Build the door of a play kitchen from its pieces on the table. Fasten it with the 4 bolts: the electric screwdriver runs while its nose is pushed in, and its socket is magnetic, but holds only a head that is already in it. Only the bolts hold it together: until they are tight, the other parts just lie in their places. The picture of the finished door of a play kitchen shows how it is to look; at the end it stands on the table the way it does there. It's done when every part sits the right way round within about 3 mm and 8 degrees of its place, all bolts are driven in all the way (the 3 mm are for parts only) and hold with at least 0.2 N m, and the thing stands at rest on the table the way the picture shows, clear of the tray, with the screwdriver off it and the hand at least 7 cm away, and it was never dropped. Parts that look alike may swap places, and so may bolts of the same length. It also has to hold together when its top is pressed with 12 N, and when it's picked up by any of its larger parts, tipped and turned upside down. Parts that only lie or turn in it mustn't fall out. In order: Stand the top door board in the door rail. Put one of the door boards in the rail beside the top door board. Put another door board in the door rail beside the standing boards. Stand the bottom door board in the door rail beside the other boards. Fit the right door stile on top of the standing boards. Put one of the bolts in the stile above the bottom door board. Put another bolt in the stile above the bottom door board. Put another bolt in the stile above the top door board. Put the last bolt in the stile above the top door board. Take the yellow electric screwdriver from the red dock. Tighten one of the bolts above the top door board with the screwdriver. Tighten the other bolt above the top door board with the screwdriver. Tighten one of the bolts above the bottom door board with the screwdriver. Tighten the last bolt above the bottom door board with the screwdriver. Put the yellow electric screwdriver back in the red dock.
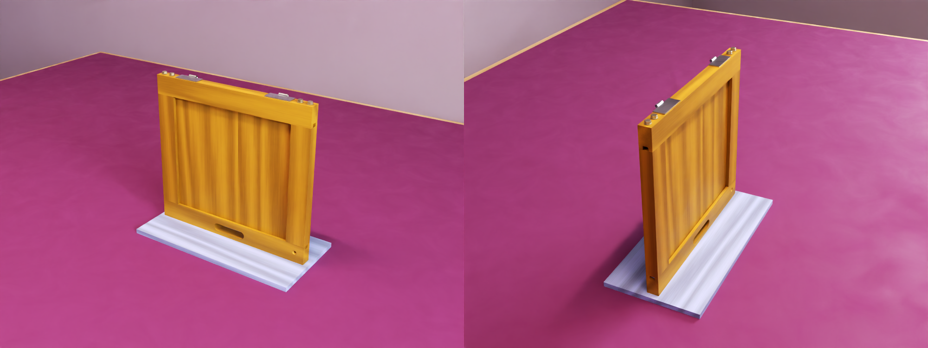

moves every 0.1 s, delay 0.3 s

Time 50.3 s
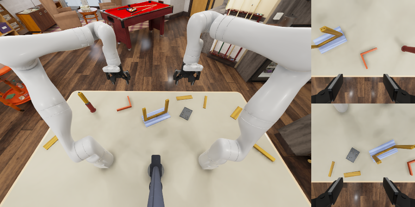C552 R546615380500600500400500501085e592531317 L442629396501600501400501501085e384547342

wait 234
R505504504500501500496 L501502501500496500500
R515512510500503500500 L503505502500489500500
R526520516500505500491 L505508503500484500500
R532525519500507500500 L506508503500481500500
R536528520500508500494 L506509503500481500497
R538530520500507500500 L506508504500481500500
R538530520501507500495 L506509504500481500496
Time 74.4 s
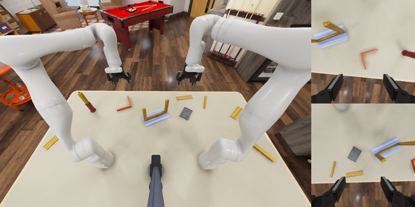C552 R553621385500600500400500507076e595532320 L443632397500600501401500483085e387546343

R540532519500507500500 L506508504501481500506
R541532519501507500496 L506509503501482500500
R540533519501506500500 L506509504500482500500
R538531520501506500496 L505510503500481499500
R537530519500505500500 L505509503500481499500
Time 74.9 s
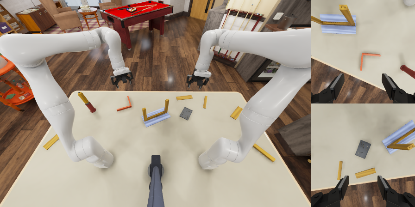C552 R572636395500600500402500519065e601535326 L446636399500600500412500452082e392545344

R538528519500504500497 L505509503500481500497
R539528519501504500500 L505511503500481500500
R539528519501504500497 L505512503501482500500
R538530520501504500500 L505512503501482500500
R537530521500503499500 L506511504500481500500
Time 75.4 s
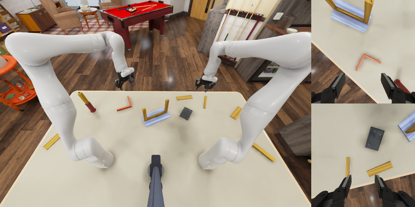C552 R595655406500600499405500530054e613544338 L450642401500600500438500422078e397545345

R536529522500503499500 L505513504500481500500
R530532519501503500497 L506514504501482500497e505503506
R522539514501502500500 L506514503501482500507
R511538508 L506513503500481499500
R503529503 L507513503500481499500
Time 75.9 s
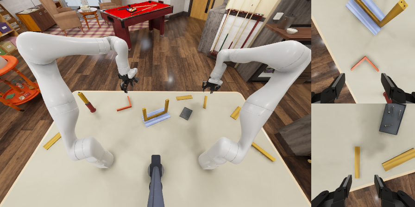C552 R614669416500600500406500535052e622553348 L452648403499600500466500406078e402545347

R499516500 L506513503500481500500
R498507499 L506513503500481500500
L505513503500481500497
L505514503501482500500
L505514503501482500495
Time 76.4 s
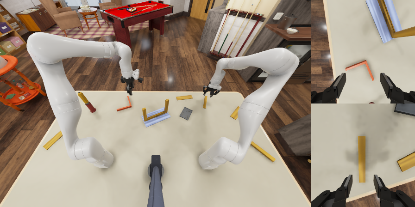C552 R620686420500600500407500537049e627563355 L456656404499600500501500400075e406546351

R500500500 L506514504500481500500
L505512503500483500500
L504509504501487500500
L502506503501492500500
L501503501500496500500
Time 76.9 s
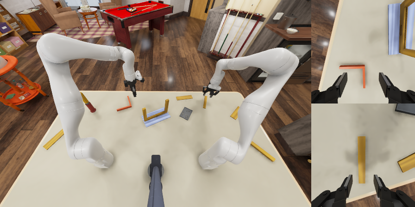C552 R620686420500600500407500537049e627562355 L459664406499600500537500407070e411548354

hold
L500500500
hold
hold
hold
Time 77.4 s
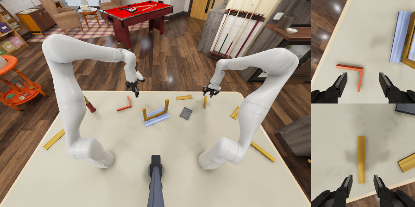C552 R620686420500600500407500537049e627562355 L460666407499600500549501413070e414549355

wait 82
R501506500
R504517500
R504525499
R502524500
R500519500
R500516499
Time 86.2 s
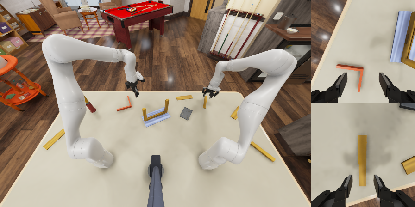C552 R621691420500600500407500537049e628564357 L460666407499600500549501413070e414549355

R501510500
hold
hold
R500499500500500500460
R500499500500500500460
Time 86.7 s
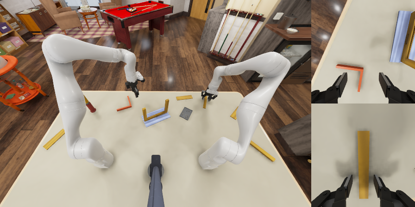C552 R621700420500600500407500537049e629569360 L460666407499600500549501413071e414549355

R500500501500500500460
R500500500500500500461
hold
hold
hold
hold
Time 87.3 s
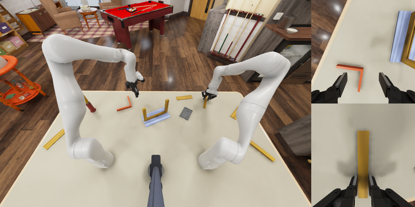C552 R621699420500600500407500537021e629569360 L460666407499600500549501413070e414549355

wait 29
R500495501 L499495498500501499500
R500484501 L497483491500504498500
R496472499500501500500 L496469485500507497503
R486467494500505502500 L496458479500509495503
R473470488499509504500 L494454476500510495497
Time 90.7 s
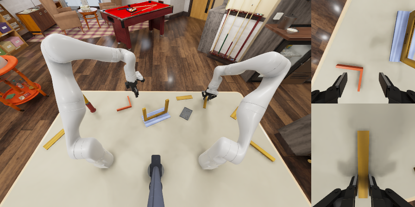C552 R621698420500600500407500537021e629569360 L459665407500600500548500412070e413548355

R463474483499512506500 L495453475501511495500
R457478479499513507500 L497455474500511495500
R456479477499514507500 L497454474500511494500e487486462
R455478478498515507500 L497456475500512494497
R457480479498514507500 L498462477501514493500
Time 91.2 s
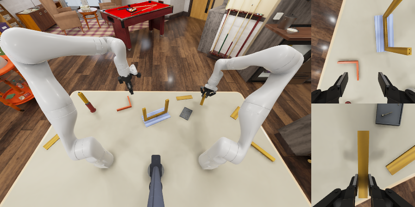C552 R608682414494600500414495550021e625558352 L457642394508600501531499405067e405538336

R458481480497514508500 L500469480502515492500
R458482479497514508500 L501477483502516492500
R457481479497514507500 L503483486502517492497
R456481478496514507500e483484482 L505489489503517491500
R455479478496514508500 L506493492504516491500
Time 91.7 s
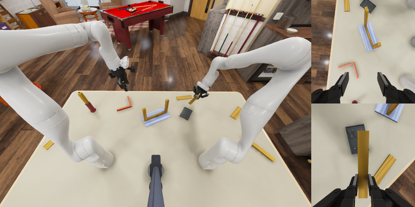C552 R585671403481598500432487572021e617547342 L456621382521598502506500400064e401531315

R454479477496514508500 L507497494505516491500
R454479478496514507500 L507500495505516491496
R453479478495513507500 L507502496506516491500
R454479479494513508500 L507503497507515492500
R456479479494514508500 L507504496507515492500e477507503
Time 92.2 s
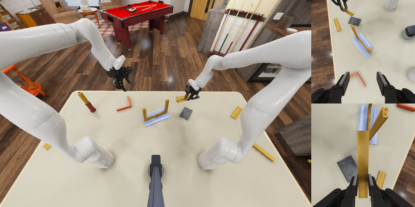C552 R560660391469595501456485588021e608539332 L460617377536593501476510404057e398530307

R457478480494514508500 L507504496507515491497
R456478480494513508500 L507503497508514491500
R457479481494512507500 L508503497509514491500
R459481481493511507500 L507504498509514491500
R464483482494510506500 L507504498509514492496
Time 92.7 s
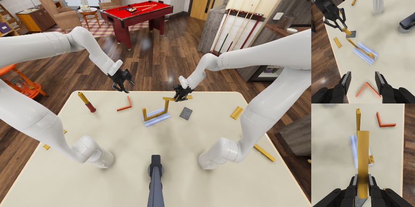C552 R533647378456590501484492598021e599532320 L464619375552586500451530418055e384534308

R475488488496508505500 L508503498510514492500
R485492493498505503500 L508503497511513491500
L507503497511512491500
R498499499 L507503496511512492497
L508503496512512492500
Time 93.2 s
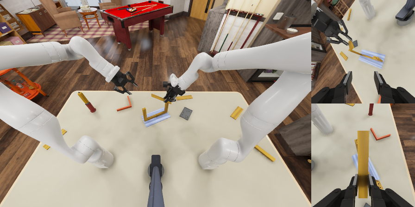C552 R517640371448586501501500600021e594530314 L468621374564577500439550439051e372540313

L508503497512512491500
L508503497512511491500
L508503496513511492496
L507503496513510492500
L507504498513510491500
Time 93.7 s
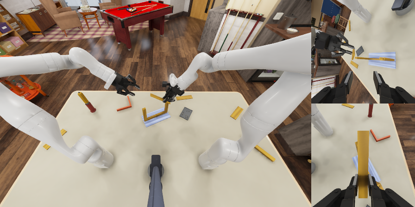C552 R516639370448585501502500600021e594530313 L472622372575566499438571467048e357552319

L511505498513509492500
L516505498511507493500e492520518
L519505498506504496500
L516504500502501499503
L509502499500500500503
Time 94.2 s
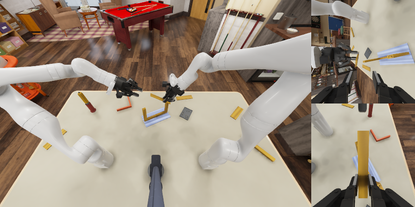C552 R516639370448585501502500600021e594530313 L477625370584554499446584497044e345567328

L502501501500499500503
L500500501500499500496
hold
hold
hold
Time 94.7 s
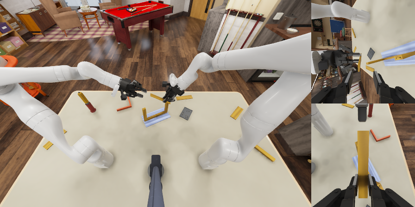C552 R516639370448585501501500600021e594530313 L483626370586552499448586501042e347569334

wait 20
L501500500
L510501499
L522503497500501500500
L527506496
L525508498
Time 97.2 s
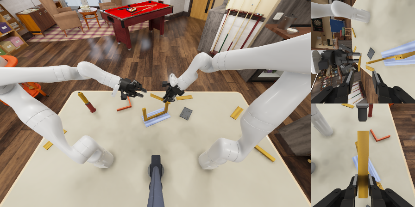C552 R516639370448585501502500600021e594530313 L483626370586552500448586500043e347569334

L520509499
L515508499
L508505499
L503502500
hold
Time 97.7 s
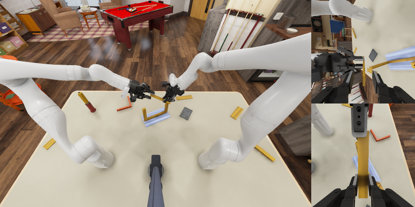C552 R516639370448585501501500600021e594530313 L496630369585552498448585501043e356567343

L500500500
L500500500500500500460
L500500500500500500460
L500500500500500500460
L500499500500500500471
hold
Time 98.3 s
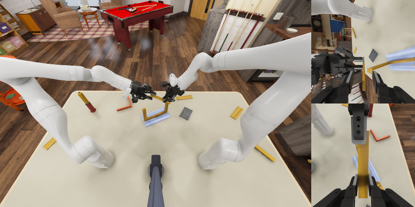C552 R516639370448585501501500600021e594530313 L497631369586552499448586501043e357566345

hold
hold
L500500500
hold
hold
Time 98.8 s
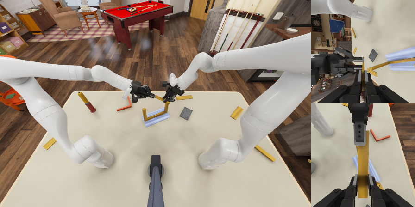C552 R516639370448585501501500600021e594530313 L497631369585552499448585501004e358566345

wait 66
R500500500500500501525
hold
hold
L500500500500500500500
R501499500 L500500500
R508489501
R517478504500499499500 L500500500500499500500
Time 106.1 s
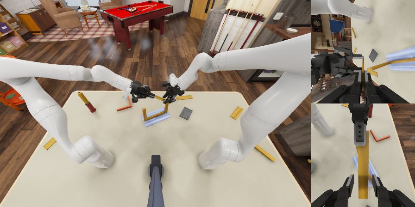C552 R516639370447585501502500600047e594530313 L497631369585552499448585501004e358566345

R528474507501498498500 L500501499496496503500
R537477508501497497504 L500502497491492507500
R544491510502495496500 L500503497488490509500
R549506511503494494507 L500504497488489510500
R551514512503493493500 L500504497489488510500
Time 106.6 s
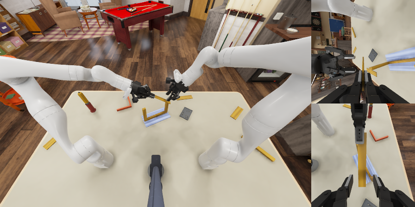C552 R523632371448586501500499600046e594528307 L497631369584554500446584498004e359564344

R549514514503493493500 L500503496489488509500
R549515516503493493500 L500503496490488509500e535470474
R548515515503492493505 L500503496490487509500
R550515517502493493500 L501502496490486509500
R549514518502493493500 L500503496491486509500
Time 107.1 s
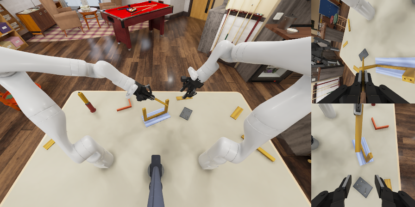C552 R551634378458591501488494599053e599529308 L497633367572569503436568465004e378542329

R550516516503493493500 L500503496492486509500
R548517514503492493505 L500502497492485508500
R549517514502493492500 L500502497492485508500
R548516513502493493500 L500503496493485508500
R549515512502493493500 L501503496494485508500e531492479
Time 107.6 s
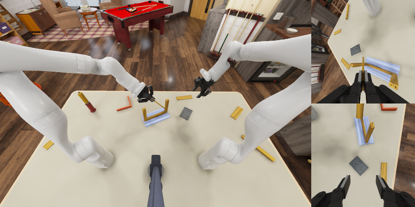C552 R578643387469595500473491596063e607533317 L497635365558581508439549438004e398531315

R549515510501493494504 L501503496495485508500e529494481
R546514508501494494500 L500502496496485507500e523496485
R544514505501496495500 L499501497496486506500e517497490
R540513502501496496500 L499502496496487506500
R540513500501496496500 L500502497497487506500e512499498
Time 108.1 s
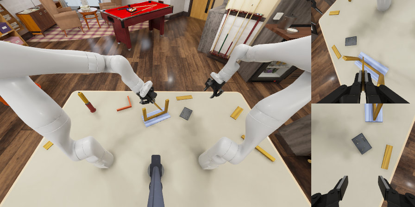C552 R602650393479598500460492591067e615537323 L498636363544589511453533419004e411528307

R538511500501496496500 L501502497498487506500
R538511499501497497505 L501502497498487506500e512500499
R539510498501497497500 L500503497498486506500
R540511497500497497503 L500502497499486506500e512500501
R540511496500497497500 L500502497499486506500
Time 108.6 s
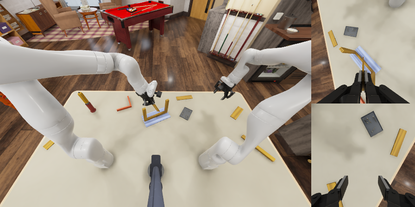C552 R626658394487599500452494587067e625542326 L497637361529595515474523406004e420527305

R542513495500497497500 L500502497499486505500e513501501
R543513496501497497500 L499503497499485505500
R542515497500497497500 L500505496500485506500e517501502
R543516496500497497500 L500509497501484506500
R544515495500496497500 L499513497501484506500e523503503
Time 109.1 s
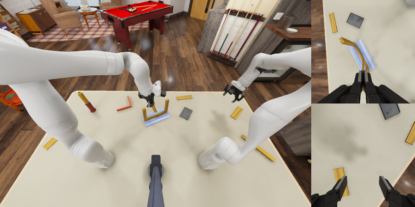C552 R646664392491600500447495585071e632546327 L497638360516597518496519402004e425527305

R548515494500496496503 L498518498502483506500
R548517495501497496500 L499521499503483506500e531505502
R545522494501497496504 L498526501503484506500
R532529496 L495529503503487504500e528507504
R516531499500498499500 L492528504502491503500
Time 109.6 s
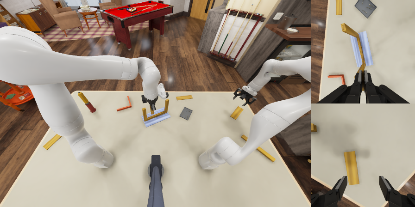C552 R670672390496600500441498581071e644554328 L497644359500598521523521405004e435529307

R507526501 L492523504
R502515501 L494515503
R499507500 L496507502
R499501500
hold
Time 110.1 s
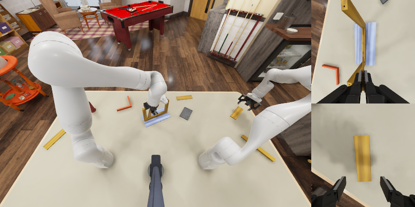C552 R685686388499600500438500578075e653564330 L494658360488596524541526412004e449532310

hold
hold
hold
hold
hold
hold
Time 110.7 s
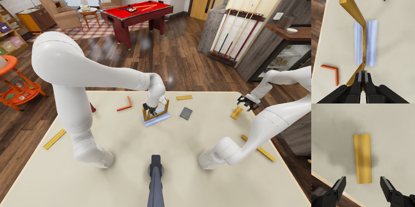C552 R685688388500600500438500578075e653565331 L493660361488596524541526412004e449532311

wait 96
R499502500 L500501500
R499511500500497500500 L499503500
R498520499500495500500 L498506500500499500500
R497525499500496500500 L499505500
R499522500500497499500 L500503500
R499518500 L501501499
R499513500 L501501498
R501506501 L501501497
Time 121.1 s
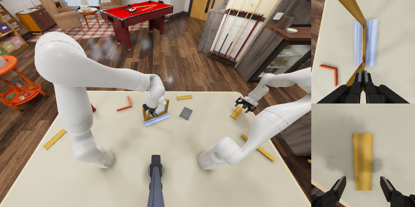C552 R685696388500600500434500575075e656569333 L492662361488596524541526413004e450533311

R500502500500500500460
R500500499500500500460 L499500502497500499500
R500499500500500500460 L497499506494500497500
R500500500500500500460 L496499508493500497500
R501502499500500500460 L497498507494500497500
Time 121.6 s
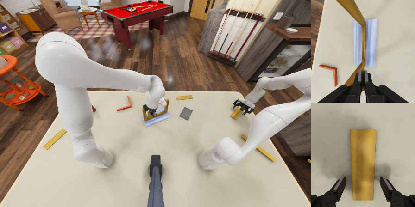C552 R684701388500600500433500574075e657571334 L493662360488596524541527413004e450533311

R500502499500500500490 L497499504
R500502499500500500490 L496501501
R500502499500500500490 L497501499
L497501500
L498501500
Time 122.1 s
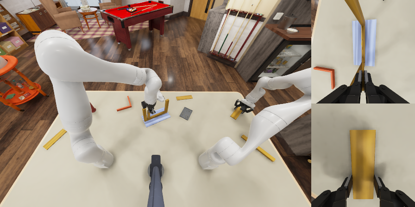C552 R684700388501600500433500574047e657570334 L491662363492599515542517411004e447533315

L499501500501500501500
L500502499502500501500
L501502498
L500502499501500501500
hold
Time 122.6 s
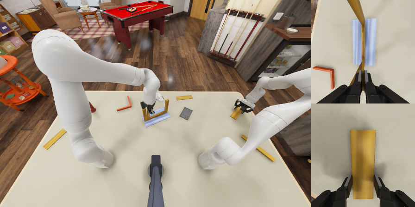C552 R684700388501600500433500574047e657570334 L490662363493599515542517411004e446533315

hold
hold
hold
hold
hold
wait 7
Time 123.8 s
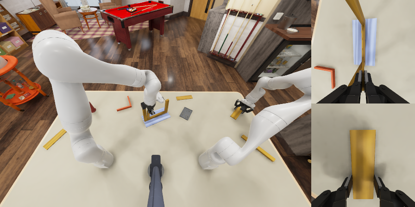C552 R685700388501600500433500574047e657570334 L491662362492598517542519411004e447533314

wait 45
L500502500500500500518
hold
hold
hold
hold
hold
R500499499 L500496500
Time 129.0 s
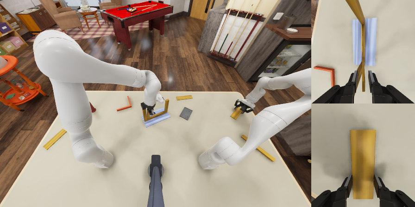C552 R685700388501600500433500574047e657570334 L490663362492598517542519411024e447533314

R499487499 L501485497
R496474499500501501500 L502474495500499499504
R486465501500503502500 L504471497500497496500
R472470498499505504500 L502476501499494493503
R457477497499507506500 L501483506498491489500
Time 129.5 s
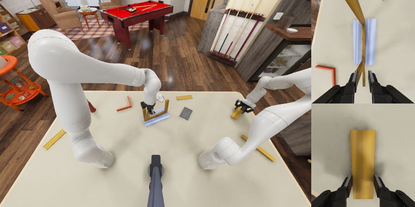C552 R684697387500600500433500574047e656569333 L491659361492598517542519411024e445532313

R449482496500509507500 L500489507497489486500
R446486495499509507500 L500492509497488486500
R448485494499509507500e480481495 L500492509497488486500
R448485495499509508500 L499494507496489487500
R449486494499509508500 L499493507496491488504
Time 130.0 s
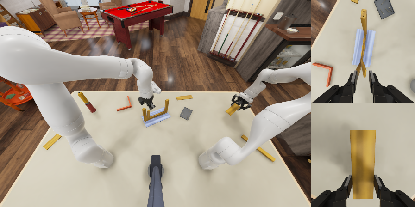C552 R664683386492600500443495582047e648558328 L492648363508599514557507418027e435529307

R450486494498509508500 L500494506496492489500
R450484494498509508500 L500495506496491489505
R449483494498509508500 L500495506495491489500
R447483495498509507500 L499494506495492489500
R447483496497508507500 L499494505495492489500
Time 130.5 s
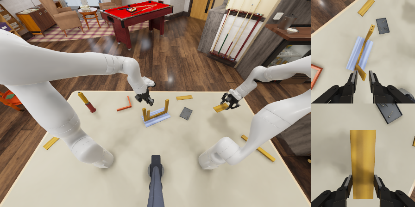C552 R636675383479598500459491591047e638548325 L492645367527596511571488431033e428528305

R448483496497507507500 L500495506495492489500
R450484495497507507500 L500495506494492490500
R451484494498507506500 L499494506493492490503
R450485493498506505500 L498493505493492489500
R449485494498505505500 L496493504493492489505
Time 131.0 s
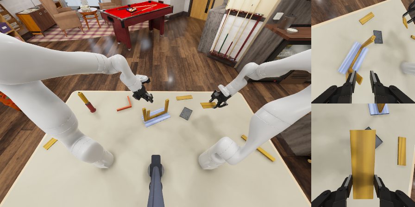C552 R608666380467594500475491596047e627541321 L492642370544589508576467445032e425527304

R449485494498504505500 L495492503493493490500
R449485494499504504500 L493492503493493490500
R449485495499504504500 L492492501493493489500
R449484495498504504500 L491490501492493489500
R449483496498503503500 L490489500492494490500
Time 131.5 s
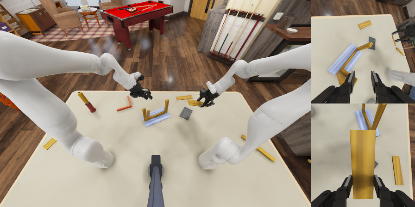C552 R580658377459591500486494599047e616535317 L490637373559580504575446462037e423528307

R449484495499503503500 L489489499492494490503
R451485494499503504500 L488488499491494490500
R451485493498504504500 L487487500491495490504
R449486494498504503500 L489487498491496490500
R448487496499503503500 L491488497491496490500
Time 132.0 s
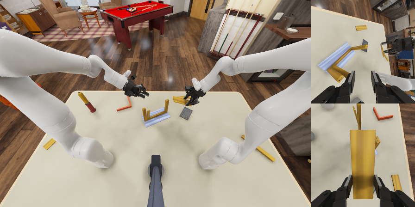C552 R552650374454589500493496600047e605531314 L485632373573568502567429480038e421528308

R450487496499503504500 L495491497492496492500
R456488496499503504500 L500495497494497494500
R468491496499502503500 L507499498496499496504
R480493498 L510501500
R491496499500501501500 L508501500
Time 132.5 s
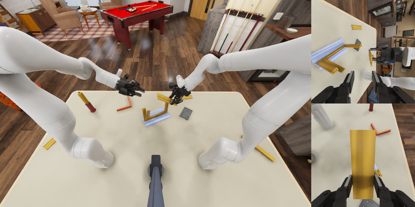C552 R525642371449586500500500600047e598530313 L480625372583555500555417497041e419529312

R497499500 L503500500500500500497
hold
hold
hold
hold
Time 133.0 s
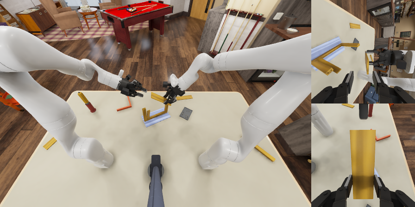C552 R517640370447585501501500600047e595530314 L483625371585553499553415500042e419529314

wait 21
L503500500
L514501499
L525504498501501501500
L529508498
L526509498
L520509499
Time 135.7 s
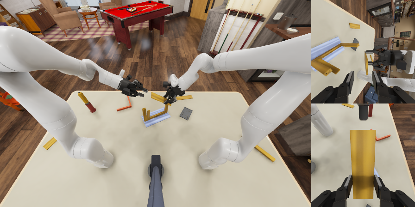C552 R518640370447585500502500600047e595530314 L487626371585553498553415499042e420529314

L514508501
L507505501
hold
L500500500
L500499500500499500460
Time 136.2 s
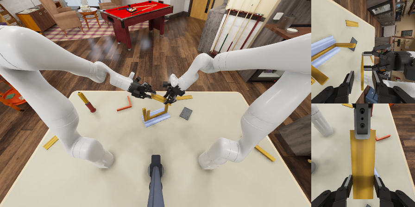C552 R517640370447585500502500600047e595530314 L498630371584554498554416499042e422530318

L500500500500500500460
L500500500500500500460
L500500501500500500465
hold
hold
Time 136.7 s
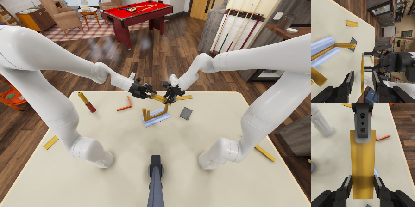C552 R517640370447585500502500600047e595530314 L499630371584554499554416499034e422530318

hold
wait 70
R500500500500499500525
hold
hold
hold
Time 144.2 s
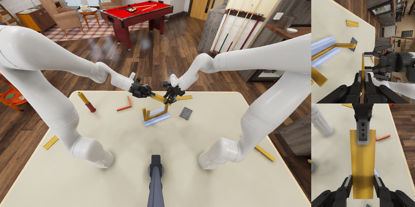C552 R518640370447585501502500600047e595530314 L499630371584554499554416499005e422530318

hold
hold
R503495500
R510485501
R519474502 L500502499502501502500
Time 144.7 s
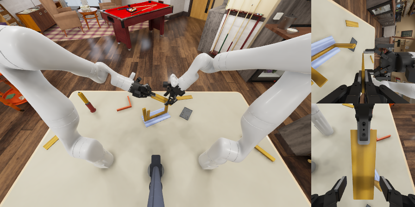C552 R517640370447585500501500600073e595530314 L499630371584554499554416499005e422530318

R529469504 L502505497506503507500
R537472506 L503507496510505510500
R545483509499500500500 L502509496512506512500
R550492511 L502510496512507513500
R552495512 L502509496512507514500
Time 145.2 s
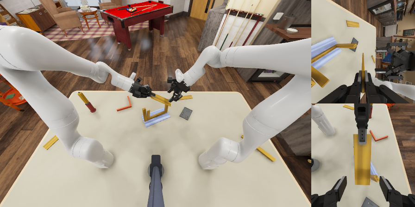C552 R525630371447585501501500600073e594528305 L499631371582557499557418494005e423529316

R549495511 L501508497512507514500
R546494510 L502508497512508514500
R540494508 L503508496511509514500
R527496505 L504508496510509514500
R515499503 L503508496509509514500
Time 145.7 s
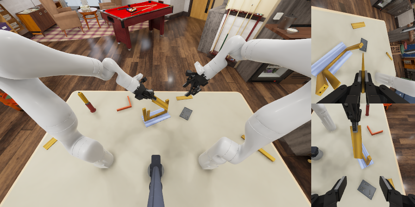C552 R551624376447585501501500600073e598528302 L500637369566575504572438470005e424528307

L503509496509509514500
R502501501 L502509496509509514500
L501509496508510514500
R500500500 L501508496507510515500
L501508497507510515500
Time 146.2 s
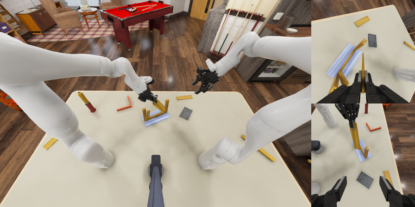C552 R563622379447585500501500600073e601529304 L501641367547588510577465447005e426527304

L501507497507510515500
L501508497505511515500
L501508496505511515500
L501509496505511515500
L503509495504511515500e526506504
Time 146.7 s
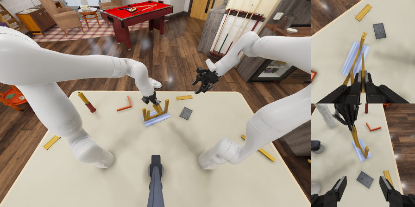C552 R563622379447585500501500600073e601529304 L502646365524596516571494430005e432528306

L503510495503510516500
L501511496503510515500
L497516499502509513500
L493520501501507510500
L491519503
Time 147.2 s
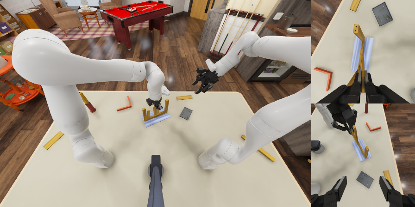C552 R563622379447585500501500600073e601529304 L503650363501598521553517417005e445531309

L492514504
L496507503
L498502501500500500500
L500499500
hold
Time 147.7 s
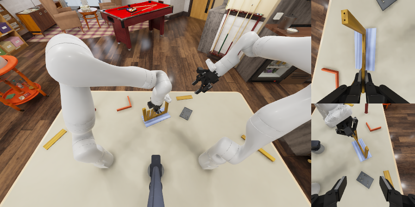C552 R564622379447585500501500600073e601529304 L500659363489597524541526413005e453534312

hold
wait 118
L500501500
L500504500
L499507500
L499506501
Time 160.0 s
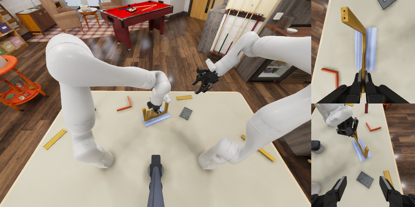C552 R563622379447585500501500600073e601529304 L499660364489597524541526413005e453534312

L500503500501500500500
hold
L501501498
L501501498
L501502498499500500500
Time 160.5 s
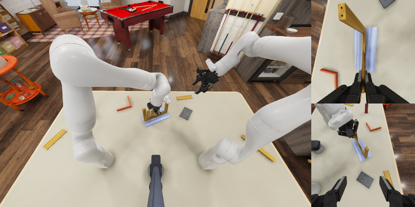C552 R563622379447585500501500600073e601529304 L499662364489596524541527413005e454535313

L499501501497500499500
L498499505495500498500
L497499508494500497500
L497499508494500497500
L497499505496500498500
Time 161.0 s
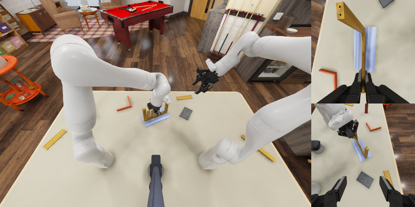C552 R563622379447585500501500600073e601529304 L499662364489597522542524412005e454535313

L497500501
L496500499
L496500498
L498501499
L499502499501500501500
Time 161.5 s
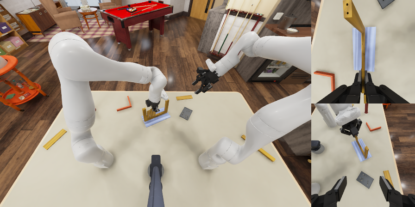C552 R563622379447585500501500600073e601529304 L498662366493599515542517411005e451535318

L500502499502500501500
L499502499
L499502500
hold
hold
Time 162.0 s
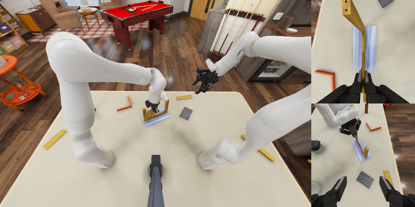C552 R563622379447585500501500600073e601529304 L497662365492598517542518411005e451535316

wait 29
L499502500501500500518
hold
hold
hold
L500500500500500500500
L501491499
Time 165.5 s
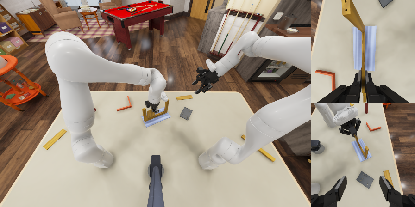C552 R563622379447585500501500600073e601529304 L497662365492598517542519411016e451534316

L501479497
L495471493
L484471489499499500504
L470479488499497499500
L458488488499496499507
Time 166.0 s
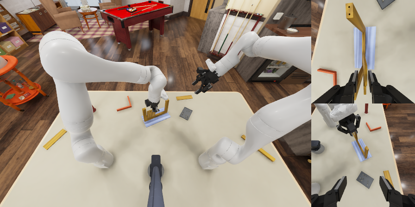C552 R563622379447585500501500600073e601529304 L496655364492598517542519411024e447532313

L451493487499495499500
L451493487499495499504
L450493487499495499500
L449493487498495499503
L450494487498495499500
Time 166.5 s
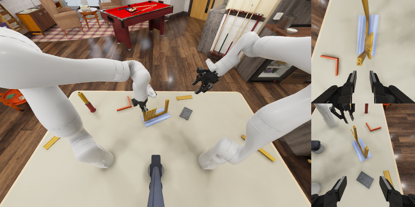C552 R564622379447585500501500600073e601529304 L474648357493599516549517414034e428527300

L451496488499495500504
L452498488499495500500
L451499488499495499503
L451499487498494499500
L451499485498494499504e481506471
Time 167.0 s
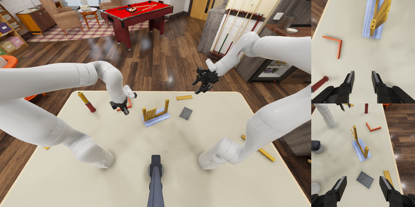C552 R563622379447585500501500600073e601529304 L447645350494599513557514419041e412527283

L451499485499495500500
L451499486499495500504
L450499488499494500500
L449499489498494500503
L448499488498494500500
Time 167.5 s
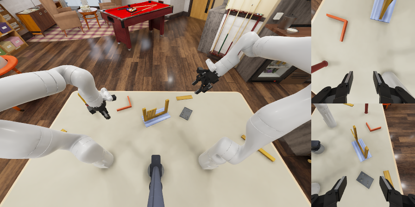C552 R563622379447585500501500600073e601529304 L421645342496599510565510425050e402530266

L448499488499494500504
L449499488499495500500e498503491
L451499489498495501504
L450499490498494501500
L448501491498494501503
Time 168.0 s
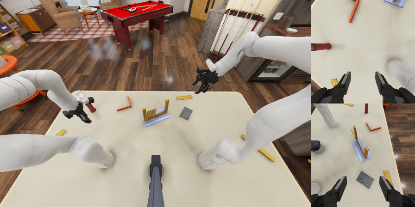C552 R563622379447585500501500600073e601529304 L393644336498600507573507431056e401533257

L450502491499495501500e499496514
L454502491499495501500
L457503492499495501503e490498514
L460506494499496501500e475503507
L462510495499497501503e461511497
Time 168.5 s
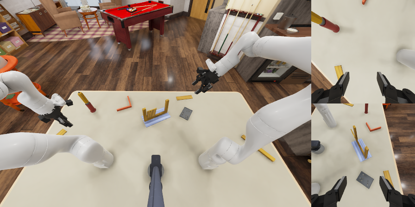C552 R563622379447585500501500600073e601529304 L370645331498600505578505438063e401532261

L461515496499496501500e457514496
L458520495499496501500
L456525495499496501500
L456529495499496501504
L457531496499497501500
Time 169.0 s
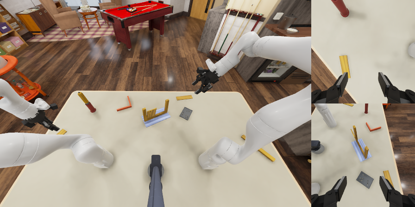C552 R563622379447585500501500600073e601529304 L348651327499600503583502444068e385536262

L457531496499497501500
L458531496499496501500
L459532497499496501503
L466534498499497502500
L477537499499498502500e475521509
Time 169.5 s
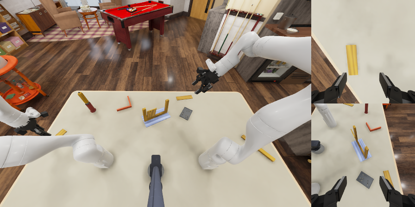C552 R563622379447585500501500600073e601529304 L323669323501600501587500451072e357551262

L487533502
L495524503
L499513503
hold
hold
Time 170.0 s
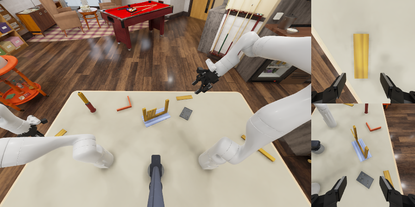C552 R563622379447585500501500600073e601529304 L313686322500600500589499454075e345562264

L499499501
hold
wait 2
L500497500
L501485500
L501471500
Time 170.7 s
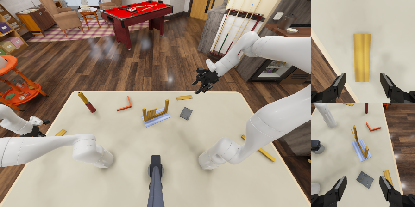C552 R563622379447585500501500600073e601529304 L313689323499600500589501453075e343563265

L501458501e521480498
L501451501
L502446502
L502446501
L501447500e523482502
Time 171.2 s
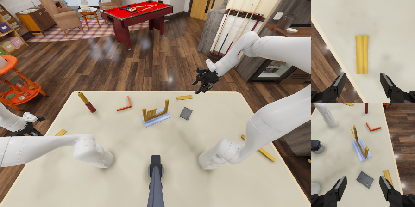C552 R563622379447585500501500600073e601529304 L313674323499600500588501453075e349557264

L501448498
L500448500
L499447501
L501446501e514489509
L505447502
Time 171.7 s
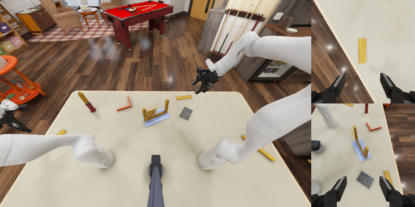C552 R563622379447585500501500600073e601529304 L314645323498600500588501453075e363547264

L516456510
L529468518
L539484524e526484515
L545496525
L547501524
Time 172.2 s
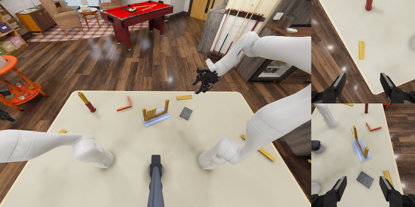C552 R563622379447585500501500600073e601529304 L318619326499600500588501453075e372540267

L549501524e533486513
L549501525
L549500525
L549499523
L549498523e535492515
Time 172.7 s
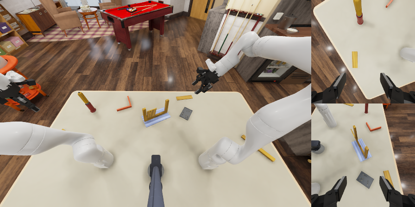C552 R563622379447585500501500600073e601529304 L344617339499600499588501453075e388532275

L548499524
L548501526
L548500526
L548499525
L546500524
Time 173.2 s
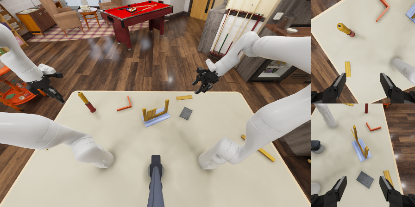C552 R563622379447585500501500600073e601529304 L370617352498600499589501454075e406527283

L545501524
L546501525
L547501525
L547502525
L546501525
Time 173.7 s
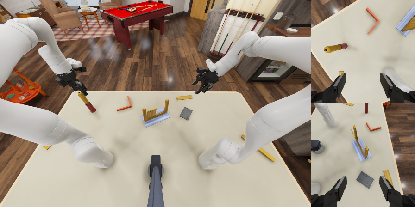C552 R563622379447585500501500600073e601529304 L398617367499600500589501454075e417526292

L545500523e532504520
L542500521
L532501517
L521501511
L509500506
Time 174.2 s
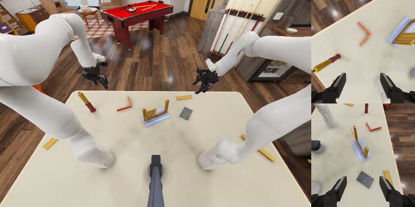C552 R563622379447585500501500600073e601529304 L420617379499600499589501454075e430527301

hold
hold
hold
hold
R500500500
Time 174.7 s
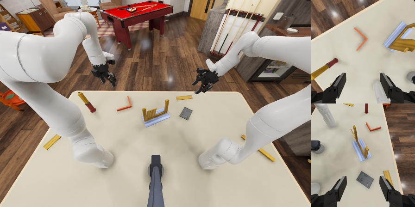C552 R564622379447585500501500600073e601529304 L428618383499600500588501453075e438529305

hold
L501500499
L502500498500499499500
L503500498
L503500497499499498500
L505501496499498497500
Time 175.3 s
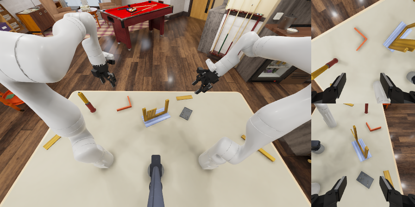C552 R564622379447585500501500600073e601529304 L428618383499600500589501454075e437529305

L505501495499497497500
L507501494499497497500
L508500493499497496500e490498496
L508500492498496496500
L508500490498496496500
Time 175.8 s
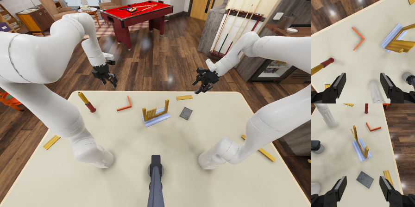C552 R564622379447585500501500600073e601529304 L431618381504600498590496457075e436528304

L510500489498496495500e489498494
L511500489497495495500
L510501490497496497500e491499497
L508502491497498499500
L503503494497499500500
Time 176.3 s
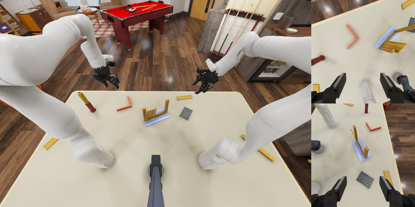C552 R564622379447585500501500600073e601529304 L436618376512599495593487464075e431527301

L502505496497500502500e498500504
L500505497498500503500
L499505498498501503500
L499506498497501503500e500501506
L500506498497501504500
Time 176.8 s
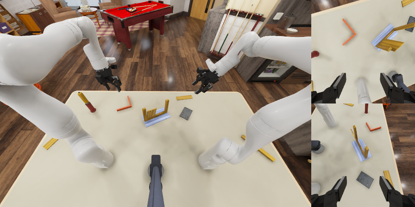C552 R564622379447585500501500600073e601529304 L439620372512599491594486468075e429527301

L499505498498501504500e498501506
L499506498498501503500
L499506498498501503500e497501507
L499506498497501504500
L499505499497501504500e497501508
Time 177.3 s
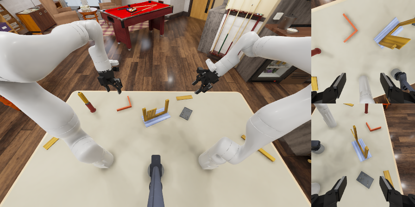C552 R564622379447585500501500600073e601529304 L438623371505599486594490467075e428528304

L499505499498501503500
L499506499498501503500e495501508
L499505498498501503500
L499505499498501503500e494501508
L499504499498501502500e492501509
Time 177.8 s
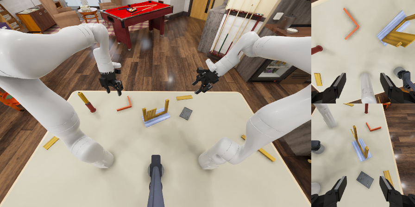C552 R564622379447585500501500600073e601529304 L437626370499598482594495465075e427528308

L499504499498501502500e492501509
L498504499498502502500
L499504499498502502500e492502508
L499503500499501502500e489501508
L499502500499501502500e490501506
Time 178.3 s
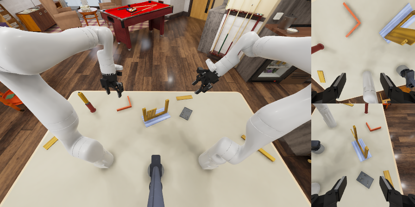C552 R564622379447585500501500600073e601529304 L437628369494597478593498463075e424529312

L498502500e491502507
L499502500500501501500e489501506
L499501501500501501500e489502505
L499500501500502500500e489502506
L498500503e488502506
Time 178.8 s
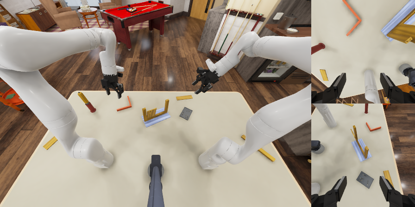C552 R564622379447585500501500600073e601529304 L436630369490597476592500462075e419529316

L498500504501502500500e488502506
L497500505e487503507
L498499506501502500500e486503507
L497500506501502499500e485503506
L497498506502502499500e486503504
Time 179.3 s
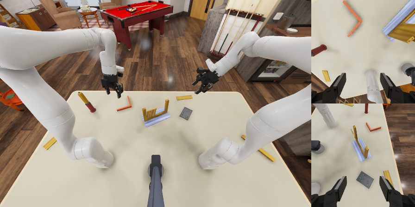C552 R564622379447585500501500600073e601529304 L435630370489597477591501458075e413530319

L497498507502502499500e485503504
L497497507502502499500e485503503
L497496506502501499500e485503502
L497495506503501498500e485503501
L497495506503501498500e485503500
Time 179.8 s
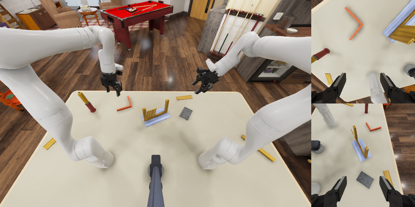C552 R564622379447585500501500600073e601529304 L434629374489598480589501455075e405532322

L497495506503501499500e486503500
L497494506503500499500e487503500
L497494506503500498500e487503500
L497494505503501498500e487503499
L497494505503501498500e488503499
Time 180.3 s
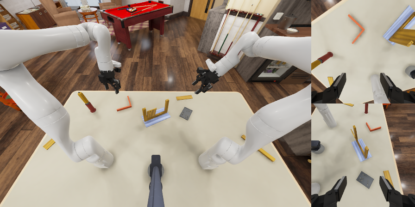C552 R564622379447585500501500600073e601529304 L432626377492599486588501453075e397534322

L497494505503500499500e489503499
L497494504503500499500e489503499
L498494504503500498500
L497494504e491502497
L498494503502500499500e491503499
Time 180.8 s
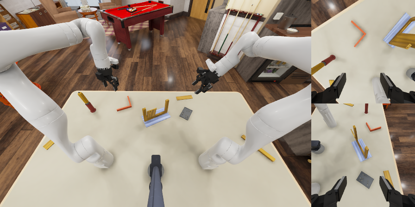C552 R564622379447585500501500600073e601529304 L430622380495600493588501453075e389535321

L497495503502500499500e491503498
L498495503502500499500e493502498
L498496503502500499500
L499496502502500499500e495501498
L499497501
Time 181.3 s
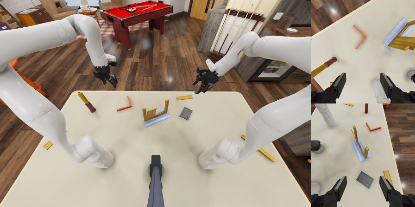C552 R564622379447585500501500600073e601529304 L429620382497600497588501453075e386536320

L499498501501500500500
L499498501e497501499
hold
hold
L500500500
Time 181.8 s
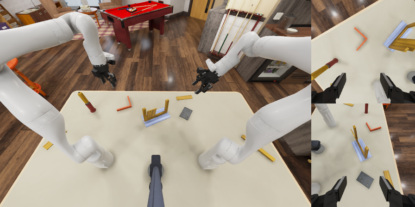C552 R564622379447585500501500600073e601529304 L428618383498600499588501453075e384537319

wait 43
L496502499
L484507496
L471512494
L461515493e479504479
L455517491
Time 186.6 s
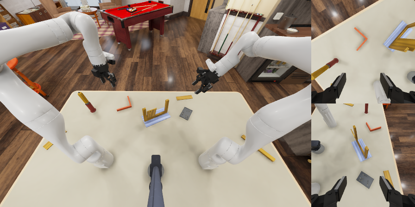C552 R564622379447585500501500600073e601529304 L428618383498600499588501453075e383537319

L452519490500499499500
L452520489e474509478
L452521489
L453520490
L454519491e476513483
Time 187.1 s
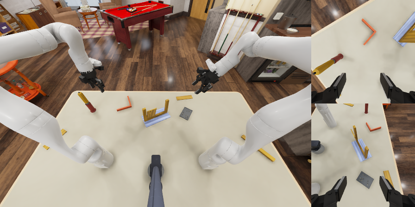C552 R564622379447585500501500600073e601529304 L407626379499600500588501453075e372539308

L454519489
L455520486
L456521484e479514479
L457522482
L458522480
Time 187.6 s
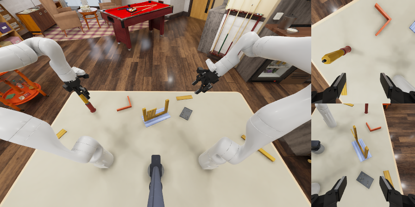C552 R564622379447585500501500600073e601529304 L381637373499600500589500454075e359546298

L458522478
L458521476e483518472
L460522472
L463522470
L464523468
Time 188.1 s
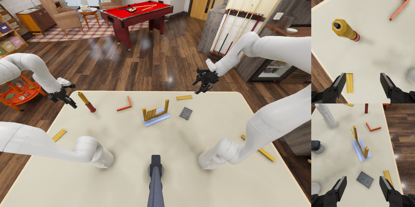C552 R564622379447585500501500600073e601529304 L355650362499600499589500454075e346556283

L464524467
L465524467e491521468
L467522469
L467521469
L466521469
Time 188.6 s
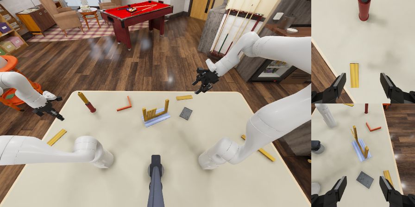C552 R564622379447585500501500600073e601529304 L335663345500600499589500454075e340566267

L467521468
L470523470e495522476
L477530478
L485535487500500500500
L495529496
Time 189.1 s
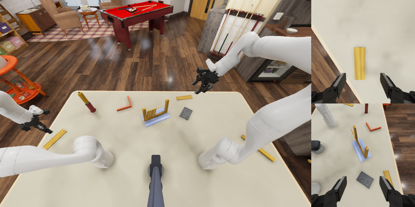C552 R564622379447585500501500600073e601529304 L319673330500600500589500454075e338574256

L500518499
L501507501
hold
hold
hold
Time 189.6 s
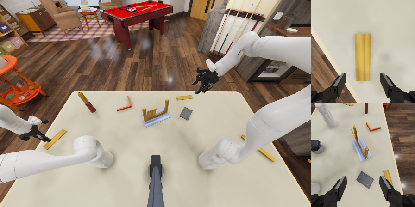C552 R564622379447585500501500600073e601529304 L312688323500600500589500454075e334584251

hold
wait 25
L500503500
L498512499e496510497
L498521497
L498523496
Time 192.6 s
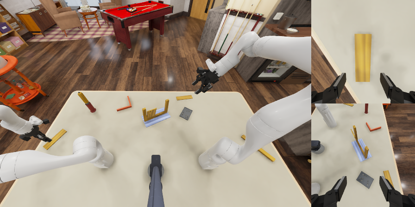C552 R564622379447585500501500600073e601529304 L312689323499600500589501454075e334584251

L498520498
L499516499
L500512500
L501506500
hold
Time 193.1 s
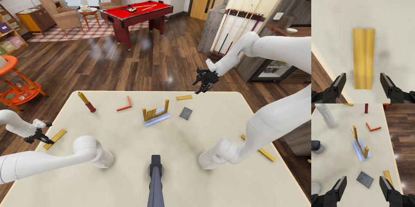C552 R564622379447585500501500600073e601529304 L311698322500600500589500454075e331590251

hold
L499499500500501500460
L499499500500501500460
L500500500500500500460
L500500500500500500460
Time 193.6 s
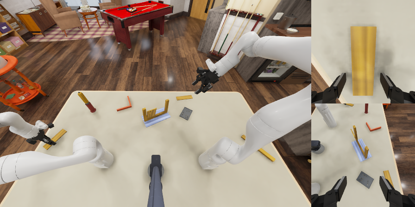C552 R564622379447585500501500600073e601529304 L311701322500600500589500454075e330592251

L500500500500500500460
L500500500500500500490
L500500500500500500490
L500500500500500500490
hold
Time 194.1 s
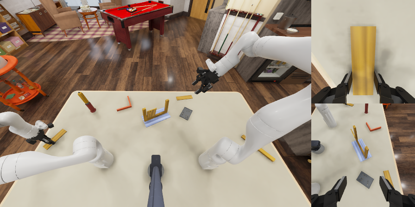C552 R564622379447585500501500600073e601529304 L311701322499600500588500453048e330592251

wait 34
R498500500499501501503 L501496500e501501497
R493500498497505502503 L502483500
R489500496495508502497 L506471501
R486499495494509503500 L516466505500502499500
R485500495494509503497 L529469507500505497500e510481500
R485501496494510503500 L539473509500507496500
R485501496493510504500 L545477509500508495500
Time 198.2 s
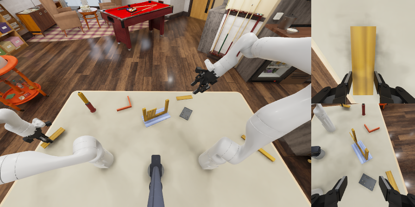C552 R559622377444583500511507599070e600529304 L314691323500600500588500452047e334585250

R486500496493510504500 L547479510500509495500e507486504
R486500496493509504496 L547479511501509495500
R487500497493509504500 L548481513501509494500
R488500497493510504500 L548481514501508494500e502490511
R488500497493510504500 L548480513501508494500
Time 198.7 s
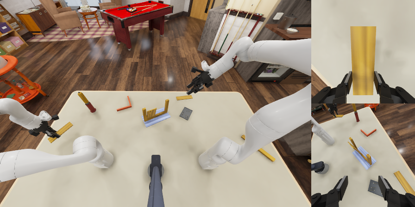C552 R552623375440580500526520594064e599528303 L335679327506600500580495441047e338577251

R489500497493509503497 L548479513501509495500
R491501497492509503500 L548478514501509495500
R491501497492509504500 L549478514501509494500e501491516
R492500499492509504500 L548478513502508494500
R493500499492508504496 L547479512502508494500
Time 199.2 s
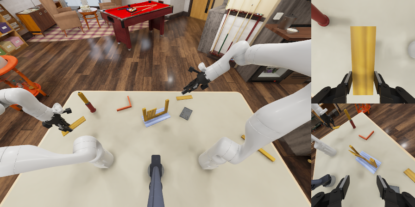C552 R546623374435576500540535585061e598528303 L361667334514599500569490428047e341570257

R494500499492508504500 L547479512502509494500
R494501498492509503500 L547479512502509494500
R492500498492509503500 L548480512502508495500e500492523
R492500498492508504497 L549481512502508495500
R493501498491508504500 L548481512503508494500
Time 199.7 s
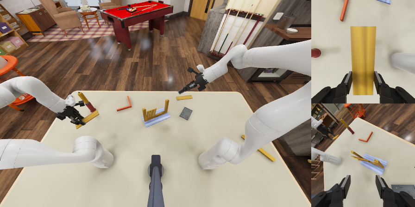C552 R542623373429571500550550570057e598528304 L387656340523597500556487418047e343563266

R494501498491508504497 L547481513503508494500
R493500498492508504500 L547480515503509494500
R494501499491508503500 L548479516503509495500
R494500500491508503500 L549478515503508495500
R494500500491508504497 L550478513503508494500
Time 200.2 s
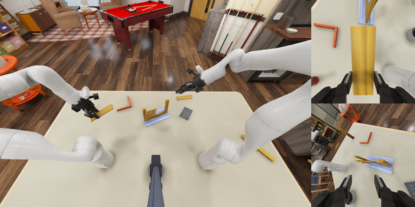C552 R537623372424565500556565551051e599529305 L416644347531595500539487409047e346556282

R494500499491508504500 L550480513503508494500
R494500498491507504500 L550483514504508494500
R493499498491507504500 L549487515504508495500
R493500498490507503496 L549492516504508494500
R493500498490507503500 L549500518504507494500
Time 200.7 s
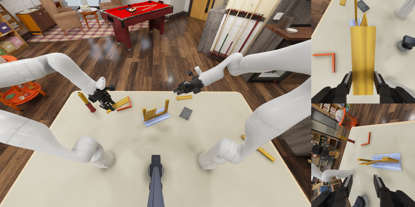C552 R534623372420560501558576530048e600529307 L443633354540592500524489403047e354550301

R493500498491507504500 L549507520504507495500
R490501498491506504500 L549511519505507495500
R488502499492505503500 L547513518505507495500
R487503499494504502500 L545514518505506495500
R487502499496503502503 L541512517505505496500
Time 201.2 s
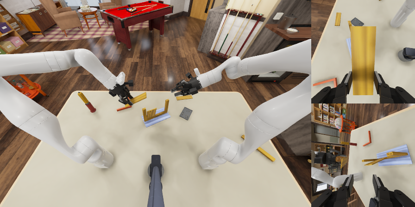C552 R530623371417555501555583510044e600529308 L467634363546589499510493401047e363548319

R487502500498502501503 L530509512504503497500
R489501500499501500503 L517506508502502498500
R494501499500500500497 L507503505501501498500
R499500500
hold
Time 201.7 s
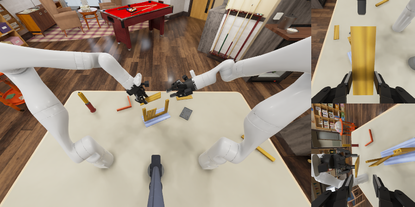C552 R523625370415553501553585499047e600530312 L488640370552585499499500400047e376549341

hold
hold
hold
hold
hold
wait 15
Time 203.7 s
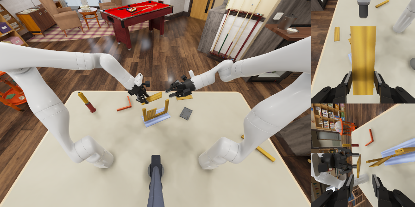C552 R522625370415553501553585499042e600530312 L489640371553585500499500400047e376550341

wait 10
R496500501
R484502501
R474504501
R472507501
R476509502
R481509500
R487507499
R494504499
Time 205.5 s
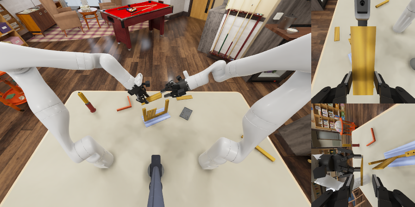C552 R512627371415553500553585499042e599531317 L489640371553585500499500400047e376550341

hold
hold
hold
R500500500500500500460
R500500500500500500460
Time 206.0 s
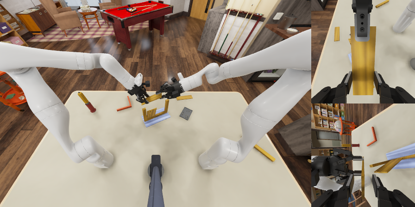C552 R507630371415553501553585499042e599532319 L489640371553585500499500400047e376550341

R500500500500500500460
hold
R500500500500500500479
hold
hold
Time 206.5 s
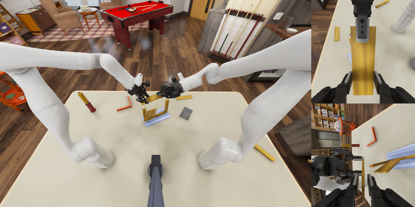C552 R507630371415553501553585499010e599532319 L489640371553585500499500400047e376550341

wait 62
L500500500500500500525
hold
hold
hold
hold
hold
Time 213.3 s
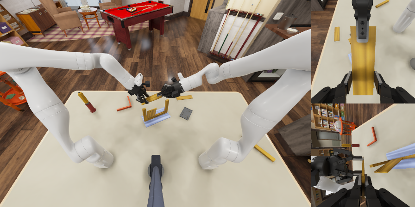C552 R507630371415553501553585499004e599532319 L489640371553585500499500400057e376550341

L496495501
L488484502
R502499498499501498500 L479476504
R505495493496504494500 L472474505
R506491488493507491500 L467477506
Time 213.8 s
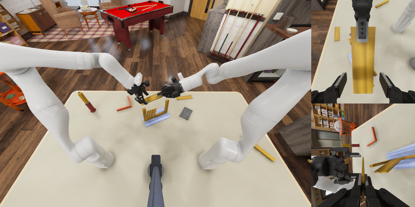C552 R507630371415553501553585499004e599532319 L487638371553585500499500400073e376550341

R507490486493508491500 L464485506
R508491487493508491500 L463493507
R508492488493509491500 L463496508e475514491
R506492488493509491500 L465496507
R506492488494509491500 L465496506
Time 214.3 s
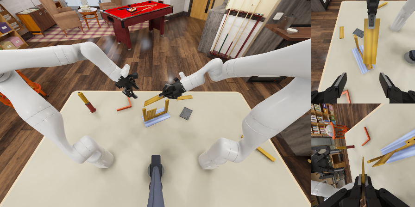C552 R511626366422563504562577485004e593528306 L471627374553585500499501400073e364552331

R507492488494509491500 L466495506
R508492487494509491500 L466495508
R508492488494510491500 L468496508
R508491487495511491500e483503468 L475498506
R509491486495512491500e475505465 L483499504
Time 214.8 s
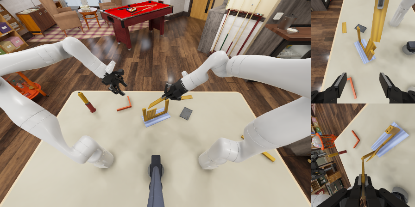C552 R515622359435575508569563465004e585526286 L452625377553585500499500400073e352558324

R510491485495513490500 L491500502
R511492483495514489500
R510494484495515489500
R509499486496516490500e476511474
R507508488497516490500
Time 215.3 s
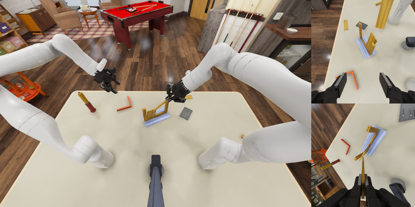C552 R520617352451586514568547444004e575529267 L442623380553585500499500400073e347562321

R506519488498515491500
R506533491498514492500
R504545494499513493500e473510492
R502551498500511494500
R500551501501509495500
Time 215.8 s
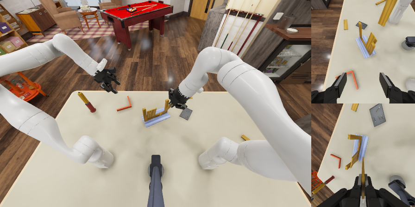C552 R524622344473594519555532423004e562535253 L442624380553585500499500400073e347562322

R496542510501507496500
R492532519502506497500
R488523527501504499500
R483513536501502500500
R479504542
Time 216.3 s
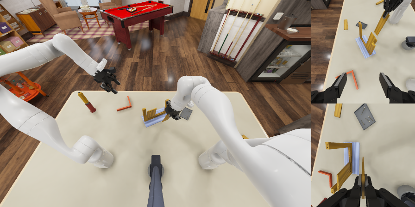C552 R523647347487597522544526414004e547538256 L442624380553585500499500400073e347561322

R479506538
R481511531
R485513520
R490512511
R495507504
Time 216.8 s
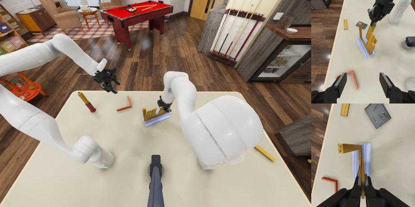C552 R514655365490597523541525412004e528543274 L442624380553585500499500400073e347561322

hold
hold
hold
hold
hold
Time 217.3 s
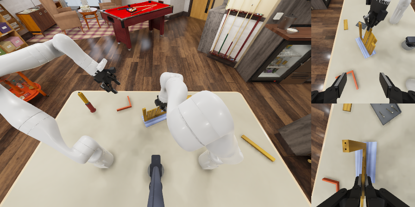C552 R511659369488597523541526413004e522547280 L442624380553585500499500400073e347561322

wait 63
R499503500
R499506500
R499507499
R500505500
R501503499
R501501498
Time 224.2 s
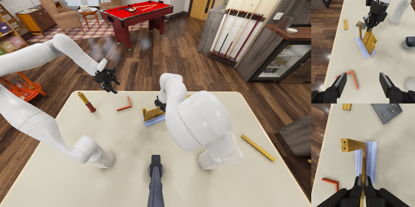C552 R510660369488597523541526413004e521547280 L442624380553585500499500400073e347562322

R501501498
R501501498
R499500501498500499500
R497499504495500498500
R496499507494500497500
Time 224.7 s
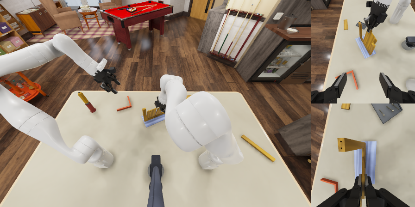C552 R511662368488596524541526413004e521548280 L442624380553585500499500400073e347562322

R497499508494500497500
R497499505496500498500
R497499502498500500500
R497500500
R497500499
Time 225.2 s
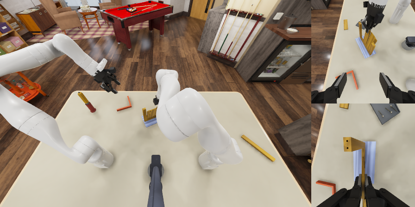C552 R509661371493599516542517411005e517551285 L442624380553585500499500400073e347561322

R498501499
R499501498501500501500
R500502498502500501500
R500502498
R500502499
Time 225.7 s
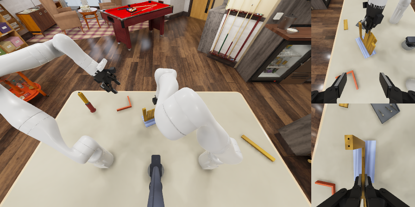C552 R508661371493599515542516411004e515552287 L442624380553585500499500400073e347561322

R500502500500500501500
hold
hold
hold
hold
hold
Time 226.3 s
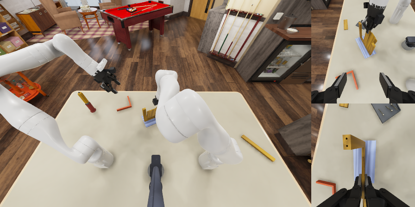C552 R508662370492598516542518411004e516551285 L442624380553585500499500400073e347562322

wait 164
R500502500500500500518
hold
hold
hold
R500495499
R501483496
R504471494
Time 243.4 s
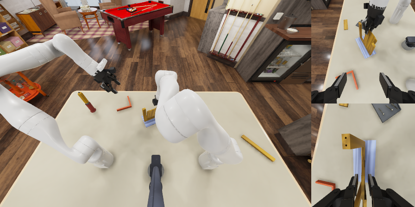C552 R508662370492598517542518411024e516551285 L442624380553585500499500400073e347562322

R511464492502500501500
R518463492503501502500
R526462493505503504500e543476476
R530464494506503505500
R530467496506503504500
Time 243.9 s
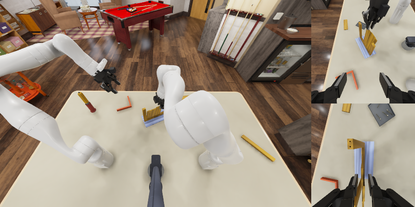C552 R510651368491598518542520411024e523547279 L442624380553585499499500400073e347562322

R527471496506502503500
R526473496505502503500
R525476495505502503500
R524477495505502503504e506505476
R529476496505503504500e490511477
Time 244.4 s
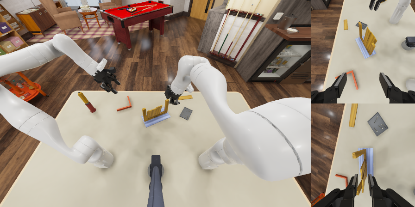C552 R527631365483594530535534413024e549535264 L442624380553585499499500400073e347562322

R535473498505503505507e489510483
R535485509502503503500
R532502523498504501506
R524515528496504499500e529479540
R512520523495503499500e536481537
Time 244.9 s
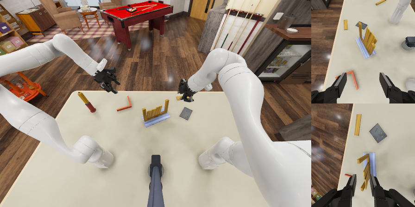C552 R541618363478589539528544415031e549539254 L442624380553585500499500400073e347562322

R505521520496502498500
R505519519497501498505
R503514513498501498500
R502508509499501499500
R501506506499501499500e528496516
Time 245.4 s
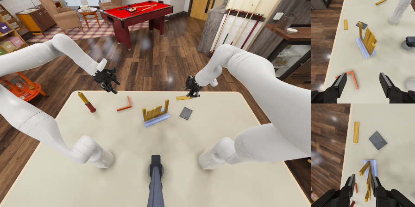C552 R551625375480592534524538411036e564529272 L442624380553585500499500400073e347561322

R503507506498501499500
R501506507
R501504509e539501522
R501506507500500499500
R501507507499501499500e525503522
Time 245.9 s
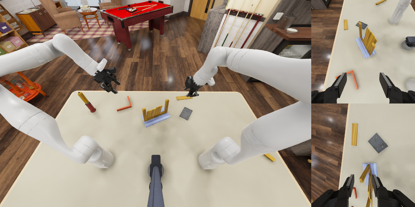C552 R553631379482594530523533409041e582526284 L442624380553585500499500400073e347561322

R502507507
R502507508499501499506
R503512513497501498500
R505518521496502498500
R506523526495502498506
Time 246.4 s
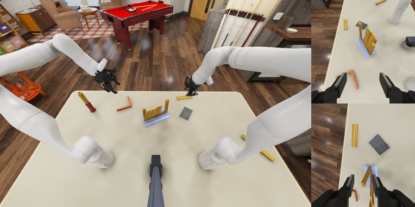C552 R554634384483594529523532408041e599527296 L442624380553585500499500400073e347561322

R506528529494502497500
R507533533493502496505
R508535536493503496500e505528562
R508534537494503496506
R509535537494503496500
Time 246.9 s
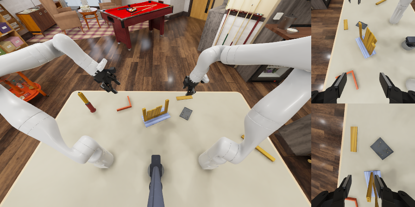C552 R557645395487597521521523405053e607534320 L442624380553585500499500400073e347561322

R509536536493503496505
R512537536493503496500
R511536535494502497500e496540545
R509539526496502497500
R505542515497501498500
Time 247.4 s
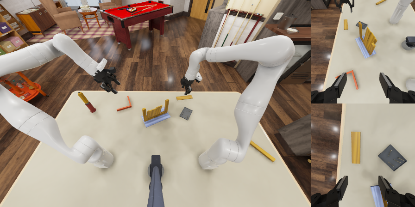C552 R562664415495600507517508402069e607551352 L442624380553585500499500400073e347561322

R501535507
R501523503501501499504
R499510501
R500503499501500500500
R501499500
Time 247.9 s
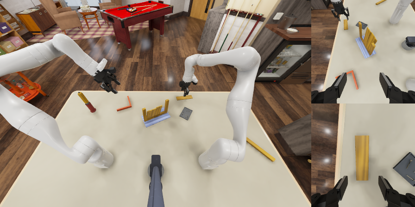C552 R566685427499600499515499401069e604568370 L442624380553585500499500400073e347561322

Re504502500
hold
R501501500500500500497
R500500500
hold
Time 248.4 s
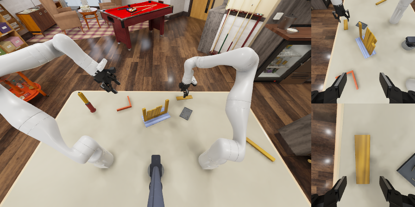C552 R565688427500600500514500401073e604569371 L442624380553585500499500400073e347562322

hold
hold
hold
hold
hold
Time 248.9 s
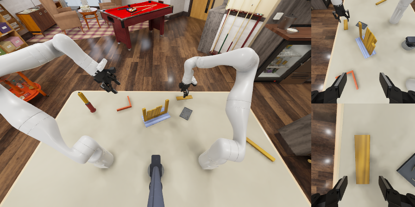C552 R565688427500600500514500401070e605569371 L442624380553585500499500400073e347562322

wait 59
R500501500
R500508501
R499518501
R499524500499499500500
R500523501
R501518502
R500513500
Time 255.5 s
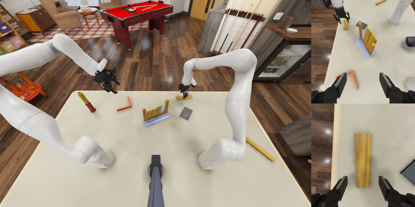C552 R565693427500600500514500401070e604571372 L442624380553585500499500400073e347561322

R499507500
hold
hold
hold
R500499501500500500460
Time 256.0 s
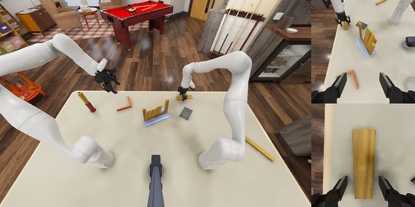C552 R565700427500600499515499401070e603576376 L442624380553585500499500400073e347561322

R500499500500500500460
R500500500500500500460
R500500500500500500460
R501501500500500500460
R500501499500500500490
R500501499500500500490
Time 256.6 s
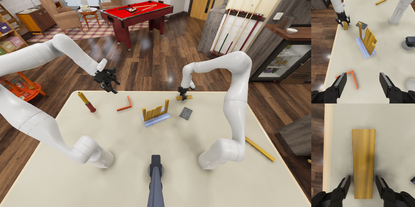C552 R565700428500600500515500401048e603576375 L442624380553585500499500400073e347562322

R500501499500500500490
hold
hold
hold
hold
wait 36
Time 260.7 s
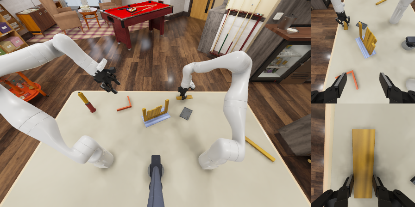C552 R565700427500600500515500401043e603576375 L442624380553585500499500400073e347562322

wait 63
R500498500 L500500500500499500503
R501487500 L502500499498496499500
R501473501500499501500e506488491 L505499498496493499497
R498466500501493502500 L505498499495492499500
R494472495500487503500 L505498499495492499493
R492479492500483504500 L505498498495492498500
R493484492501482505500e517497492 L506498497494492498500
R492487491501482505500 L505498498494492499500
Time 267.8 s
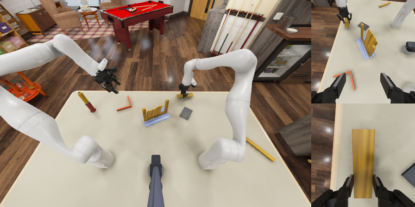C552 R565691427498600500519501402043e606571372 L444623379554584500508495400075e348559320

R492487491501482505500 L506498499494492499497
R492487491502482505500 L506498499495492498500
R493487491502482505500 L506499498495492498500
R492487490502482505500 L506499498494492499500
R493487491503482505500e518502494 L507499499494492499497
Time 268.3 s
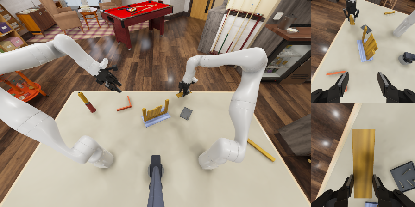C552 R560681422489599500553506415043e614568366 L447622379556583499524483404066e351556318

R493487491503482505500 L507498499494492498500
R492487491503482505500 L506497499494492498500
R491487491503482505500 L505497499494492499500
R491488491504482505500 L505498498494492499497
R491489491504482506500 L506499498494492499500e502497498
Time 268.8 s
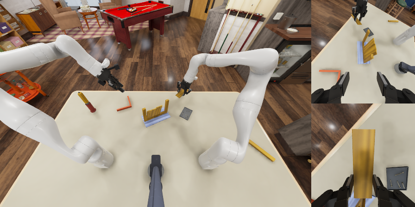C552 R557674418481598500576515436043e621567363 L450621378558581499536473411063e354553317

R491489492504483505500 L506499499494492498500
R491489491505483505500 L507498499494493498500
R491488491506483505500e515507497 L506498499494493499497
R493488491506483505500 L506497498494492499500
R494488491505482505500 L506498499494492499500
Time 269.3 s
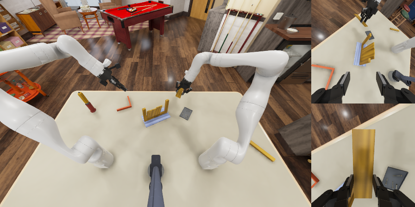C552 R552668413472596500590526466043e628568360 L453620377560580499548462421060e356551316

R493488491506483505500 L506499499494492498500
R492488491506483505500 L507499498494493498497
R492488491507483505500 L507498498494493499500
R492488492507483505500 L508498498494492499500
R492487492507484505500e514512499 L508498498494492498500
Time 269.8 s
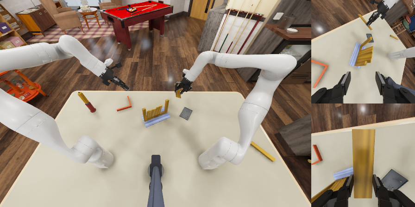C552 R547660407463593500593537504043e637572357 L457619376563578498559451435053e360548314

R492487491508484505500 L507498498493492498497
R491488490508483505500 L509497499493493499500
R490488489508484505500 L510497499494493499500
R489489487508484505500 L510497499494493499500
R489489487509484505500 L510498498493493499497
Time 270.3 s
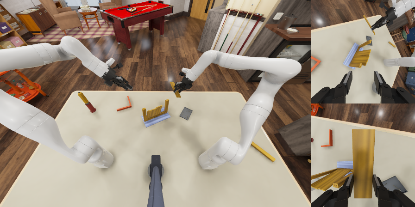C552 R543654403455589500584542535043e643576356 L461618376565576498565443450051e363545313

R489490486509484505500 L511497497493493498500
R487490484510485505500 L511497496493492498500
R485491484510485505500e508512502 L511497497494492499500
R485491484510485505500 L512497497494493499497
R485492482510485505500 L513497497493493498500
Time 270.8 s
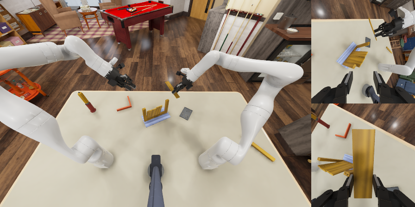C552 R537648396447585500565540565043e647580355 L466617375567574497569437466048e368542312

R483492480511485505500 L515497496493493499500
R482493480511485506500 L516497497494494499500
R483493478511486506500 L516499497494494499500
R483493478511486505500e502509504 L516500497494494499500
R482493479512486505500 L518501496495495499503
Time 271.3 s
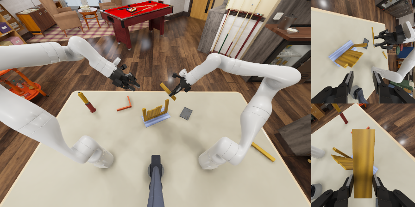C552 R529643386440580500539529587043e650585356 L473615373569573498572432485045e374539311

R482493479512486505500 L515502498497496499500
R483494480512487505500 L511502498
R487495485509490504500e497506506 L509502500500499499496
R491496490506494503500 L508503500
R496497496503497502500 L504502501500500500500
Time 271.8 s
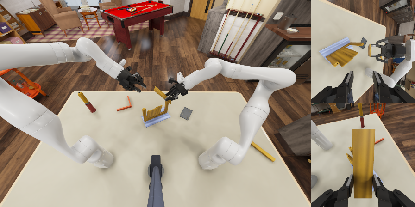C552 R519640375433574500512511599043e650589359 L482616371570572497572430499047e380536312

hold
R500500500
L500500500
hold
hold
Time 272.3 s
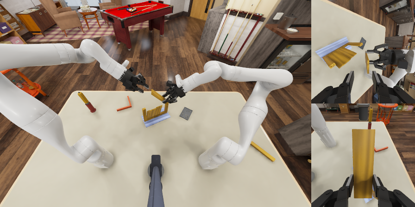C552 R515638370429571500501500600043e650591360 L486617371570571497571430499043e381536314

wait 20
L507503500
L518506501
L525510500
L525513499
L520514499
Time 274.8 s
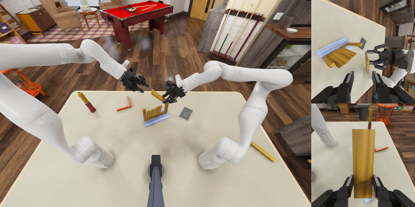C552 R515638370429571500501501600043e650591360 L487617371570571498571430499043e381536315

L514512500
L508508500
hold
hold
hold
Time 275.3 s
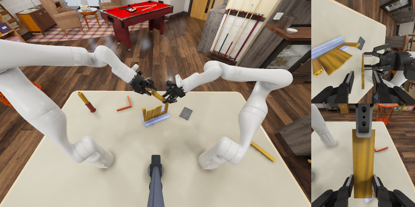C552 R515638370429571500501501600043e649591360 L498624371570571497571430499043e387537324

hold
L500500501500500500460
L500500501500500500460
L500500500500500500460
L500500500500500500476
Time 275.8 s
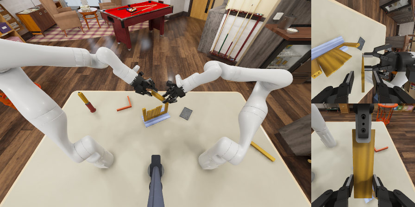C552 R515638370429571500501501600043e650591360 L499624371570571497571430499043e387537324

hold
hold
L500500500500500500500
hold
hold
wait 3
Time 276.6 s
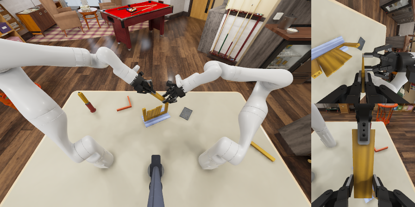C552 R515638370429571501502501600043e650591360 L499624371570571497571430499005e387537324

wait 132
R500500500500500499525
hold
hold
hold
R504496500
R514487499
R525480499499501500500e519505485 L502501499502501502500
R532479500495505499500 L509505497506504505500
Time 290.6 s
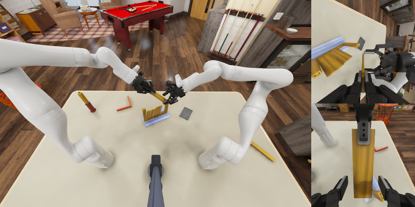C552 R515638370430571501502500600068e649590360 L499624371570571497571430499005e387537324

R532484500491509498500 L515508495510507509500
R526493499489511497500 L518510495511509511500
R520500498487512496503 L519510496512510511500
R518503498487513496500 L519510497512510511500
R518503497488513496500 L519509496511510512500
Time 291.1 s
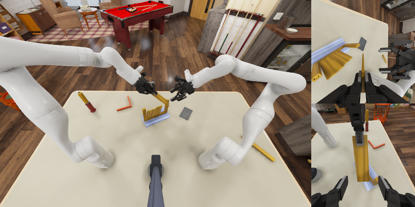C552 R528629370431572501509507599068e658590350 L502627370565576499576435489005e393535324

R519504497488514496495e507490482 L519508496511510512500
R518505497488514497495 L519509494511510512500
R517505497488514497500 L519510494510511512500
R517505497489514496500 L518510494510511513500
R518504498489514496500 L515511495509511513500
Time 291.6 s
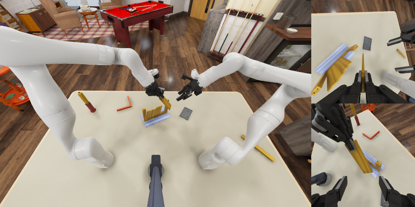C552 R539630369436577501534528590071e662583340 L512632368548588505582457463005e411533326

R518505498489514496500 L513511495508512513500
R517504498489515497500 L510513496507512513500
R517504497489515497503 L508514496507512513500
R518505497490515496500 L505515497507512513500
R517504498490515496497 L503515499506513513500
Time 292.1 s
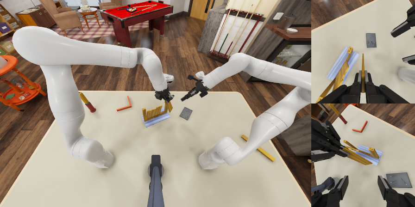C552 R548633367441581500558542570066e664576329 L521638365528595512578484440005e428535331

R517504498490515497500e498490485 L501516500505513514500
R518505498490515497500 L500516500504512514500
R517505497490515496500 L500517500504512514500e529516512
R517505497491515496500 L499518502504512513500
R518505498491515496500 L497522504502510512500
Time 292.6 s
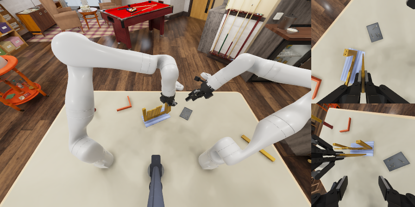C552 R558635366446584500577549541066e664569318 L524646365508598518563510423005e444540337

R518505497491516497500 L496523506501507509500
R518504497491516497500 L496521507501504504500
R518503496491516496503 L497515505
R518503497492516496500 L498508503500500500500
R517504497492516496495e492489486
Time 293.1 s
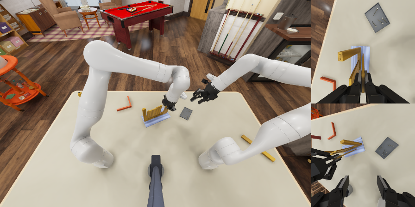C552 R567638364452588500587548507063e661562308 L522657366490597523543525413005e457548343

R518506498492516496500
R518506498493516496495
R518504498493516496500
R518503498493517497500
R518503499493517497500
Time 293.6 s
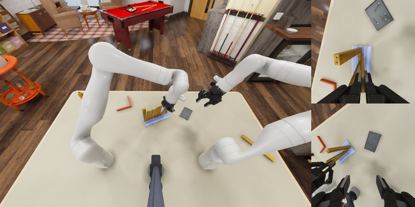C552 R577640363458591500587541473061e656556300 L522661368489596524541526413005e458550344

R518504498493517496500
R517505498493517496503
R518505498494517496500e488490492
R519504497494517496500
R519504496494517497495
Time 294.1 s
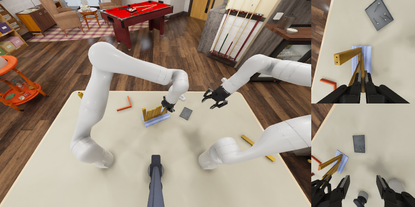C552 R587642362464593500576530442060e649548293 L522661368489596524541526413005e458550344

R519505496495517497500
R520506494495517496500
R521506493495517496500
R522505492495517496500
R524506491495517496500e488494492
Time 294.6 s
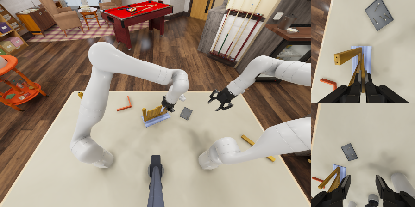C552 R597645360469595500554518418058e642543288 L522661368489596524541526413005e458550344

R526508490496518496500
R529509489496518497503
R530508488496517497500
R532509485496518496500e491496491
R534509481496518496494
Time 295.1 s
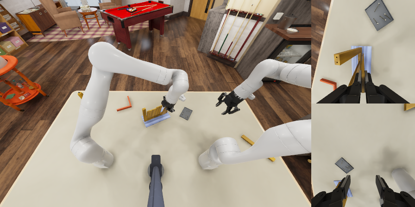C552 R610649355477597500525506403058e634539283 L522661368489596524541526413005e458550344

R537509479497518496500
R538508478497518496496
R536508477497518496500e493498490
R535508479498517496500
R535508480498517496500
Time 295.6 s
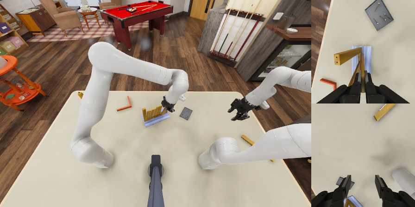C552 R628653346482598501491499400056e629537278 L522661368489596524541526413005e458550344

R536508480498518496500e499500496
R537510479498518495503
R537512479498518496503
R537511479498518496503e506504496
R537510479499518496495
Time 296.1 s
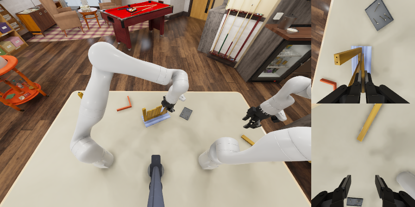C552 R647658335489599501458496409055e627536274 L522661368489596524541526413005e458550344

R537509479499518496500
R534513482499517496500e511506498
R526525487499513497500
R517532493500508497500
R508528497
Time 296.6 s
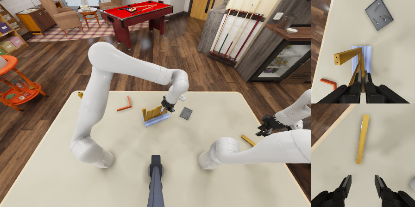C552 R670664322497600501428498431053e633539272 L522661368489596524541526413005e458550344

R503518500500501499500
R500509501
hold
hold
hold
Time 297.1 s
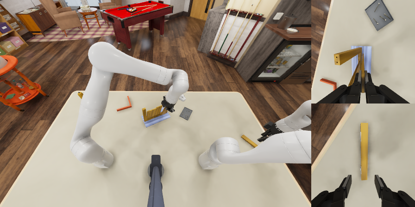C552 R676677319499600501420499439053e641544273 L522661368489596524541526413005e458550344

hold
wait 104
R499500500500500500503
R495507505e505503502 L500500502500499500500
R490516511 L499500504501497499500
R483526518500499500494 L497501506501495499500
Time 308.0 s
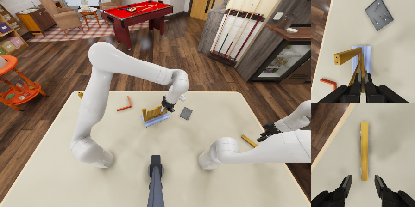C552 R676677319499600501420500439053e641544273 L522661368489596524541526413005e458550344

R480531520 L496501507501495499500
R483531516 L498500506
R491528509e516512520 L500500503500499500500
R497523503 L502500501
R500518501
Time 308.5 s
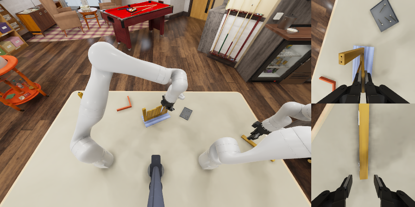C552 R669689327499600501421500439051e647547281 L520661370489596524547527416005e458549344

R502510500 L501500502500501500500
R501504500500500499460 L499500504500502500500
R500500500500500499460 L499500505500503500500
R500499500500500500460 L498500505500503500500
R500499500500500500460 L499500505500503500500
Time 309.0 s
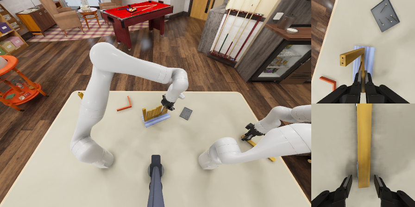C552 R668699328499600500421500439051e654552289 L521661372488596524546527415005e458550345

R500500500500500500490 L499501505500503500500
R500501499500500500490 L500501503500502500500
R500501500500500500490 L500502502
R500501500500500500490 L500503500
L501503499
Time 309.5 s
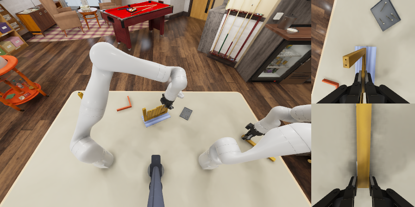C552 R668699328500600501421500439024e653552289 L520661374488596524542526413005e457551346

L501502499
L501502499
L501502498
L501502497
L502502497
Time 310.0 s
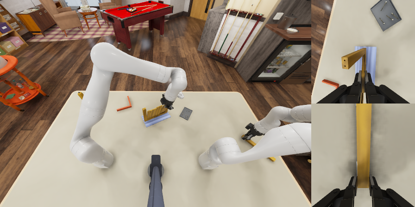C552 R668699328500600501421500439024e653552289 L520662374488596524542527413005e458551346

L502502496
L500501500498501499500
L498500503495501498500
L497499507493500497500
L496499508493500497500
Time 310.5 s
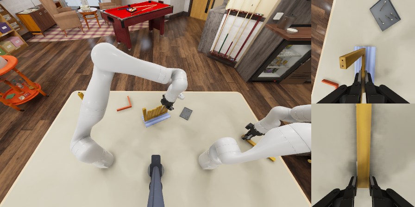C552 R668699328500600501421500439024e653552289 L521663373488596525541527413005e459551346

L498500505496500497500
L500501502
L501502500501500500500
L500503499
L500503499501500500500
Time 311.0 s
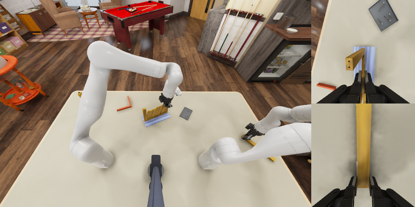C552 R668699328500600501421500439024e653552289 L519662376493598516542518411005e453552350

hold
hold
hold
hold
hold
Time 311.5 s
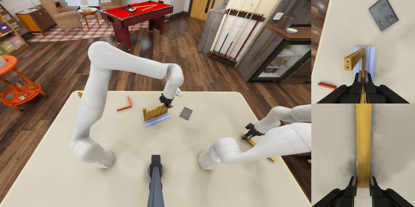C552 R668699328500600501421500439024e653552289 L519662375492598517542519411005e454552349

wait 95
L499502501500500500518
hold
hold
hold
hold
hold
R500496500 L500495499
R499484500e492493489 L501484496
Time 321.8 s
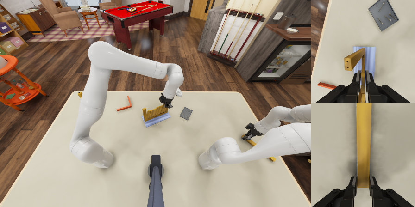C552 R668699328500600501421501439024e653552289 L519663375491598517542519411024e454552350

R495471501500499501500 L501472494500501499500
R486466501500494502500 L497466497499505498500e482488493
R477467502500490503500 L490467501498509498505
R468471504500486505500 L484472504498514497500
R462475505500483506500e485491486 L482476504498517496504
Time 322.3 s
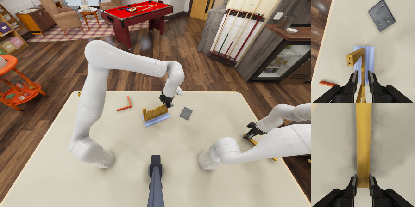C552 R666690328499600501422500437024e647547283 L519655373493598517540519410024e450548347

R459477505501482507500 L480479504498517495500
R460478505502482507500 L481480503499517495500
R460478505502483507500 L482482503500516496500
R459477505502483506500e487494489 L484485503500515496500
R459477505503482506500 L486486504500514496500
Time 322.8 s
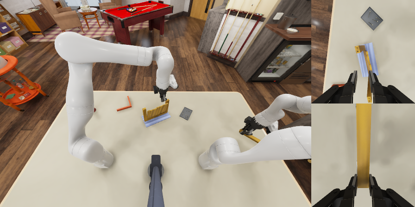C552 R650677330492600500441495420024e638542278 L512642375503599515518515403028e434542344

R459478505503482507500 L487488504500514496503e472500500
R459477505503483507500 L489489503500514495500
R460477505503483507500e494499490 L489491503500514496504
R460479505504483507500 L488493503501514496500
R460480505505483507500e502503490 L490494503502514496506
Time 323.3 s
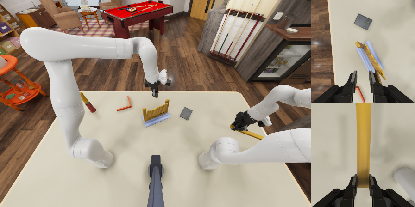C552 R628665333481598501470495405024e629538272 L503633377515598514491515402028e418539340

R459480504505483506500 L491494504502514495500
R459479505505483507500e507505493 L492494503502514495500
R460478505505483507500 L492495504502514495500
R460476506506483507500 L494496502503514495500
R460475505507484506500e512507497 L492498502503513496500
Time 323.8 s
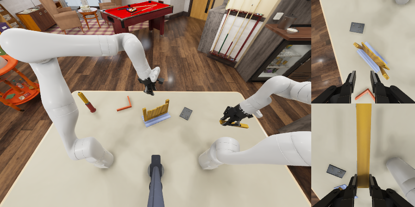C552 R607653336471596501502501400024e626537267 L498629378527596511466520408034e404540340

R460475505507484506500 L492498501504514496503
R461476506507484507500 L492497502504514495500
R462476506507484507500 L492497502504513495504
R462475507507484506500 L492497502504513495500
R462475507508484506500 L493498501505513495500
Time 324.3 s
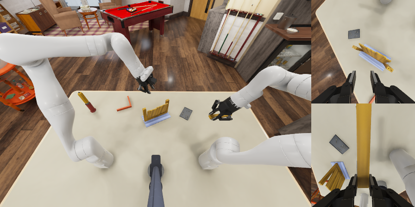C552 R585640339461592501532514406024e630540266 L494627379538592508445529422034e391545343

R461476506508484506500 L493498500505513495500
R460477505509485507500 L494498500505513494503
R459477506509485506500 L493498502506512494500
R460479507509485506500 L494498501506512495500
R460485509510486506500 L494498501506512495500
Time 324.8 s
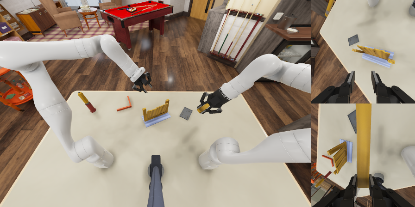C552 R562626343450587500558533425024e636541275 L489625380549587505430543443042e375555347

R459491510510486507500 L493498503506512495500
R458497512511486506500 L493498503507512494500
R457503514511487506500 L493498502507512494503
R456511515511487506500 L493498501507512494500
R457518515511488506500e493503548 L494498501508511494504
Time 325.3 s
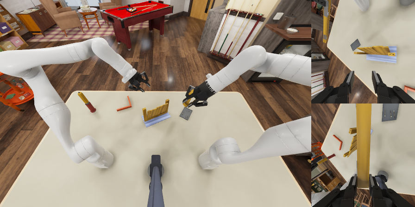C552 R542618346442582499570549448024e637540286 L486624381558581503425555463041e366564351

R458522514512489506500 L496499501508510495500
R459522513512489506500 L499500501507510495505
R462521513511490505500 L502502501506509495500
R467518513510492504500 L506503500505507496500
R477512509508495503500 L511504499
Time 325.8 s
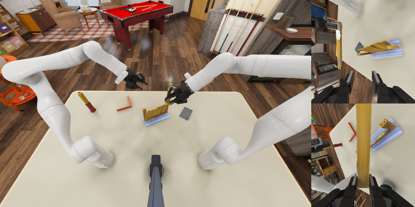C552 R518624354434575499574564478024e632540311 L483623381567574501427567488041e356577354

R486506505505497502500 L511505500
R494503502 L507503500500500500500
R499501501501500500500
hold
hold
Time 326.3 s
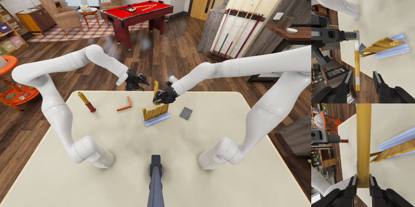C552 R502632359429571499571571498024e625544331 L486625382571570499430571501046e356583359

hold
hold
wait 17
L506503500
L518509500
L526514499
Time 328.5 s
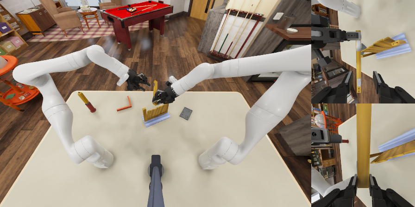C552 R502632359429571500571571499024e624544331 L487625382571570499430571501046e356583359

L526515500501501500500
L521514500
L516513499
L510509499
L504504500
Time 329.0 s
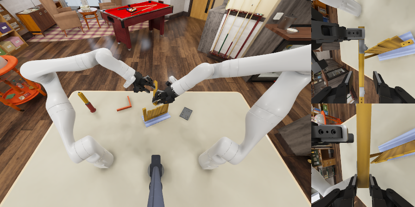C552 R502632359429571500571571499024e624544331 L496630382571570499430571501046e363582364

hold
hold
L500500500500500500460
L500500500500500500460
R500500500 L500500500500500500460
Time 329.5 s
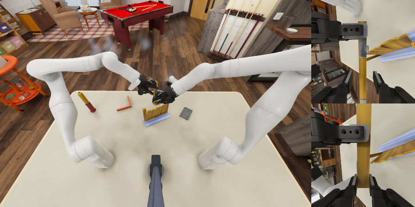C552 R502632359429571500571571499024e624544331 L501634381571570499430571502046e367581367

L500500500500500500477
hold
hold
hold
hold
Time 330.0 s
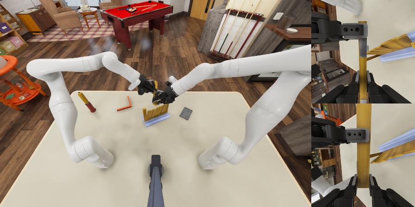C552 R502632359429571500571571499024e624544331 L501634381571570499430571502013e367581367

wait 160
R500500500500499501524
R500500500500500500500
R500500500500500500500
hold
hold
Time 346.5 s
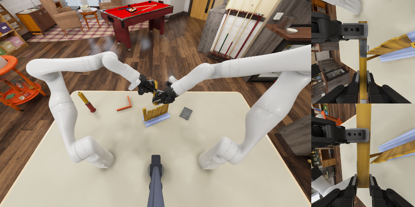C552 R502632359429571500571571499024e624544331 L501634381571571499429571501013e367581367

R507493500
R519482500
R531482502500500498500 L500500499498496502500
R540491503500499496495e526505477 L500502498496490506500e511475490
R543508506501498494500 L502503496495486508500
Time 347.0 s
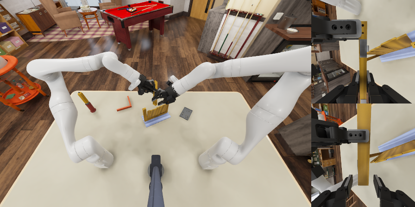C552 R505629359429571501571571499048e628544326 L501634381571570499430571502013e367582367

R543525508501498492491 L503503495495485509500
R541535507501498490500 L502502495495485509500
R539537508501498489494 L501502496495484508500
R538537507501497487500 L501503496496484507500
R540537507501497485494e492496503 L501503495497484507500
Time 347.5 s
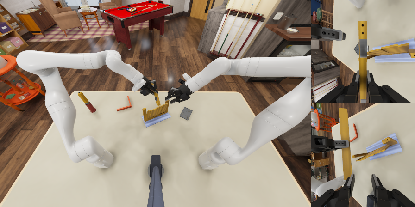C552 R525633362437577500577563502039e637546319 L502635380561579507423561480013e374568361

R541536507502497484500 L501502495497483507500
R541534508502497482493 L501501496497483506500
R539532508502496481500 L501502496498483506500
R537530509502496480493 L501502495499482506500
R535529508501496480500 L501502495500482506500
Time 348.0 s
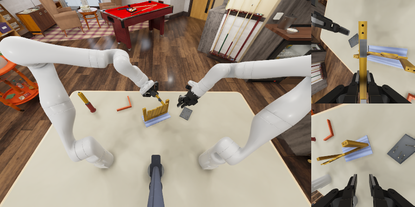C552 R549655366461592499592539508021e633544321 L502637377545588519428548450013e392546345

R534528506501495480500e471496519 L501502496500482505500
R530532504501496483500 L501502496501482504500
R521538504501497488500 L502501495502483504500
R512536503501498492500 L502502495502483504500
R504527501501499496503 L502502495503482503500e533492480
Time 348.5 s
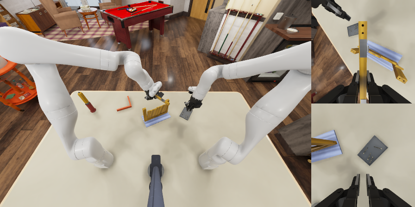C552 R566670370491600498598510516014e622542329 L503638375529591529443541429013e407537335

R499515501 L502502494504482503500e534492476
R499506500 L503501494504482502500e532494479
R499500500501500500495 L502502494504482502500e531498485
L503503493505483502500e531500488
L503504493506483502500e531501489
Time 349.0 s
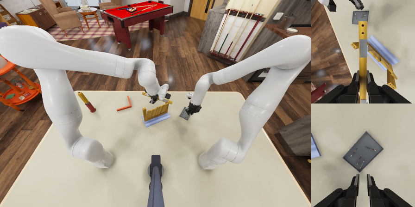C552 R570684371500600499598501519017e615546342 L504640373511591540467541415013e424532324

L504504492507483501500e532503489
L504505491507483501500e533504489
L504506490508483501500e534506490
L504506490508483501500e534507490
L505506489509484500500e535509488
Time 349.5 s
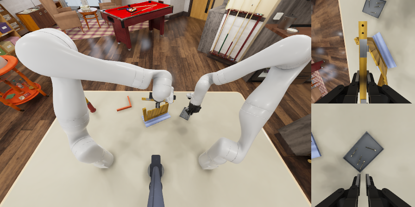C552 R570684371500600499598500519012e614546342 L506641369495587550495550413013e440532317

L505506489510484500500
L506507489510485500500
L505512490509487500500
L504521491507490499500
L503524495505494500500
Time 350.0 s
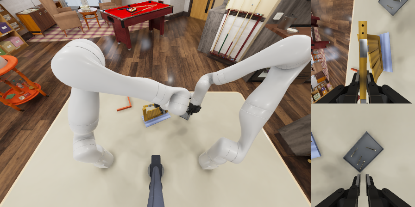C552 R570684371500600499598500519012e614546342 L508644364478578559521563425013e458536312

L501521498
L500513500500500500500
L500505500
hold
hold
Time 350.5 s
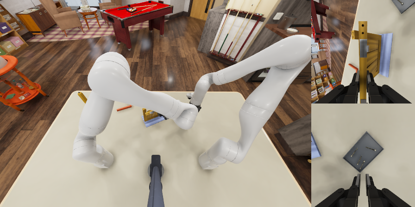C552 R570684371500600499598500519012e614546342 L509654361470572562530569435013e473543311

hold
hold
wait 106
R500501501500503500500
R499501503500509500500 L500502500
R499501506500515500500e495500503 L500503501
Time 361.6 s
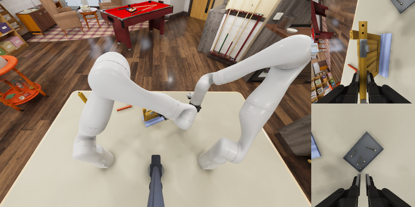C552 R570684371500600499598500519012e614546342 L509655361470573562530569434013e473544311

R499501507500517500500 L499504501
R500502506500518500500 L499503501
R500502505500518500500 L499504500
R501502506500518500500 L499503501500499499500
R501502506500518500500 L498501503499499499500
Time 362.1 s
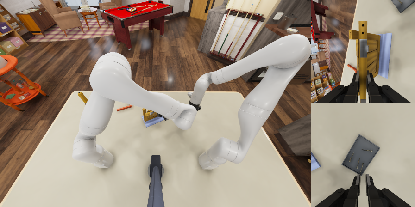C552 R570685373500600499600500492012e611546343 L509656362470572562530569434013e474544311

R500501505500518500500e494499501 L498499504498500499500
R500501505500518499500 L498497505498500499500
R501502506500518499500 L498497505498500499500
R500502506501518500500 L499498505498500498500
R500502505501518500500 L499498505497500498500
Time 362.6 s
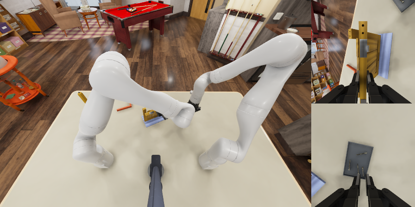C552 R570686376500600499593500462012e608545343 L508657363471574561532567433013e473544312

R499502505500518500500 L497499505497500499500
R500502506500518500500e496502504 L497498505496500498500
R500502505500518500500 L497498505496500498500
R501503505500518500500 L497498505496500498500
R501502507500518500500 L499499502496500498500
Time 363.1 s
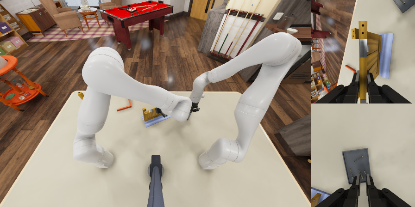C552 R570687379500600500574500433012e603544344 L507656365473578557533563430013e469542314

R501501507500518500500 L500499501496500498500
R501502506500518500500 L500499501496500498500
R501502505500517500500 L499500501495500498500
R501502505500517500500 L499500501495500498500
R500501505500518500500 L500500501495500498500
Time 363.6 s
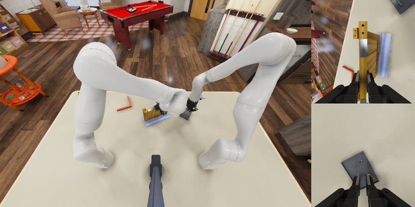C552 R571688382499600500547500412012e600545346 L506655367476582551536557426013e464540317

R500501505500518500500 L501499501495500497500
R501502505500518500500 L500499501495500497500
R500502506500518500500e495502503 L499499501496500498500
R500503506500517500500 L499499501496500498500
R501507505500515500500 L499499501495500498500
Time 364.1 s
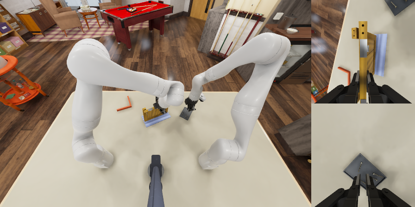C552 R572689385499600500515500401012e596545347 L506655368479588543538548421013e460539319

R500512504500512500500 L499500501494500497500
R500515502 L499502501491500496500
R499515500 L498501502488500495500
R501514498 L498500503488500494500
R500511500 L500500503490500494500
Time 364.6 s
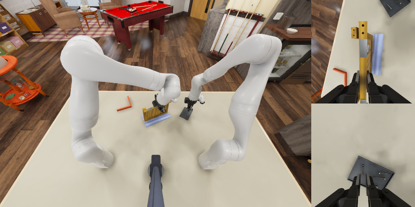C552 R572693388499600500487500401012e593547350 L506655368483592535539538416013e455538321

R500506500 L499501503490500495500
R500502500500500500494 L498502503490500496500
R500502500500500500494 L498501504490500496500
R500502500500500500494 L498501503491500496500
R500502499500500500495
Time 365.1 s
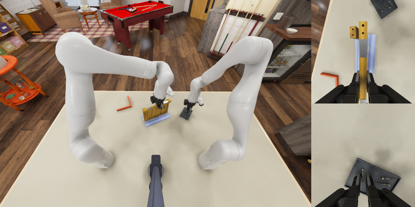C552 R572699388499600500487500401012e591550355 L505655369493599516542517411013e448537328

R500499499
hold
R500502500
hold
hold
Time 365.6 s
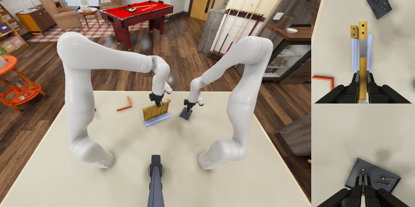C552 R572699387499600500487500401002e591550354 L505655370496600506542507410013e444539333

hold
L500501500
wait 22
L500501500500500499500
L499499501499500499500
L499498503497500498500
L497497506496500498500
L496498509497500499500
L496499508498500499500
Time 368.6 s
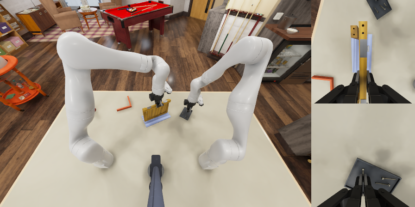C552 R572699388500600500487500401002e591550355 L504655370497600505542506410013e444539333

L498500505
L498500504
L499500503
L499500502
hold
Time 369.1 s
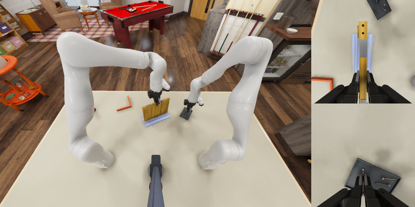C552 R572699388500600500487500401002e591550355 L503655374499600501542501409013e442540337

L500502500
L500503500
hold
hold
hold
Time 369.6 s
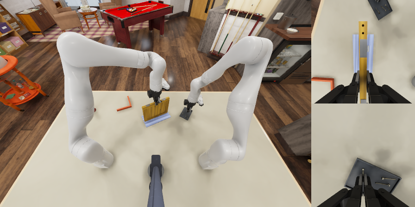C552 R572699388500600500487500401002e591550355 L502655374499600501542501409013e441540337

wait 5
L501500501
L501499501
hold
L500500500
L500501500
L500502500
hold
hold
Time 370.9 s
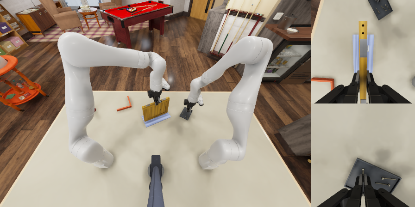C552 R572699388500600500487500401002e591550355 L503655375499600501542501409013e442540337

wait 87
L500502500500500500514
hold
hold
hold
R500500500 L500498500
R499490500 L501488499
R499475499500499500500e509487482 L502475499
R494466497501494501500 L501469499500497498500
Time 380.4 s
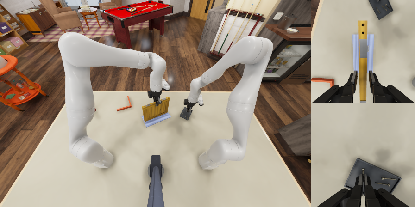C552 R572699388499600500487500401002e591550355 L503656375499600501542501409027e442540338

R488466492500488503500 L498471500498493495503
R484468488500484504500 L496477500497489492503
R484469486501482505500 L495484500497487490495
R484470485501482505500 L495489499496486489500
R484469486502482505500 L495490500495485489500
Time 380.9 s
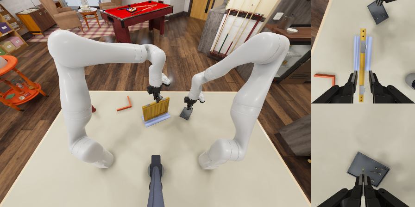C552 R569686386498600501496501400002e594543345 L503644374503600500547499412029e438537333

R484469486502482505500 L496491500496488491500
R484470486502482505500 L497494501497493494500
R484471485502482504500e510492474 L498496500497495496500
R484471484503481504500 L498496500497495496500
R483473486503481505500 L498496500498495496500
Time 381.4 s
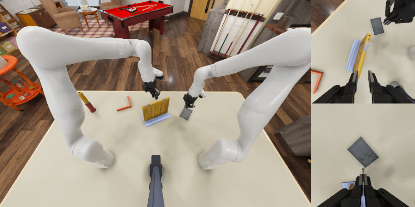C552 R559668378488599503532507406002e600534325 L501637374523597496566482427024e427533325

R483476488503482505500 L498496500498495496500
R484479490503482504500 L499497499497495496500
R485481491504482504500 L498496500497495497503
R486484493504482505500 L499496500497495497503
R486486495505483505500 L499496500498495496503
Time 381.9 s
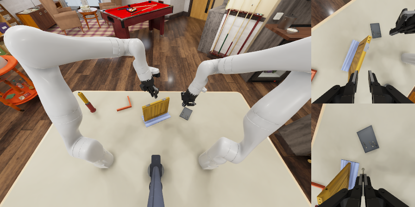C552 R551654371481598504559515420002e602531314 L500635374529595495571475434024e424532324

R487489497505483504500 L499497500498495496497
R486491498506483504500 L498496500497495496495
R486493499506483504500e512503502 L497495499497496496500
R487494500506483504500 L498495499497496497500
R489495501506483504500 L498495500497495497500
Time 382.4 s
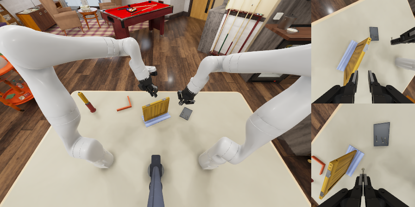C552 R544646368472596505580526446002e603529306 L499633374536593494575467442023e422531322

R488495501507483504500 L498495501497495496500
R488495502508483503500 L497495501497495496500
R489495502508483503500 L498494499496496496503
R490496502507484504500 L497494499496496497500
R489495501508484504500 L497493500497496497500
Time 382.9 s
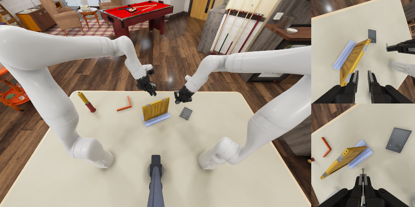C552 R537642368464593506590537478002e609531308 L498630374543590492577459451022e420530320

R488495501509484503500 L497493499497495496496
R488495501509484503500 L496494499497495496495
R489495502508484503500e517510514 L497493499496496497500
R489496502509485503500 L497492500496496497500
R488496501510485503500 L497492500496496496500
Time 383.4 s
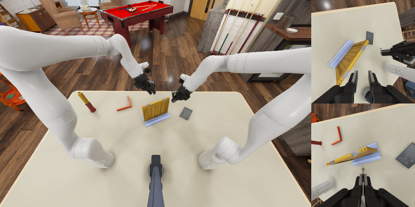C552 R531640368456590508590542512002e617534312 L496626374549586491578451461023e417530317

R488496500510485503500 L496493500496496496500
R489495501510485503500 L496493500496496497500
R489495501510485503500 L496492500496496497503
R489496501510485503500 L498493500497496496500
R489496501511485503500 L500496499497496497500
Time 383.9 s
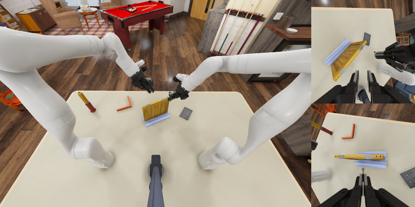C552 R524637369449585510577541548002e625540320 L494622373556582489577443471020e416529315

R489496502511485503500 L501498498496497497495
R489496502511486503500 L501498498496497497500
R490496502511486503500 L501499499497497497500
R490496501512486502500 L501499499497497498500
R490495501512486502500 L502501499498498498500
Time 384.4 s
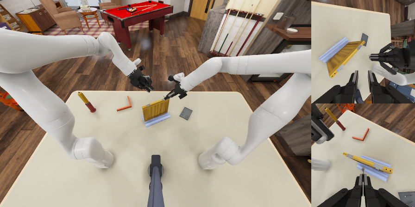C552 R518635370442581510560533573002e630544326 L494619373561578488576438480023e415529314

R489495501512487503500 L503504498499499499500
R489495502513487503500 L504505499
R488495501513487503500 L505505499
R490495501511489502500 L505505499
R493497500509492502500e504508510 L504505499
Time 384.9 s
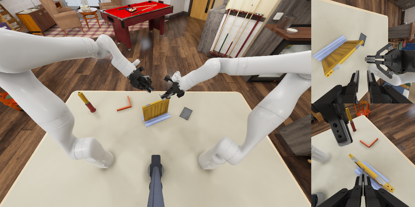C552 R512632371435575512534515593002e635551334 L495620372565575487574434486019e414529315

R496499500505495501500 L503503499
hold
hold
hold
hold
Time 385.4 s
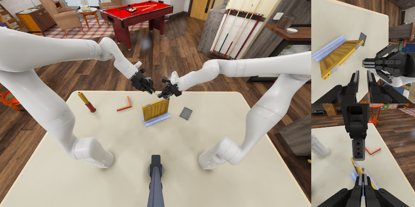C552 R508631371431571513519501598002e636554338 L497622372565575487574434486019e415529316

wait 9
L502502500500500500496
L507508499
L511513499
L510512499499500500500
L507508500
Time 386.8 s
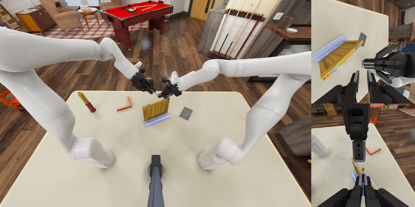C552 R508631371431571513519501598002e636555338 L498623372565575487574434486019e415529316

hold
L501501500
L500500500500500500485
hold
hold
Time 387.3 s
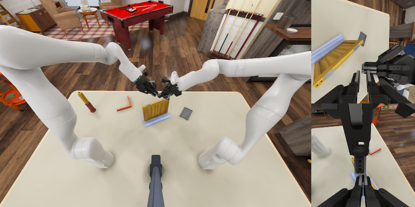C552 R508631371431571513519501598002e636555338 L502627371564575487574434487015e416531320

hold
hold
hold
hold
hold
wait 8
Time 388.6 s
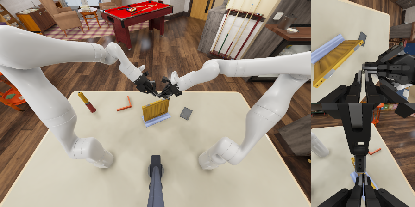C552 R508631371431571513519501598002e637555338 L502627371564575486574434486006e416531320

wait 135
R500500499500500500514
R500500499500500500507
hold
hold
R504496500
R514488500501499499500
R525491503503497497500 L500500501503502501500
R532508508506492493500 L502500502508505502500
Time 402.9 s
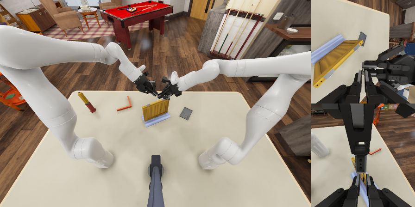C552 R509630370431571513519501598013e637555337 L502627371565575487574434486006e416531320

R536524513508489491500 L505500502512508503500
R536530515508488490500 L505501502514510503500
R534529514508488490500 L505500501514510503500
R532527513508487490500 L504500501514510504500
R530525512507487489500 L505500501514510504500
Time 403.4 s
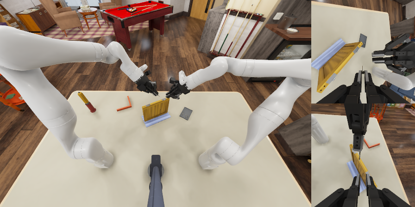C552 R524634374437577512506490599013e646561336 L503628372561578491574439472006e416530318

R526522510507487489500 L504500503513510504500
R522520509507487490500 L505501503513510505500
R521519510506487490500 L506501503513511505500
R520517510506486490500 L507501504513511505500
R519516510505486490500 L508503505513510505500
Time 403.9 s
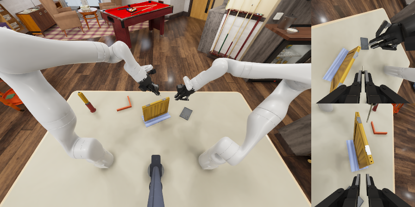C552 R541649381450586509476476594013e652572342 L505628373554584501569457441006e418529314

R517515509505486490500 L511505506512511506500
R516514507505486490500 L513508509512511506500
R516514506504486490500e494506512 L515510511512511506500
R515513506504485490500 L518512512512510506500
R514513505503485490500 L518515511511510506500
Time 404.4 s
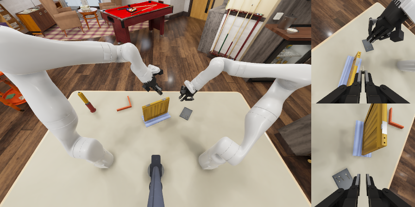C552 R551657385464593507448474581013e651576348 L511630377546588510557480420006e422529316

R514512505503485491500 L515519510509509505500
R515512507502485491500 L511519508507506503500
R515512507502485491500 L505518504
R515512506501485491500 L501514500
R516511506501485491500 L499508500
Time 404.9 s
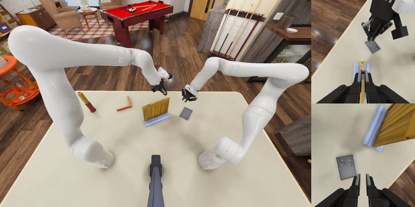C552 R559663388477597504425480563013e648578353 L519638382541589518543498410006e428532323

R515512506501484491500e492508513
R515513507500484491500 L500500500500500501500
R512518506499486492500
R509527505500490494500
R506532502500494496500
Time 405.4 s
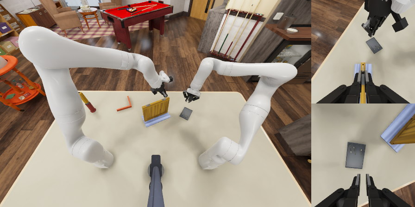C552 R567670392492600501408492538013e645582359 L519643382540589520543500410006e430533326

R504525500500497498500e499515509
R501515499
R500506499
hold
R500500500
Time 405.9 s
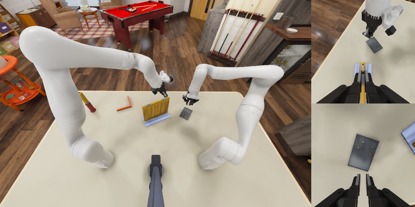C552 R571684394500600500403500524013e643590365 L519643382540590520543501410006e431533326

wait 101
R499502498500500500503
R497507489500500500503 L503503502499500500500
R496514480500500500497 L506505503
R495520474 L504505502499501500500
R494522473
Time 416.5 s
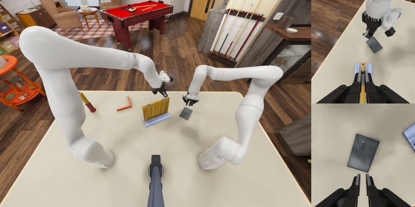C552 R571684393500600500403500525013e643590365 L519643382540590519543501410006e431533326

R496520482e499511506 L500502501
R499517493
R500514499 L499502500
R499511500 L499501500499499501500
R499506501
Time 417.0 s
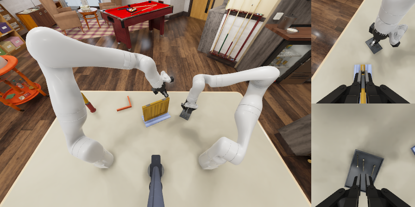C552 R568694382501600501403500525010e642593367 L521644383540590518542500409006e432534328

R500502500500500500490 L500501500499500502500
L501500501498500504500
L502498501497500507500
L502498501496500509500
R500499500 L502499501496500510500
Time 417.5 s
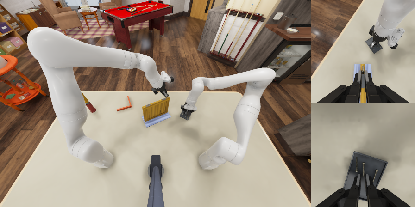C552 R568699381500600500403500525007e642596369 L521644383538591517542499409006e433535329

L503500501496500510500
L504499501496500510500
R500502501 L504499502495500510500
L504499502495500511500
L505500502495500511500
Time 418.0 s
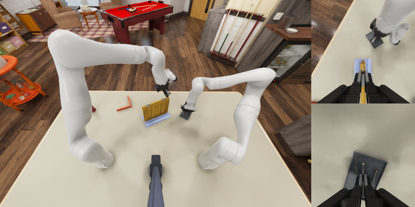C552 R568698381500600500403500525002e642596369 L522644384524596511542499409006e441538333

L505500501495500510500
L504501501496500509500
L503501501497500507500
hold
L501501501
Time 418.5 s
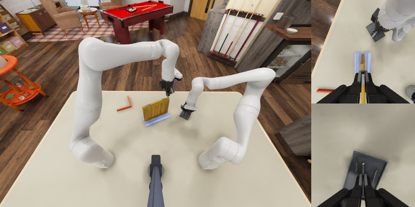C552 R568699382500600500403500525002e642596369 L524643384505600501543499410006e454546341

hold
hold
hold
hold
hold
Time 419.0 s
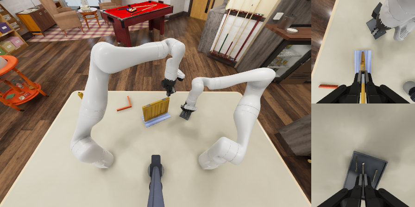C552 R568699382500600500403500525002e642596369 L524644385499600499543499410006e459550343

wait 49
L500503500
L500508500
L499511501
L500511501
L500507501
L500504500500500500514
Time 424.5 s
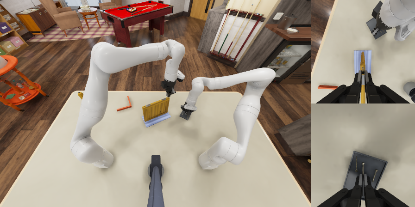C552 R568699382500600500403500525002e642596369 L524646385499600499543499410006e459550344

L500501500500500500507
hold
hold
hold
hold
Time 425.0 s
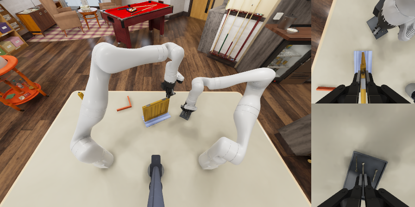C552 R568699382500600500403500525002e642596369 L524648385499600499543499410016e460551344

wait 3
R500492499 L500496500
R500479499 L500490500
R494466499501504502500e501479489 L499482500500499499500
R484460497500508504500 L497477498500498498500
R476458496500511505500 L493479497499494495500
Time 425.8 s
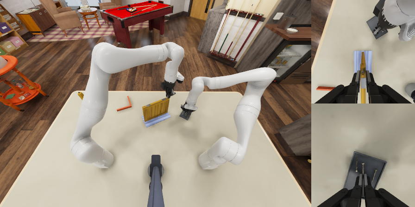C552 R568694381500600501403500525002e642593367 L524647385499600499543499410013e460550344

R471457496500513506500e492475491 L490486496498489492504
R469456496500514507500 L488491497497486491500
R468456494499514508500 L490490495496486490500
R468458493499514509500 L489490495496486490500
R470461493498515509500 L488491496495486490500
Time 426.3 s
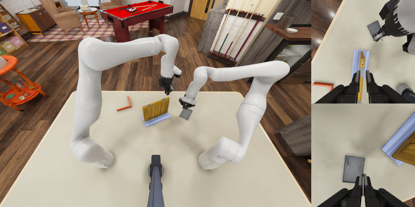C552 R557674380492600503410492542002e640582363 L521638384508600497553494415018e453545341

R473466495498516510500e499485488 L489491497495487490500
R476471496497516510500 L490491497495489491500
R478476496497516510500 L490492497495490492503
R479480497497516510500 L489493497495490492500
R480484497496516510500 L489492497494490492500
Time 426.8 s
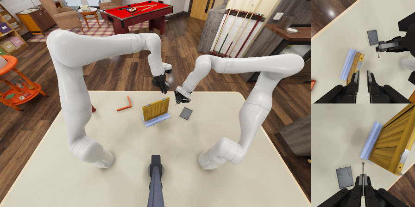C552 R541653376477597505427480566002e636569356 L516633381527596494570476432017e438538334

R481487497496515510500 L489491496494490493500
R483489496495515510500 L487490496494490493497
R484491496495515511500 L487490495494490492500
R485492497494515511500e508499492 L484489495494490492500
R485492496494514511500 L483488493493491493500
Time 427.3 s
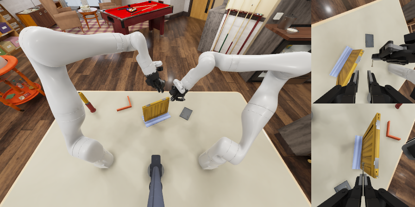C552 R530644374462592507454474585002e636563349 L510628379541591491577460450020e428534329

R485491496493514510500 L480486493492491493500
R484491496493514510500 L478486493492492493500
R485491497493514511500 L480489493492492493500
R485492496492513511500 L485492492493493494504
R485492496491513511500 L491498493494494495500
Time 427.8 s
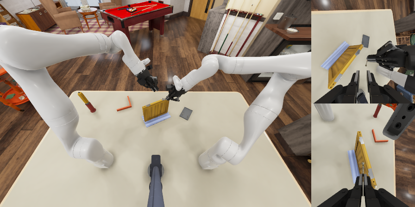C552 R521639372448585510485479597002e639561344 L500622376555583489578444470017e420530320

R485492497491513511500 L497502495495495496500
R487493498492511510500 L501507496496497497497
R489493498494508508500 L505508498
R494496498496505505500 L506508498
hold
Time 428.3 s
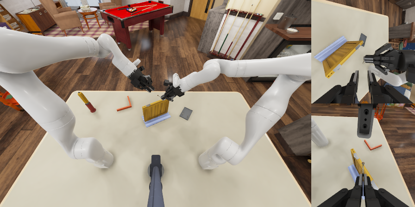C552 R513634371434574512512495599002e639558340 L495619373564576488574435486021e416529314

hold
R500500500
hold
hold
hold
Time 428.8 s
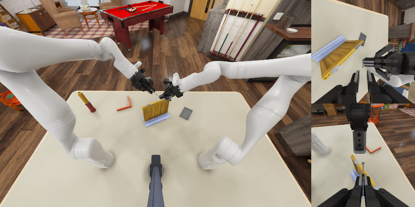C552 R510633370431571513519501598002e639557338 L497622372565575487574434486018e416529315

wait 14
L503503499500500500497
L509509497
L513513495
L510511497
L506507498
hold
hold
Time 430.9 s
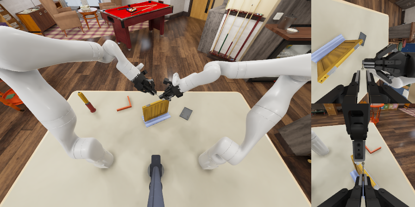C552 R510633370431571513519500598002e639557338 L500625371565575487574434486015e417530317

hold
L500500501500500501485
hold
hold
hold
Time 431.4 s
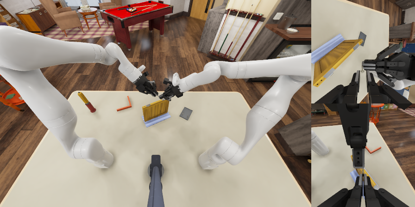C552 R510633370431571513519500598002e639557338 L502627371564575487574434486012e418530318

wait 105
R500500500500500500514
R500500500500500500507
hold
hold
hold
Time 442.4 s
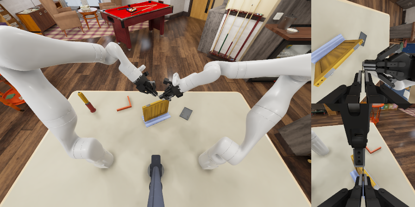C552 R510633370431571513519501598002e639557338 L502627371564576487574435486006e418530318

hold
R505497500
R516489499501499499500
R527492503503497496500 L501500500503502500500
R533509510505492493500e522521503 L502500501508506501500
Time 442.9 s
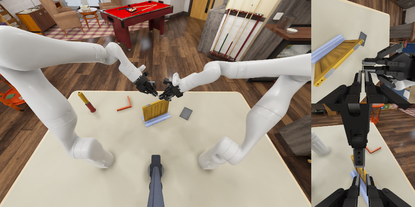C552 R510633370431571513519500598013e639557338 L502627371564576487574435486006e418530318

R537524515507489490500 L503500501512508503500
R540532516508488488500 L504501502514509503500
R538532514508488488500e514522510 L505501503514510503500
R536530514507487488500 L504501503513510504500
R532526514507487488500 L504500503513510504500
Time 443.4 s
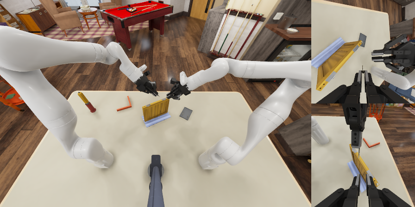C552 R525635373437576512508492599013e649564337 L502627371562578490574438474006e418530316

R529522513506486488500 L504501503514510504500
R527520512506486488500 L504502503514510505500
R524519511506486488500 L504502502513511505500
R520518510505486488500 L504502504513511505500
R519516508504485488500 L506504504512511505500
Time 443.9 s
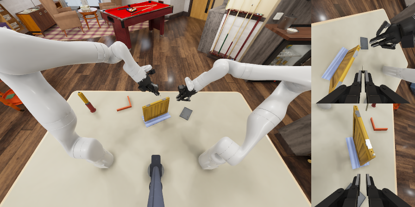C552 R544650381451587509481480596013e655575342 L505628373556583500570453446006e419529313

R519515507504485489500 L509505504512510506500
R517515506503485489500 L510507506512510506500
R517515506503485489500 L512509509512511506500
R517514506502485489500 L515512511512511506500
R519514506502485489500 L517515511511510506500
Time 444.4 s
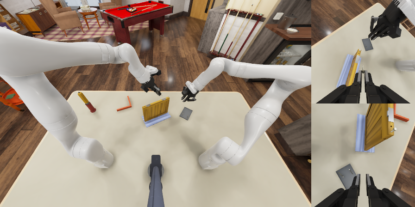C552 R555659386468594506451478585013e653578348 L508630375548587509560475424006e421529312

R517514506501484489500e490506514 L515518510509509505500
R518514506500484489500 L510520508507506504500
R517514507500484490500 L504518505
R516518508500486491500 L500513501
R512527507500489492500
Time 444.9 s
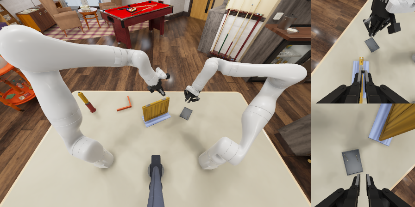C552 R565667389486599503426487566013e648580354 L516637380541589517544497410006e428531320

R508531505500493494500e495517515
R504527502
R502517501500499499500
R500507500
hold
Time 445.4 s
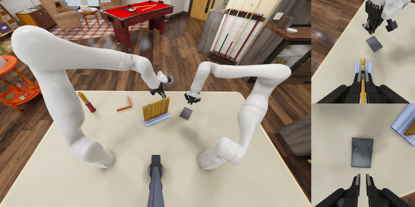C552 R573679393500600500412500547013e644587362 L517643381540589520543501410006e430532322

R500500500
hold
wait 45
R500502498500499500503
R499507491500496500503
R497512482500493500497
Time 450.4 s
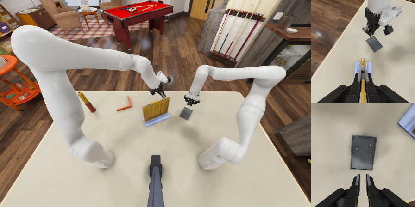C552 R573684393501600500411501546013e644589364 L517643381540589520543501410006e430532322

R496516473500490501500
R495517470500489501500e504509502
R495517474500490500500
R495515482500493500500
R497513490500497500500
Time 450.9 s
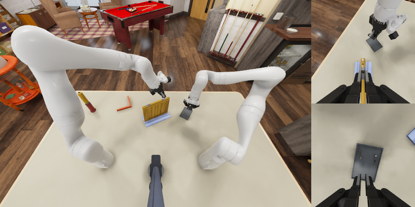C552 R572689384500600500406500535010e645591364 L517643381540589520543501410006e430532322

R499509496500499500500
R501505500
R501503501
R501503501
R500505500
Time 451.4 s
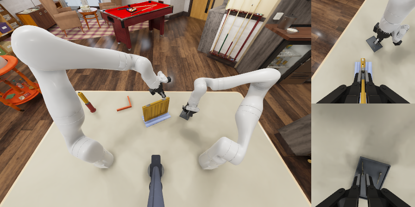C552 R570696377501600500404500527010e645595366 L517643381540589520543501410006e430532322

R500505500
R500505500
hold
hold
hold
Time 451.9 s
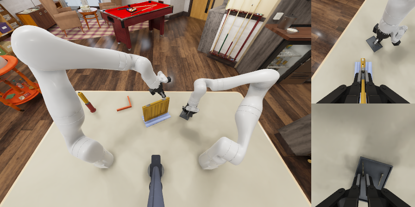C552 R571698377501600500404500527010e645596367 L517643381540589520543501410006e430532322

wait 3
R500503500500500500490
hold
R499503501
hold
R498503501
R499503500501500501500
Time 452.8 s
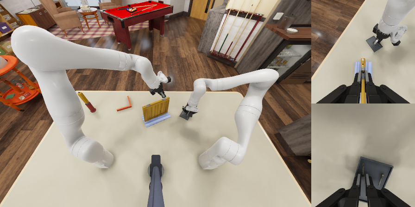C552 R571698377501600500404501527006e644596367 L517643381540589520543501410006e430532322

hold
hold
hold
hold
hold
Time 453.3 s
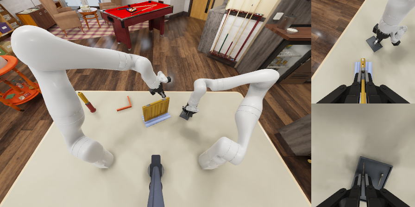C552 R571698378500600500404500527006e645596367 L517643381540589520543501410006e430532322

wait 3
R499501500e500504502
R497494502
R495489505
R494494507
R494504506
R497508503
R499507501
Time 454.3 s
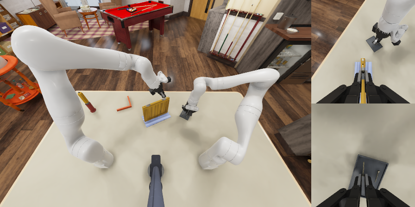C552 R569695379500600501404500527006e644595367 L517643381540589520543501410006e430532322

R500504500
hold
hold
hold
R500501500
hold
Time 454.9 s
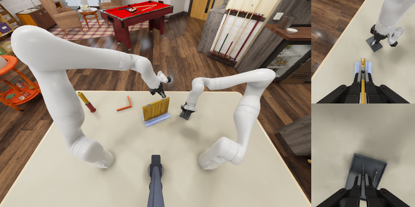C552 R568698380500600501404500527006e642597369 L517643381540589520543501410006e430532322

hold
R500501500500500500514
R500501500500500500505
hold
hold
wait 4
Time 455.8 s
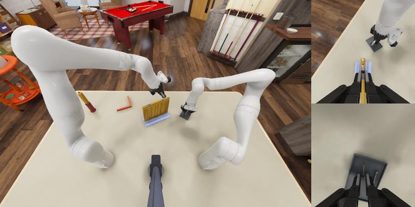C552 R568698380500600500404500527011e642597369 L517643381540589520543501410006e430532322

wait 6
R500496501
R500484503
R502473510500500500505e502486492
R507473523
R510479530499500500503
R508485526
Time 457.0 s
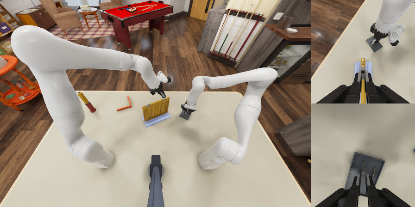C552 R568694381500600501404500527011e642595368 L517643381540589520543501410006e430532322

R505491517
R502496508
hold
hold
hold
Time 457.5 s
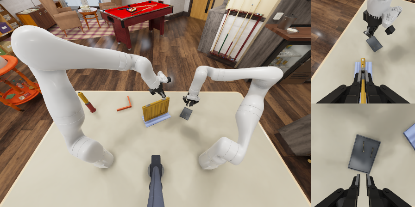C552 R572685393500600500404500527014e644591365 L517643381540589520543501410006e430532322

hold
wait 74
R499500499500505500500e500501501 L502502501499500500500
R499500498500512500500 L504504503498501500500
R498501497500516500500 L504505502498501500500
R498500497501518500500 L502503501499500500500
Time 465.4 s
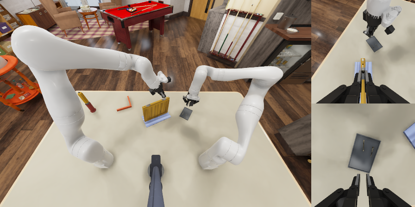C552 R572685393500600500405500530014e644591365 L517643381540589519543500410006e430532323

R498501496500518500500
R499501496500518500500e498495499 L500502500
R498501496500519500500
R498501496500519500500
R499501496500518500500 L499502500499500501500
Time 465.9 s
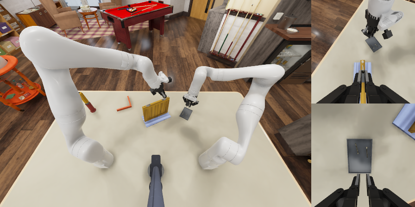C552 R571685391501600500419500559014e642588365 L518644382540590517542498409006e431533325

R499502496500518500500
R499501496500518500500e499495497 L500502500498500503500
R499501496500518501500 L501502501497500506500
R500501496500518501500 L502500501496500508500
R500501496500519500500 L503500501496500510500
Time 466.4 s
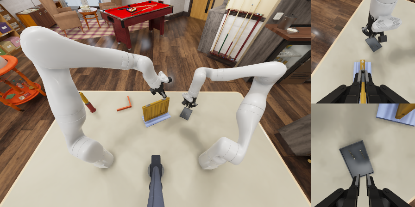C552 R570686389501600500445501583014e640583364 L518645382539591516542498409006e432533326

R499501497500519500500 L503500501496500510500
R498500496500518500503 L504500501496500510500
R499501496500518500503e497494498 L504500502495500510500
R499501497500518500503 L505500502495500510500
R499502496500518500496 L505499502495500510500
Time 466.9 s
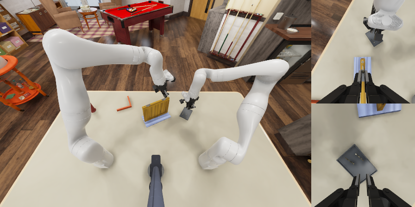C552 R569687387501600500474501597014e638580362 L519644382524596510543498410006e439536330

R498501496500518500500 L505499502495500511500
R500501495500518500500 L504499502496500510500
R499501496500518501500e498494497 L503500501496500508500
R499501496500518500500 L502500500498500505500
R499501496500518500500 L501501500
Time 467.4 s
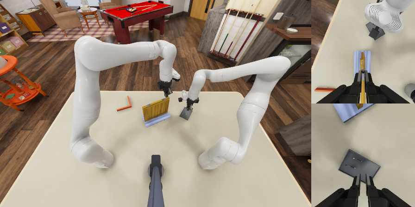C552 R568687385501600500512500599013e635574361 L521644383504600500543498410006e455545340

R499501496500518500500
R500501495500519500500e497494497
R499500496501519500500
R499501496500518500500
R499501496500518500500
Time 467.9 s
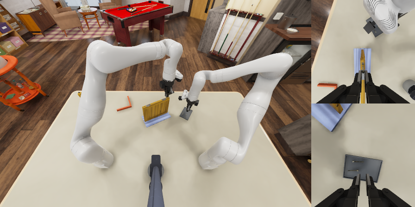C552 R568688383501600499545500589013e632570359 L522644383499600498543498410006e458548341

R499501496500518500500
R499501497500518501500
R499501497500518500500
R499500496500518500500e494493497
R498501495500518500500
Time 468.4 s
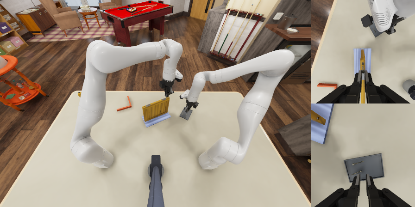C552 R567689381501600499571500571013e629566358 L521644383499600498543498410006e458548341

R499501496500519500500
R499500496500518500500
R499500496500518500500e494493496
R499501495500518500500
R498501496500518500500
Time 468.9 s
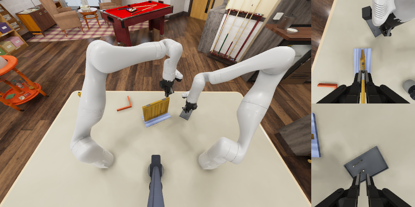C552 R567689379501600499591500542013e625562356 L521644383499600498543498410006e458548341

R499501496500518500500
R498501497500519500500
R499501497500519500500e493494497
R498500496500518500500
R499500495500518500500
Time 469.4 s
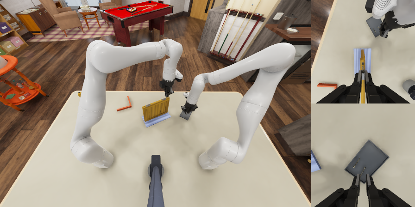C552 R566690377500600499600500508013e621558354 L521644383499600498543498410006e458548341

R499503496500517500500
R501509496500515500500
R499513497500510500500
R499515499e495507510
R499515499
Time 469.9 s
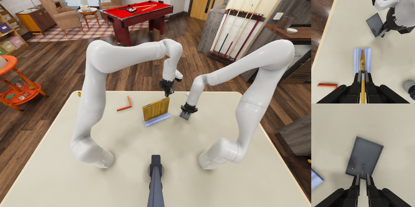C552 R566692374500600499596500472013e614554353 L522644383499600498543498410006e458548341

R499514499
R498509499
R500504500
R501502500500500500494
R501502500500500500494
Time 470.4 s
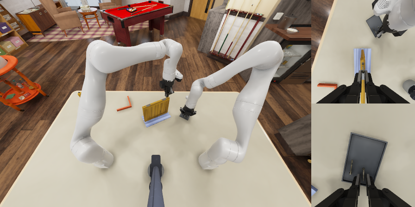C552 R565699374500600499595500469013e612557358 L522644383499600498543498410006e458548341

R500502500500500500494
R501502499500500500494
hold
hold
hold
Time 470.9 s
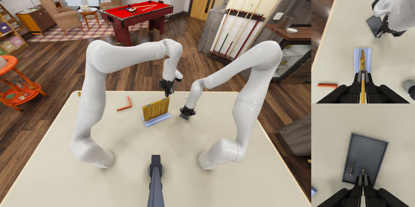C552 R565699374500600499595500469003e611557358 L522644383499600498543498410006e458548341

hold
hold
hold
hold
hold
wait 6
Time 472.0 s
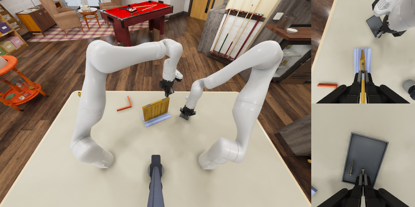C552 R565699374500600500595500469002e611557358 L522644383499600498543498410006e458548341

hold
hold
hold
hold
hold
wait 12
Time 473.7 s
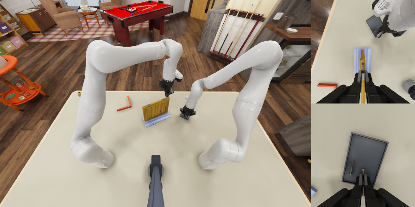C552 R565699374500600500595500469002e611557358 L522644383499600498543498410006e458548341

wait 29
L500504500
L500509500
L499512499
R501501499 L499510499
R501490499 L500505500
R500476499500499500500e512489483 L500501500500500500515
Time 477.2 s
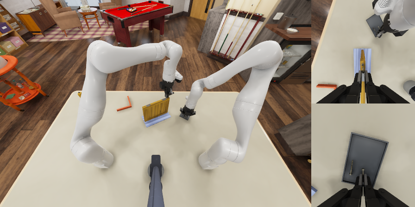C552 R565699374500600500595500469002e611557358 L521646383499600498543498410006e458548341

R495468501501494503500 L500500500500500500507
R490470501500488505500
R487474501501485507500
R485477499502483508500
R484479499503483508500
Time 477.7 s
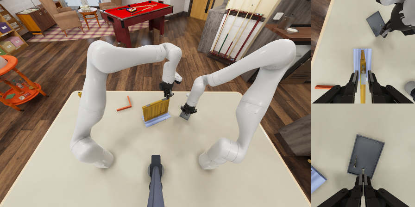C552 R564689374497600500597503475002e615553352 L521648383499600498543498410015e458548342

R484479499504483508500 L500499500
R485478500504483508500e525507490 L500495500
R487477500504483508500 L500489500
R487478500504484507500 L500481500499498498500
R486479500505484507500 L498475499499496497500
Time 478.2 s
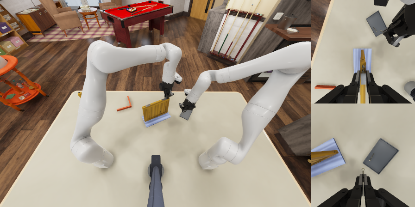C552 R555675373482598503598518510002e629553342 L521648383499600498543498410013e458548342

R485479499506484507500 L493478498499491494500
R485479499506484507500e522514498 L489486495497487491504
R486480500507484507500 L486491497496485489500
R487480501507484507500 L488490495496485489500
R486479500507484507500 L488490495495485489497
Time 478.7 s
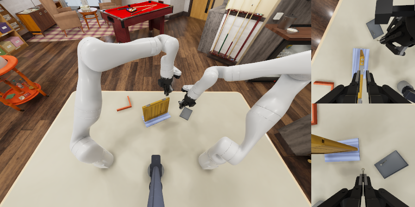C552 R547663373468595506588527540002e639557339 L519638382508600496554492416013e450543338

R484478501508484507500 L487491496494485489500
R481478500509485507500 L487490498494485489500
R480479499509485506500 L488489496494485489500
R478481498509486506500e505513510 L486488496493485490500
R476481499510486506500 L484487496492486490500
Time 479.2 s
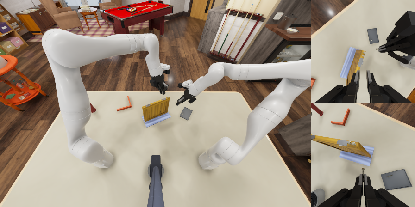C552 R540653373456589508570529566002e647564339 L513633380528596493570475433015e438537332

R475481498510486506500 L482486495491487489500
R473481499511486506500 L480485494490487489500
R471481499511486507500 L477483493490487490505
R470480499511487507500 L475480492490487490503
R469481499512488506500e490505515 L479485492490489490500
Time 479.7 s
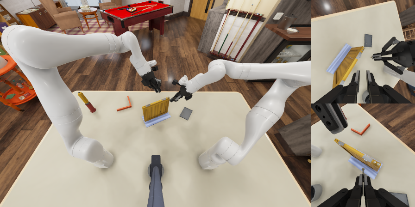C552 R528642372444582510546521586002e649569344 L505626378548587490578453459015e426532323

R468482498512488505500 L485494491490491492500
R475485498510490504500 L496505493493495495500
R483490499507494503500 L506511496497498498500
R491495500503497502500 L508510498
R497498500501499501500 L504504499
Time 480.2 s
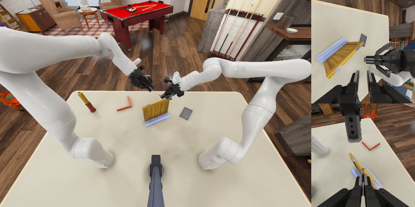C552 R510631371433573512521503598002e642572353 L495620373564576488574435485018e418529314

hold
hold
R500500500
hold
hold
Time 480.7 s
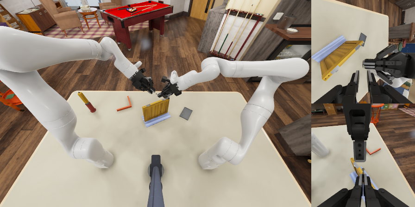C552 R508630371431571513519500598002e641572353 L497622372565575487574434486018e418529315

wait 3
Le492501503
Le488501504
Le488502505
Le488502505
Le488502505
Le488502505
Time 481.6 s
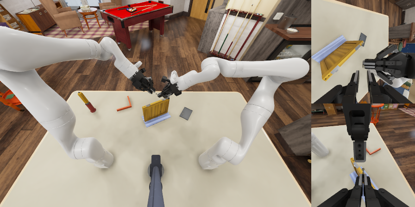C552 R508630371431572513519500598002e641572353 L497622372564575487574434486018e415530316

Le487503506
Le486503506
Le486504507
Le486504507
Le485505508
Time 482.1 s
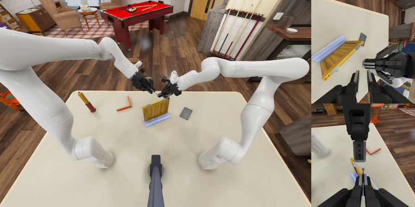C552 R508630371431572513519500598002e641572353 L497622372564575487574434486018e409531319

Le484505509
Le484506509
Le484507510
Le484507510
Le484508511
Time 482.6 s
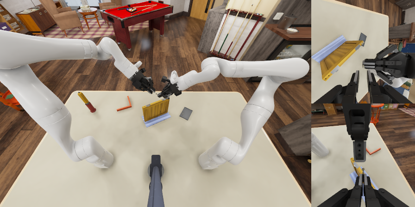C552 R508630371431571513519500598002e641572353 L497622372564575487574434486018e401533323

Le483509511
Le483510512
Le484510512
hold
L500500500
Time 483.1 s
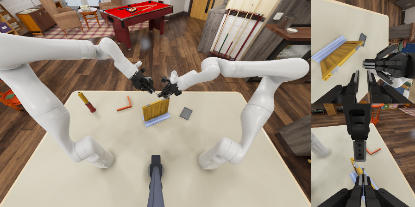C552 R508630371431572513519500598002e641572353 L497622373564575487574434486018e392537328

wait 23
L500500500500500500496
L504504499
L510510498500500499500
L512512497500500499507
L509509499
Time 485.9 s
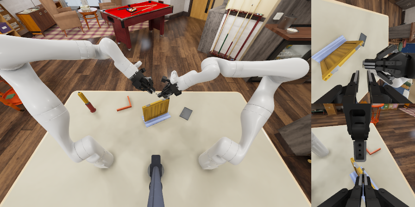C552 R508630371431572513519500598002e641572353 L497622373564575487574434486018e388540331

L506505499
hold
hold
L500500500500500500486
hold
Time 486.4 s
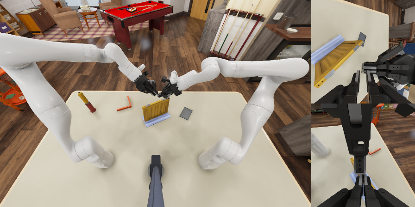C552 R508630371431572513519500598002e641572353 L501627372565575487574434486015e390541335

hold
hold
hold
hold
hold
hold
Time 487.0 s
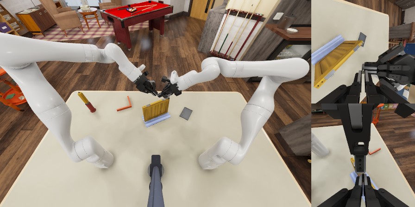C552 R508630371431571513519500598002e642572353 L502627372565575487574434486006e390541335

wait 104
R500501500500500500514
R500501500500500500507
hold
hold
hold
R507495499
R520488498501499499500
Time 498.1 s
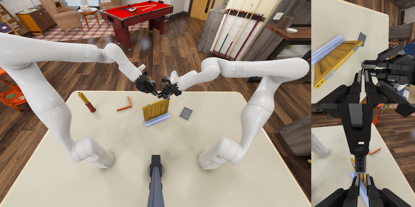C552 R508630371431571513519500598013e642572353 L502627372565575487574434486006e390541335

R531496502503496496500 L496502499504503501500
R537515508506492492500 L491504498510507502500
R540528512507489490500e519530506 L488505496514509503500
R542532515507488489500 L486506494515510504500
R540532515507487488500 L486506493515511504500e496494483
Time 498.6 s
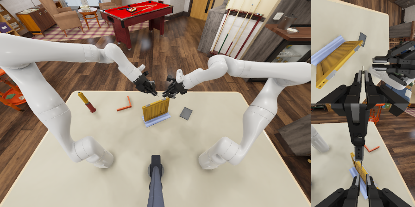C552 R518629372434574513515496599013e648574350 L500627371564576488574435481006e390541335

R537530514507487488500 L485506493514511505500
R533527513507487488500 L484506494514511505500
R530524513507486488500 L485506494514511505500
R526522510506486488500 L486505494514512505500
R524520509505486488500e495507509 L487505493514512506500
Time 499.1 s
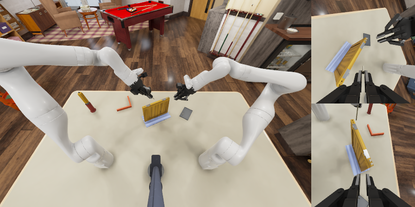C552 R539645379447584510489482598013e657589352 L493630368557582498571450450006e388537325

R523520509505485488500 L486505494513512507500
R522519509504485488500 L485506494513512507500
R519517509504485488500 L485506494513512507500
R517517507503485488500 L486506494513512507500
R517516507503485489500 L486509494512511507500
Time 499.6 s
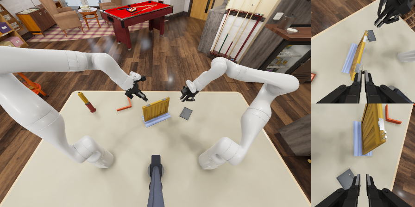C552 R553656384463593507459477588013e657595355 L485633365548587509561474425006e387534314

R518516507502485489500e491504511 L487513495510511506500
R518515508502484489500 L491516497507508505500
R518516507501484489500 L495517499
R518516506501484489500 L498513499
R519516506500485489500
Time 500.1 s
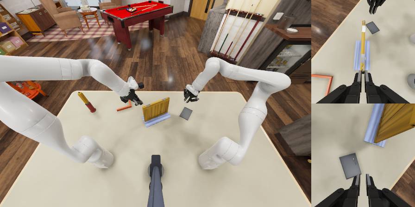C552 R562665388480598503432484571013e653596360 L477639362541589519544499410006e387532305

R516520506500487491500e493511511 L500501500
R512529504499489493500
R507531502499493496500
R503525501500497498500
R501515500
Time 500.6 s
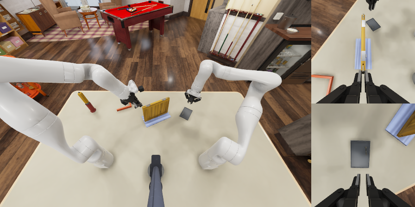C552 R572675392497600501413498550013e648600365 L477643362540590520543501410006e388532306

hold
hold
hold
hold
hold
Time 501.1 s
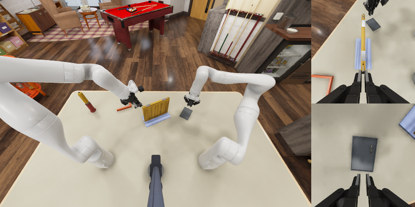C552 R573684392501600500411500546013e648606368 L477643362540590520543500410006e388532306

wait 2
Re500491497
Re497476493
Re495467490
R500500500e494466490
Re492467489
Re490467489
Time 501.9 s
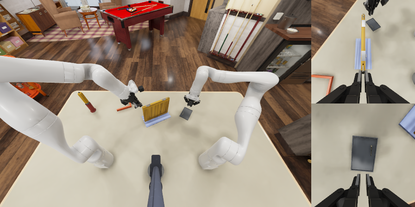C552 R573685392501600500411501546013e646597366 L477643362540590520544500410006e388532306

Re489468489
Re488470490
Re486471490
Re485472490
Re484474490
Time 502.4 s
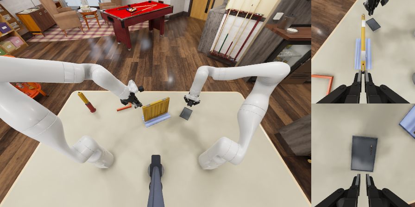C552 R573685392501600500411501546013e642583362 L477643362540590520544500410006e388532306

Re483475491
Re482477491
Re481478491
Re482481492
hold
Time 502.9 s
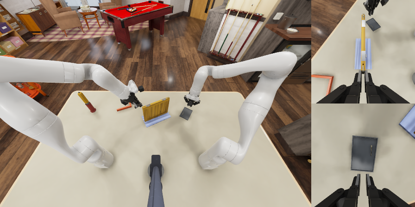C552 R573685392501600500411501546013e633568357 L477643362540590520544500410006e388532306

hold
hold
hold
hold
hold
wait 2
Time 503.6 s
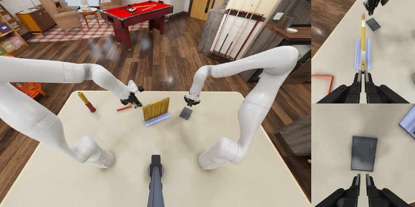C552 R573684392500600500411500546013e626561354 L477643362540590520543500410006e388532306

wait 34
R498501498
R490507490
R480513481500500500503
R473516476
R474517475
R481519482
R490518490
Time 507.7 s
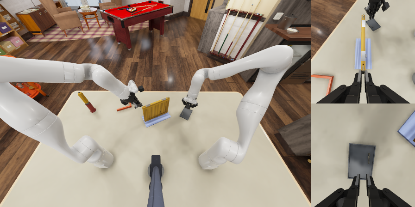C552 R568688386500600500411500546016e623561356 L477643362540590520544500410006e388532306

R497515496
R500512498
R503507498
R505503497
R508503495
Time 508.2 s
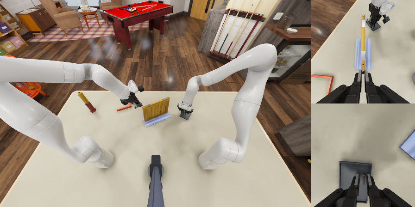C552 R561698380501600500411501546016e613562362 L477643362540590520544500410006e388532306

R509502493
R507497495
R504487500500500500503
R508480508500501500503
R511476518500500500497
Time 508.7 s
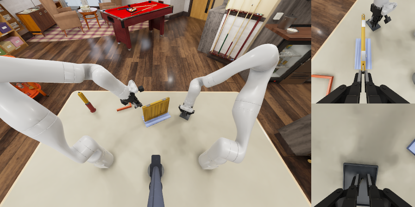C552 R563698378500600500411500546016e615562361 L477643362540590520543500410006e388532306

R516477527
R518481531500500500493
R516487525
R511493516
R505497508
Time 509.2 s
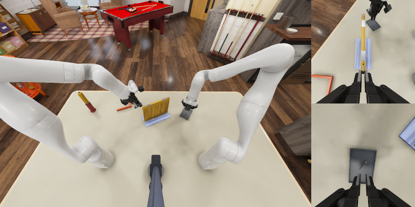C552 R569687386500600501411500546012e621559355 L477643362540590520543500410006e388532306

hold
hold
hold
hold
hold
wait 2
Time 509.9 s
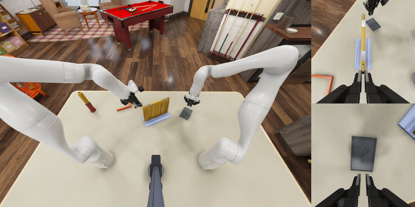C552 R573684392500600501411500546012e625560354 L477643362540590520544500410006e388532306

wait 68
R500500500500501500500
R499502497500506500500 L502501501
R497505494500513500500 L505502502500501499500
R495506491500517500500 L505502502
R495506490500519500500
R496505490500519500500 L501501500
R495505490500519500500
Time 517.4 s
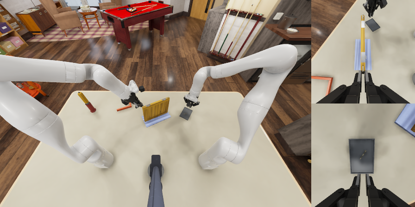C552 R572686390500600500420500560012e622558353 L478644363541589519543500410006e389532308

R495505490500519500500
R495506490500519500500
R496508490500518500500 L500501500499500501500
R495510490500517500500 L500501500499500502500
R497513493500512500500 L501501500498500504500
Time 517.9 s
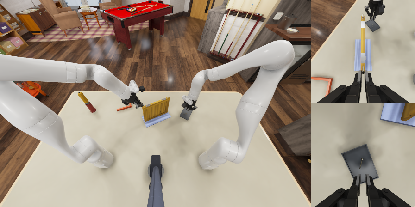C552 R569689384501600500447501585012e615554353 L478644363541589519543500410006e389532308

R499516497500506500500 L501500501497500506500
R500516499 L502500501496500508500
R501514500 L502500501496500509500
R501509500 L503500502496500510500
R501503500500500500488 L504499503496500510500
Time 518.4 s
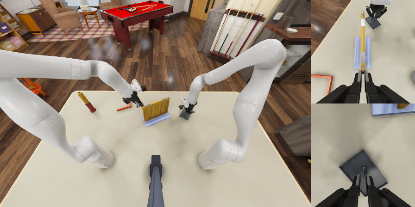C552 R568696381501600499464501593012e610554355 L479644363535593516543499410006e393531310

R500502500500500500500 L504498502496500510500
R500500500 L504498502496500510500
R500502499 L505499502495500511500
R500502500 L505500502495500511500
L504501501496500509500
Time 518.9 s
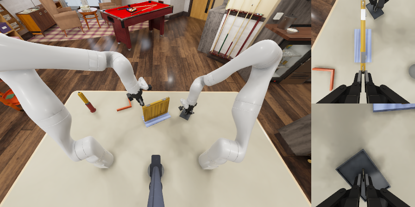C552 R568699381501600500464500593002e609556357 L480643364517598508543500410006e403531319

L503502502497500507500
L502501502499500504500
L501500500500500502500
hold
hold
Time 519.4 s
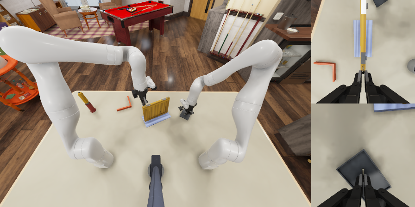C552 R568699381501600500464501593002e609556357 L482644365501600500543500410006e413536333

hold
hold
hold
hold
hold
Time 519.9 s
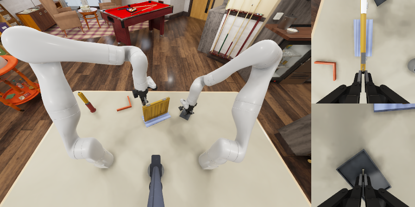C552 R568699381501600500464500593002e609556357 L482644365500600500543501410006e414536334

hold
hold
hold
hold
hold
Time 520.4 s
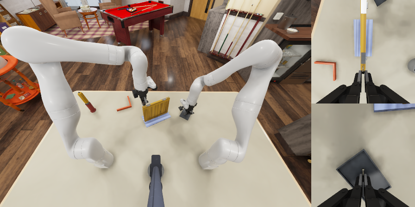C552 R568699381501600500464501593002e609556357 L482644365500600500543501410006e414536334

hold
hold
hold
hold
hold
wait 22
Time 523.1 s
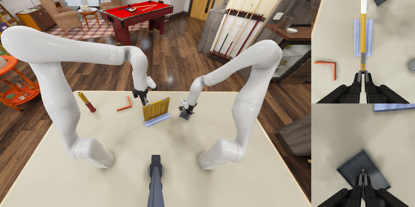C552 R568699381501600500464501593002e609556357 L482644365500600500543500410006e414536334

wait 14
R500500501 L500501500
R499488501 L500506501
R497474501501500501500 L500510501499500500500
R489462500501503504500e514483474 L500511500
R480459497500505507500 L500510499
R474457496501507509500 L500506500
R471458494500508511500 L500502500501500499514
R469457494500508512500 L500501500500500500507
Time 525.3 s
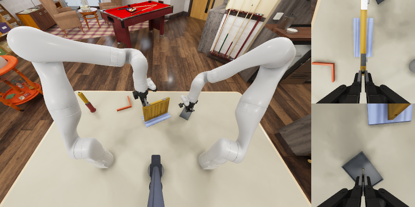C552 R565687381497600501466498594002e612551351 L482648365500600499543500410006e414537336

R469456495500507512500 L500501500500500500500
R469457495500507512500
R469459494499508513500
R466460495499509514500
R464461496498509515500 L500498500
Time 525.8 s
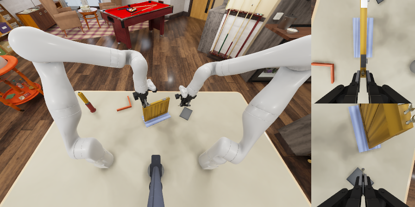C552 R549663378478597505481491598002e616542334 L482649365500600500543500410013e415537337

R463465495498509516500 L500494500
R462470493498509516500 L500487500
R460474492497509516500 L500480500500498499500
R458477492497508517500 L501476501499496497500e492496490
R460479492497508517500 L502480502498492494500
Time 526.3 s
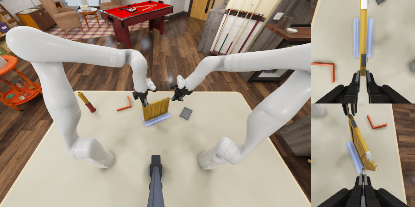C552 R531643375455589509500490600002e620538322 L482647365500600500543500410013e414537336

R465480492496507515500 L503487503497488491504
R474485494497505511500 L503491503496486490500
R484491497498503508500 L503491502496486490500
R492496498 L504491502495487490497
L505491504495487490500
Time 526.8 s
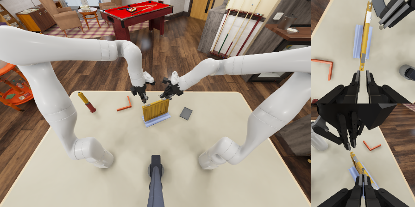C552 R510632371435575512516498599002e622539322 L483637366511599498555493417014e410534329

L504491504495486490500
L504491503494487490500
L503491503493487490500
L503491504492487490500
L504490504492488490500e485504501
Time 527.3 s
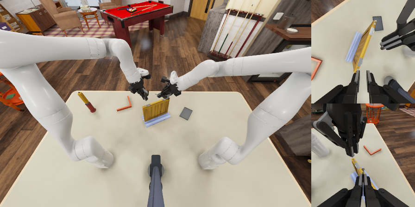C552 R507630371431571512518501598002e624540323 L485632367529595495571474435015e403533323

L505489504492488491505
L506486505491488491500
L506484506491488490500
L505482507491489490500
L507481506490490491500
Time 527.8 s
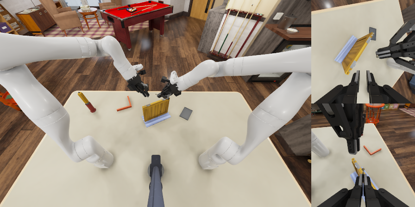C552 R507630371431571512518501598002e624540323 L488626369547588491578453458020e397534322

L512490505491491493500
L517501503493493494500
L516508499496496496503
L511510499
L506507499
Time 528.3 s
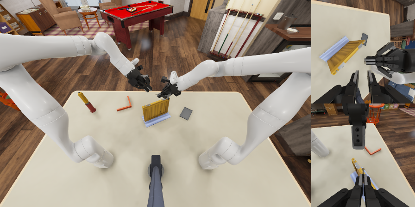C552 R507630371431571512518500598002e623540323 L494619372563576487575435484020e392536325

L502503499500500500494
hold
hold
hold
hold
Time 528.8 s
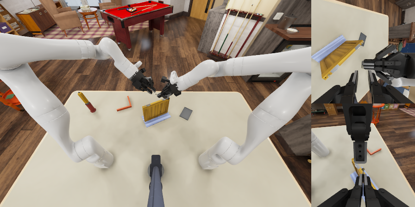C552 R507630371431571512518500598002e623540323 L497622372564575487574434486023e392537328

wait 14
L501501500500500500496
L506507498
L511513497
L510513497500500499500
L506509499
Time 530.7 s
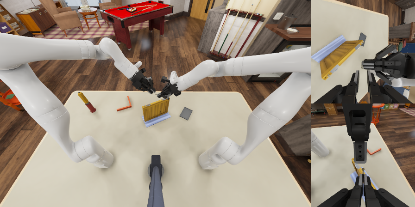C552 R507630371431571512518501598002e623540323 L498623372564575487574434486015e393537329

L503504500500499500500
hold
hold
L500500500500500500486
hold
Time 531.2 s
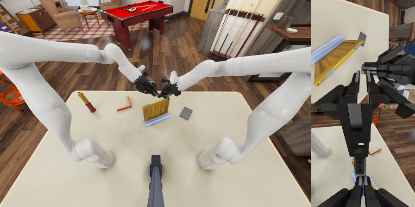C552 R507630371431571512518500598002e623540323 L501627371565575487574434486014e394538332

hold
hold
hold
hold
hold
hold
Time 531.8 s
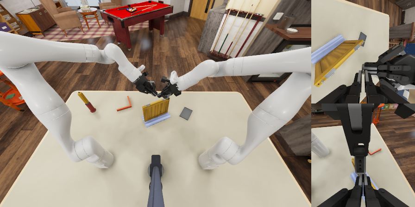C552 R507630371431571512518501598002e624540323 L501627371565575487574434486006e394538331

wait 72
R499500500500501500514
R499500500500501500507
R500500500500500500500
hold
R505496500
R516487498
R530484499 L498501499502502501500
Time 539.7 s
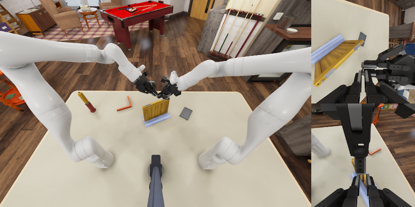C552 R507630371431571513519501598013e623540323 L501627371565575487574434486006e394538332

R543489504 L494502498508505502500
R552495508 L492503497512508503500e497495487
R555496509 L490504496514509503500
R556496508 L490504496514510503500
R557496510 L490504496513510504500
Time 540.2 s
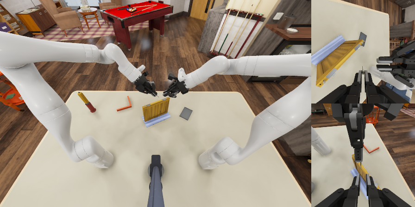C552 R519625371431571513519500598013e633542314 L500627371564576489574436480006e394537330

R555497510 L490504497513510505500
R552499509 L490504496513510505500
R544500506 L490504496513510504500
R532500505 L489504496512511505500
R519501503 L488504496512511505500
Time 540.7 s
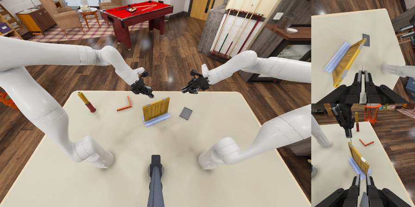C552 R549622376431571513519500598013e652552303 L495630369557582498571449452006e393534321

R508501502 L487504495512511506500
L485505494512510506500
L483506493512511506500
L481507492512511506500
L479507492511511506500
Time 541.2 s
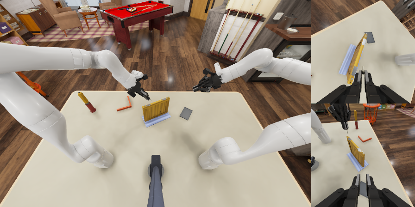C552 R564622378431571513519500598013e659558299 L489632366550586507563470428006e394531311

L479509492510510506500
L482513493508509505500
L487517494506507504500
L493517498
L498513500501500501500
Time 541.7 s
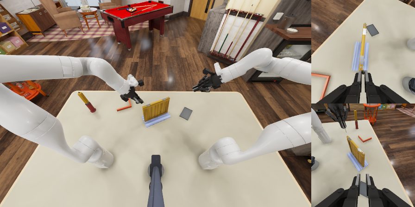C552 R564622378431571513519501598013e658558300 L478636362543589517549494413006e391531300

L499506500
hold
hold
hold
hold
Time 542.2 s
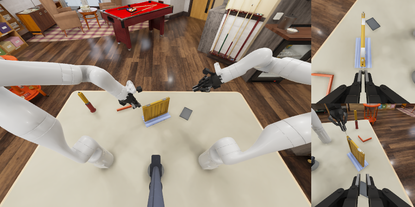C552 R564622378431571513519500598013e658557300 L474643361540589520543501410006e391531300

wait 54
L501500501
L503503503499502499500
L506505505498503499500
L504504504498502499500
L501502502
L500502500
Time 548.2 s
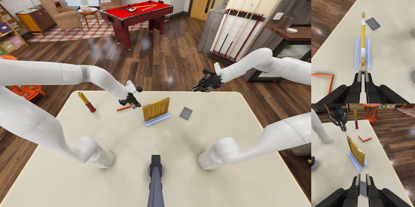C552 R564622378431571513519500598013e658557300 L475643361541589519543500410006e390531302

hold
hold
L501502499500500501500
hold
L500502499499500502500
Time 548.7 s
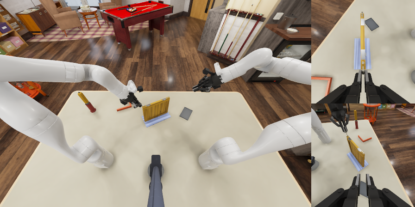C552 R564622378431571513519500598013e658557300 L476644362542589517541498409006e390532306

L501502499497500504500
L501501500497500507500
L502501500496500509500
L502501501496500509500
L502501501496500510500
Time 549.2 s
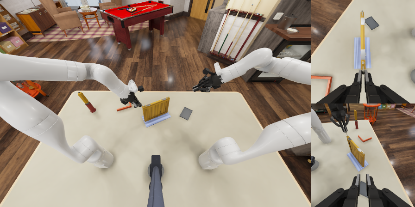C552 R564622378431571513519501598013e658557300 L476644363539591515541497409006e393531306

L502502501496500510500
L503502501496500510500
L503503501496500510500
L503503501495499511500
L503503501495499510500
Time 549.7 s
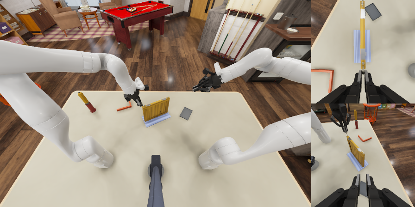C552 R564622378431571513519500598013e658557300 L478643363522597507541497409006e403530314

L503504501496500508500
L503505501498500507500
L502505501499500504500
hold
hold
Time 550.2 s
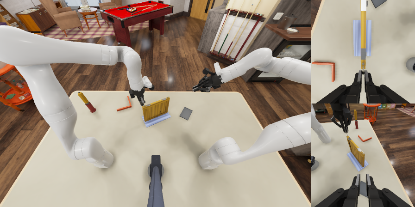C552 R564622378431571513519500598013e658557300 L479643364504600499542497409006e411534329

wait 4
L500503499
L501498499
L500496498500501497500
L498497498503501491500
L495500498506500487500
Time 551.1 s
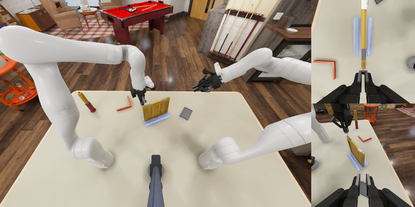C552 R564622378431571513519501598013e658557300 L480643364500600498543498410006e414535331

L495501497506499486500
L494501497506500487500
L494501497505500488500
L494501498505500488500
L494502498505500489500e492497471
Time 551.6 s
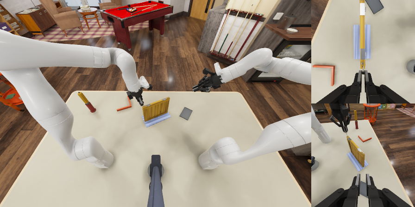C552 R564622378431571513519501598013e658558300 L479642363515599505542498409006e407531318

L495502499504500490500
L496501499504500491500
L496500499503500492500
hold
hold
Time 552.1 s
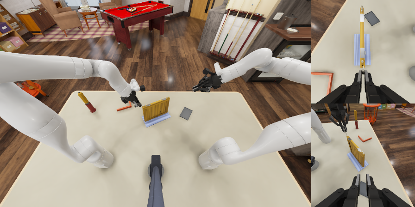C552 R564622378431571513519501598013e658558300 L476643362535593514541498409006e401528301

L500500499500500500500
L500500500
hold
hold
hold
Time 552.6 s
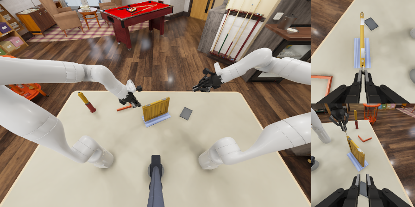C552 R564622378431571513519501598013e658557300 L475643362542589516541498409006e395529299

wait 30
L502502501501499501500
L504503502502498502500
L504503501502499501500
L501502501
L500502500
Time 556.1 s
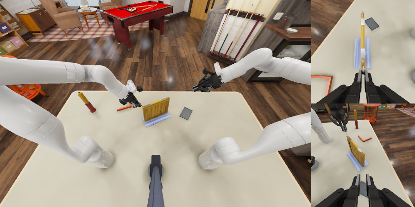C552 R564622378431571513519501598013e658557300 L476644362541590517542499409006e396529299

hold
L501501500500500501500
hold
L501501500500500501500
L500501500500500501500
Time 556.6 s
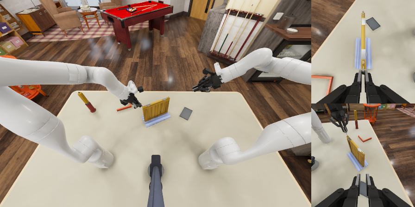C552 R564622378431571513519500598013e658557300 L476644362540590519542500409006e399529299

L501501500498500503500
L501501500497500506500
L502500500497500508500e515498509
L503501499496500509500
L503500500496500509500e505502524
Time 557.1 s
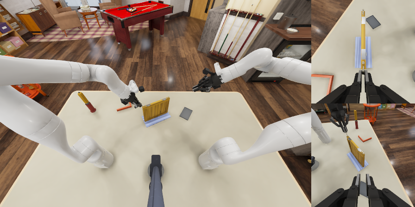C552 R564622378431571513519500598013e658557300 L476644363535592516542500409006e403528299

L504500501496500509500
L504499502496500510500e510504528
L504499502495500511500
L504499503495500511500
L504499503496500511500
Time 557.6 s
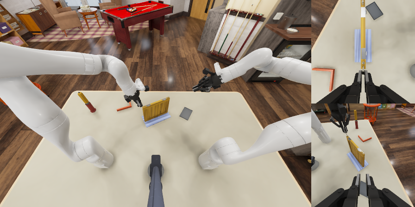C552 R564622378431571513519500598013e658557300 L478644363521597510542500409006e406529309

L504500502497500510500
L503501502497500508500
L502502501498500505500
hold
L501500500
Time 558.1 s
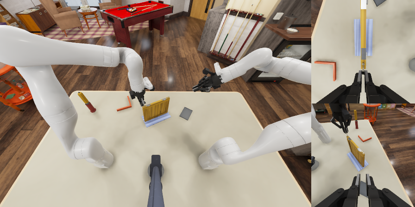C552 R564622378431571513519501598013e658557300 L479644364500600501542501409006e415533328

hold
hold
hold
hold
hold
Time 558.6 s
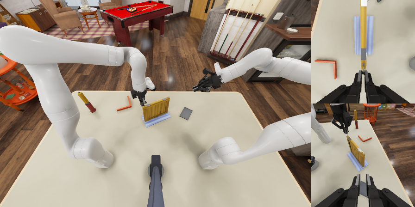C552 R564622378431571513519500598013e658557300 L479644364498600500542501409006e416534330

L500500500
hold
hold
hold
hold
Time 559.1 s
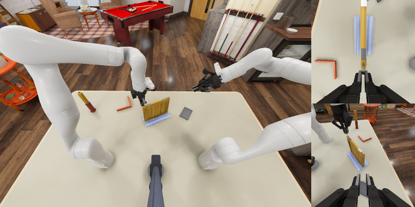C552 R564622378431571513519501598013e658557300 L479644364498600500542501409006e416534330

hold
hold
hold
hold
hold
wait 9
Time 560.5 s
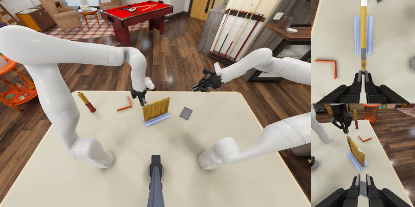C552 R564622378431571513519501598013e658557300 L479644364498600500542501409006e416534329

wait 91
L500502500
L501507499
L501510499
L501510499
L501508499
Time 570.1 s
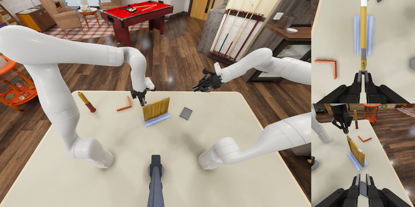C552 R564622378431571513519501598013e658557300 L479646364498600500542501409006e416534330

hold
L500501500500500499514
L500499500500500499507
hold
L500500500
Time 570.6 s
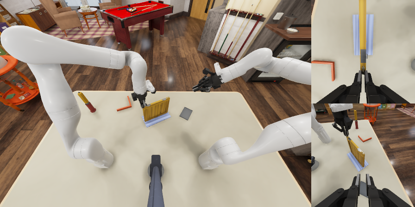C552 R564622378431571513519501598013e658557300 L480649363498600500542501409006e416535332

hold
hold
hold
hold
hold
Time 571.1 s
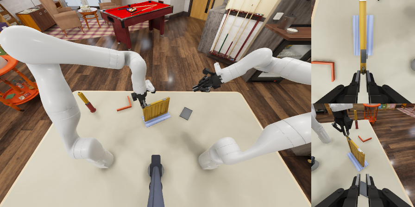C552 R564622378431571513519501598013e658557300 L480649363499600500542501409013e416535331

hold
L500497500
L500492500
L498486501500499500504
L493481503500497500500
L482481509501494501500
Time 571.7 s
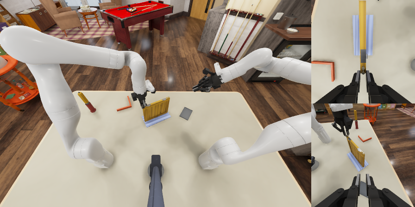C552 R564622378431571513519501598013e658557300 L480648363499600500542501409013e416535331

L468487517502488501500
L459494522502483501504
L458496524502482501500
L458496524502482501503
L457496523503482501500
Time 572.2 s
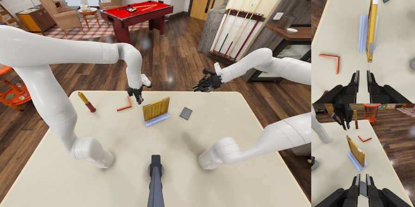C552 R564622378431571513519501598013e658557300 L472640367498600502551503414017e413532323

L456496522503482501504
L457496521503482500500e492499492
L457496520503482500504
L458496519503483500500
L458496517504482500504
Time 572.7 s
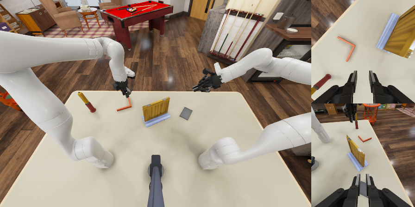C552 R564622378431571513519501598013e658558300 L449638380496600506577507436027e409530315

L458496514504482500500
L458495510504483500504
L457496507503482500500
L456497504504482500504
L455497501504482499500
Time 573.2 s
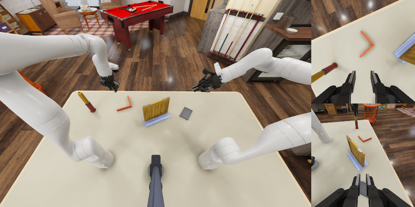C552 R564622378431571513519500598013e658557300 L423635391494599510595509469038e406529310

L455495497504482499504
L456495496504483499500
L457496495504483499504
L456497495504482499500
L456497495504482498503
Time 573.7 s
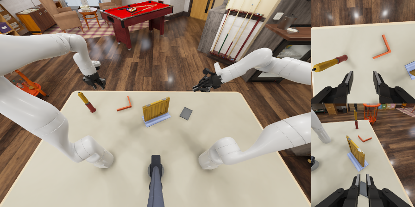C552 R564622378431571513519500598013e658557300 L401633392491599514600509500045e406528305

L456496495504483498500
L458498495504484498504e493501496
L462503495504485498500
L471509496503488499500
L485513499502494500500
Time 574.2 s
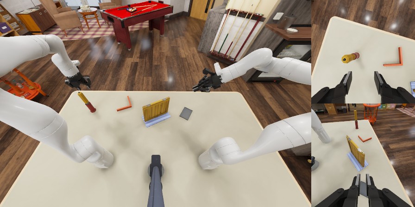C552 R564622378431571513519500598013e658557300 L377631389489598518594504533051e405528302

L496513500
L500508500
hold
hold
hold
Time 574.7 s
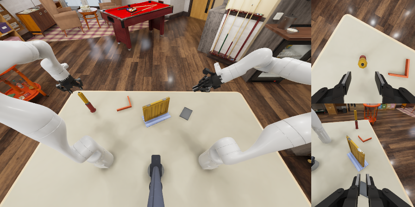C552 R564622378431571513519501598013e658557300 L365636388488597520587500549055e401528303

hold
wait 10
L500501501500502500500
L498506502500507500500
L496513503500513500500
L495519504500516500500
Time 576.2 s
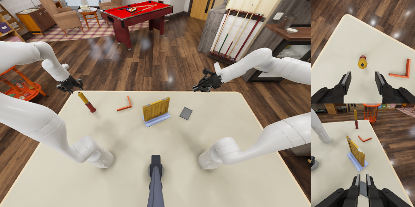C552 R564622378431571513519501598013e658557300 L365636388488597520587501549055e402528303

L495523506500514500500
L496528505500509500500
L498530504
L499529504500501500500
L499526504
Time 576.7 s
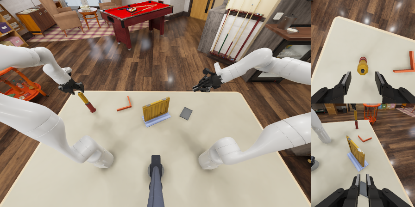C552 R564622378431571513519500598013e658557300 L363646390493597522596501527055e393531307

L500520503
L500512502501500500500
hold
L501502499500500500460
L501502499500500500460
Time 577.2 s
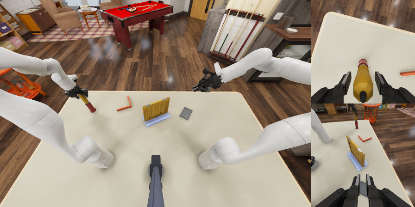C552 R564622378431571513519500598013e658557300 L362659392494597522597501525055e388534313

L501502499500500500460
L500502499500500500464
hold
hold
hold
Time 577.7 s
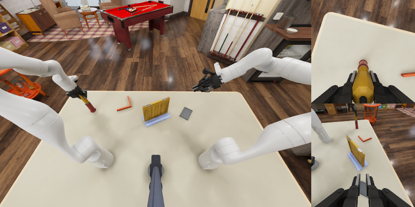C552 R564622378431571513519500598013e658557300 L362659392493597523597501525030e388534313

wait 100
R500500500500500500505 L501501499
R495502501502497496500 L500490501
R488504503503494490504 L500475502
R484506504504493486500 L499460503e511494485
R484506504504492485500 L499454502
R483507503504491485500 L499454501
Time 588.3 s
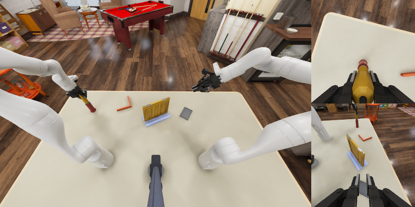C552 R562623378433574512516498599018e657557300 L363657392494597523597500525030e388534313

R482507503503491485503 L499455501
R482507503503491485500 L505457499
R482506504503490485505 L514459498500502500500
R482507503502490485500 L529468501499504500500
R480507503501490486500 L542481504499506500500
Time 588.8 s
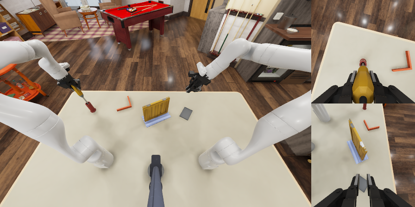C552 R553627380454589508498490599017e639545311 L362634393494597523597500525030e395530305

R477507504501490486500e468500535 L549487504499507501500
R475508506501490486504 L547488502499507500500
R471510506500490487500e462509544 L545489501499507500500
R467512506499490487500 L544490501500507499500
R468516505499491488500 L547490500500507500500
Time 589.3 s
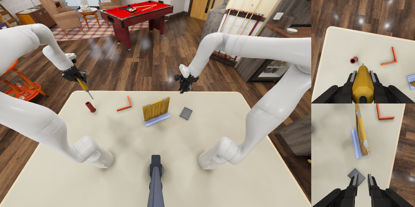C552 R542631382478598504476491597026e620540326 L382622393495597522599502516030e404528300

R471521504499492490500 L549489499499507500500
R480524503500495493500 L551487498499508500500
R491522501500497497504e488510516 L549488497499509500500
R498515501 L549489494500510499500
R501508500 L549488491500511499500
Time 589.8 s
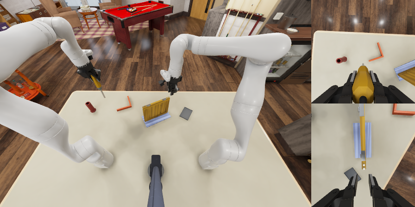C552 R526639385499600499459500591026e598546349 L407616393498598521600502503030e411527297

L548487487499513499500
L546487484499514500500
R500499501501500500497 L544487481500514500500
L544487479500515499500
R500500500 L543489477500515499500
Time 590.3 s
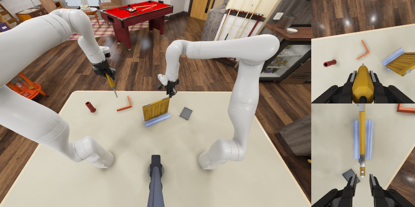C552 R525645385501600500458501591030e595549353 L434610388503598520598501482030e414526294

L545489476500515499500
L544490475500515499500
L545489475500516499500
L546489476501516499500
L546489477501515499500
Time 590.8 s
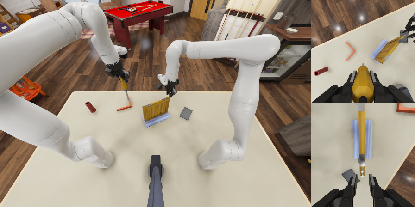C552 R525645386501600500458500591027e595549353 L460604374510598519588500453030e419526287

L541493480501514499500
L531503483501511499500
L520511489500507499500
L509515495
L501513499
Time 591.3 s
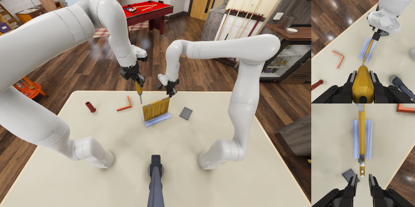C552 R525645386501600500458500591027e595549353 L481600363515597517573501432030e418526289

hold
L499500501
hold
hold
hold
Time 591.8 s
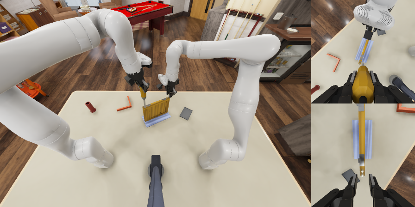C552 R525645386501600500458500591027e595549353 L485606361516597517570500429030e417526290

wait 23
R500501500
R499508499
R499518498
R499525498499499500500
R498525499
R499521499
R500515499
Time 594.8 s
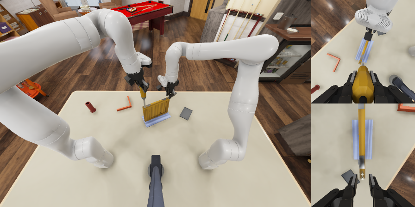C552 R525650385501600500458500591027e594551355 L485606361516597517571500429030e417526290

R501509500
R500504500
hold
hold
R500500500500500500473
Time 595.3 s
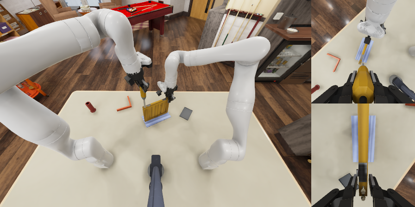C552 R525658385501600499457501590027e594553358 L485606361516597517571500429030e417526290

hold
hold
hold
hold
hold
hold
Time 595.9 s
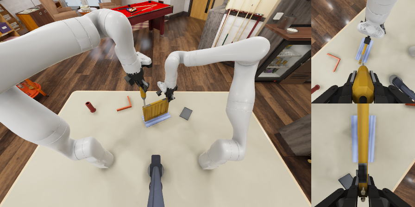C552 R525659385501600499457501590013e594553358 L485606361516597517571500429030e417526290

hold
hold
hold
hold
hold
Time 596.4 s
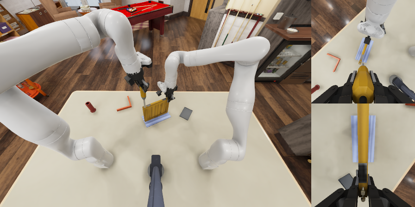C552 R525659385501600499457501590013e594553358 L485606361516597517571500429030e417526290

hold
hold
hold
hold
hold
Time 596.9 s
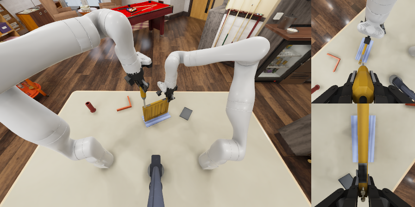C552 R525659385501600500457501590013e594553358 L485606361516597517571500429030e417526290

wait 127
L500499501
L499500505
L498501509
L498501511501500499500
L499501510e495500509
L499502505
L499502502500500500500
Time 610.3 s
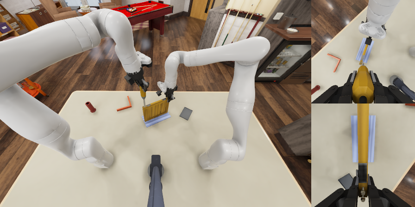C552 R525659385501600500457501590013e594553358 L484606363516597517571500429030e417526292

hold
hold
hold
hold
hold
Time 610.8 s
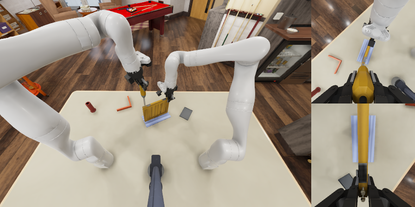C552 R525659385501600500457501590013e594553358 L484607366517597517571500429030e415526294

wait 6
L500500500
L500501500
L500502500
L500503500
L500504500
L500504500
hold
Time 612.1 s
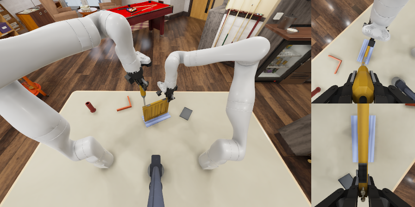C552 R525659385501600500457501590013e594553358 L484608366517597518571501429030e415526295

hold
L500504500
hold
hold
L500503499
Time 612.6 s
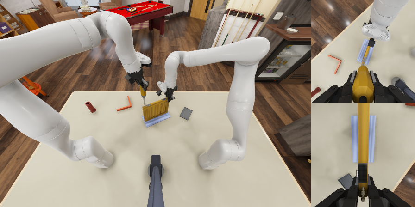C552 R525659385501600500457501590013e594553358 L484608366517597517570500429030e415526295

L500503500
hold
L500503500
L500504500
hold
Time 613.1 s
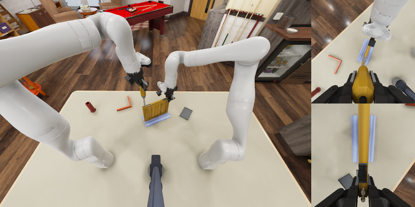C552 R525659385501600500457501590013e594553358 L484609366516597518571501429030e415526295

hold
hold
hold
hold
hold
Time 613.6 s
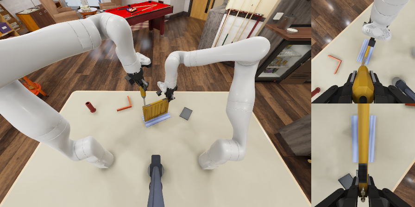C552 R525659385501600500457501590013e594553358 L484609366517597518571500429030e415526294

L500504500
L500505500
L500506500
L500506500
L500507500
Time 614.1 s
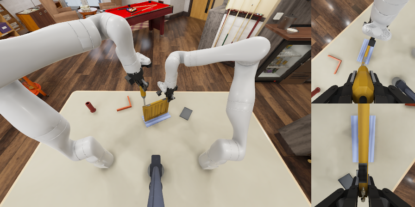C552 R525659385501600500457501590013e594553358 L484609366517597517570501429030e415526295

hold
hold
R500500500 L501500500
hold
hold
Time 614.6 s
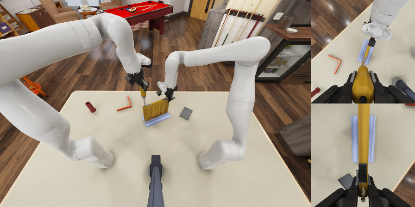C552 R525659385501600500457501590013e594553358 L484609366516597518571501429030e415526295

hold
hold
hold
hold
hold
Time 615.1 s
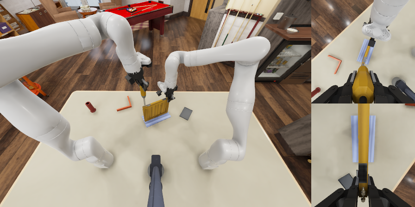C552 R525659385501600500457501590013e594553358 L484608366517597517570501429030e415526295

hold
hold
hold
hold
hold
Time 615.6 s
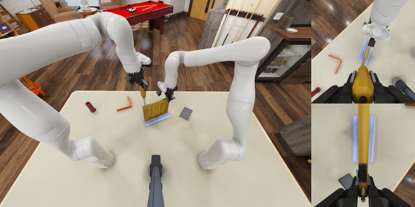C552 R525659385501600500457501590013e594553358 L484608366517597517570501429030e415526295

hold
hold
hold
hold
hold
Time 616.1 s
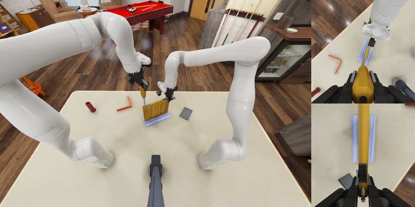C552 R525659385501600500457501590013e594553358 L484608366517597517570501429030e415526295

hold
hold
hold
hold
hold
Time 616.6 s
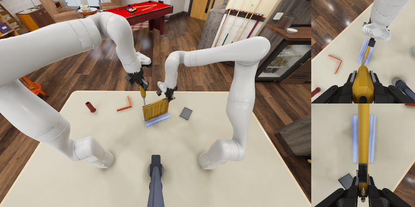C552 R525659385501600500457501590013e594553358 L484608366517597517570501429030e415526295

hold
hold
hold
hold
hold
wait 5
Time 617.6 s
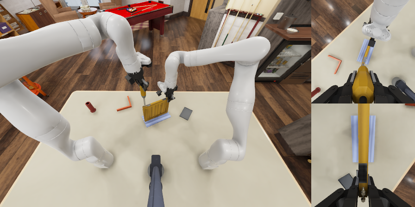C552 R525659385501600500457501590013e594553358 L484608366517597517570501429030e415526295

hold
hold
hold
hold
hold
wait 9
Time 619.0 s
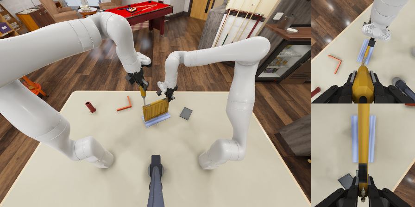C552 R525659385501600500457501590013e594553358 L484608366517597517570501429030e415526295

hold
hold
hold
hold
hold
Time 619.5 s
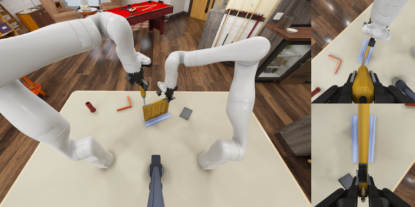C552 R525659385501600500457501590013e594553358 L484608366517597517570501429030e415526295

hold
hold
hold
hold
hold
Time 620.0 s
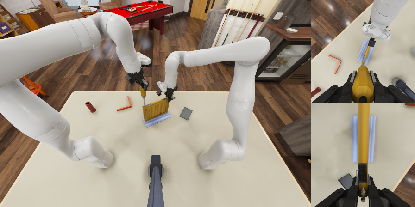C552 R525659385501600500457501590013e594553358 L484608366517597517570501429030e415526295

hold
hold
hold
hold
hold
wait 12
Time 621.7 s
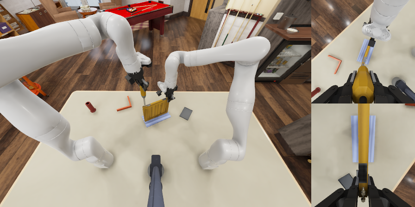C552 R525659385501600500457501590013e594553358 L484608366517597517570501429030e415526295

hold
hold
hold
hold
hold
hold
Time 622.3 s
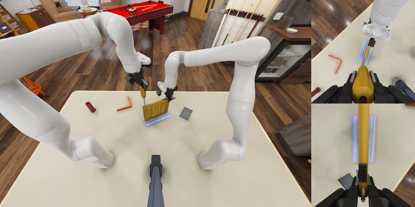C552 R525659385501600500457501590013e594553358 L484608366517597517570501429030e415526295

hold
hold
hold
hold
hold
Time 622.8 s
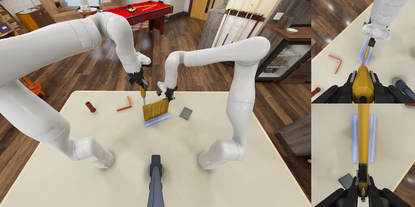C552 R525659385501600500457501590013e594553358 L484608366517597517570501429030e415526295

hold
hold
hold
hold
hold
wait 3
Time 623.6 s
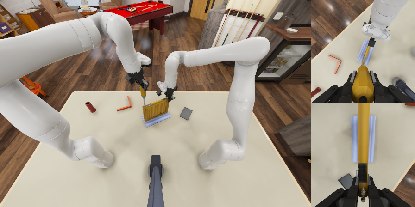C552 R525659385501600500457501590013e594553358 L484608366517597517570501429030e415526295

hold
hold
hold
hold
hold
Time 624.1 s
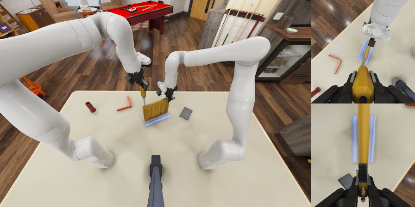C552 R525659385501600500457501590013e594553358 L484608366517597517570501429030e415526295

hold
hold
hold
hold
hold
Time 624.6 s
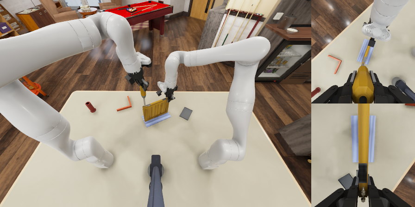C552 R525659385501600500457501590013e594553358 L484608366517597517570501429030e415526295

hold
hold
hold
hold
hold
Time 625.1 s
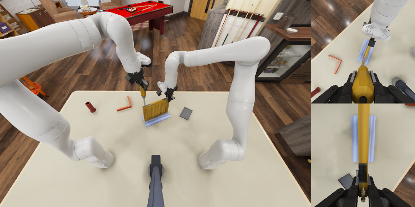C552 R525659385501600500457501590013e594553358 L484608366517597517570501429030e415526295

hold
hold
hold
hold
hold
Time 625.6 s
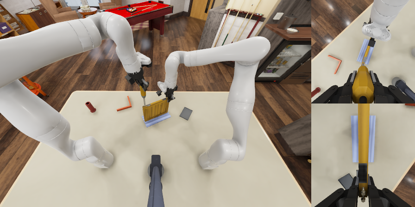C552 R525659385501600500457501590013e594553358 L484608366517597517570501429030e415526295

hold
hold
hold
hold
hold
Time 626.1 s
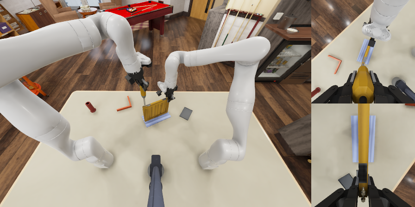C552 R525659385501600500457501590013e594553358 L484608366517597517570501429030e415526295

hold
hold
hold
hold
hold
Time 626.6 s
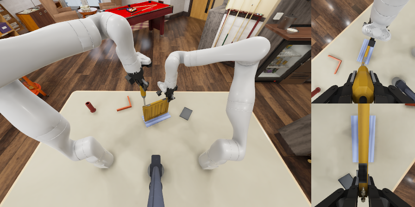C552 R525659385501600500457501590013e594553358 L484608366517597517570501429030e415526295

hold
hold
hold
hold
hold
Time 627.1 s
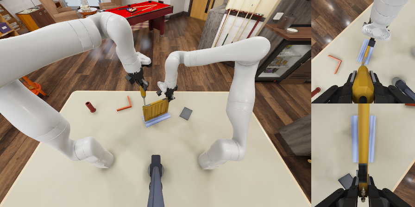C552 R525659385501600500457501590013e594553358 L484608366517597517570501429030e415526295

hold
hold
hold
hold
hold
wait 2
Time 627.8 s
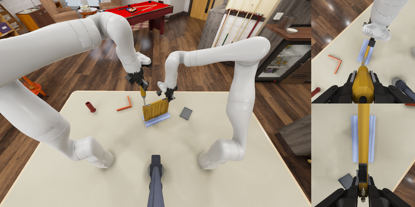C552 R525659385501600500457501590013e594553358 L484608366517597517570501429030e415526295

hold
hold
hold
hold
hold
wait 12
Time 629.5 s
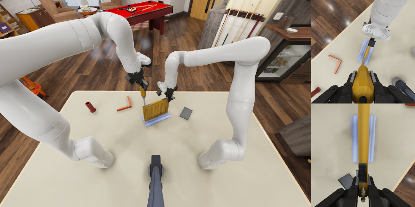C552 R525659385501600500457501590013e594553358 L484608366517597517570501429030e415526295

hold
hold
hold
hold
hold
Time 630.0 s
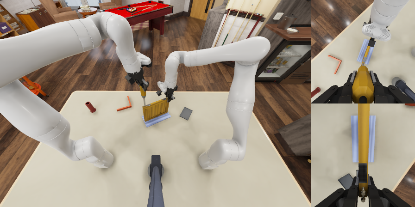C552 R525659385501600500457501590013e594553358 L484608366517597517570501429030e415526295

hold
hold
hold
hold
hold
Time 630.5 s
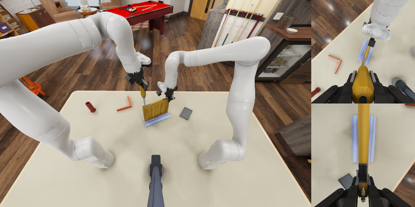C552 R525659385501600500457501590013e594553358 L484608366517597517570501429030e415526295

hold
hold
hold
hold
hold
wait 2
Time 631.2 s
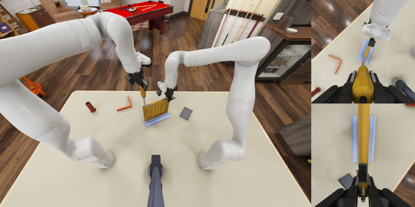C552 R525659385501600500457501590013e594553358 L484608366517597518570501429030e415526295

hold
hold
hold
hold
hold
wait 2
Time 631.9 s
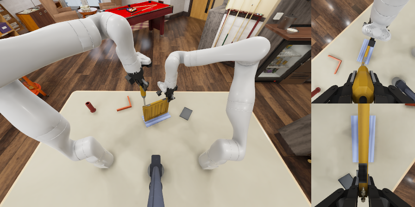C552 R525659385501600500457501590013e594553358 L484608366517597518570501429030e415526295

hold
hold
hold
hold
hold
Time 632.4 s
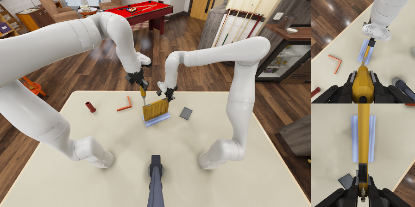C552 R525659385501600500457501590013e594553358 L484608366517597518570501429030e415526295

hold
L500503500
hold
hold
L500503500
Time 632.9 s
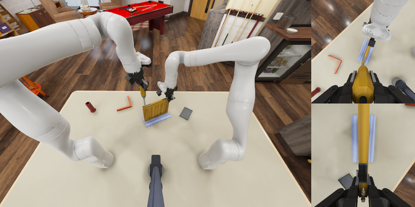C552 R525659385501600500457501590013e594553358 L484608366517597518570501429030e415526295

L500504500
hold
hold
L500503499
L500504499
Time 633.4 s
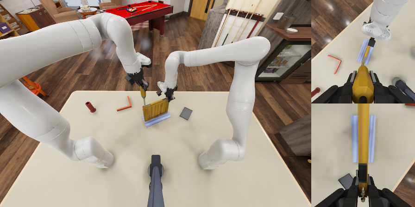C552 R525659385501600500457501590013e594553358 L484609366517597518571501429030e415526295

L500504499
L500505499
L500505500
hold
L500505500
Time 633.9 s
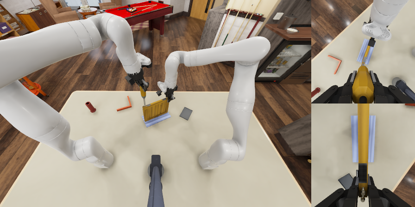C552 R525659385501600500457501590013e594553358 L484609366517597518571501429030e415526295

L500505500
L498506502499500498500
hold
hold
hold
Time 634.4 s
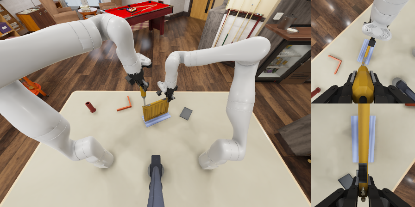C552 R525659385500600500457501590013e594553358 L484609366517597518570501429030e415526295

hold
hold
hold
hold
hold
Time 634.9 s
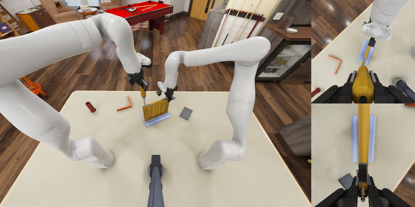C552 R525659385500600500457501590013e594553358 L484609366516597518570501429030e415526296

hold
hold
hold
hold
hold
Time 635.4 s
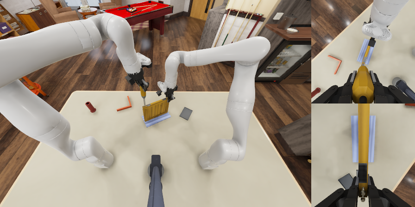C552 R525659385501600500457501590013e594553358 L484609366516597518570501429030e415526296

hold
hold
hold
hold
hold
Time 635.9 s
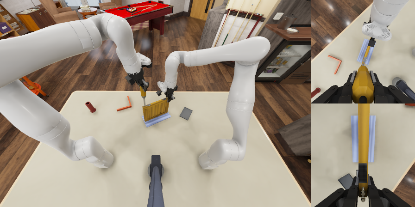C552 R525659385501600500457501590013e594553358 L484609366516597518570501429030e415526296

hold
hold
hold
hold
hold
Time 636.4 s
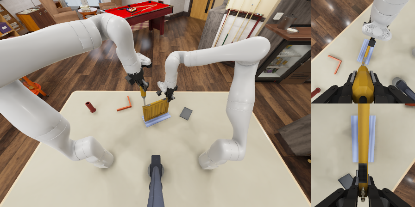C552 R525659385501600500457501590013e594553358 L484609366517597518570501429030e415526295

hold
hold
L499507500
hold
hold
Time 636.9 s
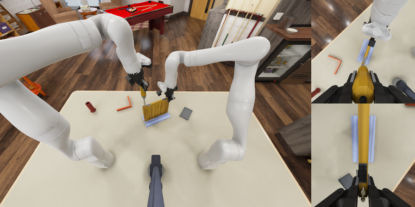C552 R525659385501600500457501590013e594553358 L484609366517597518570501429030e415526295

hold
hold
hold
hold
hold
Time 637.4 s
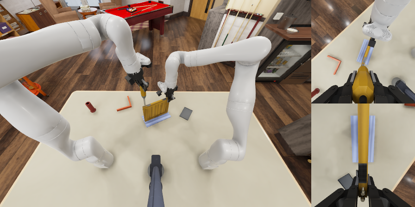C552 R525659385500600500457500590013e594553357 L484609366517597517570500429030e415526295

hold
hold
hold
hold
hold
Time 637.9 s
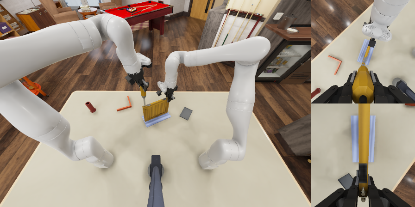C552 R525659385501600500457500590013e594553358 L484609366517597518570501429030e415526295

hold
hold
hold
hold
hold
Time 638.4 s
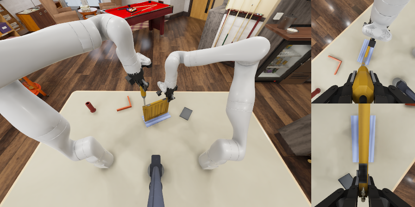C552 R525659385501600500457501590013e594553358 L484609366517597518570501429030e415526295

hold
hold
hold
hold
hold
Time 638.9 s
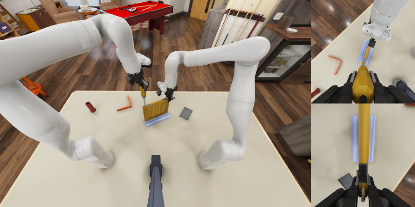C552 R525659385501600500457501590013e594553358 L484609366517597518570501429030e415526295

hold
hold
hold
hold
hold
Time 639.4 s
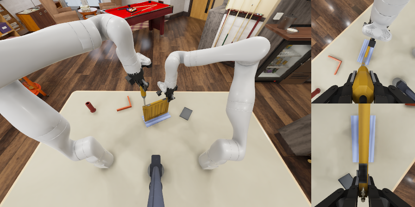C552 R525659385501600500457501590013e594553358 L484609366517597518570501429030e415526295

hold
hold
hold
hold
hold
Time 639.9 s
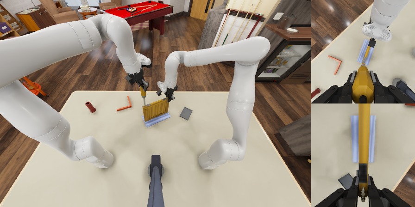C552 R525659385501600500457501590013e594553358 L484609366517597518570501429030e415526295

hold
hold
hold
hold
hold
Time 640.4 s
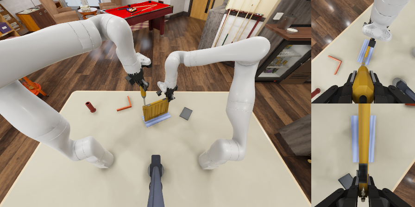C552 R525659385501600500457501590013e594553358 L484609366517597518570501429030e415526295

hold
hold
hold
hold
hold
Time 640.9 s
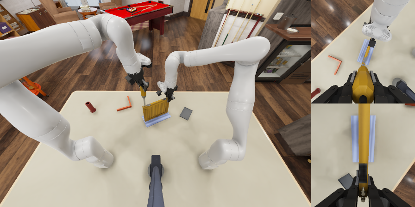C552 R525659385501600500457501590013e594553358 L484609366517597518570501429030e415526295

hold
hold
hold
hold
hold
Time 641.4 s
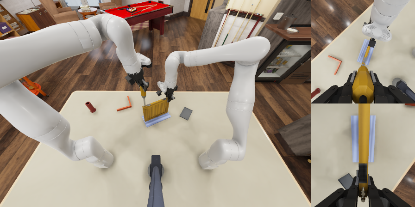C552 R525659385501600500457501590013e594553358 L484609366517597518570501429030e415526295

hold
hold
hold
hold
hold
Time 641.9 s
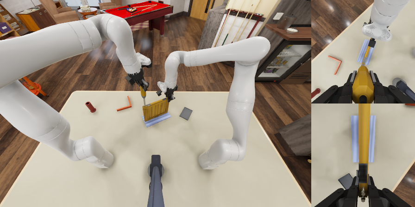C552 R525659385501600500457501590013e594553358 L484609366517597518570501429030e415526295

hold
hold
hold
hold
hold
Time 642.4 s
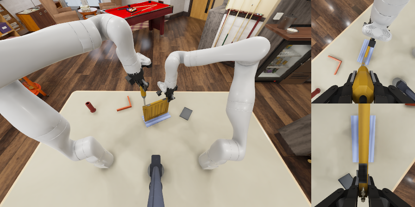C552 R525659385501600500457501590013e594553358 L484609366517597518570501429030e415526295

hold
hold
hold
hold
hold
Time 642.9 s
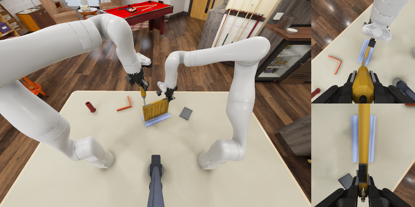C552 R525659385501600500457501590013e594553358 L484609366517597518570501429030e415526295

hold
hold
hold
hold
hold
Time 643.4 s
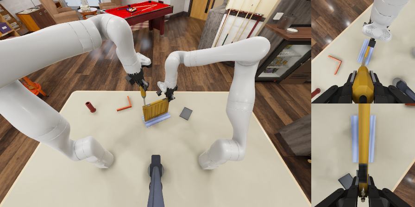C552 R525659385501600500457501590013e594553358 L484609366517597518570501429030e415526295

hold
hold
hold
hold
hold
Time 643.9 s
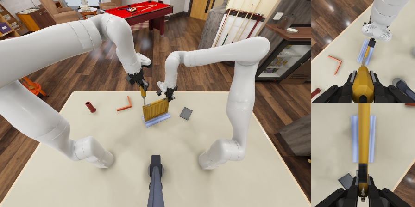C552 R525659385501600500457501590013e594553358 L484609366517597518570501429030e415526295

hold
hold
hold
hold
hold
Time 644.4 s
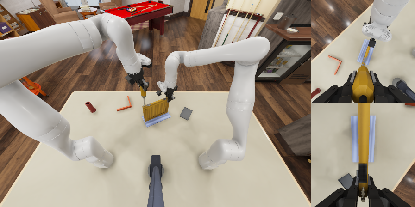C552 R525659385501600500457501590013e594553358 L484609366517597518570501429030e415526295

hold
hold
hold
hold
hold
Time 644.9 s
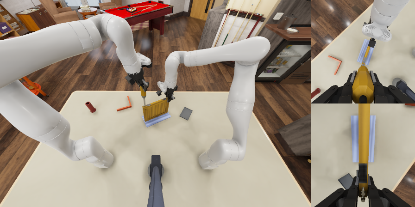C552 R525659385501600500457501590013e594553358 L484609366517597518570501429030e415526295

hold
hold
hold
L499506498
L499504498
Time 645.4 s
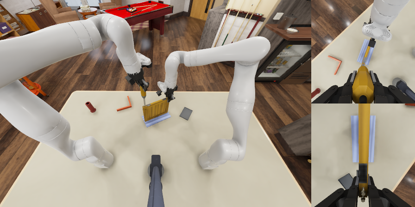C552 R525659385501600500457501590013e594553358 L484609366517597518570501429030e415526295

hold
L498503499
L498502499
L499502499
L499502499
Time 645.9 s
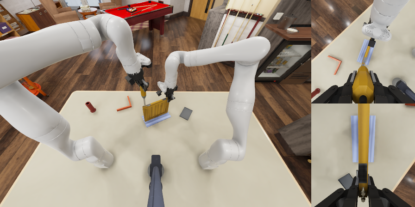C552 R525659385501600500457501590013e594553358 L484609366517597518570501429030e415526294

hold
hold
hold
hold
hold
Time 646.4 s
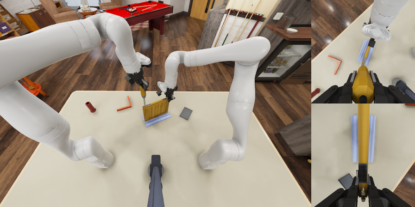C552 R525659385501600500457501590013e594553358 L484609366517597518570501429030e415526294

hold
hold
hold
hold
hold
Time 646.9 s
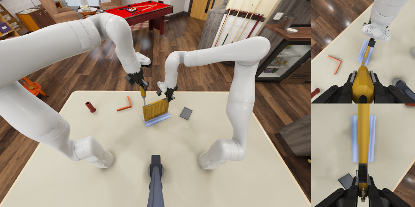C552 R525659385501600500457501590013e594553358 L484609366517597518570501429030e415526294

hold
hold
hold
hold
hold
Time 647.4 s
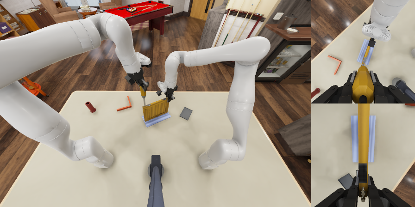C552 R525659385501600500457501590013e594553358 L484609366517597518570501429030e415526294

hold
hold
hold
hold
hold
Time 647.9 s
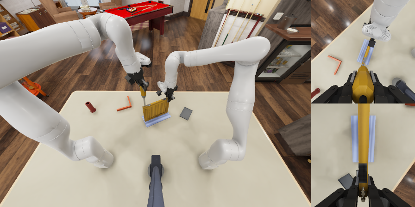C552 R525659385501600500457501590013e594553358 L484609366517597518570501429030e415526294

hold
hold
hold
hold
hold
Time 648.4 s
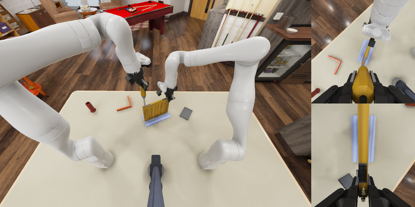C552 R525659385501600500457501590013e594553358 L484609366517597518570501429030e415526294

hold
hold
hold
hold
hold
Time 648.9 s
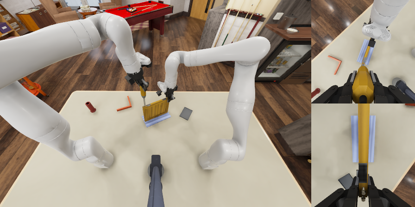C552 R525659385501600500457501590013e594553358 L484609366517597518570501429030e415526294

hold
hold
hold
hold
hold
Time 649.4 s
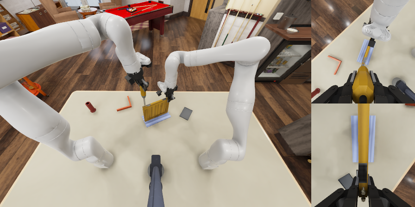C552 R525659385501600500457501590013e594553358 L484609366517597518570501429030e415526294

hold
hold
hold
hold
hold
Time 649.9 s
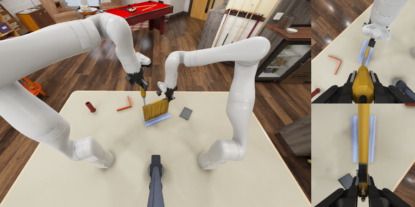C552 R525659385501600500457501590013e594553358 L484609366517597518570501429030e415526294

hold
hold
hold
hold
hold
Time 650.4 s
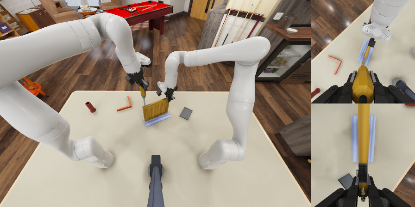C552 R525659385501600500457501590013e594553358 L484609366517597518570501429030e415526294

hold
hold
hold
hold
hold
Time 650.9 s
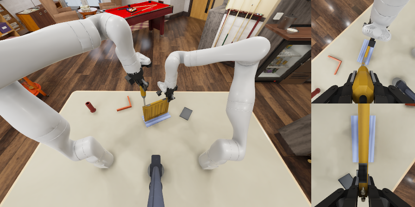C552 R525659385501600500457501590013e594553358 L484609366517597518570501429030e415526294

hold
hold
hold
hold
hold
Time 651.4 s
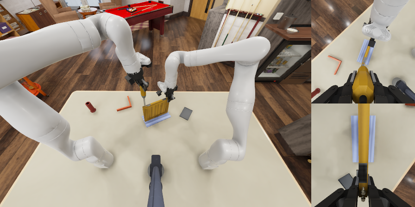C552 R525659385501600500457501590013e594553358 L484609366517597518570501429030e415526294

hold
hold
hold
hold
hold
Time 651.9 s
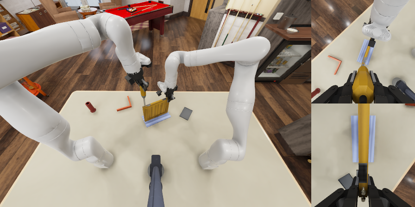C552 R525659385501600500457501590013e594553358 L484609366517597518570501429030e415526294

hold
hold
hold
hold
hold
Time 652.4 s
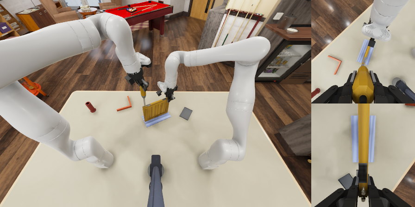C552 R525659385501600500457501590013e594553358 L484609366517597518570501429030e415526294

hold
hold
hold
hold
hold
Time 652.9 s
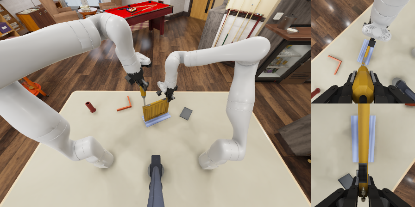C552 R525659385501600500457501590013e594553358 L484609366517597518570501429030e415526294

hold
hold
hold
hold
hold
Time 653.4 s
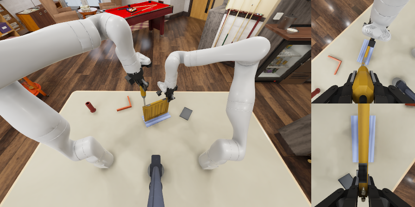C552 R525659385501600500457501590013e594553358 L484609366517597518570501429030e415526294

hold
hold
hold
hold
hold
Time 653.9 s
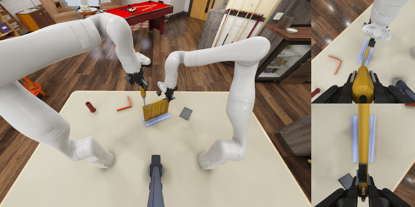C552 R525659385501600500457501590013e594553358 L484609366517597518570501429030e415526294

hold
hold
hold
hold
hold
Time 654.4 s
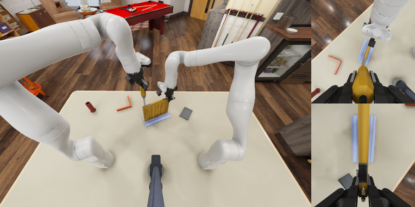C552 R525659385501600500457501590013e594553358 L484609366517597518570501429030e415526294

hold
hold
hold
hold
hold
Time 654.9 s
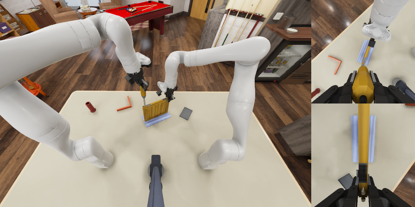C552 R525659385501600500457501590013e594553358 L484609366517597518570501429030e415526294

hold
hold
hold
hold
R500500500500500500514
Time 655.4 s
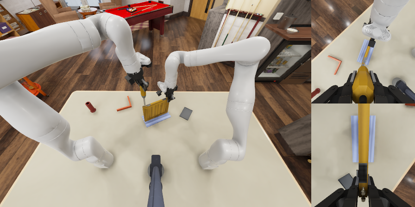C552 R525659385501600500457501590013e594553358 L484609366517597518570501429030e415526294

R500500500500500500504
hold
hold
hold
hold
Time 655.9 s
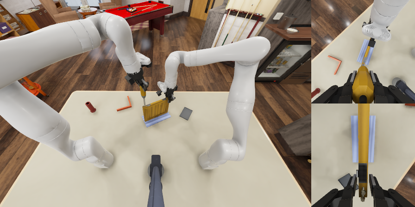C552 R525659385501600500457500590027e594553358 L484609366517597518570501429030e415526294

hold
hold
hold
hold
hold
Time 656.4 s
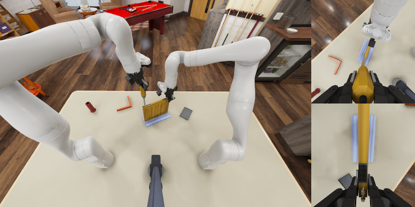C552 R525659385501600500457501590017e594553358 L484609366517597518570501429030e415526294

hold
hold
hold
hold
hold
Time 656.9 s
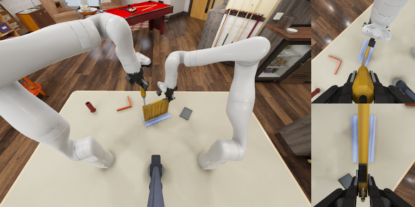C552 R525659385501600500457501590017e594553358 L484609366517597518570501429030e415526294

hold
hold
L498503499
L498502498
L498502498
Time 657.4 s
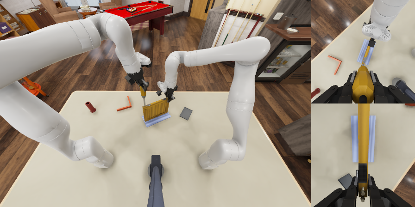C552 R525659385501600500457501590017e594553358 L484609366517597518570501429030e415526294

L498503498
hold
hold
L499504499
L500505499
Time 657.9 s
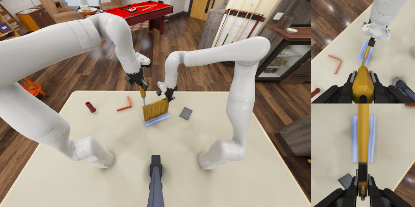C552 R525659385501600500457501590017e594553358 L484609366517597518570501429030e416526293

L500506498
hold
hold
L498505499
L498506499
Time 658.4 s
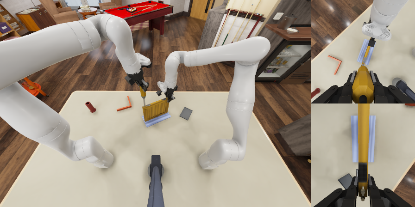C552 R525659385501600500457501590017e594553358 L484609366517597518570501429030e416526293

hold
hold
L498506499
hold
hold
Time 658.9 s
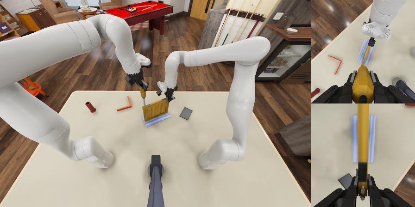C552 R525659385501600500457501590017e594553358 L484609366517597518570501429030e416526293

hold
hold
hold
hold
hold
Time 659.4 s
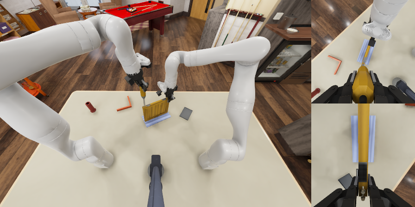C552 R525659385501600500457501590017e594553358 L484609366517597518570501429030e416526293

hold
hold
hold
hold
hold
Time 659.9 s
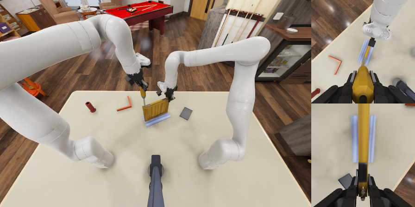C552 R525659385501600500457501590017e594553358 L484609366517597519570501429030e416526293

hold
hold
hold
hold
hold
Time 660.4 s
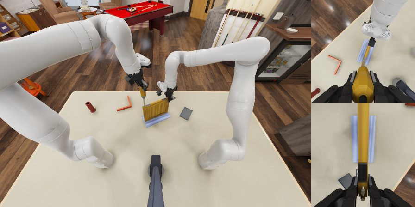C552 R525659385501600500457501590017e594553358 L484609366517597518570501429030e416526293

hold
hold
hold
hold
hold
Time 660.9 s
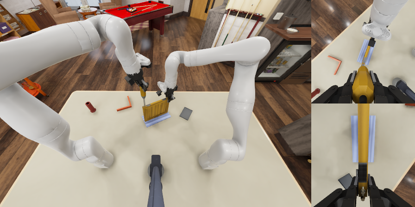C552 R525659385501600500457501590017e594553358 L484609366518597518570501429030e416526293

hold
hold
hold
hold
hold
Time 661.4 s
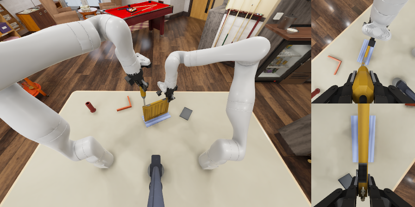C552 R525659385501600500457501590017e594553358 L484609366518597518570501429030e416526293

hold
hold
hold
hold
hold
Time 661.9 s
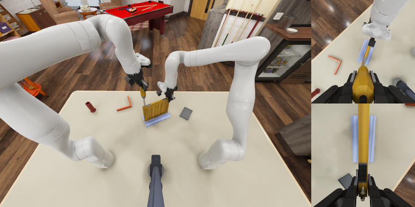C552 R525659385501600500457501590017e594553358 L484609366518597519570501429030e416526293

hold
hold
hold
hold
hold
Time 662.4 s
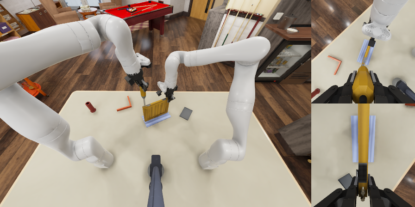C552 R525659385501600500457501590017e594553358 L484609366518597518570501429030e416526293

hold
hold
hold
hold
hold
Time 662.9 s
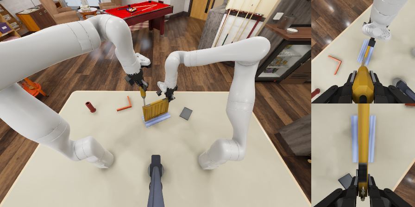C552 R525659385501600500457501590017e594553358 L484609366518597519570501429030e416526293

hold
hold
hold
hold
hold
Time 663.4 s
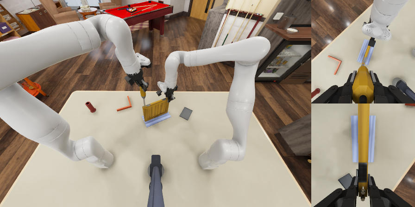C552 R525659385501600500457501590017e594553358 L484609366517597519570501429030e416526293

hold
hold
hold
hold
hold
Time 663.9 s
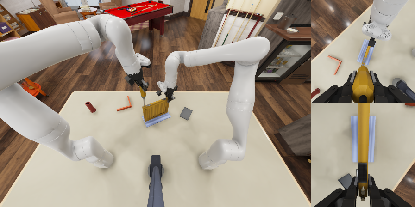C552 R525659385501600500457501590017e594553358 L484609366517597519570501429030e416526293

hold
hold
hold
hold
hold
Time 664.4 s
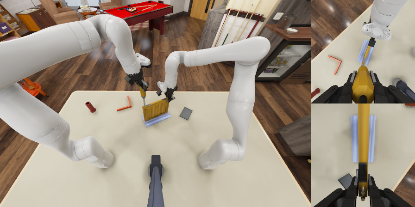C552 R525659385501600500457501590017e594553358 L484609366517597518570501429030e416526293

hold
hold
hold
hold
hold
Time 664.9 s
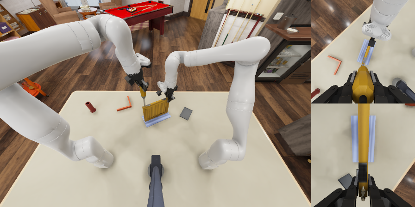C552 R525659385501600500457501590017e594553358 L484609366517597518570501429030e416526293

hold
hold
hold
hold
hold
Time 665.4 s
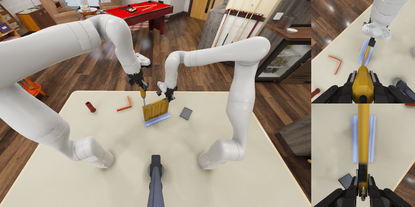C552 R525659385501600500457501590017e594553358 L484609366518597519570501429030e416526293

hold
hold
hold
hold
hold
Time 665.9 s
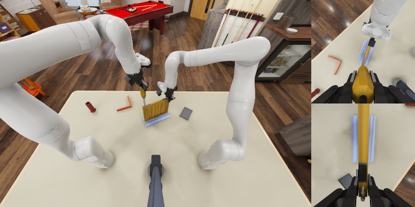C552 R525659385501600500457501590017e594553358 L484609366518597518570501429030e416526293

hold
hold
hold
hold
hold
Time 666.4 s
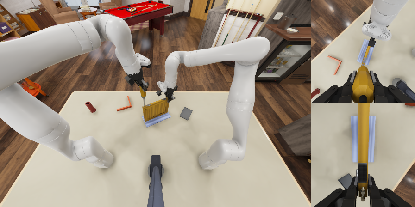C552 R525659385501600500457501590017e594553358 L484609366518597519570501429030e416526293

hold
hold
hold
hold
hold
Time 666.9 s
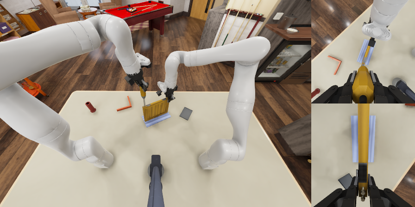C552 R525659385501600500457501590017e594553358 L484609366518597518570501429030e416526293

hold
hold
hold
hold
hold
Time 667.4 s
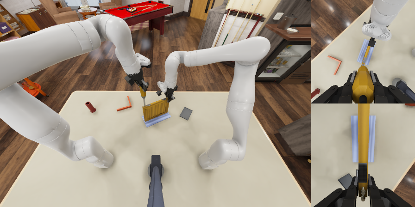C552 R525659385501600500457501590017e594553358 L484609366518597519570501429030e416526293

hold
hold
hold
hold
hold
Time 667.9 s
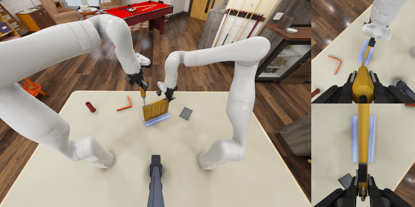C552 R525659385501600500457501590017e594553358 L484609366518597519570501429030e416526293

hold
hold
hold
hold
hold
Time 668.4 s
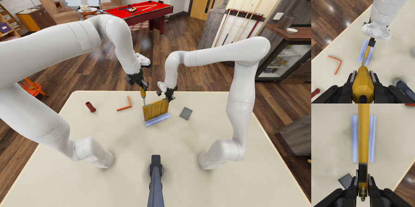C552 R525659385501600500457501590017e594553358 L484609366518597519570501429030e416526293

hold
hold
hold
hold
hold
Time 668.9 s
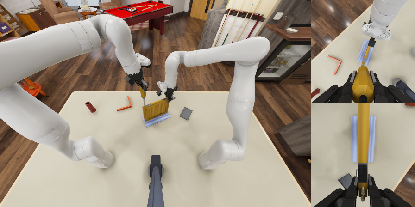C552 R525659385501600500457501590017e594553358 L484609366518597519570501429030e416526293

hold
hold
hold
hold
hold
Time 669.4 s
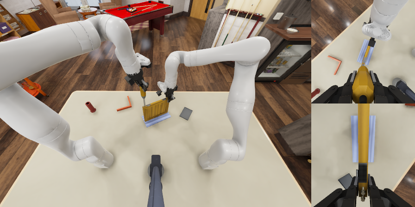C552 R525659385501600500457501590017e594553358 L484609366518597519570501429030e416526293

hold
hold
hold
hold
hold
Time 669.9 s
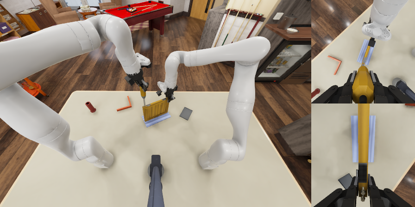C552 R525659385501600500457501590017e594553358 L484609366518597519570501429030e416526293

hold
L498504498
L498503498
L498502499
L499502499
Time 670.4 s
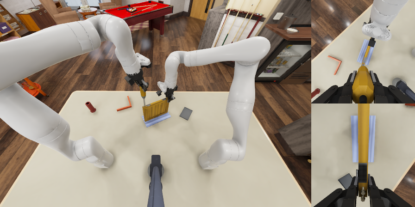C552 R525659385501600500457501590017e594553358 L484609366518597518570501429030e416526293

L499501499
L499501499
L499501500
L499501500
L499501499
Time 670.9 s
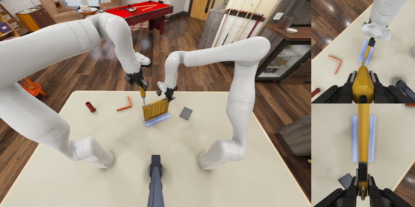C552 R525659385501600500457501590017e594553358 L484608366517597518570501429030e416526293

hold
hold
hold
hold
hold
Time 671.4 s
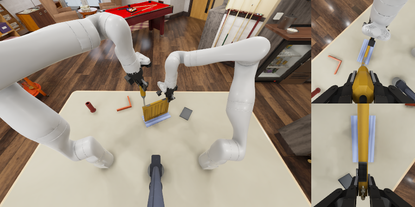C552 R525659385501600500457501590017e594553358 L484608366517597518570501429030e416526293

hold
hold
hold
hold
hold
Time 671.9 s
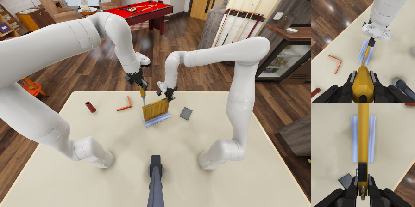C552 R525659385501600500457501590017e594553358 L484608366517597518570501429030e416526293

hold
hold
hold
hold
hold
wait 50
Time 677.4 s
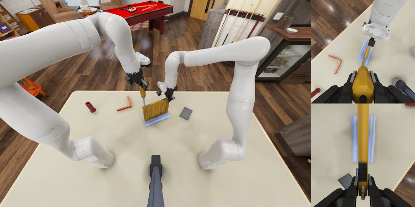C552 R525659385501600500457501590017e594553358 L484608366517597518570501429030e416526293

hold
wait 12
L500501499
hold
hold
hold
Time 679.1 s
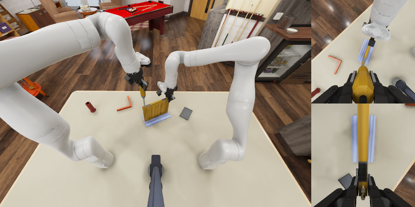C552 R525659385501600500457501590017e594553358 L484608366517597518570501429030e416526293

hold
hold
hold
hold
hold
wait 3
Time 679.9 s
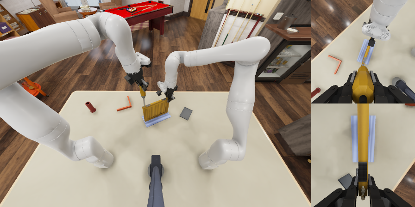C552 R525659385501600500457501590017e594553358 L484608366517597518570501429030e416526293

hold
hold
hold
hold
hold
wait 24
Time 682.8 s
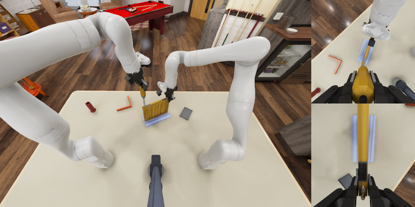C552 R525659385501600500457501590017e594553358 L484608366517597518570501429030e416526293

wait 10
L500501499
L501501499
hold
L501501500
hold
hold
hold
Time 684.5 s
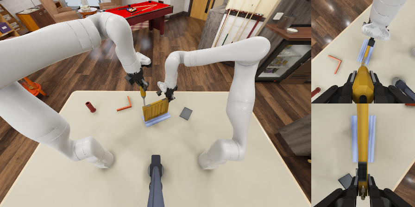C552 R525659385501600500457501590017e594553358 L484608365517597518570501429030e416526294

hold
hold
hold
hold
hold
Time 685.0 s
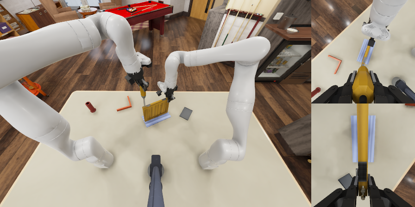C552 R525659385501600500457501590017e594553358 L484608366517597518570501429030e415526294

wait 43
L501502500
hold
L501503500
hold
L501503500
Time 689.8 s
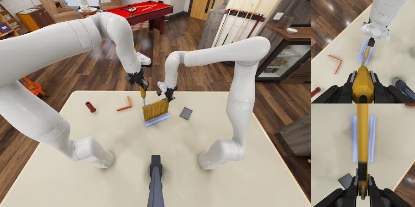C552 R525659385501600500457501590017e594553358 L484609366516597518570501429030e415526295

L501503500
L500504500
L501503500
L500504500
hold
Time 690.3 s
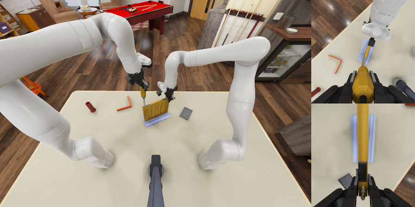C552 R525659385501600500457501590017e594553358 L484609366516597517570501429030e415526296

hold
L500504500
hold
L501504499
hold
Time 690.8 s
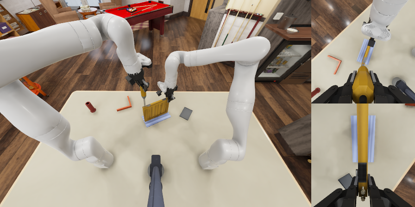C552 R525659385501600500457501590017e594553358 L484609366516597518570501429030e415526296

L500504499
hold
hold
hold
hold
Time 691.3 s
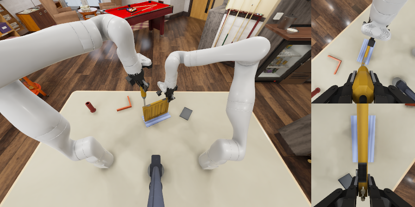C552 R525659385501600500457501590017e594553358 L485610366516597518570501429030e415526295

hold
hold
hold
hold
hold
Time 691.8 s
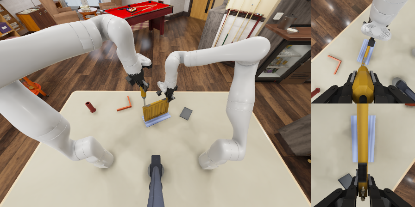C552 R525659385501600500457501590017e594553358 L484610366516597518570501429030e415526295

hold
hold
hold
hold
hold
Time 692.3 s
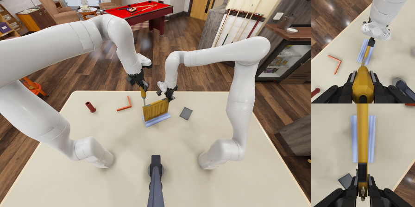C552 R525659385501600500457501590017e594553358 L484610366516597518570501429030e415526295

hold
hold
hold
hold
hold
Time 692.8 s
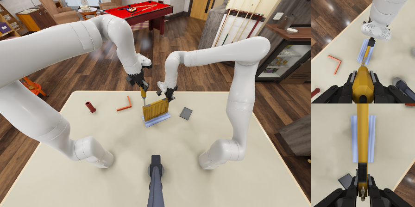C552 R525659385501600500457501590017e594553358 L484610366516597518570501429030e415526295

hold
hold
hold
hold
hold
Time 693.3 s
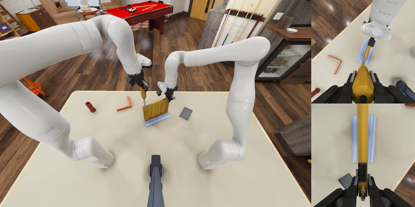C552 R525659385501600500457501590017e594553358 L484610366516597518570501429030e415526295

hold
hold
hold
hold
hold
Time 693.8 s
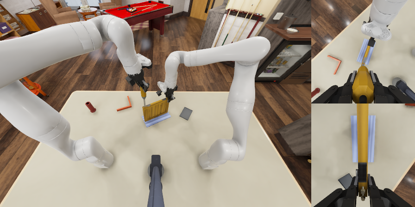C552 R525659385501600500457501590017e594553358 L484610366516597518570501429030e415526295

hold
hold
hold
hold
hold
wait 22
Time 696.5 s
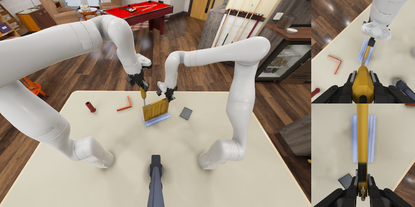C552 R525659385501600500457501590017e594553358 L484610366517597518570501429030e415526295

hold
hold
hold
hold
hold
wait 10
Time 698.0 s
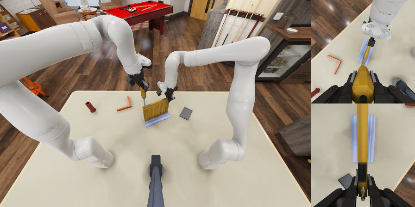C552 R525659385501600500457501590017e594553358 L484610366517597518570501429030e415526295

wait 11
R500500500500500500483
hold
hold
hold
hold
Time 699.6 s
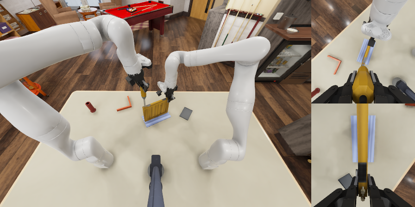C552 R525659385501600500457501590015e594553358 L484610366517597518570501429030e415526295

hold
hold
hold
hold
hold
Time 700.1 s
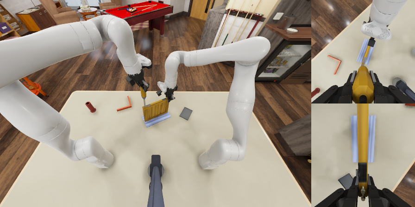C552 R525659385501600500457501590013e594553358 L484610366517597518570501429030e415526295

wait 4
L500503500
L500504500
L500504499
hold
hold
L500504500
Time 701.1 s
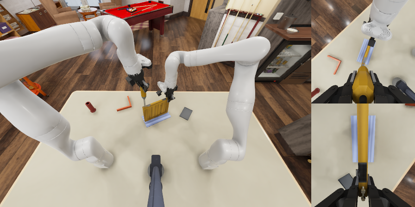C552 R525659385501600500457501590013e594553358 L484610366517597518570501429030e415526295

hold
L500504500
L500504500
hold
hold
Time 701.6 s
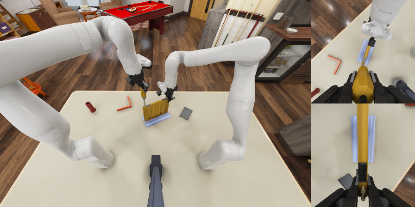C552 R525659385501600500457501590013e594553358 L484611366517597518570501429030e415526295

hold
hold
L500504500
hold
L500505500
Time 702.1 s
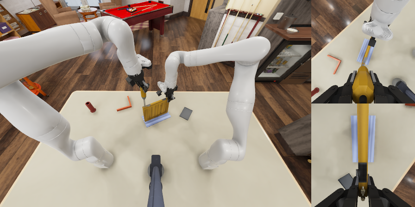C552 R525659385501600500457500590013e594553358 L484611366516597518571501430030e415526295

hold
hold
L499505499
hold
hold
hold
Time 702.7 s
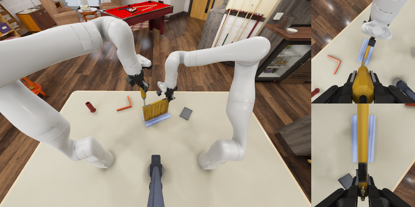C552 R525659385501600500457500590013e594553358 L484611366517597518570501429030e415526296

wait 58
R500500500500500500515
R500500500500500500514
hold
hold
hold
hold
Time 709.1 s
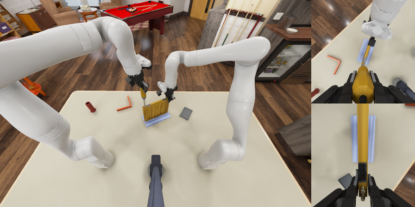C552 R525659385501600500457500590026e594553358 L484611366517597518570501429030e415526295

R500494500
R500482500
R501471501
R503465501
R513467500
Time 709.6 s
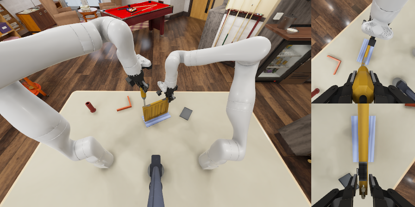C552 R525657385501600500457501590027e594553357 L484611366517597518570501429030e415526295

R530473500
R542479501e531490478
R545481501 L500505500
R545481501
R546482499
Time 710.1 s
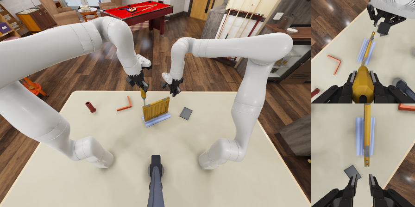C552 R534640385501600500457500590027e599546348 L484611366517597518570501429030e415526295

R546483498
R547483499e525496475
R546483500
R544484500
R536488500
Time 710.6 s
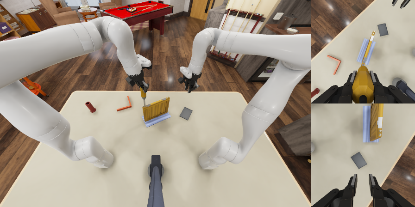C552 R558630385500600500456500590027e615541333 L484611366517597518570501429030e415526295

R525493500
R513497500
R505499501
hold
hold
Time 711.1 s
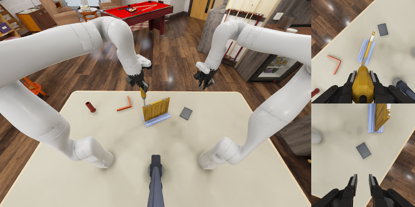C552 R577623384500600500456500590027e624540322 L484611366517597518570501429030e415526295

hold
hold
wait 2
L502503501499500501500
L505500503498500503500
L509501506496500506500
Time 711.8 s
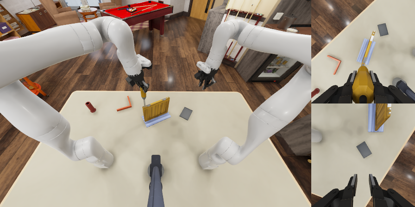C552 R578623385500600500457500590027e624540322 L484611366517597518570501429030e415526295

L512504508495500508500
L516506509494500510500
L517506508495500511500
L517508507495500511500
L516508507495500510500
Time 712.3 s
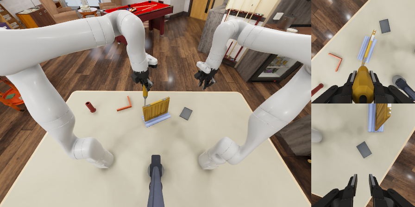C552 R577623385501600500457500590027e624540322 L489611368506599512570504429030e415529314

L515509508494500510500
L514507508495500509500
L509502505497500506500
L503495501499500502500
L496489496502500496500
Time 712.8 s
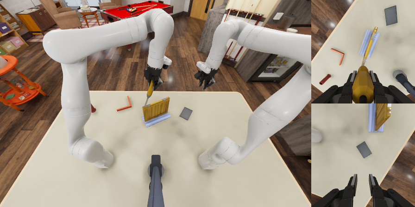C552 R578623385501600500457500590027e624540322 L497613372485599502568512428030e434540340

L491485492504500491500
L484486488506500487500e451474463
L478488484506500486500
L477490483506500488500e459474432
L480492485505500490500
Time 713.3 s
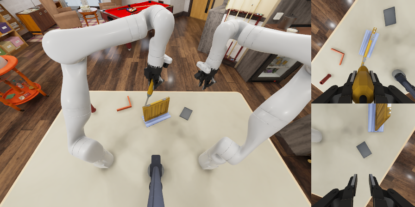C552 R578623385500600500457500590027e624540322 L495609370492600506569509428030e428536335

L482493487504500491500
L484494488503500492500
L487497490503500493500
L489501493503500495500
L493501497
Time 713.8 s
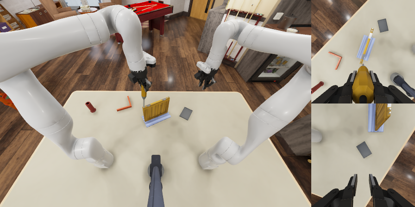C552 R577623385500600500457500590027e624540322 L485606363511598514570503429030e415527306

L497499499500500499500
hold
hold
hold
hold
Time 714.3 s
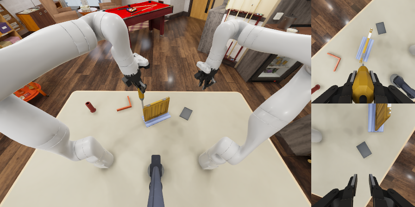C552 R578623385500600500457500590027e624540322 L482607360517597517570500429030e420526284

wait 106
L500499501
L500499504
L500499508501500499500
L499500510
L499499510
L499500506
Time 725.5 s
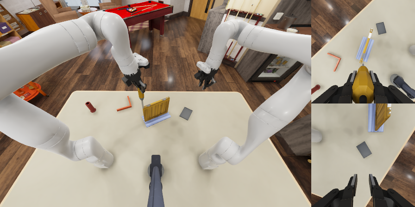C552 R578623385500600500457500590027e624540322 L482607361517597517570500429030e419526285

L500501501
L500501500
hold
hold
hold
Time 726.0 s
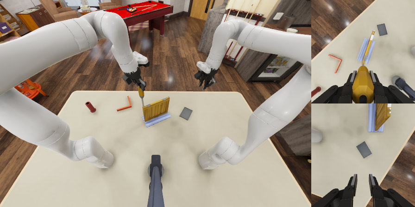C552 R578623385500600500457500590027e624540322 L482607365518597517570500429030e418526288

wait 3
L500501500
L500502499
L500502499
L500502499
L500502500
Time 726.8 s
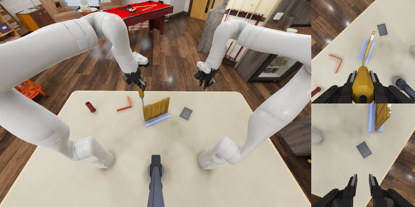C552 R578623385500600500457500590027e624540322 L481608365518597518570500429030e418526288

L500501499
hold
L500502499
L500503500
L500503500
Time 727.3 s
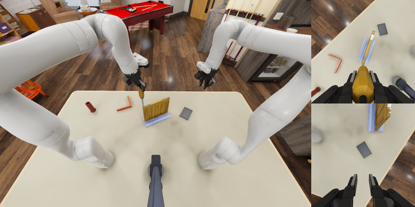C552 R578623385500600500457500590027e624540322 L481608364518597518570500429030e418526288

L500503500
L500503500
hold
L500503500
hold
L500504499
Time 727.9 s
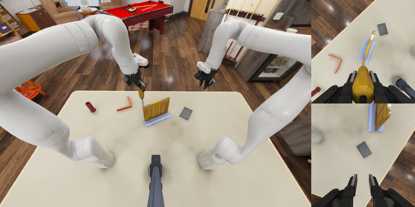C552 R578623385500600500457500590027e624540322 L481609364517597518570500429030e418526288

hold
hold
L500503500500500499500
hold
L500504500
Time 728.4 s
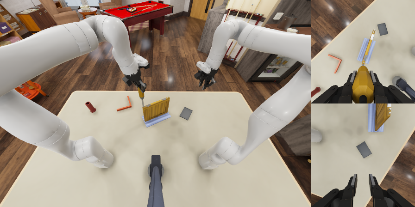C552 R578623385500600500457500590027e624540322 L481609364517597518570501429030e418526288

hold
hold
hold
hold
hold
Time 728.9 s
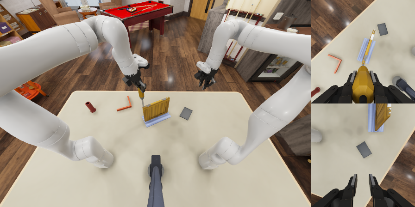C552 R578623385500600500457500590027e624540322 L481609364518597518570501429030e418526287

hold
L501503499
hold
hold
hold
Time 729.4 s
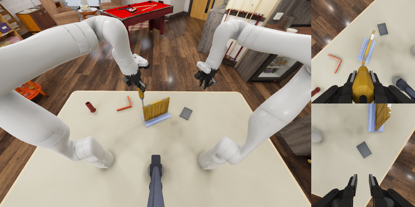C552 R578623385500600500457500590027e624540322 L481609364518597518570501429030e418526287

L500503500
hold
hold
hold
hold
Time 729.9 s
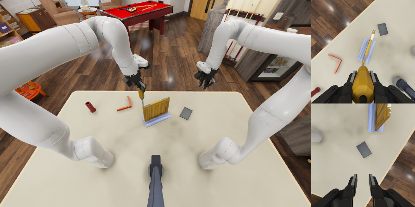C552 R578623385500600500457500590027e624540322 L481610364517597518570501429030e418526287

hold
hold
hold
L500503500
hold
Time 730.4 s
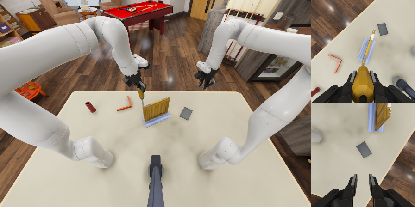C552 R578623385500600500457500590027e624540322 L481610364518597518570501429030e418526287

hold
L500503500
hold
L500504501
hold
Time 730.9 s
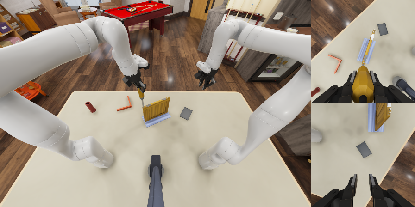C552 R578623385500600500457500590027e624540322 L481610364518597518570501429030e418526287

hold
L500503500
hold
hold
L500503500
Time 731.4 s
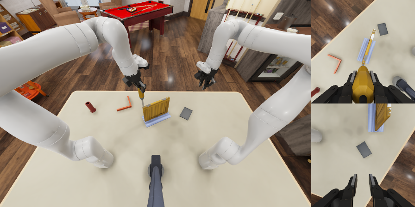C552 R578623385500600500457500590027e624540322 L481610364518597518570500429030e418526287

hold
L501504500
hold
hold
hold
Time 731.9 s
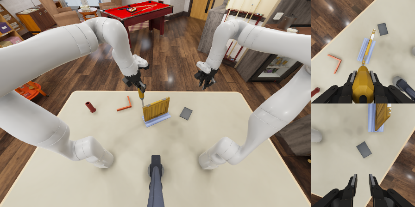C552 R578623385500600500457500590027e624540322 L481610364518597518570501429030e418526287

L500503500
hold
L500504500
hold
hold
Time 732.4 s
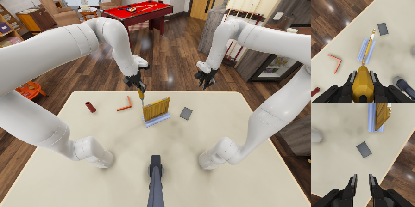C552 R578623385500600500457500590027e624540322 L481611364518597518570501429030e418526287

L500504500
hold
hold
hold
hold
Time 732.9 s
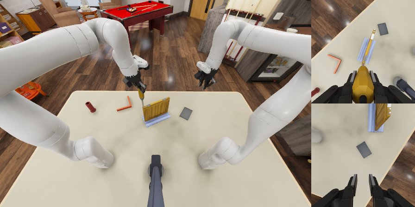C552 R578623385500600500457500590027e624540322 L481611364518597518570501429030e418526287

hold
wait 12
L500503500500500500500
L502501501499500502500
L505500503497500504500
L508502504496500506500
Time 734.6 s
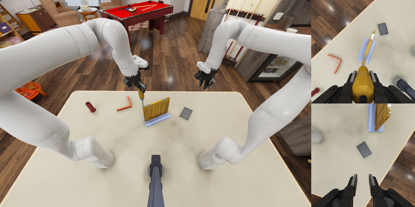C552 R578623385500600500457500590027e624540322 L481611364518597518570501429030e418526287

L511504504496500508500
L514505506495500510500
L515507508494500511500e519514564
L515508509493500511500
L514507508494500511500
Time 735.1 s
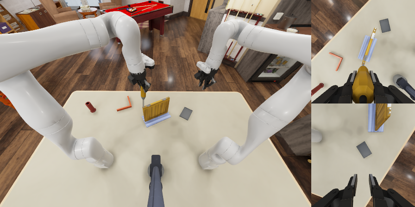C552 R577623385501600500457500590027e624540322 L486610366507599514570505429030e414527305

L515507508494500511500
L514505508495500511500
L510501506496500508500
L505494503
L509487503503500496500
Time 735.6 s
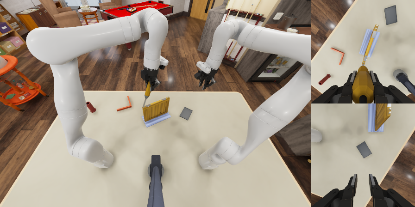C552 R578623385501600500457500590027e624540322 L494613370487599503569511428030e429536334

L518487505505500491500
L531489509506500487500
L543491513507500485500
L548491515508500484500
L546491516508500485500
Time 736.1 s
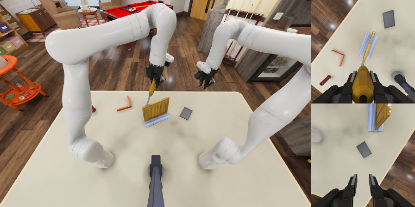C552 R578623385500600500457500590027e624540322 L501609373491599505569510428030e436540339

L535494512506500488500
L522498506504500492500
L510500503502500495500
L503498501
hold
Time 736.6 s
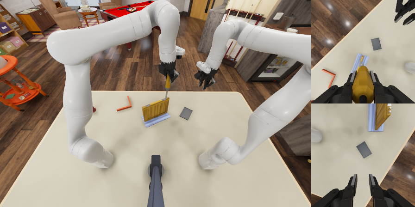C552 R578623385500600500457500590027e624540322 L524606380516597517571501429030e437539338

hold
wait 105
L500500501
L499500504
L497501507
L495502509
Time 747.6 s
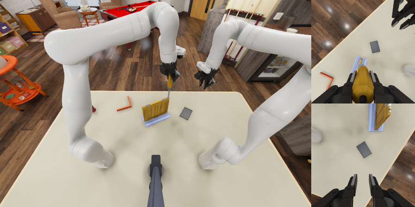C552 R578623385500600500457500590027e624540322 L525606381518597518571500429030e437539337

L496502508
L498502504e497502505
L500501501
hold
hold
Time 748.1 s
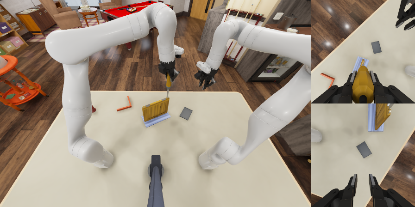C552 R578623385500600500457500590027e624540322 L523607384518597518571500429030e436540339

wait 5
L500498501
L501498502
L501499502
hold
hold
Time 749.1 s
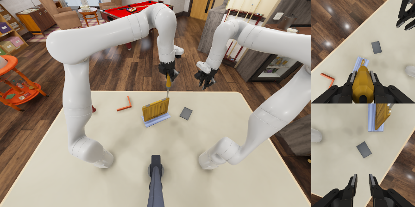C552 R577623385500600500457500590027e624540322 L523607384518597518571500429030e436540340

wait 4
L500500500
L500502500
L499503500
L499502500
L500502500
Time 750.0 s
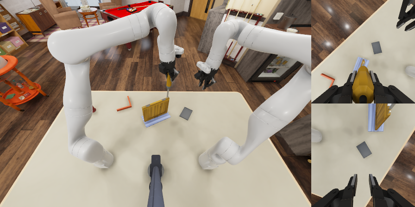C552 R578623385500600500457500590027e624540322 L523607385518597518570500429030e436540340

hold
L501503499
hold
L500504499
L500504500
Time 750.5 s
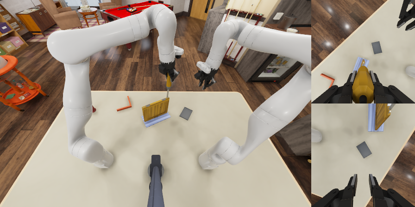C552 R578623385500600500457500590027e624540322 L523608385518597518571500429030e436540340

L500505500
hold
hold
L500505501
hold
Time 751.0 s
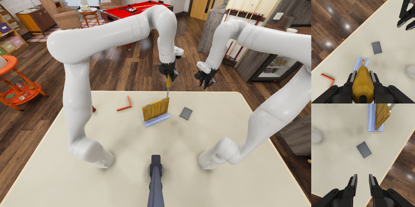C552 R578623385500600500457500590027e624540322 L523608385518597518571500429030e436540340

hold
hold
L501499500
hold
L501501500
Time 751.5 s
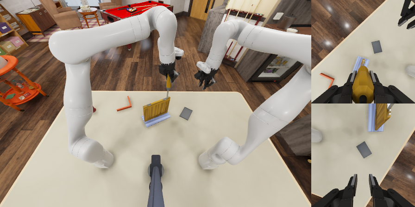C552 R577623385500600500457500590027e624540322 L523610385517597517571500429030e436541341

L501502500
hold
L501501500
hold
hold
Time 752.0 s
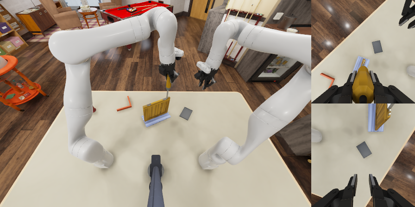C552 R578623385500600500457500590027e624540322 L523610384517597518571501429030e436541341

L501501501
hold
L501502501
L501502501
hold
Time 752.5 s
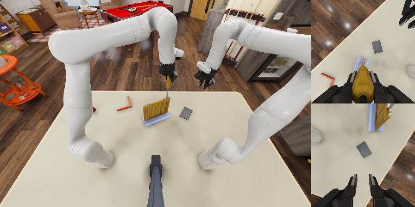C552 R578623385500600500457500590027e624540322 L523610384517597518571501429030e436541341

hold
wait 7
L501502501
L501503501
hold
hold
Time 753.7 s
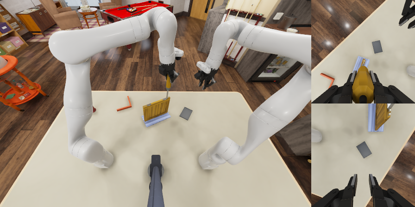C552 R578623385500600500457500590027e624540322 L523610385517597517571501429030e436541341

L501503500
hold
hold
L501503501
hold
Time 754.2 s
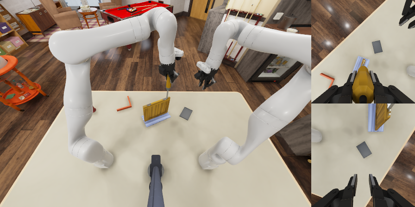C552 R578623385500600500457500590027e624540322 L523610385517597518571501429030e436541341

hold
L501503500
hold
L501503500500501498500
hold
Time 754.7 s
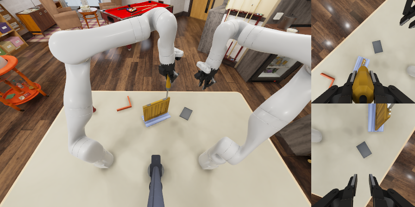C552 R578623385500600500457500590027e624540322 L523610385517597518571501429030e436541340

hold
L502504497
hold
hold
hold
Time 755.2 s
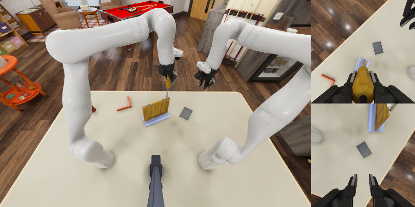C552 R578623385500600500457500590027e624540322 L523610386518596520570501429030e435540340

L502504497
hold
hold
hold
L501505497
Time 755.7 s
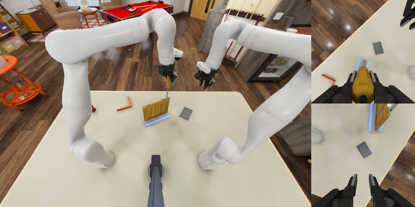C552 R578623385500600500457500590027e624540322 L523610386518596520570502429030e435540340

hold
hold
hold
hold
hold
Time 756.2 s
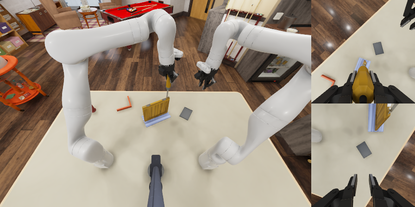C552 R578623385500600500457500590027e624540322 L523611386518596521571502429030e435540339

hold
hold
hold
hold
hold
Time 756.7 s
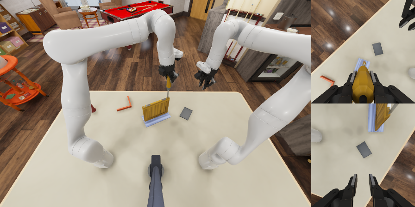C552 R578623385500600500457500590027e624540322 L524610385519596521570502429030e435539339

hold
L499505497
hold
hold
hold
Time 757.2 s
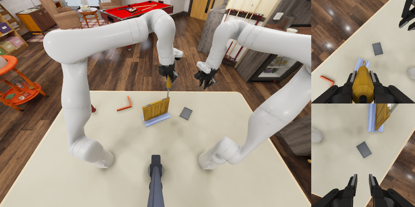C552 R578623385500600500457500590027e624540322 L524611386519596521570501429030e434540339

L499505498
hold
hold
hold
hold
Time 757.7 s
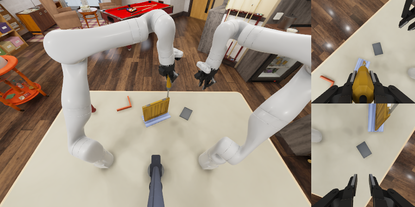C552 R577623385500600500457500590027e624540322 L524611386520596521570501429030e434539339

hold
hold
hold
hold
hold
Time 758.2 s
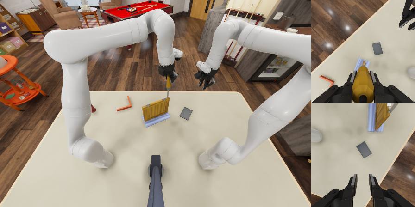C552 R578623385500600500457500590027e624540322 L523611386519596520570501429030e434540339

hold
hold
hold
hold
hold
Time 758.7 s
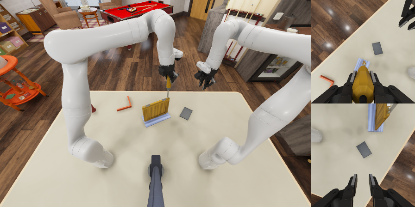C552 R578623385500600500457500590027e624540322 L524611385519596520570501429030e434540340

hold
hold
hold
hold
hold
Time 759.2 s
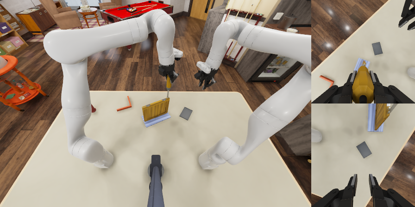C552 R578623385500600500457500590027e624540322 L524611385519596520570501429030e434540340

hold
hold
hold
hold
hold
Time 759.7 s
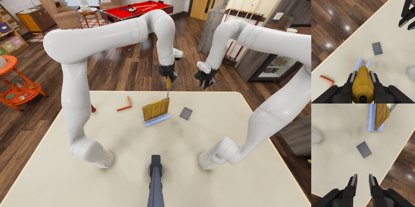C552 R578623385500600500457500590027e624540322 L524611385519596520570501429030e434540340

hold
hold
hold
hold
hold
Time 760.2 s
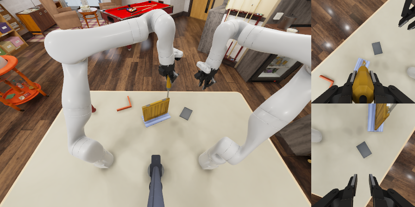C552 R578623385500600500457500590027e624540322 L524611385519596519570500429030e435540340

hold
hold
hold
hold
hold
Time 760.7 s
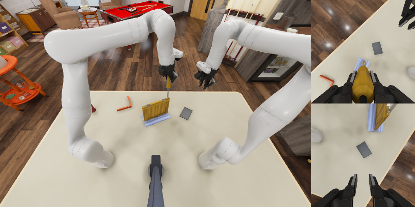C552 R578623385500600500457500590027e624540322 L524611385519596519570500429030e434540340

hold
hold
hold
hold
hold
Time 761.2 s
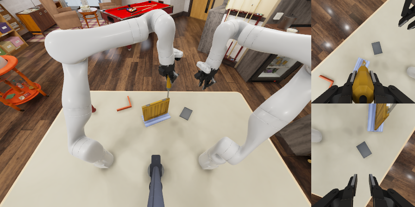C552 R577623385500600500457500590027e624540322 L524611385519596519570500429030e435540340

hold
hold
hold
hold
hold
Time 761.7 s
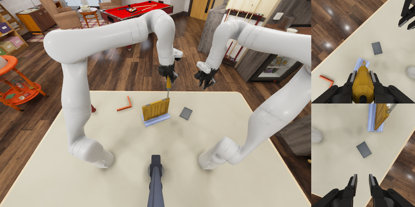C552 R577623385500600500457500590027e624540322 L523611385520596520570500429030e434540339

hold
hold
hold
hold
hold
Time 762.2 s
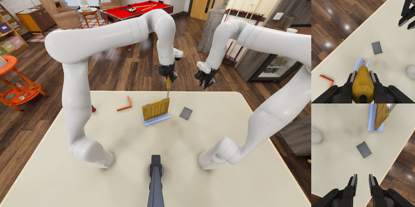C552 R578623385500600500457500590027e624540322 L523611385519596519570500429030e435540340

hold
hold
hold
hold
hold
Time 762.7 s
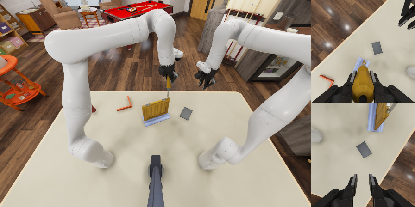C552 R578623385500600500457500590027e624540322 L523611385519596519570500429030e435540340

hold
hold
hold
hold
hold
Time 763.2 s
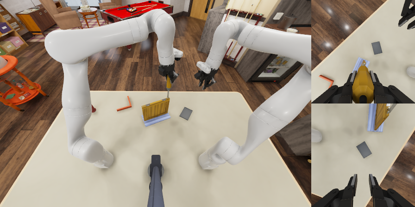C552 R577623385500600500457500590027e624540322 L523611385519596519570500429030e435540340

hold
hold
hold
hold
hold
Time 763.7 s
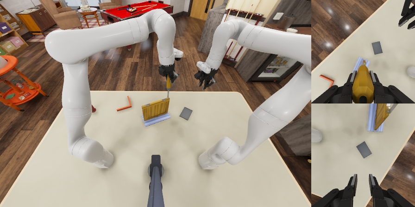C552 R577623385500600500457500590027e624540322 L523611385518596519570501429030e435540340

hold
hold
L499500503
L501495500
L501495499
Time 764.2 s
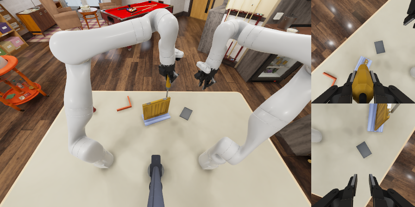C552 R577623385500600500457500590027e624540322 L523612384516597518570502429030e437541341

L500490500
L500485500
L500483499
L500486498
L501490494
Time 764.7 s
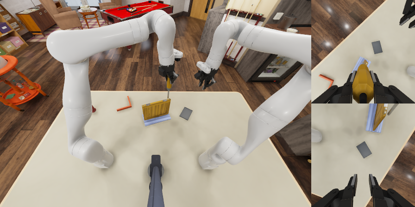C552 R578623385500600500457500590027e624540322 L523611385518597518570500429030e435540340

L501493490
L501498488
L501502489
L501502494
hold
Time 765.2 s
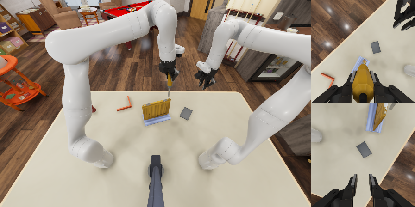C552 R578623385500600500457500590027e624540322 L524605382518597518570500429030e436539338

hold
L500500500
hold
hold
hold
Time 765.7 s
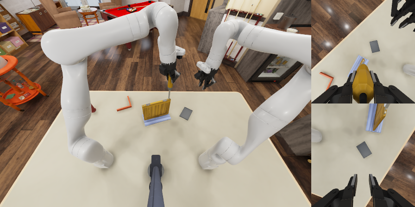C552 R578623385500600500457500590027e624540322 L524605379518597518570500429030e436538337

hold
hold
hold
hold
hold
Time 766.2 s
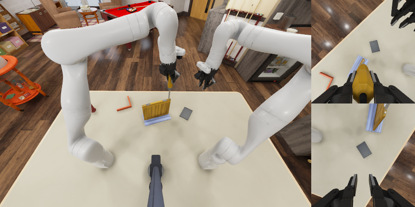C552 R578623385500600500457500590027e624540322 L524606379518597518570500429030e436538337

hold
hold
hold
hold
hold
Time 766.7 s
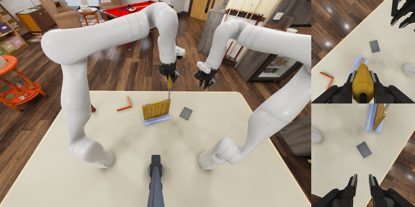C552 R578623385500600500457500590027e624540322 L524606379518597518570500429030e436538337

hold
hold
hold
hold
hold
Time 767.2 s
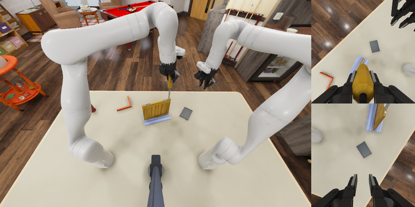C552 R578623385500600500457500590027e624540322 L524606379518597518570500429030e436538337

hold
hold
hold
hold
hold
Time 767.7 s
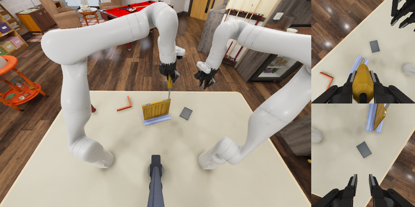C552 R578623385500600500457500590027e624540322 L524606379518597518570500429030e436538337

hold
hold
hold
hold
hold
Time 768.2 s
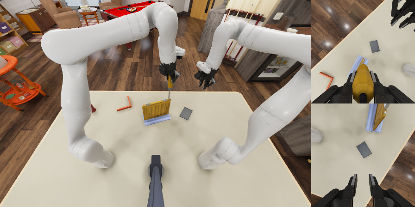C552 R578623385500600500457500590027e624540322 L524606379518597518570500429030e436538337

hold
hold
hold
hold
hold
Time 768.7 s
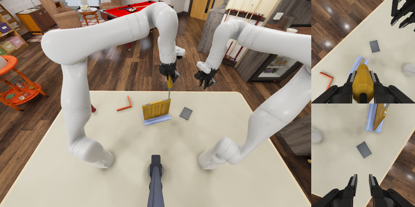C552 R578623385500600500457500590027e624540322 L524606379518597518570500429030e436538337

hold
hold
hold
hold
hold
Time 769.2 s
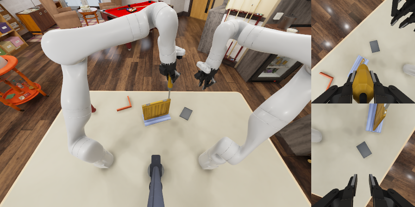C552 R578623385500600500457500590027e624540322 L524606379518597518570500429030e436538337

hold
hold
hold
hold
hold
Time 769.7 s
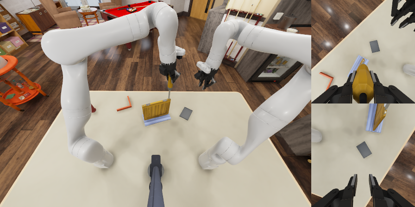C552 R578623385500600500457500590027e624540322 L524606379518597518570500429030e436538337

hold
hold
hold
hold
hold
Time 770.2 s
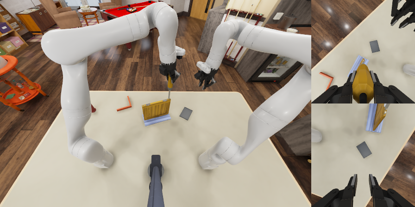C552 R578623385500600500457500590027e624540322 L524606379518597518570500429030e436538337

hold
hold
hold
hold
hold
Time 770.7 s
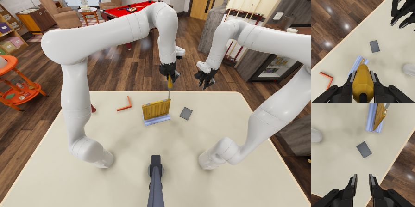C552 R578623385500600500457500590027e624540322 L524606379518597518570500429030e436538337

hold
hold
hold
hold
hold
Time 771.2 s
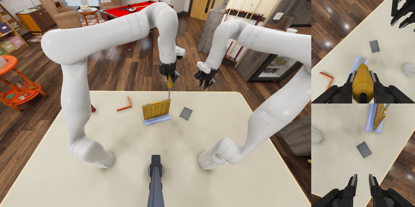C552 R578623385500600500457500590027e624540322 L524606379518597518570500429030e436538337

hold
hold
hold
hold
hold
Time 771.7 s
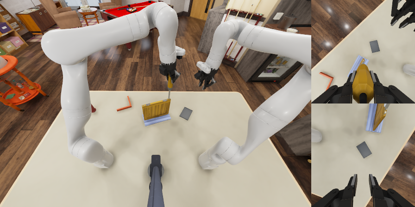C552 R578623385500600500457500590027e624540322 L524606379518597518570500429030e436538337

hold
hold
hold
hold
hold
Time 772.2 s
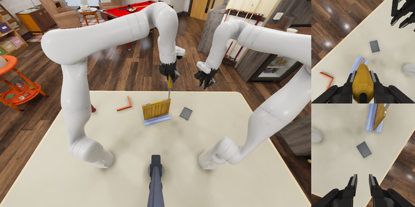C552 R578623385500600500457500590027e624540322 L524606379518597518570500429030e436538337

hold
hold
hold
hold
hold
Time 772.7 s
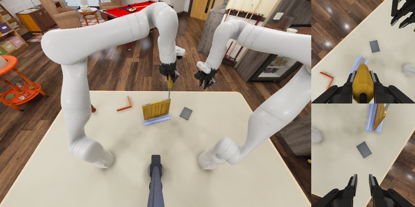C552 R578623385500600500457500590027e624540322 L524606379518597518570500429030e436538337

hold
hold
hold
hold
hold
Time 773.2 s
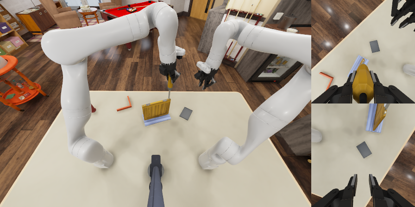C552 R578623385500600500457500590027e624540322 L524606379518597518570500429030e436538337

hold
hold
hold
hold
hold
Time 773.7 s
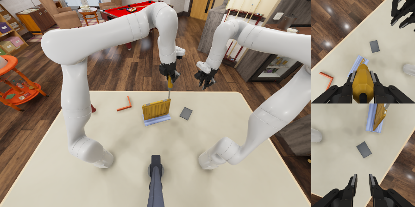C552 R578623385500600500457500590027e624540322 L524606379518597518570500429030e436538337

hold
hold
hold
hold
hold
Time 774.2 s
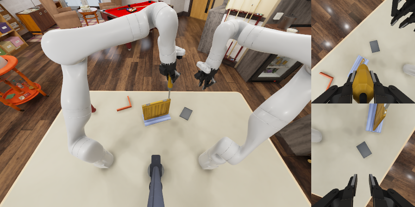C552 R578623385500600500457500590027e624540322 L524606379518597518570500429030e436538337

hold
hold
hold
hold
hold
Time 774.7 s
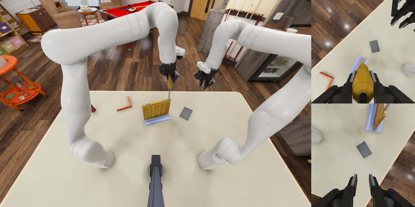C552 R578623385500600500457500590027e624540322 L524606379518597518570500429030e436538337

hold
hold
hold
hold
hold
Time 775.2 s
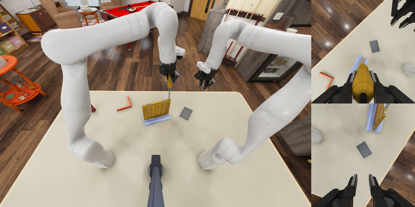C552 R578623385500600500457500590027e624540322 L524606379518597518570500429030e436538337

hold
hold
hold
hold
hold
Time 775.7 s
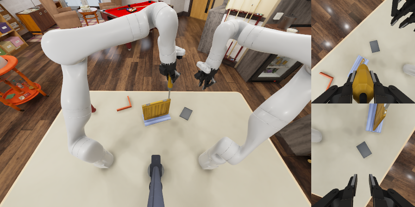C552 R578623385500600500457500590027e624540322 L524606379518597518570500429030e436538337

hold
hold
hold
hold
hold
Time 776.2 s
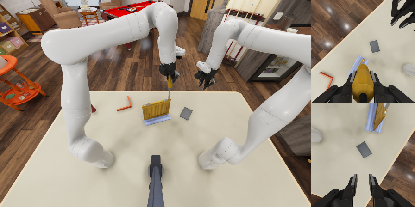C552 R578623385500600500457500590027e624540322 L524606379518597518570500429030e436538337

hold
hold
hold
hold
hold
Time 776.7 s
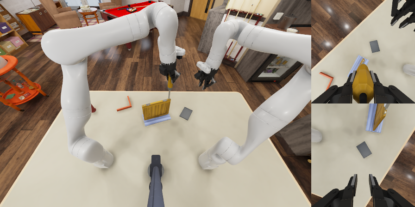C552 R578623385500600500457500590027e624540322 L524606379518597518570500429030e436538337

hold
hold
hold
hold
hold
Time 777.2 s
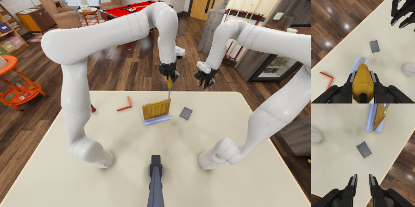C552 R578623385500600500457500590027e624540322 L524606379518597518570500429030e436538337

hold
hold
hold
hold
hold
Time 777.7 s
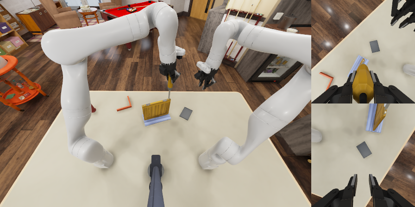C552 R578623385500600500457500590027e624540322 L524606379518597518570500429030e436538337

hold
hold
hold
hold
hold
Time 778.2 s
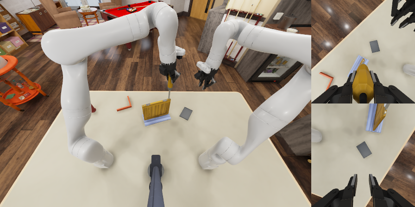C552 R578623385500600500457500590027e624540322 L524606379518597518570500429030e436538337

hold
hold
hold
hold
hold
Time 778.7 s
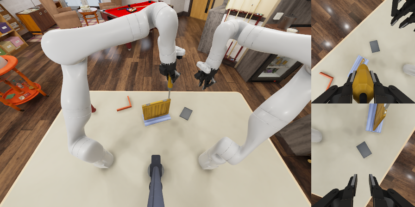C552 R578623385500600500457500590027e624540322 L524606379518597518570500429030e436538337

hold
hold
hold
hold
hold
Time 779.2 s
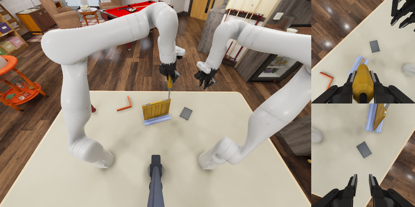C552 R578623385500600500457500590027e624540322 L524606379518597518570500429030e436538337

hold
hold
L500499499
L501498494499500501500
L501498490499500502500
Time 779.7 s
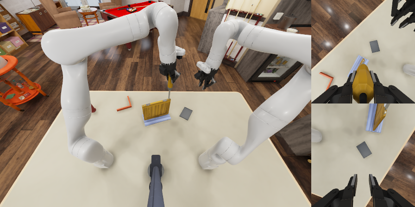C552 R578623385500600500457500590027e624540322 L524606379518597518570500429030e436538337

L502499490499500502500
L501500494
L501500497
hold
hold
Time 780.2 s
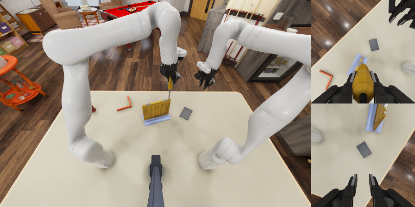C552 R578623385500600500457500590027e624540322 L524606376516597517570501429030e437538336

hold
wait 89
L499500505
L499501510
L499502513
L500501511499500500500
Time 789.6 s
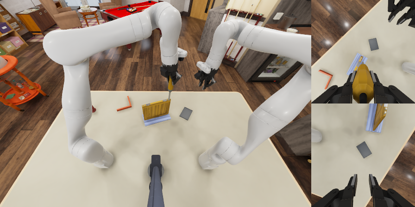C552 R578623385500600500457500590027e624540322 L525606376516597516570500429030e437538336

L500501507
L500502503
hold
hold
L500499499
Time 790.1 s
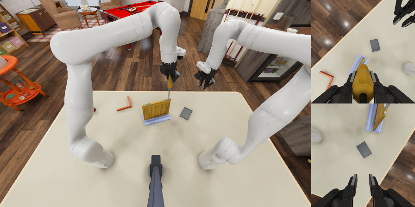C552 R578623385500600500457500590027e624540322 L524607381516598515570500429030e438540339

hold
L500499500
hold
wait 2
L501500500
L501501500
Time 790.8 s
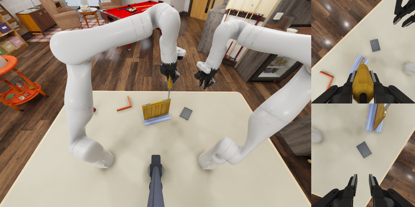C552 R578623385500600500457500590027e624540322 L524607381516597516570500429030e438540339

hold
hold
hold
hold
hold
hold
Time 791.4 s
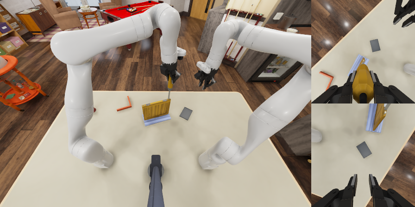C552 R578623385500600500457500590027e624540322 L525608381516597516570500429030e439540339

hold
hold
L499500501
hold
hold
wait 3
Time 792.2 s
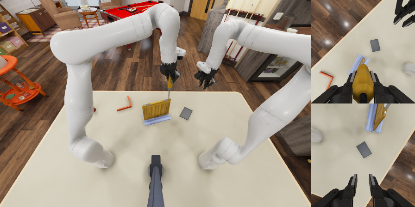C552 R578623385500600500457500590027e624540322 L524608381516598515570500429030e438540340

hold
hold
L500501500
hold
L500502501
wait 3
L500503500
hold
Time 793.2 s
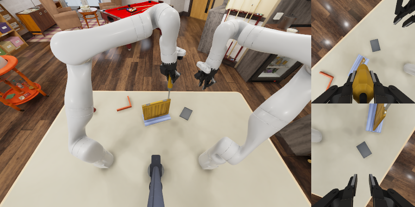C552 R578623385500600500457500590027e624540322 L524608381516598515570500429030e438540340

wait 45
L500503500
hold
hold
L500503500
hold
L501504500
hold
hold
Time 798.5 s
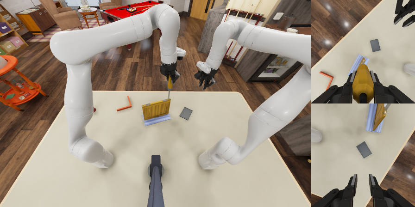C552 R578623385500600500457500590027e624540322 L524608381516597516570500429030e438540339

L500504501
L499505502
hold
hold
hold
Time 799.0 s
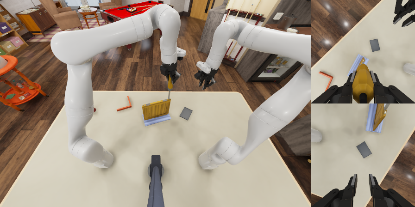C552 R578623385500600500457500590027e624540322 L525608381516598515570499429030e438541340

hold
hold
hold
hold
hold
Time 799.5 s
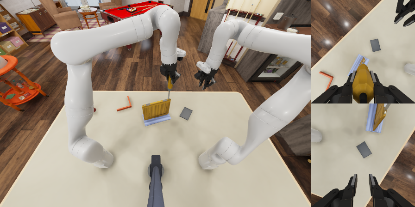C552 R578623385500600500457500590027e624540322 L524609381516598515570500429030e438541340

hold
hold
L500503500
hold
L500504500
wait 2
L500504501
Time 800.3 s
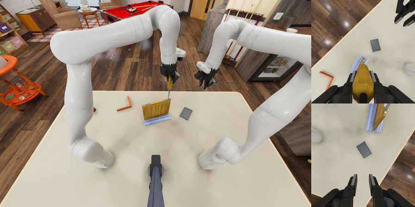C552 R578623385500600500457500590027e624540322 L524609381516598516570500429030e438540340

L500505500
hold
hold
hold
hold
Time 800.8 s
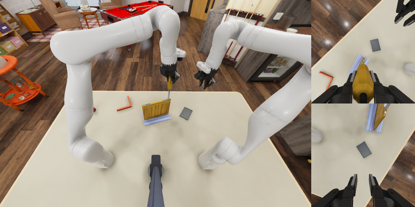C552 R578623385500600500457500590027e624540322 L524609381516598516570500429030e438540340

L500505501
hold
hold
hold
hold
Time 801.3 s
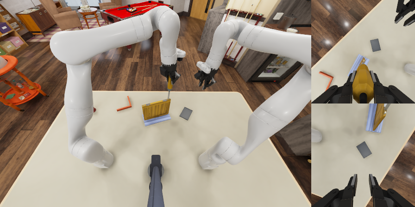C552 R578623385500600500457500590027e624540322 L524609381516598516570500429030e438540340

hold
hold
hold
hold
hold
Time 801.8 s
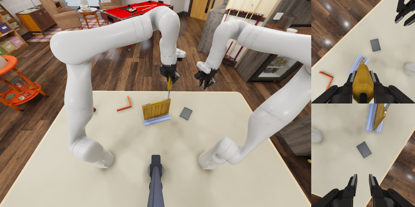C552 R578623385500600500457500590027e624540322 L524609381516598516570500429030e438540340

hold
hold
hold
hold
L500504500e498501503
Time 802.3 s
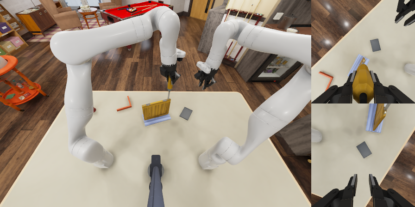C552 R578623385500600500457500590027e624540322 L524610381516598515570500429030e438540340

hold
hold
hold
hold
hold
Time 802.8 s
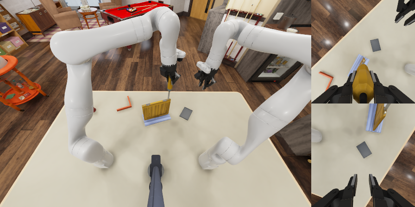C552 R578623385500600500457500590027e624540322 L524610381516597516570500429030e438541340

L500504501
hold
hold
hold
hold
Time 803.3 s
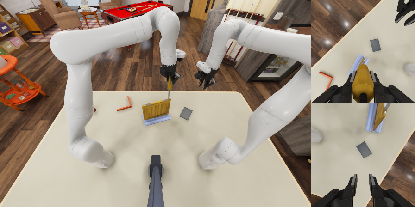C552 R578623385500600500457500590027e624540322 L524610381516598516570500429030e438541340

hold
hold
hold
L500504501
hold
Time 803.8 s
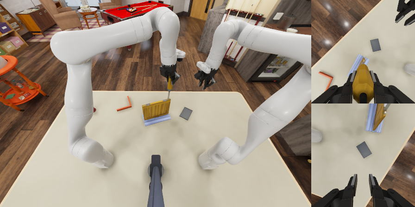C552 R578623385500600500457500590027e624540322 L524610381516598516570500429030e438541340

hold
hold
hold
L500504500
hold
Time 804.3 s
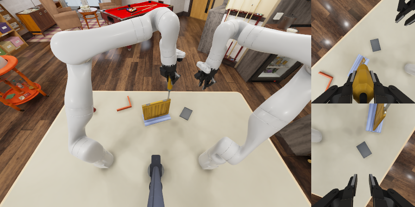C552 R578623385500600500457500590027e624540322 L524610381516598515570500429030e438541340

L500504501
hold
hold
hold
hold
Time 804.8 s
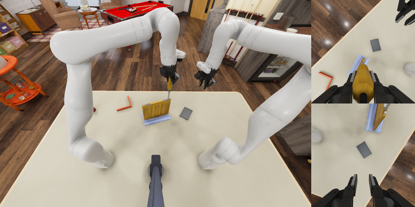C552 R578623385500600500457500590027e624540322 L524610381516598516571500429030e438541340

hold
L500504500
hold
L500505500
hold
hold
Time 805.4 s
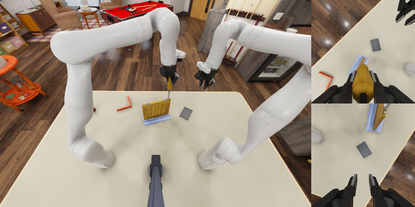C552 R578623385500600500457500590027e624540322 L524610381516598516570500429030e438541340

L500504501
hold
hold
hold
hold
hold
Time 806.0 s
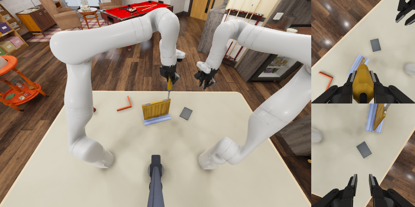C552 R578623385500600500457500590027e624540322 L524611381516598516570500429030e438541340

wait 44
L499504500
L496501499501500498500
L493499498502500495500
L489501497502500492500
L485504496503500490500
L483505494504500489500
L483506494504500489500
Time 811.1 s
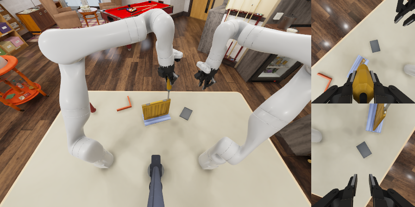C552 R578623385500600500457500590027e624540322 L522610380521596517570498429030e433539338

L482505493503501490500
L482505493501501491500
L484505493501500492500
L486504493501500493500e492495470
L490501495500501496500e498496476
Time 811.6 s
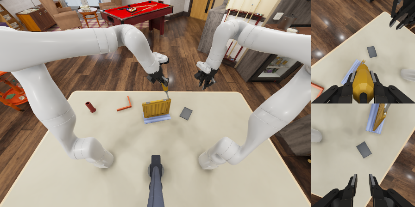C552 R577623385500600500457500590027e624540322 L513612378542587525568487428030e414530319

L495494498
L501488499499500504500
L507486501499500506500
L511488500498500509500e506505531
L514490502497499510500
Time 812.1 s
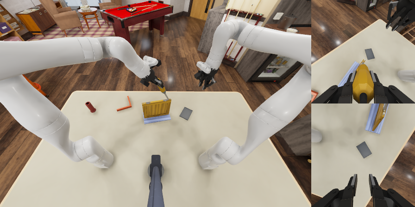C552 R578623385500600500457500590027e624540322 L509611375550583526567482428030e409528304

L519492502497499510500e518511547
L521494503497500511500
L522494503497500511500
L524493502497500511500
L523493501498500511500
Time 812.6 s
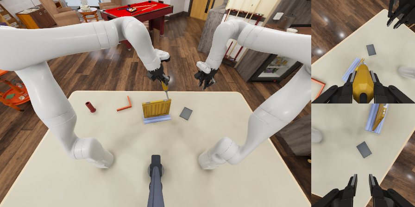C552 R578623385501600500457500590027e624540322 L515607376535591521569490429030e414531320

L519497500499500509500
L514500500499500506500
hold
L502499500
hold
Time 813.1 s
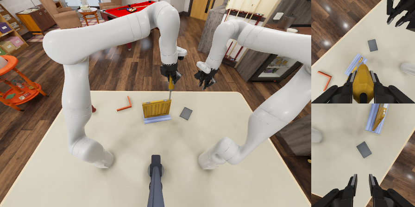C552 R578623385501600500457501590027e624540322 L526605376517597516570499429030e436539338

hold
hold
hold
L500499500
hold
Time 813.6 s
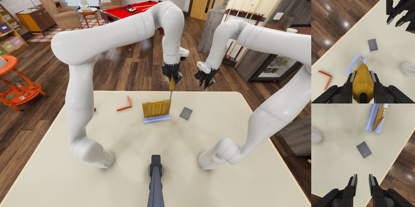C552 R578623385500600500457500590027e624540322 L527606376516597516570500429030e439541339

hold
hold
hold
hold
hold
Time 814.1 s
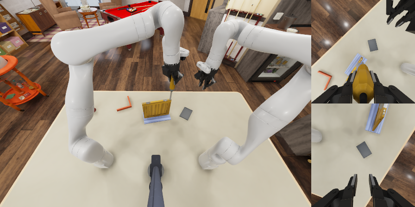C552 R577623385500600500457500590027e624540322 L527606376516597516570500429030e439540339

hold
hold
hold
hold
hold
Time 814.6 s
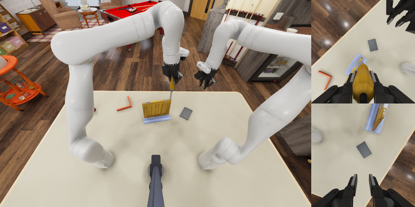C552 R577623385500600500457500590027e624540322 L527606376516597516570500429030e439540339

hold
hold
hold
hold
hold
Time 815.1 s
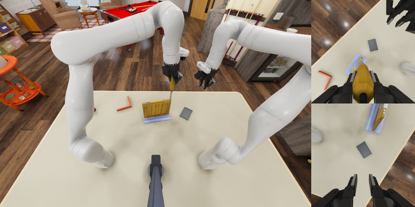C552 R577623385500600500457500590027e624540322 L527606376516597516570500429030e439540339

hold
hold
hold
hold
hold
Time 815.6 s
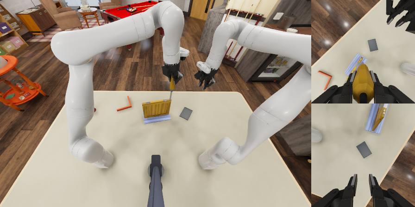C552 R577623385500600500457500590027e624540322 L527606376516597516570500429030e439540339

hold
hold
hold
hold
hold
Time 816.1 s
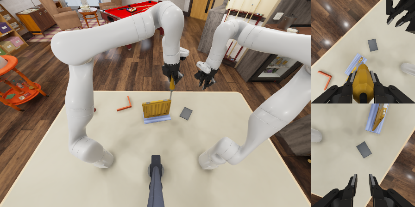C552 R577623385500600500457500590027e624540322 L527606376516597516570500429030e439540339

hold
hold
hold
hold
hold
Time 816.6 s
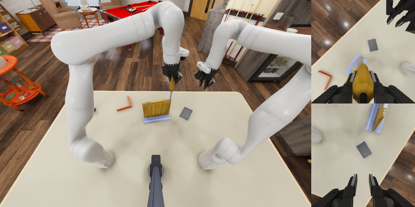C552 R577623385500600500457500590027e624540322 L527606376516597516570500429030e439540339

hold
hold
hold
hold
hold
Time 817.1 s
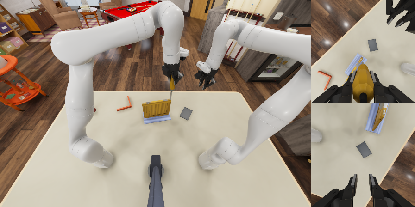C552 R577623385500600500457500590027e624540322 L527606376516597516570500429030e439540339

hold
hold
hold
hold
hold
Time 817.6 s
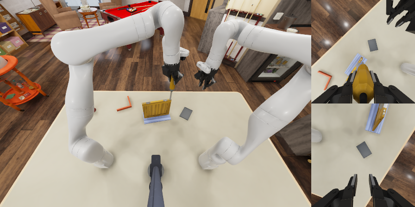C552 R577623385500600500457500590027e624540322 L527606376516597516570500429030e439540339

hold
hold
hold
hold
hold
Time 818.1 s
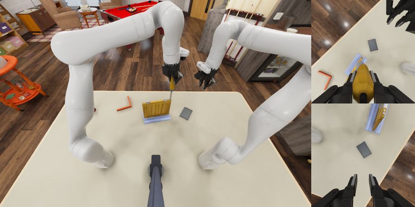C552 R577623385500600500457500590027e624540322 L527606376516597516570500429030e439540339

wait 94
L501500502
L502501506
L502502510
L502502511
L502502509
L502501504501500500500
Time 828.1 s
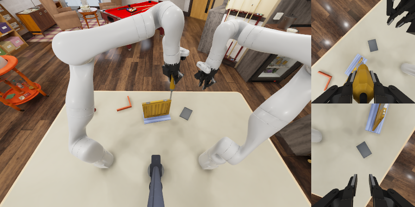C552 R577623385500600500457500590027e624540322 L527606377516597516570500429030e440541340

L501501501
hold
hold
hold
hold
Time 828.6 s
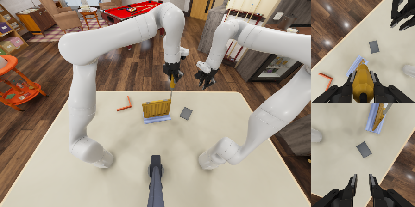C552 R578623385500600500457500590027e624540322 L528607381516597516570500429030e441542342

hold
hold
hold
L500500499
hold
L500500499
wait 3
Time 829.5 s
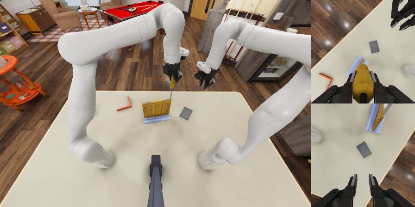C552 R577623385500600500457500590027e624540322 L528608381516597516570500429030e441542342

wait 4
L500500500
hold
L500501500
L500502500
L500503500
hold
L500503500
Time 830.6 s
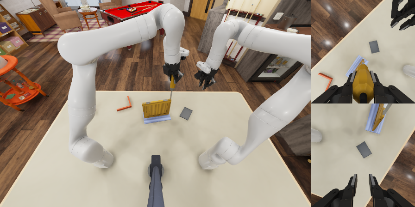C552 R578623385500600500457500590027e624540322 L528608381516597516570500429030e441542342

hold
hold
L500503500
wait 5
L500504500
hold
hold
hold
L499504501
hold
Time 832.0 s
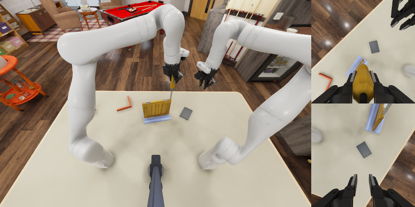C552 R578623385500600500457500590027e624540322 L528608381516597517570500429030e441542341

L500505500
hold
hold
hold
hold
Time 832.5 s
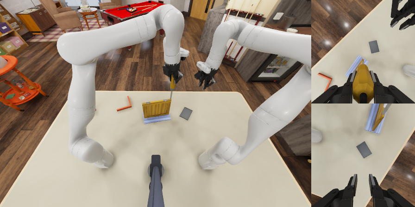C552 R578623385500600500457500590027e624540322 L528608380516597516570500429030e441542342

hold
hold
hold
hold
hold
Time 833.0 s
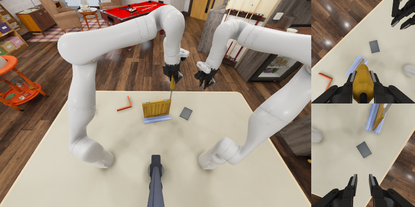C552 R578623385500600500457500590027e624540322 L528609381516597517570501429030e441542342

hold
hold
L500504501
hold
hold
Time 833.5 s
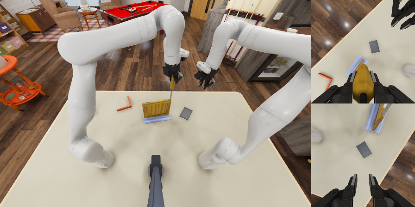C552 R578623385500600500457500590027e624540322 L528609381516597517570501429030e441542342

L500505500
hold
L500505500
hold
hold
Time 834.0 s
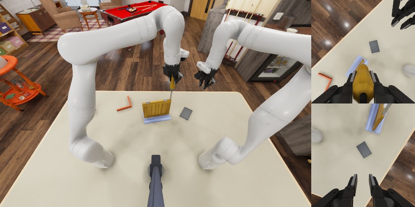C552 R578623385500600500457500590027e624540322 L528609381516597517570501429030e441542342

hold
hold
hold
hold
hold
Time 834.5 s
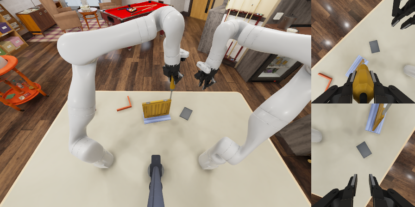C552 R578623385500600500457500590027e624540322 L528609381516597517570501429030e441542342

hold
hold
hold
hold
hold
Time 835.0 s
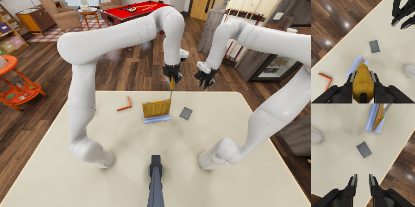C552 R578623385500600500457500590027e624540322 L528609381516597517570501429030e441542342

hold
hold
hold
hold
L501503501
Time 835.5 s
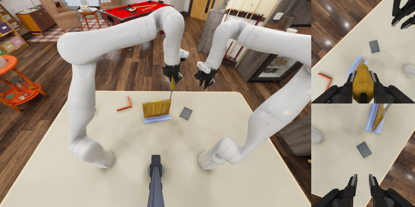C552 R578623385500600500457500590027e624540322 L528609381516597517570501429030e441542342

L501501501
L501500501
L500499500
L500499500
L500498500
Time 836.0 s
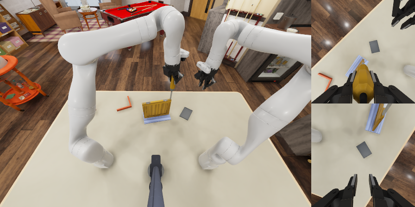C552 R578623385500600500457500590027e624540322 L528609381516597516570501429030e441542342

hold
hold
hold
hold
hold
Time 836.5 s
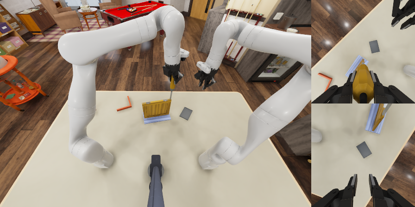C552 R578623385500600500457500590027e624540322 L528609381516597516570500429030e441542342

hold
hold
hold
hold
hold
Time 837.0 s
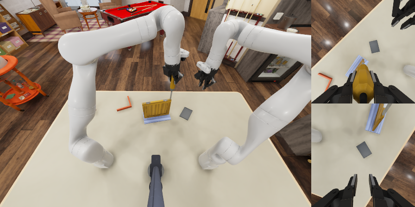C552 R578623385500600500457500590027e624540322 L528609381516597516570500429030e441542342

hold
hold
hold
hold
hold
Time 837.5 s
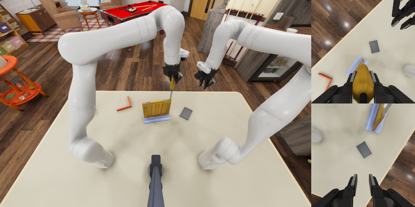C552 R578623385500600500457500590027e624540322 L528609381516597516570500429030e441542342

hold
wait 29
L500499500
L500500500
L500501500
L500502500
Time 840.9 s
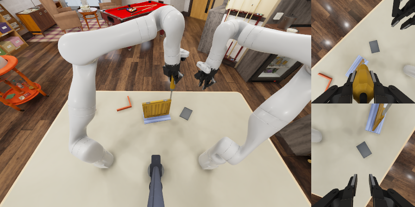C552 R578623385500600500457500590027e624540322 L528609381516597516570500429030e441542342

L500503500
L500504500
hold
L500504500
hold
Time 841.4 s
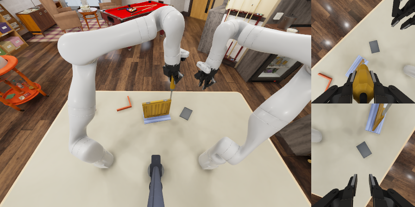C552 R578623385500600500457500590027e624540322 L528609381516597517570501429030e441542342

hold
L500504501
hold
L501505501
hold
L500505500
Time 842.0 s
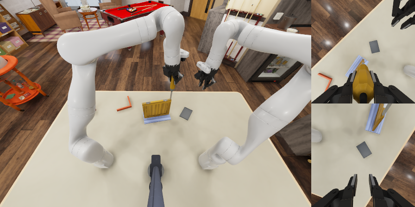C552 R578623385500600500457500590027e624540322 L528609381516597517570501429030e441542341

L500505500
hold
hold
hold
hold
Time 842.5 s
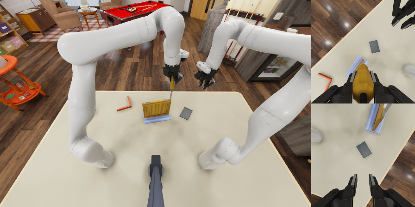C552 R578623385500600500457500590027e624540322 L528610381516597517570501429030e441542342

hold
hold
hold
hold
hold
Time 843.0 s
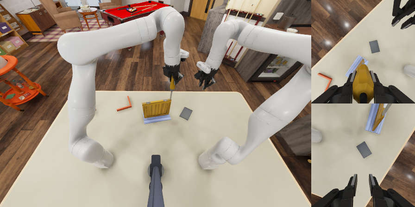C552 R578623385500600500457500590027e624540322 L528610381516597517570501429030e441542342

hold
hold
hold
hold
L500505500
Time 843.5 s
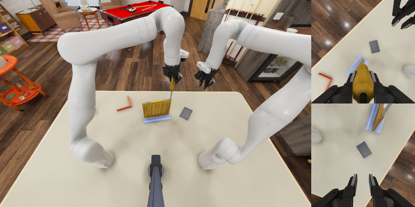C552 R578623385500600500457500590027e624540322 L528610381516597517570501429030e441542342

hold
L500505501
hold
L501505501
L501505500
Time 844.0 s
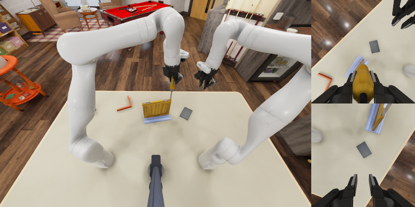C552 R578623385500600500457500590027e624540322 L528610381516597517570501429030e441542341

hold
hold
L500505500
hold
hold
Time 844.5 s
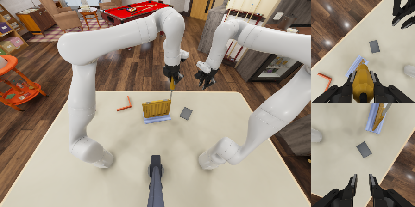C552 R578623385500600500457500590027e624540322 L528610381516597517570501429030e441542342

hold
hold
hold
hold
hold
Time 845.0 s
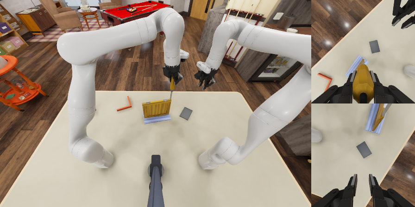C552 R578623385500600500457500590027e624540322 L528610381516597517570501429030e441542341

L500505500
hold
L500505500
hold
L501505500
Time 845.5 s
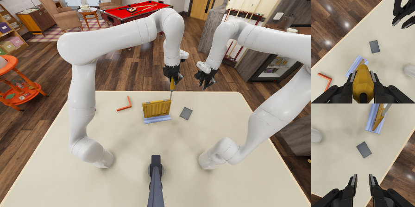C552 R578623385500600500457500590027e624540322 L528610381516597517571501429030e441542341

hold
hold
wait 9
L498503500500500498500
L495500500500500496500
L490500499500500493500
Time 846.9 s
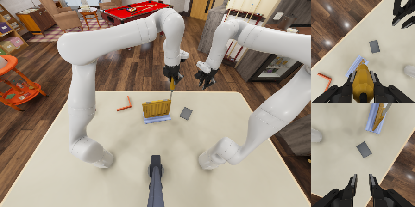C552 R578623385500600500457500590027e624540322 L528610381516597517570501429030e441542342

L487504498501500490500
L484504497502500488500
L484505496502500488500
L483504496502500488500
L483504496502501488500
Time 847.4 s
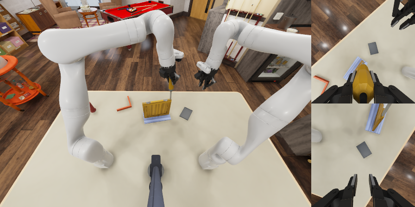C552 R578623385500600500457500590027e624540322 L525610380525595518570495429030e430538337

L483505496502501488500
L483505496501500488500e477493469
L488501497501500492500
L495494498
L499485499
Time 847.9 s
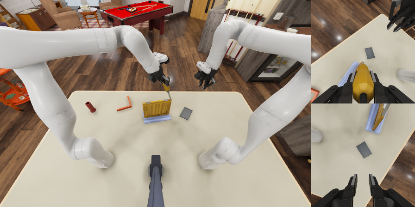C552 R577623385500600500457500590027e624540322 L515612378546586522567482428030e410531321

L499482501
L499484501
L500486500
L501490499
hold
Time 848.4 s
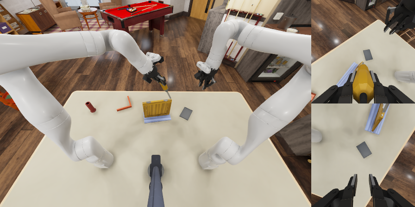C552 R577623385500600500457500590027e624540322 L512608377552582523566478428030e406529313

hold
L500499501
hold
hold
hold
hold
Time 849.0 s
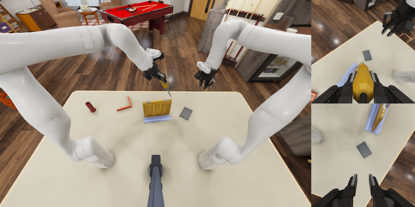C552 R578623385500600500457500590027e624540322 L512604377552582523566478428030e407529311

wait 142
L499493500499499500500
L498480501498497501500
L489476505496493502500
L471487512494490503500
L456498519493488504500
L451503523493487504500
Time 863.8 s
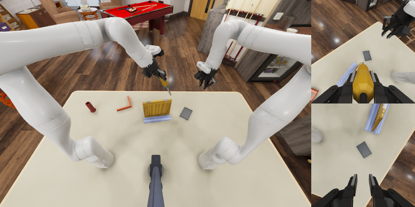C552 R577623385500600500457500590027e624540322 L510598378550584523570477432030e408529310

L452504522493486504500
L450503523494486505500
L450503522494486505500
L449504521494486505500
L448505519494486505500
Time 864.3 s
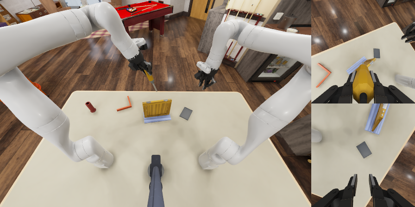C552 R578623385500600500457500590027e624540322 L488599388539589523584475452030e407528308

L447504517495486504500
L448504514496486504500e493501502
L449503512497486504500
L450504510497487505500
L451506508497487505500
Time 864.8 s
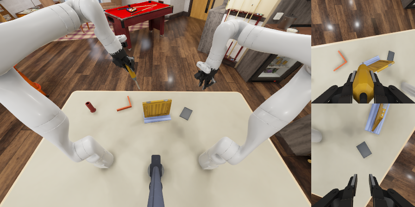C552 R578623385500600500457500590027e624540322 L460601398526594522595479478030e404529310

L450506506498488504500
L448505502498488503500
L447505499498488504500
L448507496499489504500e496499492
L449509494499490504500
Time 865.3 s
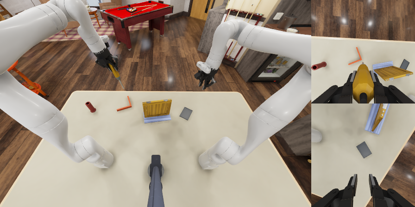C552 R578623385500600500457500590027e624540322 L433604403513597522599486502030e402529309

L451509492499490503500
L452509491499490503500
L450509491500490503500
L449510491500490503500
L449510490500490503500
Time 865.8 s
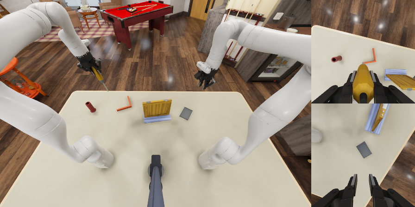C552 R578623385500600500457500590027e624540322 L405609400503598521597492523030e400529304

L450510491500491504500
L451509489500491504500
L455513489500491503500e491501497
L462520491501492502500
L475527495501495502500
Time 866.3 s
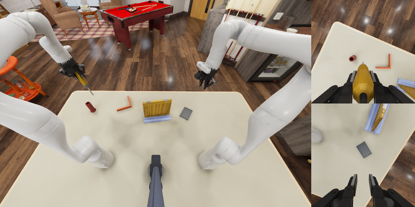C552 R578623385500600500457500590027e624540322 L377615396494598520592498540030e399529301

L489531498
L498533501
L503533501500500500500
L503532500
L503532500
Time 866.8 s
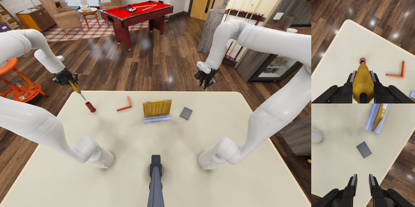C552 R577623385500600500457500590027e624540322 L362628392489597520587500549030e394530302

L501533500
L501532500
L500530499e486506510
L499526499
L499520499
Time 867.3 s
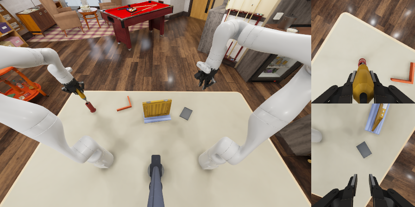C552 R578623385500600500457500590027e624540322 L363647392489597520587500549030e389532307

L500514499
L501509499
L500504501
hold
hold
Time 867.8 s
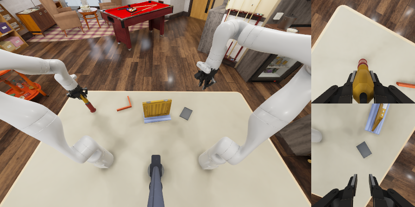C552 R578623385500600500457500590027e624540322 L362659391489597520587500549030e384535311

hold
hold
hold
L500501502501500500524
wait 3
L500499499
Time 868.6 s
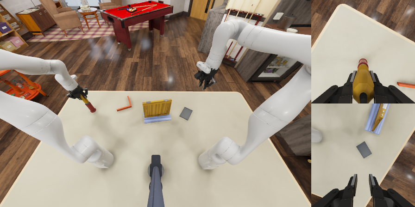C552 R577623385500600500457500590027e624540322 L362659392489597519587500549030e384535312

L501490497
L502479496
L503471495
L504471493
L503471494
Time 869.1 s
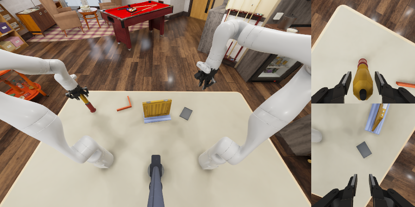C552 R578623385500600500457500590027e624540322 L363657391489597520587500549054e384534311

L503473496
L502479496
L502486498
L500494498
hold
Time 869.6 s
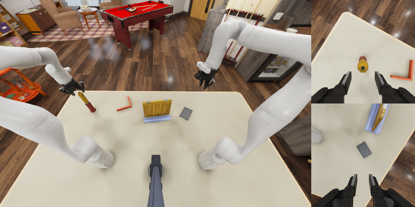C552 R578623385500600500457500590027e624540322 L365640388488597521587500549054e394530302

hold
hold
hold
hold
hold
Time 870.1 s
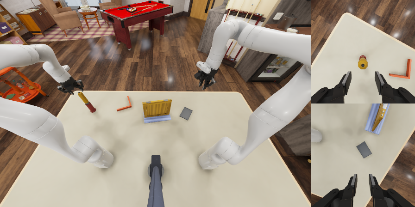C552 R578623385500600500457500590027e624540322 L365639388489597520587500549054e395530301

hold
hold
hold
hold
hold
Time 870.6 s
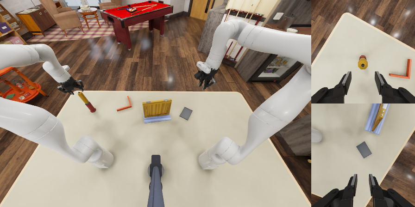C552 R578623385500600500457500590027e624540322 L365639388489597520587500549054e395530301

done
